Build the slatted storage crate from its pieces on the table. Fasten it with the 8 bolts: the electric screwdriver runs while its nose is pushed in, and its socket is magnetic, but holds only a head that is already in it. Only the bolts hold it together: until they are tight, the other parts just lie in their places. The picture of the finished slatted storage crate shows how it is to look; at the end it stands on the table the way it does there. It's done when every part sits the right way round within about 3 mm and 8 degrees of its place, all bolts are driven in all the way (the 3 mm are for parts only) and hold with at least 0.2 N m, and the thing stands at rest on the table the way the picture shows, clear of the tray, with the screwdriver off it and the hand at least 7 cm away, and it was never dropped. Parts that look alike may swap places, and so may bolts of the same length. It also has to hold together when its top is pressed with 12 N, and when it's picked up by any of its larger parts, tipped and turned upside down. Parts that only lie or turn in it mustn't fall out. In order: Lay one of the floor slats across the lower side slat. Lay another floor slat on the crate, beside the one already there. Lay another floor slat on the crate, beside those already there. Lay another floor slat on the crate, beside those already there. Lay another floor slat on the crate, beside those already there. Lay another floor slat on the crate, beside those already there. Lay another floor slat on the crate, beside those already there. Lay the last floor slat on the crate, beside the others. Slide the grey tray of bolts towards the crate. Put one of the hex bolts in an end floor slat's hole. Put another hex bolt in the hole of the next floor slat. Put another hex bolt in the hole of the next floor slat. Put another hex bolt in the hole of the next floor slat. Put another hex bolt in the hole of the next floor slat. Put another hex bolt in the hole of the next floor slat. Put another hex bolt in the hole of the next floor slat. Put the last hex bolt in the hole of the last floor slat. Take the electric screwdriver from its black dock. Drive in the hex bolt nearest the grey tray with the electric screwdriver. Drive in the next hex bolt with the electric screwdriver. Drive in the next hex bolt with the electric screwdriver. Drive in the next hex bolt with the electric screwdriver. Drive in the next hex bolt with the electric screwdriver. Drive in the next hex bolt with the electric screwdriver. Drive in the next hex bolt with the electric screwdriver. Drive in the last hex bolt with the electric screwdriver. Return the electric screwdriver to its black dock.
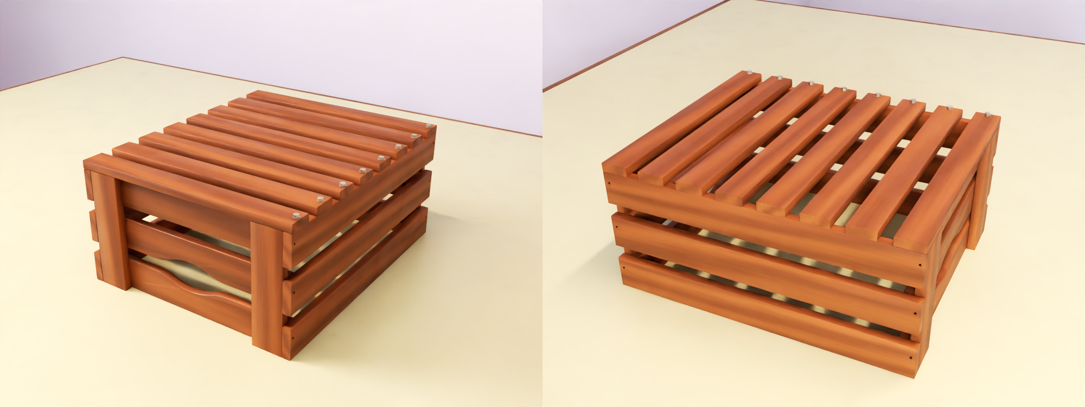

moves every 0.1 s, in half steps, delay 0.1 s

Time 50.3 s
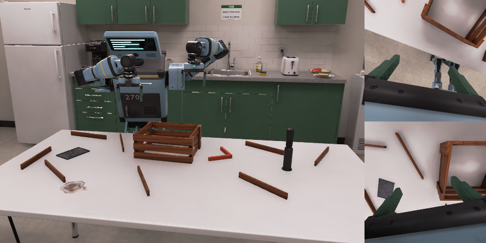C517 R430602696500600500600500497110e362573722 L518586722500600500400500503110e562538786

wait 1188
L502500498498502502500
L507500497495504503500
L509500495493506505500e508508511
L509500493493506505500
L509500491491508505500e510510516
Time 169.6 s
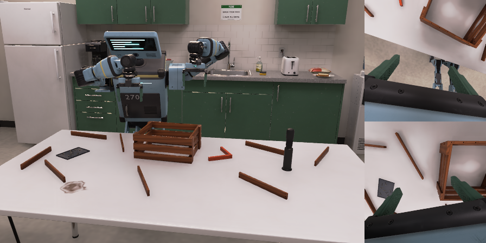C517 R430602696500600500600500497110e362573722 L520586721497600495400497507110e564540788

L512502490489510506500e511514518
L514500490489512508500
L514500490486514510500e517522519
L514502486484514510500
L512500486481516507500e519528521
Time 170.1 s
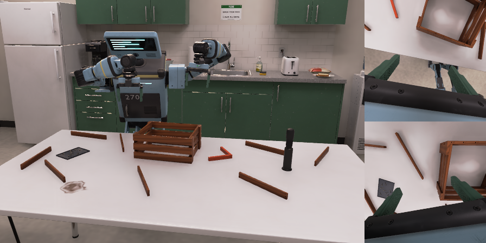C517 R430602696500600500600500497110e362573722 L523586718488598484402491519110e568546792

L513502484478518509500e519530523
L513502482478520509500e519534521
L511502479476522509500e520540517
L508500475472524508500e520544515
L504500474471526508500e519548511
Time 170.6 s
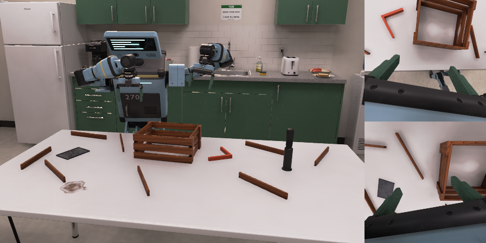C517 R430602696500600500600500497110e362573722 L526586713475591467409490541110e574556798

L500500474471526506500e519550509
L496498471467528505500e518554503
L491496468463530504500e516556498
L485496465461532502500e513558494
L477492462460534500500
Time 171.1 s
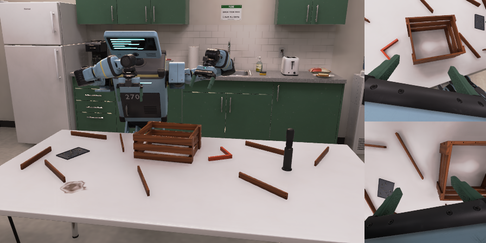C517 R430602696500600500600500497110e362573722 L525586705460576449424504565110e578570798

L470488461456534499500
L462478458452532499500
L453468450446530498500
L445454437439524503500e497556453
L442436430436514510500e493544450
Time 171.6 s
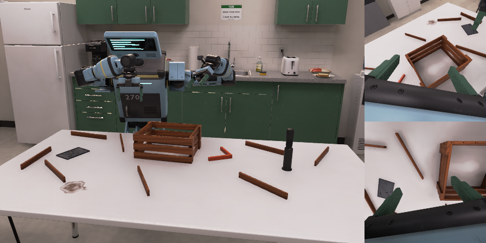C517 R430602696500600500600500497110e362573722 L513578692443547433446540574110e579588788

L445424435437506517500e489536452
L451416448440502519500e487534452
L461408462444500522500e488524460
L473406478444498522500e490516470
L493408495443496518500
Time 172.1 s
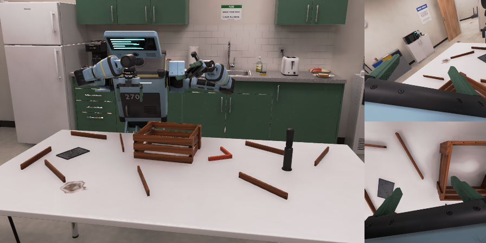C517 R430602696500600500600500497110e362573722 L501555679437495422439565545110e576596776

L514412514442494509500e504494513
L534420531443490501500
L539426548442490493500
L529440563442494483500e517454563
L511450574443498473500
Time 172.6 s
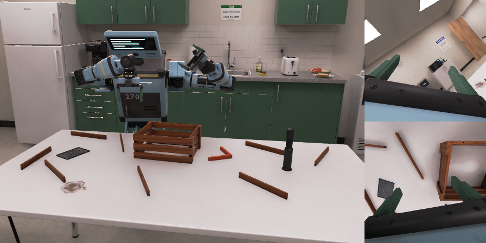C517 R430602696500600500600500497110e362573722 L508534689441456432440580501110e578589786

L487464583443504465500
L469480582438508456500
L463506573435508452500
L462524561428504453500
L464536549422502456500
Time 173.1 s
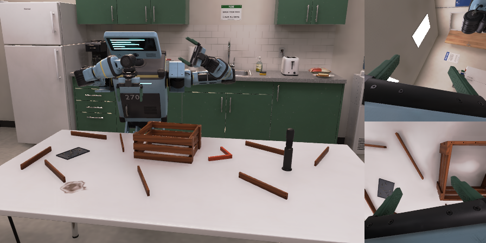C517 R430602696500600500600500497110e362573722 L500532710419453464473584452110e579582794

L461546541419504457500
L459554532419504459500e495534455
L456564526419506461500e491528452
Re500504500 L454572523421508462500e489522450
L455580517423512460500e488520448
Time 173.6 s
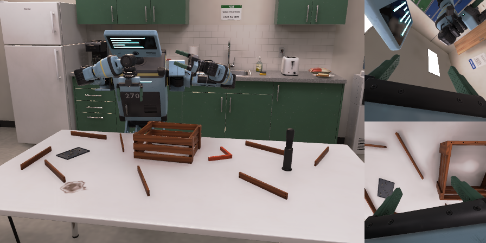C517 R430602696500600500600500497110e362572722 L490545718405470495493539408110e578589785

L457582516425514460500
L460582510427518463500e484508447
L465590505429522463500e483500449
L472588500433524462500
L479588495437526462500e479494450
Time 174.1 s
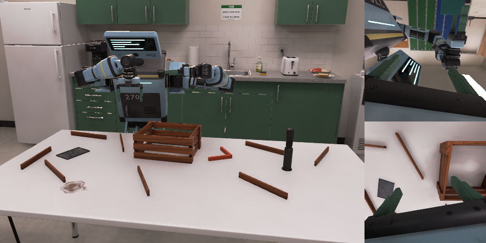C517 R430602696500600500600500497110e362574722 L479571720403516520476469408110e573592768

L485584490441526463500
L494580487443528463500e478484458
L501574482447530464500e478480460
L506568477451532462500e478478460
L512562474455530461500
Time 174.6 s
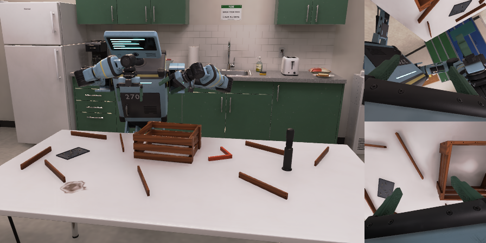C517 R430602696500600500600500497110e362573722 L477591717420555525443444440110e568589759

L516552472459530463500e477476466
L521544471463530464500
L525538469467528465500e478474472
L525532469471526465500
L527524470473526466500e481474479
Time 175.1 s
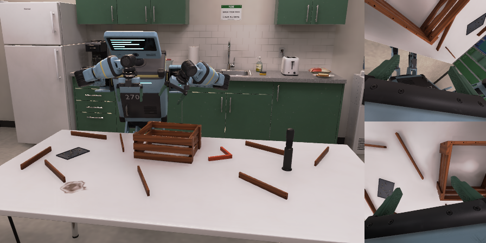C517 R430602696500600500600500497110e362573722 L484604708454587518411457483110e561583748

L527518470477522468500
L527510470480520471500e482476483
L526508474484518473500
L526504476486518474500
L521502479487516476500e487480490
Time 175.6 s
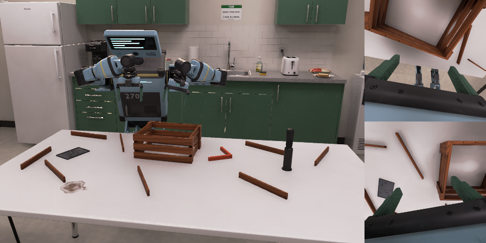C517 R430602696500600500600500497110e362573722 L491608700482598508402482507110e556577743

L519496481489512480500
L517496484491510482500
L514500488494508485500
L512496490494506489500
L509496493495504491500
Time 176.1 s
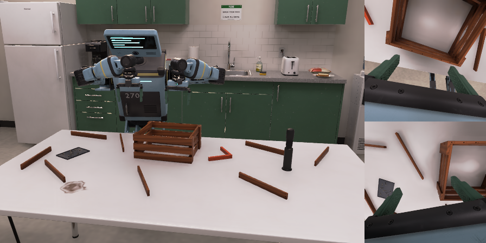C517 R430602696500600500600500497110e362572722 L495607696498600501401498517110e554574742

L505498497
hold
hold
hold
L500500500
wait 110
R500500500500500500460 L500500500500500500460
R496490501500500498460 L494494501500500500460
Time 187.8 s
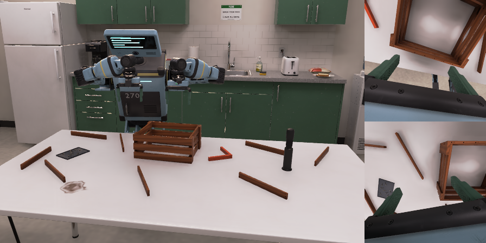C517 R430602696500600500600500497110e362572722 L496606696500600500401500517110e554573741

R487476504501498496460e481472507 L486482500500500500460e490474497
R467470507500496488460e445460516 L465484503500494500460
R443474514502494476470e405478524 L438498507500488500460
R424482521503492470500 L418518510502488498468
R416486522503492468500 L406528506502488500500
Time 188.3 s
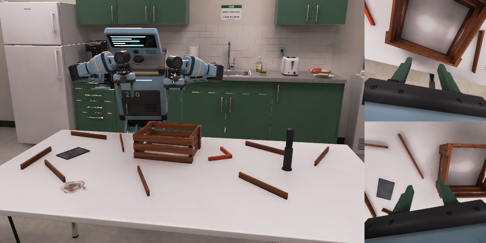C517 R421596698512599501599488501046e343568727 L486605697500600500401500512044e547569736

R416494522503492470500 L406536506500486500500e441500461
R420498520502492472500e397542549 L406538508500486500500
R424504521502492472500 L407538510500488500500
R429504517500494472500 L407538510500490502500
R435516516500494474500 L410544509500488502500e430508469
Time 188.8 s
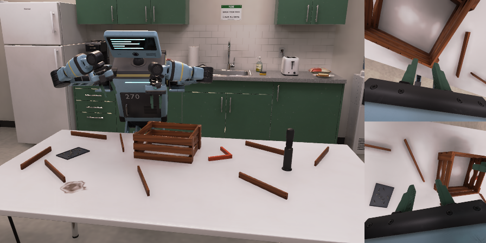C517 R399595704539592504592461507046e317580741 L460615699500600501400500500034e529571725

R441522515500494476500 L410548507502488500500
R447526514500494474500 L410546507502490500500
R452528513498494473500 L410548507500490502500
R458534512498494473500 L412552509500488500500
R464536513498494473500 L416556509500488500500
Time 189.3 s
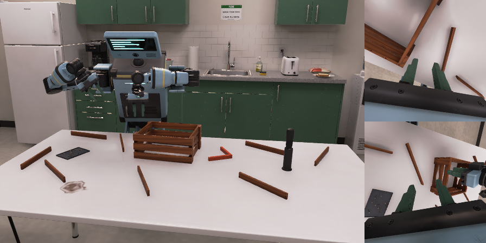C517 R384602708560580505579440513046e301592757 L436628701500600502401500489034e508576718

R472540512498494473500e470526562 L420560508500488502500
R482544511498494471500 L426568505500488502500
R497544510498496475500 L439568503500490500500
R509544509500498486500 L459572504500494500500
R517528507499498494500 L478552501
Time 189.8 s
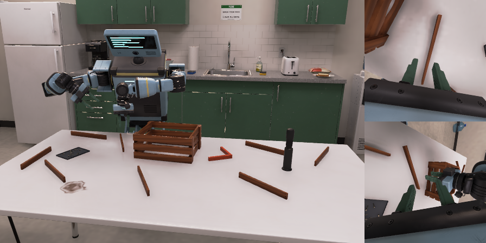C517 R379612711576564508562424517046e296598768 L417643702500600503402501479034e492583717

R518520503 L492536501
R512510502 L496520501
L498508500500500500500
hold
R500500500 L502500500
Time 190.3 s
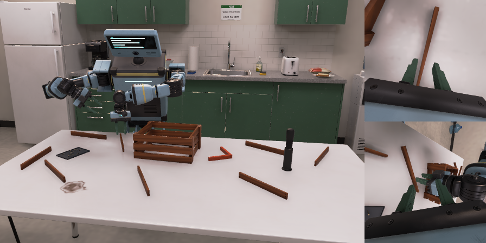C517 R382617712578562508560422518046e296600769 L414652702500600502402500478034e489587718

hold
hold
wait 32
L500508500
L500520500
L500532502
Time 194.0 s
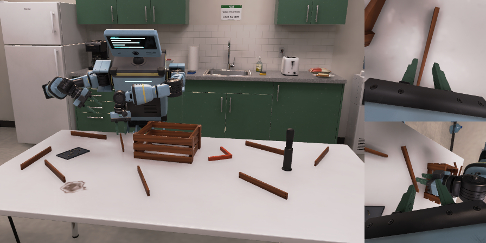C517 R382617712578562508560422518046e296600769 L414653702500600502402500478034e489589718

L500536502
L500536500
L500532498
L500528500
L500526500
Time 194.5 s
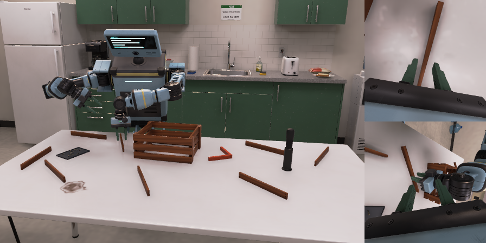C517 R382617712578562508560422518046e296600769 L414662702500600502402500478034e488593718

L500522500
L500516500
L500512500
L500508500
L500504500
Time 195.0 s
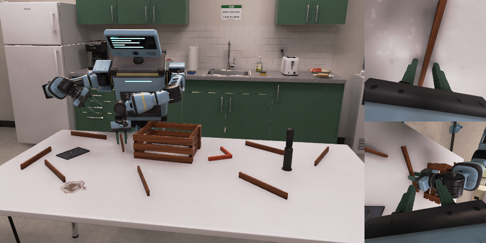C517 R382617712578562508560422518046e296600769 L414667703500600502402500478034e488596718

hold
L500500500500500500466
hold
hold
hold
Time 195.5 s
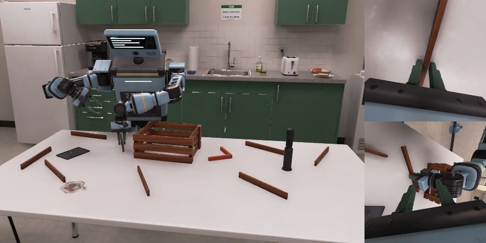C517 R382617712578562508560422518046e296600769 L414667703500600502402500478009e488596718

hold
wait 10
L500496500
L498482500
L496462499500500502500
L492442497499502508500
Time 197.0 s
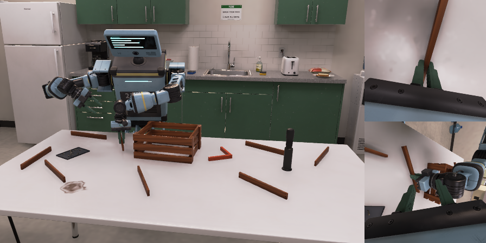C517 R382617712578562508560422518046e296600769 L414663702499600502402500478009e488594718

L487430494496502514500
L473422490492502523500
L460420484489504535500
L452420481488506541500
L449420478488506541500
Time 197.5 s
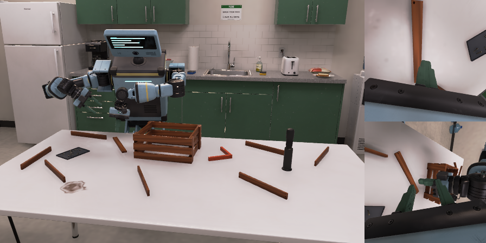C517 R382617712578562508560422518046e296600769 L405643699474596494405474483000e495587717

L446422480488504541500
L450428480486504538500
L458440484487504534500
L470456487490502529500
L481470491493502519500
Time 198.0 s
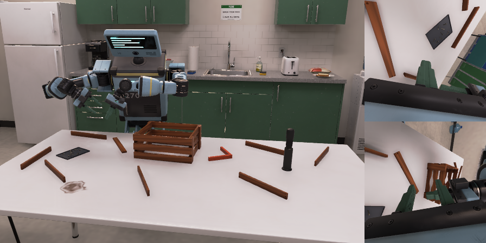C517 R382617712578562508560422518046e296600769 L393625694444582485419443491000e499587717

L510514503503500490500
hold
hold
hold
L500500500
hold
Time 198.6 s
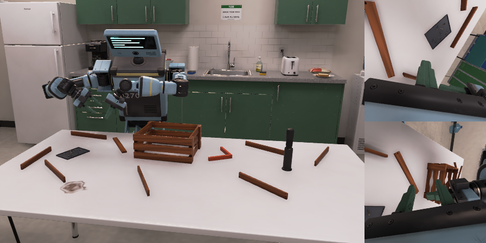C517 R382617712578562508560422518046e296600769 L395627695447584486416446490000e499587717

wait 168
L500498500500500500540
R502490498500500502500 L506486501500500502540
R507480497499500506500 L512470500499502506540
R517484493496498516500 L531456497499506518530
R528498488494496527500 L551450496501510533500
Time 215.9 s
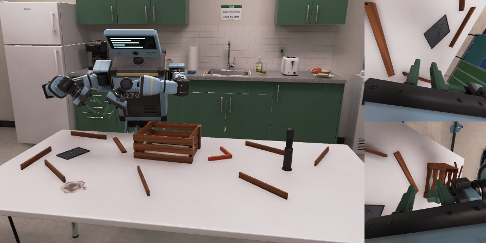C517 R383614711576565507563424519046e298599766 L396622695444582487418443491038e504587718

R537514485493494535500 L572452493502514541500
R541524482493496535500 L580458492502514541500
R543532480493496535500 L584462493500512540500
R541538480493494535500 L584462493500512540500
R543544480493494535500 L586464491500512542500
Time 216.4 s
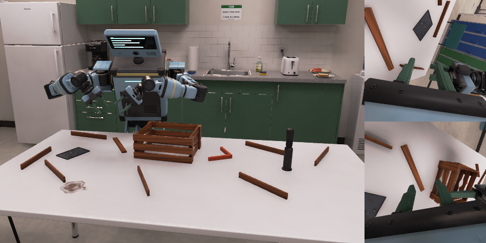C517 R392619707555584506580446526046e307598752 L414611693420560494440420498046e528597724

R545548481495494536500 L588464491500512542500
R545554481494494538500 L590466493499512544500
R545560481494494540500e575490443 L586466495499514544500
R543572482494494542500 L574468495499514546500
R537578481494492540500 L555470496499512546500
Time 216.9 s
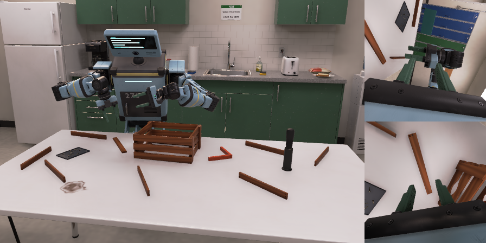C517 R406635701518598502592482534046e330596732 L441600691402519505481402505046e545617741

R526576488496494528500 L520478499501508536500
R515566494498498516500 L490486500501504520500
R506550499 L477494503501502508500e487508494
R502530498 L479498503
R500514500
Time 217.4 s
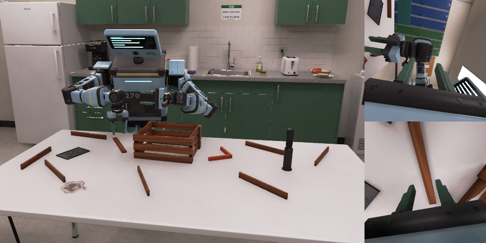C517 R411652699500600500593500537046e340601728 L443596691401497510504400506046e542624743

L496500501
R500500500
hold
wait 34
R500502500
R500510500
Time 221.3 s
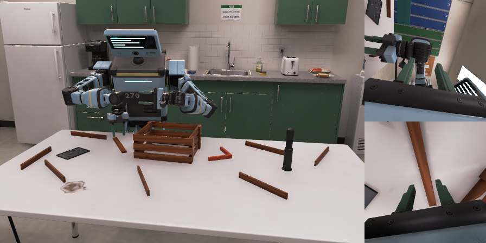C517 R411653699500600500593500537046e340601728 L442596691401497510504400505046e542624743

R502518502
R502526502
R502532500
R500540500
R500540500
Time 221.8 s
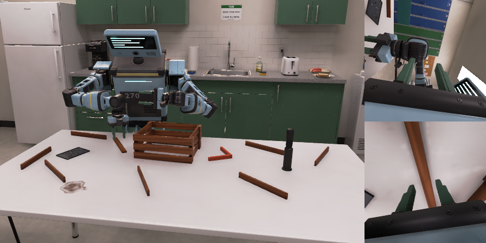C517 R411660699500600500593500537046e340605729 L442596691401497510504400505046e542624743

R500534500
R500526500
R500518500
R500512500
hold
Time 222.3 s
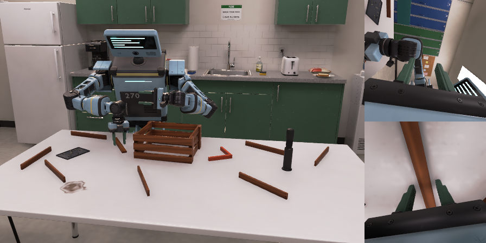C517 R411667699500600500593500537046e341608730 L442596691401497510504400505046e542624743

hold
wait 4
R500502500
R500506500
R500510500
R502510500
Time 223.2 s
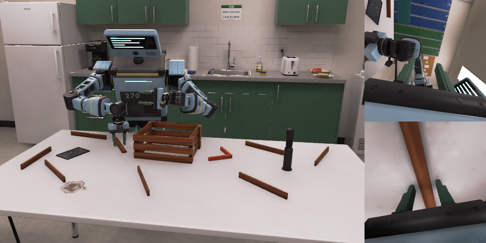C517 R411668699500600500593500537046e341609730 L442596691401497510504400505046e542624743

R502508500
R500500500
hold
hold
hold
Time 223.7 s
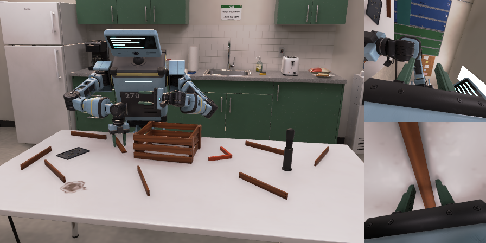C517 R411669699500600500593500537046e341609730 L442596691401497510504400505046e542624743

hold
hold
R500500500500500500460
R500500500500500500460
R500500500500500500464
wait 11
R500498500
R500486500
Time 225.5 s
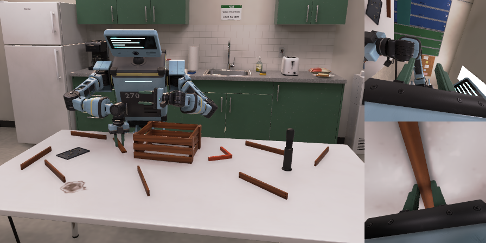C517 R411669699500600500593500537026e341609730 L442596691401497510504400505046e542624743

R500470500
R503450496501502496500
R505432493500502490500
R510420489497506479500
R514418486497510467500
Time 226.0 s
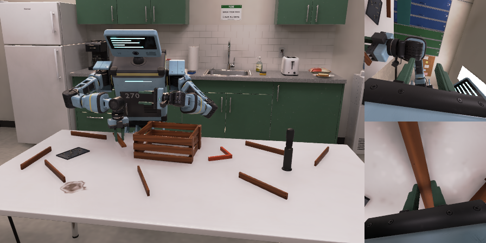C517 R412656698506600500593495536026e337603730 L442596691401497510504400505046e542624743

R519420481498510459500
R522426477499510455500
R524432473501512454500
R525434471501512454500
R525436471501512456500
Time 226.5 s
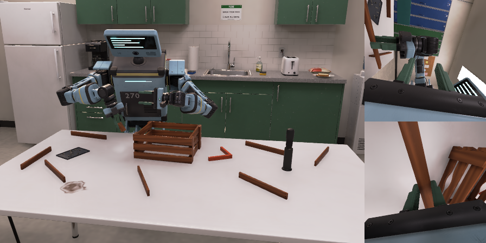C517 R418636692543590496588459526026e329603734 L442596691401497510504400505046e542624743

R525436471501510454500
R523436471503508454500
R521438471503508454500
R522438473505508454500
R522438473505508454500
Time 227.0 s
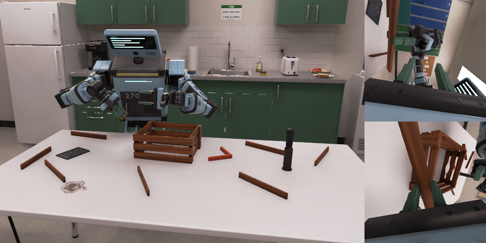C517 R424618685576564493565426518026e328609737 L442596691401497510504400505046e542624743

R520438473505508454500
R518440472505506454500
R518444474507504455500
R518448476507504455500
R515454482506504458500
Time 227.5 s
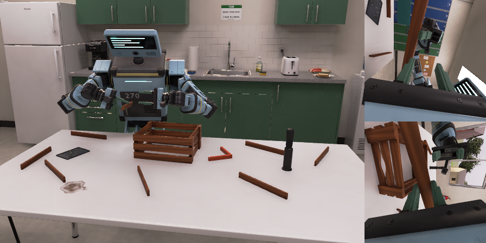C517 R429602677596528491529405509026e333618738 L442596691401497510504400505046e542624743

R510462485505502466500
R506472489504502476500
R505482493502500484500
R503490496501500492500
hold
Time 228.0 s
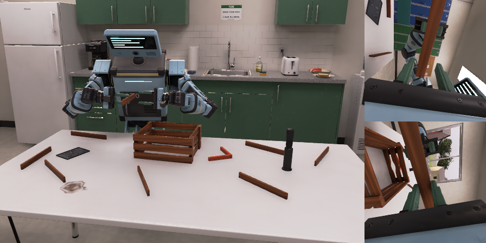C517 R431594674599504490505400505026e338624738 L442596691401497510504400505046e542624743

hold
hold
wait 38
L492500501
L484498502
L473496502500500502500
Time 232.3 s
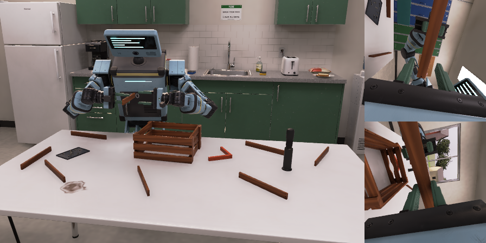C517 R432594674599504490505400505026e337624738 L440596692401497510504400505046e541624742

L467496503
L467498503502500502500
L469498503
L475500502
L479498503
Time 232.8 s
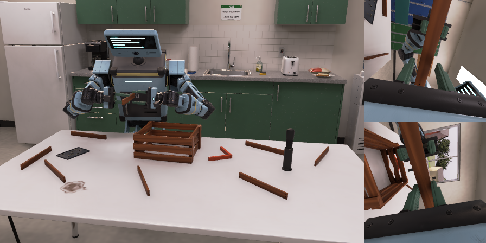C517 R432594674599504490505400505026e337624738 L432595692401495510505400505046e536625739

L486498502
L492500501
L496500499
L498500500
hold
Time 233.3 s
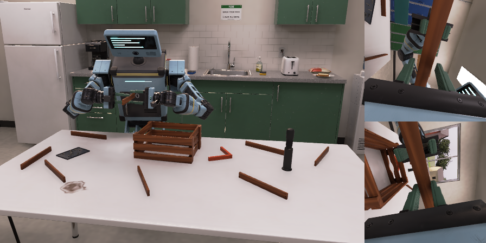C517 R432594674599504490505400505026e337624738 L430595692401495510505400505046e535625738

L500500500500500500460
L500500500500500500460
L500500500500500500460
hold
hold
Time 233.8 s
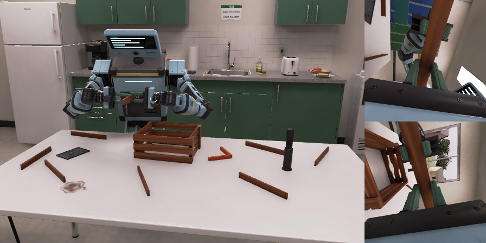C517 R432594674599504490505400505026e337624738 L430595692401495510505400505026e535625738

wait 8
R500500500500500500520
hold
hold
hold
hold
R490500500
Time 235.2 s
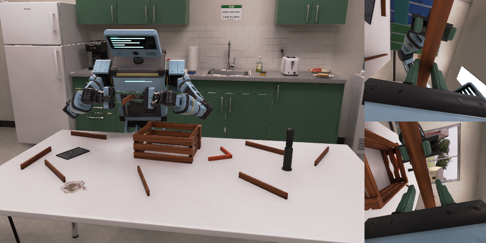C517 R432594674599504490505400505046e337624738 L430595692401495510505400505026e535625738

R477500503
R463500504
R449500504e467496517
R432502506499500504500 L502502502499500496500
R418504508501500508500 L504506503498500490500
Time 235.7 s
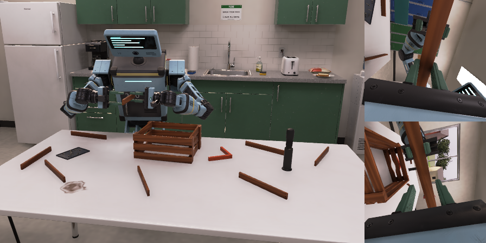C517 R422594675599504490505400505046e333623741 L430595692401496510505400505026e535625738

R413512511503500523500 L507514505495500477500
R419520512504500537500 L513522506494500463500
R430524510505498545500 L519524509491502452500
R439528505505498547500 L523526510491502450500e527420484
R443530503505500547500 L523530510491500450500
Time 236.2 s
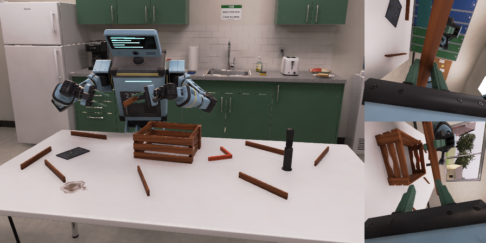C517 R399599678592537491537407502046e317611745 L434601695405531510470405511026e542609735

R443532505505500547500 L527532510491500450500
R445530506505500547500 L529530510491502450500
R445530506505500547500 L529528508491502450500
R443530505505500549500 L529528508493502450500
R441530505505500549500 L531528511493502450500
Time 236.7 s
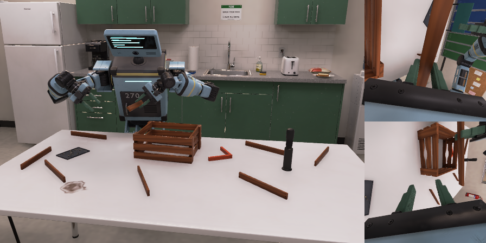C517 R384608679567574493574433499046e314600745 L441609697430571507431430518026e542594732

R441528505505500547500 L531526511493504450500
R441528505505500547500 L531524511493504450500
R443526505505500547500 L531524509493504450500
R445524506505500547500 L531524509493504450500e468454483
R446522506505500547500e505468491 L531532509494504448500
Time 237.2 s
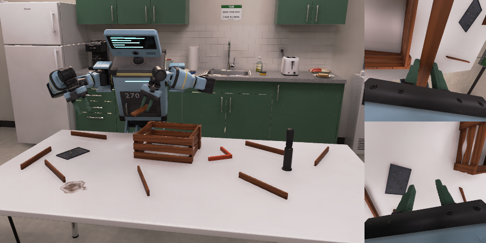C517 R369615680533594497594467496046e314593743 L449615700465593504409465523026e537585728

R451518505505500547500e505458491 L529540506493502450500
R461514504504500537500 L521550505496502461500
R473506502502500525500e505472497 L516556502496502473500
R488506502502500512500 L508550501498502488500
R496502499e500484500 L502534500
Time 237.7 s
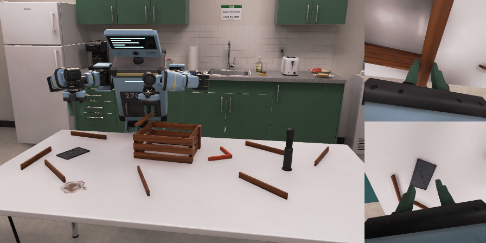C517 R359618681500600500600500496046e315584742 L455629701500600499403500526026e528580724

L500520502500500500500
hold
R500498502500500500500
hold
hold
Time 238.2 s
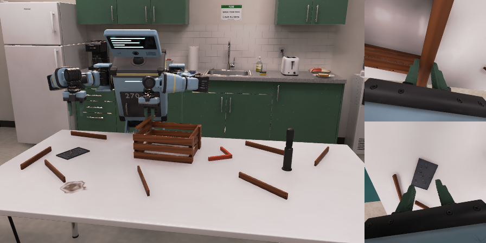C517 R359619681500600500600500496046e315583742 L455631701500600499403500526026e529582724

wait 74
L498502498
L495506493
L495508491
L495506493
L493506493
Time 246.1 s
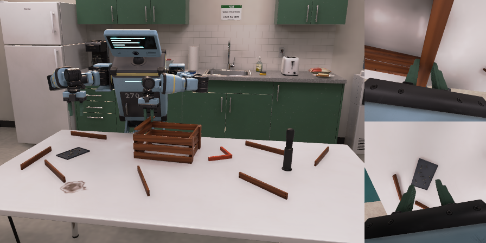C517 R359619681500600500600500496046e315583742 L454632700500600500403500526026e528583723

L493506493
L495508493502500500500
L497508495
L498510498
L498510498
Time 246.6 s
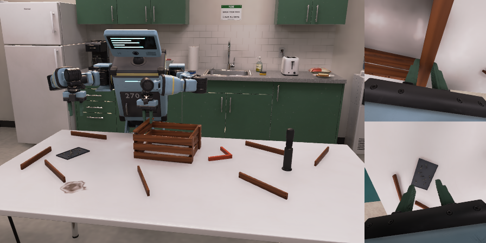C517 R359619681500600500600500496046e315583742 L453635698500600501403500526026e526584723

L498508498
L498504498
L500504500
L500504500
hold
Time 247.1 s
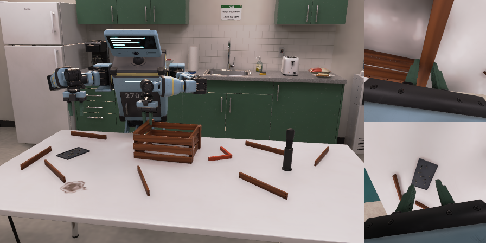C517 R359619681500600500600500496046e315583742 L453636698500600500403500526026e526585723

L500502500
L500504500
L500504500
L500504500
L500504500
L500500500500500500500
hold
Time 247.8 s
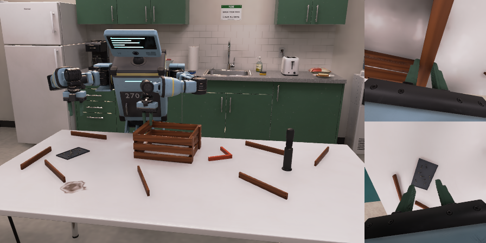C517 R359619681500600500600500496046e315583742 L453637698500600500403500526026e526585723

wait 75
L500500500500500500514
L500500500500500500505
hold
hold
hold
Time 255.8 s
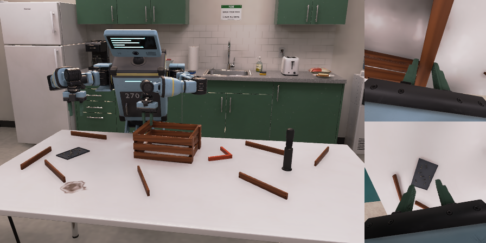C517 R359619681500600500600500496046e315583742 L453637698500600500403500526031e526585723

L500496500
L500490500
L500484500
L500480500
L500476500
L500470502
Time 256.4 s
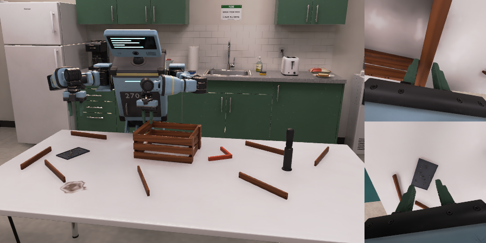C517 R359619681500600500600500496046e315583742 L453633698500600500403500526031e526583723

L500460502
L500452500
L500450500
L500458500
L500470500
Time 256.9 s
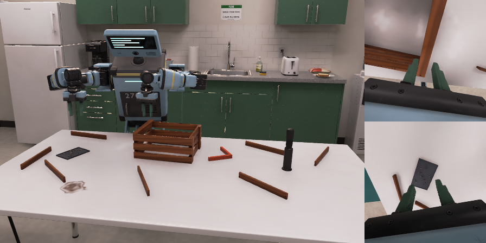C517 R359619681500600500600500496046e315583742 L453622698500600500403500526031e525577723

L500482500
hold
hold
hold
hold
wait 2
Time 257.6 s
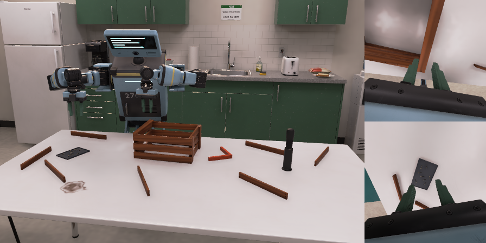C517 R359619681500600500600500496046e315583742 L453618698500600500403500526031e525576723

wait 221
R500496502500502500488 L498496500500500502515
R499486504500508500500e497482504 L498486502499498504500
R500480510500520500500 L497478504501498508500
R500488516500534500500e490484511 L495478507500496514500
R499504520500546500500 L493482509499492518500
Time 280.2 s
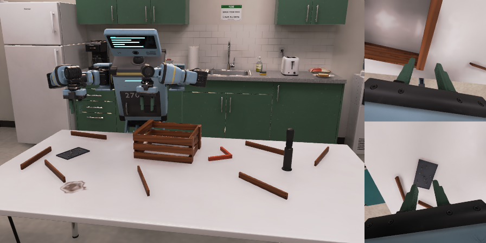C517 R359616683500600500599500485034e314580743 L452615698495600500403495525046e526575723

R498514524500554500500 L493480509499490522500
R499526530500558500500 L490482511498492524500
R499528536500560500500 L488484512500492524500
R499532544500560500500 L483486516500492524500
R500534551500558500500 L480488515500492524500
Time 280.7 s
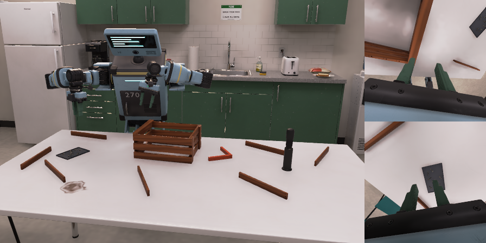C517 R358622692500600500574500433034e308583749 L449610702472596497405473516046e534578727

R501534557500558500500e471508534 L477490517501492522500
R502534565502560500500 L475494516501492522500
R505532574502560498500 L473498518502492525500
R506532580500558498500 L469500518502492525500e517518509
R507534584500558500500 L467504517502492525500
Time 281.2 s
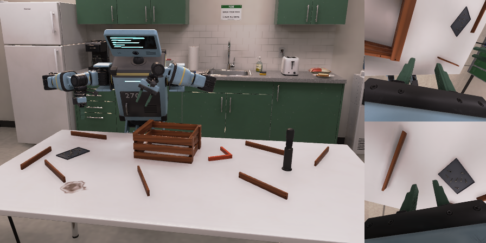C517 R359631711500600500528500404034e300586759 L442609707452588495412452509046e539583729

R507534588500558500500 L465506519502492525500
R507538586500560500500 L463510519502494525500
R506544578502560500500 L461514514502494525500
R506550566502552500500 L462516510503494521500
R503556547500538500500 L467520507502496514500
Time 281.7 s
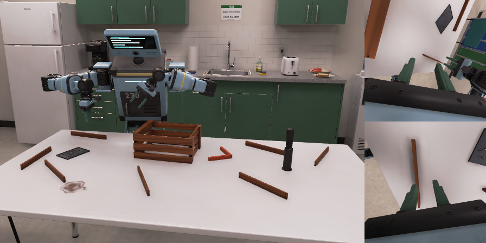C517 R361643733499600500475500403034e294590770 L432612711434575494425434502046e540592730

R504554529500522500500 L471520506501498508500
R502540514500510500500 L481516503501498504500
R501524504 L490508499
L496504499
hold
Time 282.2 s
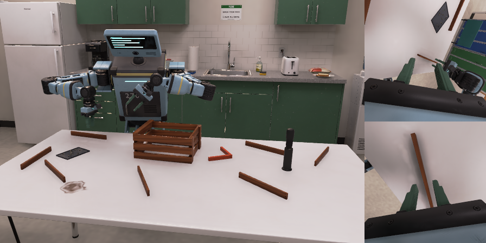C517 R361652737499600500465500406034e294593772 L427615711431572493427431501046e538595729

hold
hold
R500500500
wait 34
R500504500
R502514502
R502524502
R502532502
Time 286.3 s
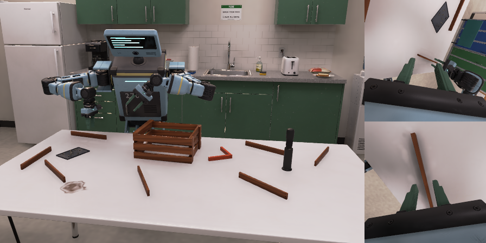C517 R362655737499600500465500406034e294594772 L427615711431573493427431501046e538595729

R500536500
R502534500500500498500
R502530502
R500528502
R500524500
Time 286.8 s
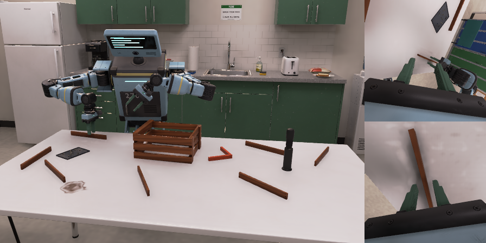C517 R362664737500600500465500406034e294598773 L427615711431573493427431501046e538595729

R500520500
R500516500
R500510500
R500506500
hold
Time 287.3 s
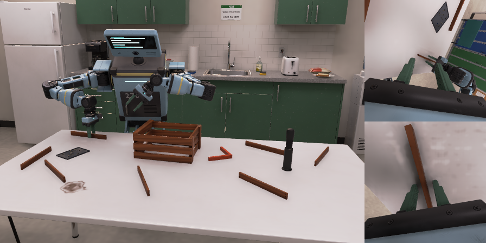C517 R362667737500600500465500406034e294599772 L427615711431573493427431501046e538595729

hold
R500498500500500500466
hold
R500500500
hold
hold
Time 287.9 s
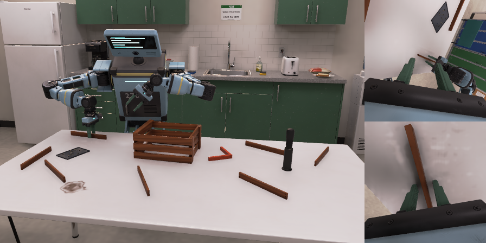C517 R362667737500600500465500406031e294599772 L427615711431573493427431501046e538595729

hold
hold
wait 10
R500498500
R502486498
R505468495500502500500
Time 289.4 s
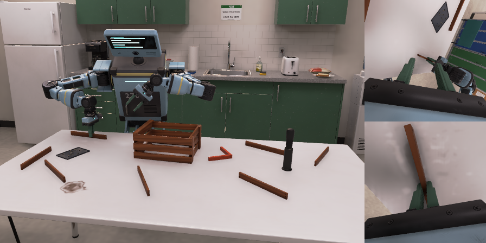C517 R362666737500600500465500406008e294599772 L427615711431573493427431501046e538595729

R514450488501508496500e501478490
R525438480500516488500
R539440470503526482500
R552446461504534476500
R562452451504536474500
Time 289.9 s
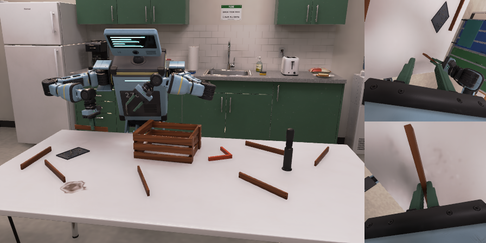C517 R370651731512599500448507415008e296595768 L427615711431573493427431501046e538594729

R567460447506534473500
R569464446508534475500e525500453
R570462442510534475500
R570460442510532475500
R571458442510532473500
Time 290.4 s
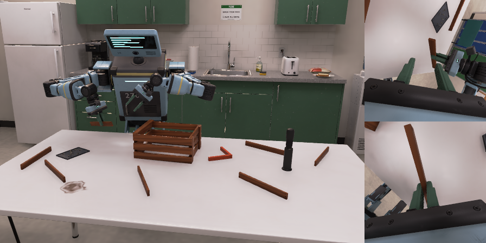C517 R387642717533594501429526434008e302595758 L427615711432573493427431501046e538595729

R569460444514532474500
R569462444516532474500
R570460442516532474500e539500457
R569460444516530476500
R567460445520528475500
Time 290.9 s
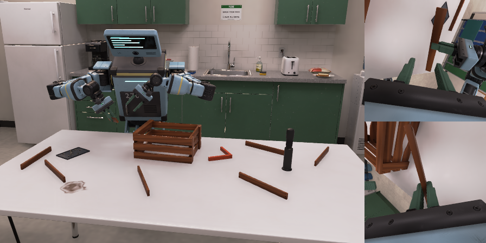C517 R408630700557582500423553465008e314597743 L427615711432573493427431500046e538595729

R562464449520528473500
R551472457520526477500
R542476466517520480500
R530482476512514486500
R520488485507508491500
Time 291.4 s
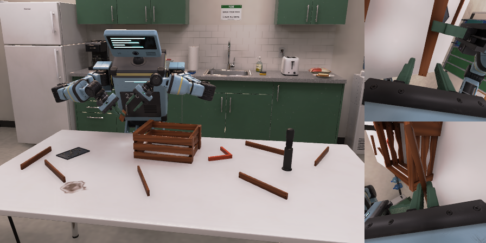C517 R421622690572570500430571491008e323599737 L427615711432573493427431501046e538595729

hold
R502500498
hold
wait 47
L498502500
L494506499
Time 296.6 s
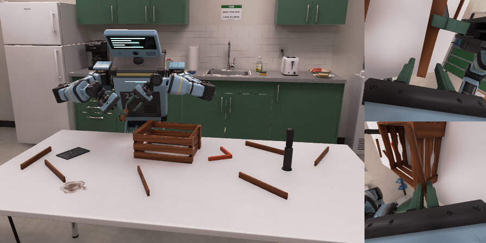C517 R423622689573569500431573493008e324599736 L427615711431572493427431501046e538595729

L486512496
L481520495
L477524494e483506491
L478522497
L480516499
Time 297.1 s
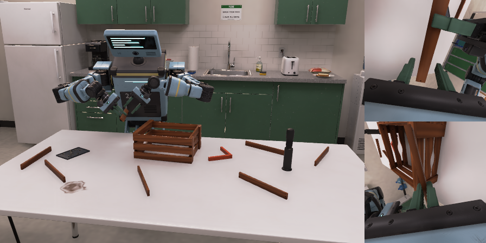C517 R423622689573569500431572493008e324599736 L423619710432573493427431500046e535597727

L484516498
L486514498
L492510499
L496504499
L498502500
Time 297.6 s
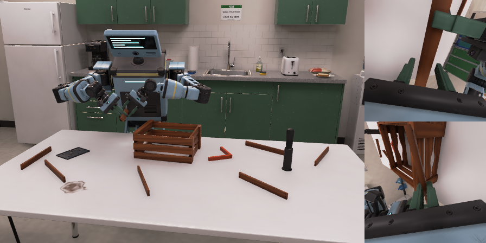C517 R423622689573569500431573493008e324599736 L419623710431573493427431501046e531598726

hold
hold
L500500500500500500460
L500500500500500500460
L500500500500500500460
hold
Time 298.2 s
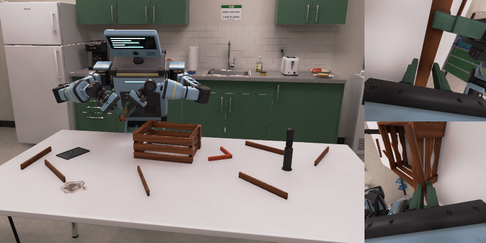C517 R423622689573569500431573493008e324599736 L419623710432573493427431501027e531599726

hold
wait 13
R500500500500500500526
hold
hold
hold
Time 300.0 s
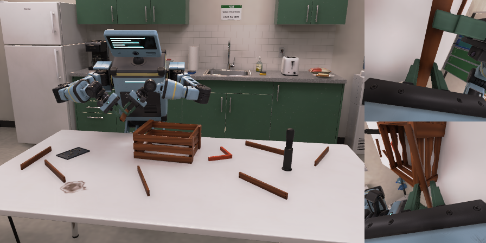C517 R423622689573569500431572493034e324599736 L419623710431573493427431501026e531599726

hold
R494494499
R486486500
R474476498
R464466501
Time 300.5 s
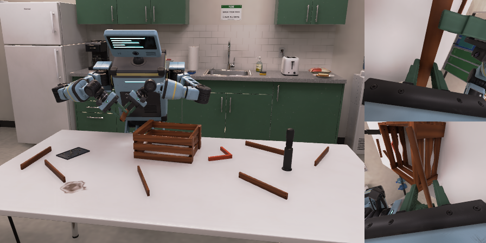C517 R420619689573569500431572493034e322598737 L419623710431572493427431501026e531599726

R449456500500500502500 L504498501498502498500
R435450504499500506500 L510498498499502496500
R420460510500500516500 L529498492498504486500
R408480516501500533500 L555498486497508469500
R402502522502500543500e472452524 L578494479494512459500
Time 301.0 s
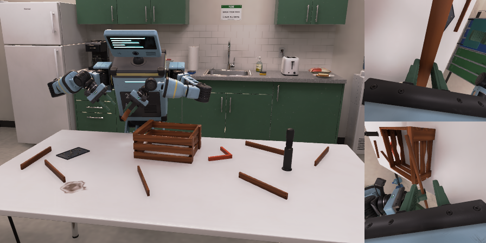C517 R400609691563577500423563493034e314590743 L425623708440580494420441504026e532594726

R400520529501500549500 L597490474495516455500
R400530533500500551500 L605490471497516451500
R400536533502500553500 L609492472499516451500
R402532532502500553500 L605496473499518451500
R409526529500500551500 L599504477501518452500
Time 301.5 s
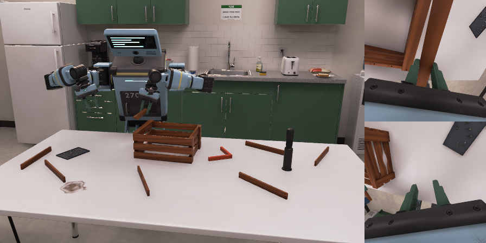C517 R374616699522597500403522493034e307582750 L453621701479598498404479519026e536582727

R428520523500500542500 L578524479502514460500
R453514515500500528500 L548546487500508474500
R479508507502500514500 L525552494500504486500
R491504503501500506500 L511538496e502508500
L502520498
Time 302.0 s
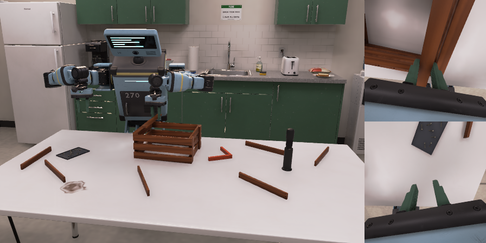C517 R362619702500600500400500494034e306581752 L465631698500600500404500526026e536582727

hold
hold
hold
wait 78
L498500498
L497504495
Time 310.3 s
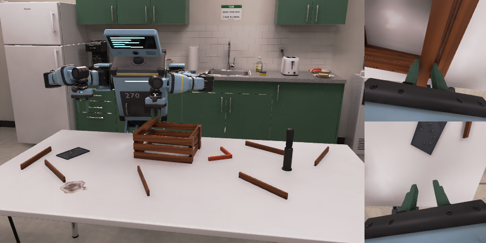C517 R362619703500600500400500494034e306581752 L465631698500600500404500526026e536582727

L495506493
L495506493500502500500
L495508493
L495508493
L495508493
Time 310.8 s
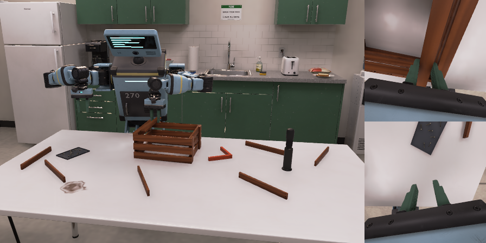C517 R362619703500600500400500494034e306581752 L463633696500600500404500527026e534583726

L495508493
L497508495500500502500
L497508495
L498508498
L500506498
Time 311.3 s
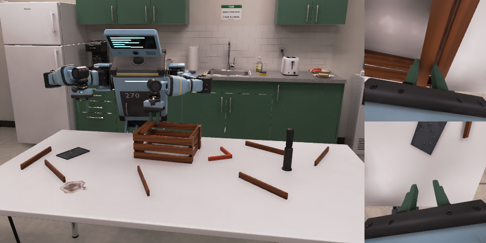C517 R362619703500600500400500494034e306581752 L462635695499600500404499527026e533585726

L500504500
L500504500
L500506500
L500506500
L500504500
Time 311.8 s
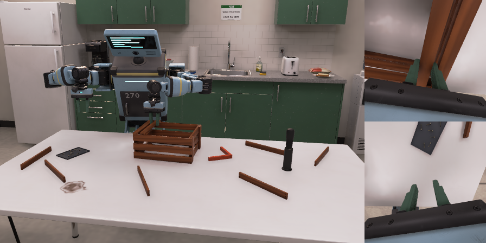C517 R362619703500600500400500494034e306581752 L462637695499600500404499527026e533585726

L500504500
L500504500
L500500500
hold
hold
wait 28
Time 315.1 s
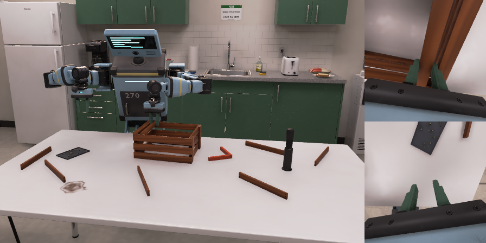C517 R362619703500600500400500494034e306581752 L462637695499600500404499527026e533585726

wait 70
L500502500
L500504500
L502506500
L502506498
hold
L500506498
L498504500
L496504499500504500500
hold
L498506502
L498504502
L500504502502502500500
hold
L500504502502500500500
L500504500
L498504500500502500500
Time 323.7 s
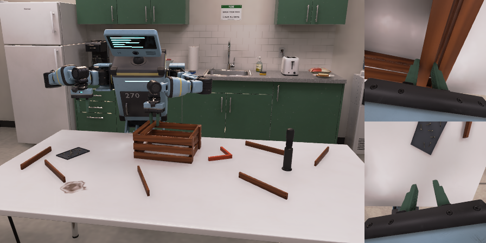C517 R362619703500600500400500494034e306581752 L462637695499600500404499527026e533586726

hold
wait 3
Le498550502
hold
hold
hold
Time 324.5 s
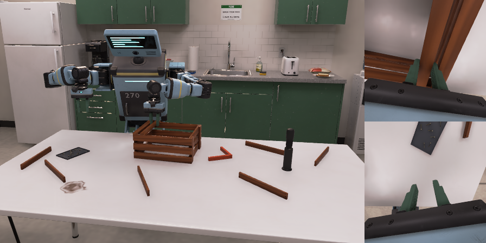C517 R362619703500600500400500494034e306581752 L462637695499600500404499527026e533592726

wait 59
L500504500500502500515
L500504500500502500505
hold
L500500500500500502500
hold
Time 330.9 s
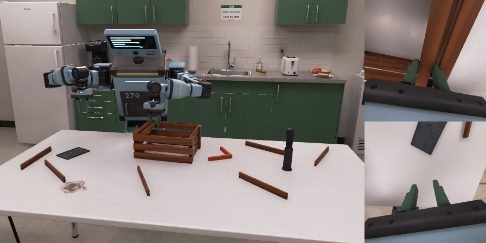C517 R362619703500600500400500494034e306581752 L462638695499600500404499527031e533592726

L500494500
L498490500
L498484500
L500480500
L500474500
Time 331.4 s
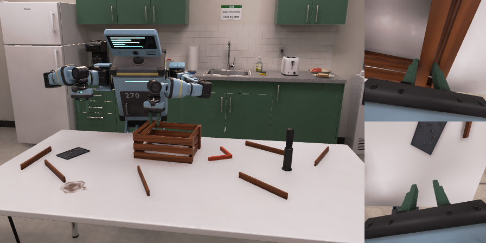C517 R362619703500600500400500494034e306581752 L462635695499600500404499527031e533590726

L500468500
L500458500
L502452500
L502452500e496468497
L500460500e498464500
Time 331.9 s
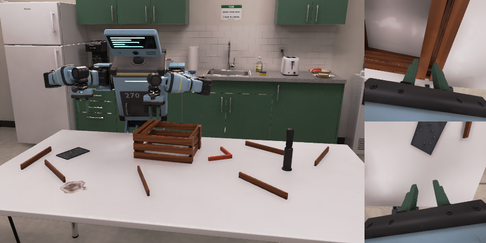C517 R362619703500600500400500494034e306581752 L463624695498600500404499527031e532584726

L500472500
L500482500e498476500
L500496500
hold
hold
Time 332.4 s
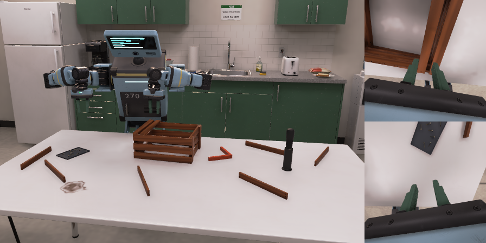C517 R362619703500600500400500494034e306582752 L463619695499600500404499527031e532579726

hold
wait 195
R498498500
R493486495
R482480487498504500500
R464492472496508501500
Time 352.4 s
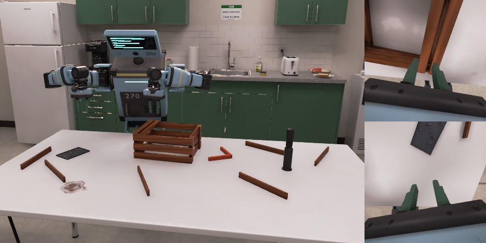C517 R361617702500600500400500494034e305581752 L463619695499600500404499527031e532580726

R446512457494510501500
R437528450494510501500
R435536450494510501500e492508511
R437538448496508501500
R436538444494508501500
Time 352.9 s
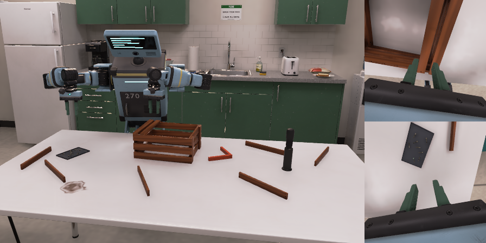C517 R346622690499600495400499503034e304583754 L463619695499600500404499527031e532578726

R438540442494508501500
R439536438494508501500
R441532436494508499500
R443532435494508499500
R443534433494508501500
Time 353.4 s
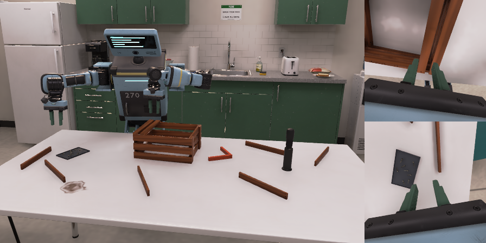C517 R329632673499600491401500511034e307587750 L463619695499600500404499527031e532579726

R445538433494508501500
R450544440494508501500
R455552447496508501500
R470554461496506501500
R482554475
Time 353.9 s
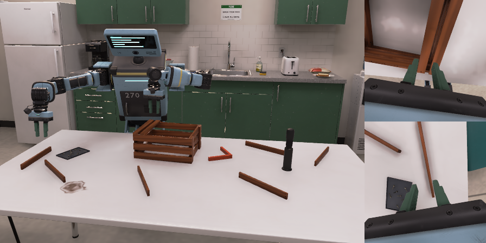C517 R316644658498599487402500518034e316591741 L463619695499600500404499527031e532579726

R492540487
R499526496
R500510498
hold
hold
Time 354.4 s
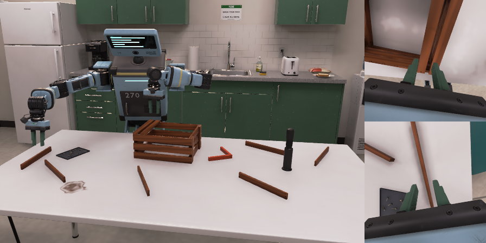C517 R314652655497599486402500519034e319594740 L463619695499600500404499527031e532579726

hold
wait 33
R500504500
R498514500
R498524500500502500500
R500534500
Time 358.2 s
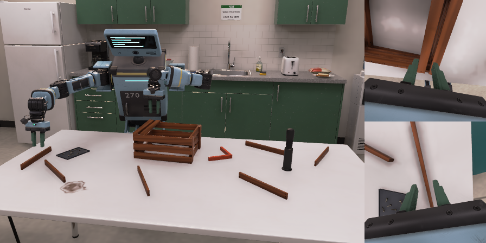C517 R314654655497599486402500519034e319595739 L463619695499600500404499527031e532579726

R500538500
R498534500
R498530500
R500528500
R500524500
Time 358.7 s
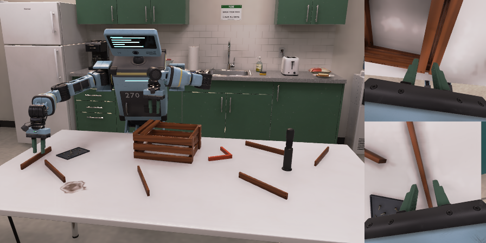C517 R314663655497599486402500520034e321599739 L463619695499600500404499527031e532579726

R500520500
R500516500
R500510500
R500504500
R500502500
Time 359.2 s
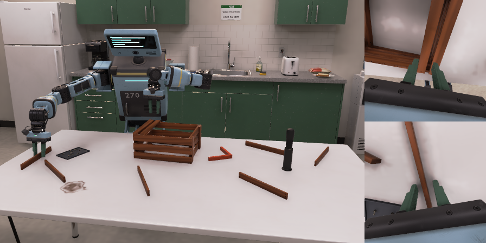C517 R314667655497599486402500519034e322601739 L463619695499600500404499527031e532579726

R500502500500500500466
hold
hold
hold
hold
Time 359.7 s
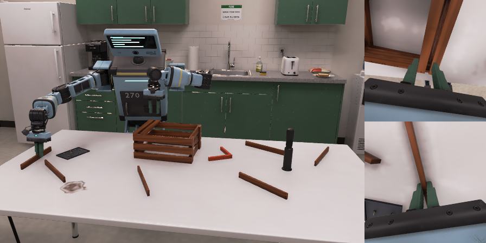C517 R314667655497599486402500519009e322601738 L463619695499600500404499527031e532579726

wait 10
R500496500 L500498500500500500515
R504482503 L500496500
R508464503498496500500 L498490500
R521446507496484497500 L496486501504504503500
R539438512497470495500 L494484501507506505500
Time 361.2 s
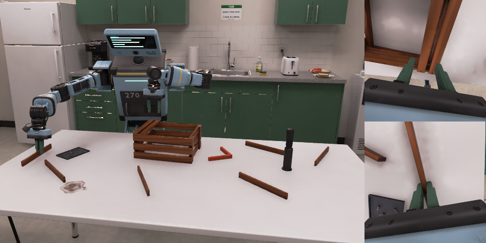C517 R316660656498599485401500514008e318598741 L462617695498600501404498528046e532578726

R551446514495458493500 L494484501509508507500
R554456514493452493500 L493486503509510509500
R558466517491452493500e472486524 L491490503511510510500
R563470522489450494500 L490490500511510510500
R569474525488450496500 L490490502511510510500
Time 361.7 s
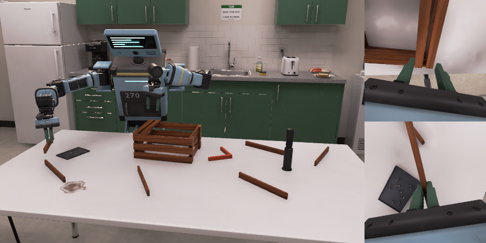C517 R331649661511597479404505471008e310594748 L460614696490599511408487536046e531579725

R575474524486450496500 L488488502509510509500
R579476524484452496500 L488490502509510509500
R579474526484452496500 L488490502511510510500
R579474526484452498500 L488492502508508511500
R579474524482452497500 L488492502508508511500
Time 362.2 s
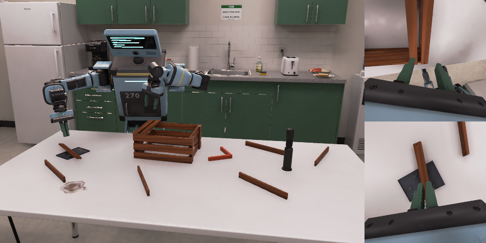C517 R352641668524593474428499431000e306594752 L456611696482596521413475542046e529580724

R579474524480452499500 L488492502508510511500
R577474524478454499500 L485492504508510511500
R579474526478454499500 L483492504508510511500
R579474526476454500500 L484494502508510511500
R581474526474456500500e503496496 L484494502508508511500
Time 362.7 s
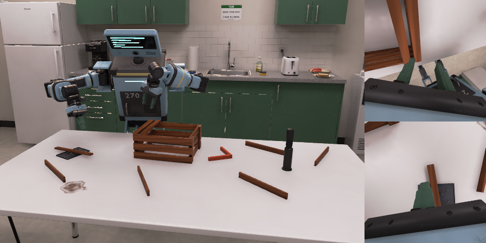C517 R374634675538587468464482408000e306595752 L452609697474592530421462548046e526583723

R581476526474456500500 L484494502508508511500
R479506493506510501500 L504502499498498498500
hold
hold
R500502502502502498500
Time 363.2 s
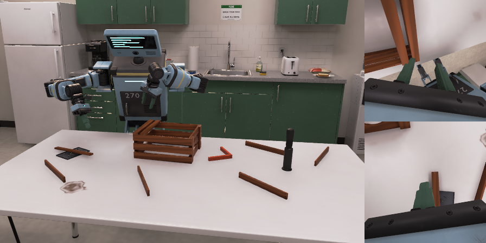C517 R375634675539586467468480408000e306595752 L452609697473591531421461548046e526583723

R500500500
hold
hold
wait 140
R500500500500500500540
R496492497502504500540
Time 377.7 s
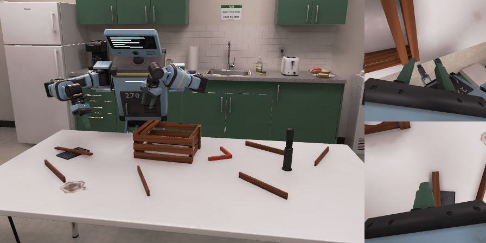C517 R375634675539586468467480408000e306595752 L452609697473591531421461548046e526583723

R493482493507512497540
R488480486513524494533
R484488483519536493500
R481496479524546491500
R477500478526552490500
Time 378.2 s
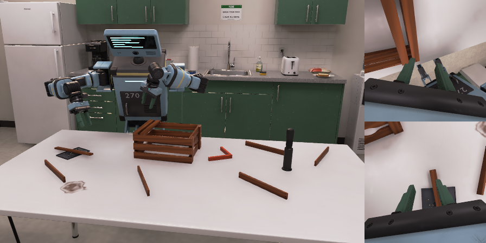C517 R372630672536588470447492415046e308593750 L452609697473591531421461548046e526583723

R475502476526554490500
R474504474526554490500
R472508471526554492500
R470510471523554493500
R470510471523556493500
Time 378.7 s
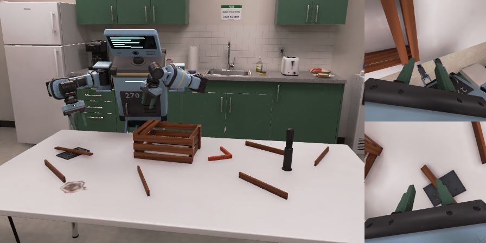C517 R365632665530592475413516453046e312592745 L452609697474591531421461548046e526583723

R469510475523556493500
R470510481521554495500
R470510485519556495500
R473510490519556495500
R473510494519558497500
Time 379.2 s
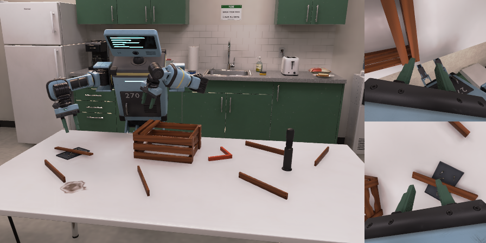C517 R357634659524595480404526507046e316592741 L452609697473591531421461548046e526583723

R474510498519558497500
R475510504519558497500
R476510509516558498500
R476510513516558500500
R477510519516558500500e491492509
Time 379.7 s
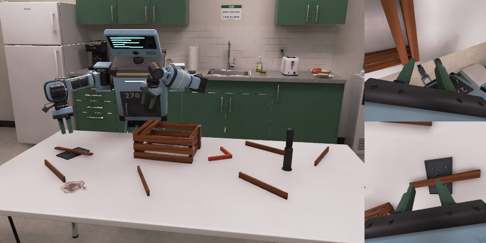C517 R351637660518597485420523556046e317591741 L452609697473591531421461548046e526583723

R478510523514558500500
R478508527514558500500
R479510531514558500500
R481510533512558502500
R480512535512558504500
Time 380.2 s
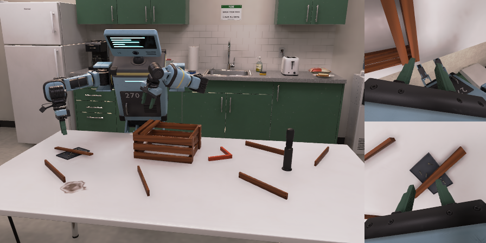C517 R344640667510599491467512594046e312591745 L452609697473591531421461548046e526583723

R483512534512560504500
R485514530510560503500
R486518528510560503500
R486524528509558505500
R488534526507550505500
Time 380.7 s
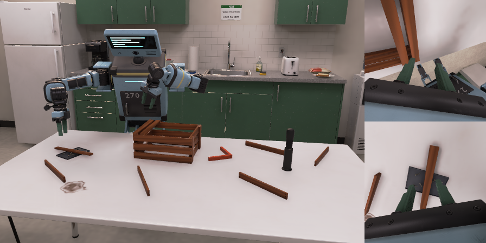C517 R340643675503600496517503599046e309592748 L452609697473591531421461548046e526583723

R488542523505540505500
R492538515504524503500
R497528506
R500516502500502500500
hold
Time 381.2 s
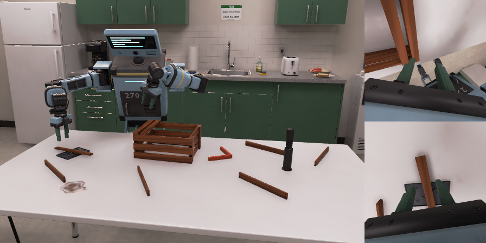C517 R338653680500600500546500589046e307596751 L452609697473591531421461548046e526583723

hold
hold
R500500498
hold
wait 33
R502504498
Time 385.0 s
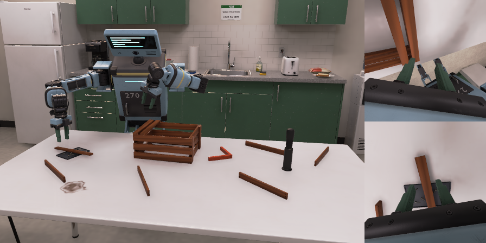C517 R338653680499600500546500589046e307596751 L452609697473591531421461548046e526583723

R505512497
R507520495500502500500
R507528495e505504495
R505534497500502500500
R503534496
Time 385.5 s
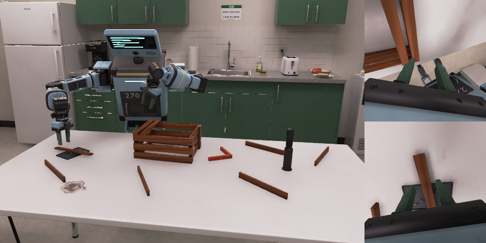C517 R339658679499600500547500588046e309597749 L452609697473591531421461548046e526583723

R500532498
R500530500
R500522500
R502512500
R502506500
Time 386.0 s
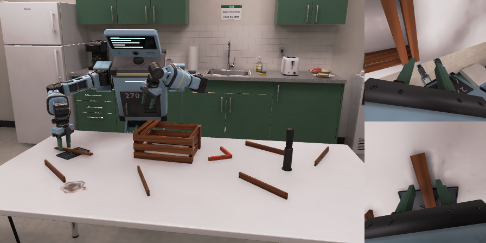C517 R340666678500600500547500588046e310600749 L452609697473591531421461548046e526583723

hold
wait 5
R498502500
R498506500
R500510500
R502510500
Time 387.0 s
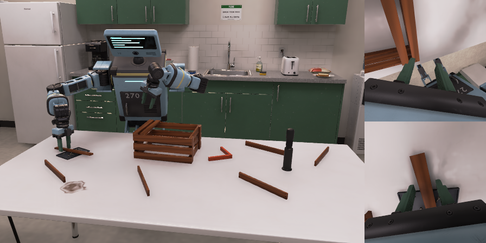C517 R340667678500600500547500588046e310601749 L452609697473591531421461548046e526583723

R500508500
hold
R500500500
R500498500500500500460
R500498500500500500460
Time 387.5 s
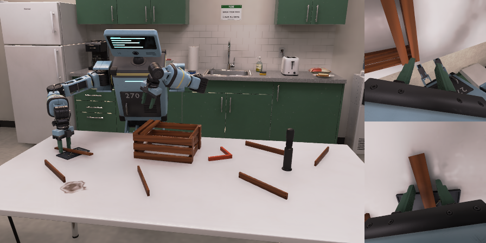C517 R340668679500600500547500588045e310601749 L452609697473591531421461548046e526583723

R500500500500500500462
R500500500
hold
hold
hold
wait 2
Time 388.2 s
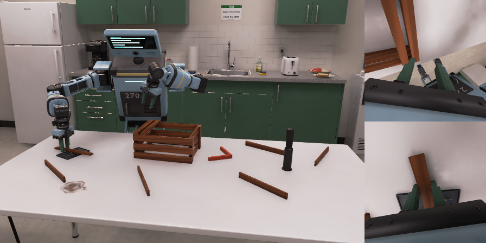C517 R340668679500600500547500588026e310601749 L452609697473591531421461548046e526583723

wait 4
R500498500
R500488500
R500472500
R500454500
R498440502
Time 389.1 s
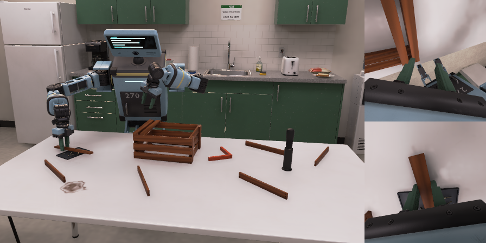C517 R340664679499600500547500588026e309599749 L452609697473591531421461548046e526583723

R498428502
R498422502
R495422503500498498500
R495422503
R496422501
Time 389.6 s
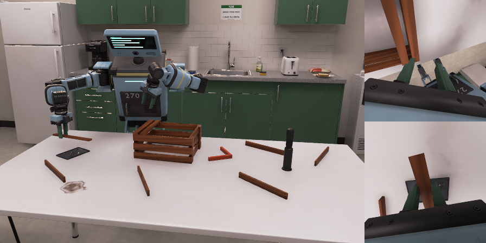C517 R339644679500600500546500589026e307591750 L452609697473591531421461548046e526583723

R497424504e500464498
R498432502500498500500
R498444502
R500464502
R500474500
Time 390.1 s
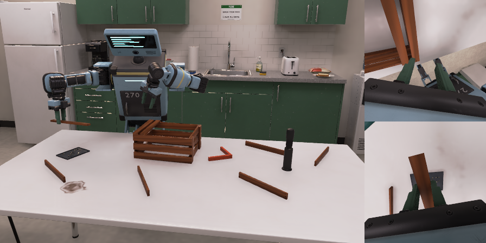C517 R338626680500600500545500589026e307584750 L452609697473591531421461548046e526583723

R500488500
hold
hold
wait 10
B500503499
B500508498
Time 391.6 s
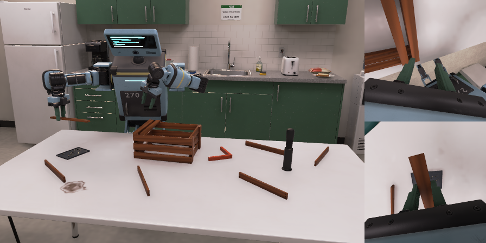C517 R338624680501600500546500589026e308584749 L452609697474591531421461548046e526582723

B501512496
L504500501 B501516495
B502520494
B502524493
B502528492
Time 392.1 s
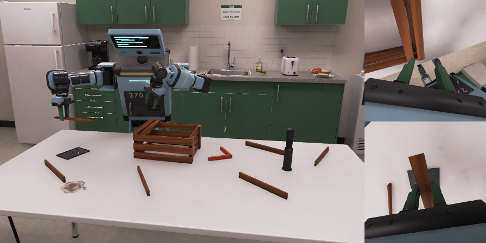C517 R345624681501600500547500588026e316584751 L459609695474591532422461549046e534582720

R502498498 B502530491
B502532490
B502535490
B502537490
B503538489
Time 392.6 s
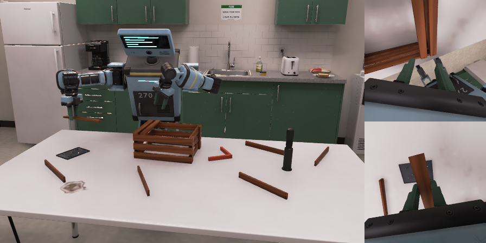C517 R358624682500600500551500586026e332584753 L473609693475591533424461552046e548582714

B503537489
B503537488
B503536489
B503536489
B502535490
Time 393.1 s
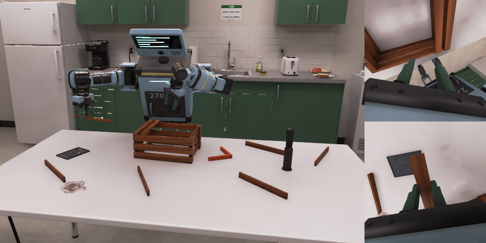C517 R371624683500600500554500584026e346584755 L486609689477591534426461555046e560582709

B502532491
B502529491
B502527492
B502524493
B501520494
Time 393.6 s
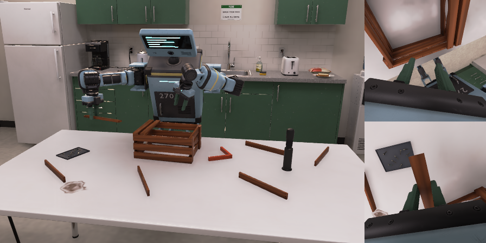C517 R384624683500600500557500582026e363584756 L499609685478591535428461558046e575582702

B501515495
B501511497
B500507498
hold
hold
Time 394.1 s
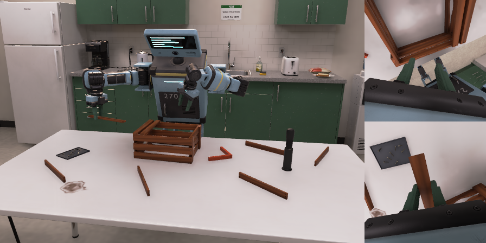C517 R387624684500600500558500582026e367584757 L503609684478591535429461558046e579582700

hold
hold
hold
hold
hold
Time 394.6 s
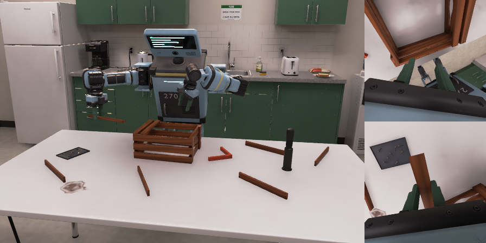C517 R387624684500600500558500582026e367584757 L503609684478591535429461558046e579582700

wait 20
R502500500
R510500498500492500500
R523498493500482500500
R534496489500472500500
R541496486500464500500
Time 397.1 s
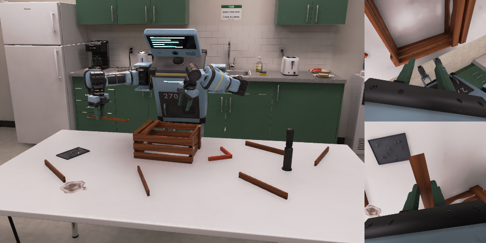C517 R392623682500600500547500588026e369584755 L503609684478591535429461558046e579582700

R549496483500458500500
R557496482500454500500
R564496479500454500500
R568496478500454500500
R572494479500452500500
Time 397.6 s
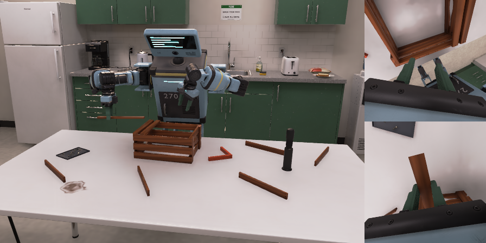C517 R407622677500600500507500600026e376583746 L503609684478591535429461558046e579582700

R574494479498452500500
R574494477498452500500
R573494475500454500500
R573494475500454500500
R575494475500452500500
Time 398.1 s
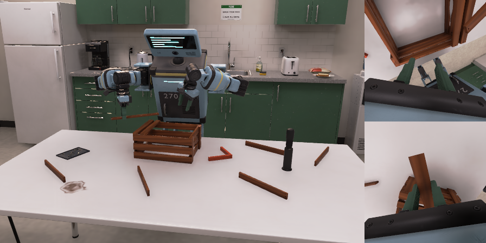C517 R425621672500600500467500594026e385582737 L503609684478591535429461558046e579582700

R572494477500452500500
R572494477498452500500
R572494477498454500500
R572496477500454500500
R568498478500454500500
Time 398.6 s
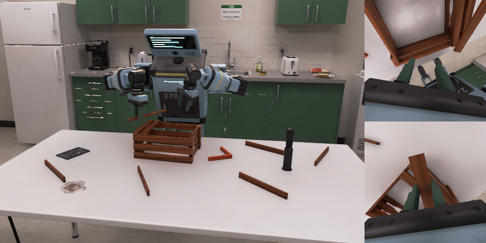C517 R447619665500600500426500567026e404580726 L503609684478591535429461558046e579582700

R564502479500452500500
R558512480498452500500
R551522483498456500500
R541536486500466500500
R528546490500476500500
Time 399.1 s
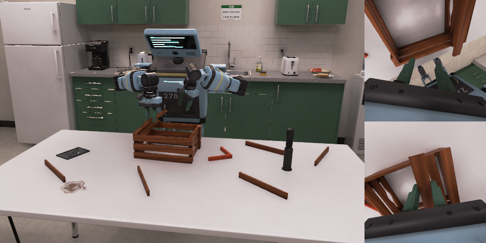C517 R462624660500600500405500532026e418581722 L503609684478591535429461558046e579582700

R515540494
R506526499
R502512500
hold
hold
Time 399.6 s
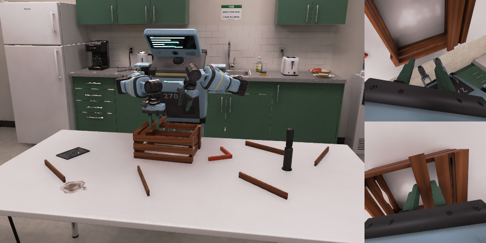C517 R464630659500600500404500527026e419584721 L503609684478591535429461558046e579582700

hold
hold
R500500500500498500500
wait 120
R500502502
R499504504
R501506506
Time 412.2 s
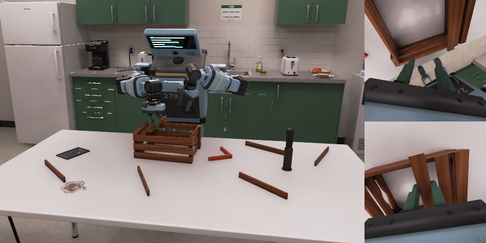C517 R464631659500600500403500526026e419585721 L503609684478591535429461558046e579582700

R501508508
R499508510498502502500
R499508508
R501508508
R501508508
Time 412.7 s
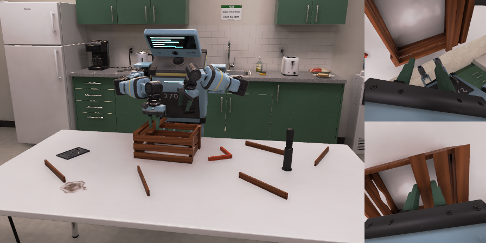C517 R464633662499600498404500527026e416586722 L503609684478591535429461558046e579582700

R499510506
R499510504
R499510504498500502500
R500508502
R502506500500500500500
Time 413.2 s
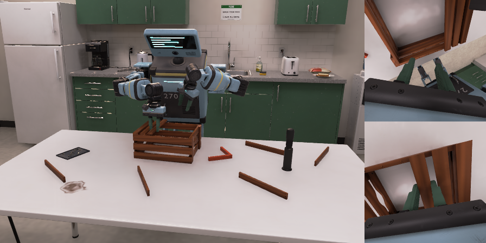C517 R464636663498600497404499527026e415588722 L503609684478591535429461558046e579582700

R500506500
hold
R500504500
R500504500
R500504500
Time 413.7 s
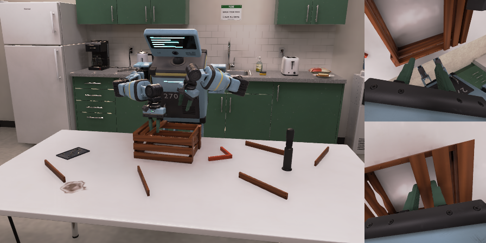C517 R464637663499600498404499527026e415588722 L503609684478591535429461558046e579582700

R500500500
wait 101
R500502500502500502500
R498504500502498502500
R498506502
hold
R500506502
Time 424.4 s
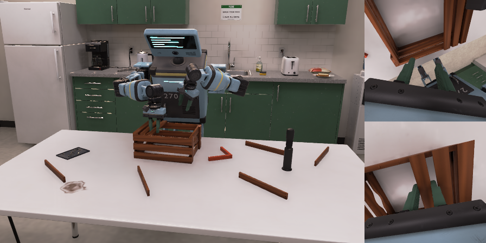C517 R464637663498600498404498526026e415588722 L503609684478591535429461558046e579582700

hold
R502506500500502500500
R504506501
R504504499
R502504498500502498500
hold
R500504498500500498500
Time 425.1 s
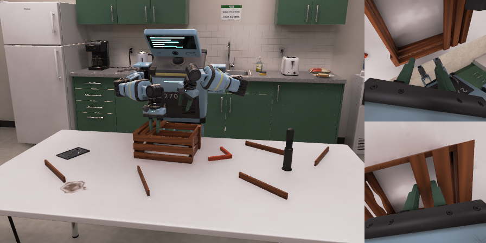C517 R464637663497600498404498527026e416588722 L503609685478591535429461558046e579583700

R498506500
hold
R500504500
hold
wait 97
R500504500500500500514
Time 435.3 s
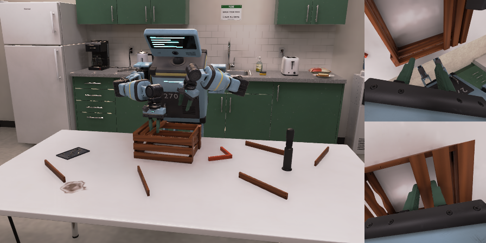C517 R464637663498600498404499527026e415588722 L503609684478591535429461558046e579582700

R500504500500500500505
hold
hold
R496502501
hold
hold
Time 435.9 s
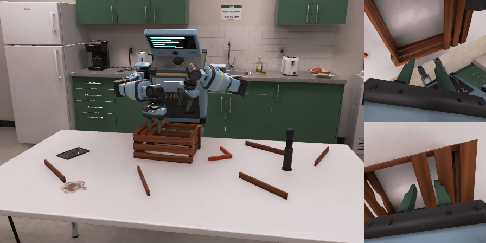C517 R464637663498600498404499526034e415588722 L503609684478591535429461558046e579582700

hold
hold
R500496500
R500492500
R500486500
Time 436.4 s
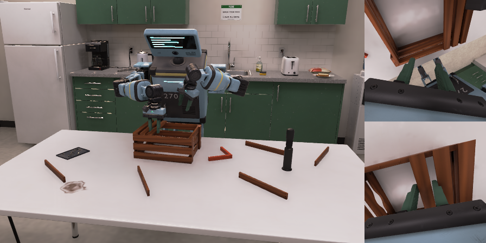C517 R464636663498600498404499527031e415588722 L503609684478591535429461558046e579582700

R500480500
R502474500
R502468500
R500460500
R498454500
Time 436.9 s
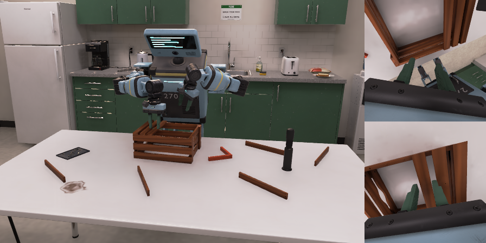C517 R464629663498600498404499527031e415584722 L503609684478591535429461558046e579582700

R500452500
R500456500
R500470500
R500482500
hold
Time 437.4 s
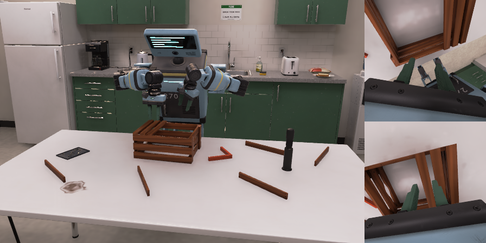C517 R464619663498600498404499527031e417579722 L503609684478591535429461558046e579582700

hold
hold
R500500500
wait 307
B501499500
B506496500
B515490500
B524483500
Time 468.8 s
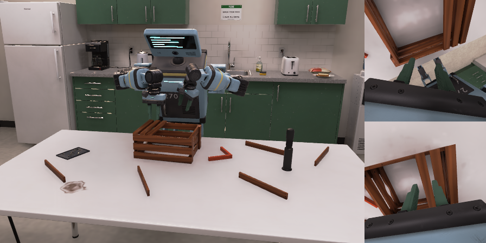C517 R463618662498600498404498527031e414579720 L502608684478591535429461559046e577582697

B533477500
B540472500
B545469500
B548466500
B549465500
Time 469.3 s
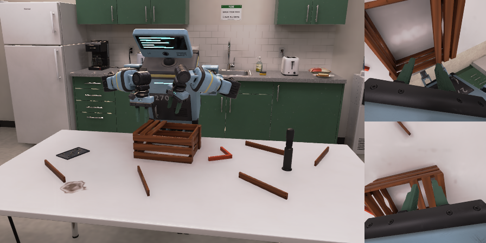C517 R445618644498600498404499527031e395579701 L484609666478591535429461558046e558582678

B549466500
B547468500
B544470500
B537474500
B530479500
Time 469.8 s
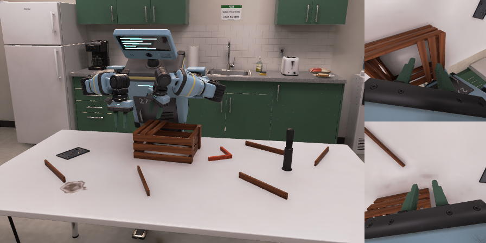C517 R423619622498600498404499527031e374579679 L462609643478591535429461558046e537582657

B522484500
B513490500
hold
hold
hold
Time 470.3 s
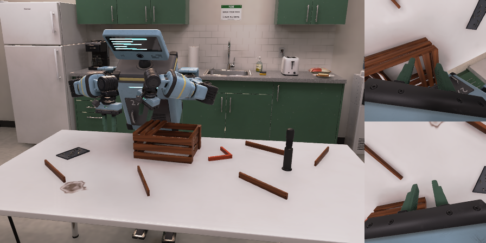C517 R416619615498600498404499527031e369579674 L454609636478591535429461558046e531582652

hold
hold
hold
hold
hold
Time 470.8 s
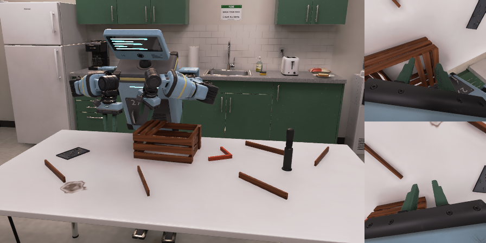C517 R416619615498600498404499527031e369579674 L455609636478591535429461558046e532582652

hold
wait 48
R500500500500500500503
R496490499500498500500 L500492498502496498500
R488478498500496500500 L501484496505488497500
R480476499500492500500 L499482494507476495500
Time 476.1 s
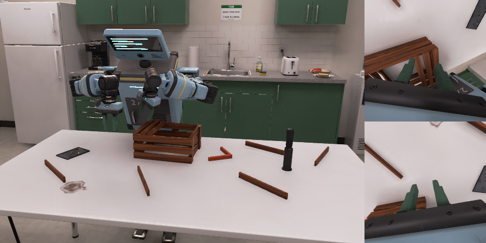C517 R416617615498600498403499526034e368577674 L455608636478591535427461556046e531582652

R474484498500488500500 L499482492511464492500
R468492497500484500500 L500484488516454488500
R466496497500482500500 L500488486517450484500
R462500496500482500500 L500490486519448485500
R460504498500482500500 L500490486520448485500
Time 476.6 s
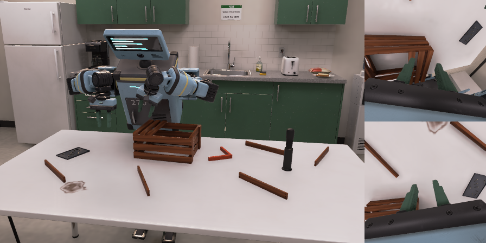C517 R408614614498600498401499513034e363576676 L455603633474589537408465519046e531579652

R456508497500482500500 L500490484520450485500
R454508495500482500500 L498490484520450485500
R450510494502482500500 L499492482521448483500e500484502
R450512494502482498500 L499494482521450483500
R450514494500482498500 L497494481523452483500
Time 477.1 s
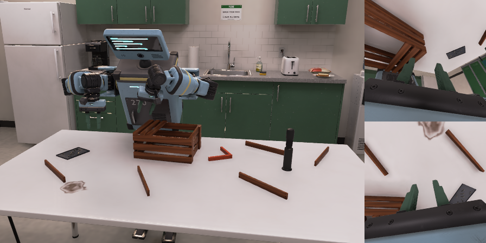C517 R395616613499600498400499495034e356577679 L455601629468586540408480467046e531576652

R450518494500482500500 L494498483523452483500
R450518494500482500500 L494498483523452483500
R450520496500482500500 L494498483525450484500
R452522497500482500500 L490498484525452484500
R450524494500482500500 L488500484525452482500
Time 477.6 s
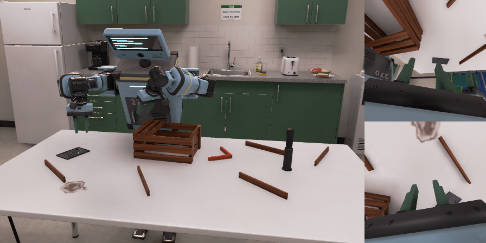C517 R382621612500600498402500478034e349580682 L453600624462582543431506427046e528575652

R450526494498482500500 L488502484527454482500
R448526494498482500500 L488504484527454482500
R450528494500482500500 L486504486527454480500
R450530494500482500500 L484504485527454480500
R452532495500482500500 L482506485529454480500
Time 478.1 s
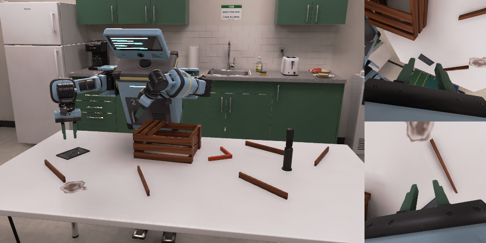C517 R368628610501600498408500461034e345584684 L450601620457578545472536411046e524574651

R453532493500482500500 L482510485529456480500e482496499
R456534493500482500500e493516505 L484510487529456480500
R460536496500482500500 L485508490531456480500
R465532493498482500500 L483504491531458482500
R466552499500482500500 L483522493531458480500
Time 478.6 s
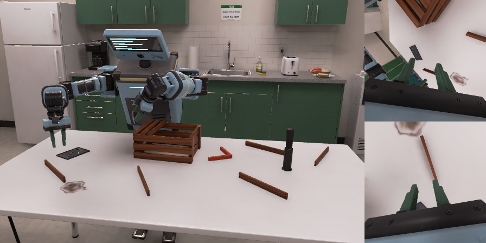C517 R356637608501600498416500446034e343588685 L445603617451573548517562423046e519574650

R468550495498486500500 L480516497525466484500
R476556496500490500500 L481518505518478487500
R486546498 L485514506511488494500
R494532499 L491510505
R498516500 L495506503500498500500
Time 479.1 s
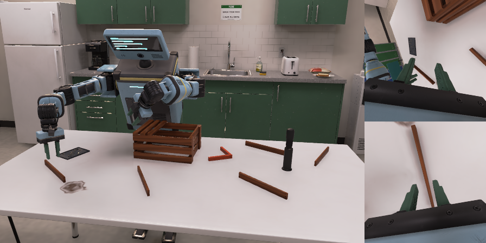C517 R350651608502600498421501438034e344594685 L441607617448570549540571442046e517576650

hold
hold
hold
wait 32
R500502500
R500510500
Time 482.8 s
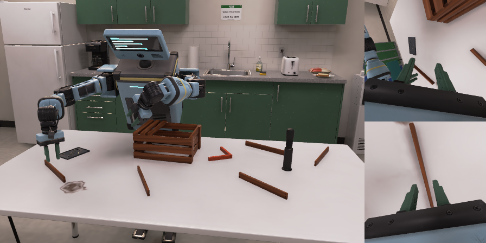C517 R350652608502600498421500438034e344594686 L440608617448570549540571442046e517576650

R500522500
R500532500
R502536500
R502536500
R500532498
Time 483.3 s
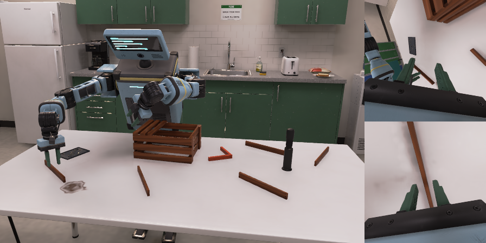C517 R350660608502600498421500438034e345598685 L440608617448570549540571442046e517576650

R500528498
R500526500
R500520502
R500516500
R500510498
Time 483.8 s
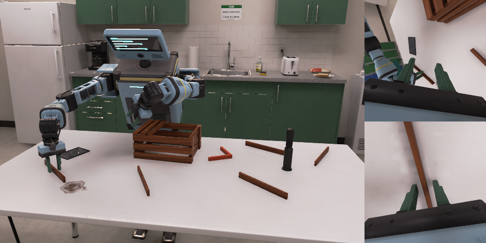C517 R350667608502600498421500438034e347601685 L440608617448570549540571442046e517576650

R500506500
hold
R500502500500500500466
hold
R500500500
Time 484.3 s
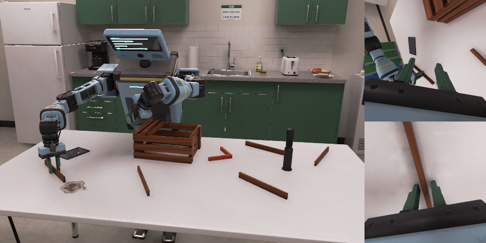C517 R350667608502600498421500438011e347601685 L440608617448570549540571442046e517576650

hold
hold
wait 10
R502490500
R504476501
R514456504496494499500
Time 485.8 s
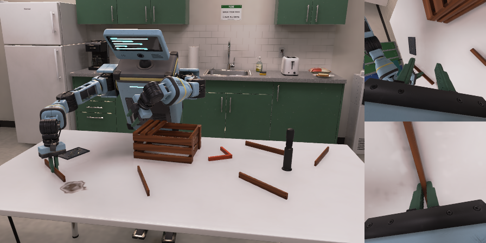C517 R350665608502600498421500438008e346600685 L440608617448570549540571442046e517576650

R529442508492482497500
R545438511489472494500
R561444513485462492500
R573452515483458491500
R582458517481456493500
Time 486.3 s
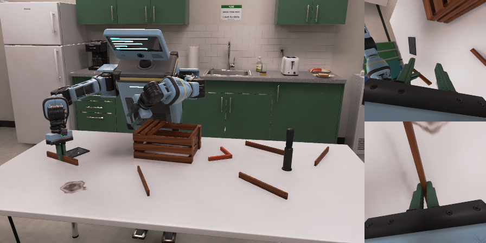C517 R364650611509599488441495419008e336596691 L440608617448570549540571442046e517576650

R588462519481458495500
R590466520481460495500
R592468520480460497500
R592466520478460497500
R592464520478462499500
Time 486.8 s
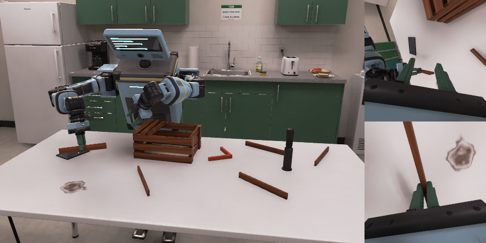C517 R388640616519595474476479405008e334595694 L440608617448570549540571442046e517576650

R592466522478462501500
R594466522476462500500e510490489
R592464522475462502500
R589464524475464504500
R590462522473464504500
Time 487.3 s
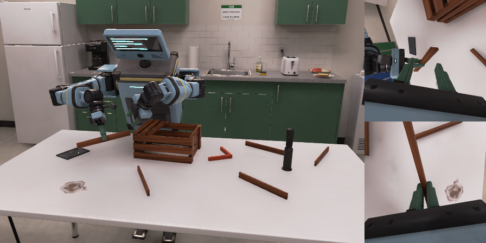C517 R413631622529588461510457410008e337593690 L440608617448570549540571442046e517576650

R590464520473466506500
R592464520471466506500
R588468521471466508500
R580470520468466509500
R569472514470468510500
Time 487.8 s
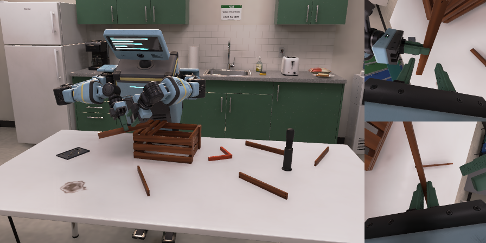C517 R437622628538577449540437433008e345591684 L440608617448570549540571442046e517576650

R557476511474474508500
R543482509481480505500
R529488506487488504500e516488490
R517492505
R508496503498498500500
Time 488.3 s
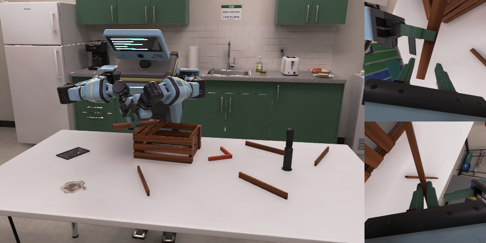C517 R448617630542571444552430451008e351588681 L440608617448570549540571442046e517576650

hold
hold
hold
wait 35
L500502502
L493506503
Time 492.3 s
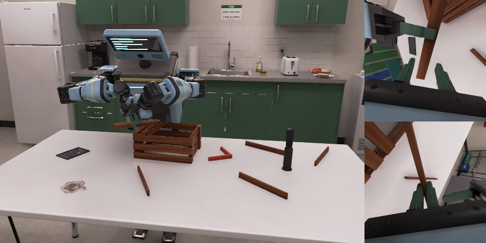C517 R448617630543571444552430452008e350589681 L440608617448570549540571442046e517576650

L489514506
L482520509
L480522511
L482520513
L486520514
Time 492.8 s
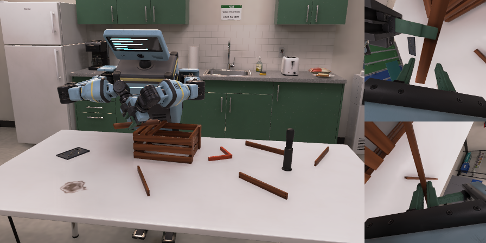C517 R448617630543571444552430452008e350589681 L436613620448570549540571442046e516578650

L488516512
L491512509
L493508505
L496504501
L498502502
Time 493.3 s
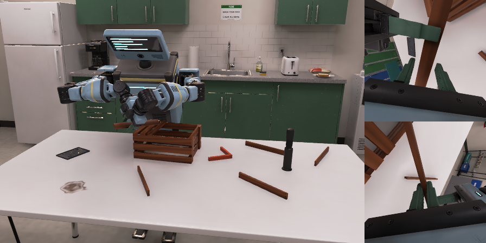C517 R448617630543571444552430452008e350589681 L433616622448570549540571442046e516580650

hold
L500500500500500500460
L500500500500500500460
L500500500500500500460
hold
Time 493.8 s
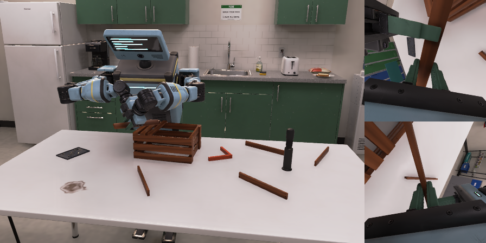C517 R448617630543571444552430452008e350589681 L433616622448570549540571442026e516580650

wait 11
R500500500500500500526
hold
hold
hold
hold
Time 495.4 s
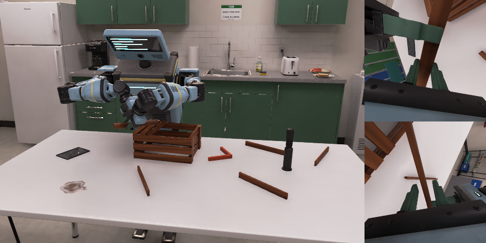C517 R448617630543571444552430452034e350589681 L433616622448570549540571442026e516580650

R495492507
R490482515
R483472522
R477464531
R464454539504500503500 L505500505499498496500
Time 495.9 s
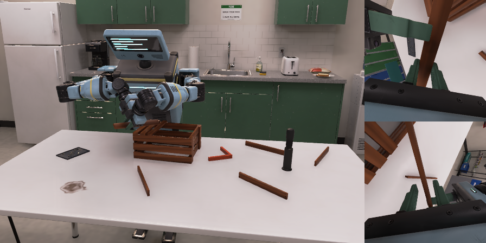C517 R445613634543571443552430452034e347586683 L433616622448570549540571442026e517580650

R450452547507500505500 L514502512497496491500
R434468547514500512500 L531502525493490479500
R419488540523500520500 L549504540491482466500
R406508530531500523500 L563506552488476462500
R402524522533500523500e460486536 L572506561488474462500
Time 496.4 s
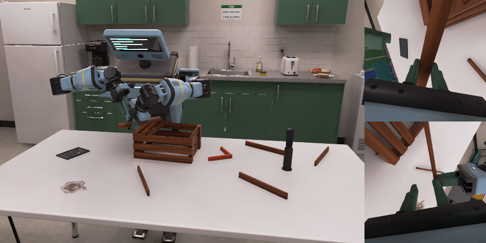C517 R428605645535581453559442443034e335578691 L441617629457582539559558443026e530572652

R398532517533500523500 L577504566486474461500
R400534517533500523500 L577504566484474461500
R400536517533500523500 L579508567484472461500
R401532515531500525500 L577506564481470465500
R407530516531500525500 L572514559479470466500
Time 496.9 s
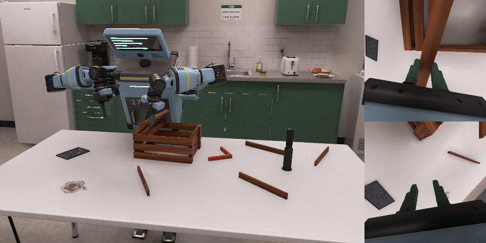C517 R401613650515597480568475431034e327578700 L462619646482597517587524457026e547556662

R421524514529500523500 L563526550478472468500
R444516510522502517500e497492504 L543544535485480478500
R465510505515502510500 L525554520492488487500
R484504502 L513546510497494493500
R496502499502500502500 L503528505
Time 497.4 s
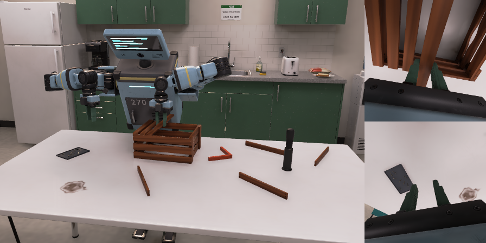C517 R385618653501600500570500428034e326577701 L474629656500600500596500473026e548554663

R500500500 L500514502
hold
hold
hold
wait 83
L499502504
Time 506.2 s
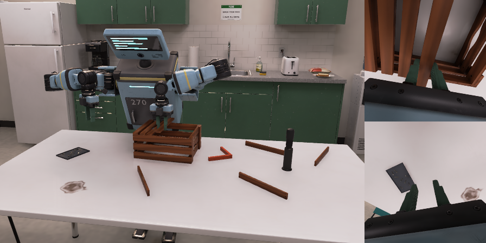C517 R384618653500600500570500428034e326577701 L474631657500600500596500473026e548555663

L499506506
L499508508
L499508510
L499508510500500500500
L499508508
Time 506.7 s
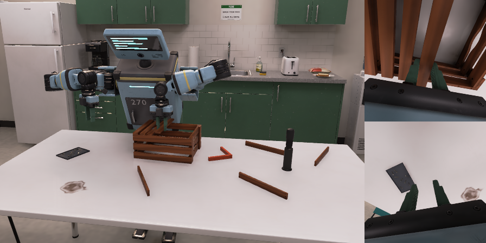C517 R384618653500600500570500428034e326577701 L474633659500600500596500473026e547555662

L499508506
L499510504
L499510504
L500508502
L500506500
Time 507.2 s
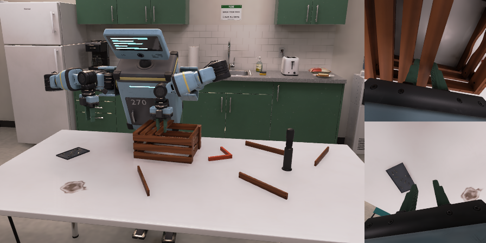C517 R384618653500600500570500428034e326577701 L474636660500600500596500473026e547556662

L500504500
L500504500
L500504500
L500504500
L500504500
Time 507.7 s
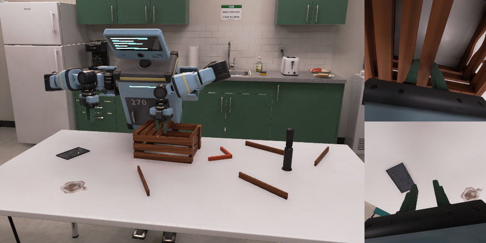C517 R384618653500600500570500428034e326577701 L474637660500600500596500473026e547557661

L500504500
L500500500
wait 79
L500502500
L498504502500500502500
hold
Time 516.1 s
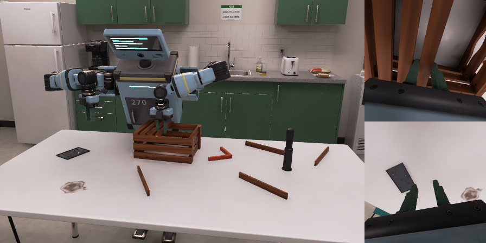C517 R384618653500600500570500428034e326577701 L474637660500600500596500473026e547557661

L498504502500498500500
hold
L500502502500500500500
hold
L502504500500502500500
hold
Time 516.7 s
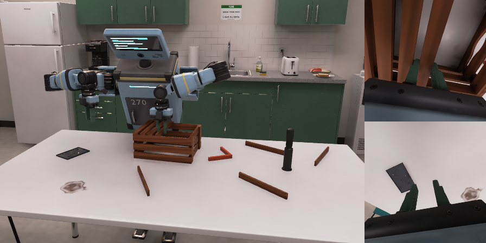C517 R384618653500600500570500428034e326577701 L474637660500600500596500474026e547557661

L502504498
hold
L500502498
L498504498500500500500
L498504500
hold
L500504500
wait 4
Le527620482
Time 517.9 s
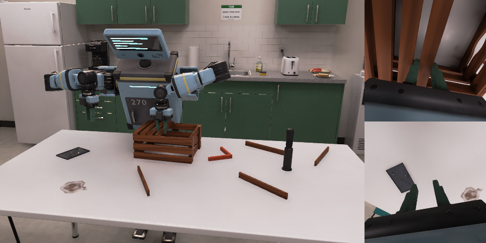C517 R385618653500600500570500428034e326577701 L474637660500600500596500473026e547558661

hold
hold
hold
hold
hold
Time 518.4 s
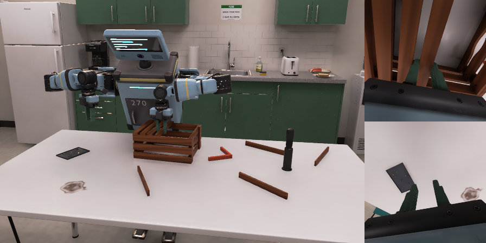C517 R384618653500600500570500428034e326577701 L474637660500600500596500473026e550572659

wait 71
L500502500500500500514
L500504500500500500505
hold
L498500500
L498492500
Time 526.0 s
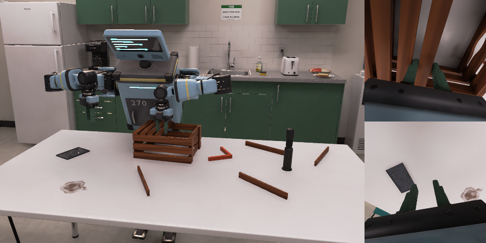C517 R385618653500600500570500428034e326578701 L474638660500600500596500473031e550573659

L500488500
L500484500
L500478500
L500472500
L500466500
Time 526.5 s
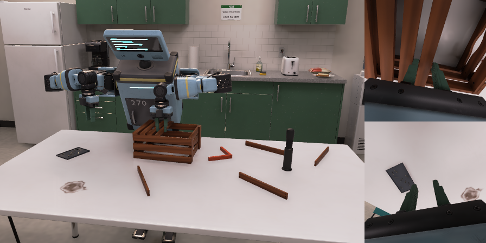C517 R384618653500600500570500428034e326577701 L474633660500600500596500473031e551570660

L500458500
L500454500
L500454500
L500462500
L500472500
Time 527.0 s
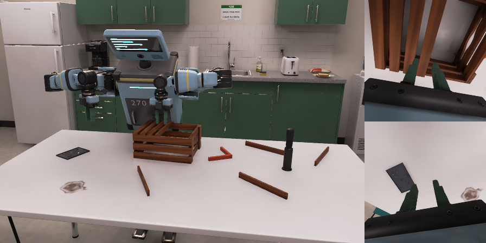C517 R384618653500600500570500428034e326577701 L474622660500600500596500473031e551565661

L500486500
hold
hold
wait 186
B500501500
B501505500
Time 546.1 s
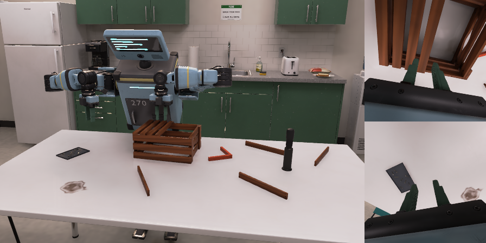C517 R384618653500600500570500428034e326577701 L474619660500600500596500473031e551564661

B501511500
B502516500
L504500501 B502521500
B503526500
B503530500
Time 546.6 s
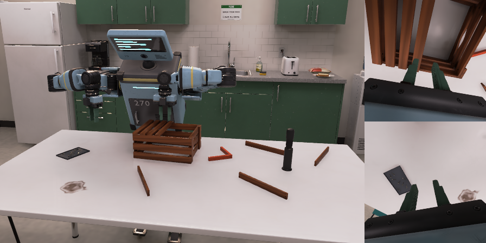C517 R392618651500600500570500428034e335578698 L481619658500600500596500473031e560564659

B503532500
B504534500
B504535500
B504536499
B504536499
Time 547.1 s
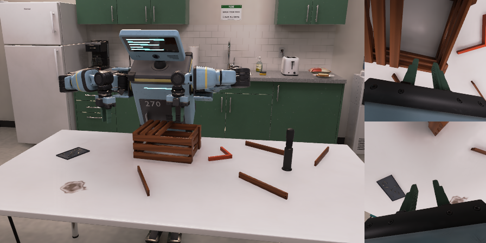C517 R410618646500600500570500428034e353577693 L499619653500600500596500473031e578564653

B504534500
B503532500
B503529500
B503526500
L500500500 B502521500
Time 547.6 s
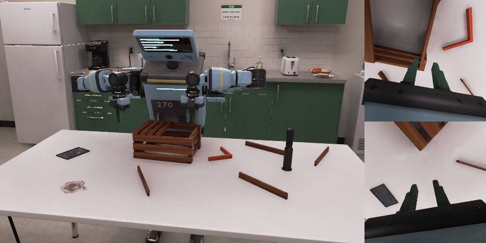C517 R427618641500600500570500428034e369577688 L516619648500600500596500473031e594564649

B501516500
B501510500
B501505500
hold
hold
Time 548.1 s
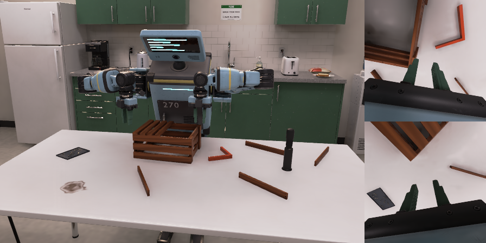C517 R433618639500600500570500428034e374577687 L522619646500600500596500473031e599564647

hold
hold
hold
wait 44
R500498498
R503486492500506500500
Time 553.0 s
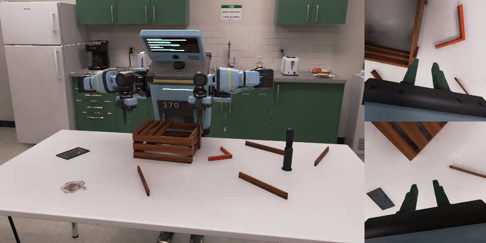C517 R433618639500600500570500428034e374577687 L522619646500600500596500473031e599564647

R504474484498514500500
R508474473498528500500
R514482462498542498500
R518490450496552497500
R519494442494556497500
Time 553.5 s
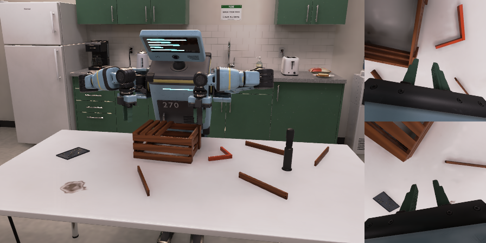C517 R435613632501600499549499413034e379575682 L522619646500600500596500473031e599564647

R520498436494558497500
R522504433496558497500
R523510429496558497500
R525516431495558495500
R524522435495558495500e541502472
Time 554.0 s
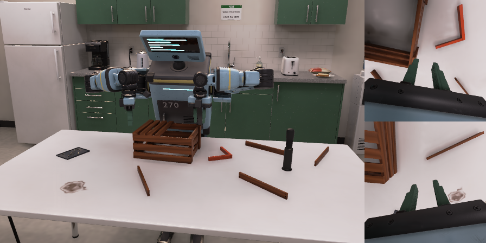C517 R441614614501600495497495400034e391575672 L522619646500600500596500473031e599564647

R523528439495558493500
R525534441495558493500
R525540443495558493500
R525548443497558493500
R526552445497556493500
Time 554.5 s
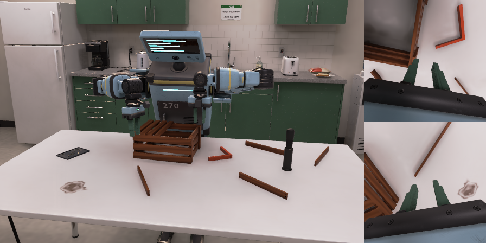C517 R448622598503599490444493417034e403578665 L522619646500600500596500473031e599565647

R526558451495556491500
R525562455495558491500
R522564461497558491500
R520568465497554491500
R514570472497540493500
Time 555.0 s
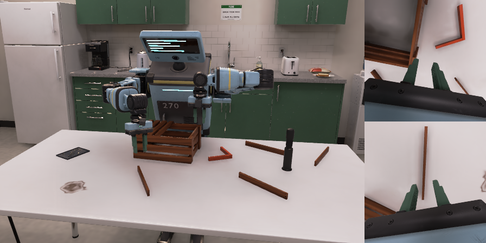C517 R454639586504599486409498458034e415587660 L522619646500600500596500473031e599565647

R511566481497524495500
R505548491498512498500
R503530496
R500512500
hold
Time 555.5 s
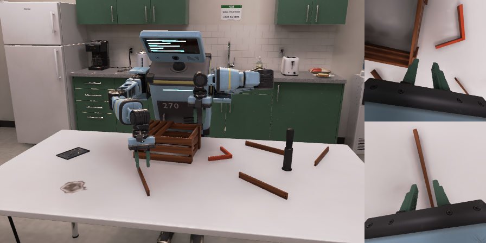C517 R456651582504599484404500474034e419593659 L522619646500600500596500473031e599565647

hold
hold
hold
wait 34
R500508500
R498518498
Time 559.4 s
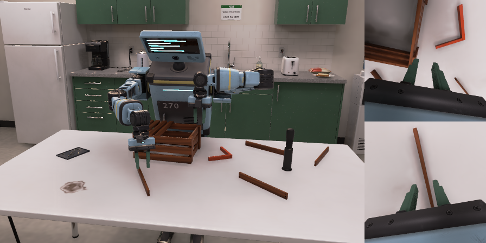C517 R456652582504599484404500473034e419593660 L522619646500600500596500473031e599565647

R498528498
R498534498
R498536500
R500534500
R500528500
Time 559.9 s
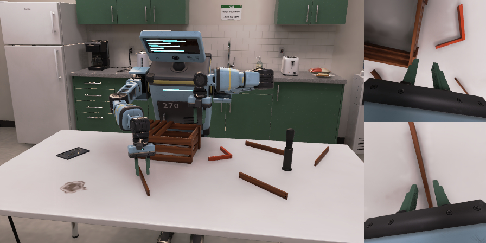C517 R456661582504599484404500473034e421598660 L522619646500600500596500473031e599565647

R500524500
R500522500
R500518500
R498514500
R498508500
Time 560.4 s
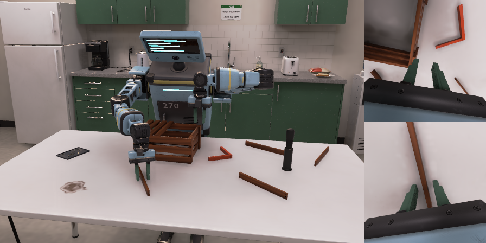C517 R456666582504599484404500473034e422600660 L522619646500600500596500473031e599565647

R500504500
R502502500500502500466
hold
R500500500500500500500
hold
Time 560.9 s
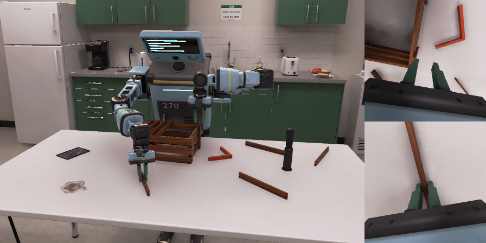C517 R456667582504599484403500474009e422601660 L522619646500600500596500473031e599565647

hold
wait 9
R500492500 L500496500500500500515
R500476502500498500500 L498488500
R501458506498492500500 L494480497500500502500
R504444517498478498500 L489472494501502506500
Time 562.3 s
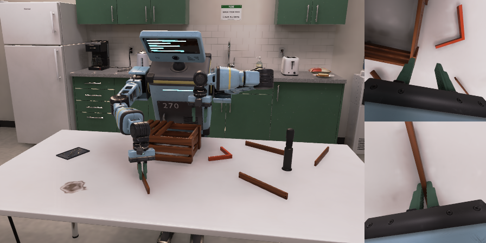C517 R456662582505599483404500471008e420598660 L522617646499600500596501473046e599564647

R506440525497464495500 L483470491504504511500
R506450529495454495500 L479472489504504513500
R505460533493450495500 L475478488504504515500
R505466535491450495500 L474480488504504515500
R504466537491450495500 L472480486504504515500
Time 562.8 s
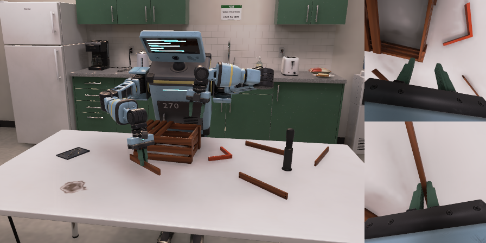C517 R457649590516597481424500435008e405594664 L516610643487599504594513470046e599564647

R506466541489450494500 L470482485504504515500
R508468544489450494500 L468484485504504515500
R507470546486450496500 L466484483504504515500
R507470546484452496500 L466484483504504515500
R507468546484452496500 L464484484502504514500
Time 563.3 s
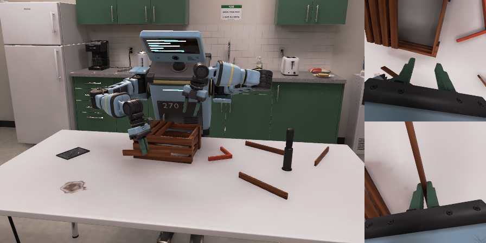C517 R459641602529594480462492408008e392593671 L507605639474596508590527467046e596566645

R508468544483452495500 L464484486502504516500
R508470544482452497500 L464486484504504517500
R507470546480452497500 L462486484504504515500e485502494
R507470546478454497500e465496529 L462488484502502514500
R507468548478454497500 L460488484502502514500
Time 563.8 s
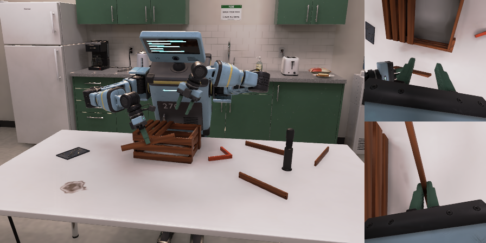C517 R461632615541589479505475403008e382593678 L497601634461591512584540465046e592567643

R507466546476456496500 L460488484502504516500
R507474548476456496500 L460494484504504517500
R507468546474456496500 L458490484502504516500
R507468546474456498500 L458490485502504514500
R505468545472456498500 L457492487502502514500
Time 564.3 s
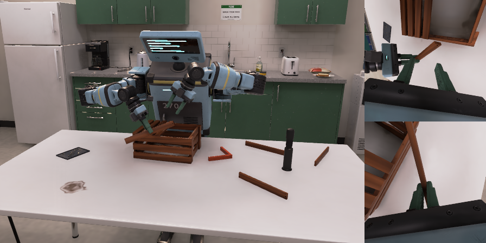C517 R463623627553582478541453422008e374593686 L486598630449585515576553463046e586570640

R506470543470458497500 L457496487502502514500
R506474539470460497500 L459496490502504516500
R507474535470460497500e480500527 L459500492502504516500
R507476533468460497500 L459504492502502516500
R505476531470464497500 L456510493502502514500
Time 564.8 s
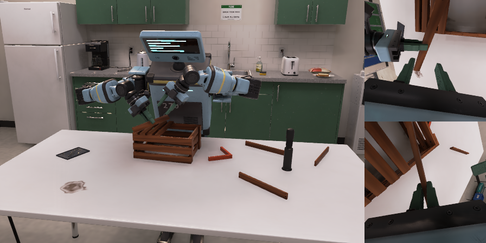C517 R464616638563574477563434460008e369593694 L474598628438576518567564462046e580575638

R504480527474470498500 L454518497502502512500
R503484521482480497500 L455522501501502508500
R502492510490490499500 L467520503
R499496504 L481514503
L494506501
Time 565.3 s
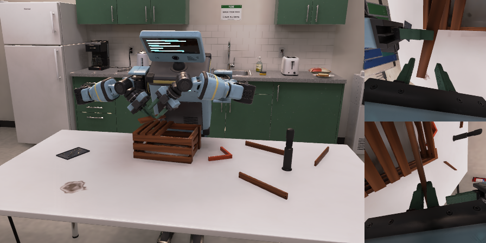C517 R465612643568570477567428481008e367594698 L465602628433572520562568461046e574580636

R500500500 L498502500
hold
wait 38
L498502500
L494508501
L488514502
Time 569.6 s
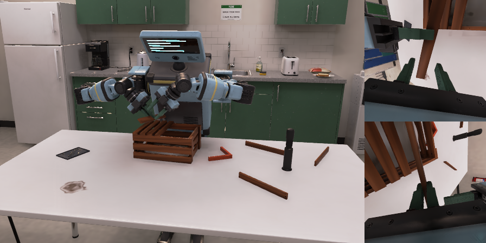C517 R465612643568570477567428480008e367594698 L464603628433572520562568461046e573580636

L481518503
L477522505
L477524507
L481520505
L483516504
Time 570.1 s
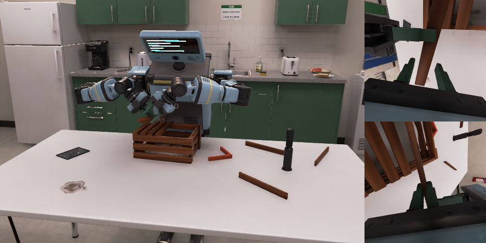C517 R465612643568570477567428480008e367594698 L458609629433572520562568461046e569582636

L487514504
L491510503
L496506501
L498502500
hold
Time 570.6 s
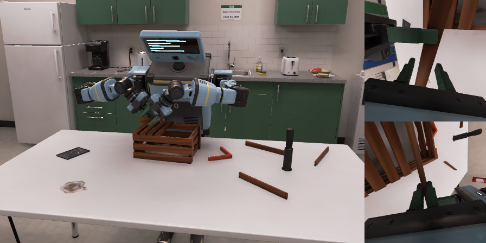C517 R465612643568570477567428480008e367594698 L456611629433572520562568461046e567583635

L500500500500500500460
L500500500500500500460
L500500500500500500460
L500500500500500500470
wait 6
R500500500
hold
hold
hold
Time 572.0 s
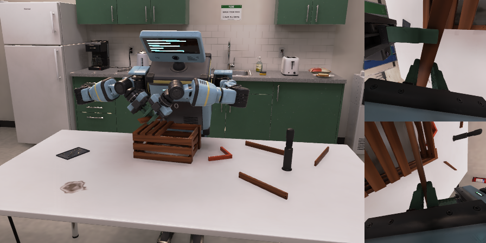C517 R465613643568570477567428480008e367594698 L456611629433572520562568461026e567583635

hold
R500500500500500500526
hold
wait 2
R498498502
R491492503
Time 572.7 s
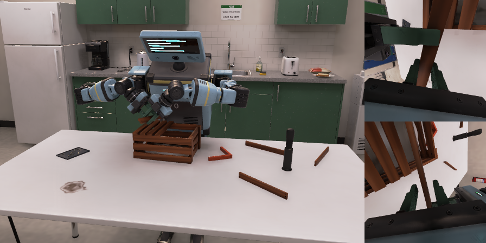C517 R465613643568570477567428480034e366594698 L456611629433572520562568461026e567583635

R483482506
R472472510
R461464514
R449456519501500504500 L503500505500498498500
R440454523504500511500 L512504512500498490500
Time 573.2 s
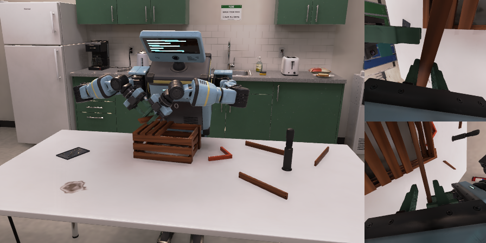C517 R458606645568570477567429480034e363591704 L456611629434572520562568462026e567583635

R442478526510500526500e491464517 L528508527496496473500
R447506526514498539500 L545514539494492461500
R459532528515498545500 L555516549493490454500
R468550527515500547500 L562522556493488452500
R470554526515500547500 L564518556491488452500
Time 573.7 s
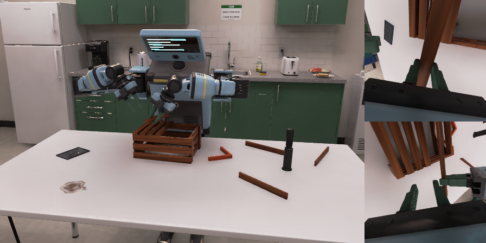C517 R444606652544589486585454475034e363584703 L467615639457589512582544464026e567569637

R468552523517500547500 L565520554491488452500
R470546522517500547500e522482459 L561528552491488454500
R475540520514500543500 L554538545490490458500e464466511
R481524515510500530500e518492472 L536550532492494471500
R491510507504500517500 L516550517496496485500
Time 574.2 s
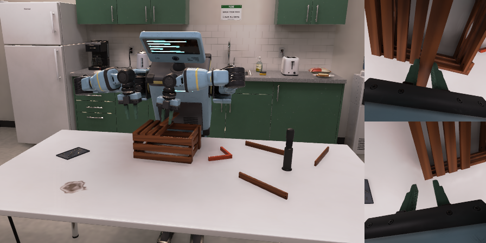C517 R436617658505600498596495471034e368580695 L482622652495600500596505471026e560559640

R497510504503500507500 L509548509501498492500e486514496
L502524502
L500514502500500500500
hold
hold
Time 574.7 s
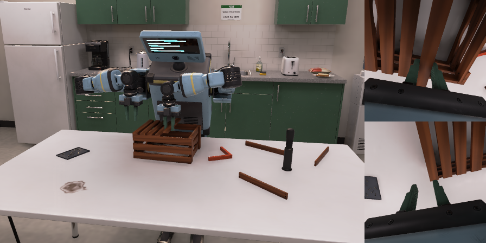C517 R436619659500600500596500471034e369580694 L484631654500600500596500473026e558561639

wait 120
L500502502
L499506506
L499508510
L500508510
L500506510
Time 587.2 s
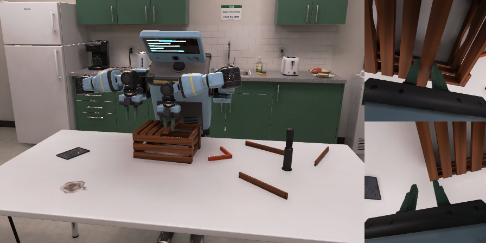C517 R436619659500600500596500471034e369580694 L484633656500600500596500473026e557562639

L499508508502500500500
L497508508
L499508506
L499510506
L499510504
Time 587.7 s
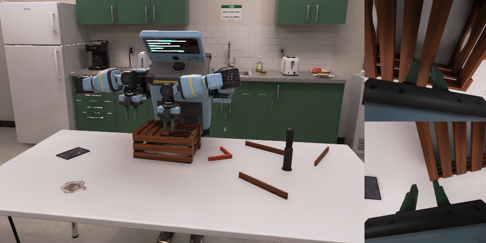C517 R435619659500600500596500471034e369580694 L483635657500600501596500473026e556563639

L500506502
L500504500
L500504500
L500504500
L500504500
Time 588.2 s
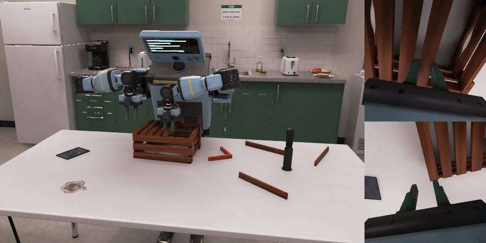C517 R436619659500600500596500471034e369580694 L483636658500600501596500473026e556564638

L500504500
L500504500
L500506500
L500500500
hold
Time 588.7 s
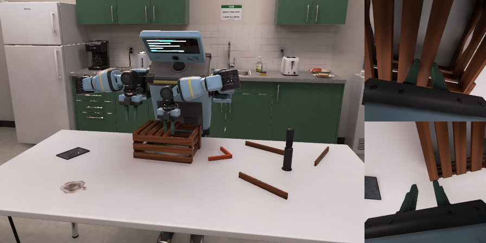C517 R436619659500600500596500471034e369580694 L483637658500600501596500473026e556564638

hold
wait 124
L500500500500500500514
L500500500500500500505
hold
L500496500
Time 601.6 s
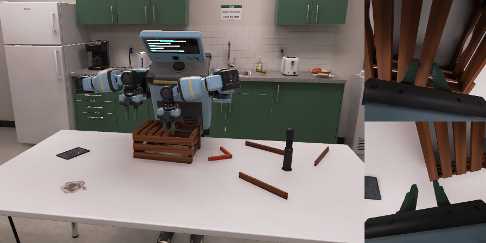C517 R436619659500600500596500471034e369580694 L483637658500600501596500473031e556564638

L500492500
L500486500
L500482500
L500478500
L500472500
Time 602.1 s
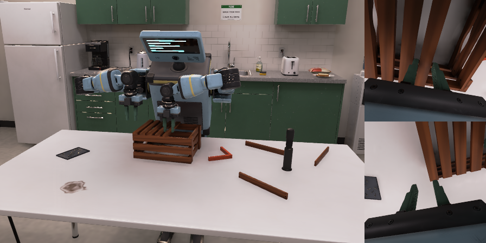C517 R436619659500600500596500471034e369580694 L483633658500600501596500473031e557562639

L500462498
L500454498
L500452500
L500454500
L500466500
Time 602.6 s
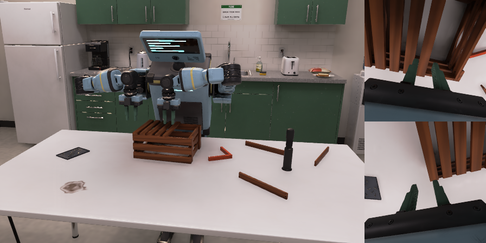C517 R436619659500600500596500471034e369580694 L483622658500600500596500473031e558558640

L500478500
L500490500
hold
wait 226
R502494498500502500512 L503494496500502500503
R505480495498508498500 L510484487500506500500
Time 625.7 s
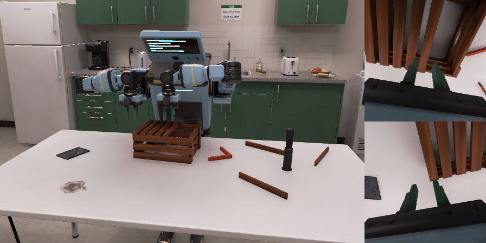C517 R436619659500600500596500471035e369580694 L483618658500600501596500473031e559555641

R511470492497520495500 L522482475500514500500
R518472487495536493500 L532488462500524500500
R521478481493548491500 L539496453500532500500
R523482479494554487500 L544502448500538500500
R525484480494558485500 L549506445500540500500
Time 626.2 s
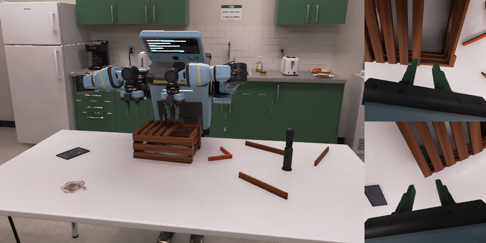C517 R440612655505600495582493444046e370577692 L491615648500600501589500454034e569558640

R528484478494558483500e505488497 L552510439500540500500e555520500
R530486476496558483500 L557512434500540500500
R532488475499558482500 L561516430498540500500
R533488471499558482500 L564520427498540500500
R533488471499558480500 L566520427500542500500
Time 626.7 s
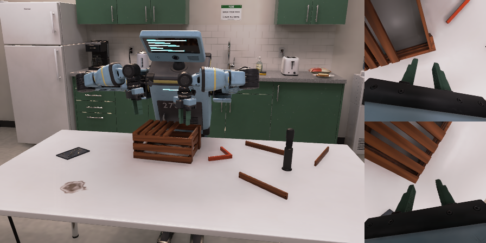C517 R448609649516598486539481410046e373575689 L506619631500600500565500424034e584566641

R537488471501558478500e512492488 L568520427500542500500
R536490473503556478500 L567518429498540500500e543518511
R537488471504556476500e514496486 L569518430498540500500
R539490471504556474500 L569518432498540500500e535514511
R538496473506554475500 L570528438500540498500
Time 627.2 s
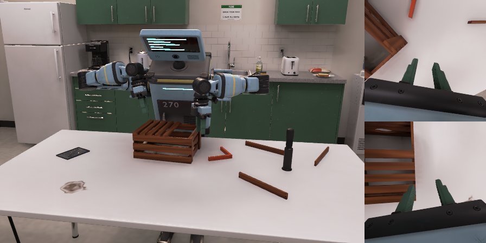C517 R457606641526594477483481403046e376574685 L525624612500600501532500405034e596573644

R541488470504554474500 L568514438498542500500
R541500472508554473500 L571526442500542498500
R543494470508552471500 L570518440498540500500
R541494470511552469500 L569518444498540500500
R543496470511552469500 L571520446500540500500
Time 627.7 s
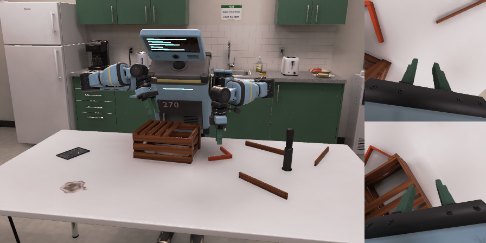C517 R468604634534589469439496421046e380574681 L542629597501600500498500400034e601576646

R545498470513550470500 L571520448500540500500
R545498472513548468500 L570522450498540500500
R545498470513550466500 L572522452498542498500
R545498470515548466500 L567522456500542498500
R543500472518546464500 L563524459500540500500
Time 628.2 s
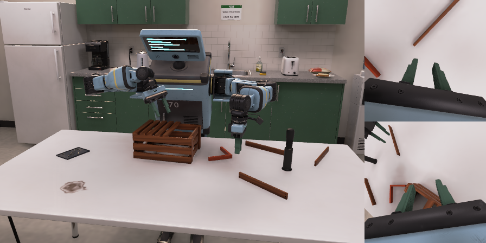C517 R480603626543581461413526459046e387577675 L562635583501600500461500408034e604580647

R539502471518546464500e519514485 L558524462498540500500
R539506471518544464500 L554526466498540498500
R541508470518544462500 L551530467498542498500
R543512468517538466500 L547536469500536500500
R541520468514530474500 L540548474500528500500
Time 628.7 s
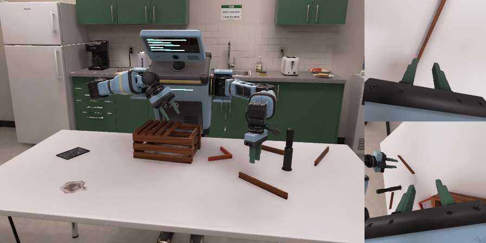C517 R492605617552572453421561507046e395584669 L579643572501600499427500432034e601585645

R539522471509520481500 L529548480498518498500
R525520480 L516536490498508498500
R514512490 L507520497
R503506496
R500502500 L500502500500500500500
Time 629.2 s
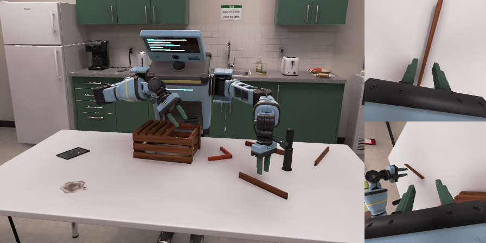C517 R500609612554569451430569520046e400588666 L585652568502600499420501440034e599589644

hold
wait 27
L500502500
L498510500
L496520497
L496530497500502500500
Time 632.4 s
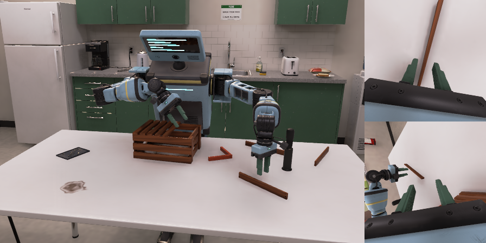C517 R499609612554569451430569520046e400588666 L584654568501600499420501440034e598590644

L498536498
L500536500
L500532500
L500530500
L500524500
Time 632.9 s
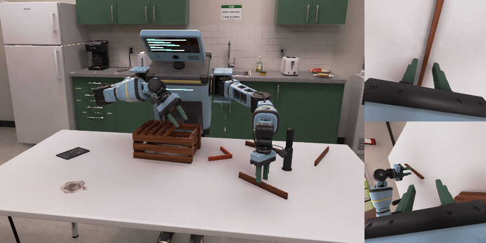C517 R499609612554569451430569520046e400588666 L584663568501600499419501441034e596595643

L500520500
L500518500
L500512500
L500506500
hold
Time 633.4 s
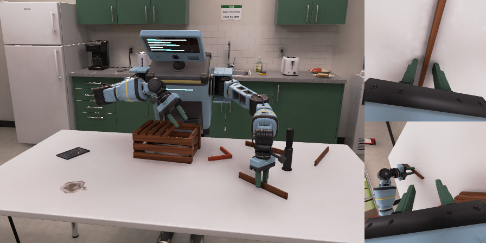C517 R499609612554569451430569520046e400588666 L584667568501600499419500441034e595597643

hold
L500500500500500500466
hold
hold
hold
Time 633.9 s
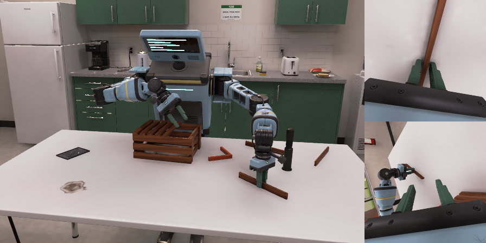C517 R499609612554569451430569520046e400588666 L584667568501600499419500441009e595597643

hold
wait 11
L500486502
L497468504500498502500
L484448512501486506500
L468438522504474511500
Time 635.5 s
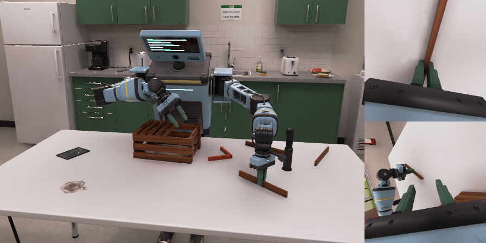C517 R499609612554569451430569520046e400588666 L583663569500600499421500439008e598594644

L459442530508464515500
L452452535509458518500
L445460540511454518500
L439464543513454518500
L434468549515454519500
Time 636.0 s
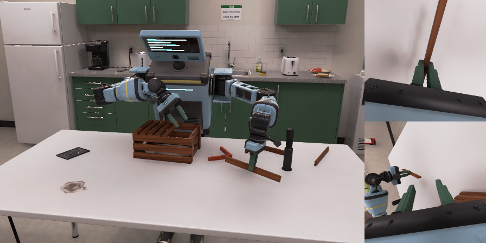C517 R499609612554569451430569520046e400588666 L572650576487599503445495417008e605590647

L432470550517454519500
L431472552520454517500e520492513
L430470550520454517500
L430468550522454515500
L432468550524458516500
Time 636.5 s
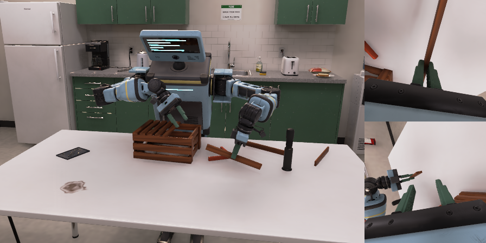C517 R499609612554569451430569520046e400588666 L552641591467594509490506401008e611588652

L432468548524458516500
L432468548526458514500
L430468548528458512500
L430466548530460513500e502492502
L432466548530460513500
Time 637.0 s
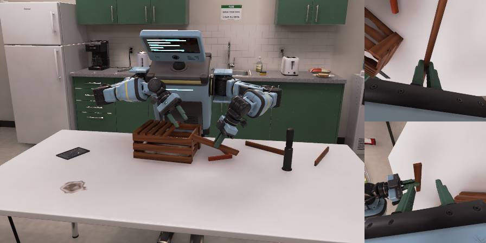C517 R499609612554569451430569520046e400588666 L533632605451586515526531409008e613587653

L434468547532460513500
L439472543535462511500
L446472538535466511500
L455476532531470511500
L464480527527474508500
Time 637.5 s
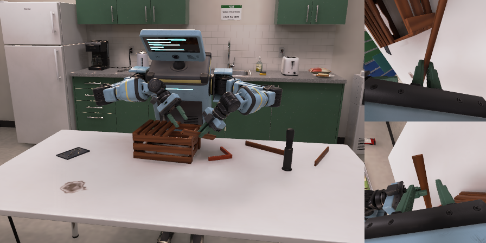C517 R499609612554569451430569520046e400588666 L516624616436574520549559436008e612587653

L473484520519482505500
L481490515512490504500
L489494508506496503500
hold
hold
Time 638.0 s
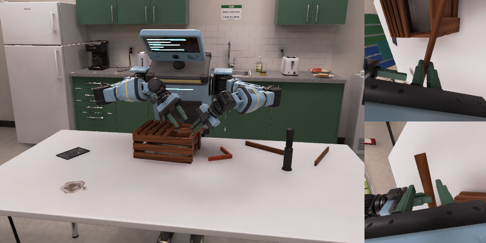C517 R499609612554569451430569520046e400588666 L511621621431569521553569451008e612587652

hold
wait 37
R505506497
R509512493
R512520490
R514526486
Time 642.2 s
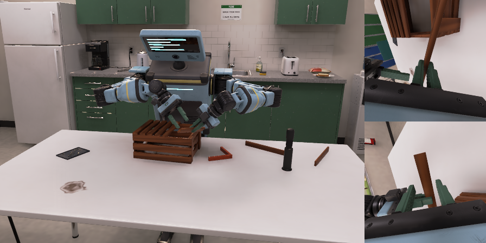C517 R501611611554569451430568520046e401589666 L511621621431569521553569451008e612587652

R514526486
R514522486
R514516488
R512514490
R509510493
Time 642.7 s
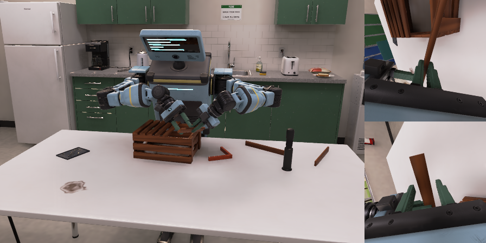C517 R505617607554569451430568520046e406592664 L511621621431569521553569451008e612587652

R505506497
R502502498
hold
hold
R498500500500500500460
R498500500500500500460
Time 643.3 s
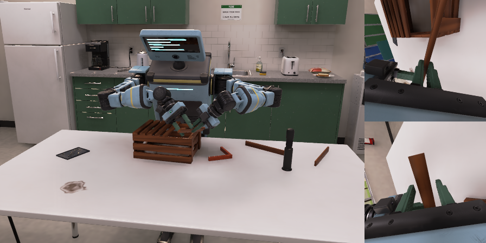C517 R506618606554569451430569520046e406593664 L511621621431569521553569451008e612587652

R500500500500500500460
hold
hold
R500500500500500500465
hold
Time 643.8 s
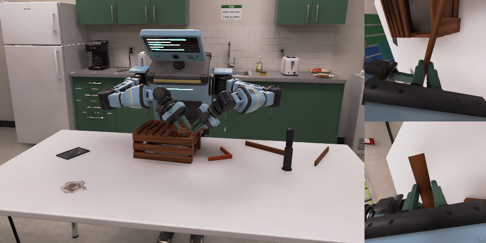C517 R506618606554569451430569520026e407593664 L511621621431569521553569451008e612587652

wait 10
L500500500500500500526
hold
hold
hold
L502500500
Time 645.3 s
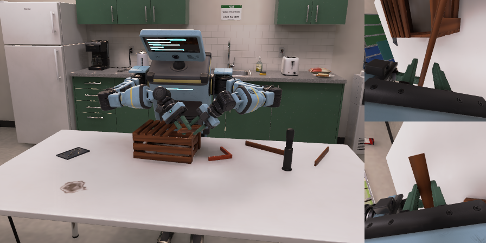C517 R506618606554569451430568520026e407593664 L511621621431569521553569451034e612587652

L506494499
L515484496
L526474492e513482510
L536466489
R499500506502500502500 L549454485499500496500
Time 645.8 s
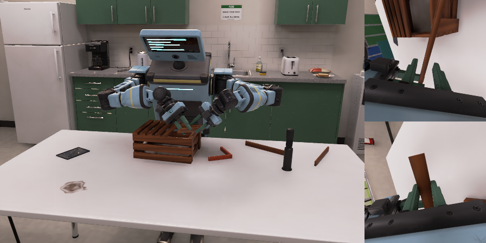C517 R506618606554569451430569519026e407593664 L515617619431569521553569451034e615584655

R496500516505500507500 L559448483497500491500
R490494541513498518500 L552464490493500479500
R484492568523494532500 L541490498490500462500
R479492588530492539500 L526512504487500453500
R475494599532492539500 L515526508485500453500
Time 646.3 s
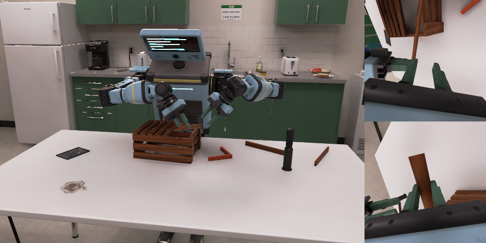C517 R503617617542582462419553525026e409584663 L528609617447583516566553447034e615576655

R474500603532494539500e521448493 L508534511485500453500
R472506605532494539500 L508532511485500453500e465466478
R473518599532492539500e531474493 L508528511487500453500
R477530587533492537500 L509520509487500455500
R482556566526494528500 L509526507491500464500e464480482
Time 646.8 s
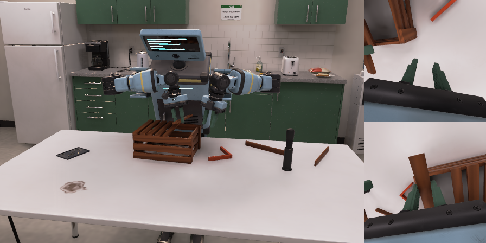C517 R496619644511599490405513529026e415576661 L530617620487599504581513443034e606570650

R490556537514496516500 L504506501493500481500
R495550519507498507500 L502504502497500491500
R499532508
R500516502 L500502500
hold
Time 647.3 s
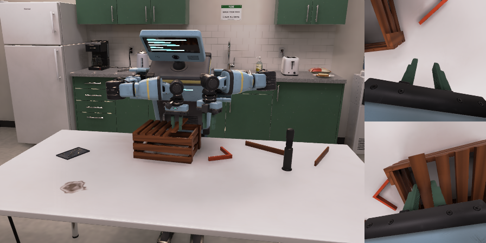C517 R494631651500600499404500527026e417580660 L531619620500600500582499442034e603567649

hold
R500500500
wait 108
R499504504502500500500
R499506508
R499508510
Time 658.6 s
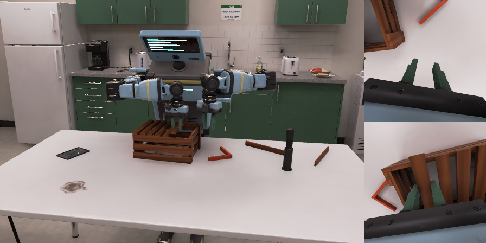C517 R493632652500600500404500527026e417581660 L531619620500600500582500442034e603567649

R499508508
R499508508502500498500
R499506508
R499506508
R499508506
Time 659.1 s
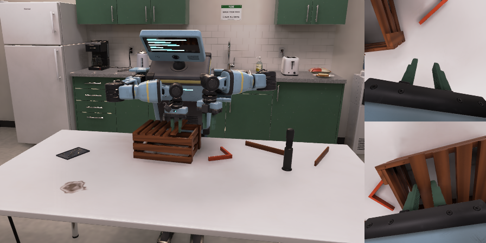C517 R493634654500600501404500527026e416582660 L531619620500600500582500442034e603567649

R499510504
R500508502
R500506500
R500506500
R500506500
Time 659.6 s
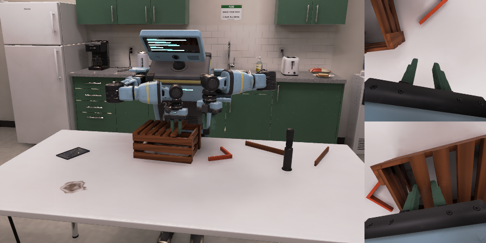C517 R493636655500600501404500527026e416584660 L531619620500600500582500442034e603567649

R500504500
R500504500
R500504500
R500504500
R500504500
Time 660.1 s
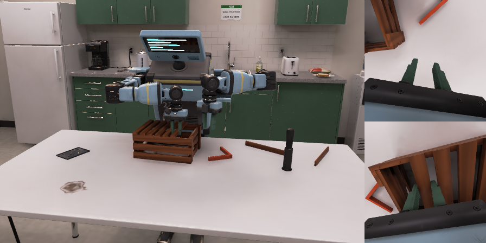C517 R493637655500600501404500527026e416584660 L531619620500600500582500442034e603567649

R500500500
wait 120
R500500500500500500515
R500500500500500500505
hold
hold
hold
hold
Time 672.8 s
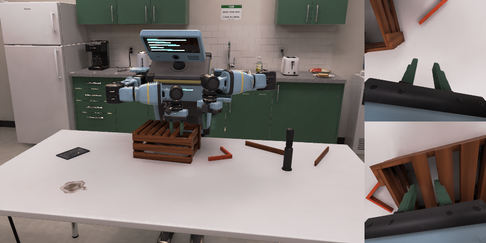C517 R493637655501600501404500527040e416584660 L531619620500600500582500442034e603567649

hold
hold
hold
R500496500
R500492500
R500486500
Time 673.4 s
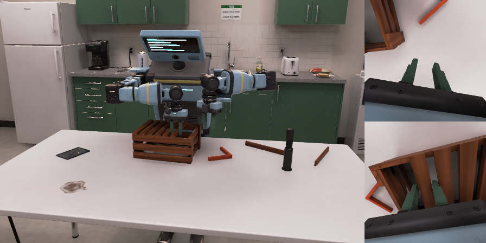C517 R493637655500600501404500527031e416584660 L531619620500600500582500442034e603567649

R500480500
R500474500
R500470500
R500462500
R500454500
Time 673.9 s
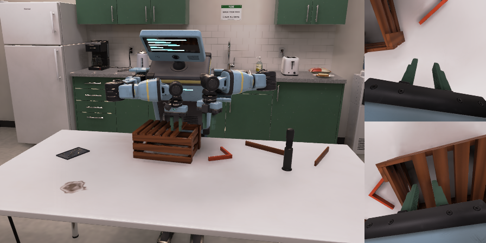C517 R493630655500600501404500527031e416580660 L531619620500600500582500442034e603567649

R500452500
R500456500
R500468500
R500480500
R500490500
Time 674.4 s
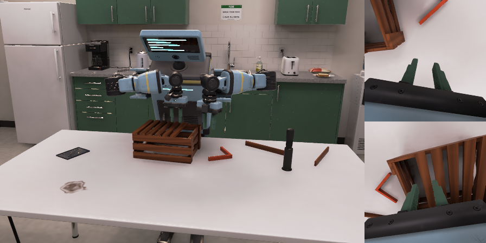C517 R493619655501600501404500527031e416574661 L531619620500600500582500442034e603567649

hold
hold
hold
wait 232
B496503500
B488508500
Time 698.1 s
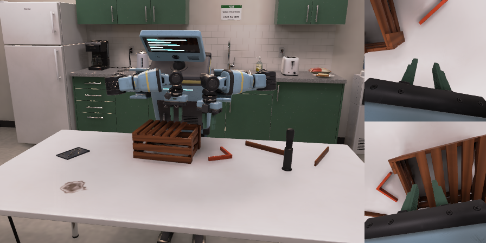C517 R493618655500600501404500527031e417574661 L531619620500600500582500442034e603567649

R502500502 B477514500
B468520500
B460526500
B453531499
B449533499
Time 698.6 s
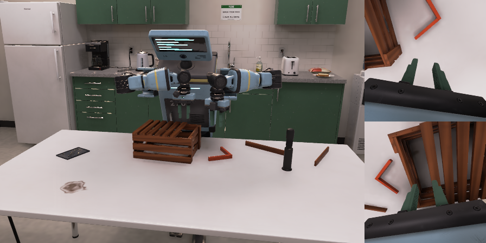C517 R508618671501600501404500527031e431574677 L546619637500600500582500442034e618567665

B447534500
B447534500
B450532499
B453530499
B459526500
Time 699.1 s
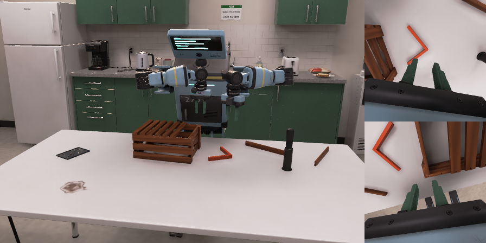C517 R530618696500600501404500527031e454574702 L569619661500600500582500442034e640567689

B466522500
B475517500
B485510500
B494504500
hold
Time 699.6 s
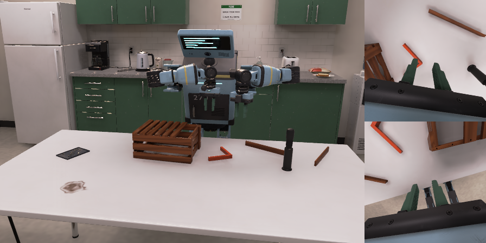C517 R541618706500600501404500527031e464574712 L579619672500600500582500442034e650567699

hold
hold
hold
hold
hold
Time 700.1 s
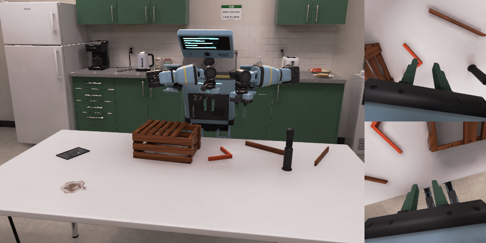C517 R540618706500600501404500527031e464574712 L578619671500600500582500442034e650567699

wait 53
L500498500
L506488503500496500500
L511478506500488500500
L521482509500474500500
L530494513500462500500
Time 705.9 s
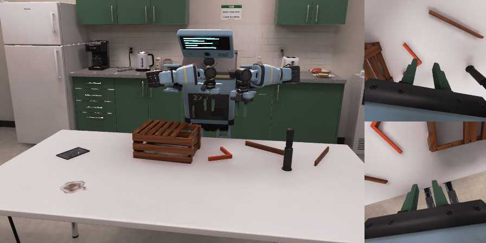C517 R540618706500600501404500527031e464574712 L580617672500600500584500446034e651566700

L542506516500454500500
L550516518500450500500
L554526518500448500500
L556532519500448500500
L554536516500448500500e545514537
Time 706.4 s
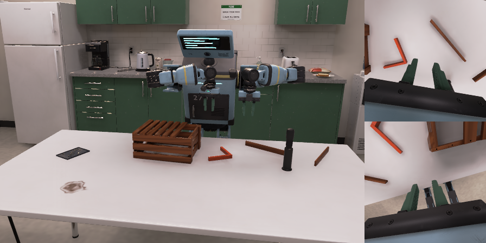C517 R540618706500600501404500527031e464574712 L591619676500600499599500486034e662568707

L553538512500448498500
L553540510502448500500
L554544506502448500500
L554548502500448500500
L551552500500448498500
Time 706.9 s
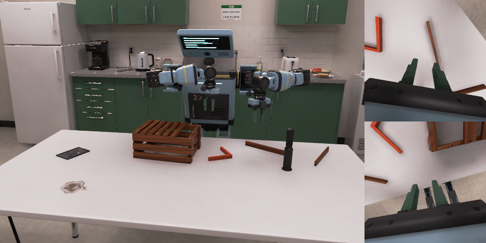C517 R540618706500600501404500527031e464574712 L607631680500600500592500539034e675575719

L544558501500450498500
L536562499498452500500
L528564500498466500500
L516558498500482500500
L506542499500492500500e500504500
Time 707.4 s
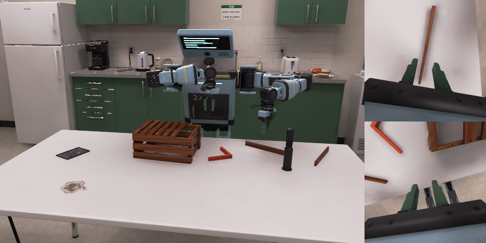C517 R540618706500600501404500527031e464574712 L617647680500600500569500572034e679582724

L502526500
L500512500
hold
hold
hold
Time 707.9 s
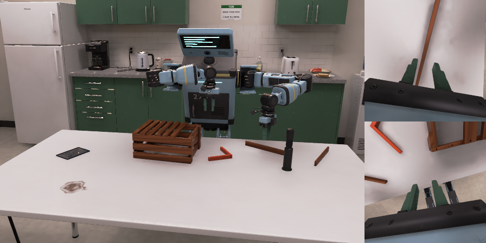C517 R540618706500600501404500527031e463573712 L618652679500600500568500574034e679582724

hold
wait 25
L500504500
L498512498
L496522497
L496532497500502500500
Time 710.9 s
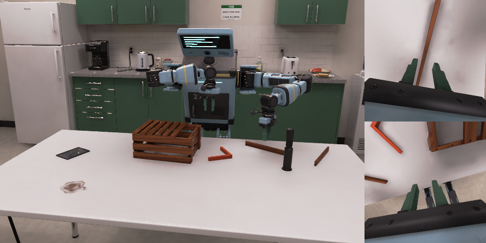C517 R540618706500600501404500527031e463573712 L617655679500600500568500573034e678583723

L498538500
L500536500
L500530500
L500526500
L500524500
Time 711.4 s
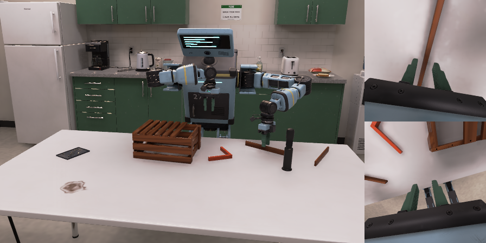C517 R540618706500600501404500527031e463573712 L617664679500600500569500573034e677585722

L500520500
L500516500
L500510500
L500504500
hold
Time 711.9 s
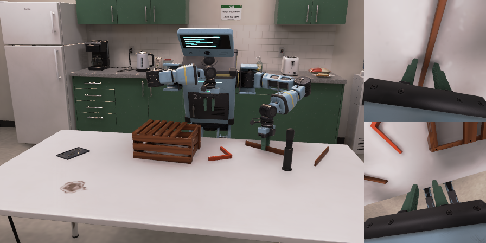C517 R540618706500600501404500527031e463573712 L617667679500600500568500573034e677587721

L500500500500500500466
hold
hold
hold
hold
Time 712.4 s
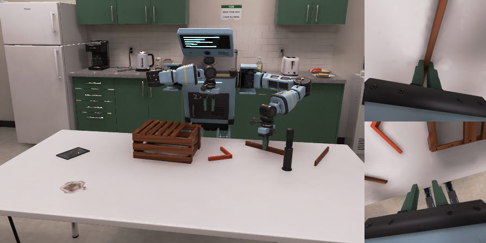C517 R540618706500600501404500527031e463573712 L617667679500600500568500573008e677587721

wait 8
R500500500500500500515
R500492500 L498486500
R500484498 L494468499502498502500
R500476488494504497500 L485448494505490505500
R499474478486510496500 L471436490509482507500e490476486
R499476467481516493500 L458438485514472512500
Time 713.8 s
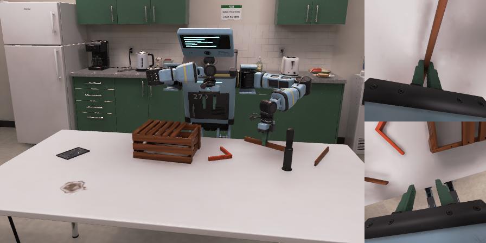C517 R540614703502600496405503530046e463570713 L614657678497600503563500578008e676584720

R502482460477520490500 L446446482520464515500
R501490452475520490500 L437456476522462515500
R502492446475520488500 L430458471524462514500
R500494443474520486500 L428462471526462512500
R500496443474520486500 L426464471526462512500
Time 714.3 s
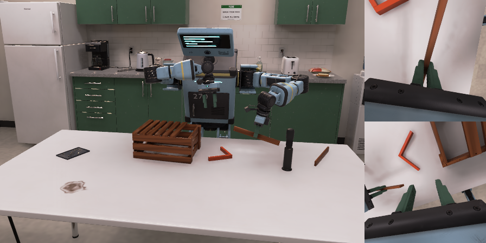C517 R540610690510596473413521545046e459568714 L597645671480596520533488593008e666581709

R500494443476520486500 L425464472527462510500e450490458
R502492444476518484500 L426462471527464508500
R502494444476518482500 L426462471529464508500
R500494443476518482500 L426462471531464507500
R500492443476518482500 L428464471532466505500
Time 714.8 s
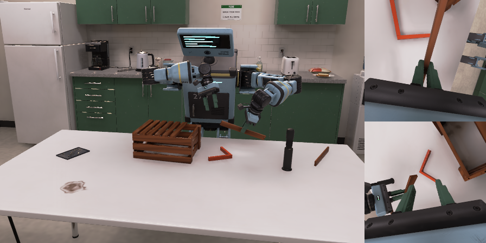C517 R541609675516585451427544552046e456571715 L576634663463586535502463593008e651580698

R500492445477518480500 L430464471534468505500
R502500446477516480500 L435468474534470503500
R504506444477514480500e494524499 L442472479534470501500
R508514445482512483500 L454476483528476502500e456504483
R512520447488508488500 L468482487520484501500
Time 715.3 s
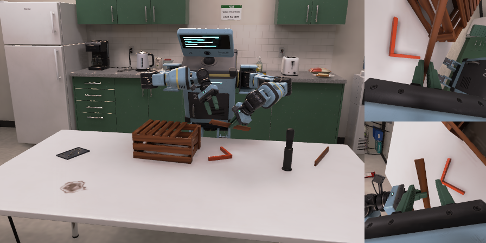C517 R542610659522570432444566551046e455577715 L560626657450572548480436574008e636582691

R512520461493504493500 L483488491510492501500
R505520479 L494500497
R503508490498500500500
hold
R500502500
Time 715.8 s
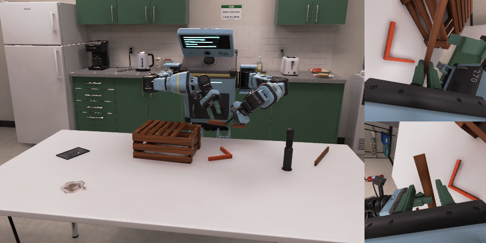C517 R544613653523567429447569549046e457581714 L558625656447569549478433571008e633581690

L500500500
hold
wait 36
R503502496
R505508493
R508516487
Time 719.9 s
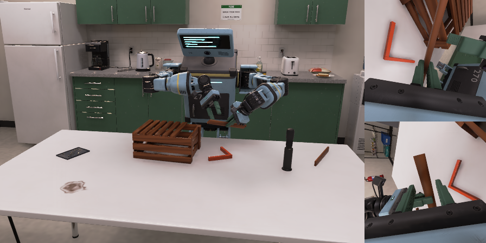C517 R544614653522567429447569549046e458582713 L558625656448570549478433571008e633581690

R509522481
R509522479
R507520481
R505518483
R504514484
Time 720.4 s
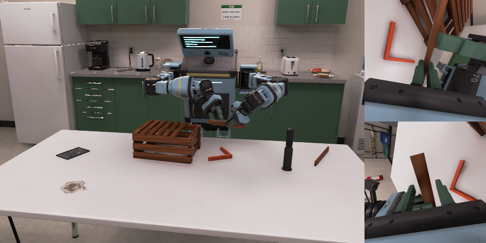C517 R546620648522567430447569549046e461585712 L558625656448570549478433571008e633581690

R504510488
R503506492
R503504496
hold
hold
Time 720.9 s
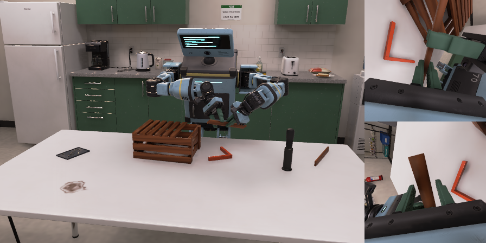C517 R547621646522567430447569549046e463586712 L558625656448570549478433571008e633581690

R500500500500500500460
R500500500500500500460
R500500500500500500460
R500500500500500500471
hold
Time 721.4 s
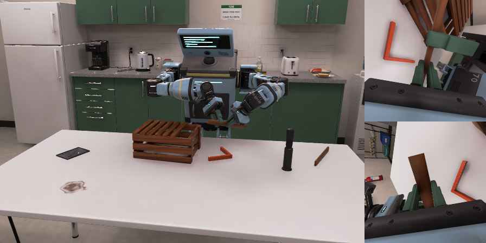C517 R547621646522567430447569549026e463586712 L558625656448570549478433571008e633581690

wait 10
L500500500500500500526
hold
hold
hold
hold
hold
L502498498
L507490493
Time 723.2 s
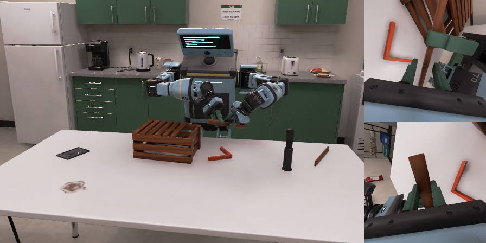C517 R547621646522567429447569549026e463586712 L558625656448570549478433571034e633581690

L515478484
L524468477
R498500500 L533460471
R492500501504498503500 L542450464496502497500
R480500501511494510500 L551446459489504492500
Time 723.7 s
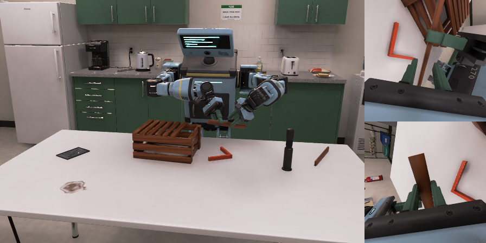C517 R547622646522568430447569549026e462586712 L564617650448570549478433571034e631577690

R459500502521486519500e485464504 L556456464480508487500
R441498503528480527500 L559470471470510481500
R429496503532476529500 L556480480467512477500
R422494504534474527500 L550488487467512477500
R419494504535474525500 L548494489469514477500
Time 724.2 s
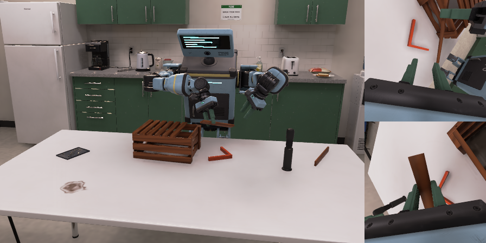C517 R533621646516585450426544552026e457577714 L579608642463586535476455586034e635567692

R420494504535472525500 L548494489469514475500
R422494506535472523500 L548492489469514475500
R424496507535472520500 L548490489469514475500
R428506505536470518500 L546492489472516473500
R441524505532472515500 L536492491475514476500
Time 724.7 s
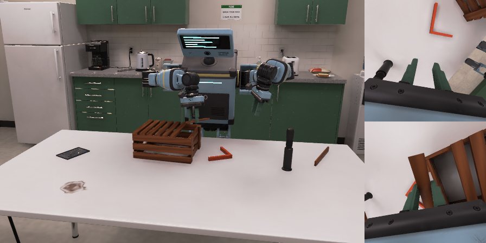C517 R511620648505599484408511539026e458574714 L592605639488599511482487597034e642560697

R459544504525480510500 L525494494484510483500e510480512
R477552503513490506500 L515496496492504489500
R490542500506496503500 L507500497
R496526499
hold
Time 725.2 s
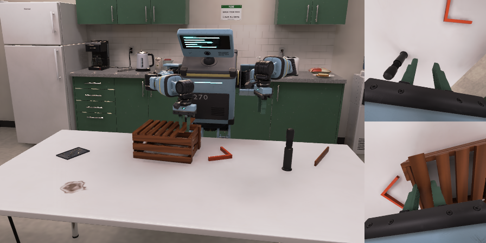C517 R503630648500600501404500527026e461579712 L597605638500600500487500599034e644557699

R500502500
hold
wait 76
R500502502
R499504506
R499506508
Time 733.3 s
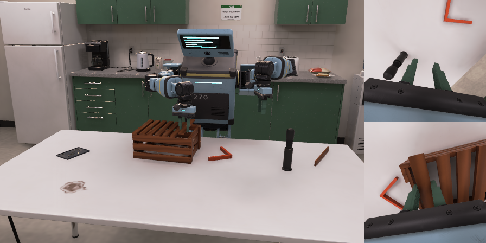C517 R503631649500600500404500527026e461579713 L597605638500600500486500599034e644557699

R499508510
R499508510
R499508510500500498500
R499508508
R499508506
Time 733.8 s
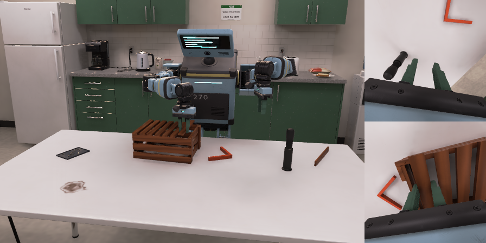C517 R503633651501600500404501527026e457581714 L597605638500600500486500599034e644557699

R499508504
R499508504
R499508504
R500508502
R500506500
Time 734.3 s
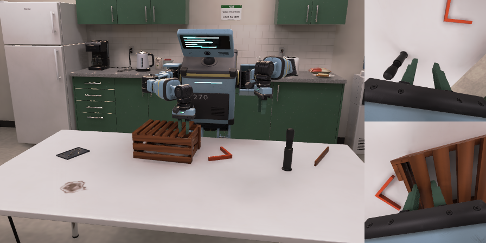C517 R502636652501600500404501527026e456582714 L597605638500600500486500599034e644557699

R500504500
R500504500
R498504500
R498504500
R500504500
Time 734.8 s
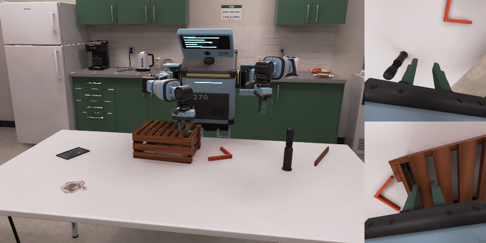C517 R502637652501600500404501527026e456582714 L597605638500600500486500599034e644557699

R500504500
R500500500
hold
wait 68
R500500500500500500514
R500500500500500500505
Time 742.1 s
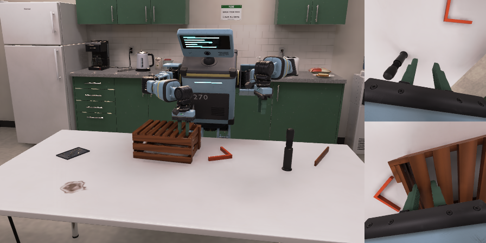C517 R502637652501600500404501527033e456583714 L597605638500600500486500599034e644557699

hold
R498498502
R500494502
R500488500
R500484500
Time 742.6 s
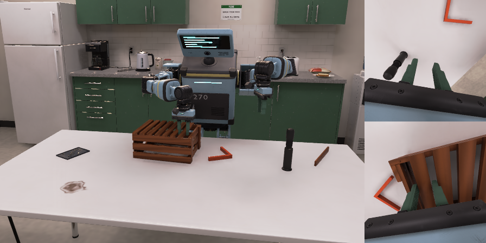C517 R502636652501600500404501527031e456582714 L597605638500600500486500599034e643557699

R500478500
R500472500
R500464500
R500458500
R500454498
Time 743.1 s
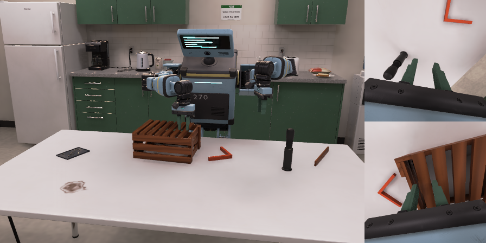C517 R502628652501600500404501527031e456578714 L597605638500600500486500599034e644557699

R500452500
R500462500
R500474500
R502486500
hold
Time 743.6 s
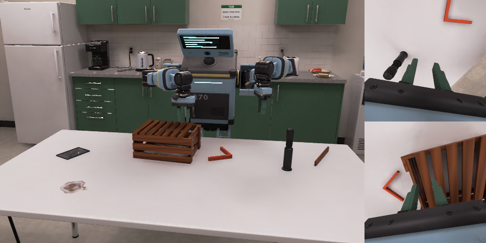C517 R502619652501600500404501527031e457574714 L597605638500600500486500599034e644557699

hold
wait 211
B500502500
B498508500
R500500498 B496516500
B495523500
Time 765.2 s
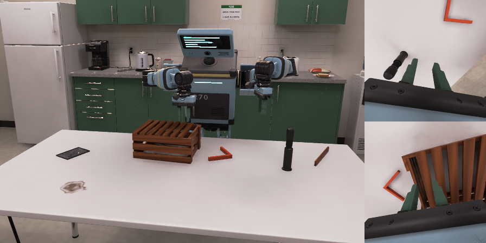C517 R504619652501600500404501527031e461573714 L598605638500600500487500599034e647557699

R506498501 B494525500
B495522500
B497515500
hold
hold
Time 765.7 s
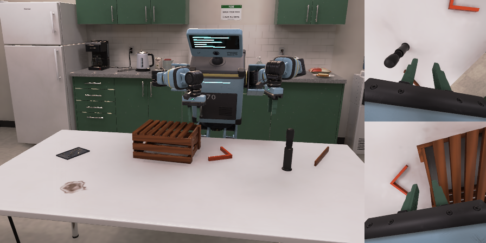C517 R516618653500600500404500527031e471573715 L611605638500600500486500599034e657557699

hold
hold
hold
hold
hold
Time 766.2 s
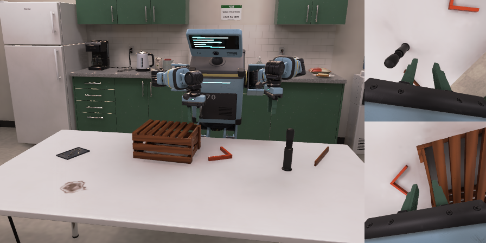C517 R515618653501600500404501527031e470573715 L610605638500600500486500599034e656557699

hold
hold
hold
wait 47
R500498500500500500515
R504488501498500498500 L508490501500506500500
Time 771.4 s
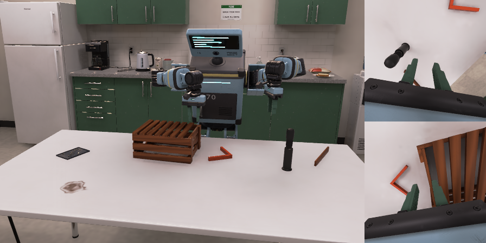C517 R515618653501600500404501527031e470573715 L610605638500600500486500599034e656557699

R510474501496502497500 L516480500500514500500
R516472500493504493500 L528484500500528500500
R522478499492504489500 L540498502500542500500
R526486500490506486500 L548512501500552500500
R530490501488506484500 L555518500500556500500
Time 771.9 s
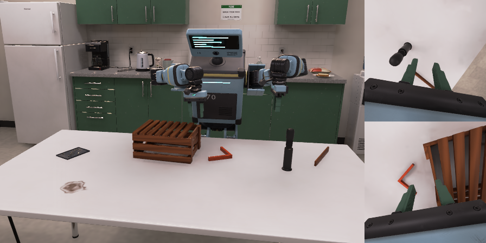C517 R519613653507600495405508530046e469572715 L617602639500600500512500599034e660557701

R534494501486506484500 L562524501500558500500
R538496502486506484500 L568530502500560500500
R540496502488506484500 L571534501500560500500
R540496500489506482500 L571536499500560500500
R540496502489506482500 L572534495500560500500
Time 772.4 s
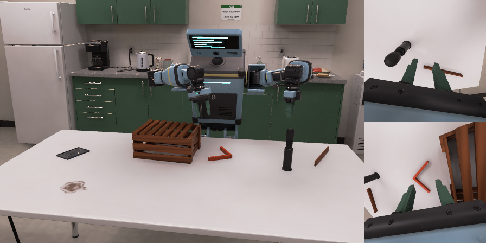C517 R530611653523595481410528533046e464574717 L637611639500600500567500574034e672565707

R538498504488506484500 L572534493500558500500e526516516
R538496502488506484500 L573534489500558500500
R540496502489506482500 L571534486500560500500
R540498502489504482500 L571536484500560500500
R540498502489504482500 L569534484498560500500
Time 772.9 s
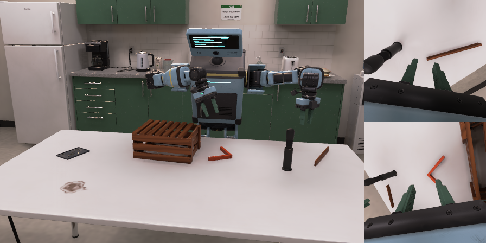C517 R541610654536588469418546534046e462578718 L656620636500600501596500528034e677570709

R538496502489506482500 L569536482498560500500
R538494502489506482500 L570536478500560500500
R538496502489504482500 L566536478500560500500
R538502500491504482500 L560538479498558500500
R539504496491504482500 L554542480498558500500
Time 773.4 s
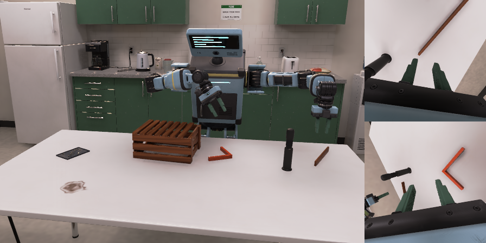C517 R552610654548577459428562532046e462583718 L675630631500600500596501473034e676576707

R540510492491504482500 L547546481500558498500
R539518486492504485500 L539554484500546498500
R537524483494502489500 L530558488498532500500
R529522484e520510491 L517546493498516500500
R518518489 L509530497500506500500
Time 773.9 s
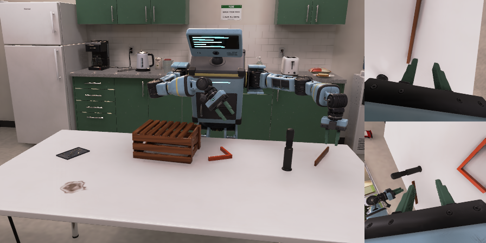C517 R561614651556569453437572530046e465589716 L684643627500600500580500441034e671582703

R507508495 L500514498
R500504498
hold
hold
hold
hold
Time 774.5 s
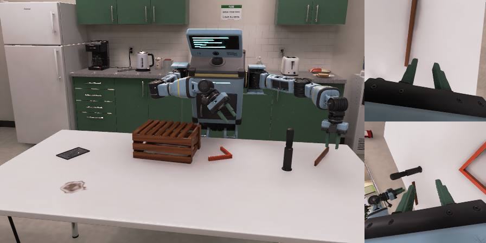C517 R563616650556568453437572530046e467589715 L684646627500600501580500440034e670584702

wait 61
L499502506
L498508514e526492518
L498516526
L496522538
L493522545
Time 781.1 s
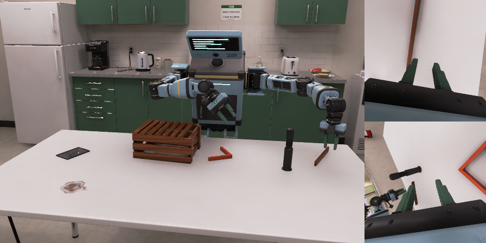C517 R563615650556568453437572529046e467590715 L683649632500600500580500440034e678583708

L494528550
L495532548
L493536547
L495538536
L499540520
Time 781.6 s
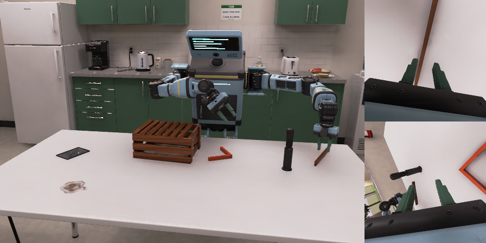C517 R563616650556568453437572529046e467590715 L682658644500600500580500440034e688585719

L499536508
L499532504
L500526502
L500522500
L498516498
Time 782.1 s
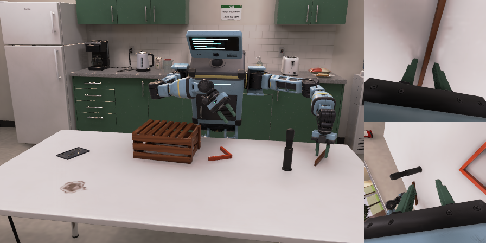C517 R563616650556568453437572530046e467590715 L682666645500600500580500440034e688588719

L500510500
L500504500
hold
L500500498498500500466
hold
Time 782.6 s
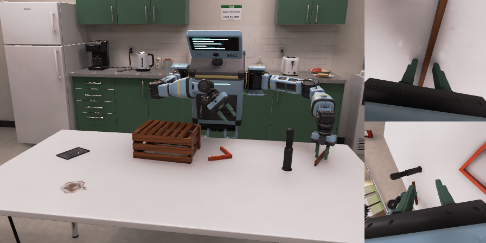C517 R563616650556568453437572530046e467590715 L682668645500600500580500440034e687588718

hold
hold
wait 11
R500498500 L500498500
R500494500 L496486501500502500500
R498490500 L491468503500504500500
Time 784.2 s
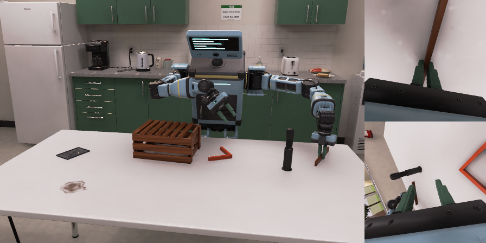C517 R563615650556568453437572530046e467590715 L682667645500600500580500439008e688588719

R493484503500496500500 L475450506499512504500
R489478504500492502500 L458442512497524508500
R485474506502486502500 L443442514495534509500
R483474506502482502500 L437452515492542511500
R481476505502482502500 L427460517490546513500
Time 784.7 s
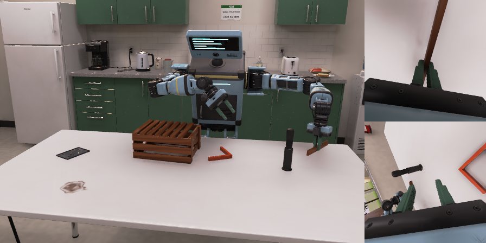C517 R560610651558569457434571525046e465587716 L671654648495600497565501424008e692584724

R481474505502482502500 L420464518488544512500
R479472507502482502500 L414466521488544510500
R477472507500482502500 L410468523488544510500e503490507
R477474507500484500500 L408468522486542510500
R479476507500484500500 L408470522484542510500
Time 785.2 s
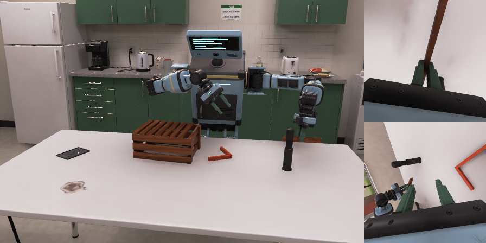C517 R554602653563571468429569513046e462585717 L648644653482598490528495404008e693582727

R479482505502484502500 L409472525485542508500
R483480506500482502500 L410468523485540508500
R485482506500482500500 L410468523483540507500e492490489
R487486504500484500500e503502496 L408466522481540507500
R491486503500484500500 L406466522481540507500e487488480
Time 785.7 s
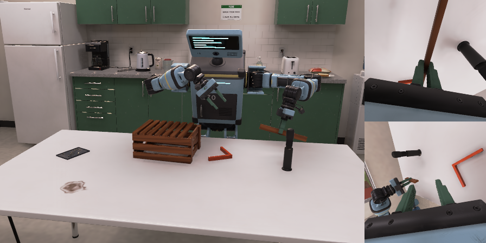C517 R549597654567571479428569502046e461583718 L624635659470594484491480402008e692582724

R493494503502484500500 L407470524481540505500
R495484503498482498500 L408462520477538507500
R497500504500482498500 L407472524479538505500e476488470
R502496502500484498500 L408466522477538505500
R502498502500484498500 L407466524475538504500
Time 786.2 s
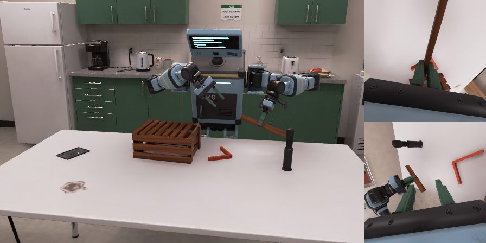C517 R548595655570570490429570490046e464583716 L598626665459589478458461418008e685578717

R504504503500482498500 L407468524473536504500e465486464
R506502503498482498500e518510489 L408466520473536504500
R508504501498484498500 L412468521471536502500e457482463
R508506501500484498500 L416470522471536502500
R510498503498482498500 L422464519469536503500
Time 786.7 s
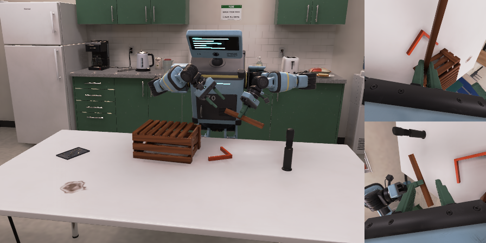C517 R549596656573569501433571479046e469585714 L573618671449581472436442450008e675574706

R510510503500482498500 L428474519469536501500
R512510502499484496500 L437476515469532501500e463484478
R512512502499488496500 L445482514474526500500
R514512502500492498500 L462486510484516500500
R514508502 L479488507
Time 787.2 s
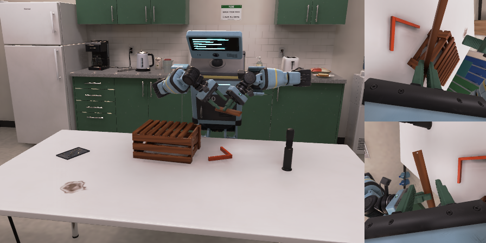C517 R552598656574567511439573469046e474587712 L556611676440573469426434486008e665570700

R510510501 L491496503498502502500
hold
hold
hold
hold
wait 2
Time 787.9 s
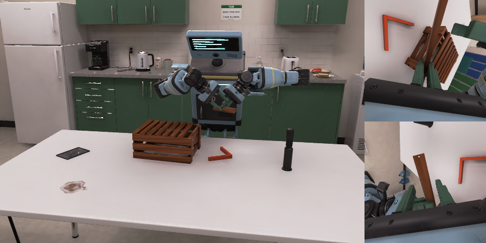C517 R554599656574567512439573469046e475588712 L554610676439572468427433489008e664570700

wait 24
R504504501
R510508501
R517516505
R523520508
R525522508
R523520506
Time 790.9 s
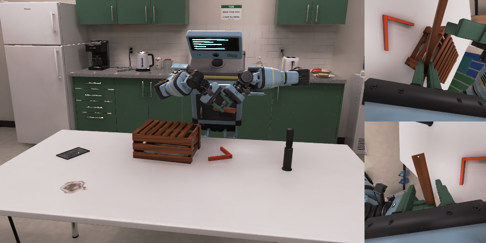C517 R558603658574567512439573469046e476590712 L554610676439572468427433489008e664570700

R520518503
R516514502
R512510502
R508508501
R504504501
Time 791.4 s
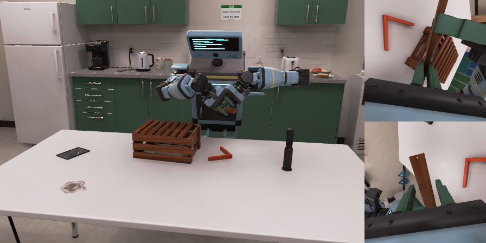C517 R562607659573567512439573469046e478592711 L554610676439572468427433489008e664570700

hold
R500500500500500500460
R500500500500500500460
R500500500500500500460
hold
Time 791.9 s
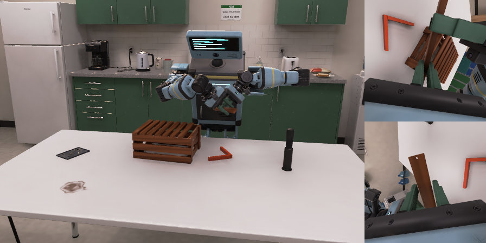C517 R563607659573567512439573469026e478592711 L554610676439572468427433489008e664570700

hold
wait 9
L500500500500500500526
hold
hold
hold
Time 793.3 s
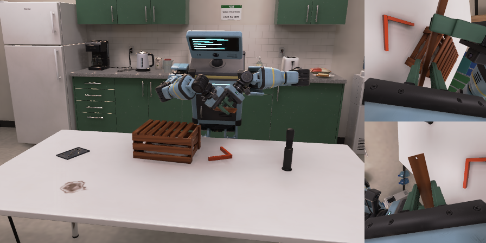C517 R563607659574567512439573469026e478592711 L554610676439572468427433489034e664570700

L504496501
L509488505
L519476511
L528466514
R498498502496496501500 L538458518500500498500
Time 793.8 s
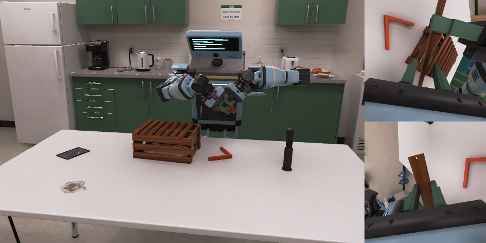C517 R563607659574567512439573469026e478592711 L557607678439572468427433489034e668569703

R493498505489490504500 L550452520503500496500
R489498508481484505500 L552458518505500493500
R484498510472474508500 L543474511506500489500e521480523
R480496511468468511500 L530490503506500487500
R478496513466464511500 L523500497506500487500
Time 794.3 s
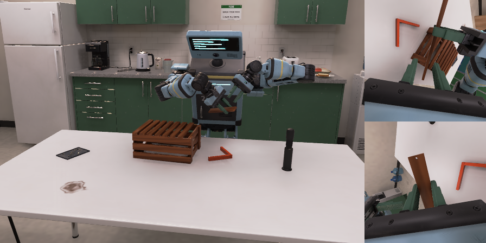C517 R560607660568572511442563448026e476590712 L569597682443577470423438487034e675564710

R476498513468464511500 L521508495508500487500
R476496514468464511500 L519512493508500487500
R473494516470462512500 L518516491506500487500
R473496518472462512500 L516518490506500487500
R471498516472462512500 L516520490506500487500
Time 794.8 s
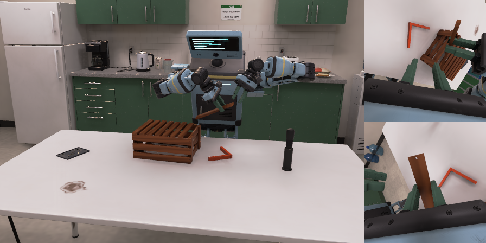C517 R553605664557582509461536415026e473587713 L574600680453585476416449483034e674564709

R471498516472460512500 L516518488506500487500
R471500518474458512500 L516518490506500487500
R471502518476460513500 L516520490506500487500
R471504518478458513500 L516520488506500487500
R471506518480458513500 L516518488506500487500
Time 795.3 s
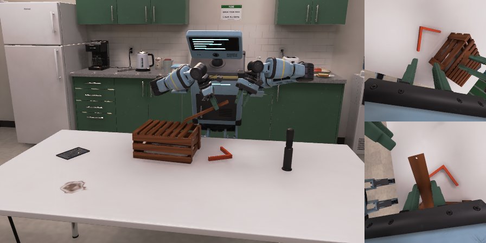C517 R545605669544590506495510401026e468584714 L578605677464591481410461481034e672564707

R471510518480458513500 L516518488508500487500
R473512516480456513500 L516518490508500487500
R473512516482456513500 L516520490506500487500
R471512518484456514500 L516518490506500487500
R471516518486456514500 L516518490506500487500e489492494
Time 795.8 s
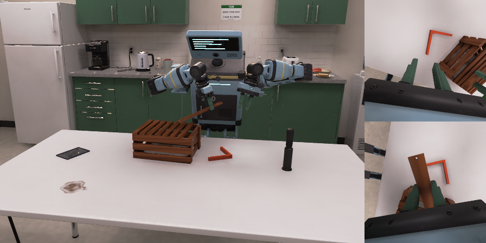C517 R538608674530595504535493407026e464584716 L583610674476596487406473478034e669565704

R471518516486454514500 L516518490506500487500
R471520516488454514500 L518516491506500487500
R473522516490454515500 L518518491506498487500
R473524516490454515500e485490508 L516516490506500487500
R476524514492454515500e482476509 L514514490506500487500
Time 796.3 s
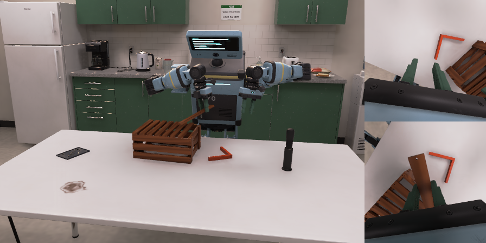C517 R530614678516599503573490432026e460584718 L587615672488599493404486477034e666564703

R476526514492454515500 L511512492506500487500
R478534513494454515500 L513512494506500489500
R480544511496458514500 L511510494506500489500
R484554510499468510500 L511510494503500490500
R489552506499482506500 L507508495503500494500
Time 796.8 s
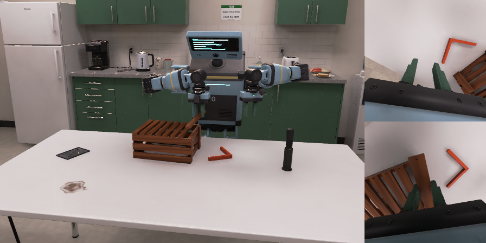C517 R524624682502600500595498468026e457585719 L591618670499600499403499477034e662564700

R495540503499492504500
R500522500
R500508500
hold
hold
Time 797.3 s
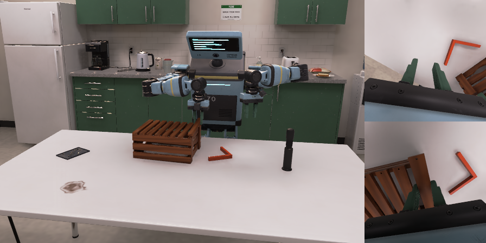C517 R523631682500600500596500473026e457588720 L591619669500600500403500476034e662564700

hold
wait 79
R500502498
R497504495498500500500
R495508493496502499500
R493508491494502501500
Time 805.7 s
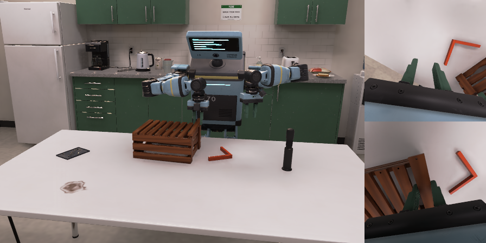C517 R522632681500600499596500473026e456588720 L591619669500600500403500476034e662564700

R493508491
R495506493496500499500
R495508493496500499500
R495508493496500501500
R497508495
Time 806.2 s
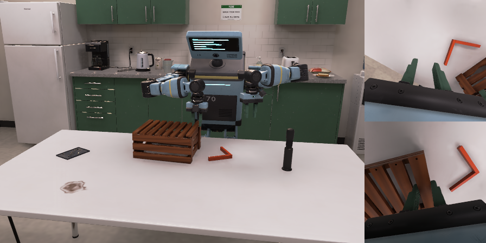C517 R521634679499600495596499473026e455589721 L591619669500600500403500476034e662564700

R498508498
R498508498
R500506498
R500504500
R500504500
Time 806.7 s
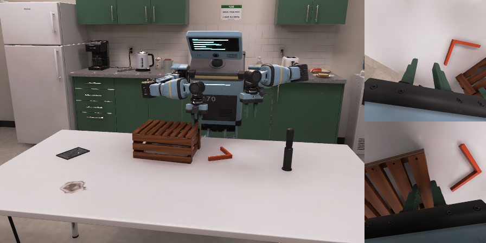C517 R520636679499600495596499472026e455590721 L591619669500600500403500476034e662564700

R500504500
R500504500
R500504500
R500504502
R500504500
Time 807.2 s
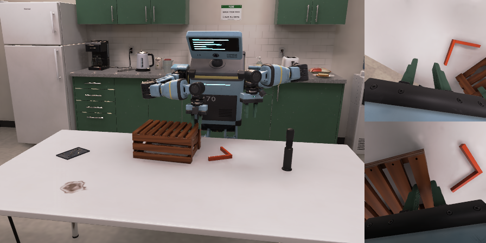C517 R520637679499600494596499472026e455591721 L591619669500600500403500476034e662564700

R500506500
R500500500
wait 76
R500500500500500500514
R500500500500500500505
hold
hold
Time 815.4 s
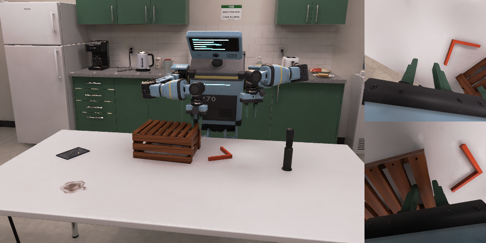C517 R520637679499600494596499472031e455591721 L591619669500600500403500476034e662564700

hold
R500496500
R500490500
R500484500
R500480500
R500476500
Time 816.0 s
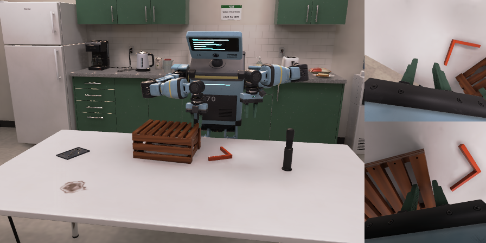C517 R520634679499600494596499472031e455589721 L591619669500600500403500476034e662564700

R500470500
R500460500
R500452500
R500452500
R500458500
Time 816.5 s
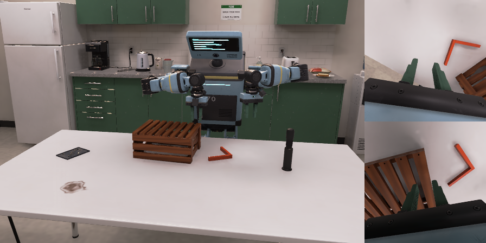C517 R520623679499600494596499472031e456584720 L591619669500600500403500476034e662564700

R500470500e500476502
R500482500
R500492500
hold
hold
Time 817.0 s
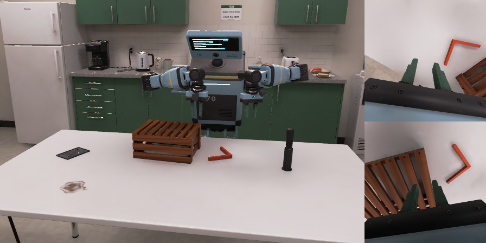C517 R520618679499600494596499472031e456580720 L591619669500600500403500476034e662564700

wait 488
B501497500
B503491500
B504485500
B506480500
B508475500
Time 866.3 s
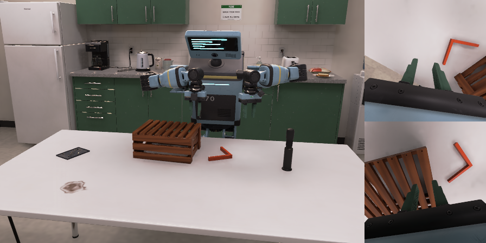C517 R516618678499600495596500472031e450580720 L587619669500600500403500476034e656564699

B509471500
B509468500
B510466500
B511464500
B511464500
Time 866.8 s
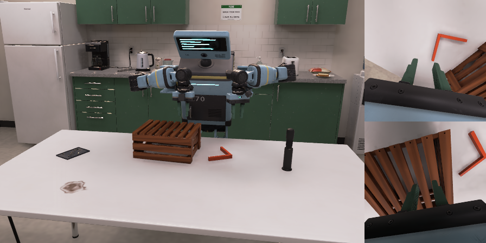C517 R498618676499600494596499472031e432580718 L569619667500600500403500476034e638564697

B510465500
B510467500
B509470500
R500500500 B508474500
B507477500
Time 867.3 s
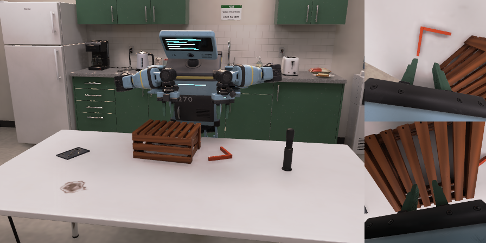C517 R479618674499600495596499472031e414580716 L550619665500600500403500477034e620564695

B505482500
B503488500
B502494500
hold
hold
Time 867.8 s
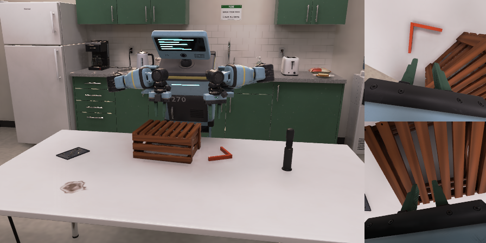C517 R472618673499600494596499472031e408580715 L543619664500600500403500476034e614564695

hold
hold
hold
hold
hold
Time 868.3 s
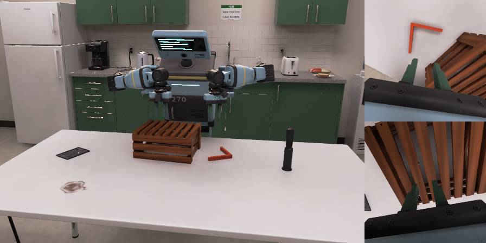C517 R472618673499600495596499472031e408580715 L543619664500600500403500476034e614564695

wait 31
R498498500500500500540
R490488499500502500540e493482507
R476480496500502500540e484468514
R451490493500506500540
R427508491502510498540
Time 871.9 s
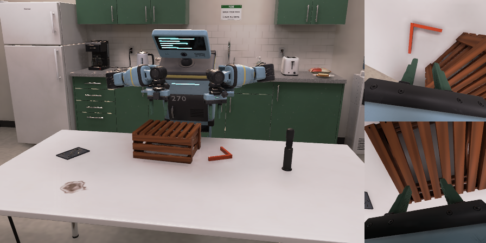C517 R467616673499600495595500470079e404576718 L543619664500600500403500476034e614564694

R413516487502512498531
R409526486502510500500
R409530488502510500500
R408530490502510500500
R408528492502508500500e459510540
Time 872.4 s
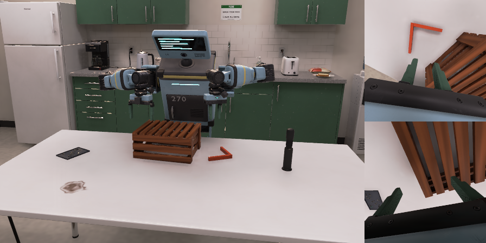C517 R442622669499600497592499461110e392581727 L543619664500600500403500476034e614564695

R406528496500508500500
R403526497500508500500
R405524498502508500500
R405520498502508500500
R407520500500506500500
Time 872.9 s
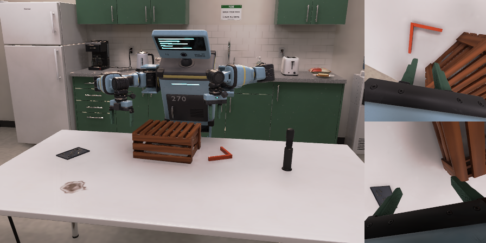C517 R416629668500600498589499454110e382584738 L543619664500600500403500476034e614564695

R405520502500506500500
R402522503500506500500
R405520502502506500500
R405518500502506500500
R407518500500506500500
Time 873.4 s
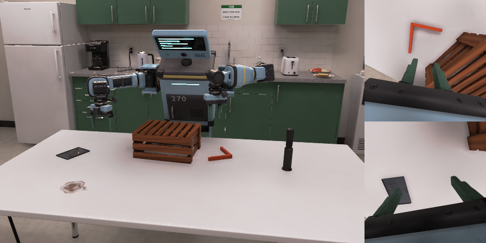C517 R390635668500600499586499449110e378587745 L543619664500600500403500476034e614564695

R406520504500506502500
R404524504500508502500
R409528502500508500500
R413536503502506500500
R419542504502506502500
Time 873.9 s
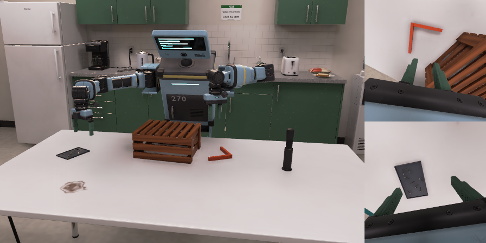C517 R365642669501600500583500444110e378589745 L543619664500600500403500476034e614564695

R433548504500506502500
R451548503
R476538500
R490524499
R498512500
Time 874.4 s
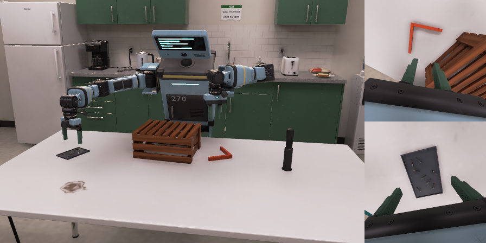C517 R354653670500600500581500442110e380593742 L543619664500600500403500476034e614564695

hold
R500500500
hold
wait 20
R500504500
R498512500
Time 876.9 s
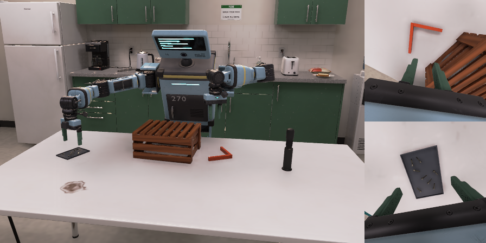C517 R354653670500600500581500442110e380593743 L543619664500600500403500476034e614564695

R498522500
R498530500
R498536500
R500540500
R500538500
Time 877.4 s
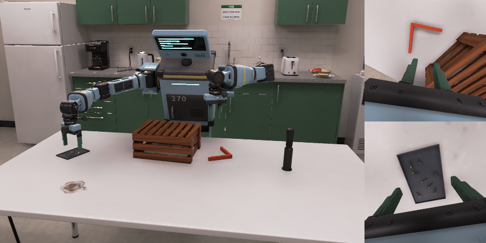C517 R353662670500600500581500442110e381597741 L543619664500600500403500476034e614564695

R498534500
R500524500
R500516500
hold
R500502500
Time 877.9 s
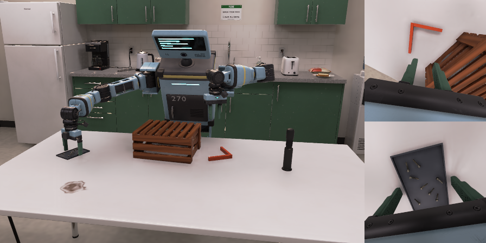C517 R353667670500600500581500442110e382600740 L543619664500600500403500476034e614564695

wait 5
R500502502
hold
R500504500
R500506500
R500506500
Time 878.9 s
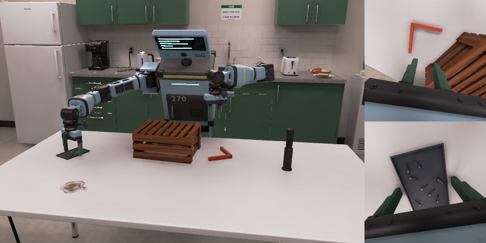C517 R353668670500600500581500442110e382600740 L543619664500600500403500476034e614564695

R500504500
R500504500
R500504500
R500506500502500500500
R500500500
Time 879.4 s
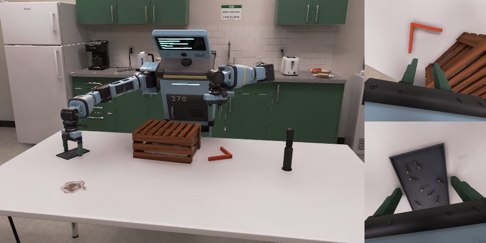C517 R353669670500600500581500442110e383600740 L543619664500600500403500476034e614564695

R500500500500500500500
hold
hold
hold
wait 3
R500498500500500500489
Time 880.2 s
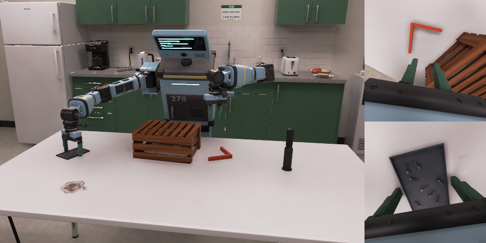C517 R353669670500600500581500442110e382600740 L543619664500600500403500476034e614564695

hold
hold
hold
R500500500502500500481
hold
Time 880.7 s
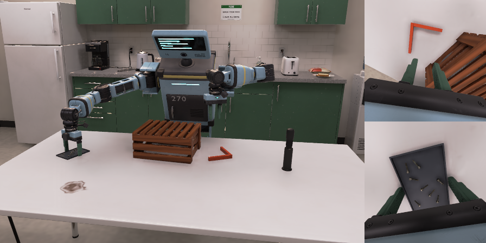C517 R353669670500600500581500442096e383600740 L543619664500600500403500476034e614564695

hold
hold
hold
hold
R500500500500500500500
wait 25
R500498498
R500494498
R500490500
R502486500500502500500
R510482503500504500500
R521484507500506500500
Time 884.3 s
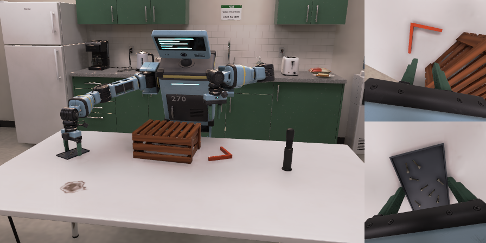C517 R354668670500600501581500441096e382600741 L543619664500600500403500476034e614564695

R537482512500510500500
R550486518500510500500
R555490525500510500500
R556494529500508500500
R556494529498506500500
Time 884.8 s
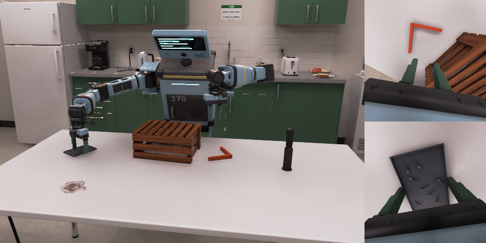C517 R364666674499600501576501435096e377599749 L543619664500600500403500476034e614564695

R556494529498506498500
R554494530500504498500
R554494530500504500500
R554494530500504500500
R554492530500504498500
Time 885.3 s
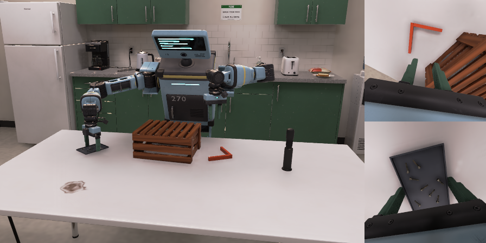C517 R380666683499600500572500431096e372598759 L543619664500600500403500476034e614564695

R552494532
R554496532500502500500
R554496532500504500500
R554494530500504500500
R552494532
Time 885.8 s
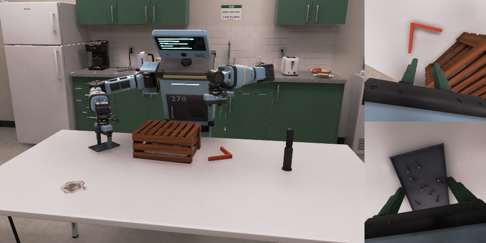C517 R394666692500600500570500428096e370598764 L543619664500600500403500476034e614564695

R554494532502502500500
R556494533502504498500
R552494528500504498500
R546494527500504500500e500496502
R541494524
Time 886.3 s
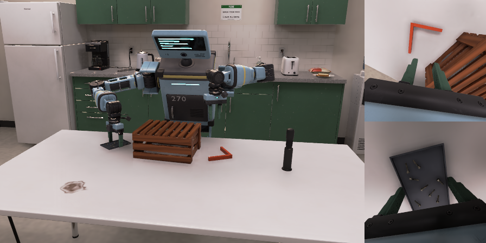C517 R407666699500600500567500426096e370598766 L543619664500600500403500476034e614564695

R535492522500502500500
R530496519500502500500
R524496514
R517498511
R511498508
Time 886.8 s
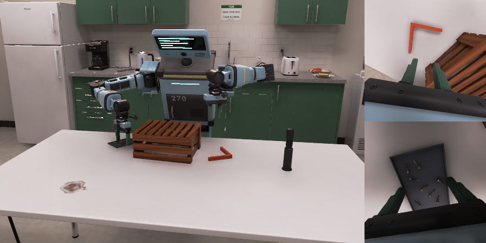C517 R416666705500600500566500425096e370599765 L543619664500600500403500476034e614563695

hold
hold
R502494500
hold
hold
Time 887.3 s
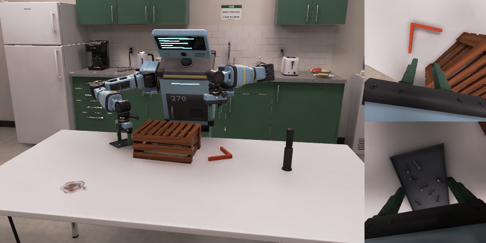C517 R418667706500600500566500425096e370599765 L543619664500600500403500476034e614563695

R500494500500502500500
hold
hold
R500496500
R500500500
R500500500
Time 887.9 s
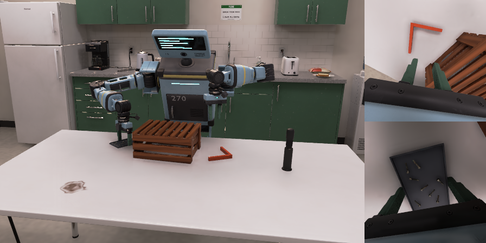C517 R417667706500600500565500424096e371599765 L543619664500600500403500476034e614563695

R500500500
R502500500
R502500500
R500498500
R500498500
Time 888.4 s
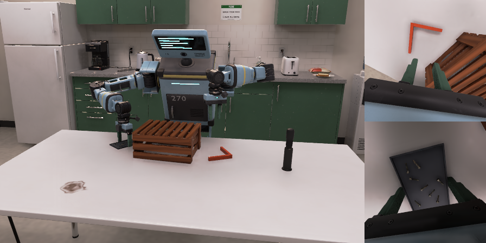C517 R418669706500600500565500424096e371600765 L543619664500600500403500476034e614563695

R500500502
R500504500
R500494500
hold
hold
hold
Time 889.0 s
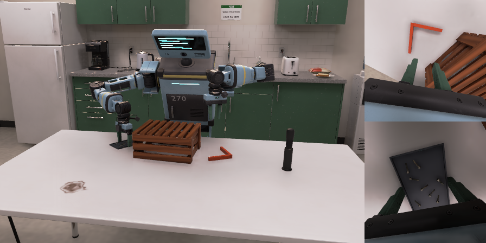C517 R417669706500600500565500424096e371600765 L543619664500600500403500476034e614563695

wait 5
R500500500500500500514
R500502500500500500503
R500506502500500500509
hold
hold
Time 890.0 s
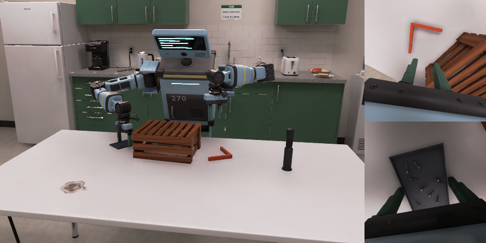C517 R418669705500600500565500424109e371600765 L543619664500600500403500476034e614563695

hold
hold
R500492502
R500474502
R500452500
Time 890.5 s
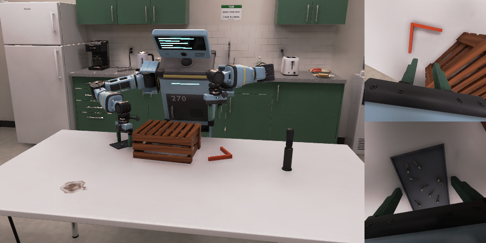C517 R418666706500600500565500424110e370599766 L543619664500600500403500476034e614563695

R500438500
R500444500
R500462500
R500478500
hold
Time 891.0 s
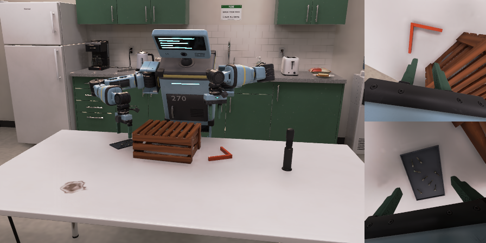C517 R418654706500600500565500424110e370595766 L543619664500600500403500476034e614563695

hold
hold
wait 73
R500494500502500498460
R502478500503500496460
R508470499508500489460
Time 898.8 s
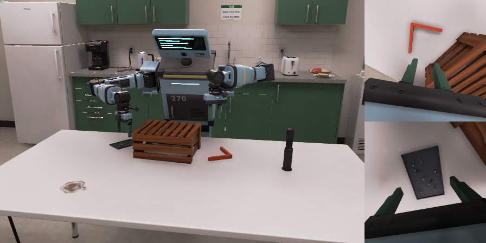C517 R418652706501600501565500424091e370595766 L543619664500600500403500476034e614563695

R516476502518502476460
R519488505527502466460
R517498507532502460460
R509504509533504456473
R494504515535504457500
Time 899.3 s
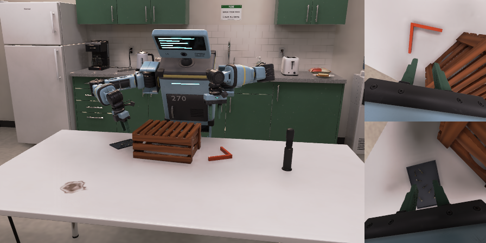C517 R422649707532592525563499423021e371596763 L543619664500600500403500476034e614563695

R481510521535502459500
R478524525532502460500e505518497
R486538526527502466500
R499550522517502480500
R507550517
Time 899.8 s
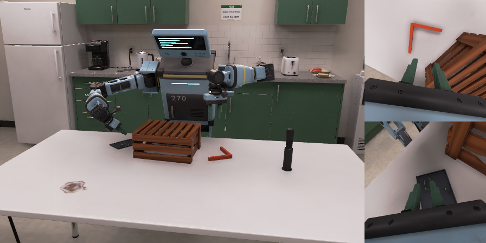C517 R418657713558568545561500421021e372602763 L543619664500600500403500476034e614563695

R508536511502500498500
R505522505
hold
hold
hold
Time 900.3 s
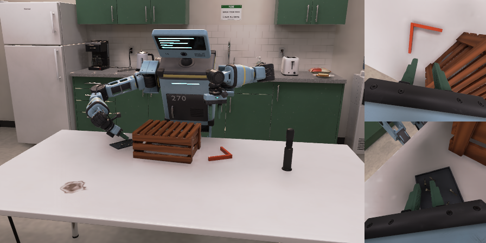C517 R419662715559566546561500421021e373604763 L543619664500600500403500476034e614563695

hold
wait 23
R500500500500500500490
R502502502
R503504505
R507506507
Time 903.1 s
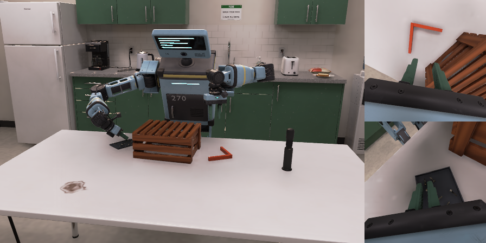C517 R419663715559567546561500421011e372604763 L543619664500600500403500476034e614563695

R507506505500502500500
R507506505
R507506505
R509506507
R507506507500502500500
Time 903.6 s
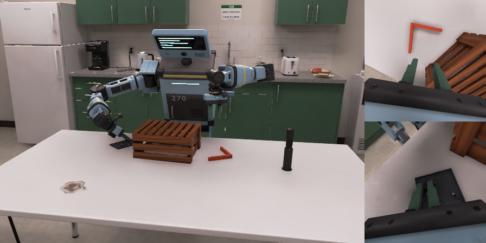C517 R422664717559567545561500421011e372605764 L543619664500600500403500476034e614563695

R505508505
R506508503
R504506501
R500504500
R500504500
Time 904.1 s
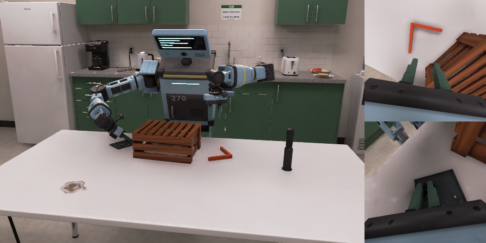C517 R423666718560567545560500420011e372605764 L543619664500600500403500476034e614563695

R500504500
R500500500
hold
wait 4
R500500500500500500489
hold
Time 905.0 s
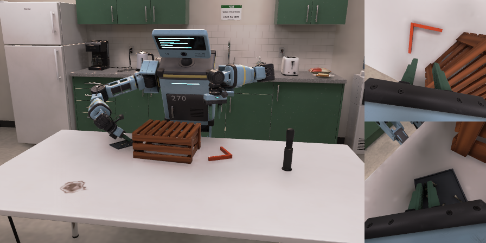C517 R423666718560567545560500420009e372605764 L543619664500600500403500476034e614563695

hold
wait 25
R500496500
R502480498
R507458497496498499500
R517438494486492496500
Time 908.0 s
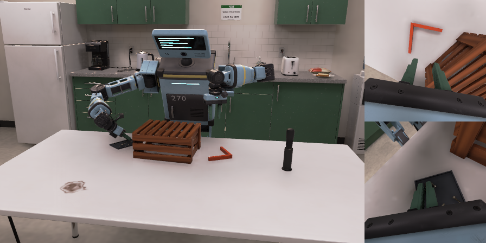C517 R423662717560567544560499420006e372604765 L543619664500600500403500476034e614563695

R528426490477486490500
R541422484466478485500
R549424481458472482500
R558424478454468483500
R564428475452468485500
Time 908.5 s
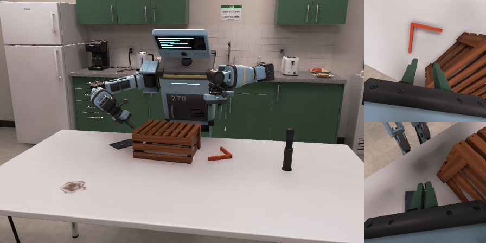C517 R433643714560572535572471437006e371600766 L543619664500600500403500476034e614563695

R571430474452468485500e506486473
R574434477455468487500
R578440477455468489500
R584446476453466491500
R589452475453464493500
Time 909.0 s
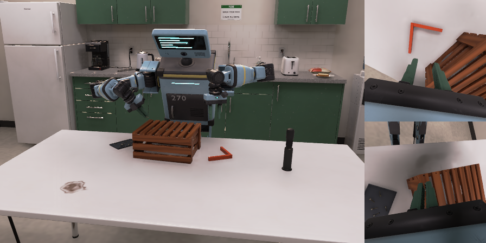C517 R456624707560578519580442487006e374598754 L543619664500600500403500476034e614563695

R593460476453464493500e533498432
R595468476452466495500
R598476478452466497500
R600482481454464499500
R600490481455464501500e562494426
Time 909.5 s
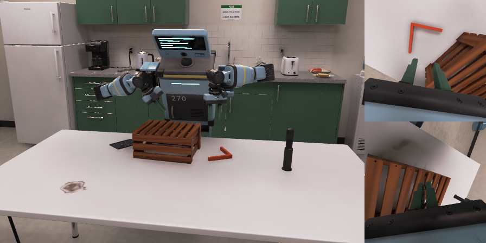C517 R482616701558581504573445540006e387598734 L543619664500600500403500476034e614563695

R600496481457466502500
R600502483457466504500
R597508484457466506500
R593514484456464508500
R588524483456462510500
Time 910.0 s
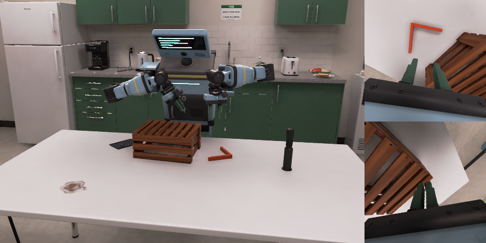C517 R509617697556582490554473580006e407597717 L543619664500600500403500476034e614563695

R577532485458466510500
R560542489467474507500e550504475
R542546492479484505500
R521540495491492503500
R506526499498498502500
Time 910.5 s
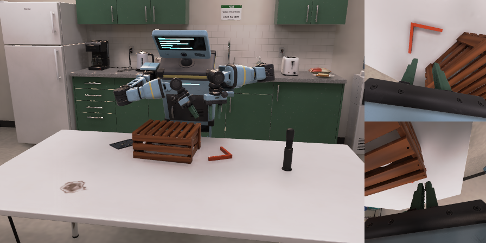C517 R524627694554582481536498593006e419599711 L543619664500600500403500476034e614563695

R500514500
hold
hold
hold
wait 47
R498504502
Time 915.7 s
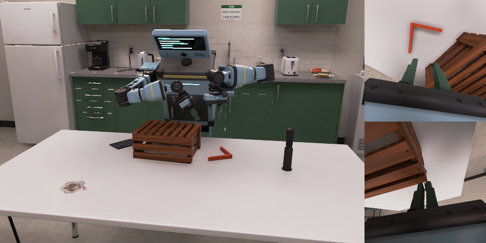C517 R524629694553582481536498593006e419600711 L543619664500600500403500476034e614563695

R498508502
R498508502
R498506500
R500506500
hold
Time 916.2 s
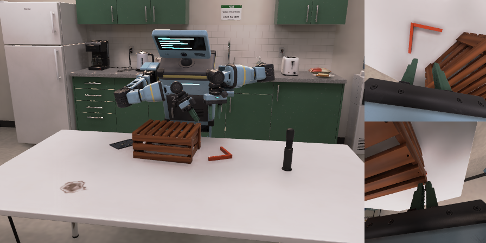C517 R523630694553582481536498593006e418601711 L543619664500600500403500476034e614563695

R500504500
R500504500
hold
R500504500
R500506500
R500500500
hold
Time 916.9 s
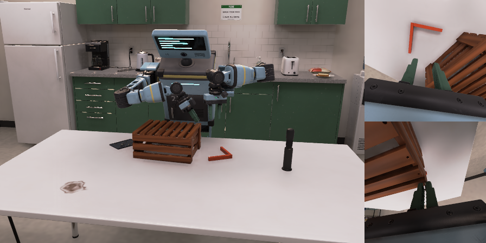C517 R523631694554582481536498593006e418601711 L543619664500600500403500476034e614563695

hold
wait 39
R500502498
hold
R500504498
R500504500
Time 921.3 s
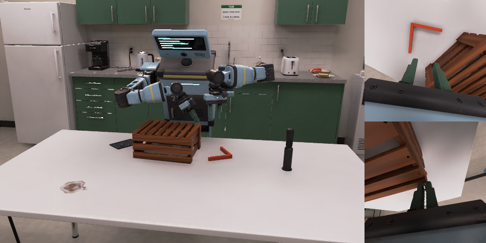C517 R523631694554582481536498593006e418601711 L543619664500600500403500476034e614563695

hold
R500502500
R500504500
R500504502
hold
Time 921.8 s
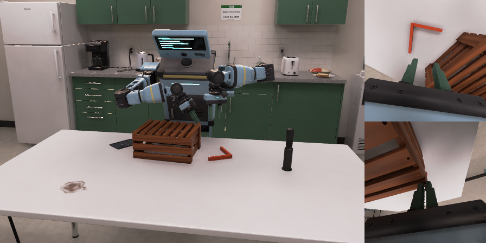C517 R523632694554582481536498593006e418602711 L543619664500600500403500476034e614563695

R500502500
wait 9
R500500500
hold
R500498500
R500498500500500500515
R500500500500500500507
R500500500
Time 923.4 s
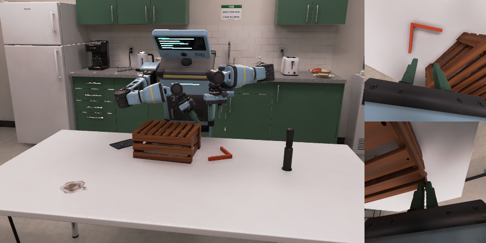C517 R523632694553582481536498593014e418602711 L543619664500600500403500476034e614563695

hold
R500498500
R498492500
R496486501
R493480503
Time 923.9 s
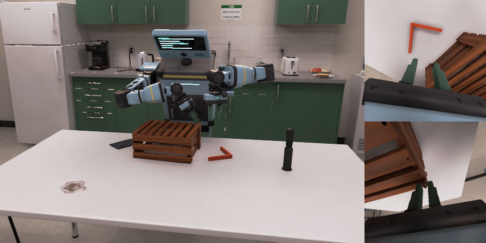C517 R523631694554582481536498593013e418601711 L543619664500600500403500476034e614563695

R493474503500500500508
R495466503
R495456503
R497444504
R498436502
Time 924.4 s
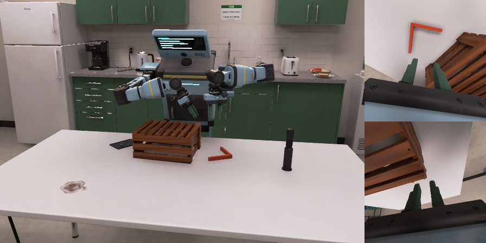C517 R521622695554582481537498593021e417594711 L543619664500600500403500476034e614563695

R496436501
R496444501
R498460500
R498478498
R498492500
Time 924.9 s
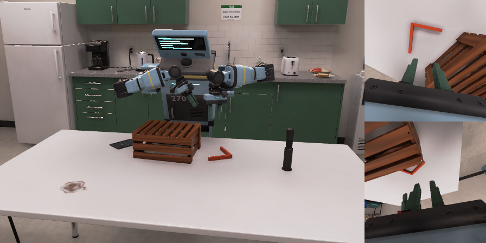C517 R521607695553582481536498593021e418587710 L543619664500600500403500476034e614563695

R500498500
hold
hold
R500500500
hold
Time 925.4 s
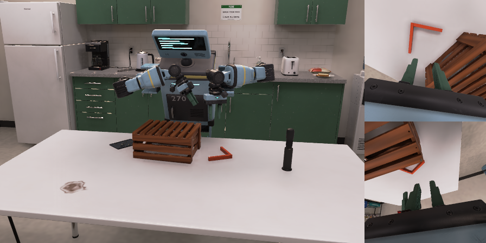C517 R521607695553582481536498593021e418587710 L543619664500600500403500476034e614563695

hold
hold
hold
hold
hold
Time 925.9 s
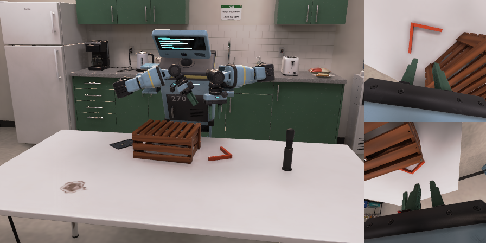C517 R521607695554582481536498593021e418587710 L543619664500600500403500476034e614563695

hold
hold
hold
hold
hold
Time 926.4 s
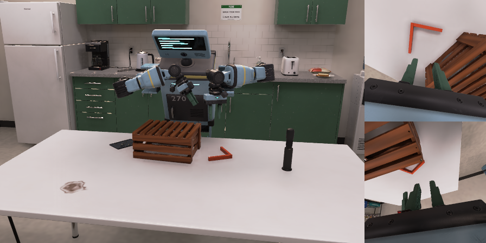C517 R521607695554582481536498593021e418587710 L543619664500600500403500476034e614563695

hold
hold
hold
hold
hold
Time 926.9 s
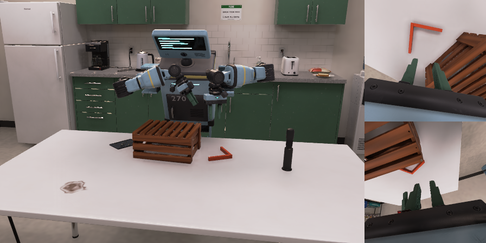C517 R521607695553582481536498593021e418587710 L543619664500600500403500476034e614563695

hold
hold
hold
hold
hold
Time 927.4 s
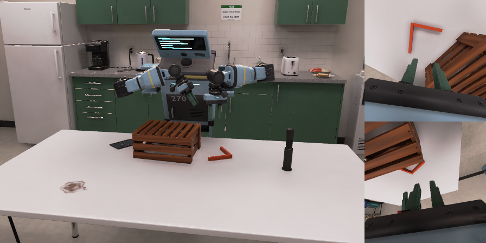C517 R521607695554582481536498593021e418587710 L543619664500600500403500476034e614563695

hold
hold
hold
hold
hold
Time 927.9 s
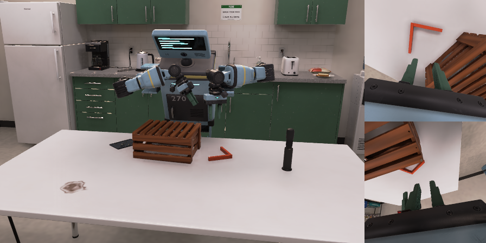C517 R521607695554582481536498593021e418587710 L543619664500600500403500476034e614563695

hold
hold
hold
hold
hold
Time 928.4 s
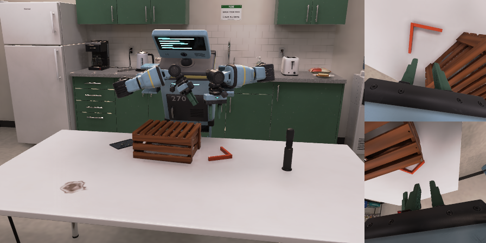C517 R521607695554582481536498593021e418587710 L543619664500600500403500476034e614563695

hold
hold
hold
hold
hold
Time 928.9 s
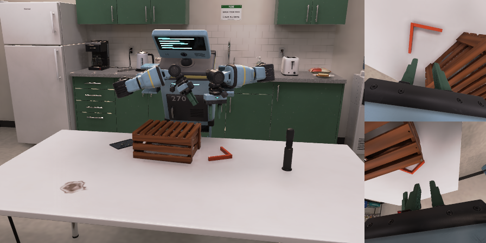C517 R521607695554582481536498593021e418587710 L543619664500600500403500476034e614563695

hold
hold
hold
hold
hold
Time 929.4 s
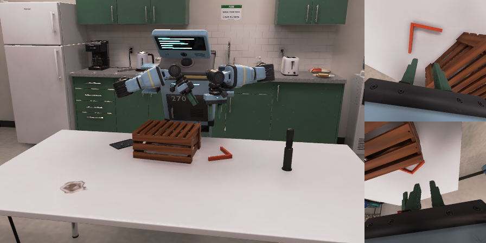C517 R521607695554582481536498593021e418587710 L543619664500600500403500476034e614563695

hold
hold
hold
hold
hold
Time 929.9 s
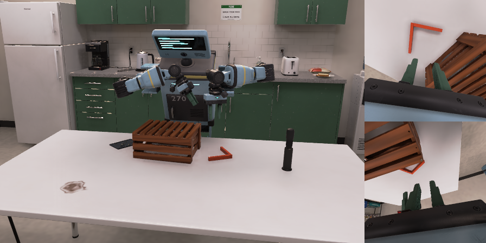C517 R521607695554582481536498593021e418587710 L543619664500600500403500476034e614563695

hold
hold
hold
hold
hold
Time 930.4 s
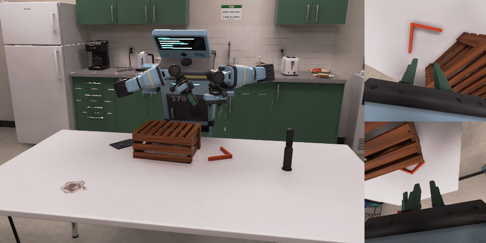C517 R521607695554582481536498593021e418587710 L543619664500600500403500476034e614563695

hold
hold
hold
hold
hold
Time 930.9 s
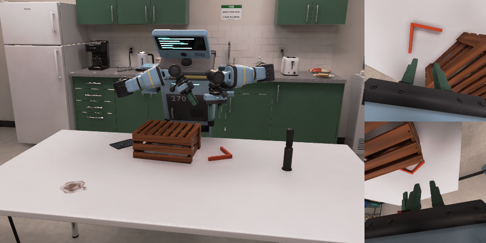C517 R521607695554582481536498593021e418587710 L543619664500600500403500476034e614563695

hold
hold
hold
hold
hold
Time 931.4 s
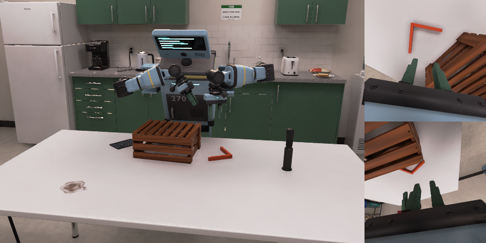C517 R521607695554582481536498593021e418587710 L543619664500600500403500476034e614563695

hold
hold
hold
hold
hold
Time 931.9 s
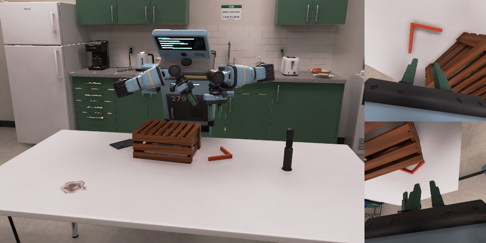C517 R521607695554582481536498593021e418587710 L543619664500600500403500476034e614563695

hold
hold
hold
hold
hold
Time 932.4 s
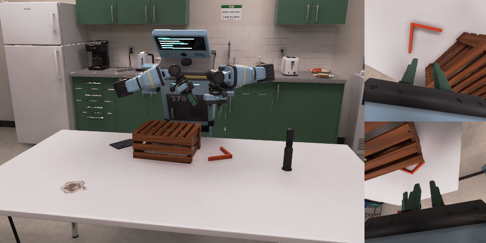C517 R521607695554582481536498593021e418587710 L543619664500600500403500476034e614563695

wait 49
R494494499502502500500
R483484495504506499500
R465480493513514494500
R447488488526524490500
R431498486534534489500
R422504482540538488500
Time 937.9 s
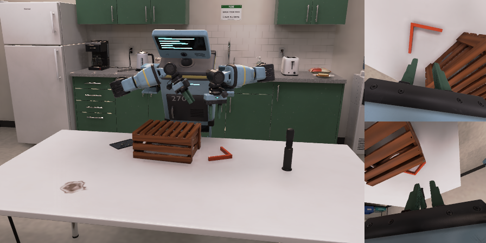C517 R512604693555582485548483586021e409588714 L543619664500600500403500476034e614563695

R416510481540538488500
R410514480540538490500
R406518480540536492500
R406522480537534494500
R406526482537534496500
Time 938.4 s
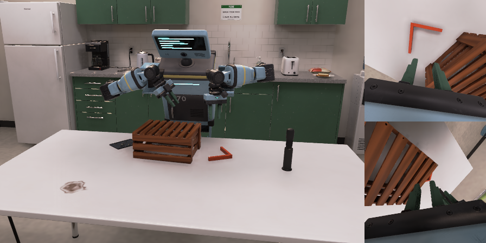C517 R487607688560580495570451552021e392595727 L543619664500600500403500476034e614563695

R407526486537534496500
R405530488539534496500e458506550
R406534492541532496500
R408536494541534498500
R410536496540534500500
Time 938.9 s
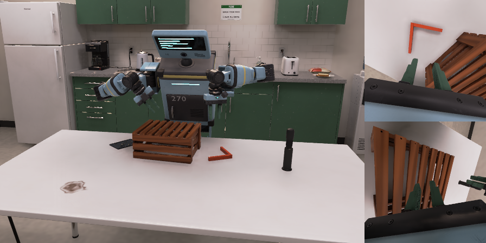C517 R462615685563578505578437506021e382598741 L543619664500600500403500476034e614564695

R409540498542534500500
R411544501542534500500
R412548505542532502500e483500532
R414550509542532502500
R415554511544532505500
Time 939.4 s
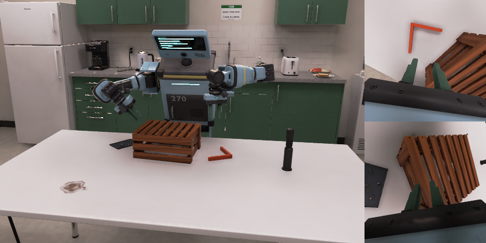C517 R437627685565574515572445458021e377599750 L543619664500600500403500476034e614563695

R417558514544532507500
R423558515544532507500
R429560516547534507500
R437564515547534509500
R447572516547532511500
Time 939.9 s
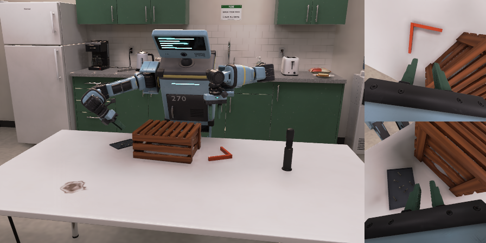C517 R418641688567570524557471423021e376602752 L543619664500600500403500476034e614563695

R461572516539524510500
R478570515525516508500
R492558511512508504500
R501540506e502508498
R502522502
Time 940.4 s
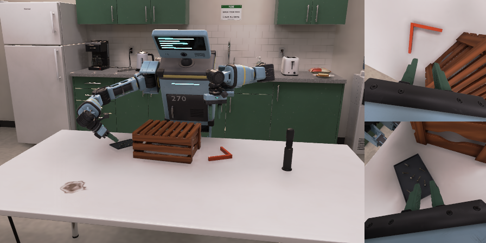C517 R409660692568566531541500409021e378608750 L543619664500600500403500476034e614564695

hold
hold
hold
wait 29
R500500500500500500491
R504502501
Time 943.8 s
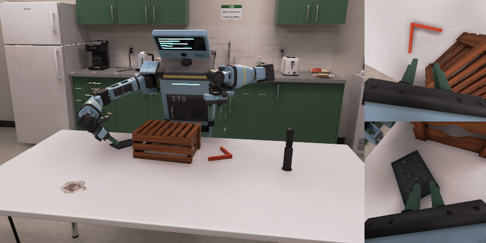C517 R409662692568567530541500409021e378608751 L543619664500600500403500476034e614564695

R506504503
R507506505500502500500
R507506505
R509506505
R509506505
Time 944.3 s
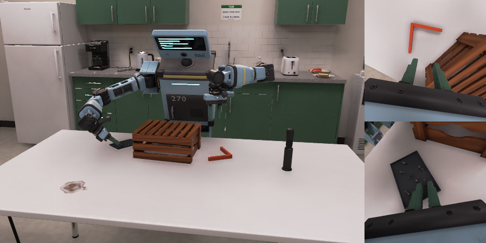C517 R411663693568567530540500408012e378608752 L543619664500600500403500476034e614564695

R509506505
R507506505500502500500
R507506505
R507506505
R506506503
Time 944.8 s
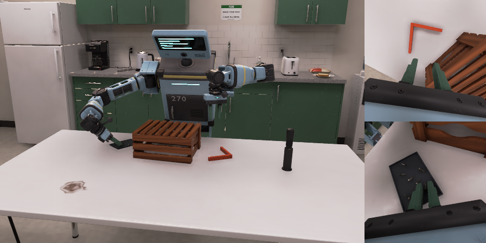C517 R413665695568567529539500408012e377609753 L543619664500600500403500476034e614564695

R502506502
R500506500
R500506500
R500506500
R500504500
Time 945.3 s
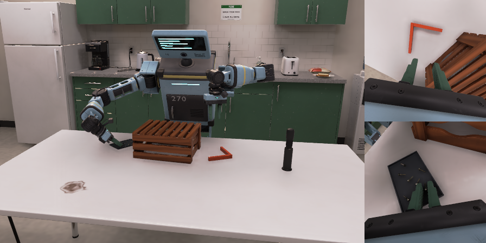C517 R414666695568567529539500408012e377609753 L543619664500600500403500476034e614564695

R500500500
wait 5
R500500500500500500488
hold
hold
hold
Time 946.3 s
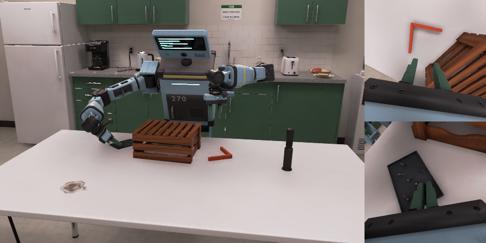C517 R414666695569567529539500408006e377609753 L543619664500600500403500476034e614564695

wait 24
R500494500
R502478500
R506458499496498499500
R517438494488492498500
R530426490477484494500
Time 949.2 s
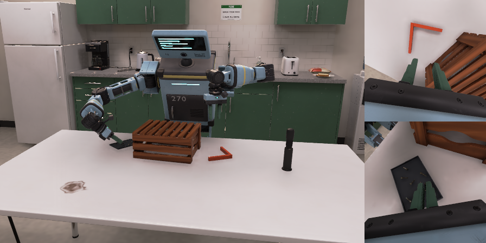C517 R416658695568567528542496409006e376606755 L543619664500600500403500476034e614564695

R540424488465476493500
R549426485457470491500
R553430484455468491500
R559432483455466491500
R565432484455466493500e502482484
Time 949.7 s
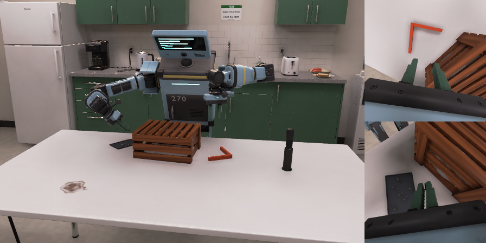C517 R427640691567572521560464429006e374603756 L543619664500600500403500476034e614564695

R569436484454466495500
R573438487454466495500
R577444487456466497500
R578450490456466497500
R582456494456464499500
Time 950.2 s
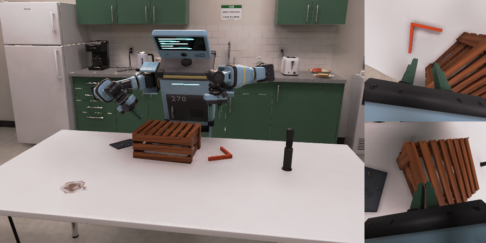C517 R449622687564576509576439478006e378599748 L543619664500600500403500476034e614564695

R585464499455462501500
R587470501455462501500e524494459
R589476503455462501500
R590484508457462504500
R589492513459464506500
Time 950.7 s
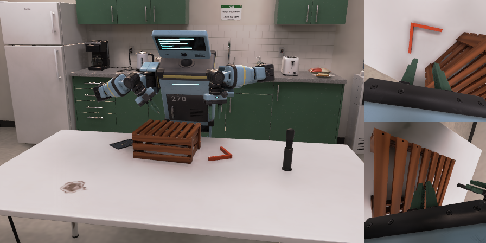C517 R473615688561579499575442532006e385599736 L543619664500600500403500476034e614564695

R590498518459464506500
R594504520459462506500
R592508520458460508500e548496453
R584512519458462510500
R578518518460462510500
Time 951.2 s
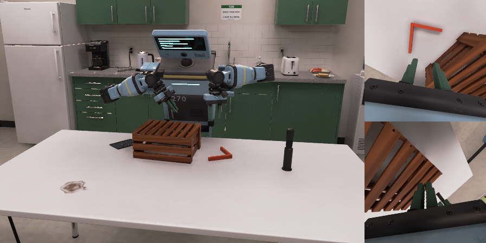C517 R495615693558581490561465571006e395599725 L543619664500600500403500476034e614564695

R572526517462462512500
R563532514464464511500
R551542512472472508500
R537544508483482506500
R520536503
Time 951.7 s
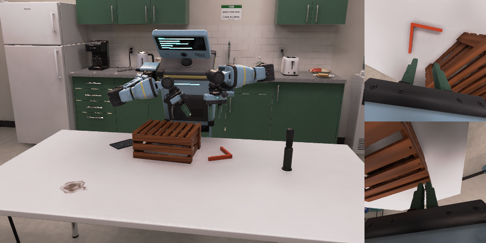C517 R513625697554582482536497593006e410601716 L543619664500600500403500476034e614564695

R506524501
hold
hold
R500500500
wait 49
R500502500
R498504500
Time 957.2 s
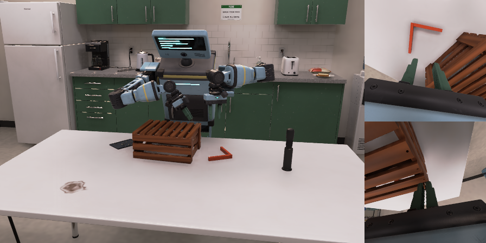C517 R514629697554582482535498593006e410603716 L543619664500600500403500476034e614564695

R496508499
R498508500
R500508500
R500506500
R500504500
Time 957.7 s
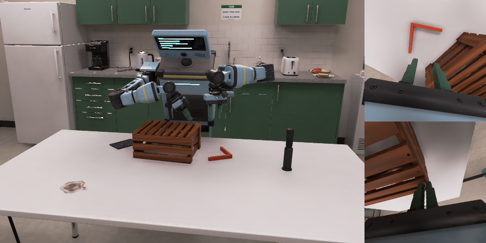C517 R514631697554582482535498594006e410605716 L543619664500600500403500476034e614564695

R500504500
hold
R498502500
R498504500
hold
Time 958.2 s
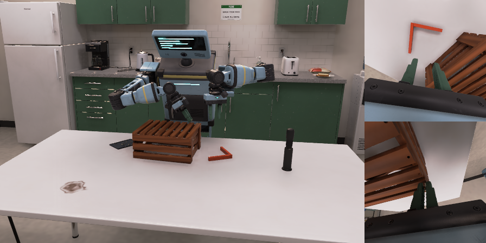C517 R514631697554582482535498594006e409605717 L543619664500600500403500476034e614564695

R500504500
hold
R500502500
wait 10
R500498500
hold
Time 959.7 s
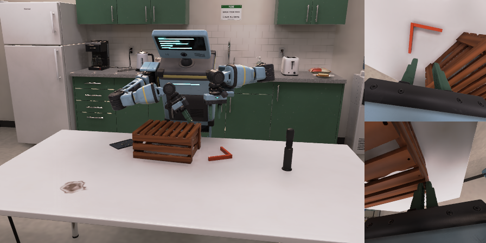C517 R514632697554582482535498594006e409605717 L543619664500600500403500476034e614564695

R500498500500500500515
R500500500500500500507
hold
hold
R500498502
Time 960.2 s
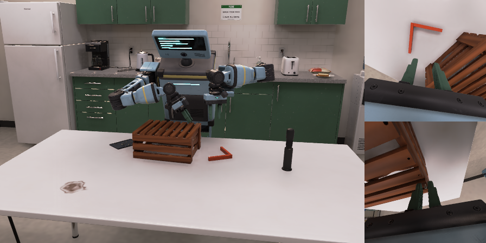C517 R514632697554582482535498593013e410605717 L543619664500600500403500476034e614564695

R498494502
R496488501
R496480501
R494474501500500502508
R494468501
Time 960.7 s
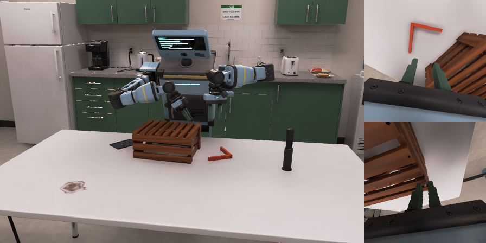C517 R513628697554582481535498593013e409603716 L543619664500600500403500476034e614564695

R495458503
R497444504
R496436501
R496434499
R498442502
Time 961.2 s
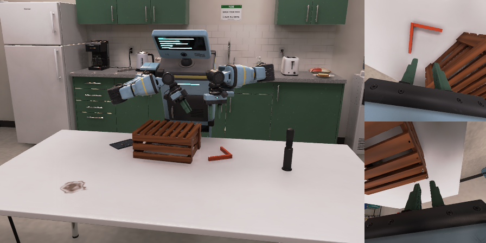C517 R511615698553582481535498593021e409594714 L543619664500600500403500476034e614564695

R498460502
R498476500
R500490500
R500496500
hold
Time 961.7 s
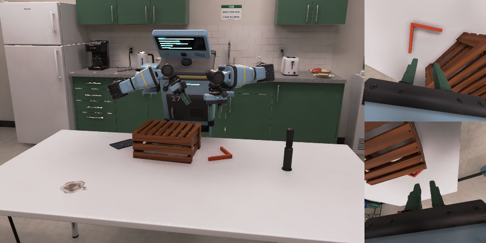C517 R511607698553582482535498594021e410590714 L543619664500600500403500476034e614564695

hold
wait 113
R492492501502502498500
R478482499506504499500
R458484498520512499500
R438494497534520501500e458496526
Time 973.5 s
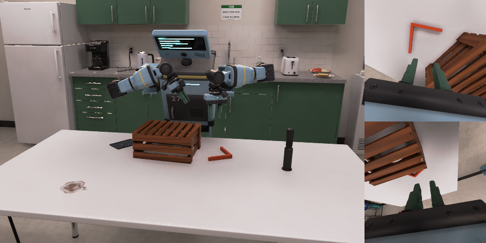C517 R506604698553583485540491591021e407589716 L543619664500600500403500476034e614564695

R420504496542524502500
R410510496544526503500
R408518496542526504500
R406522494539524508500
R406524496537524510500
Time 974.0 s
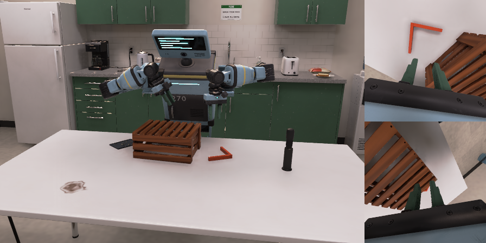C517 R482607696549587506560461570021e393591726 L543619664500600500403500476034e614563695

R405528498537524510500
R405534500539524512500e464502539
R409538502540526514500
R412542505540528518500
R414548509539526520500
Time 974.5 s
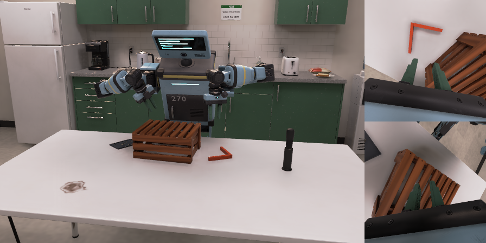C517 R459615696544586525577450540021e385593735 L543619664500600500403500476034e614564695

R417556512541526522500
R423560515541528524500
R429566517540528528500e492508515
R434570520538526530500
R442572524538526532500e497500506
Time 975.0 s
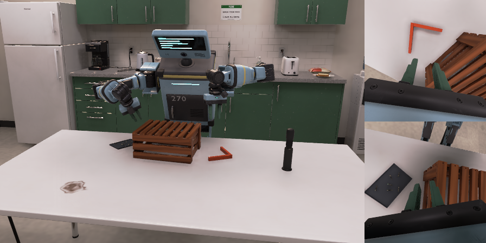C517 R436633701533581549593464496021e381597741 L543619664500600500403500476034e614563695

R449574527537526534500e498494498
R458574526533522533500e503494494
R463578529529520533500
R476574525520514525500
R488570523512508514500
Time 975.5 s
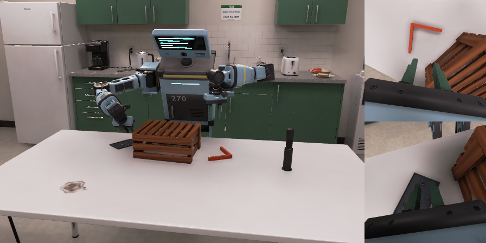C517 R425654708522571566596497471021e382599740 L543619664500600500403500476034e614563695

R496548514
R499530510500500502500
R501514504
hold
R500500500
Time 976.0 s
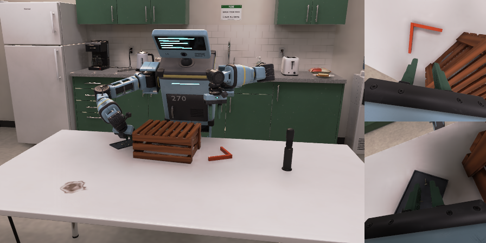C517 R425662711521571567595500470021e382602741 L543619664500600500403500476034e614563695

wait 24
R500502502500500500491
R501504504
R503506507
R503508509500502500500
R502508510
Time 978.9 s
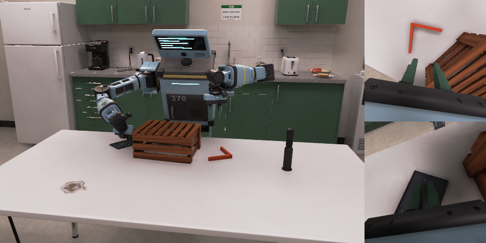C517 R425663712521571567595500470012e382602742 L543619664500600500403500476034e614563695

R503506509
R503506509
R503506509500502500500
R503506509
R503506507e498496500
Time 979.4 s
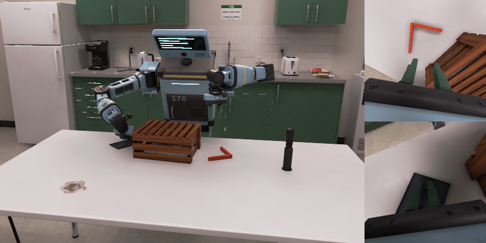C517 R426664714522571567595500468012e381603744 L543619664500600500403500476034e614563695

R501508504
R500506500
R500506500
hold
R500504500
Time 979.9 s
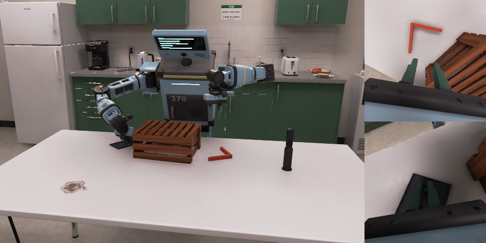C517 R426666715522571567595500468012e381603743 L543619664500600500403500476034e614564695

R500504500
R500506500
R500500500
hold
hold
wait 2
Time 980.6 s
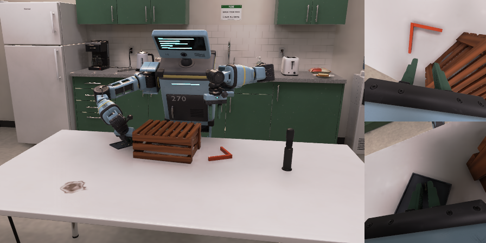C517 R426666715522571567595500468012e381603743 L543619664500600500403500476034e614564695

hold
R500500500500500500488
hold
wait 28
R500494502
R500480502
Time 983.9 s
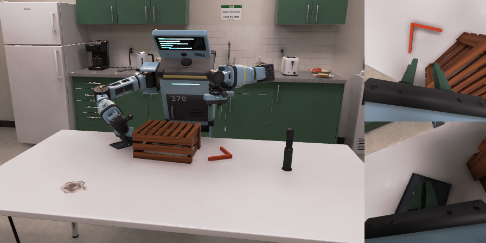C517 R426666715522571567595500468006e381603744 L543619664500600500403500476034e614564695

R502460500498500498500
R510440500493496491500
R518426499485490481500
R525422498474482472500
R531424497467478465500
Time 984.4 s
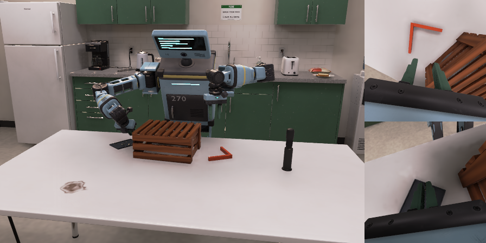C517 R429652715526574562596488474006e377597748 L543619664500600500403500476034e614564695

R535426497465476466500e482472528
R539430498462474468500
R547432495460474470500
R556436492460472470500
R562444491459472474500
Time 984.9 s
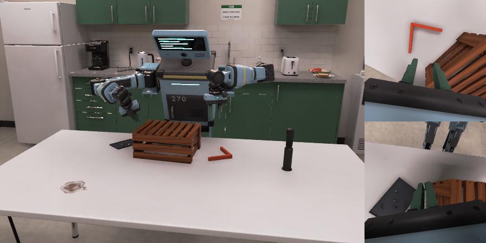C517 R440632714538583541590456507006e374591753 L543619664500600500403500476034e614564695

R568452490457472475500e503486492
R577458485457472477500
R584464482456472481500
R590474481456472483500
R594480480456472485500e525500455
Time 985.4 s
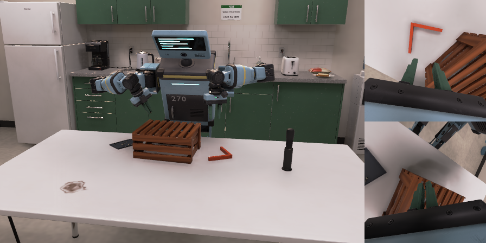C517 R458621711546586520574450545006e376590749 L543619664500600500403500476034e614564695

R596486478455474487500
R599492477457476491500
R597500474456476493500e546504438
R595506474454474495500
R590514477452474497500
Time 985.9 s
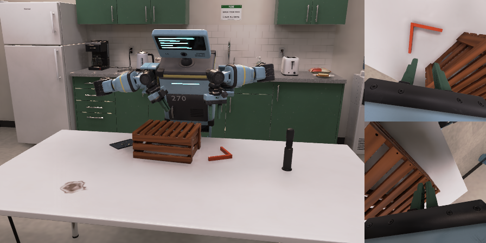C517 R487618704553584495551473581006e389591731 L543619664500600500403500476034e614563695

R580524482456476497500
R561536483466484499500
R540544488478490501500
R519538493
R507526497
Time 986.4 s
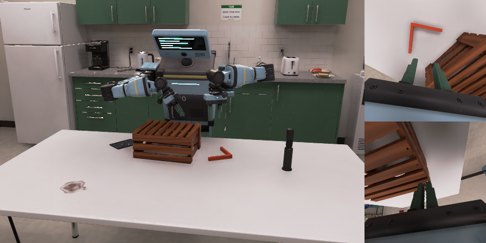C517 R504626700557580478536500593006e398597723 L543619664500600500403500476034e614563695

hold
R498504500
hold
hold
hold
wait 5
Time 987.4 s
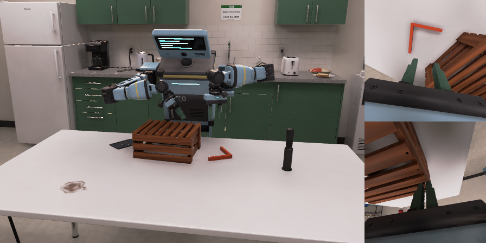C517 R504629700556580478536500593006e398598723 L543619664500600500403500476034e614563695

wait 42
R500502500
R498506500
R498508500
R500508500
R500506500
R500504498
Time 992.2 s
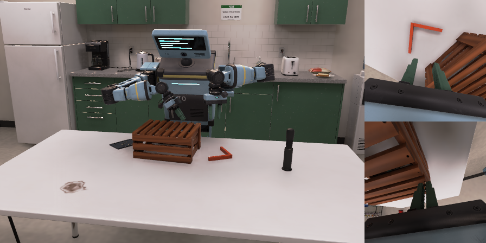C517 R504630700556580478536500593006e398599723 L543619664500600500403500476034e614563695

R500504498
R500504500
R500504500
hold
R500502500
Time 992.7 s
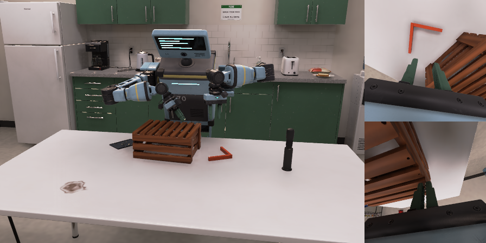C517 R504631700556580478536500593006e398600723 L543619664500600500403500476034e614563695

R500504502
hold
R500502500
R500502500
hold
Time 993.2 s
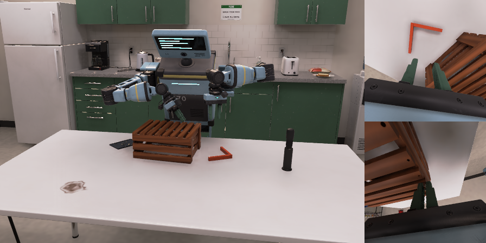C517 R504632700556580478536500593006e398600724 L543619664500600500403500476034e614563695

hold
hold
hold
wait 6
R500500500
R500500500500500500514
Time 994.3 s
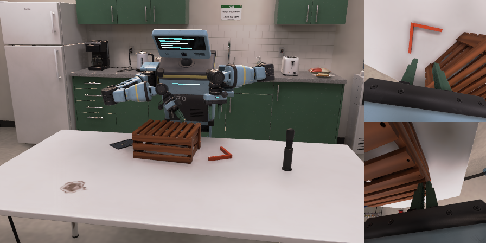C517 R504632700556580478536500593006e398600724 L543619664500600500403500476034e614563695

R500500500500500500507
hold
hold
R500498500
R498494500e498488498
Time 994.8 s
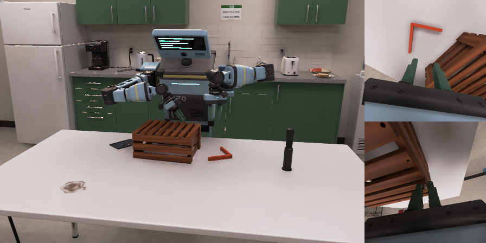C517 R504632700556580478536500593013e398600724 L543619664500600500403500476034e614563695

R498488502
R496480501
R494472501498500500508
R493468503
R493460503
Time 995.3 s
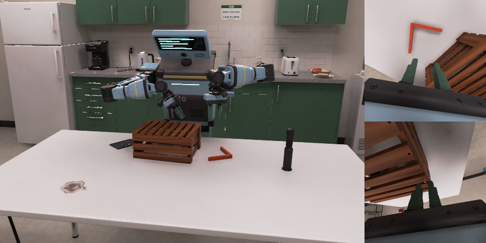C517 R503626700556579477536501593021e396596724 L543619664500600500403500476034e614564695

R494444501
R494436501
R496436501
R498442502
R500458502
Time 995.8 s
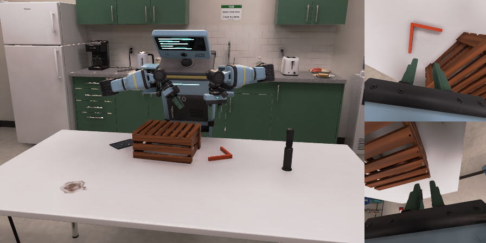C517 R501610701556579477536501593021e396586723 L543619664500600500403500476034e614564695

R500476502
R500490500
hold
hold
hold
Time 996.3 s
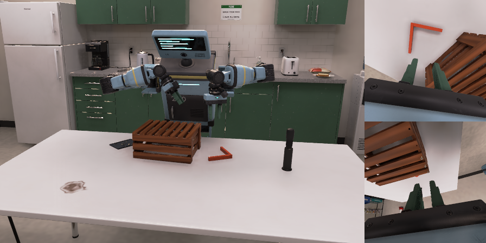C517 R501607701556579478536501593021e397584723 L543619664500600500403500476034e614564695

hold
hold
hold
hold
hold
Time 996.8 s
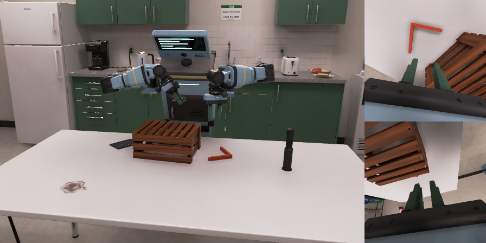C517 R501607701556579478536501593021e397585723 L543619664500600500403500476034e614564695

hold
hold
hold
hold
hold
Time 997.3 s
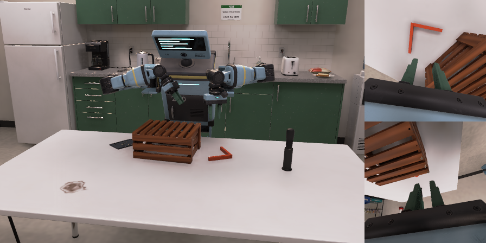C517 R501607701556579478536501593021e397585723 L543619664500600500403500476034e614564695

hold
hold
hold
hold
hold
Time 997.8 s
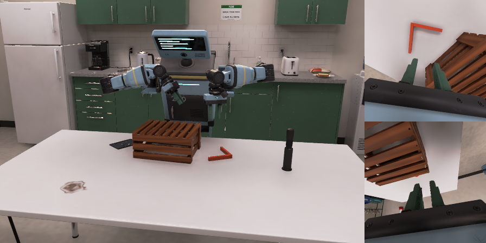C517 R501607701556579478536501593021e397585723 L543619664500600500403500476034e614564695

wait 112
R491492495504504499500
R481484489509508497500
R467486479515518492500e474494522
R454496471524530489500
R444504467530538486500
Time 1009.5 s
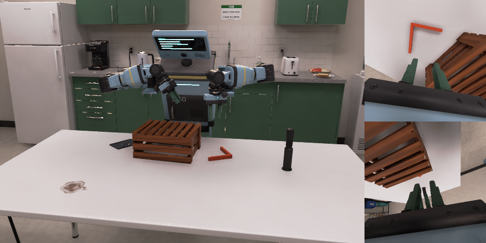C517 R496605697557579479546491589021e394584725 L543619664500600500403500477034e614564695

R441510465535542483500
R436518458537544483500
R428522453537542485500
R424524452535540485500
R420528453535542485500
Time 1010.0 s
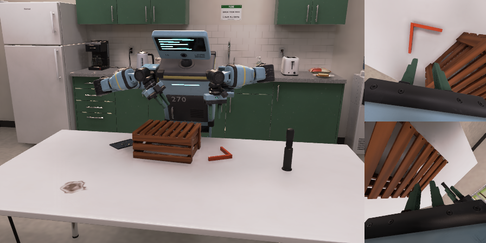C517 R476609685561577482572455552021e383590738 L543619664500600500403500476034e614564695

R419530459536542487500e476510539
R416532465538542488500
R419532472539540486500
R422536478539540486500
R425534487538542488500
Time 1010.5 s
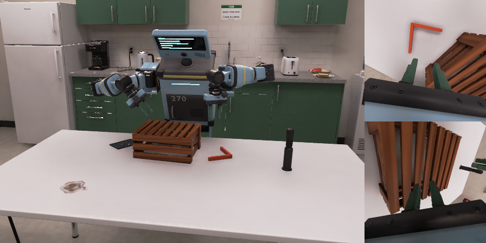C517 R454618676565575485576435502021e377594747 L543619664500600500403500476034e614564695

R426536495540542488500
R429536503540540488500
R432538508540540488500e484498536
R435540516540540488500
R436540525540538490500
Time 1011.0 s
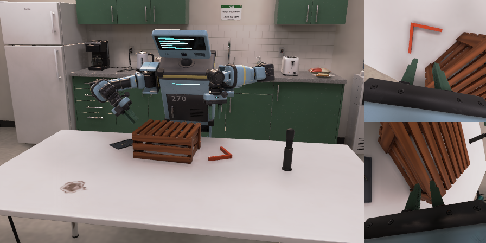C517 R435628677568572487558436450021e373595757 L543619664500600500403500476034e614563695

R438544533540538490500
R441542540540538490500
R444542546542538488500
R448544551542538488500
R454544550544538490500
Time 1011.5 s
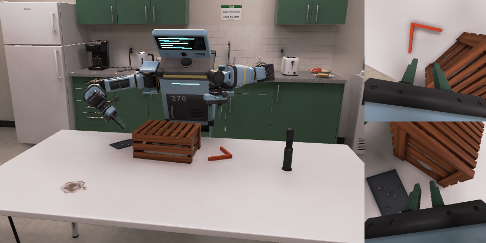C517 R419640688571569490527459413021e369595770 L543619664500600500403500476034e614563695

R461542545544538490500
R466550539544536490500
R470560538544536492500
R481562530533528493500
R493562521521518495500
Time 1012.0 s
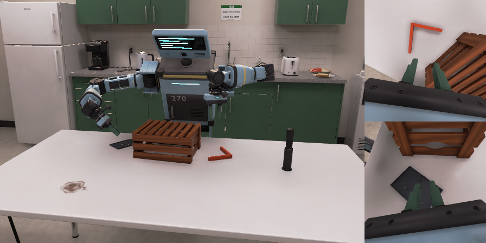C517 R411654699574567492494496400021e368596777 L543619664500600500403500476034e614563695

R500550512
R503532505502502500500
R504516501
hold
hold
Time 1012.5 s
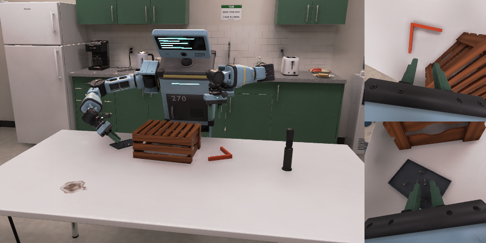C517 R411662701574567493490500400021e368599777 L543619664500600500403500476034e614563695

R500500500
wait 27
R500500500500500500491
R504502501
R508506499500502500500
R510508500500504500500
R510506500
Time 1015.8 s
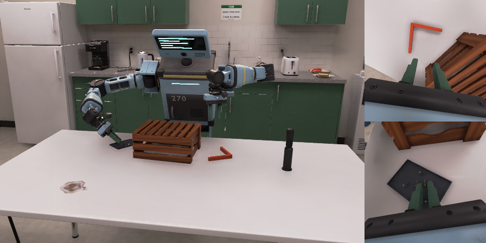C517 R413663700574567492489500401012e368599777 L543619664500600500403500476034e614563695

R510506501500504500500
R510506501
R508506501500502500500
R508506499500504500500
R508506499
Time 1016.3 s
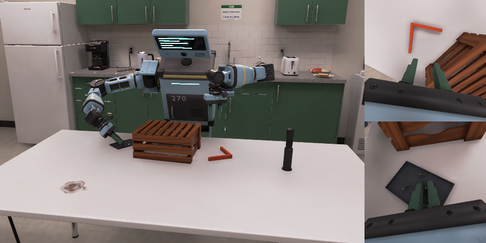C517 R415665701574567489486500401012e368599778 L543619664500600500403500476034e614563695

R506506499
R504508499
Re499496494
R500504500
R500504500
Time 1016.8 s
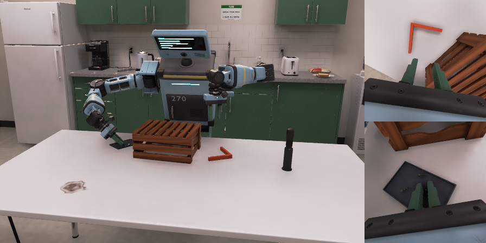C517 R416666700574567489485500401012e368599777 L543619664500600500403500477034e614564695

hold
R500500500 L500500500
hold
hold
hold
hold
hold
R500500500500500500488
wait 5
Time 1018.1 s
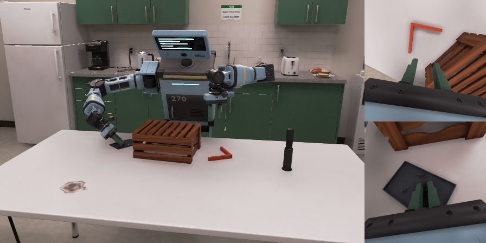C517 R416666700574567489485500401006e368599777 L543619664500600500403500476034e614564695

hold
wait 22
R500496500
R502480500
R504460499504502501500
R513442494514504504500
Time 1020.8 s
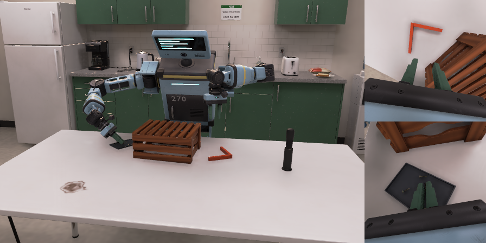C517 R416662700573567489485501401006e368598778 L543619664500600500403500476034e614564695

R522430491523508508500
R532424487535514511500
R541424486544520515500
R547428481548522519500
R554432480547524521500
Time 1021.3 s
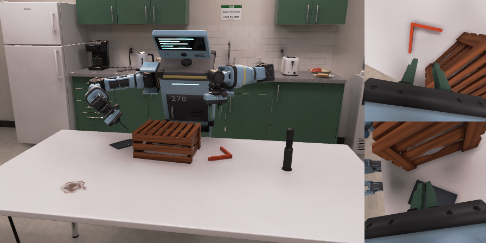C517 R424644697565576501471526408006e368594772 L543619664500600500403500476034e614564695

R560434479545526523500e520474418
R565438482543528525500
R571442486542528527500
R574450491540528528500
R580458494538528530500
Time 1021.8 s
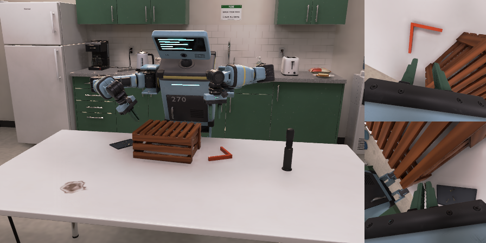C517 R444626693547585522439550438006e377586746 L543619664500600500403500476034e614564695

R583464498536530532500
R586472505535530534500e565458421
R590478510533530533500
R591486514527528534500
R590494518525528536500
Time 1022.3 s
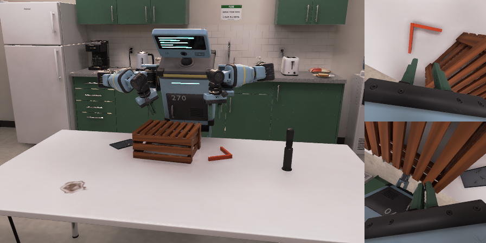C517 R467619694527588539412539473006e395576725 L543619664500600500403500476034e614563695

R590496520525528536500
R588504519525528538500e593470445
R582512520522530542500 Le500506500
R572522517518528539500e593484459
R554538514514520530500
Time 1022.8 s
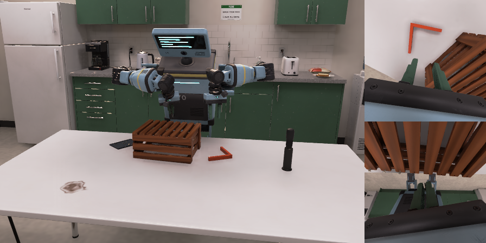C517 R490622700507584553400506504006e420571710 L543620664501600501403501476034e614564694

R540534506505512519500
R519540507505506509500
R506524501
hold
R500502500
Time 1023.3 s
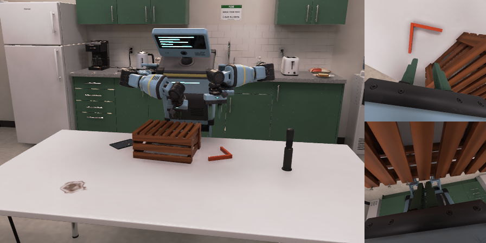C517 R495629701503583556400497509006e427572708 L543619664500600500403500476034e614563695

hold
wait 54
R500502500
R500504500
R500506500
R498508500
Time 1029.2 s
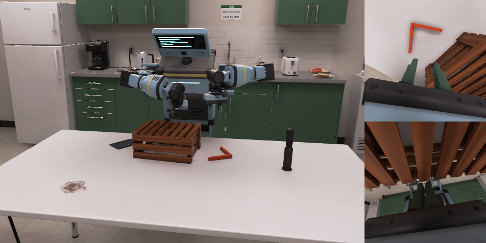C517 R495629701503583556400497509006e427573708 L543619664500600500403500476034e614563695

R498508500
R500506500
R500504500
R500504500
hold
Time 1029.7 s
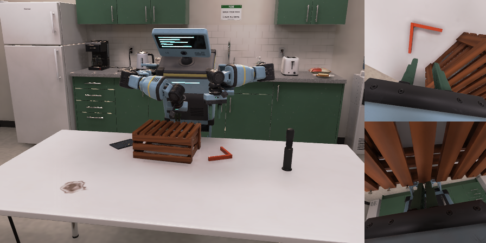C517 R495631701503583556400497509006e427574708 L543619664500600500403500476034e614563695

R500504500
R500504500
R500504500
R500504500
R500504500
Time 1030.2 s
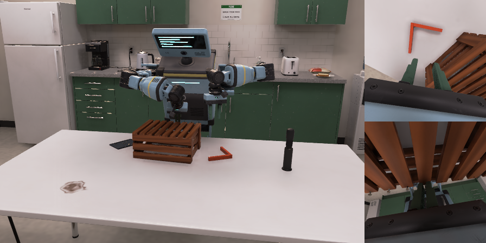C517 R495632701503583556400497509006e427574707 L543619664500600500403500476034e614563695

hold
hold
hold
hold
hold
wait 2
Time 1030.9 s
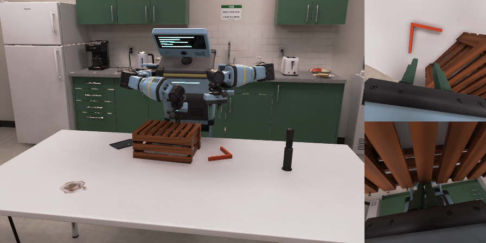C517 R495632701503583556400497509006e427574707 L543619664500600500403500476034e614563695

hold
hold
hold
hold
R500498500
hold
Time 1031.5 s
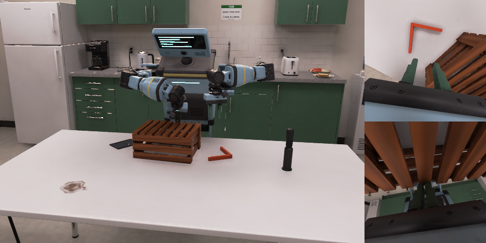C517 R495632701503583556400497509006e427574707 L543619664500600500403500476034e614563695

R500500500500500502514
R500500500500500502507
R500500500500500500500
hold
hold
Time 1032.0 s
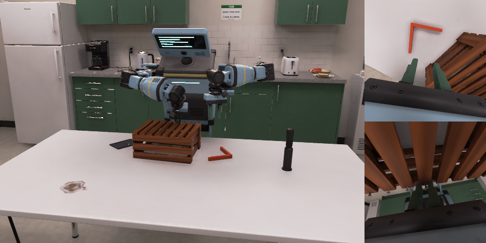C517 R495632701502583556400497509013e427574707 L543619664500600500403500476034e614563695

R500496498
R500490498
R501482496
R499476494500500500508
R499470494
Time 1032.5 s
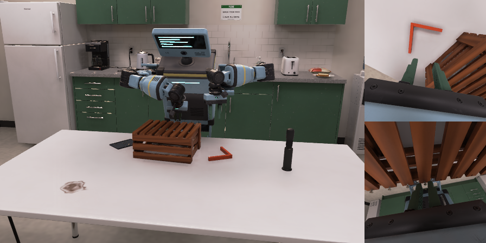C517 R495628700502583556400497509019e428572708 L543619664500600500403500476034e614563695

R499462496
R501450496
R501438494
R501434496
R501438496
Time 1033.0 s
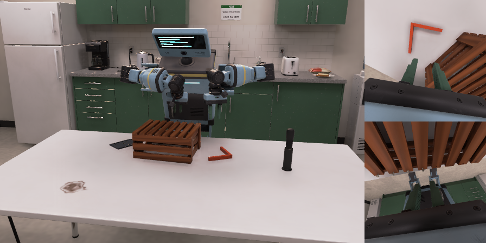C517 R495616699502583555400497509021e428567708 L543619664500600500403500476034e614563695

R501452496
R500468498
R500486500
hold
hold
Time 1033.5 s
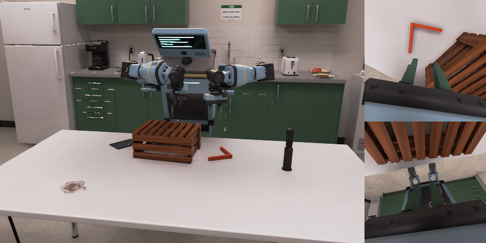C517 R495607698502583556400497509021e429562709 L543619664500600500403500476034e614563695

hold
hold
hold
hold
hold
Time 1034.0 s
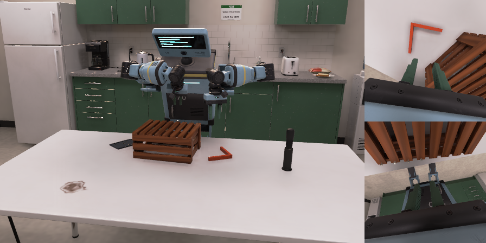C517 R495607698502583556400497509021e429562709 L543619664500600500403500476034e614563695

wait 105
B499500500
B491498500
B476495500
B461491500
B453490500
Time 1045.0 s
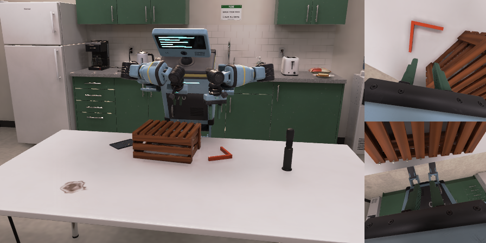C517 R495607703502583556400497509021e429562719 L543620669500600501403500476034e613563704

R499496508 B453490500
B463492499
B478495499
hold
hold
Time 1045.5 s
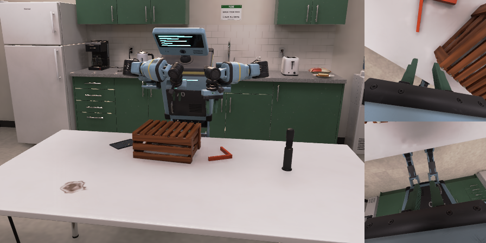C517 R494606725503583555400497509021e428562736 L542618691500600500403500477034e613563721

hold
hold
hold
hold
hold
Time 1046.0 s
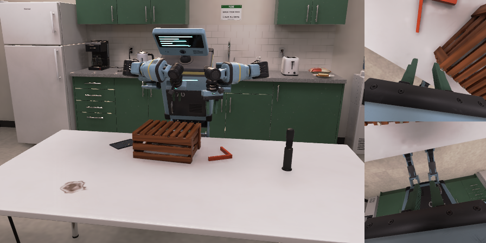C517 R494606724503583556400497509021e428562735 L542619690500600500403500477034e613563720

hold
hold
hold
hold
hold
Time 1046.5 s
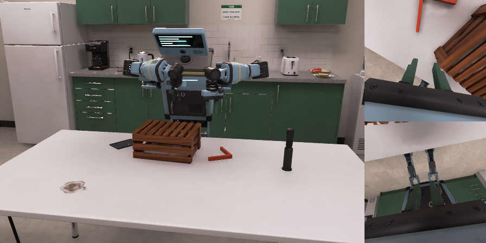C517 R494607724503583556400497509021e428562735 L542619690500600500403500477034e613563720

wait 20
R498498500
R488490498497498495500
R472488498492492487500
R450500494486486476500
R432518492478480468500
R421530490473476464500
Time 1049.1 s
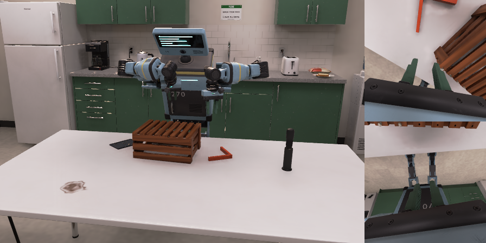C517 R484607723511587547401513499021e414564740 L542619690500600500403500477034e613563720

R415538489471474465500
R413542489472476469500
R413546487472476471500
R413548489472476473500
R411548488469478475500e426536578
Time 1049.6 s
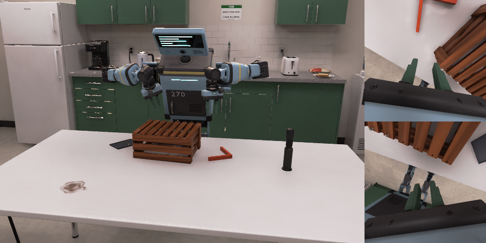C517 R461618719529591528412537470021e388577756 L542619690500600500403500477034e613563720

R411546488467478477500
R411548487465476478500
R415548485465474478500
R416548483463474480500
R416550483458476482500
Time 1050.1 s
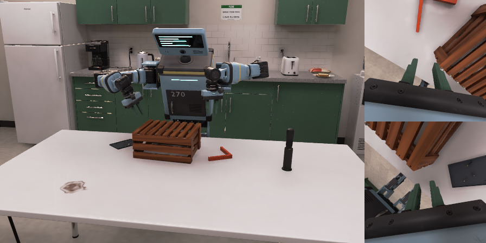C517 R437631716545589507431539439021e373586778 L542619690500600500403500477034e613563720

R418552483456476483500
R420552480454474485500
R424554478451474487500
R435564478449476488500
R448570480453480491500
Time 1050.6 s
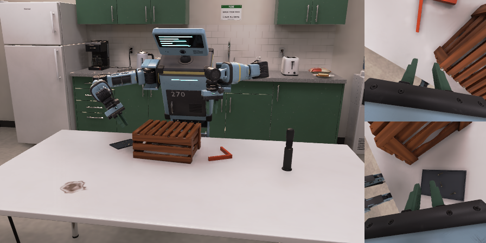C517 R416647710559579481453514413021e368593795 L542619690500600500403500477034e613563720

R472570484466486495500e500520510
R490566488480492497500
R503546490
R505530497
R504512499
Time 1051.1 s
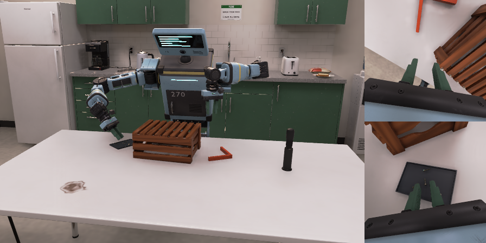C517 R413661707563573473460501408021e369598795 L542619690500600500403500477034e613563720

R502504500
hold
R500500500
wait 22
R502502498500500500491
R504504499
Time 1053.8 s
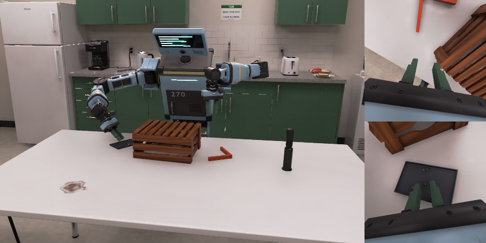C517 R413662707563573473460501409013e369599795 L542619690500600500403500477034e613563720

R509506497
R509508497
R509508497500502502500
R509506497
R509506497
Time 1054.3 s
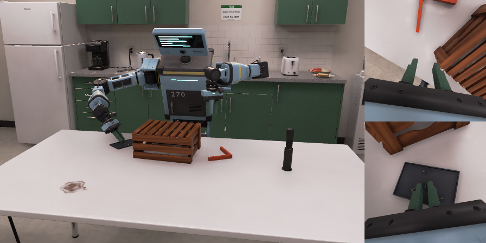C517 R415664706562573472459500409012e369600794 L542619690500600500403500477034e613563720

R507508497
R507508497500502500500
R504506499
R504506501
R502506500
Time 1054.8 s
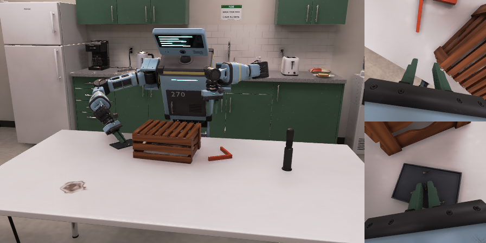C517 R417666706562573472458500409012e370600793 L542619690500600500403500477034e613563720

hold
R500504500
R500506500
hold
R500500500
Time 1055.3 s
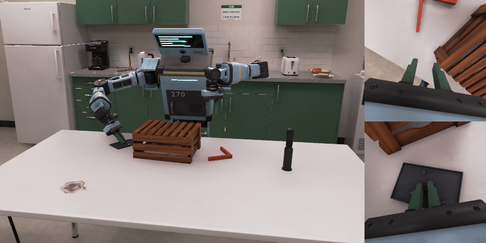C517 R417666706562573472458500409012e370601793 L542619690500600500403500477034e613563720

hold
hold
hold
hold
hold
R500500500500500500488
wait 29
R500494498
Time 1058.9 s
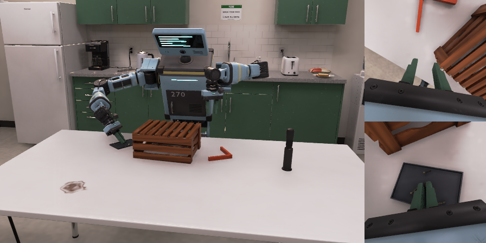C517 R417666706562573472458500409006e370601793 L542619690500600500403500477034e613563720

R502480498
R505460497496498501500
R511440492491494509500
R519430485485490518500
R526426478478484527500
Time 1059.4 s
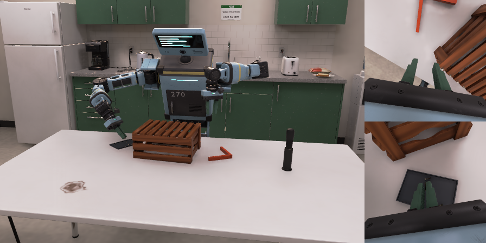C517 R419654704558576469462491408006e369597794 L542619690500600500403500477034e613563720

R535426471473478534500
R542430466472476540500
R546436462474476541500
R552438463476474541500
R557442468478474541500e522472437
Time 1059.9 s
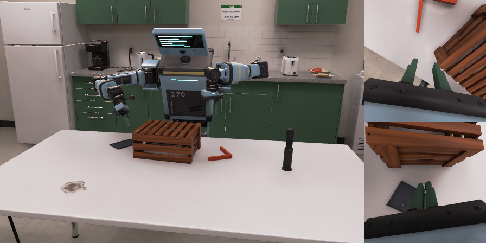C517 R431636695537584460492459409006e371591783 L542619690500600500403500477034e613563720

R562448477479474543500
R565452486481474546500
R570458494485474544500
R575462501487472545500
R578470508489472547500
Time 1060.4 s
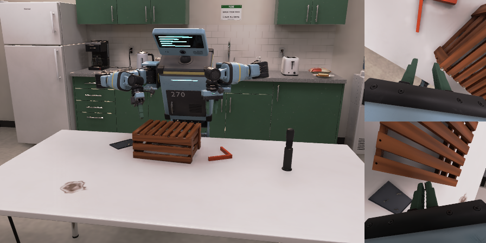C517 R449623692513587452534450420006e381583765 L542619690500600500403500477034e613563720

R580476516491474547500e566456423
R581484524493476545500
R582488531497474546500
R579498536501474547500
R577500536501474547500
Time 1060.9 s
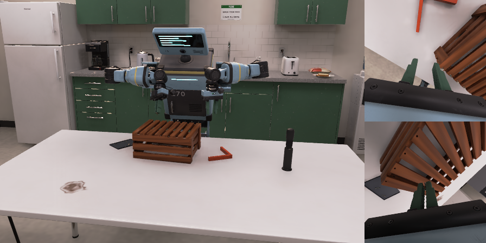C517 R469619698490584447567467434006e397574748 L542619690500600500403500477034e613562720

R570510533503476547500e609464446
R559520527506478543500e607454460 Le500504500
R545534521505484533500e589468473
R530542517503490521500
R517530509501496508500
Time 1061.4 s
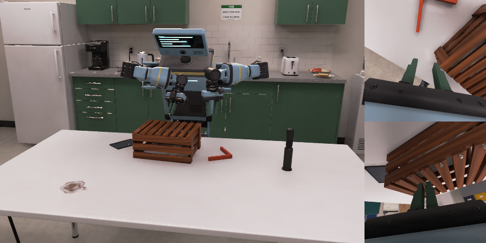C517 R486626705468577445586499449006e428565735 L542619690500600500403500477034e613563720

R506522503
hold
hold
R500500500
hold
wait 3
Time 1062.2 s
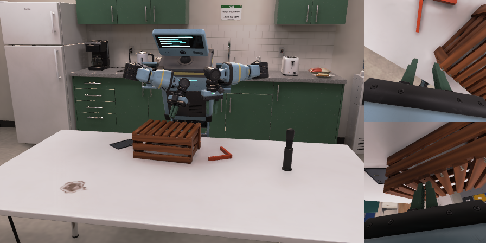C517 R486629706468577445586500449006e429567734 L542619690500600500403500477034e613563720

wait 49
R500502500
R500506498
R500508498
R500508500
R500506500
R500506500
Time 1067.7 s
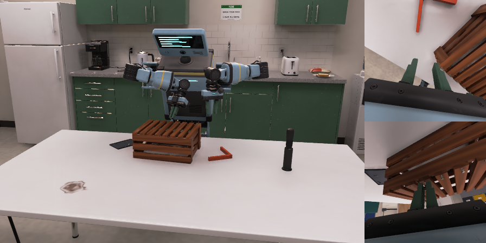C517 R486630706468577445586499449006e429568734 L542619690500600500403500477034e613563720

hold
R500504500
R500504500
R500504500
R500504500
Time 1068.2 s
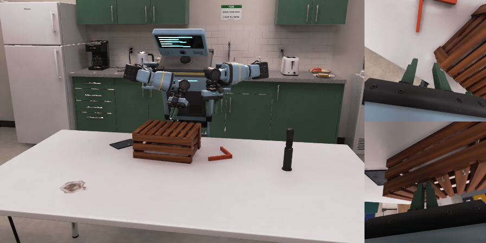C517 R486631706468577445586500449006e429568733 L542619690500600500403500477034e613563720

R502504500
R502504500
R500504500
hold
hold
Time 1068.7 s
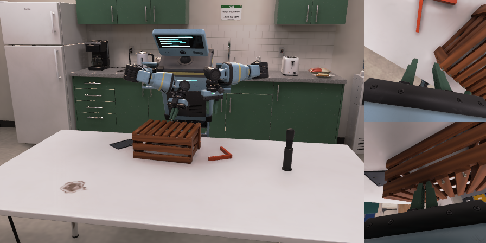C517 R486632706468577445586500449006e430569733 L542619690500600500403500477034e613563720

hold
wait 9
R500500500500500500514
R500500500500500500507
hold
hold
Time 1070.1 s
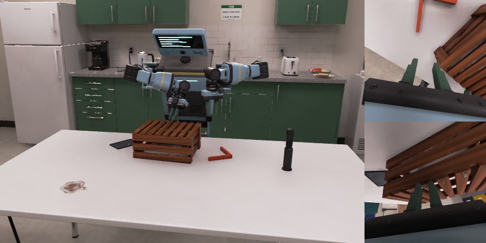C517 R486632706468577445586500449019e430569733 L542619690500600500403500477034e613563720

hold
R500496502
R502490502
R503484505
R505480507500500500508
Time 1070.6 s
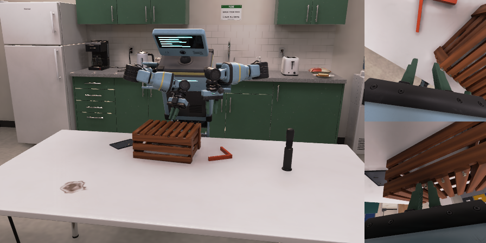C517 R487631706468577445586499449013e430568733 L542619690500600500403500477034e613563720

R503472507e503468507
R503464505e506448511
R503450505
R501438504
R501436506e496456516
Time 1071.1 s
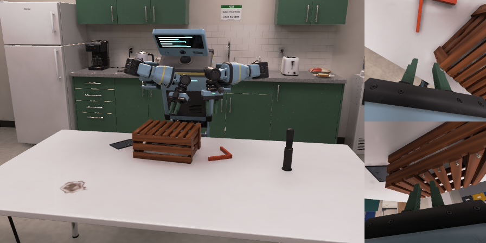C517 R488621708468577445586499449021e430557736 L542619690500600500403500477034e613563720

R501436506e503438523
R503448505e505442523
R502468502
R500484500
hold
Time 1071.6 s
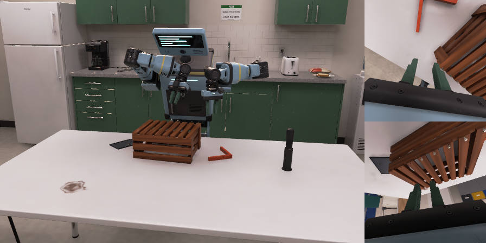C517 R488608709468577445586499449021e430547740 L542619690500600500403500477034e613563720

hold
hold
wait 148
R496496497500502498500
R487488492497506495500
R474486486494512487500
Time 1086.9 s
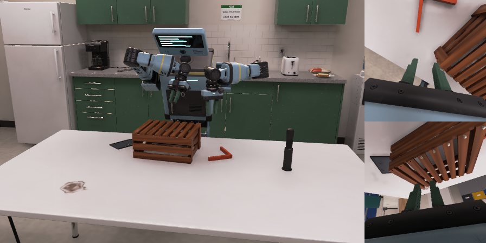C517 R487606708468577445585498448021e429547741 L542619690500600500403500477034e613563720

R461494478489522476500
R450506472484530469500
R442516469483534465500
R435522464484536461500
R427528461484536461500
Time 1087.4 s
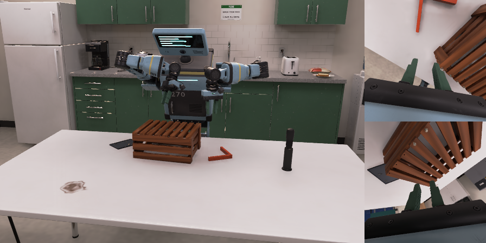C517 R475607701475578443566471431021e415551744 L542619690500600500403500477034e613563720

R423532460484536461500
R423536464486536461500e425546539
R422538468488536462500
R425536476488536462500
R430536483488536460500
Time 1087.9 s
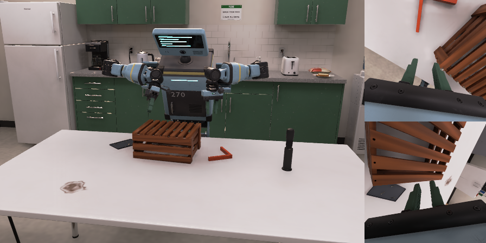C517 R452618691484578440519442421021e390567756 L542619690500600500403500477034e613563720

R434538492488536460500
R437540501490538460500
R442538507492538458500
R447538516492536456500e456534564
R451538527492536458500 Le500498500
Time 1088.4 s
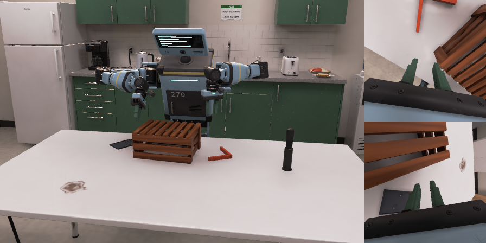C517 R435628691493577437467438428021e377579771 L542619690500600500403500477034e613564720

R456538538494536459500e463532573
R463534543494536457500
R466544553498536457500
R469538558496536457500
R473542561498536457500
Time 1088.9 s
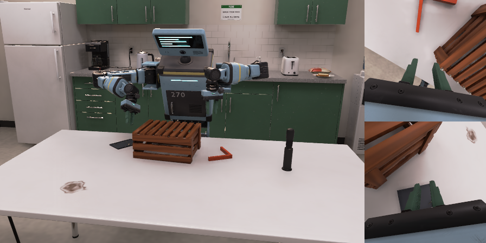C517 R425639704502575434424458450021e368587793 L542619690500600500403500477034e613563720

R478540553500534458500
R481544548501534456500
R482554542501534456500
R483560532502530462500
R489564519502520474500
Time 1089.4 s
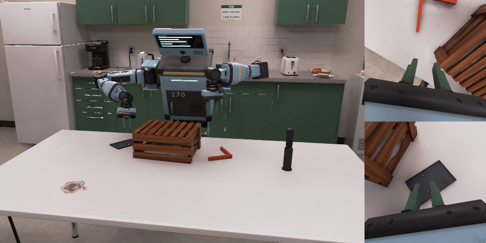C517 R419652716511573433403494478021e366590810 L542619690500600500403500477034e613563720

R495556507502510486500
R498542500
R501524496500502500500
hold
hold
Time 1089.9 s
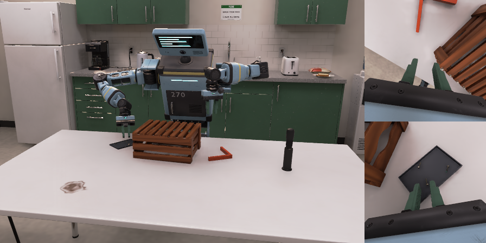C517 R419662717512573433401500483021e366593808 L542619690500600500403500477034e613563720

hold
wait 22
R500500500500500500491
R500502498500498500500e501494494
R499506494
R500508490500496500500
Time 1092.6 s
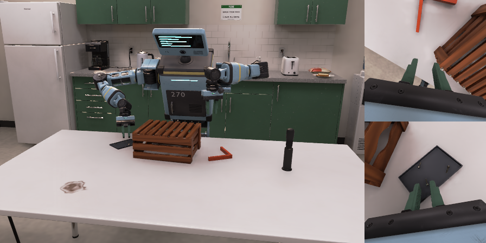C517 R419662716512573433402500482021e366593808 L542619690500600500403500477034e613563720

R499510492
R499508492500496500500
R499508492
R499506492500498500500
R499506492500496500500
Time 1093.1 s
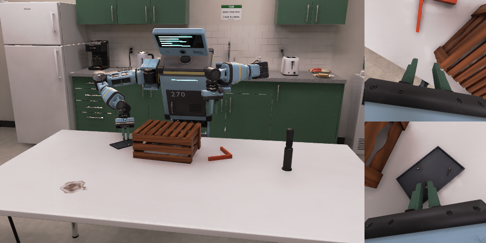C517 R419664714514573433402500479012e366593805 L542619690500600500403500477034e613563720

R499506492
R501508496
R502508498
hold
R500504500
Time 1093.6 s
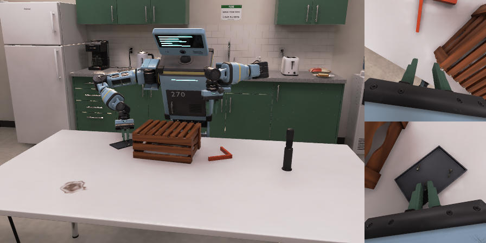C517 R419666713515573433403500478012e367594804 L542619690500600500403500477034e613563720

R500504500
R500504500
R500504500
R500500500
hold
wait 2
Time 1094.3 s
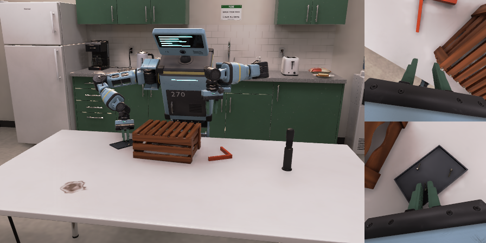C517 R419666713515573433403500478012e367594804 L542619690500600500403500477034e613563720

hold
hold
R500500500500500500488
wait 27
R500490500
R500474498
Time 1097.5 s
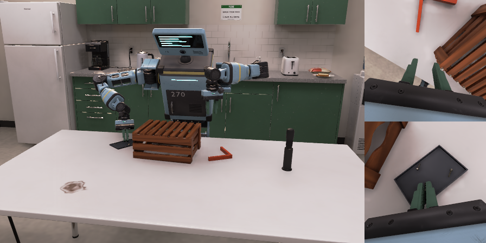C517 R419666713515573433403500478006e367594804 L542619690500600500403500477034e613563720

R505454497505502497500
R511436494511504494500
R520428489522506489500
R528428486533510483500
R537432483541512480500
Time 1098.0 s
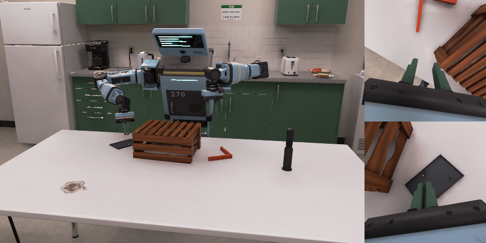C517 R422651711517579442402508482006e367589801 L542619690500600500403500477034e613563720

R546432479545514481500e517470418
R552434478547516481500
R558438480549518483500
R565446486550518487500
R571446488550520489500e550468400
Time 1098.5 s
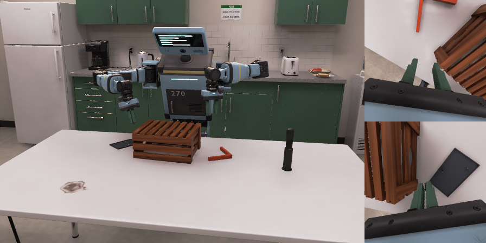C517 R435634706526594476404528505006e374582776 L542619690500600500403500477034e613562720

R576452493550520491500
R580460496551520496500
R585466499551520498500
R589476503551518500500
R584484505550518504500
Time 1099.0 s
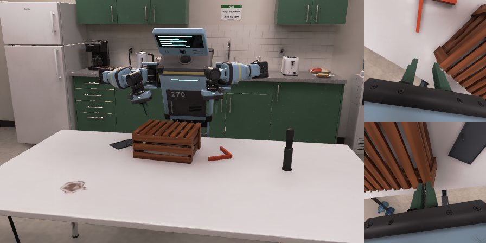C517 R457622705530594517410523536006e393576752 L542619690500600500403500477034e613563720

R576496507550518506500
R566512508544516507500
R548532505532512505500e554516466
R530540504520506503500
R514532502508502501500
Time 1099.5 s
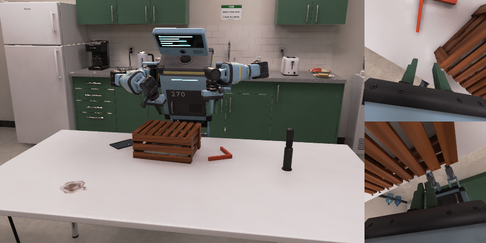C517 R474625706530583547415501553006e410579740 L542619690500600500403500477034e613562720

R504522501
R500508500
hold
hold
hold
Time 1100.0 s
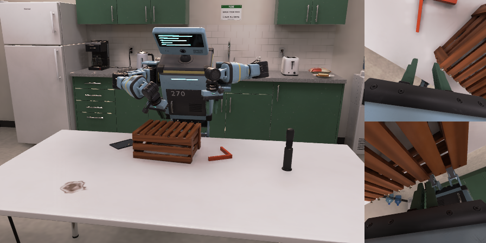C517 R475629707530582549415499553006e410580740 L542619690500600500403500477034e613562720

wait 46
R500502500
R500506500
R500508500
R500506500
R500506500
hold
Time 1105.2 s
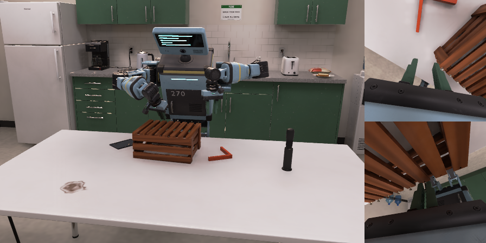C517 R475630707530582549415499553006e410581740 L542619690500600500403500477034e613562720

R500504500
hold
R500504500
hold
R500504500
R500506500
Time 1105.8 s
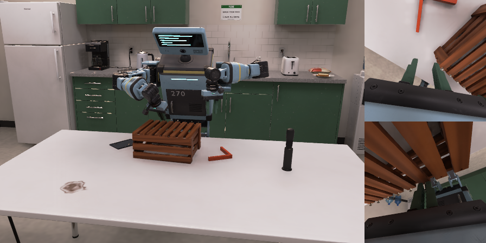C517 R475631707530582549415499553006e410582739 L542619690500600500403500477034e613562720

R500500500
hold
hold
hold
hold
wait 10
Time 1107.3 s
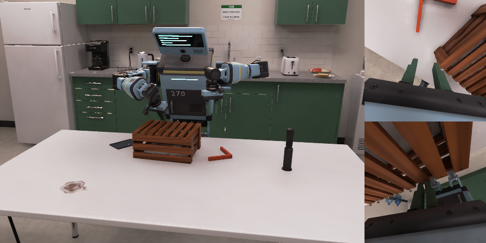C517 R475631707530582549415499553006e410582739 L542619690500600500403500477034e613562720

hold
hold
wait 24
R502502502
hold
R502502502
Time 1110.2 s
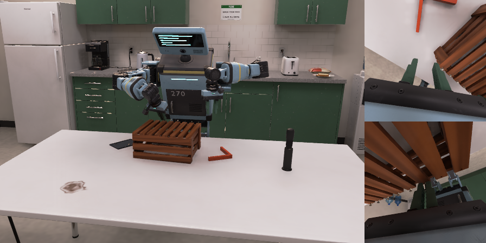C517 R475631707530582549415499553006e410582740 L542619690500600500403500477034e613562720

R502504500
hold
hold
R500502500
R500504500
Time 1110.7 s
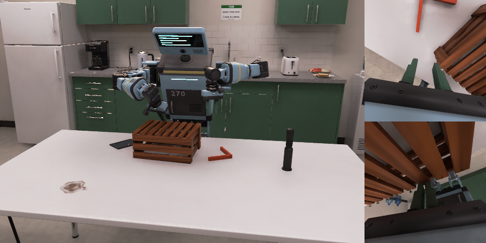C517 R475632707530582549415499553006e410582739 L542619690500600500403500477034e613562720

R500504500
R500504500
hold
hold
hold
hold
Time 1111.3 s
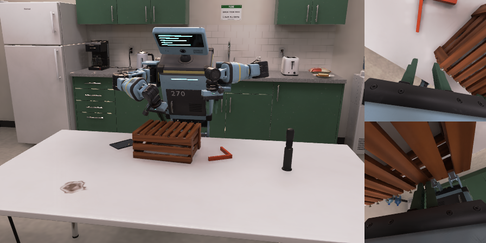C517 R475632707530582549415499553006e410582739 L542619690500600500403500477034e613562720

hold
Re500524502
hold
hold
hold
hold
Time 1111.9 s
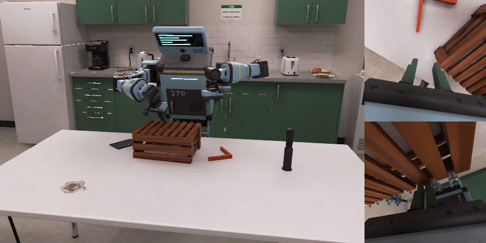C517 R475632707530582549415499553006e410585740 L542619690500600500403500477034e613562720

R500502500
hold
R500502500500500500514
R500502500500500500507
hold
R500498500
R498492500
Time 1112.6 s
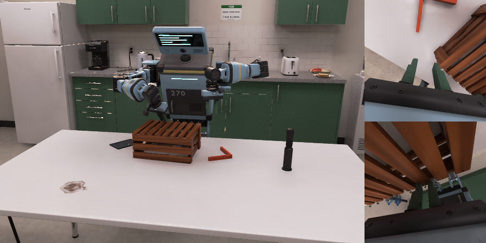C517 R476632707530582549415499553013e410585740 L542619690500600500403500477034e613562720

R496484497
R497476495500500500508
R497470493
R497462493
R497450495
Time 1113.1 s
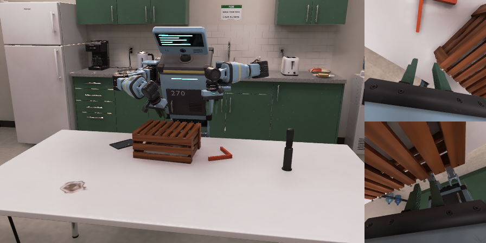C517 R475625706530582549415499553021e411582739 L542619690500600500403500477034e613562720

R499440496
R498434498
R498436498
R498450498
R500468498
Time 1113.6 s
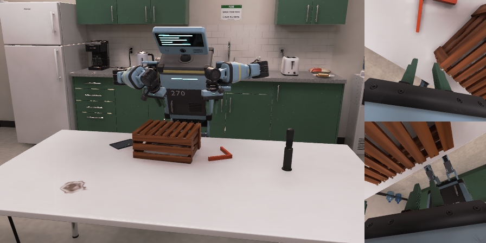C517 R474609705530582549415499553021e412574739 L542619690500600500403500477034e613562720

R500484498
hold
hold
hold
hold
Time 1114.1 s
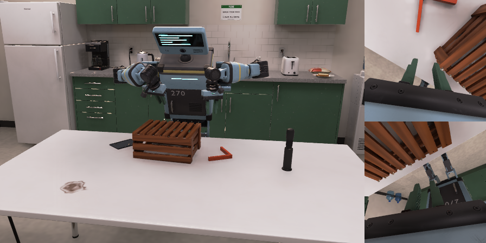C517 R474607704530582549415499553021e412573739 L542619690500600500403500477034e613562720

hold
hold
hold
hold
hold
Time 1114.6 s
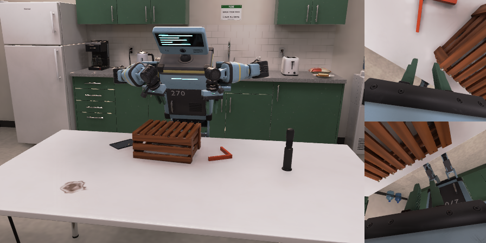C517 R474607704530582549415499553021e412573739 L542619690500600500403500477034e613562720

hold
hold
hold
hold
hold
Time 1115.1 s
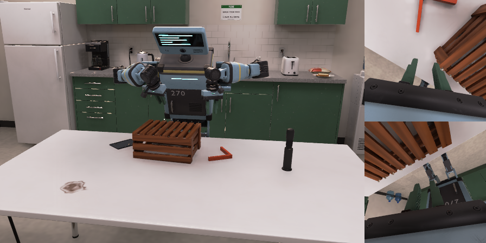C517 R474607704530582549415499553021e412573739 L542619690500600500403500477034e613562720

hold
hold
hold
hold
hold
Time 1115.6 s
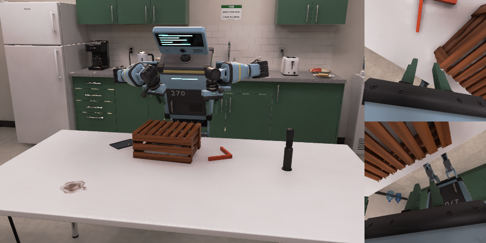C517 R474607704530582549415499553021e412573739 L542619690500600500403500477034e613562720

hold
hold
hold
hold
hold
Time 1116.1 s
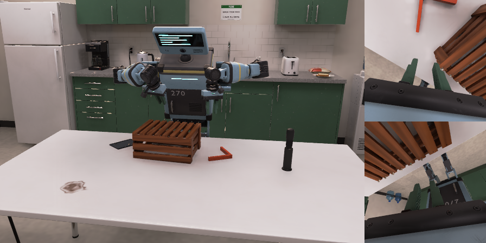C517 R474607704530582549415499553021e412573739 L542619690500600500403500477034e613562720

hold
hold
hold
hold
hold
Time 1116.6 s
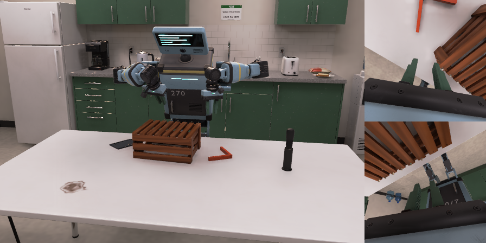C517 R474607704530582549415499553021e412573739 L542619690500600500403500477034e613562720

hold
hold
hold
hold
hold
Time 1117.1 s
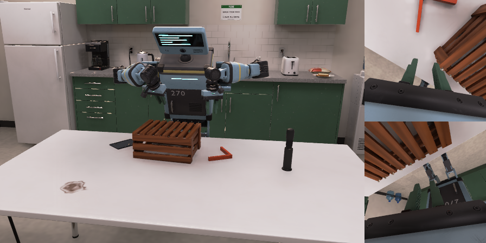C517 R474607704530582549415499553021e412573739 L542619690500600500403500477034e613562720

hold
hold
hold
hold
hold
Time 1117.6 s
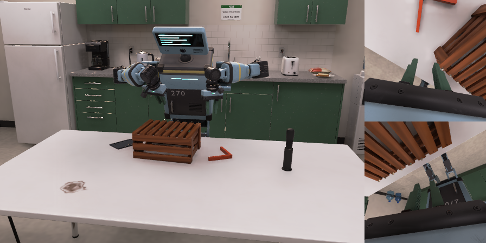C517 R474607704530582549415499553021e412573739 L542619690500600500403500477034e613562720

hold
hold
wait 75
R498498502
R490490502496500501500
R477484503487500504500
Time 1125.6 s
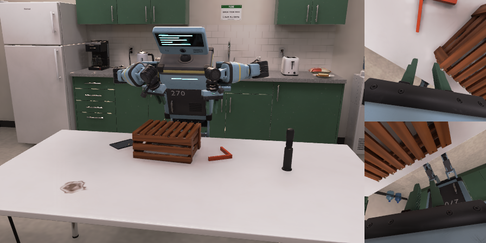C517 R473606705530583548415500553021e411572740 L542619690500600500403500477034e613562720

R457496506472498508500
R436514509462496512500
R422532510457494514500
R415542511457492514500
R415550511457492516500
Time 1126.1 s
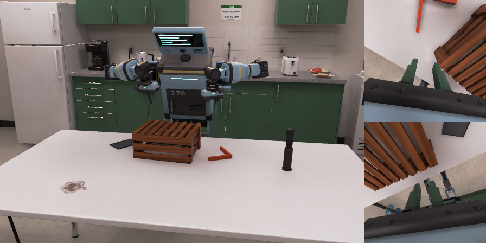C517 R456611707519596518413508548021e393571752 L542619690500600500403500477034e613562720

R416554509457494518500e428510574
R420560506457494518500
R426564505455492519500
R437570505452492523500
R447578504452492525500
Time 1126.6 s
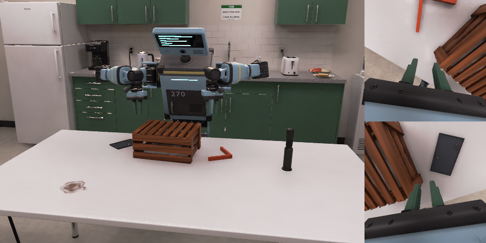C517 R435628709501597477408510538021e376577772 L542619690500600500403500477034e613563720

R460578498454494525500
R471578494454494525500
R477580488458494524500e493544519
R480584485462496523500
R484578483471496518500
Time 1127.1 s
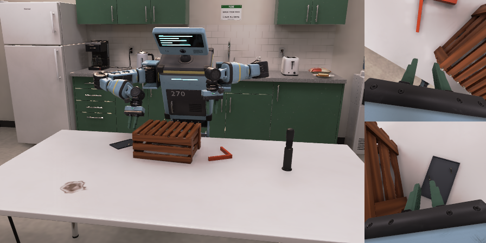C517 R427650707484579440404502530021e373589780 L542618690500600500403500477034e613562720

R488568486484498510500
R492546487
R495530491498500502500
R499516496e503502494
hold
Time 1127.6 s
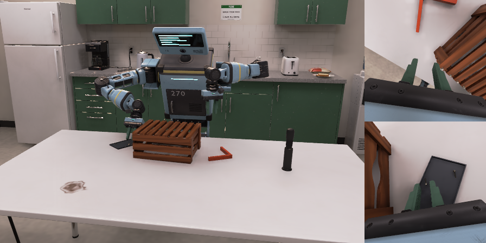C517 R425662704481573435404500528021e374596779 L542619690500600500403500477034e613562720

hold
R498500500
hold
hold
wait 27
R500500500500500500491
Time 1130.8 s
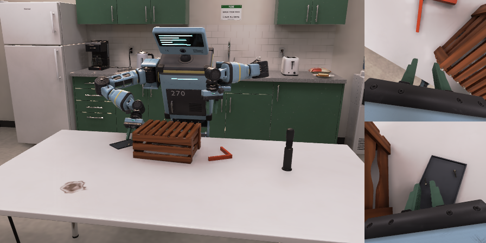C517 R425662704481573434404500528021e374596779 L542619690500600500403500477034e613562720

R498502498
R497506493
R497508491
R497506491500498500500
R497506491
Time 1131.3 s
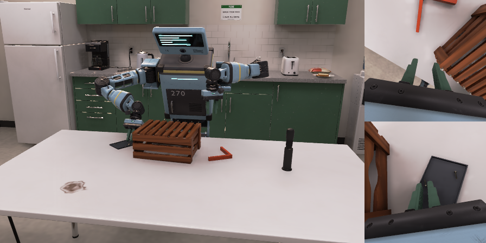C517 R425663703481573434404500528012e375596778 L542619690500600500403500477034e613562720

R495508491
R495508491
R497506493500498500500
R497506493
R497508495
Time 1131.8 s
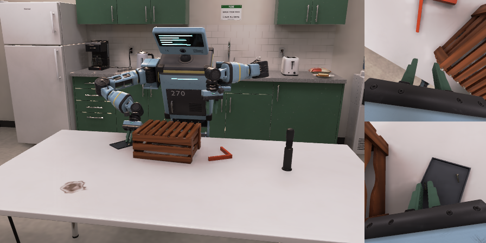C517 R423665700482573434404500527012e375597778 L542619690500600500403500477034e613562720

R498506498
R500506500
R502504500
R502504500
R500504500
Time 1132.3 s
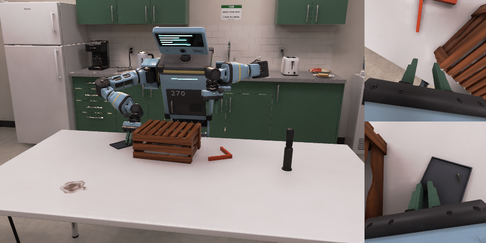C517 R423666700482573434404500527012e375597778 L542619690500600500403500477034e613562720

R500504500
R500500500
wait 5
R500500500500500500488
hold
hold
hold
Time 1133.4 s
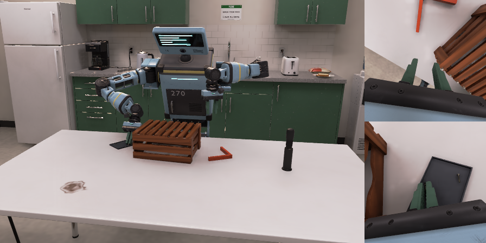C517 R423666700482573434404500527006e375597778 L542619690500600500403500477034e613562720

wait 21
R500486500
R500468502502500498500
R499448510509502493500
R499432520516504488500
R501430535527506480500
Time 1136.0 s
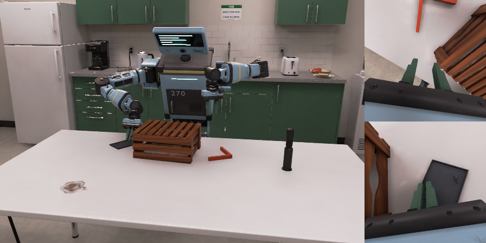C517 R423658702484576438404502528006e373592781 L542619690500600500403500477034e613562720

R503436547538508473500e486446524
R508440554545510468500
R516442557549512469500
R529444549551512471500
R545444535553512472500
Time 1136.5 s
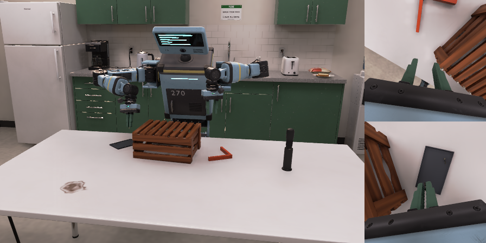C517 R426641715501596471409513540006e371581784 L542619690500600500403500477034e613562720

R564446516553512474500
R579446500552514478500
R587450487549512481500e557478403
R590456477545510483500
R589466471545510485500
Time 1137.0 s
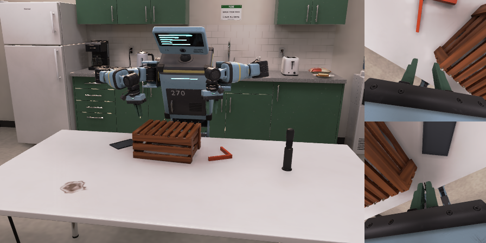C517 R445627716521596516417509555006e383576762 L542619690500600500403500477034e613561720

R587478471549510485500
R577496475542508488500
R560520481531506493500
R534532489517504496500
R515528494507502497500
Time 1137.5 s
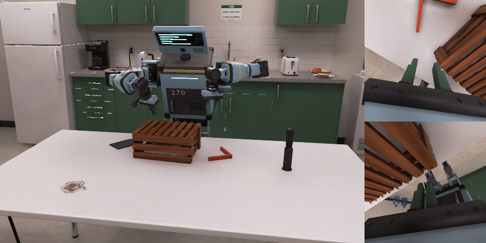C517 R464624710532583546422496562006e399579747 L542619690500600500403500477034e613561720

R502516498
hold
R498502500
hold
hold
R500500500
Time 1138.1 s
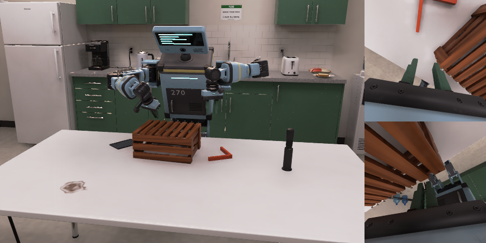C517 R466628710534581548422496562006e401582745 L542619690500600500403500477034e613561720

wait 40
R500504500
R500508500
R500508500
R500508500
R500506500
R500506500
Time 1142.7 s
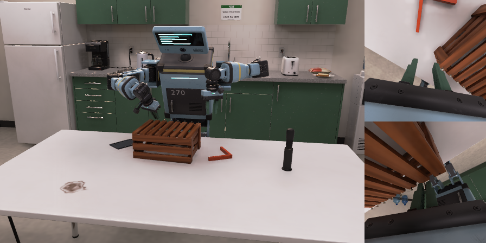C517 R466630710534581548422496562006e401583745 L542619690500600500403500477034e613561720

hold
R500504500
hold
R500504500
hold
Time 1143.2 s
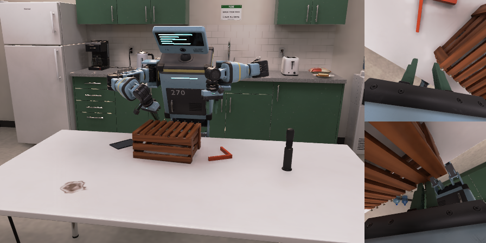C517 R466631710534581548422496562006e401583745 L542619690500600500403500477034e613561720

R500504498
hold
R500502500
R500502500
hold
R500500500
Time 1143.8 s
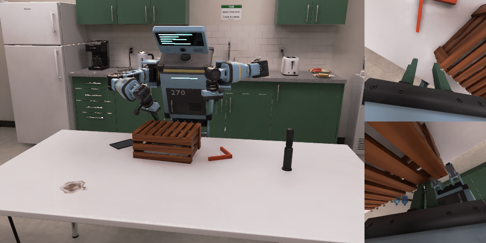C517 R466632710534581548422496562006e401584745 L542619690500600500403500477034e613561720

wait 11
R500498500
hold
R500498500500500500514
R500500500500500500507
hold
hold
hold
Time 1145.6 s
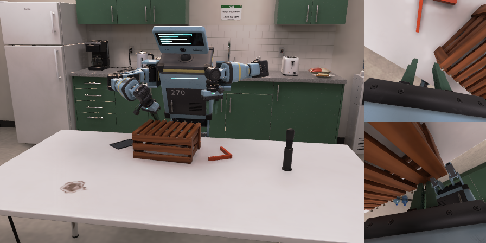C517 R466632710534581548422496562006e401584745 L542619690500600500403500477034e613561720

hold
hold
hold
hold
R498496498
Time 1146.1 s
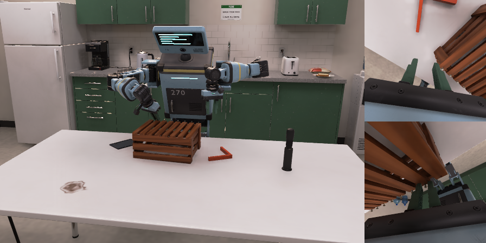C517 R466632710534581548422496562013e401584745 L542619690500600500403500477034e613561720

R496490497
R497482495
R497476495500500500508
R497470495
R497462495
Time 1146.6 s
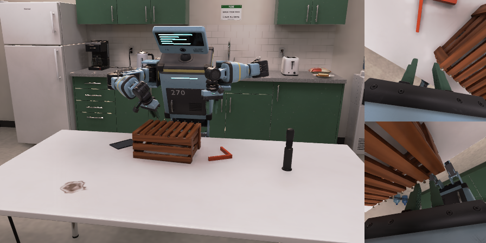C517 R465626708534581548422496562021e401581745 L542619690500600500403500477034e613561720

R497448495
R496438497
R498436498
R499440496
R499452496
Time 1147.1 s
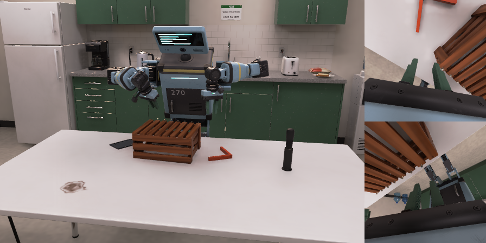C517 R464612708534581548422496563021e402575745 L542619690500600500403500477034e613561720

R498468498
R500484500
hold
hold
hold
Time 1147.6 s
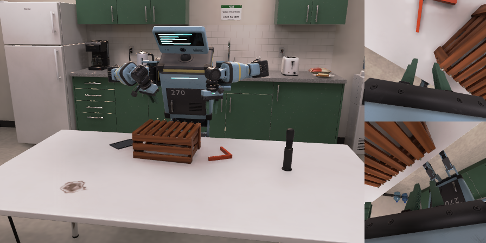C517 R464606707534581548422496562021e403572745 L542619690500600500403500477034e613561720

hold
hold
hold
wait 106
B503497500
B511491500
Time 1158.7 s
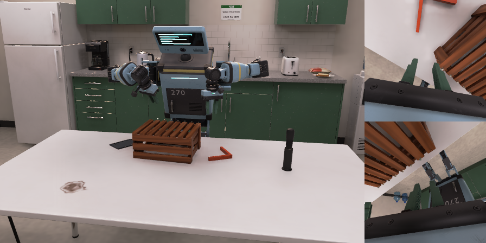C517 R464606707534581548422496562021e403572744 L542619690500600500403500477034e612561720

B520484500
B528477500
B535472500
B539469500
B539468500
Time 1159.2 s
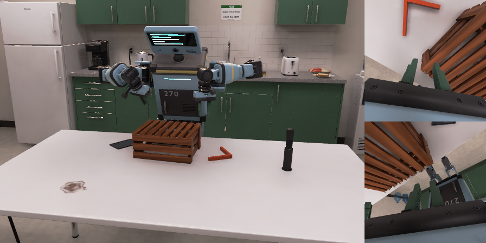C517 R448606694534581548422496562021e387572731 L526619676500600500403500477034e597561707

B537469500
B533473500
B527479500
B518486500
B509493500
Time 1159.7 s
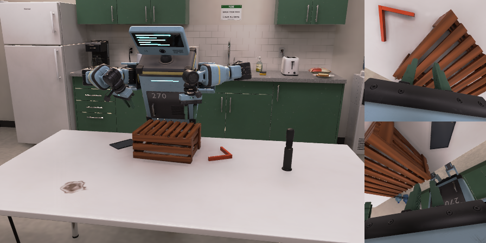C517 R432607679534581548422496562021e371572717 L510619662500600500403501477034e581561693

hold
hold
hold
hold
hold
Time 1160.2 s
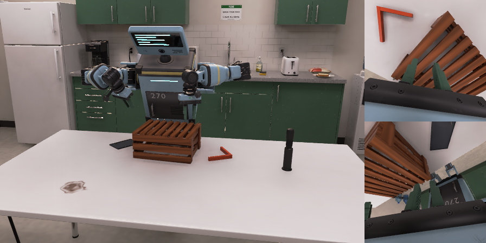C517 R432606680534581548422496562021e371572717 L510619662500600500403500477034e581561693

hold
hold
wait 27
R502496500498496498500
R502486498497490495500
R505486497494480489500
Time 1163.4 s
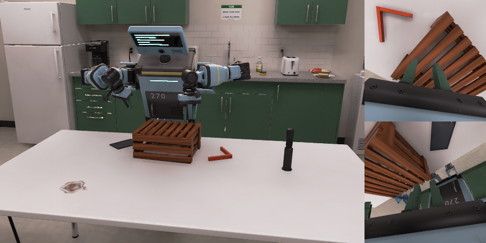C517 R432606679534581548421497561021e371572717 L510619662500600500403500477034e580561693

R509494497491468482500
R510506498487458478500e513504492
R510512498486454474500e513500492
R510516498484452471500
R513520496484450471500e514508490
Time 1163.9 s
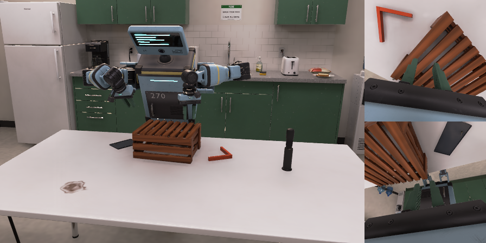C517 R434606679532580551406519529021e375573714 L510619662500600500403500477034e580561693

R513524496484450471500e516504490 Le500504500
R515526496486452470500
R515524496484452469500
R510538498486452470500e515514492
R507530497486452470500
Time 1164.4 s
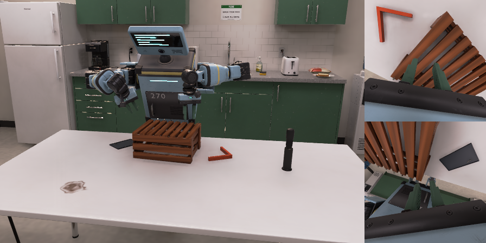C517 R438613678530578555413546481021e379577712 L510619662500600500403500477034e580561693

R502530500487452468500
R497534504487452468500e503526496
R493530505487452468500e498508500
R491532507487452468500
R485530508485452465500e491516505
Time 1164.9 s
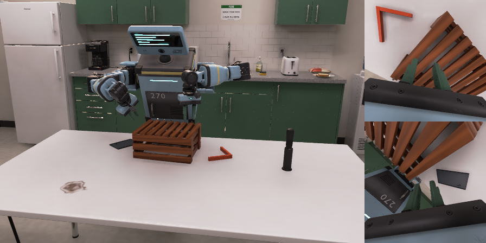C517 R438622678528576559448563442021e380581711 L510619662500600500403500477034e580561693

R478532509487454466500e487508506
R476530513489454466500
R474530514489452466500e484518510
R467532515487452466500e480508511
R463532519489454464500
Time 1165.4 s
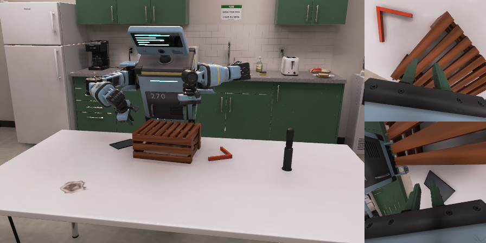C517 R431630681525574562501564423021e376585713 L510619662500600500403500477034e580561693

R461530520489454464500
R456532522489454464500e473510520
R452532523489454464500e471500520
R452532523489456464500
R454534525492454462500e473512520
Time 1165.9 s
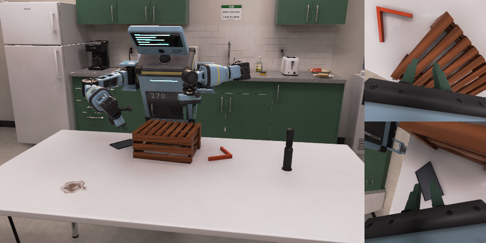C517 R419639687523572565553547429021e368588719 L510619662500600500403500477034e580561693

R454532523492454462500e477504519
R458534522490456462500
R462538523490456462500
R464546525492456462500
R470552526493462467500
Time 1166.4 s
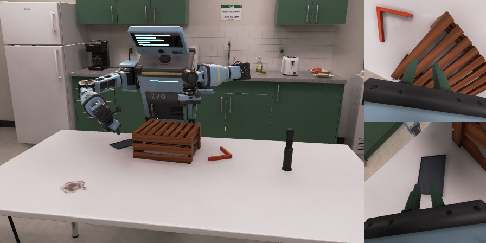C517 R409648693521571568586519453021e363592723 L510619662500600500403500477034e580561693

R478558525495474477500
R488552523498484488500
R496536516
R499520508
hold
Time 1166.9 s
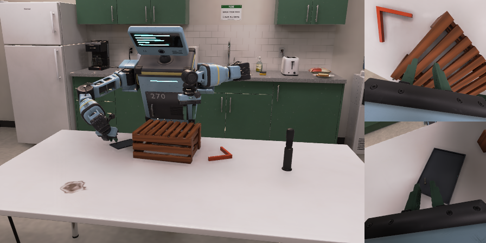C517 R404661699519569570596500473021e361600727 L510619662500600500403500477034e580561693

R500502500
hold
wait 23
R500500500500500500491
R502502502500502500500
R503504507
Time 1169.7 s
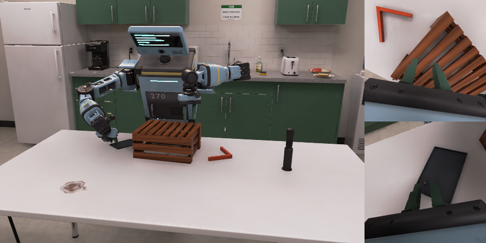C517 R404662699520569570596500472012e361600727 L510619662500600500403500477034e580561693

R502506510500504500500e493496507
R502506510500504500500
R503506509500504500500
R502506510500504500500
R500506510500504500500
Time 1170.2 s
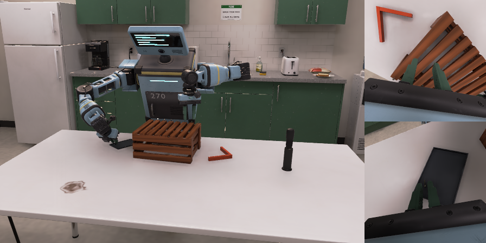C517 R405663702522569569595500469012e359600729 L510619662500600500403500477034e580561693

R501506508500504500500
R503506509500504500500
R503506509
R501506506
R500506502
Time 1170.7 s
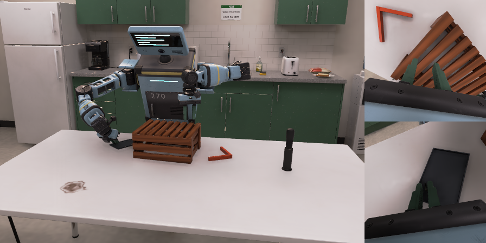C517 R405665704524569568594500467012e358601731 L510619662500600500403500477034e580561693

R500506500
R500506500
R500504500
R500504500
R500504500
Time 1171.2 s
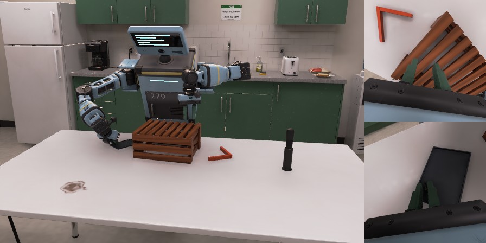C517 R405666704524569568594500467012e358601730 L510619662500600500403500477034e580561693

R500500500
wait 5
R500500500500500500488
hold
hold
hold
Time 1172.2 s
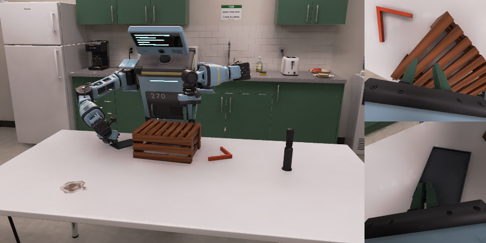C517 R405666704524569568594500467006e358601731 L510619662500600500403500477034e580561693

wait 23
R502488500500502500500
R502472502
R508452501501508508500
R518440503505518521500
R526440504509526532500
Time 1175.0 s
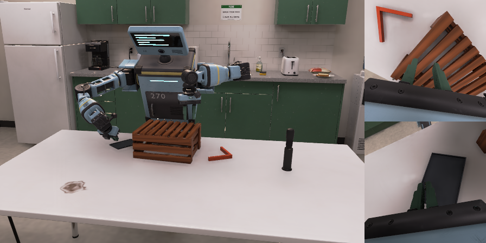C517 R407657705523570567591508460006e356597731 L510619662500600500403500477034e580561693

R528452504510532538500
R530462504510536542500
R532466505508536542500e508468485
R536468503508538542500
R540472504508538542500
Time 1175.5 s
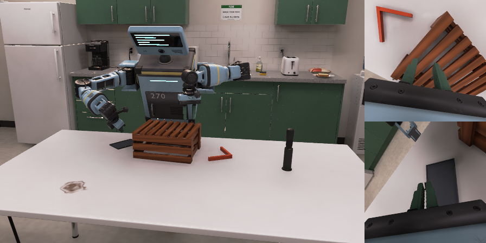C517 R416646706518573566564543436006e358589727 L510619662500600500403500477034e580561693

R542474506508538542500
R542474506506538541500
R542472504506538541500
R540472504506538541500e524464477
R540474506504540541500
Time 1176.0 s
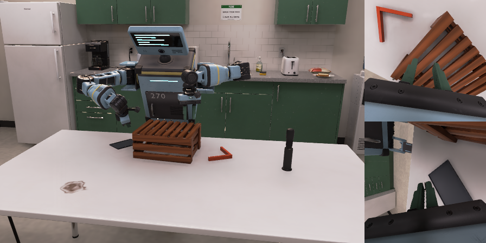C517 R427639707512575565517563424006e364581722 L510619662500600500403500477034e580561693

R540474506504540541500
R540472506504540539500
R540474506502540539500
R538474506502538541500
R538472506502538541500e537454483
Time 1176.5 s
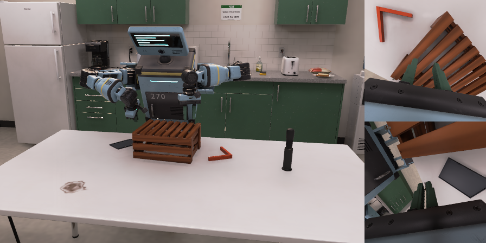C517 R438632709507577563464561429006e372572716 L510619662500600500403500477034e580561693

R538472506500540540500 Le500498500
R538474504500542538500e538454488
R533478507500540538500 Le500508500
R536470501496540540500e542450492
R533482507500542540500
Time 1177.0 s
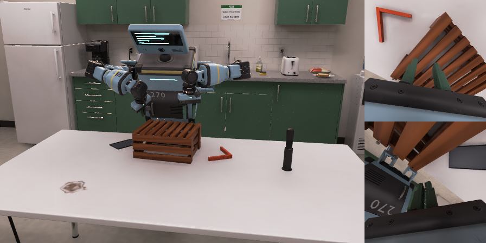C517 R447625711501579562422539451006e382560713 L510620662501600501403501477034e580562692

R530478503498542538500
R526492504496540538500
R524500504496540538500
R522512503497536532500
R520526503496528526500
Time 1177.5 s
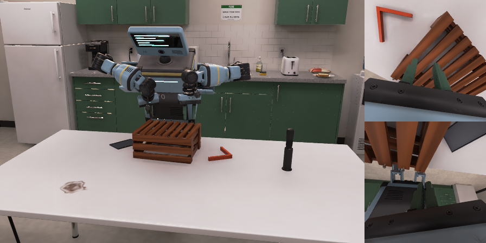C517 R455623712496580560401506485006e393551712 L510619662500600500403500477034e580562692

R514530502498518516500
R506526501e515502494
R500518500
hold
hold
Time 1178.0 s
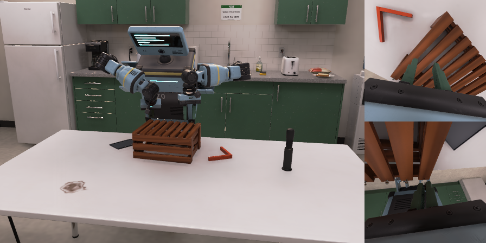C517 R456629712495580559400499492006e397552710 L510619662500600500403500477034e580562692

hold
R500500500
hold
hold
hold
R500500500500500502500
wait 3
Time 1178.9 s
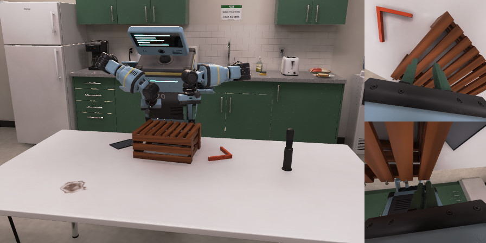C517 R456629712494580559400498492006e397552710 L510619662500600500403500477034e580562693

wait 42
R500502500
R502506500
R502508500
R500508500
R500506498
R500504500
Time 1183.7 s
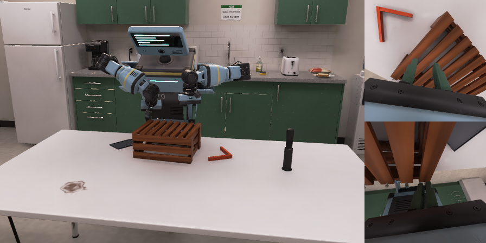C517 R457630712494580559400498492006e397553710 L510619662500600500403500477034e580562693

R500504500
R500504500
hold
R500504500
hold
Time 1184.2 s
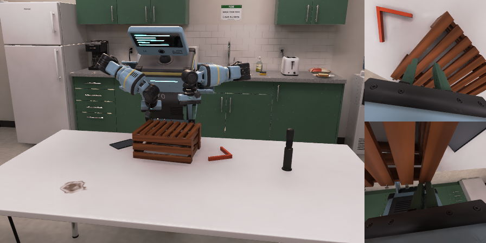C517 R457631712494580559400498492006e397553710 L510619662500600500403500477034e580562693

R500504500
hold
R500504500
hold
hold
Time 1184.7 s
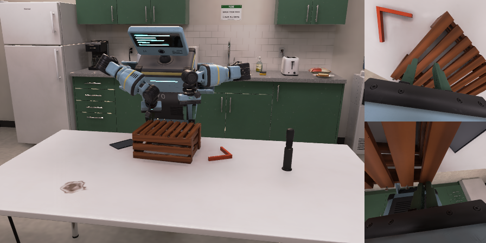C517 R457632712494580559400498492006e398554709 L510619662500600500403500477034e580562693

R500500500
hold
hold
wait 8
R500498500
hold
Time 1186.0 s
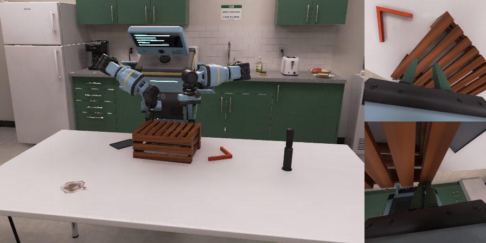C517 R457632712494580559400498492006e398554709 L510619662500600500403500477034e580562693

hold
R500500500500500500515
R500500500500500500507
hold
hold
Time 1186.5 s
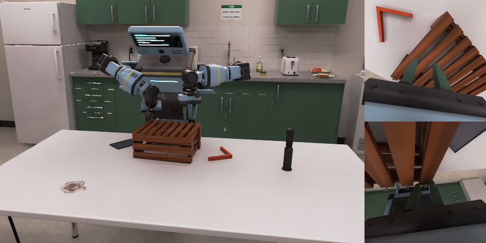C517 R457632712494580559400498492013e398554709 L510619662500600500403500477034e580562693

R500498500
R500494498
R501488496
R501480494
R501474494500500500508
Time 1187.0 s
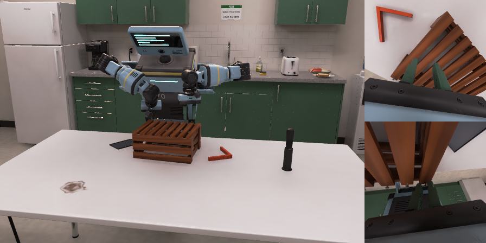C517 R457630711494580559400498492013e397552710 L510619662500600500403500477034e580562693

R499468494
R501458494
R501446494
R501436496
R501434496
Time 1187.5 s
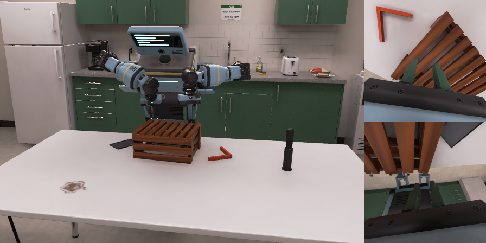C517 R457618710494581559400498492021e396547713 L510619662500600500403500477034e580562693

R501442496
R500458498
R498474498e501484508
hold
R500498500
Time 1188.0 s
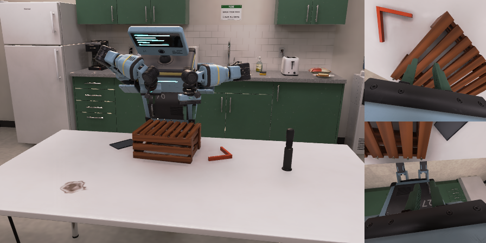C517 R457606709494581559400498492021e396542715 L510619662500600500403500477034e580562693

hold
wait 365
R500502500 L500502500
hold
R500502500e502492498 L500502500e500490500
Re505484497 L500502500
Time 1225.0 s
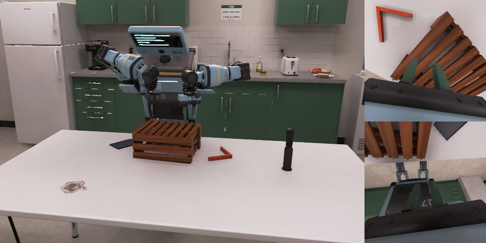C517 R457607709494580559400498492021e396542715 L510619662500600500403500477034e580562692

Re507482497
R500506500e507484497 Le496480501
Re509480497 Le495476503
Re510476500 Le495472503
Re510478501 Le493472505
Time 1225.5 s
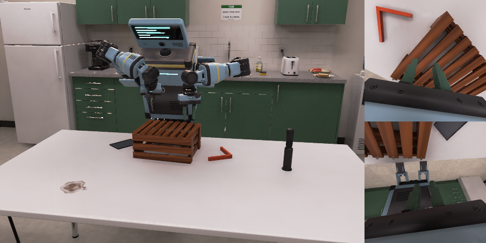C517 R457607709494580559400498492021e399536714 L510619662500600500403500477034e579554693

R500502500e510480501 Le493472505
Re512478504 Le493472507
R500500500e510482503 L500500500e493478505
R500498500 L500498500
Re504492503 L502500502e497490504
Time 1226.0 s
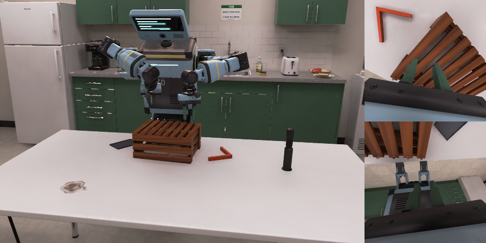C517 R457607709494580559400498492021e401531715 L510620662500600500403500477034e578548694

R500494500
hold
R500506502
L498496498
hold
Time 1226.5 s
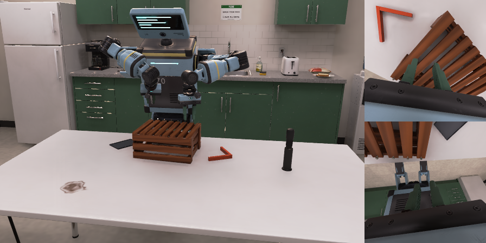C517 R457607709494580559400498492021e402530715 L510619662500600500403500477034e577547695

hold
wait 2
B501503500
B503510500
B506518500
B508525500
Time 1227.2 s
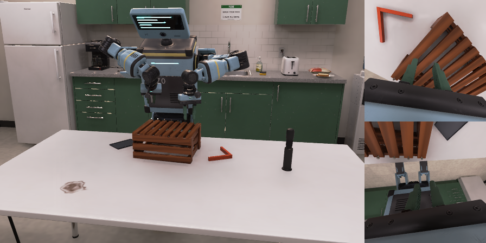C517 R459606708494581559400499492021e405530713 L512619661500600500403500477034e581547693

B509530500
B510531500
B509530500
B508527500
B506521500
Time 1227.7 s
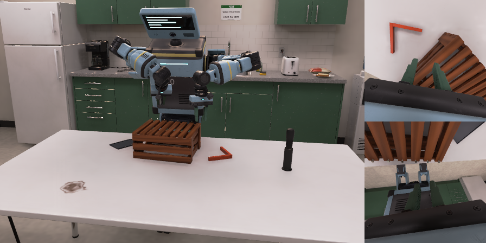C517 R474606700494580559400498492021e420530706 L527619653500600500403500477034e596547685

B504513500
hold
hold
hold
hold
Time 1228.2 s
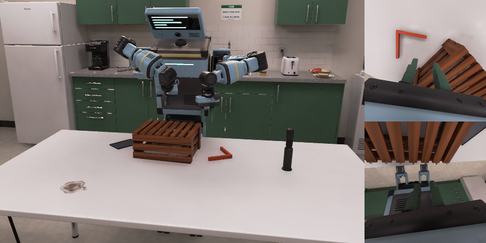C517 R478606698494580559400498492021e423530704 L531619651500600500403500477034e599547684

hold
hold
hold
hold
hold
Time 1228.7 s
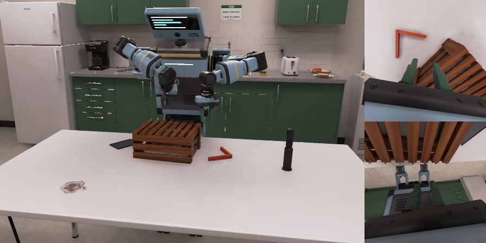C517 R478606698494580559400498492021e423530704 L531619651500600500403500477034e599547684

hold
hold
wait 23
R498494500 L504494499500500500524
R496480497 L511482496500498500500
R491470495496500499500 L526470490500490500500
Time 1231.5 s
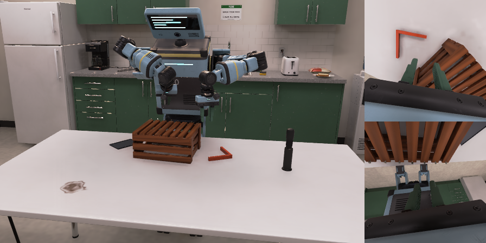C517 R478605698494580559400498492021e423529705 L532617650500600500403500476050e600546684

R479470489490500499500 L550466479500480500500
R472478484486500500500 L569470470500472500500
R468486481484500500500 L580474466500468500500
R465492480484500498500 L587478463500466500500
R463496478486500498500 L591480463500468500500e538494528
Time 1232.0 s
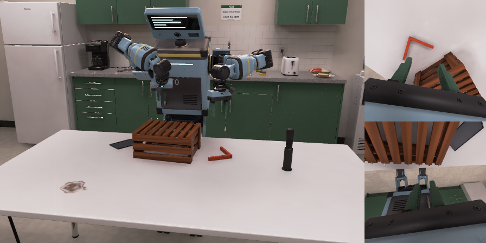C517 R471599693495587549400499493021e415523709 L551609643500600500412500452058e610545691

R463500478486500500500 L591484463500472500500
R465500478486500500500 L589486463500472498500
R463502478486500498500 L590492467500470498500
R461498476486500498500 L591488463498470500500
R459498478486500500500 L590488465500470500500
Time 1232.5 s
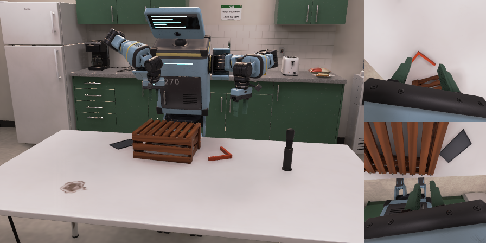C517 R460599687497593537400499493021e407521714 L576605633500600500429500430058e618545697

R457500477486500500500 L590492465500468500500
R455500475484500500500 L590496465498468498500e507498507
R454500473482500499500 L592498467500466498500
R452498470482500499500 L590498467500464500500
R450500472482500497500 L592506469500462500500
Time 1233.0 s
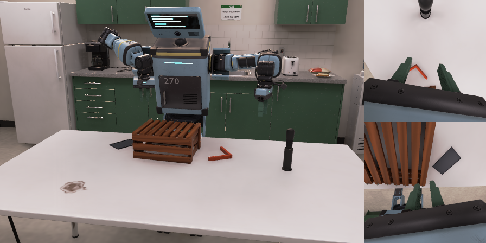C517 R448599680498597522400499493021e399519720 L600604624500600501454500411058e620546698

R448498470480500497500e453514527 L592508469498458498500
R446498470478500499500 L590512469498454498500e485510481
R450500472478500499500 L583520472500456500500
R458492471480500499500 L569516474498460500500
R470502483488500500500 L551530485500470498500
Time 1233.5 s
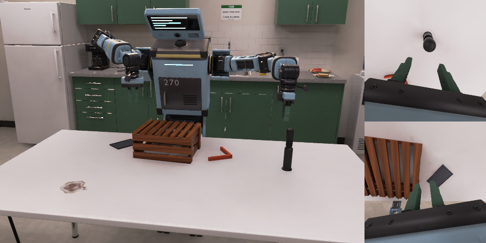C517 R435598672500600503400500493021e388521727 L623608617499600500493500400058e615550693

R483502489 L528526490
R492500497498500500500 L511518496498496498500
R498500500498500500500
L500504500500500500500
R500500500
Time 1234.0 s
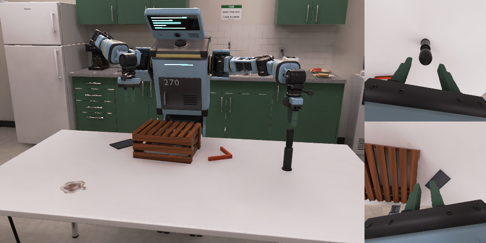C517 R433599671500600500400500493021e386522729 L627612615500600500500500400058e613553691

hold
hold
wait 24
L500502500
L500510500
L500522498
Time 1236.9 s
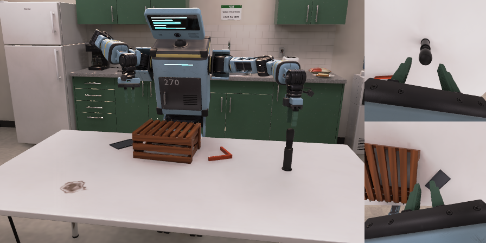C517 R432599671500600500400500493021e386522729 L627613615500600500499500400058e612553691

L500536498
L500546498
L500546500
L500544502
L500542500
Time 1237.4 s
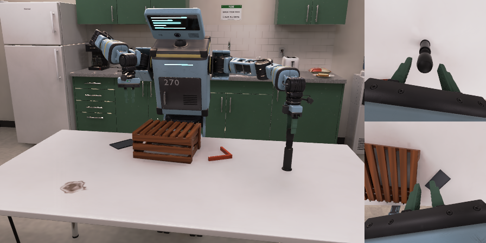C517 R432599671500600500400500493021e386522729 L627622615500600500499500400058e611558690

L500540500
L500534500
L500528500
L500520500
L500512500
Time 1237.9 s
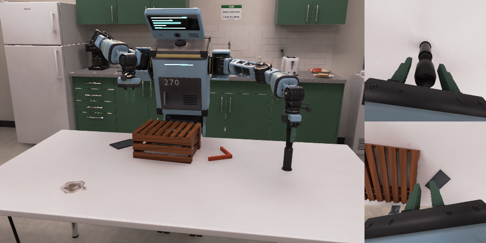C517 R433599671500600500400500493021e386522729 L627632615500600500499500400058e610564689

L500506500
hold
hold
L500498500500500500460
L500498500500500500460
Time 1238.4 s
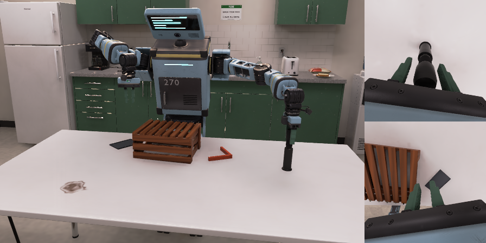C517 R432599671500600500400500493021e386522729 L627634615500600500499500400058e610564689

L500500500500500500460
L500500500500500500460
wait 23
L500496500
L500484500
L500466498
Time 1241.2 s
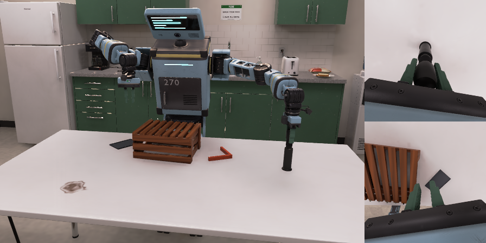C517 R433599671500600500400500493021e386522729 L627633615500600500499500400037e610564689

L500446500
L500434500
L500428500
R500500500 L498426500
L500424500
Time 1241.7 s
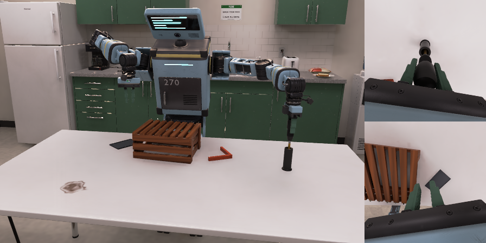C517 R433599671500600500400500493021e386522729 L627617615500600500499500400037e612555690

L498424502
L494424501
L481428505500502500500
L451438515500510500500
L427452525500518500500
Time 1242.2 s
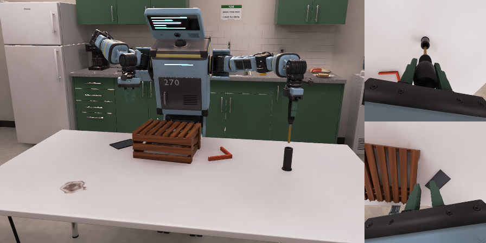C517 R433599671500600500400500493021e386522729 L624598615500600500498500400037e614546693

L412466533500522500500
L404476534500524500500e521480523
Re496504499 L400484533502524500500
L398490533502522502500
L400504533502520502500
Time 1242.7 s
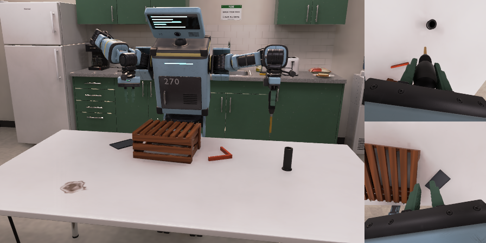C517 R433598671500600499400500493021e386521729 L602590623501600499479499402037e619541698

L398498533500520502500
L400498535500518500500e487488492
L399500537502518500500
L403498538502518502500
L405502540502518500500
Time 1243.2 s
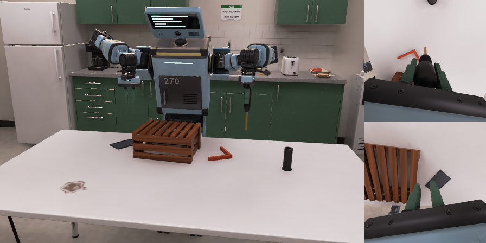C517 R433598671500600500400500493021e386522728 L572590633501600500460500408037e616540696

L407498542500516500500
L406498544500516500500
L408498547500518502500
L410496547500518502500
L410498549500516500500e459484478
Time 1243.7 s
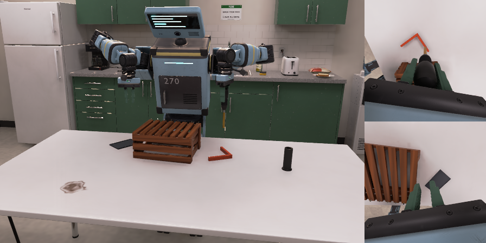C517 R433599671500600500400500493021e386522728 L547590645500600499446500416037e608538691

L411500551502516500500
L413500556502516500500
L413490556500518502500
L416500558500518500500e444482481
L416500558500516500500
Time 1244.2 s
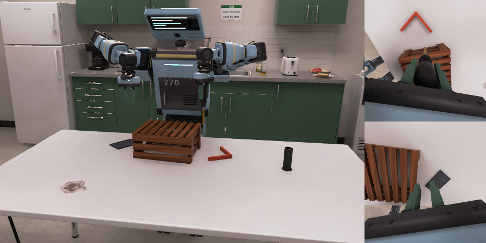C517 R433598671500600500400500493021e385523728 L523590660500600500433500426037e594534685

L414498560500516500500
L416502562502516500500
L420496563500516502500e431484490
L419496565500516500500
L419496565500516500500
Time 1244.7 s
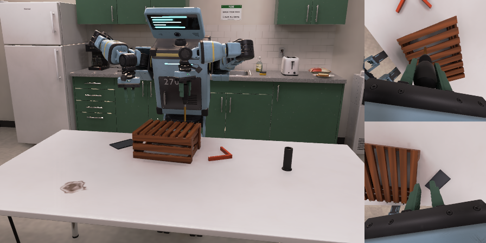C517 R432598671500600500400500493021e386522728 L501590676500600499423500437037e575530681

L421502567500516500500
L423500567500516502500
L423498567502518502500e418488508
L423500567502518500500
L423502569500520500500
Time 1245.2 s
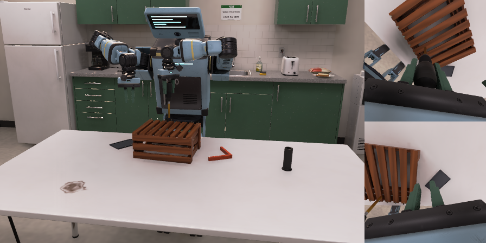C517 R433599671500600500400500493021e386523728 L479591694500600500414500450037e552528682

L421502567498522502500
L428508562500520500500
L437512555500516500500
L451514541500512502500
L470514526
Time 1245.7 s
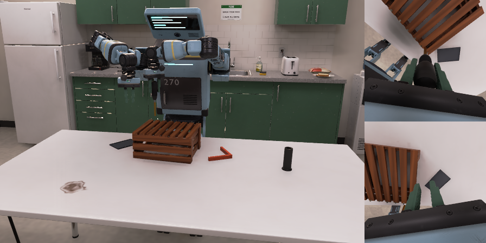C517 R432599671500600500400500493021e386523728 L461593710501600500407501464037e534530686

L486510512
L495504503
L500500500
hold
hold
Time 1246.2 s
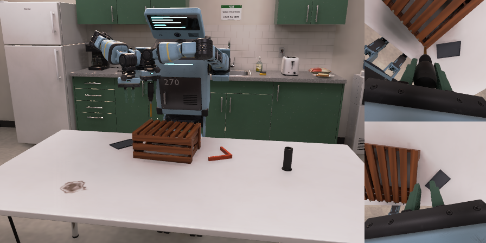C517 R432599671500600500400500493021e386523728 L457595713500600500406500467037e529531688

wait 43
L500500500
L500506500
L500510500
L500512500
L500512500
L500510500
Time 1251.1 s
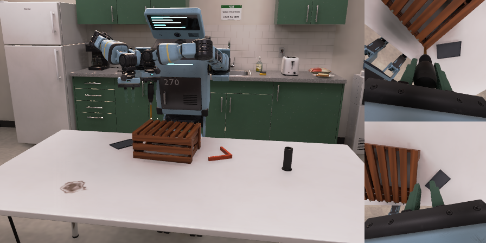C517 R432599671500600500400500493021e385523728 L457597713500600500406500467037e529532687

L500512500
hold
hold
L500508500
hold
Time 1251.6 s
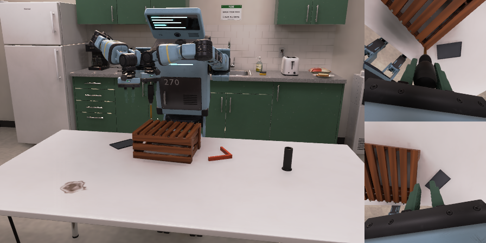C517 R433599671500600500400500493021e385523728 L457598713500600500406500467037e529533687

L500508498
L500508500
hold
L500508500
L500510500
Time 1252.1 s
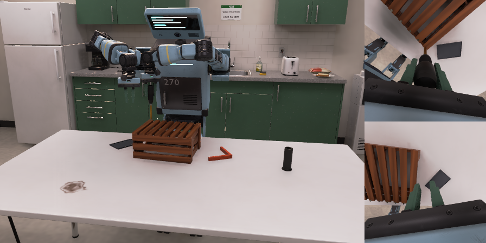C517 R433599671500600500400500493021e385523728 L457599713500600500406500467037e528533687

hold
hold
hold
hold
hold
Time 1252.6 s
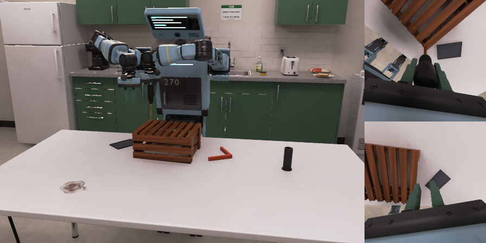C517 R433599671500600500400500493021e385523728 L457599713500600500406500467037e528533687

hold
hold
Le498556484
hold
hold
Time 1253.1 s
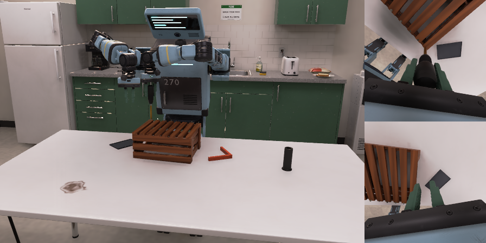C517 R433598671500600500400500493021e386523728 L457599713500600499406500467037e528540685

L500508498
L500510500
hold
L500510500
hold
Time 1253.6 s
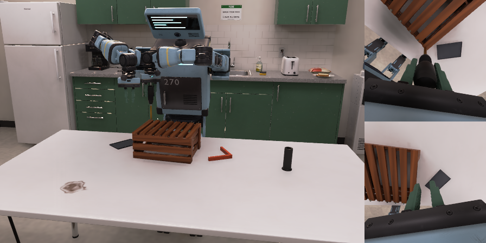C517 R433599671500600500400500493021e386523728 L457599713500600500406500467037e528540685

hold
L500510500
hold
hold
L500510500
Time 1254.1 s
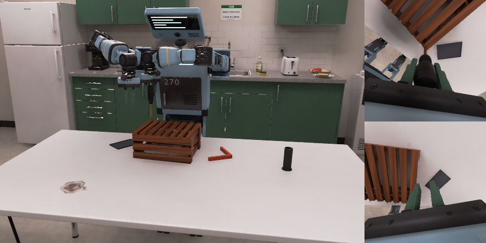C517 R433599671500600500400500493021e386523728 L457599713500600500406500467037e528540685

hold
L500512500
hold
L500510500
hold
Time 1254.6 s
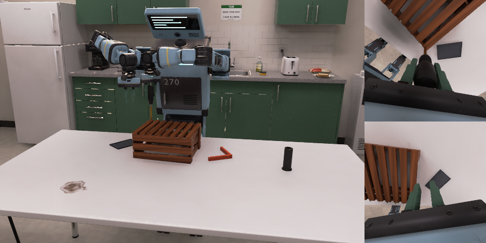C517 R433598671500600500400500493021e386523728 L457600713500600500406500467037e528540685

hold
L500510500
hold
hold
L500510500
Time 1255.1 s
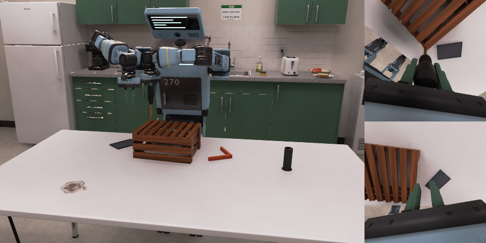C517 R433598671500600500400500493021e386523728 L457600713500600500406500467037e528540685

hold
L500512500
hold
L500510500
hold
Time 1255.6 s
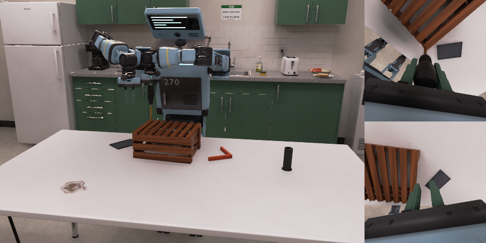C517 R433598671500600500400500493021e386523728 L457600713500600500406500467037e528540685

hold
L500510500
hold
hold
L500510500
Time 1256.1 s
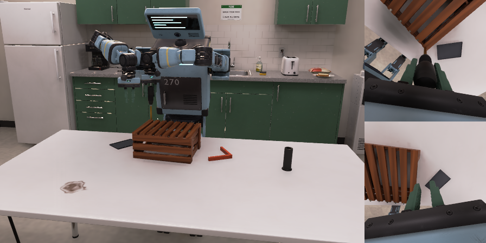C517 R433598671500600500400500493021e386523728 L457600713500600500406500467037e528540685

hold
hold
L500510500
hold
L500512500
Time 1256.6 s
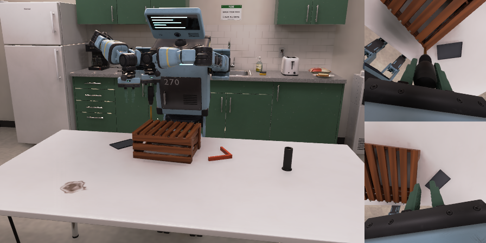C517 R433598671500600500400500493021e386523728 L457600713500600500406500467037e528540685

hold
L500510500
hold
hold
hold
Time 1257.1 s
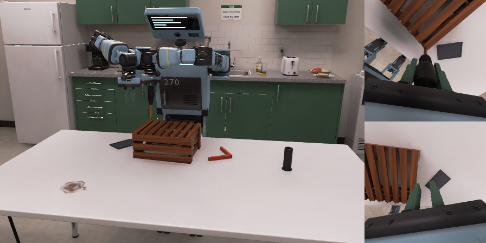C517 R433599671500600500400500493021e386523728 L457600713500600500406500467037e528540685

L500510500
hold
hold
L500512500
hold
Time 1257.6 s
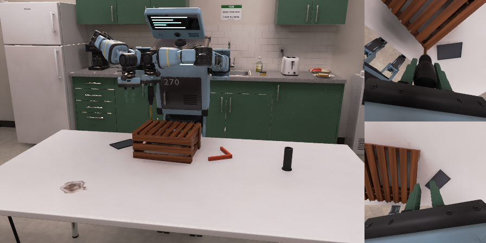C517 R433598671500600500400500493021e386523728 L457600713500600500406500466037e528540685

L500510500
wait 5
L500512500
hold
hold
hold
hold
Le496578487
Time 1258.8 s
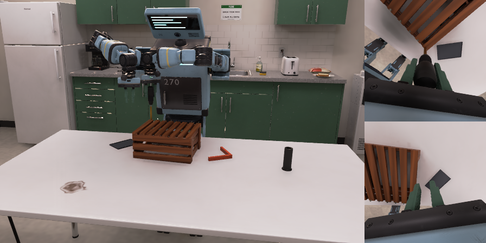C517 R433598671500600500400500493021e386523728 L457600713500600500406500466037e528540685

hold
hold
hold
L500508500
L500498500
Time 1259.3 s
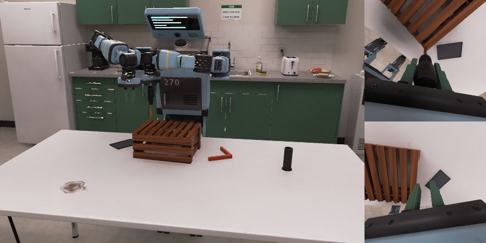C517 R433598671500600500400500493021e385523728 L457600713500600500406500466037e528549684

L500486498
L502470498
L509456497
L519460495
L529476492
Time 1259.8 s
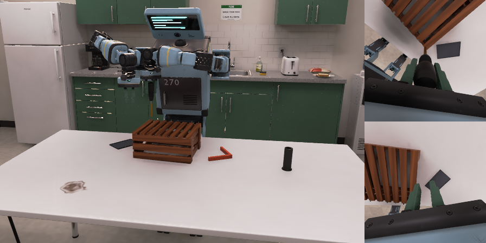C517 R432598671500600500400500493021e385523728 L459593712500600499406499466037e530546683

L538492490
L540502488
L528510490
L511512496
L502508500
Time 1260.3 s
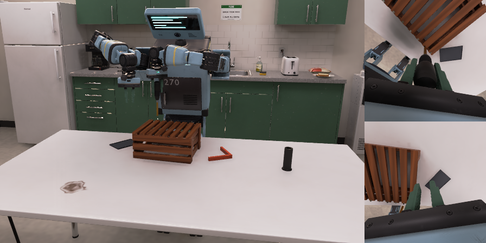C517 R433598671500600500400500493021e385523728 L466594710500600499406499467037e537546680

hold
hold
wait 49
L500500500
L500504500
L500508502
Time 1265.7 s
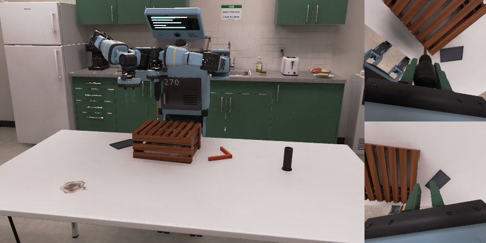C517 R432599671500600500400500493021e385523728 L466594710500600500406500467037e537547680

L500510502
L500512500
L500512500
L500510500
L500510500
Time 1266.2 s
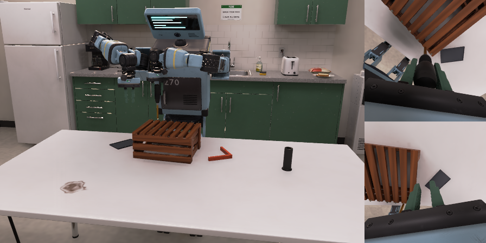C517 R433599671500600500400500493021e385523728 L466597710500600500406500467037e537548680

L500512500
hold
hold
L502508498
hold
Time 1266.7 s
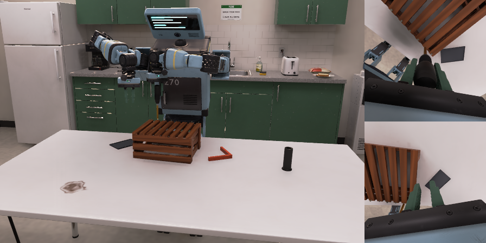C517 R433599671500600500400500493021e385523728 L466598711500600500406500467037e537549680

L498508498
L498510500
hold
hold
hold
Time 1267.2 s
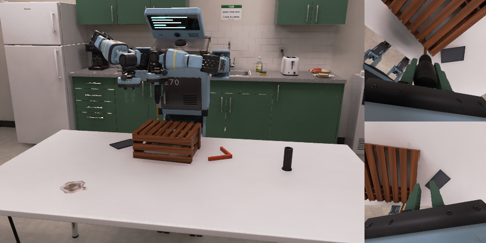C517 R433599671500600500400500493021e385523728 L466598711500600500406500467037e537549680

hold
hold
hold
hold
L501510496498500500500
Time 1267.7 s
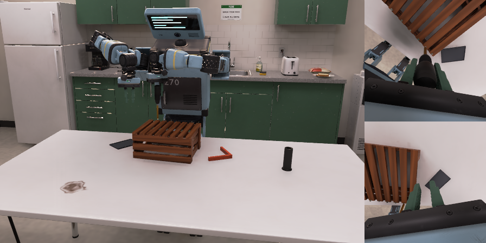C517 R433599671500600500400500493021e385523728 L467598711500600501406500467037e537549680

Le498522500
hold
hold
hold
hold
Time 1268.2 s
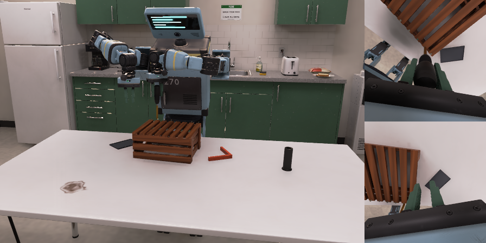C517 R432599671500600500400500493021e386523728 L466598711499600501406499467037e537552680

hold
hold
hold
hold
hold
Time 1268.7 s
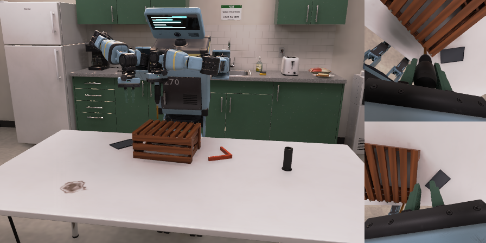C517 R432599671500600500400500493021e386523728 L466598710499600500406499467037e537552680

hold
hold
hold
hold
hold
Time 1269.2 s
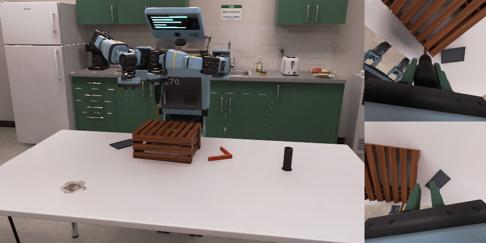C517 R433599671500600500400500493021e386523728 L466599710500600500406500467037e537552680

L500506500
hold
hold
hold
hold
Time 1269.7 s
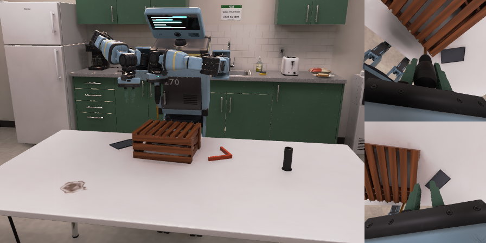C517 R433598671500600500400500493021e386523728 L466599710500600500406500467037e537552680

hold
hold
hold
hold
hold
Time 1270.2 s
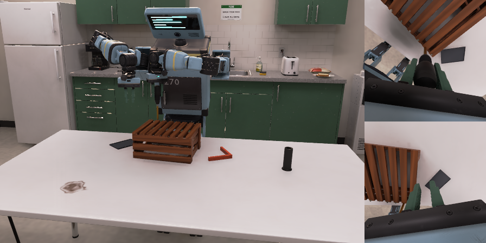C517 R433598671500600500400500493021e386523728 L466599710500600500406500467037e536552680

hold
hold
hold
hold
hold
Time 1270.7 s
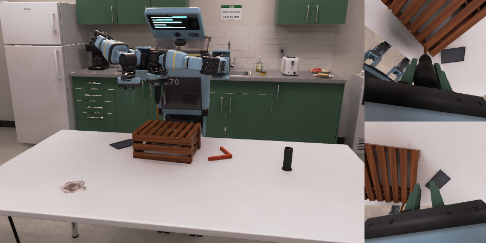C517 R433598671500600500400500493021e386523728 L466599710500600500406500467037e536552680

hold
hold
hold
hold
hold
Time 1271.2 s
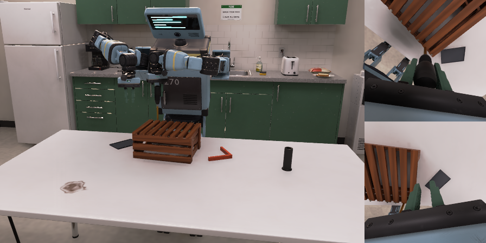C517 R433598671500600500400500493021e386523728 L466599710500600500406500467037e536552680

hold
hold
hold
hold
hold
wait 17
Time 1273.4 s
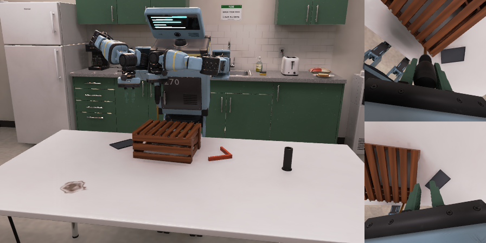C517 R433599671500600500400500493021e386523728 L466599710500600500406500467037e537552680

hold
hold
hold
hold
hold
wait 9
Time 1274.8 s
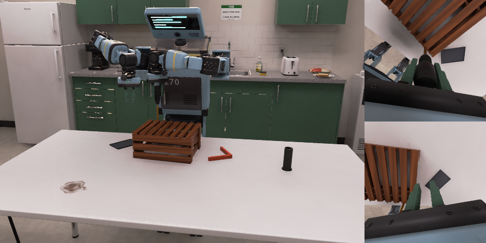C517 R433599671500600500400500493021e386523728 L466599710500600500406500467037e537552680

hold
hold
hold
hold
hold
hold
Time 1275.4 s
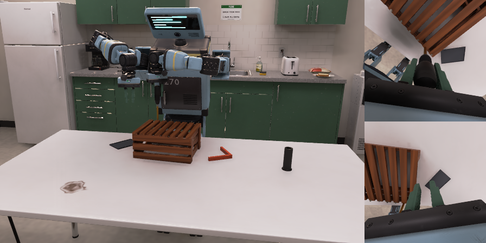C517 R433599671500600500400500493021e386523728 L466599710500600500406500467037e537552680

hold
hold
hold
hold
hold
hold
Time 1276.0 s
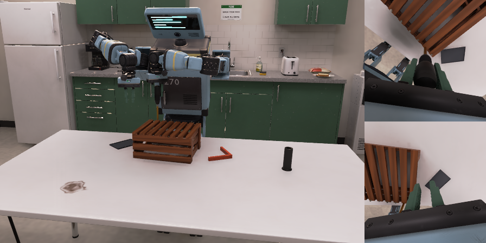C517 R433599671500600500400500493021e386523728 L466599710500600500406500467037e537552680

hold
hold
hold
hold
hold
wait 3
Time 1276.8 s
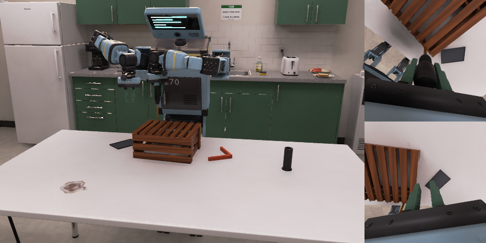C517 R433599671500600500400500493021e386523728 L466599710500600500406500467037e537552680

hold
hold
hold
hold
hold
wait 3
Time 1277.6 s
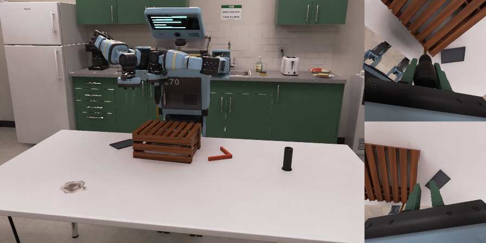C517 R433599671500600500400500493021e386523728 L466599710500600500406500467037e537552680

hold
hold
hold
hold
hold
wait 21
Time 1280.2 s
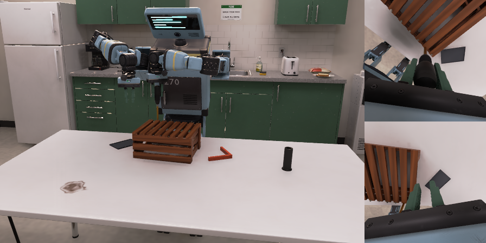C517 R433599671500600500400500493021e386523728 L466599710500600500406500467037e537552680

hold
hold
hold
hold
hold
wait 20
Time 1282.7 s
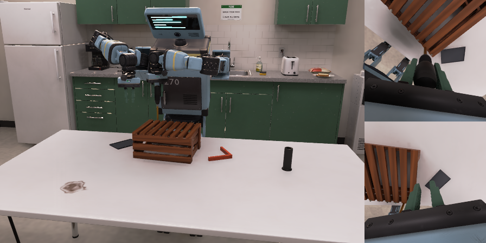C517 R433599671500600500400500493021e386523728 L466599710500600500406500467037e537552680

hold
hold
hold
hold
hold
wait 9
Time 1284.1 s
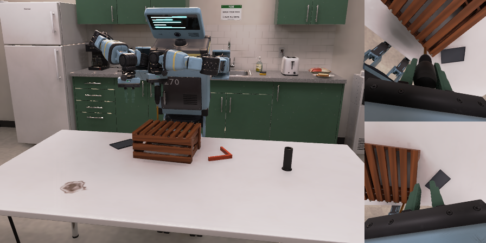C517 R433599671500600500400500493021e386523728 L466599710500600500406500467037e537552680

hold
hold
hold
hold
hold
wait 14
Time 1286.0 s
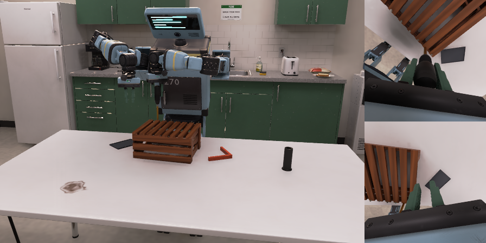C517 R433599671500600500400500493021e386523728 L466599710500600500406500467037e537552680

hold
hold
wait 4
L502506500
L502508500
L500510500
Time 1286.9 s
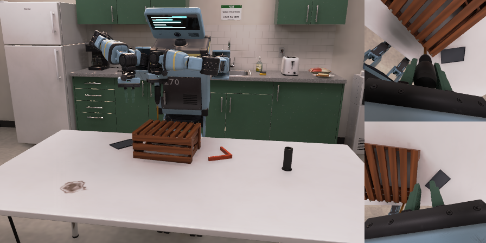C517 R433599671500600500400500493021e386523728 L466599710500600500406500467037e537552680

hold
L500508500
L500510500
hold
hold
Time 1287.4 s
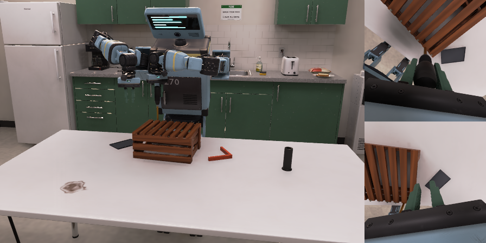C517 R433599671500600500400500493021e386523728 L466600710500600500406500466037e537552680

hold
L500510500
hold
hold
hold
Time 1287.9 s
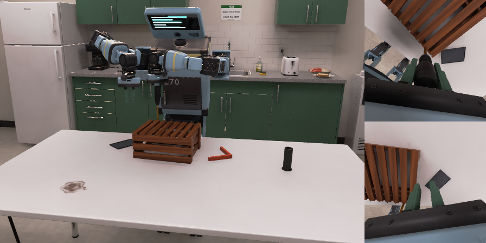C517 R433599671500600500400500493021e386523728 L466600710500600500406500466037e536552680

L500510500
hold
hold
L502510500
hold
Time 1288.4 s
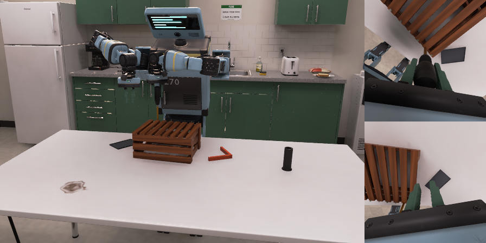C517 R433599671500600500400500493021e386523728 L466600710500600500406500466037e537552680

L500510500
hold
hold
hold
Le500518498
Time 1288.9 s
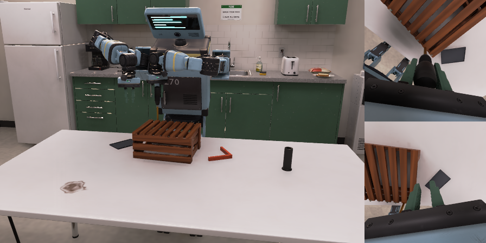C517 R433599671500600500400500493021e386523728 L466600710500600500406500466037e537552680

hold
hold
hold
L500510500
hold
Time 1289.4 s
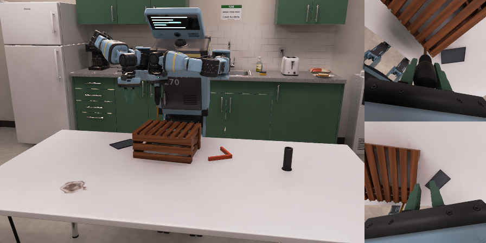C517 R433598671500600500400500493021e386523728 L466600710500600500406500466037e536554680

L500510500
hold
L500512500
hold
hold
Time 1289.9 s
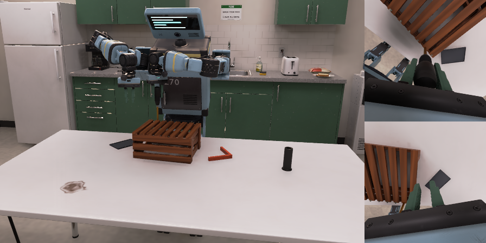C517 R433598671500600500400500493021e386523728 L466600710500600500406500466037e536554680

L500510500
hold
hold
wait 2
L500512500
hold
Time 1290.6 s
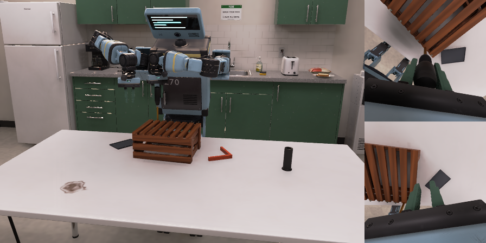C517 R433598671500600500400500493021e386523728 L466600710500600500406500466037e536554680

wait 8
L500506500
L502496500
L502480500
L504466499
L513460496
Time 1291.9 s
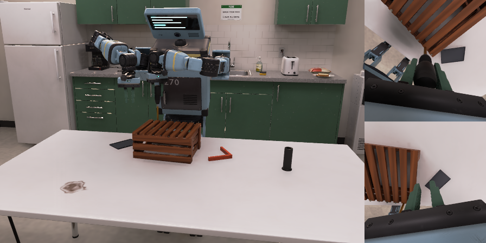C517 R432599671500600500400500493021e386523728 L467596710500600500406500467037e537552680

L526470492
L534484489
L541498486
L534508489
L519512495
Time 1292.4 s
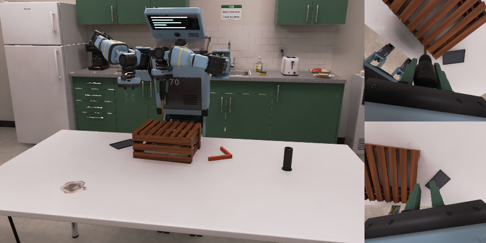C517 R433598671500600500400500493021e386523728 L475593707500600500406500467037e545551677

L508510499
hold
hold
hold
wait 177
L498502500
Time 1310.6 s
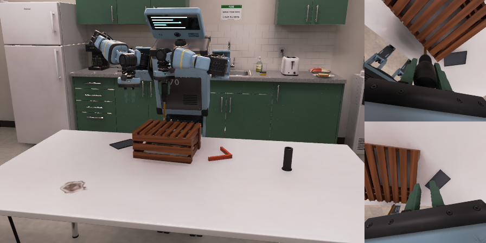C517 R433599671500600500400500493021e386523728 L476595707500600500406500467037e546552677

L498508502
L498512502
L500510500
L500510500
L500510500
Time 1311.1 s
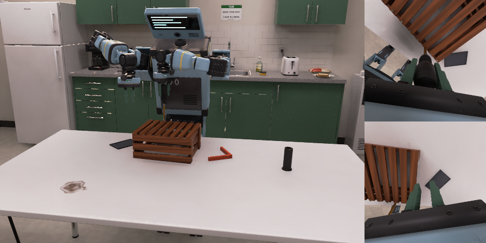C517 R433599671500600500400500493021e386523728 L476597707500600500406500467037e546553677

L500512500
L500512500
hold
hold
L502508498
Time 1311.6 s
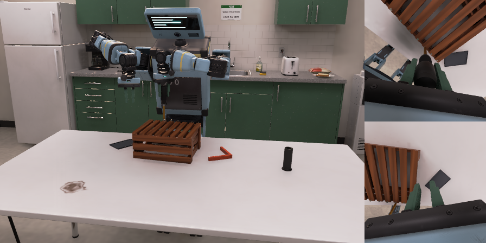C517 R432599671500600500400500493021e386523728 L476598708500600501406500467037e546554677

L503510496
hold
hold
L498510500
hold
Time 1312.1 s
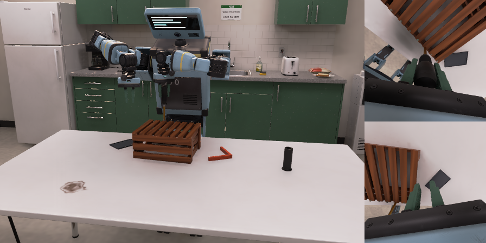C517 R433599671500600500400500493021e386523728 L476599708500600500406500467037e546554677

L500508500
hold
hold
L500508498
hold
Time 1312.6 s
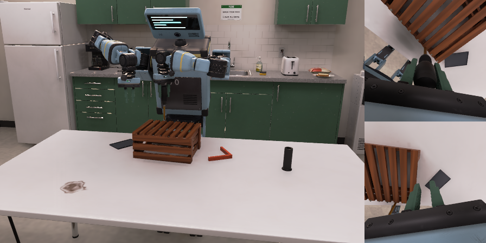C517 R433599671500600500400500493021e386523728 L476599708500600500406500467037e546554677

hold
Le498524500
hold
hold
L500508500
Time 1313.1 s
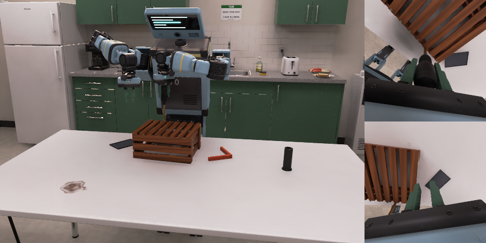C517 R433599671500600500400500493021e386523728 L476599708500600500406500467037e545557677

hold
L500510500
hold
hold
hold
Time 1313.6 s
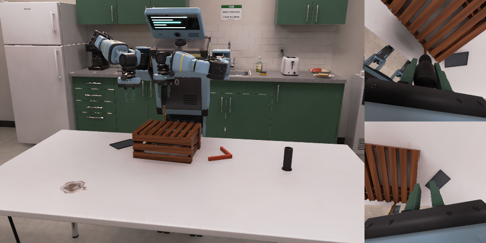C517 R433599671500600500400500493021e386523728 L476599708500600500406500467037e545557677

L500510498
hold
hold
hold
hold
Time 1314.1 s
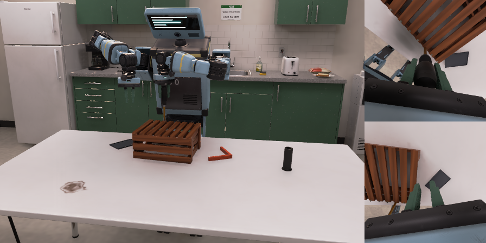C517 R433599671500600500400500493021e386523728 L476600708500600500406500467037e545557677

L500510500
hold
hold
hold
L500510498
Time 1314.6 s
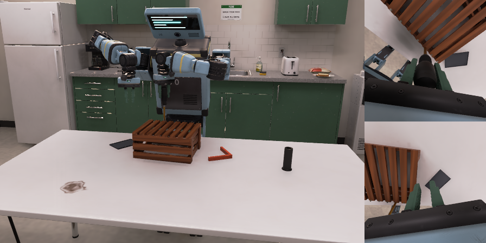C517 R433599671500600500400500493021e386523728 L476600708500600500406500467037e545557677

hold
hold
hold
L500510500
hold
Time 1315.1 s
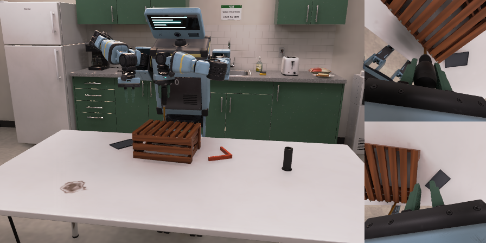C517 R433598671500600500400500493021e386523728 L476600708500600500406500466037e545557677

hold
L500510498
hold
hold
hold
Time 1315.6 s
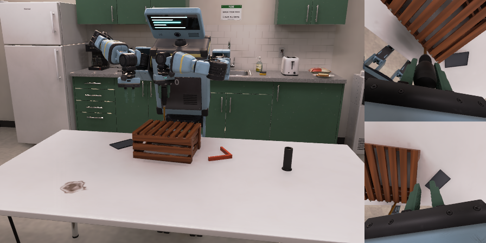C517 R433598671500600500400500493021e386523728 L476600708500600500406500467037e546558677

L500510500
hold
hold
hold
L500510498
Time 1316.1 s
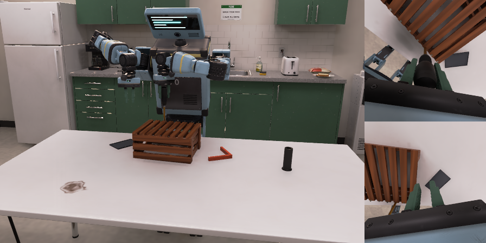C517 R433598671500600500400500493021e386523728 L476600708500600500406500467037e545558677

hold
hold
hold
L500510500
hold
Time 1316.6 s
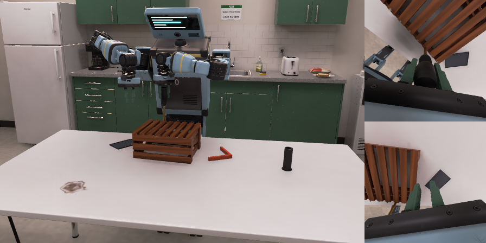C517 R433598671500600500400500493021e386523728 L476600708500600500406500466037e546558677

hold
L500510498
hold
hold
L500510500
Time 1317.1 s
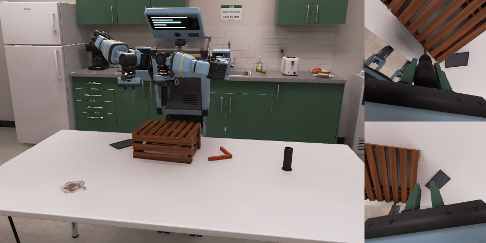C517 R433598671500600500400500493021e386523728 L476600708500600500406500466037e546558677

hold
hold
hold
hold
hold
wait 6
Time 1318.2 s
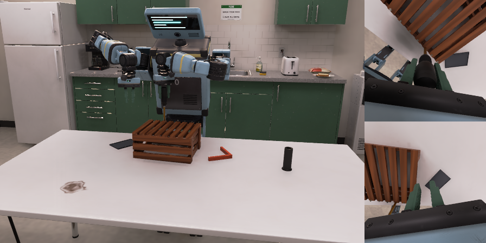C517 R433598671500600500400500493021e386523728 L476600708500600500406500466037e545558677

hold
hold
Le500522500
hold
hold
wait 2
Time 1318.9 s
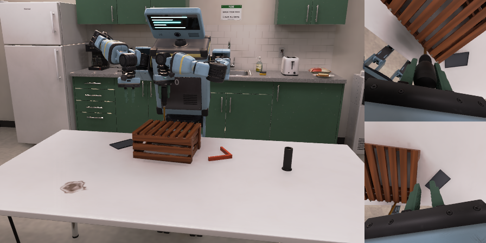C517 R433598671500600500400500493021e386523728 L476600708500600500406500466037e545560677

L500504498
L500494498e504480499
L502478498e506458499
L504466499
L513462496
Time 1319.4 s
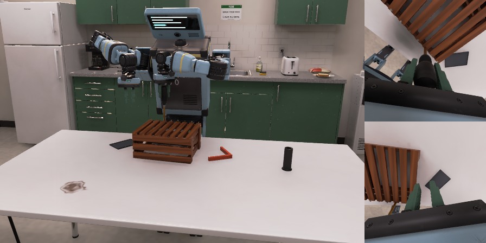C517 R432599671500600500400500493021e386523728 L476599707500600500406500467037e546556677

L526474492e529470498
L536488489e543464496
L538500488
L530508490e533496495
L515510494
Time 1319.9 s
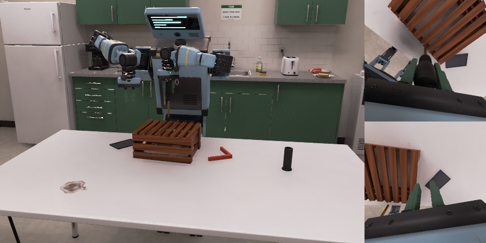C517 R433599671500600500400500493021e386523728 L484594705500600500406500467037e555548676

L506508499
hold
hold
hold
hold
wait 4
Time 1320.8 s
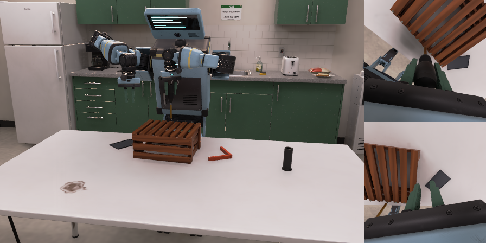C517 R433599671500600500400500493021e385523728 L485595705500600500406500467037e556549676

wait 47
L500502502
L502508502
L502512502
L502510500
L502510500
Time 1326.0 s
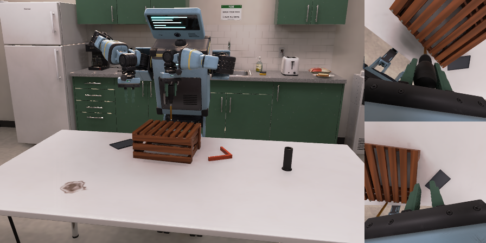C517 R433599671500600500400500493021e385523728 L486597705500600500406500467037e556550676

L500510500
L500512500
hold
hold
L500506500
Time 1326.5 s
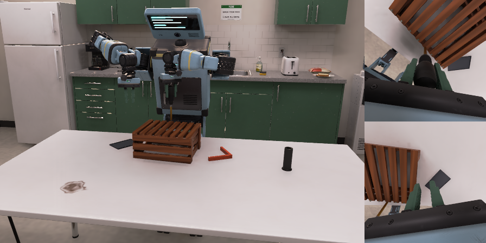C517 R432599671500600500400500493021e385523728 L486598705500600500406500467037e556551676

L500508500
hold
L500508500
L500510500
hold
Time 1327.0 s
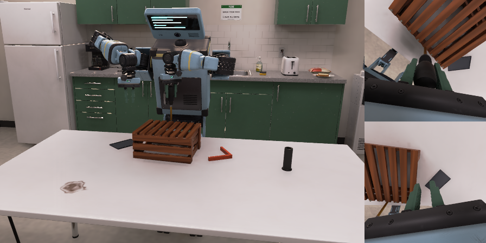C517 R433599671500600500400500493021e385523728 L486599705500600500406500467037e556551676

hold
L500508500
hold
hold
L500508500
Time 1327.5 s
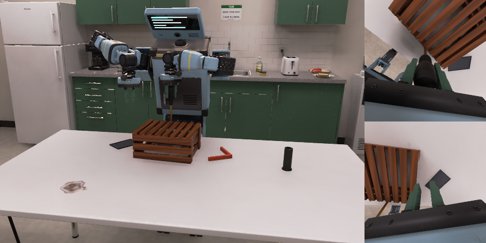C517 R433599671500600500400500493021e385523728 L486599705500600500406500467037e556551675

hold
hold
Le496544499
hold
hold
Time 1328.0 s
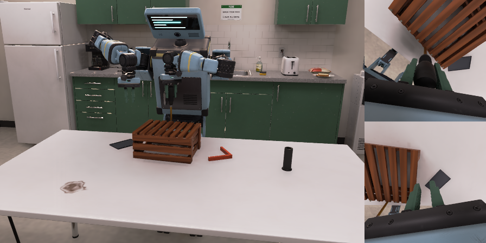C517 R433598671500600500400500493021e386522728 L486599705500600500406500467037e556556676

L500510498
hold
hold
L500508500
L500510500
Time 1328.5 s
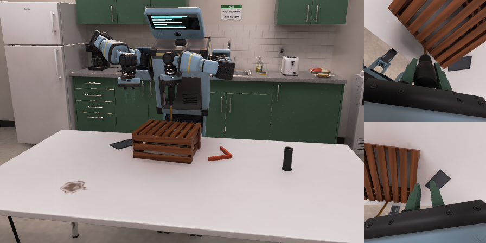C517 R433599671500600500400500493021e386523728 L486599705500600500406500467037e556556675

hold
hold
hold
hold
hold
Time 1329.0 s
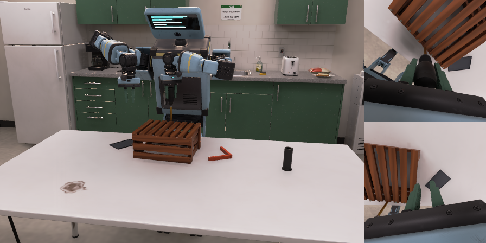C517 R433599671500600500400500493021e386523728 L486600705500600500406500467037e556557675

L500510500
hold
hold
hold
hold
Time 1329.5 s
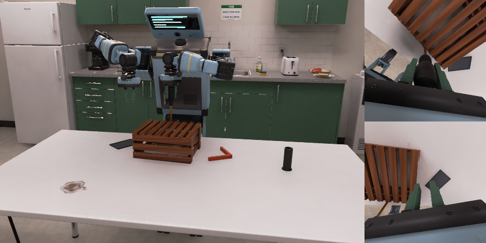C517 R433599671500600500400500493021e386523728 L486600705500600500406500467037e556557675

hold
L500510500
hold
hold
hold
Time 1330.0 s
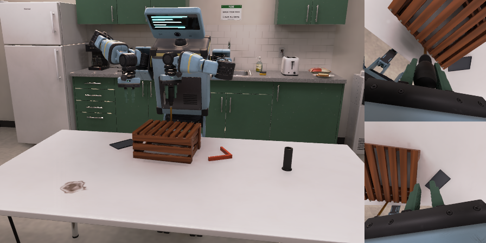C517 R433598671500600500400500493021e386523728 L486600705500600500406500467037e556557675

hold
L500510500
hold
hold
hold
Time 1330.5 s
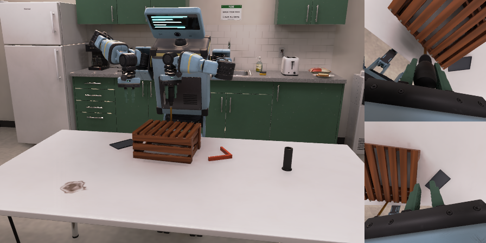C517 R433598671500600500400500493021e386523728 L486600705500600500406500467037e556557675

L500510498
hold
L500510500
L500510500
hold
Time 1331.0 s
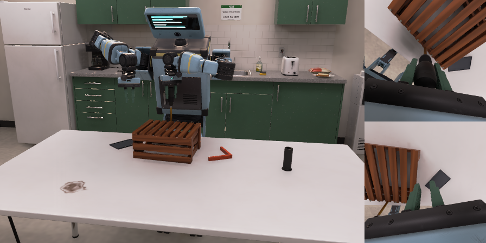C517 R433598671500600500400500493021e386523728 L486600705500600500406500467037e556557675

hold
hold
hold
L500510500
hold
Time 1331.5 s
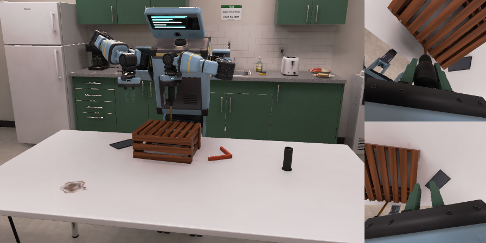C517 R433598671500600500400500493021e386522728 L486600705500600500406500467037e556557675

hold
L500510500
hold
hold
hold
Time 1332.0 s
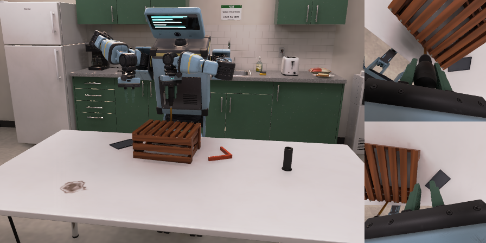C517 R433598671500600500400500493021e386522728 L486600705500600500406500466037e556557675

hold
hold
hold
L500512500
hold
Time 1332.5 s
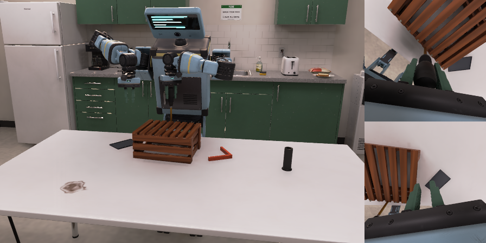C517 R433598671500600500400500493021e386522728 L486600705500600500406500467037e556557675

L500510500
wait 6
Le494552501
hold
hold
hold
L500506500
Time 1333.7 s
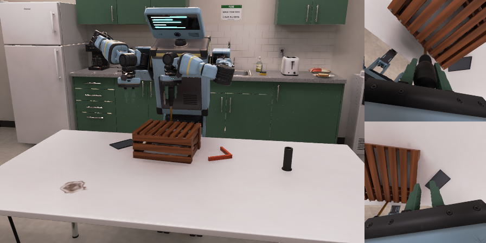C517 R433598671500600500400500493021e386523728 L486600705500600500406500467037e555563676

L500496500e502486498
L502484500e504468499
L504470499e508452499
L510460498e516440500
L521470493e528450500
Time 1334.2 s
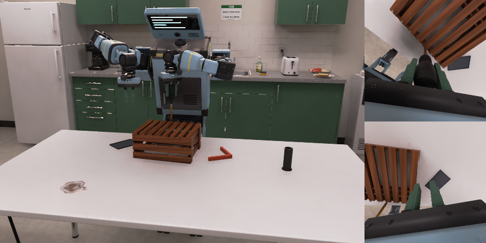C517 R432598671500600500400500493021e386523728 L487595705500600500406500467037e557553675

L532482491
L538496488
L534504489
L521510493
L509510497
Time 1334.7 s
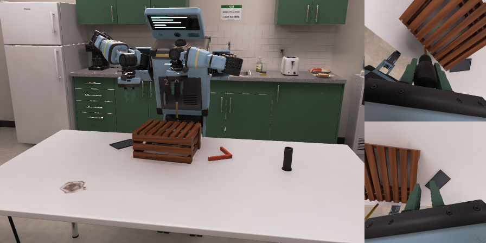C517 R433598671500600500400500493021e385523728 L495594702500600500406500467037e566552675

hold
hold
hold
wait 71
L502500500
L502504502
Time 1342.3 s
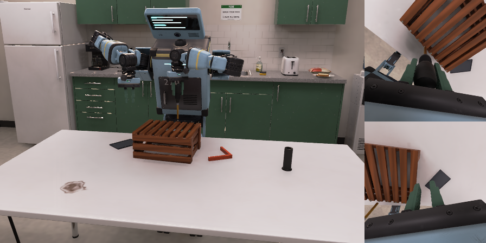C517 R432599671500600500400500493021e385523728 L495595702500600500406500467037e566552675

L502508502
L502510500
L502512500
L500510500
L500510500
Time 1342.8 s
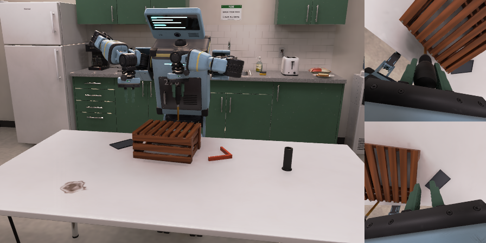C517 R433599671500600500400500493021e385523728 L496597702500600500406500467037e567554675

L500512500
hold
hold
L500506500
L500508500
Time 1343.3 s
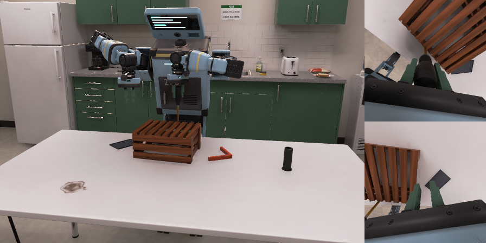C517 R433599671500600500400500493021e386523728 L496598702500600500406500466037e567555675

hold
L502508500
hold
L500508500
L500508500
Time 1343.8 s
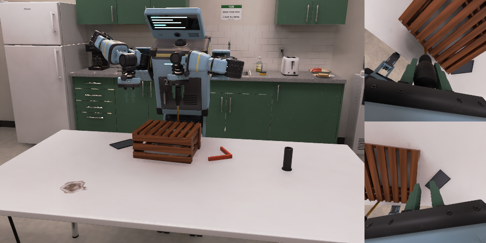C517 R433599671500600500400500493021e386523728 L496599702500600500406500466037e567555675

hold
L502510500
hold
L500508500
hold
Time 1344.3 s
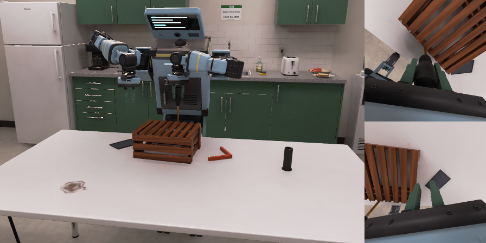C517 R433599671500600500400500493021e386523728 L496599702500600500406500467037e567555675

hold
Le494546499
hold
hold
hold
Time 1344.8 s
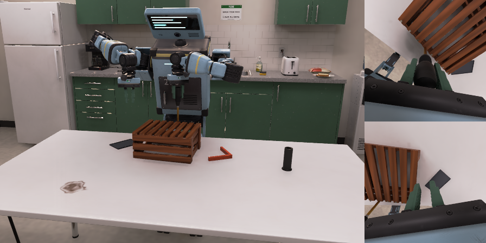C517 R433599671500600500400500493021e386523728 L496599702500600500406500467037e566560675

L502508500
L502510500
hold
hold
hold
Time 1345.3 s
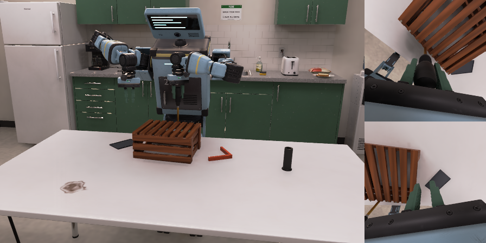C517 R433599671500600500400500493021e386523728 L496600702500600500406499467037e566560675

L500510500
hold
hold
hold
hold
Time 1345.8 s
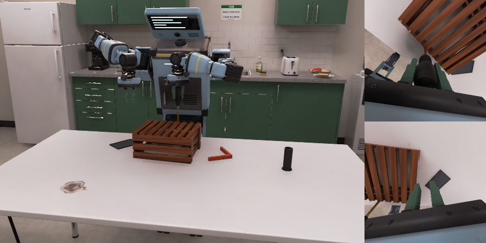C517 R433599671500600500400500493021e386523728 L496600702500600500406500467037e566560675

hold
L500510500
hold
hold
hold
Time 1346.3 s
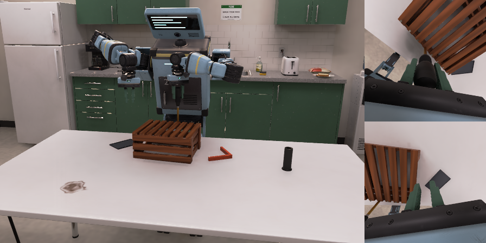C517 R433599671500600500400500493021e386523728 L496600702500600500406500467037e566561675

L502510500
hold
L500510500
hold
hold
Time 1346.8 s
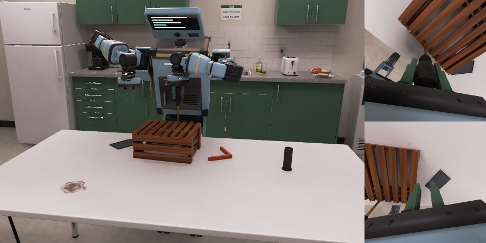C517 R433598671500600500400500493021e386523728 L496600702500600500406500467037e566561675

hold
L502510500
hold
hold
L500510500
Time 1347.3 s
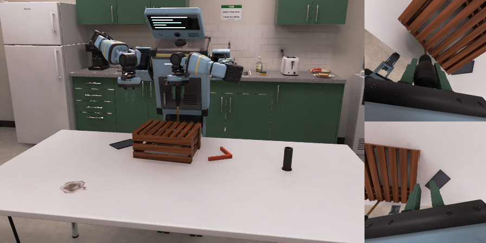C517 R433599671500600500400500493021e386523728 L496600702500600500406500467037e566561675

hold
hold
hold
L500510500
hold
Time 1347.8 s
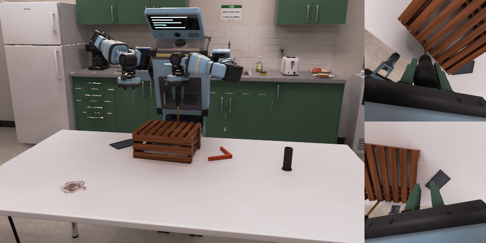C517 R433599671500600500400500493021e386523728 L496600702500600500406500467037e566561675

hold
L502510500
hold
hold
L500512500
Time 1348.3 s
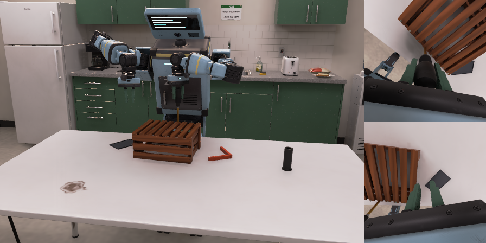C517 R433598671500600500400500493021e386523728 L496600702500600500406499466037e566561675

hold
L500510500
hold
hold
hold
hold
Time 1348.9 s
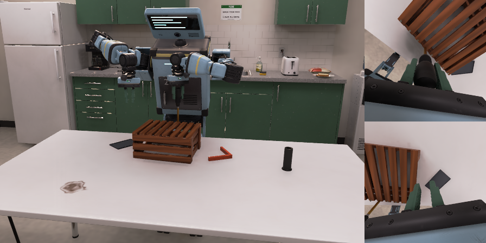C517 R433599671500600500400500493021e386523728 L496600702500600500406500466037e566561675

hold
hold
Le491554505
hold
hold
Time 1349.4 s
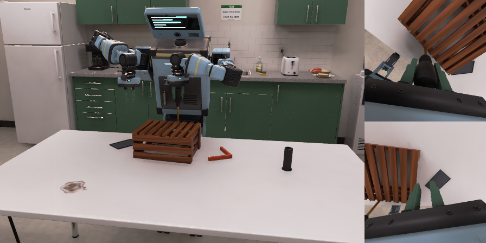C517 R433598671500600500400500493021e386522728 L496600702500600499406500467037e564567676

hold
L500508500
L500500500e502492498
L502488498e505474497
L504474499e509456497
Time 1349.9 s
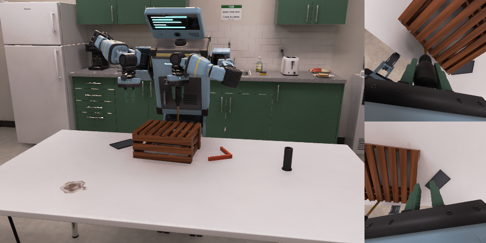C517 R432599671500600500400500493021e386523728 L496599702500600500406500467037e565564675

L509462497e512442500
L519464495e526440502
L531480493e542452504
L538494490e550466506
L536502487
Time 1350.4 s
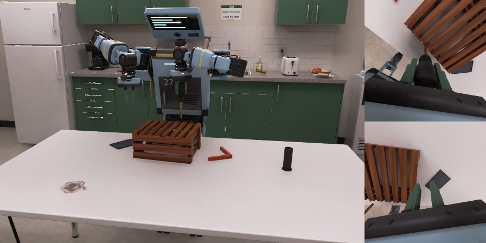C517 R432598671500600500400500493021e386523728 L502593700500600500406500467037e573552676

L526510492
L511510496
L504506499
L500502500
hold
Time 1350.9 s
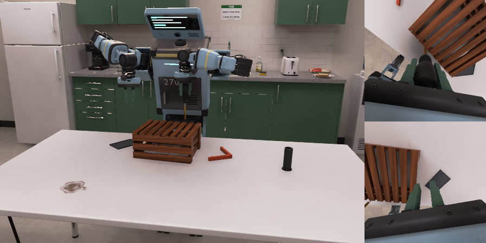C517 R432598671500600500400500493021e385523728 L505595699500600500406500467037e578553676

hold
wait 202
L500504500
L498508500
L498510502
L500510502
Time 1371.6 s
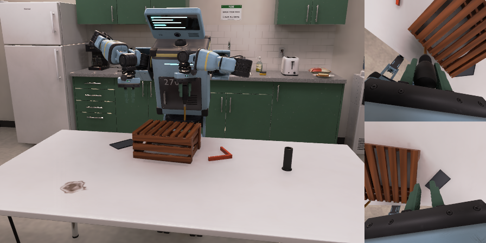C517 R433599671500600500400500493021e385523728 L505597699500600500406500467037e578553676

L500510500
L500512500
hold
hold
L500508498
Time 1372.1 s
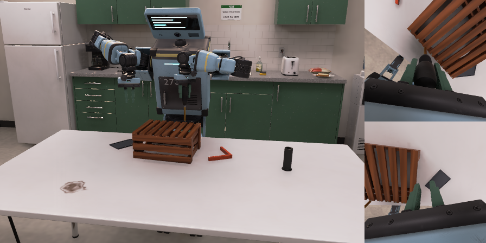C517 R433599671500600500400500493021e386523728 L505598700500600500406500467037e577555676

hold
L500508500
L500508500
hold
L500508500
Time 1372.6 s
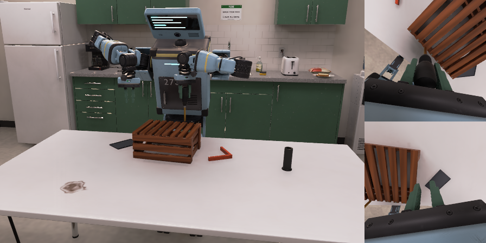C517 R433599671500600500400500493021e386523728 L505599699500600500406500467037e577555676

hold
L500508500
L500508500
hold
L500508500
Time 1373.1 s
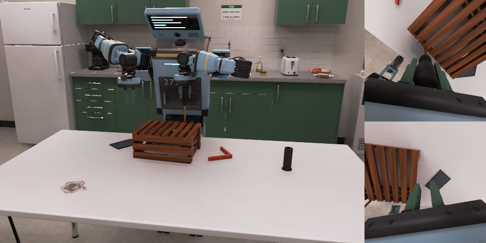C517 R433599671500600500400500493021e386523728 L505599699500600500406500467037e577555676

hold
hold
hold
Le492558499
hold
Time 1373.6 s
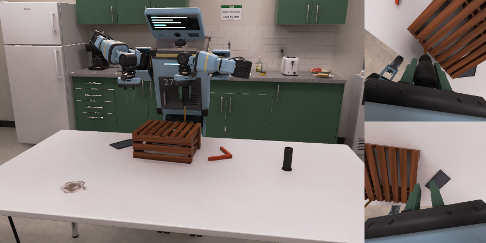C517 R433598671500600500400500493021e386523728 L505599700500600499406500467037e577559676

hold
L500508498
hold
hold
L500508500
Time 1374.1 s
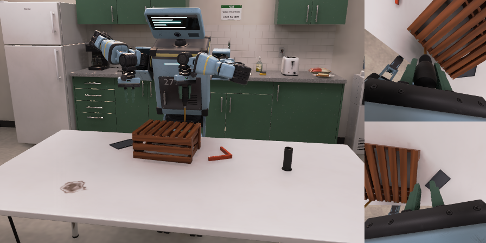C517 R433599671500600500400500493021e386523728 L505599699500600500406500466037e576562676

L500510500
hold
hold
hold
hold
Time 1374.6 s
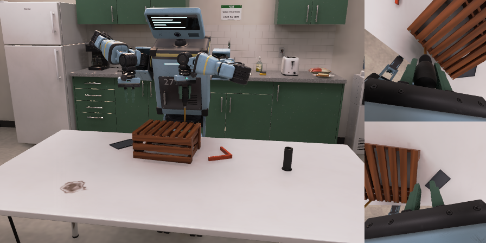C517 R433599671500600500400500493021e386523728 L505599699500600500406500466037e576562676

hold
hold
L500510500
hold
hold
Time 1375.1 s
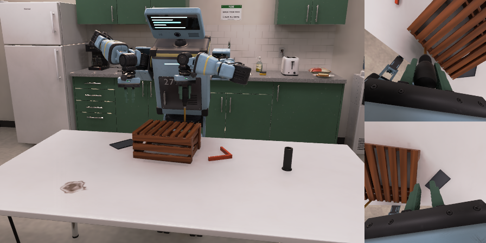C517 R433598671500600500400500493021e386523728 L505600699500600500406500466037e576562676

hold
hold
hold
hold
L500510500
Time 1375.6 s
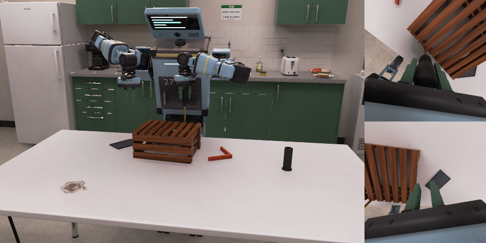C517 R433599671500600500400500493021e386523728 L505600699500600500406500466037e576562676

hold
hold
hold
hold
hold
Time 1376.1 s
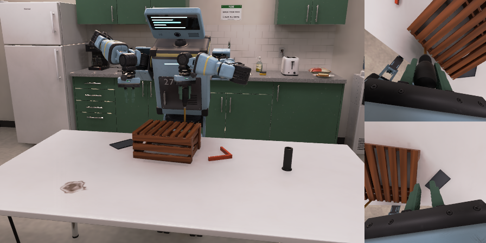C517 R433599671500600500400500493021e386523728 L505600699500600500406500466037e576562676

L500510500
hold
hold
hold
hold
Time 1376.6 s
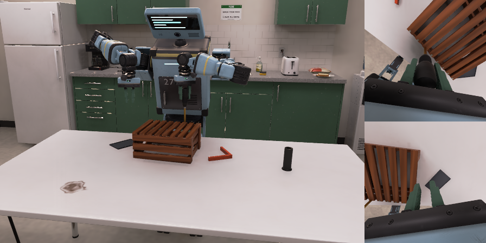C517 R433599671500600500400500493021e386523728 L505600699500600500406500466037e576562676

L500510498
hold
L500510500
L500510500
hold
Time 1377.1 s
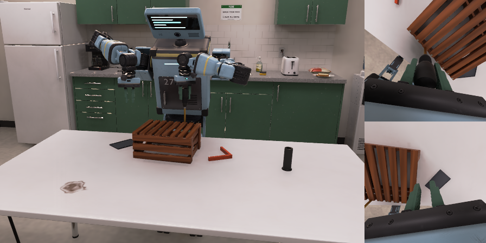C517 R433598671500600500400500493021e386523728 L505600699500600500406500466037e576563676

hold
hold
hold
hold
L500510500
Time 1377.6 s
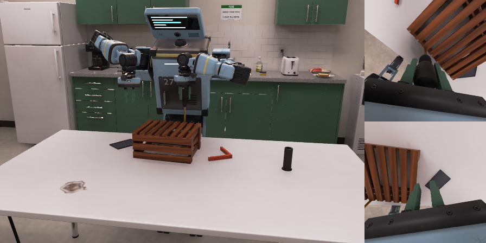C517 R433599671500600500400500493021e386523728 L505600699500600500406500466037e576563676

hold
hold
hold
hold
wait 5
Le485572506
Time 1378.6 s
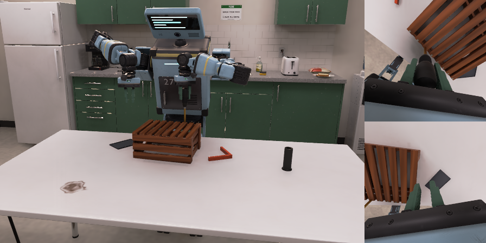C517 R433599671500600500400500493021e386523728 L505600699500600500406500466037e576563676

hold
hold
hold
hold
L500504500
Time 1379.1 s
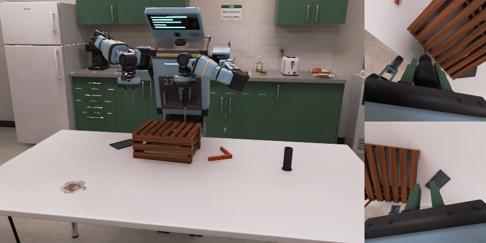C517 R433598671500600500400500493021e386523728 L505600699500600500406500466037e574571677

L500492498e507482497
L502478498e509460495
L504466499e512446498
L515462496e524440502
L526472492e540448506
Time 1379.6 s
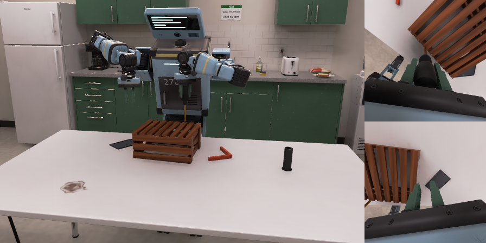C517 R432598671500600500400500493021e386522729 L506595699500600500406500467037e577560676

L536490489e549462509
L540500488e555466512
L531508493e543478511
L517510496e525486508
L504506499
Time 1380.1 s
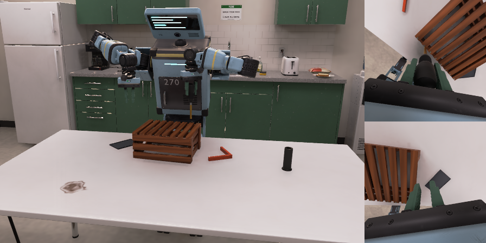C517 R433599671500600500400500493021e385523728 L515594697500600500406500467037e588553679

L500502498
hold
hold
hold
hold
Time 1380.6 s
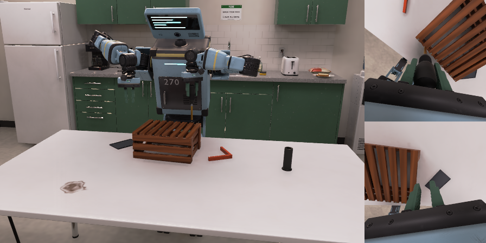C517 R433598671500600500400500493021e386523728 L515595696500600500406500467037e589553679

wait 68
L500500500
L500506502
L500510502
L500510500
L500510500
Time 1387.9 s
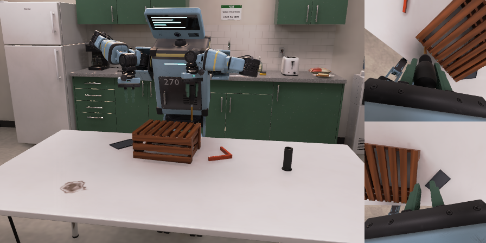C517 R433599671500600500400500493021e386523728 L515597697500600500406500467037e589554679

L500510500
L500512500
hold
hold
hold
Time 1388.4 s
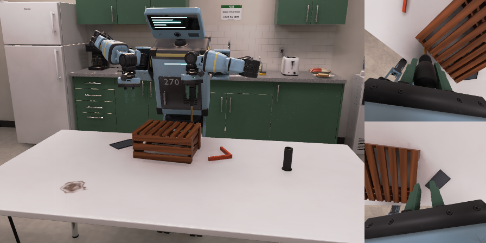C517 R433599671500600500400500493021e386523728 L515598697500600500406500467036e589555679

L500508500
L500508500
hold
L500508500
hold
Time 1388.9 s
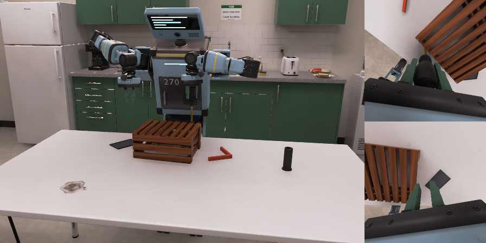C517 R433599671500600500400500493021e386523728 L515599697500600500406500467037e589555679

L500508500
L500508500
hold
L500508500
hold
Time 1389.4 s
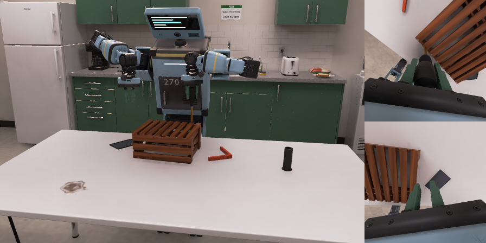C517 R433599671500600500400500493021e386523728 L515599697500600500406500467037e589555679

hold
hold
hold
Le488572498
hold
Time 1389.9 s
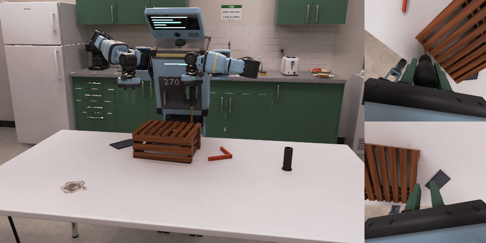C517 R433599671500600500400500493021e386523728 L515599697500600499406500467037e587561679

L500510498
hold
L500510500
hold
hold
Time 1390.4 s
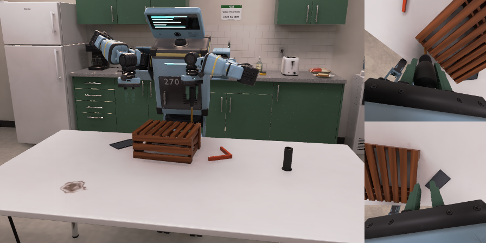C517 R433599671500600500400500493021e386522728 L515599697500600500406500467037e587564679

hold
L500510500
hold
hold
hold
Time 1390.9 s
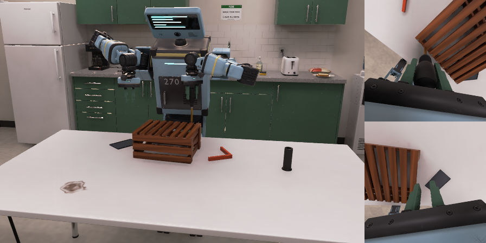C517 R433599671500600500400500493021e386522728 L515599697500600500406500467037e587564679

hold
hold
L500510498
hold
hold
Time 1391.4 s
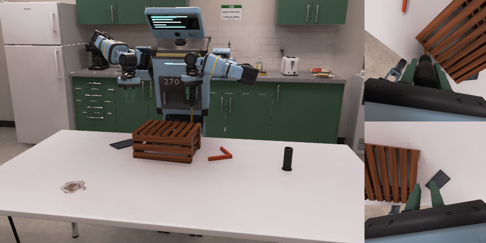C517 R433598671500600500400500493021e386522728 L515600697500600500406500467037e587564679

L500510500
hold
hold
hold
hold
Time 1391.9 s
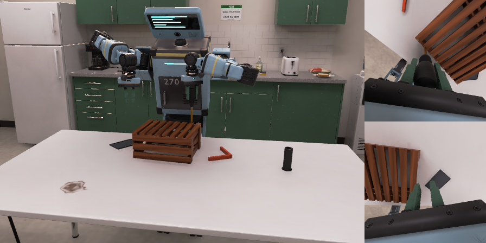C517 R433599671500600500400500493021e386522728 L515600697500600500406500467037e587564679

hold
L500510500
hold
hold
hold
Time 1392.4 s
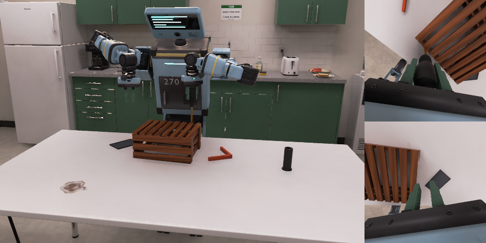C517 R433598671500600500400500493021e386522728 L515600697500600500406500467037e587564679

L500510498
hold
hold
L500510500
hold
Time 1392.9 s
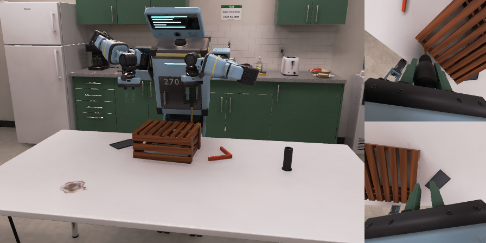C517 R433598671500600500400500493021e386522728 L515600697500600500406500467037e587564679

hold
hold
hold
hold
L500510500
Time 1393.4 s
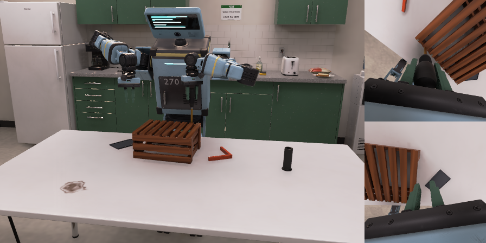C517 R433599671500600500400500493021e386522728 L515600697500600500406500467037e587565679

hold
hold
L500510498
hold
hold
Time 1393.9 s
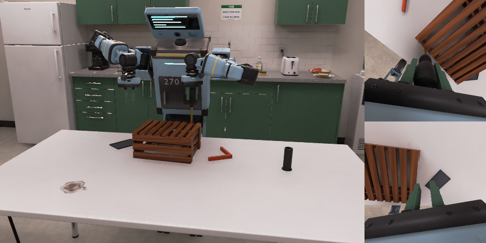C517 R433598671500600500400500493021e386522728 L515600697500600500406500467037e587565679

L500510500
hold
hold
hold
hold
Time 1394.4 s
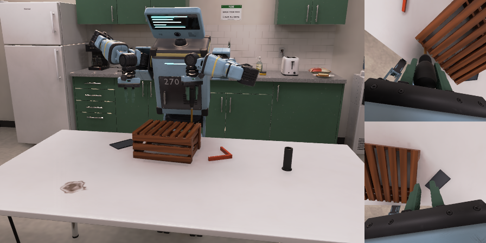C517 R433598671500600500400500493021e386522728 L515600697500600500406500466037e587565679

hold
hold
hold
hold
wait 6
Le477588505
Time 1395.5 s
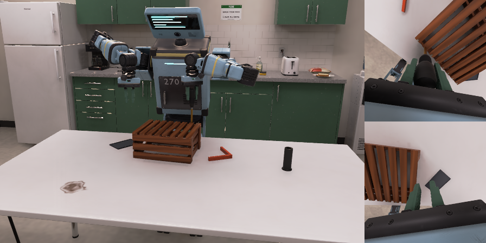C517 R433598671500600500400500493021e386522728 L515600697500600500406500467037e587565679

hold
hold
hold
L500500500e506494501
L500490500e507478497
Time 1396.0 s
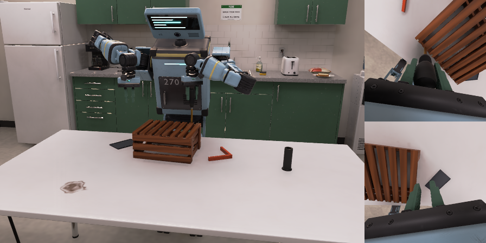C517 R433598671500600500400500493021e386523728 L515600697500600500406500467037e584574679

L502476498e509460495
L507462497e513446496
L517460494e526442502
L529476492e541452508
L536492489e552464516
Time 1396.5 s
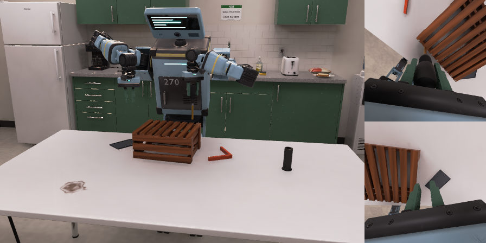C517 R432598671500600500400500493021e386523728 L517593696500600500406500467037e590562679

L538502488e554472520
L528506492e540478516
L515512496e523490510
L504506499
L500502500
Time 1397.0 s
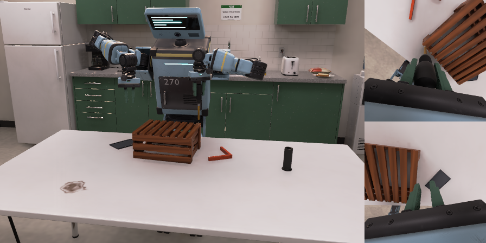C517 R433598671500600500400500493021e386522728 L525594694500600500406500467037e599557683

hold
hold
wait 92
L500502500
L500508500
L500510500
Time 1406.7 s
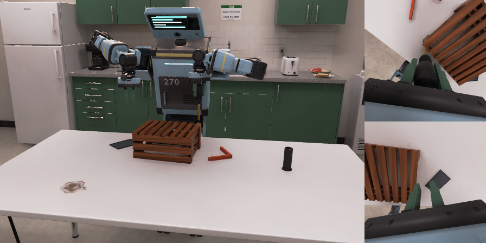C517 R433599671500600500400500493021e386523728 L524595694500600500406500467037e598558683

L500510500
L500510500
L500510502
L500512500
L500510500
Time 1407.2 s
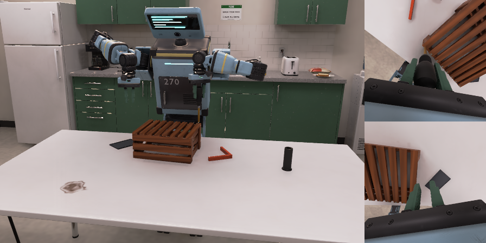C517 R433598671500600500400500493021e386522728 L524598694500600500406500467037e599559683

hold
hold
L502508500
L502510498
hold
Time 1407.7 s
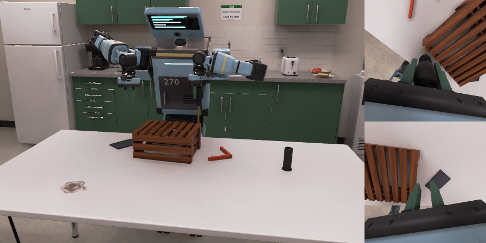C517 R432599671500600500400500493021e386523728 L524598694500600501406500467037e599560683

hold
hold
hold
hold
L503510496
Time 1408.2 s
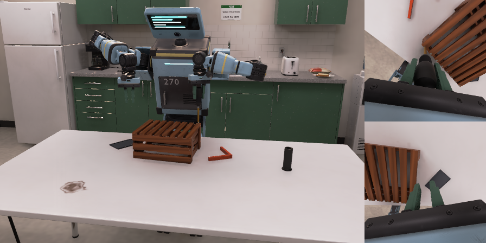C517 R432599671500600500400500493021e386523728 L524598694499600501406500467037e599560683

hold
hold
L500510500
hold
Le484568498
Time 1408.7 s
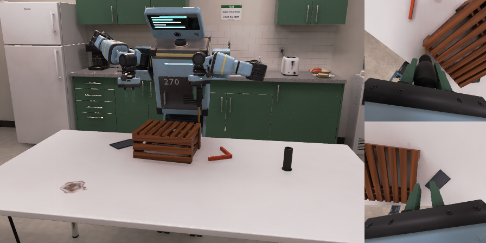C517 R432599671500600500400500493021e386523728 L524599694500600500406500467037e599560683

hold
hold
hold
L500508500
hold
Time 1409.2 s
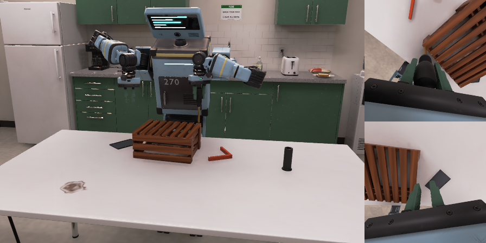C517 R433598671500600500400500493021e386523728 L525599694500600500406500466037e597568682

L500510500
hold
hold
hold
L500508500
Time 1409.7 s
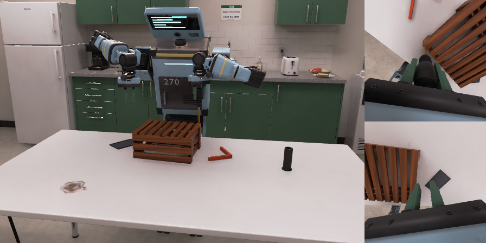C517 R433599671500600500400500493021e386523728 L525599694500600500406500466037e597568682

L500510500
hold
hold
hold
hold
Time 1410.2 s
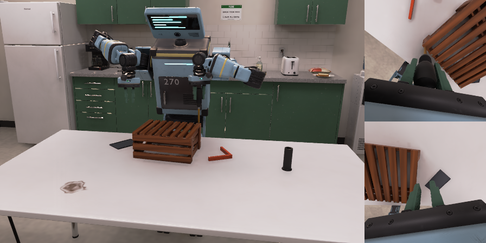C517 R433599671500600500400500493021e386523728 L525599694500600500406500466037e597568682

hold
hold
L500510500
hold
hold
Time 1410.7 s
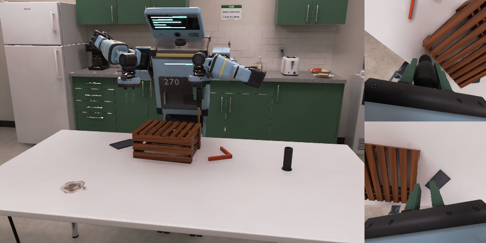C517 R433598671500600500400500493021e386523728 L525600694500600500406500466037e597569683

hold
hold
hold
hold
L500510500
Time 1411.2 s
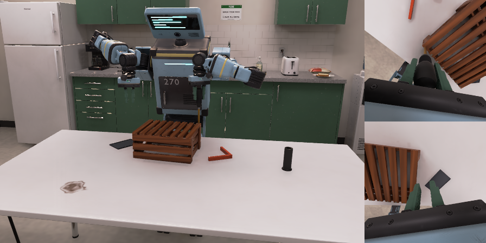C517 R433599671500600500400500493021e386523728 L525600694500600500406500466037e597569683

hold
hold
hold
hold
hold
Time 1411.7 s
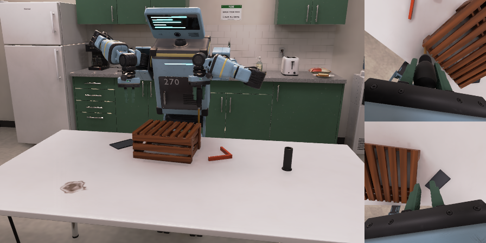C517 R433599671500600500400500493021e386523728 L525600694500600500406500466037e597569683

hold
L500510500
hold
hold
hold
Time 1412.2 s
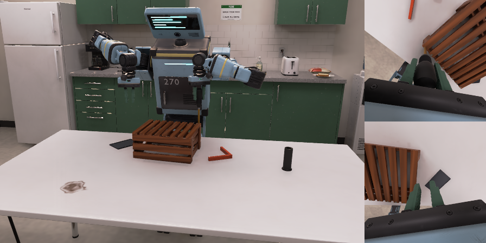C517 R433598671500600500400500493021e386523728 L525600694500600500406500466037e597569683

hold
hold
hold
L500510500
hold
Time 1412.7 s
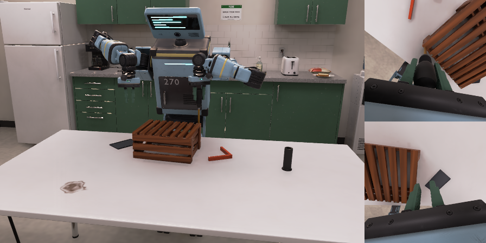C517 R433598671500600500400500493021e386523728 L525600694500600500406500466037e597569683

hold
hold
hold
hold
L500510500
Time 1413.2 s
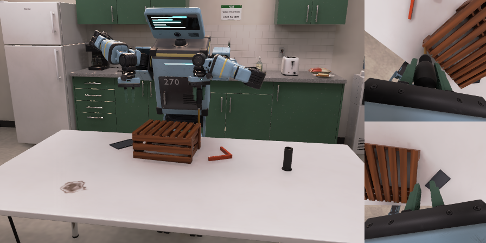C517 R433599671500600500400500493021e386523728 L525600694500600500406500466037e597569683

hold
hold
hold
hold
L500510500
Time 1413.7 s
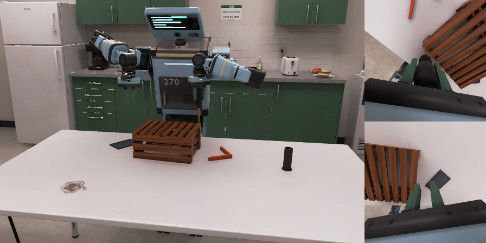C517 R433599671500600500400500493021e386523728 L525600694500600500406500465037e597569683

hold
hold
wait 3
L500508500
hold
L500510500
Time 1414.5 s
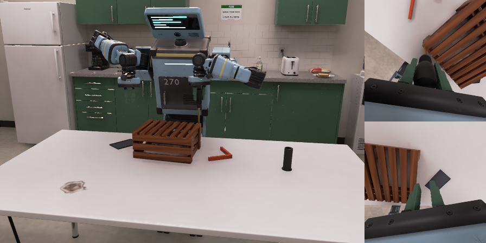C517 R433599671500600500400500493021e386523728 L525600694500600500406500466037e597569683

hold
hold
hold
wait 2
Le473584506
hold
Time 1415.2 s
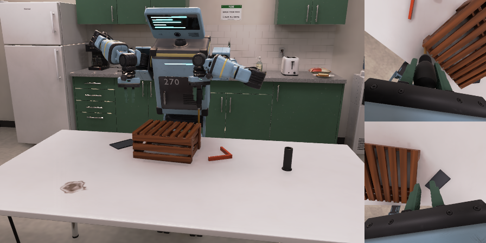C517 R433598671500600500400500493021e386523728 L525600694500600500406500467037e594575683

hold
L500508498
L500498500e506486499
L500486498e511464496
L509470491500494500500e525442498
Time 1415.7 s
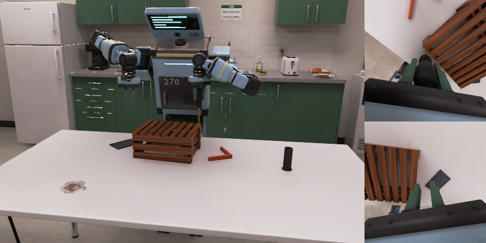C517 R433598671500600500400500493021e386523728 L525599694500600500406500466037e594575683

L523454481500486500500e540424504
L546462462500472500500e567424522
L565486445500458500500e586436543
L574500438500458502500e587454552
L576502439498466502500
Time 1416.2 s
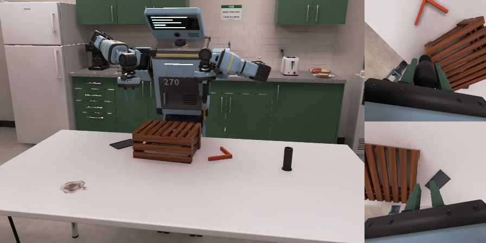C517 R432598671500600500400500493021e386522729 L536593684500600500417500445037e612558690

L576506439500472500500
L576502439498476500500
L576506439500478498500
L576504439500480498500e533498535
L576504439500482500500
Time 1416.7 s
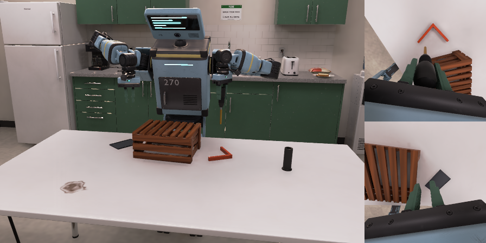C517 R433598671500600500400500493021e385523728 L556594668500600500433500426037e624559701

L578502439498482500500
L578506441500484498500
L576500441498486500500
L578502441498486500500
L578504441500486500500
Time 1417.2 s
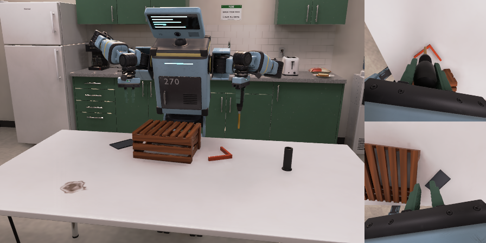C517 R433599671500600500400500493021e386522728 L578595651500600500445499417037e629559707

L578504441500486500500
L578504441500486498500
L576504441498486498500
L574502438498486500500
L576502439498486500500
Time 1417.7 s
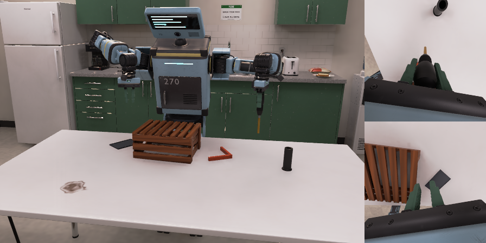C517 R433598671500600500400500493021e386522728 L600597636500600500457500410037e627560705

L574504438500484500500
L576508441500484500500
L571510442498484498500
L562512449498486498500
L551514457498488498500
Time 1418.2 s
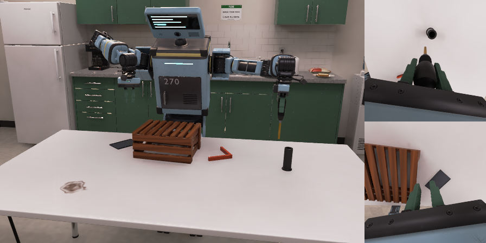C517 R433599671500600500400500493021e386522728 L620599620499600500471500404037e617558695

L535516471
L517514484
L505508493
L498502498500500500500
L498498500
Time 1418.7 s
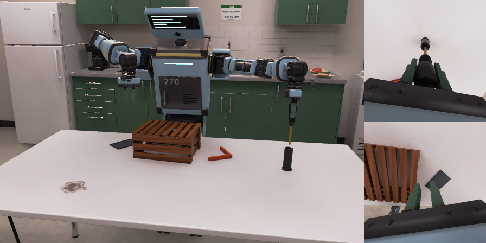C517 R433599671500600500400500493021e386522728 L627603615500600500474500403037e611557690

hold
hold
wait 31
L500506500
L500516500
L500528500
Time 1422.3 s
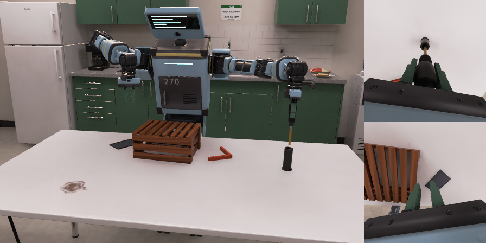C517 R433599671500600500400500493021e386522728 L627604615500600500475500403037e611557690

L500536502
L500542502
L500544500
L498546500
L498546502
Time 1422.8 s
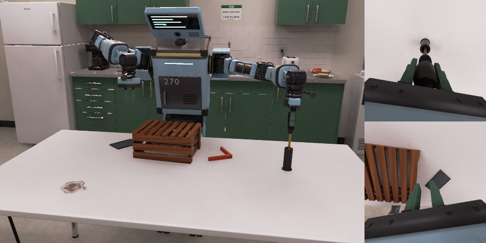C517 R433599671500600500400500493021e386522728 L627615615500600500475500403037e611564690

L500544500
L500544500
L500540500
L500530500
L500520500
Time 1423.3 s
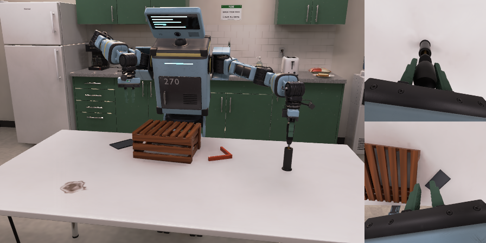C517 R433599671500600500400500493021e386522728 L627627615500600500475500403037e610569690

L500512500
hold
hold
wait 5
L500502502
L500504502
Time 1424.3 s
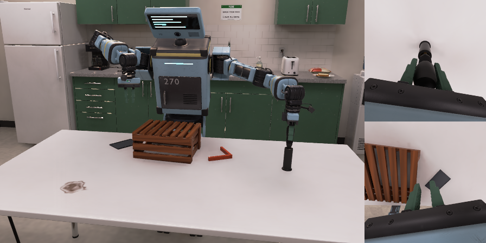C517 R433599671500600500400500493021e386522728 L627630615500600500475500403037e610569690

L500506500
L498506500
L498506502
L500504502
L500504500
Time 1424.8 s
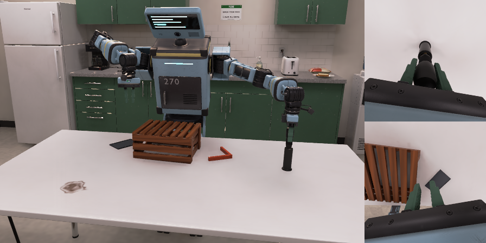C517 R433599671500600500400500493021e386522728 L627632615500600500475500403037e610570690

L500506500
L498506500
L498506500
L498496500
hold
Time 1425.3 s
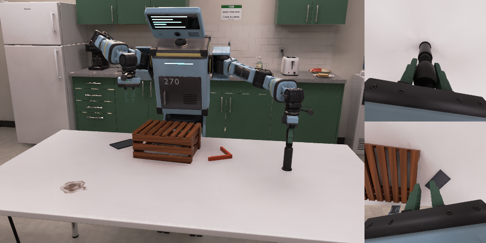C517 R433598671500600500400500493021e386522728 L627633615500600500475500403037e609571690

hold
hold
hold
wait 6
L498500500500500502515
L498500500500500502507
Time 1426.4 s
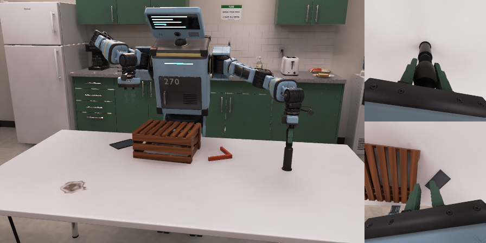C517 R433599671500600500400500493021e386522728 L627633615500600500475500403039e609571690

L502500502500500500512
hold
hold
hold
hold
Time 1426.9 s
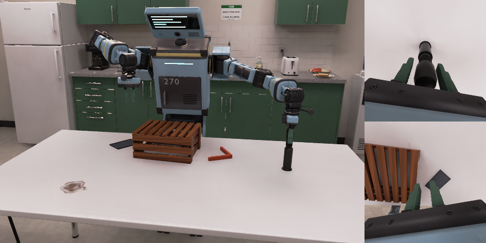C517 R433599671500600500400500493021e386522728 L627633615499600500475500403052e609571690

hold
L500498500
L500486500
L500470498
L500452500
L500440500
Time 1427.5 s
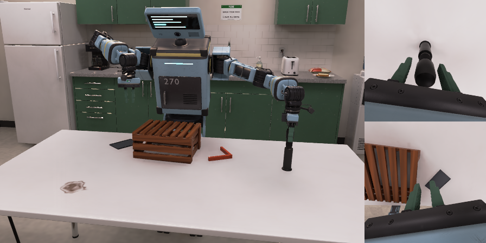C517 R433599671500600500400500493021e386522728 L627629615499600500475500403059e611568691

L500430500
L500426500
L500432500
L498444500
L498462500
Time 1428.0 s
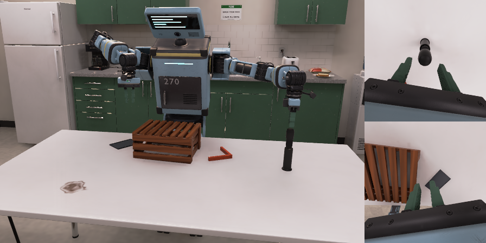C517 R432599671500600500400500493021e386522728 L627610615500600500475499403059e612560691

L500476502
hold
L500496500
hold
hold
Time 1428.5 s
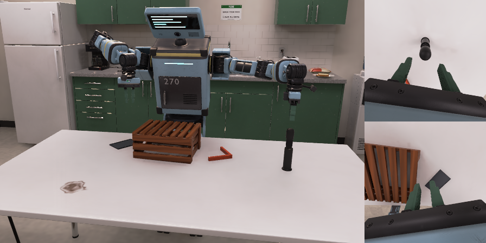C517 R433599671500600500400500493021e386522728 L627606615499600500475500403059e612559690

hold
hold
hold
hold
hold
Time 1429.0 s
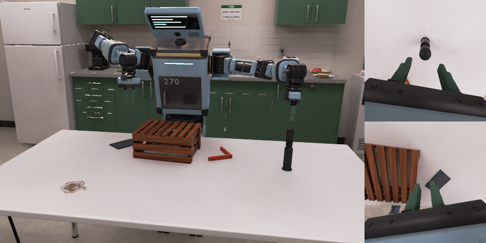C517 R433599671500600500400500493021e386522728 L627606615499600500475500403059e612559690

hold
hold
hold
hold
hold
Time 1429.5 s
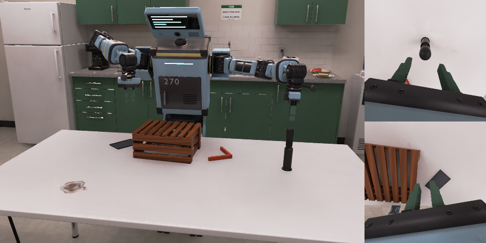C517 R433599671500600500400500493021e386522728 L626606615499600500475500403059e612559690

done
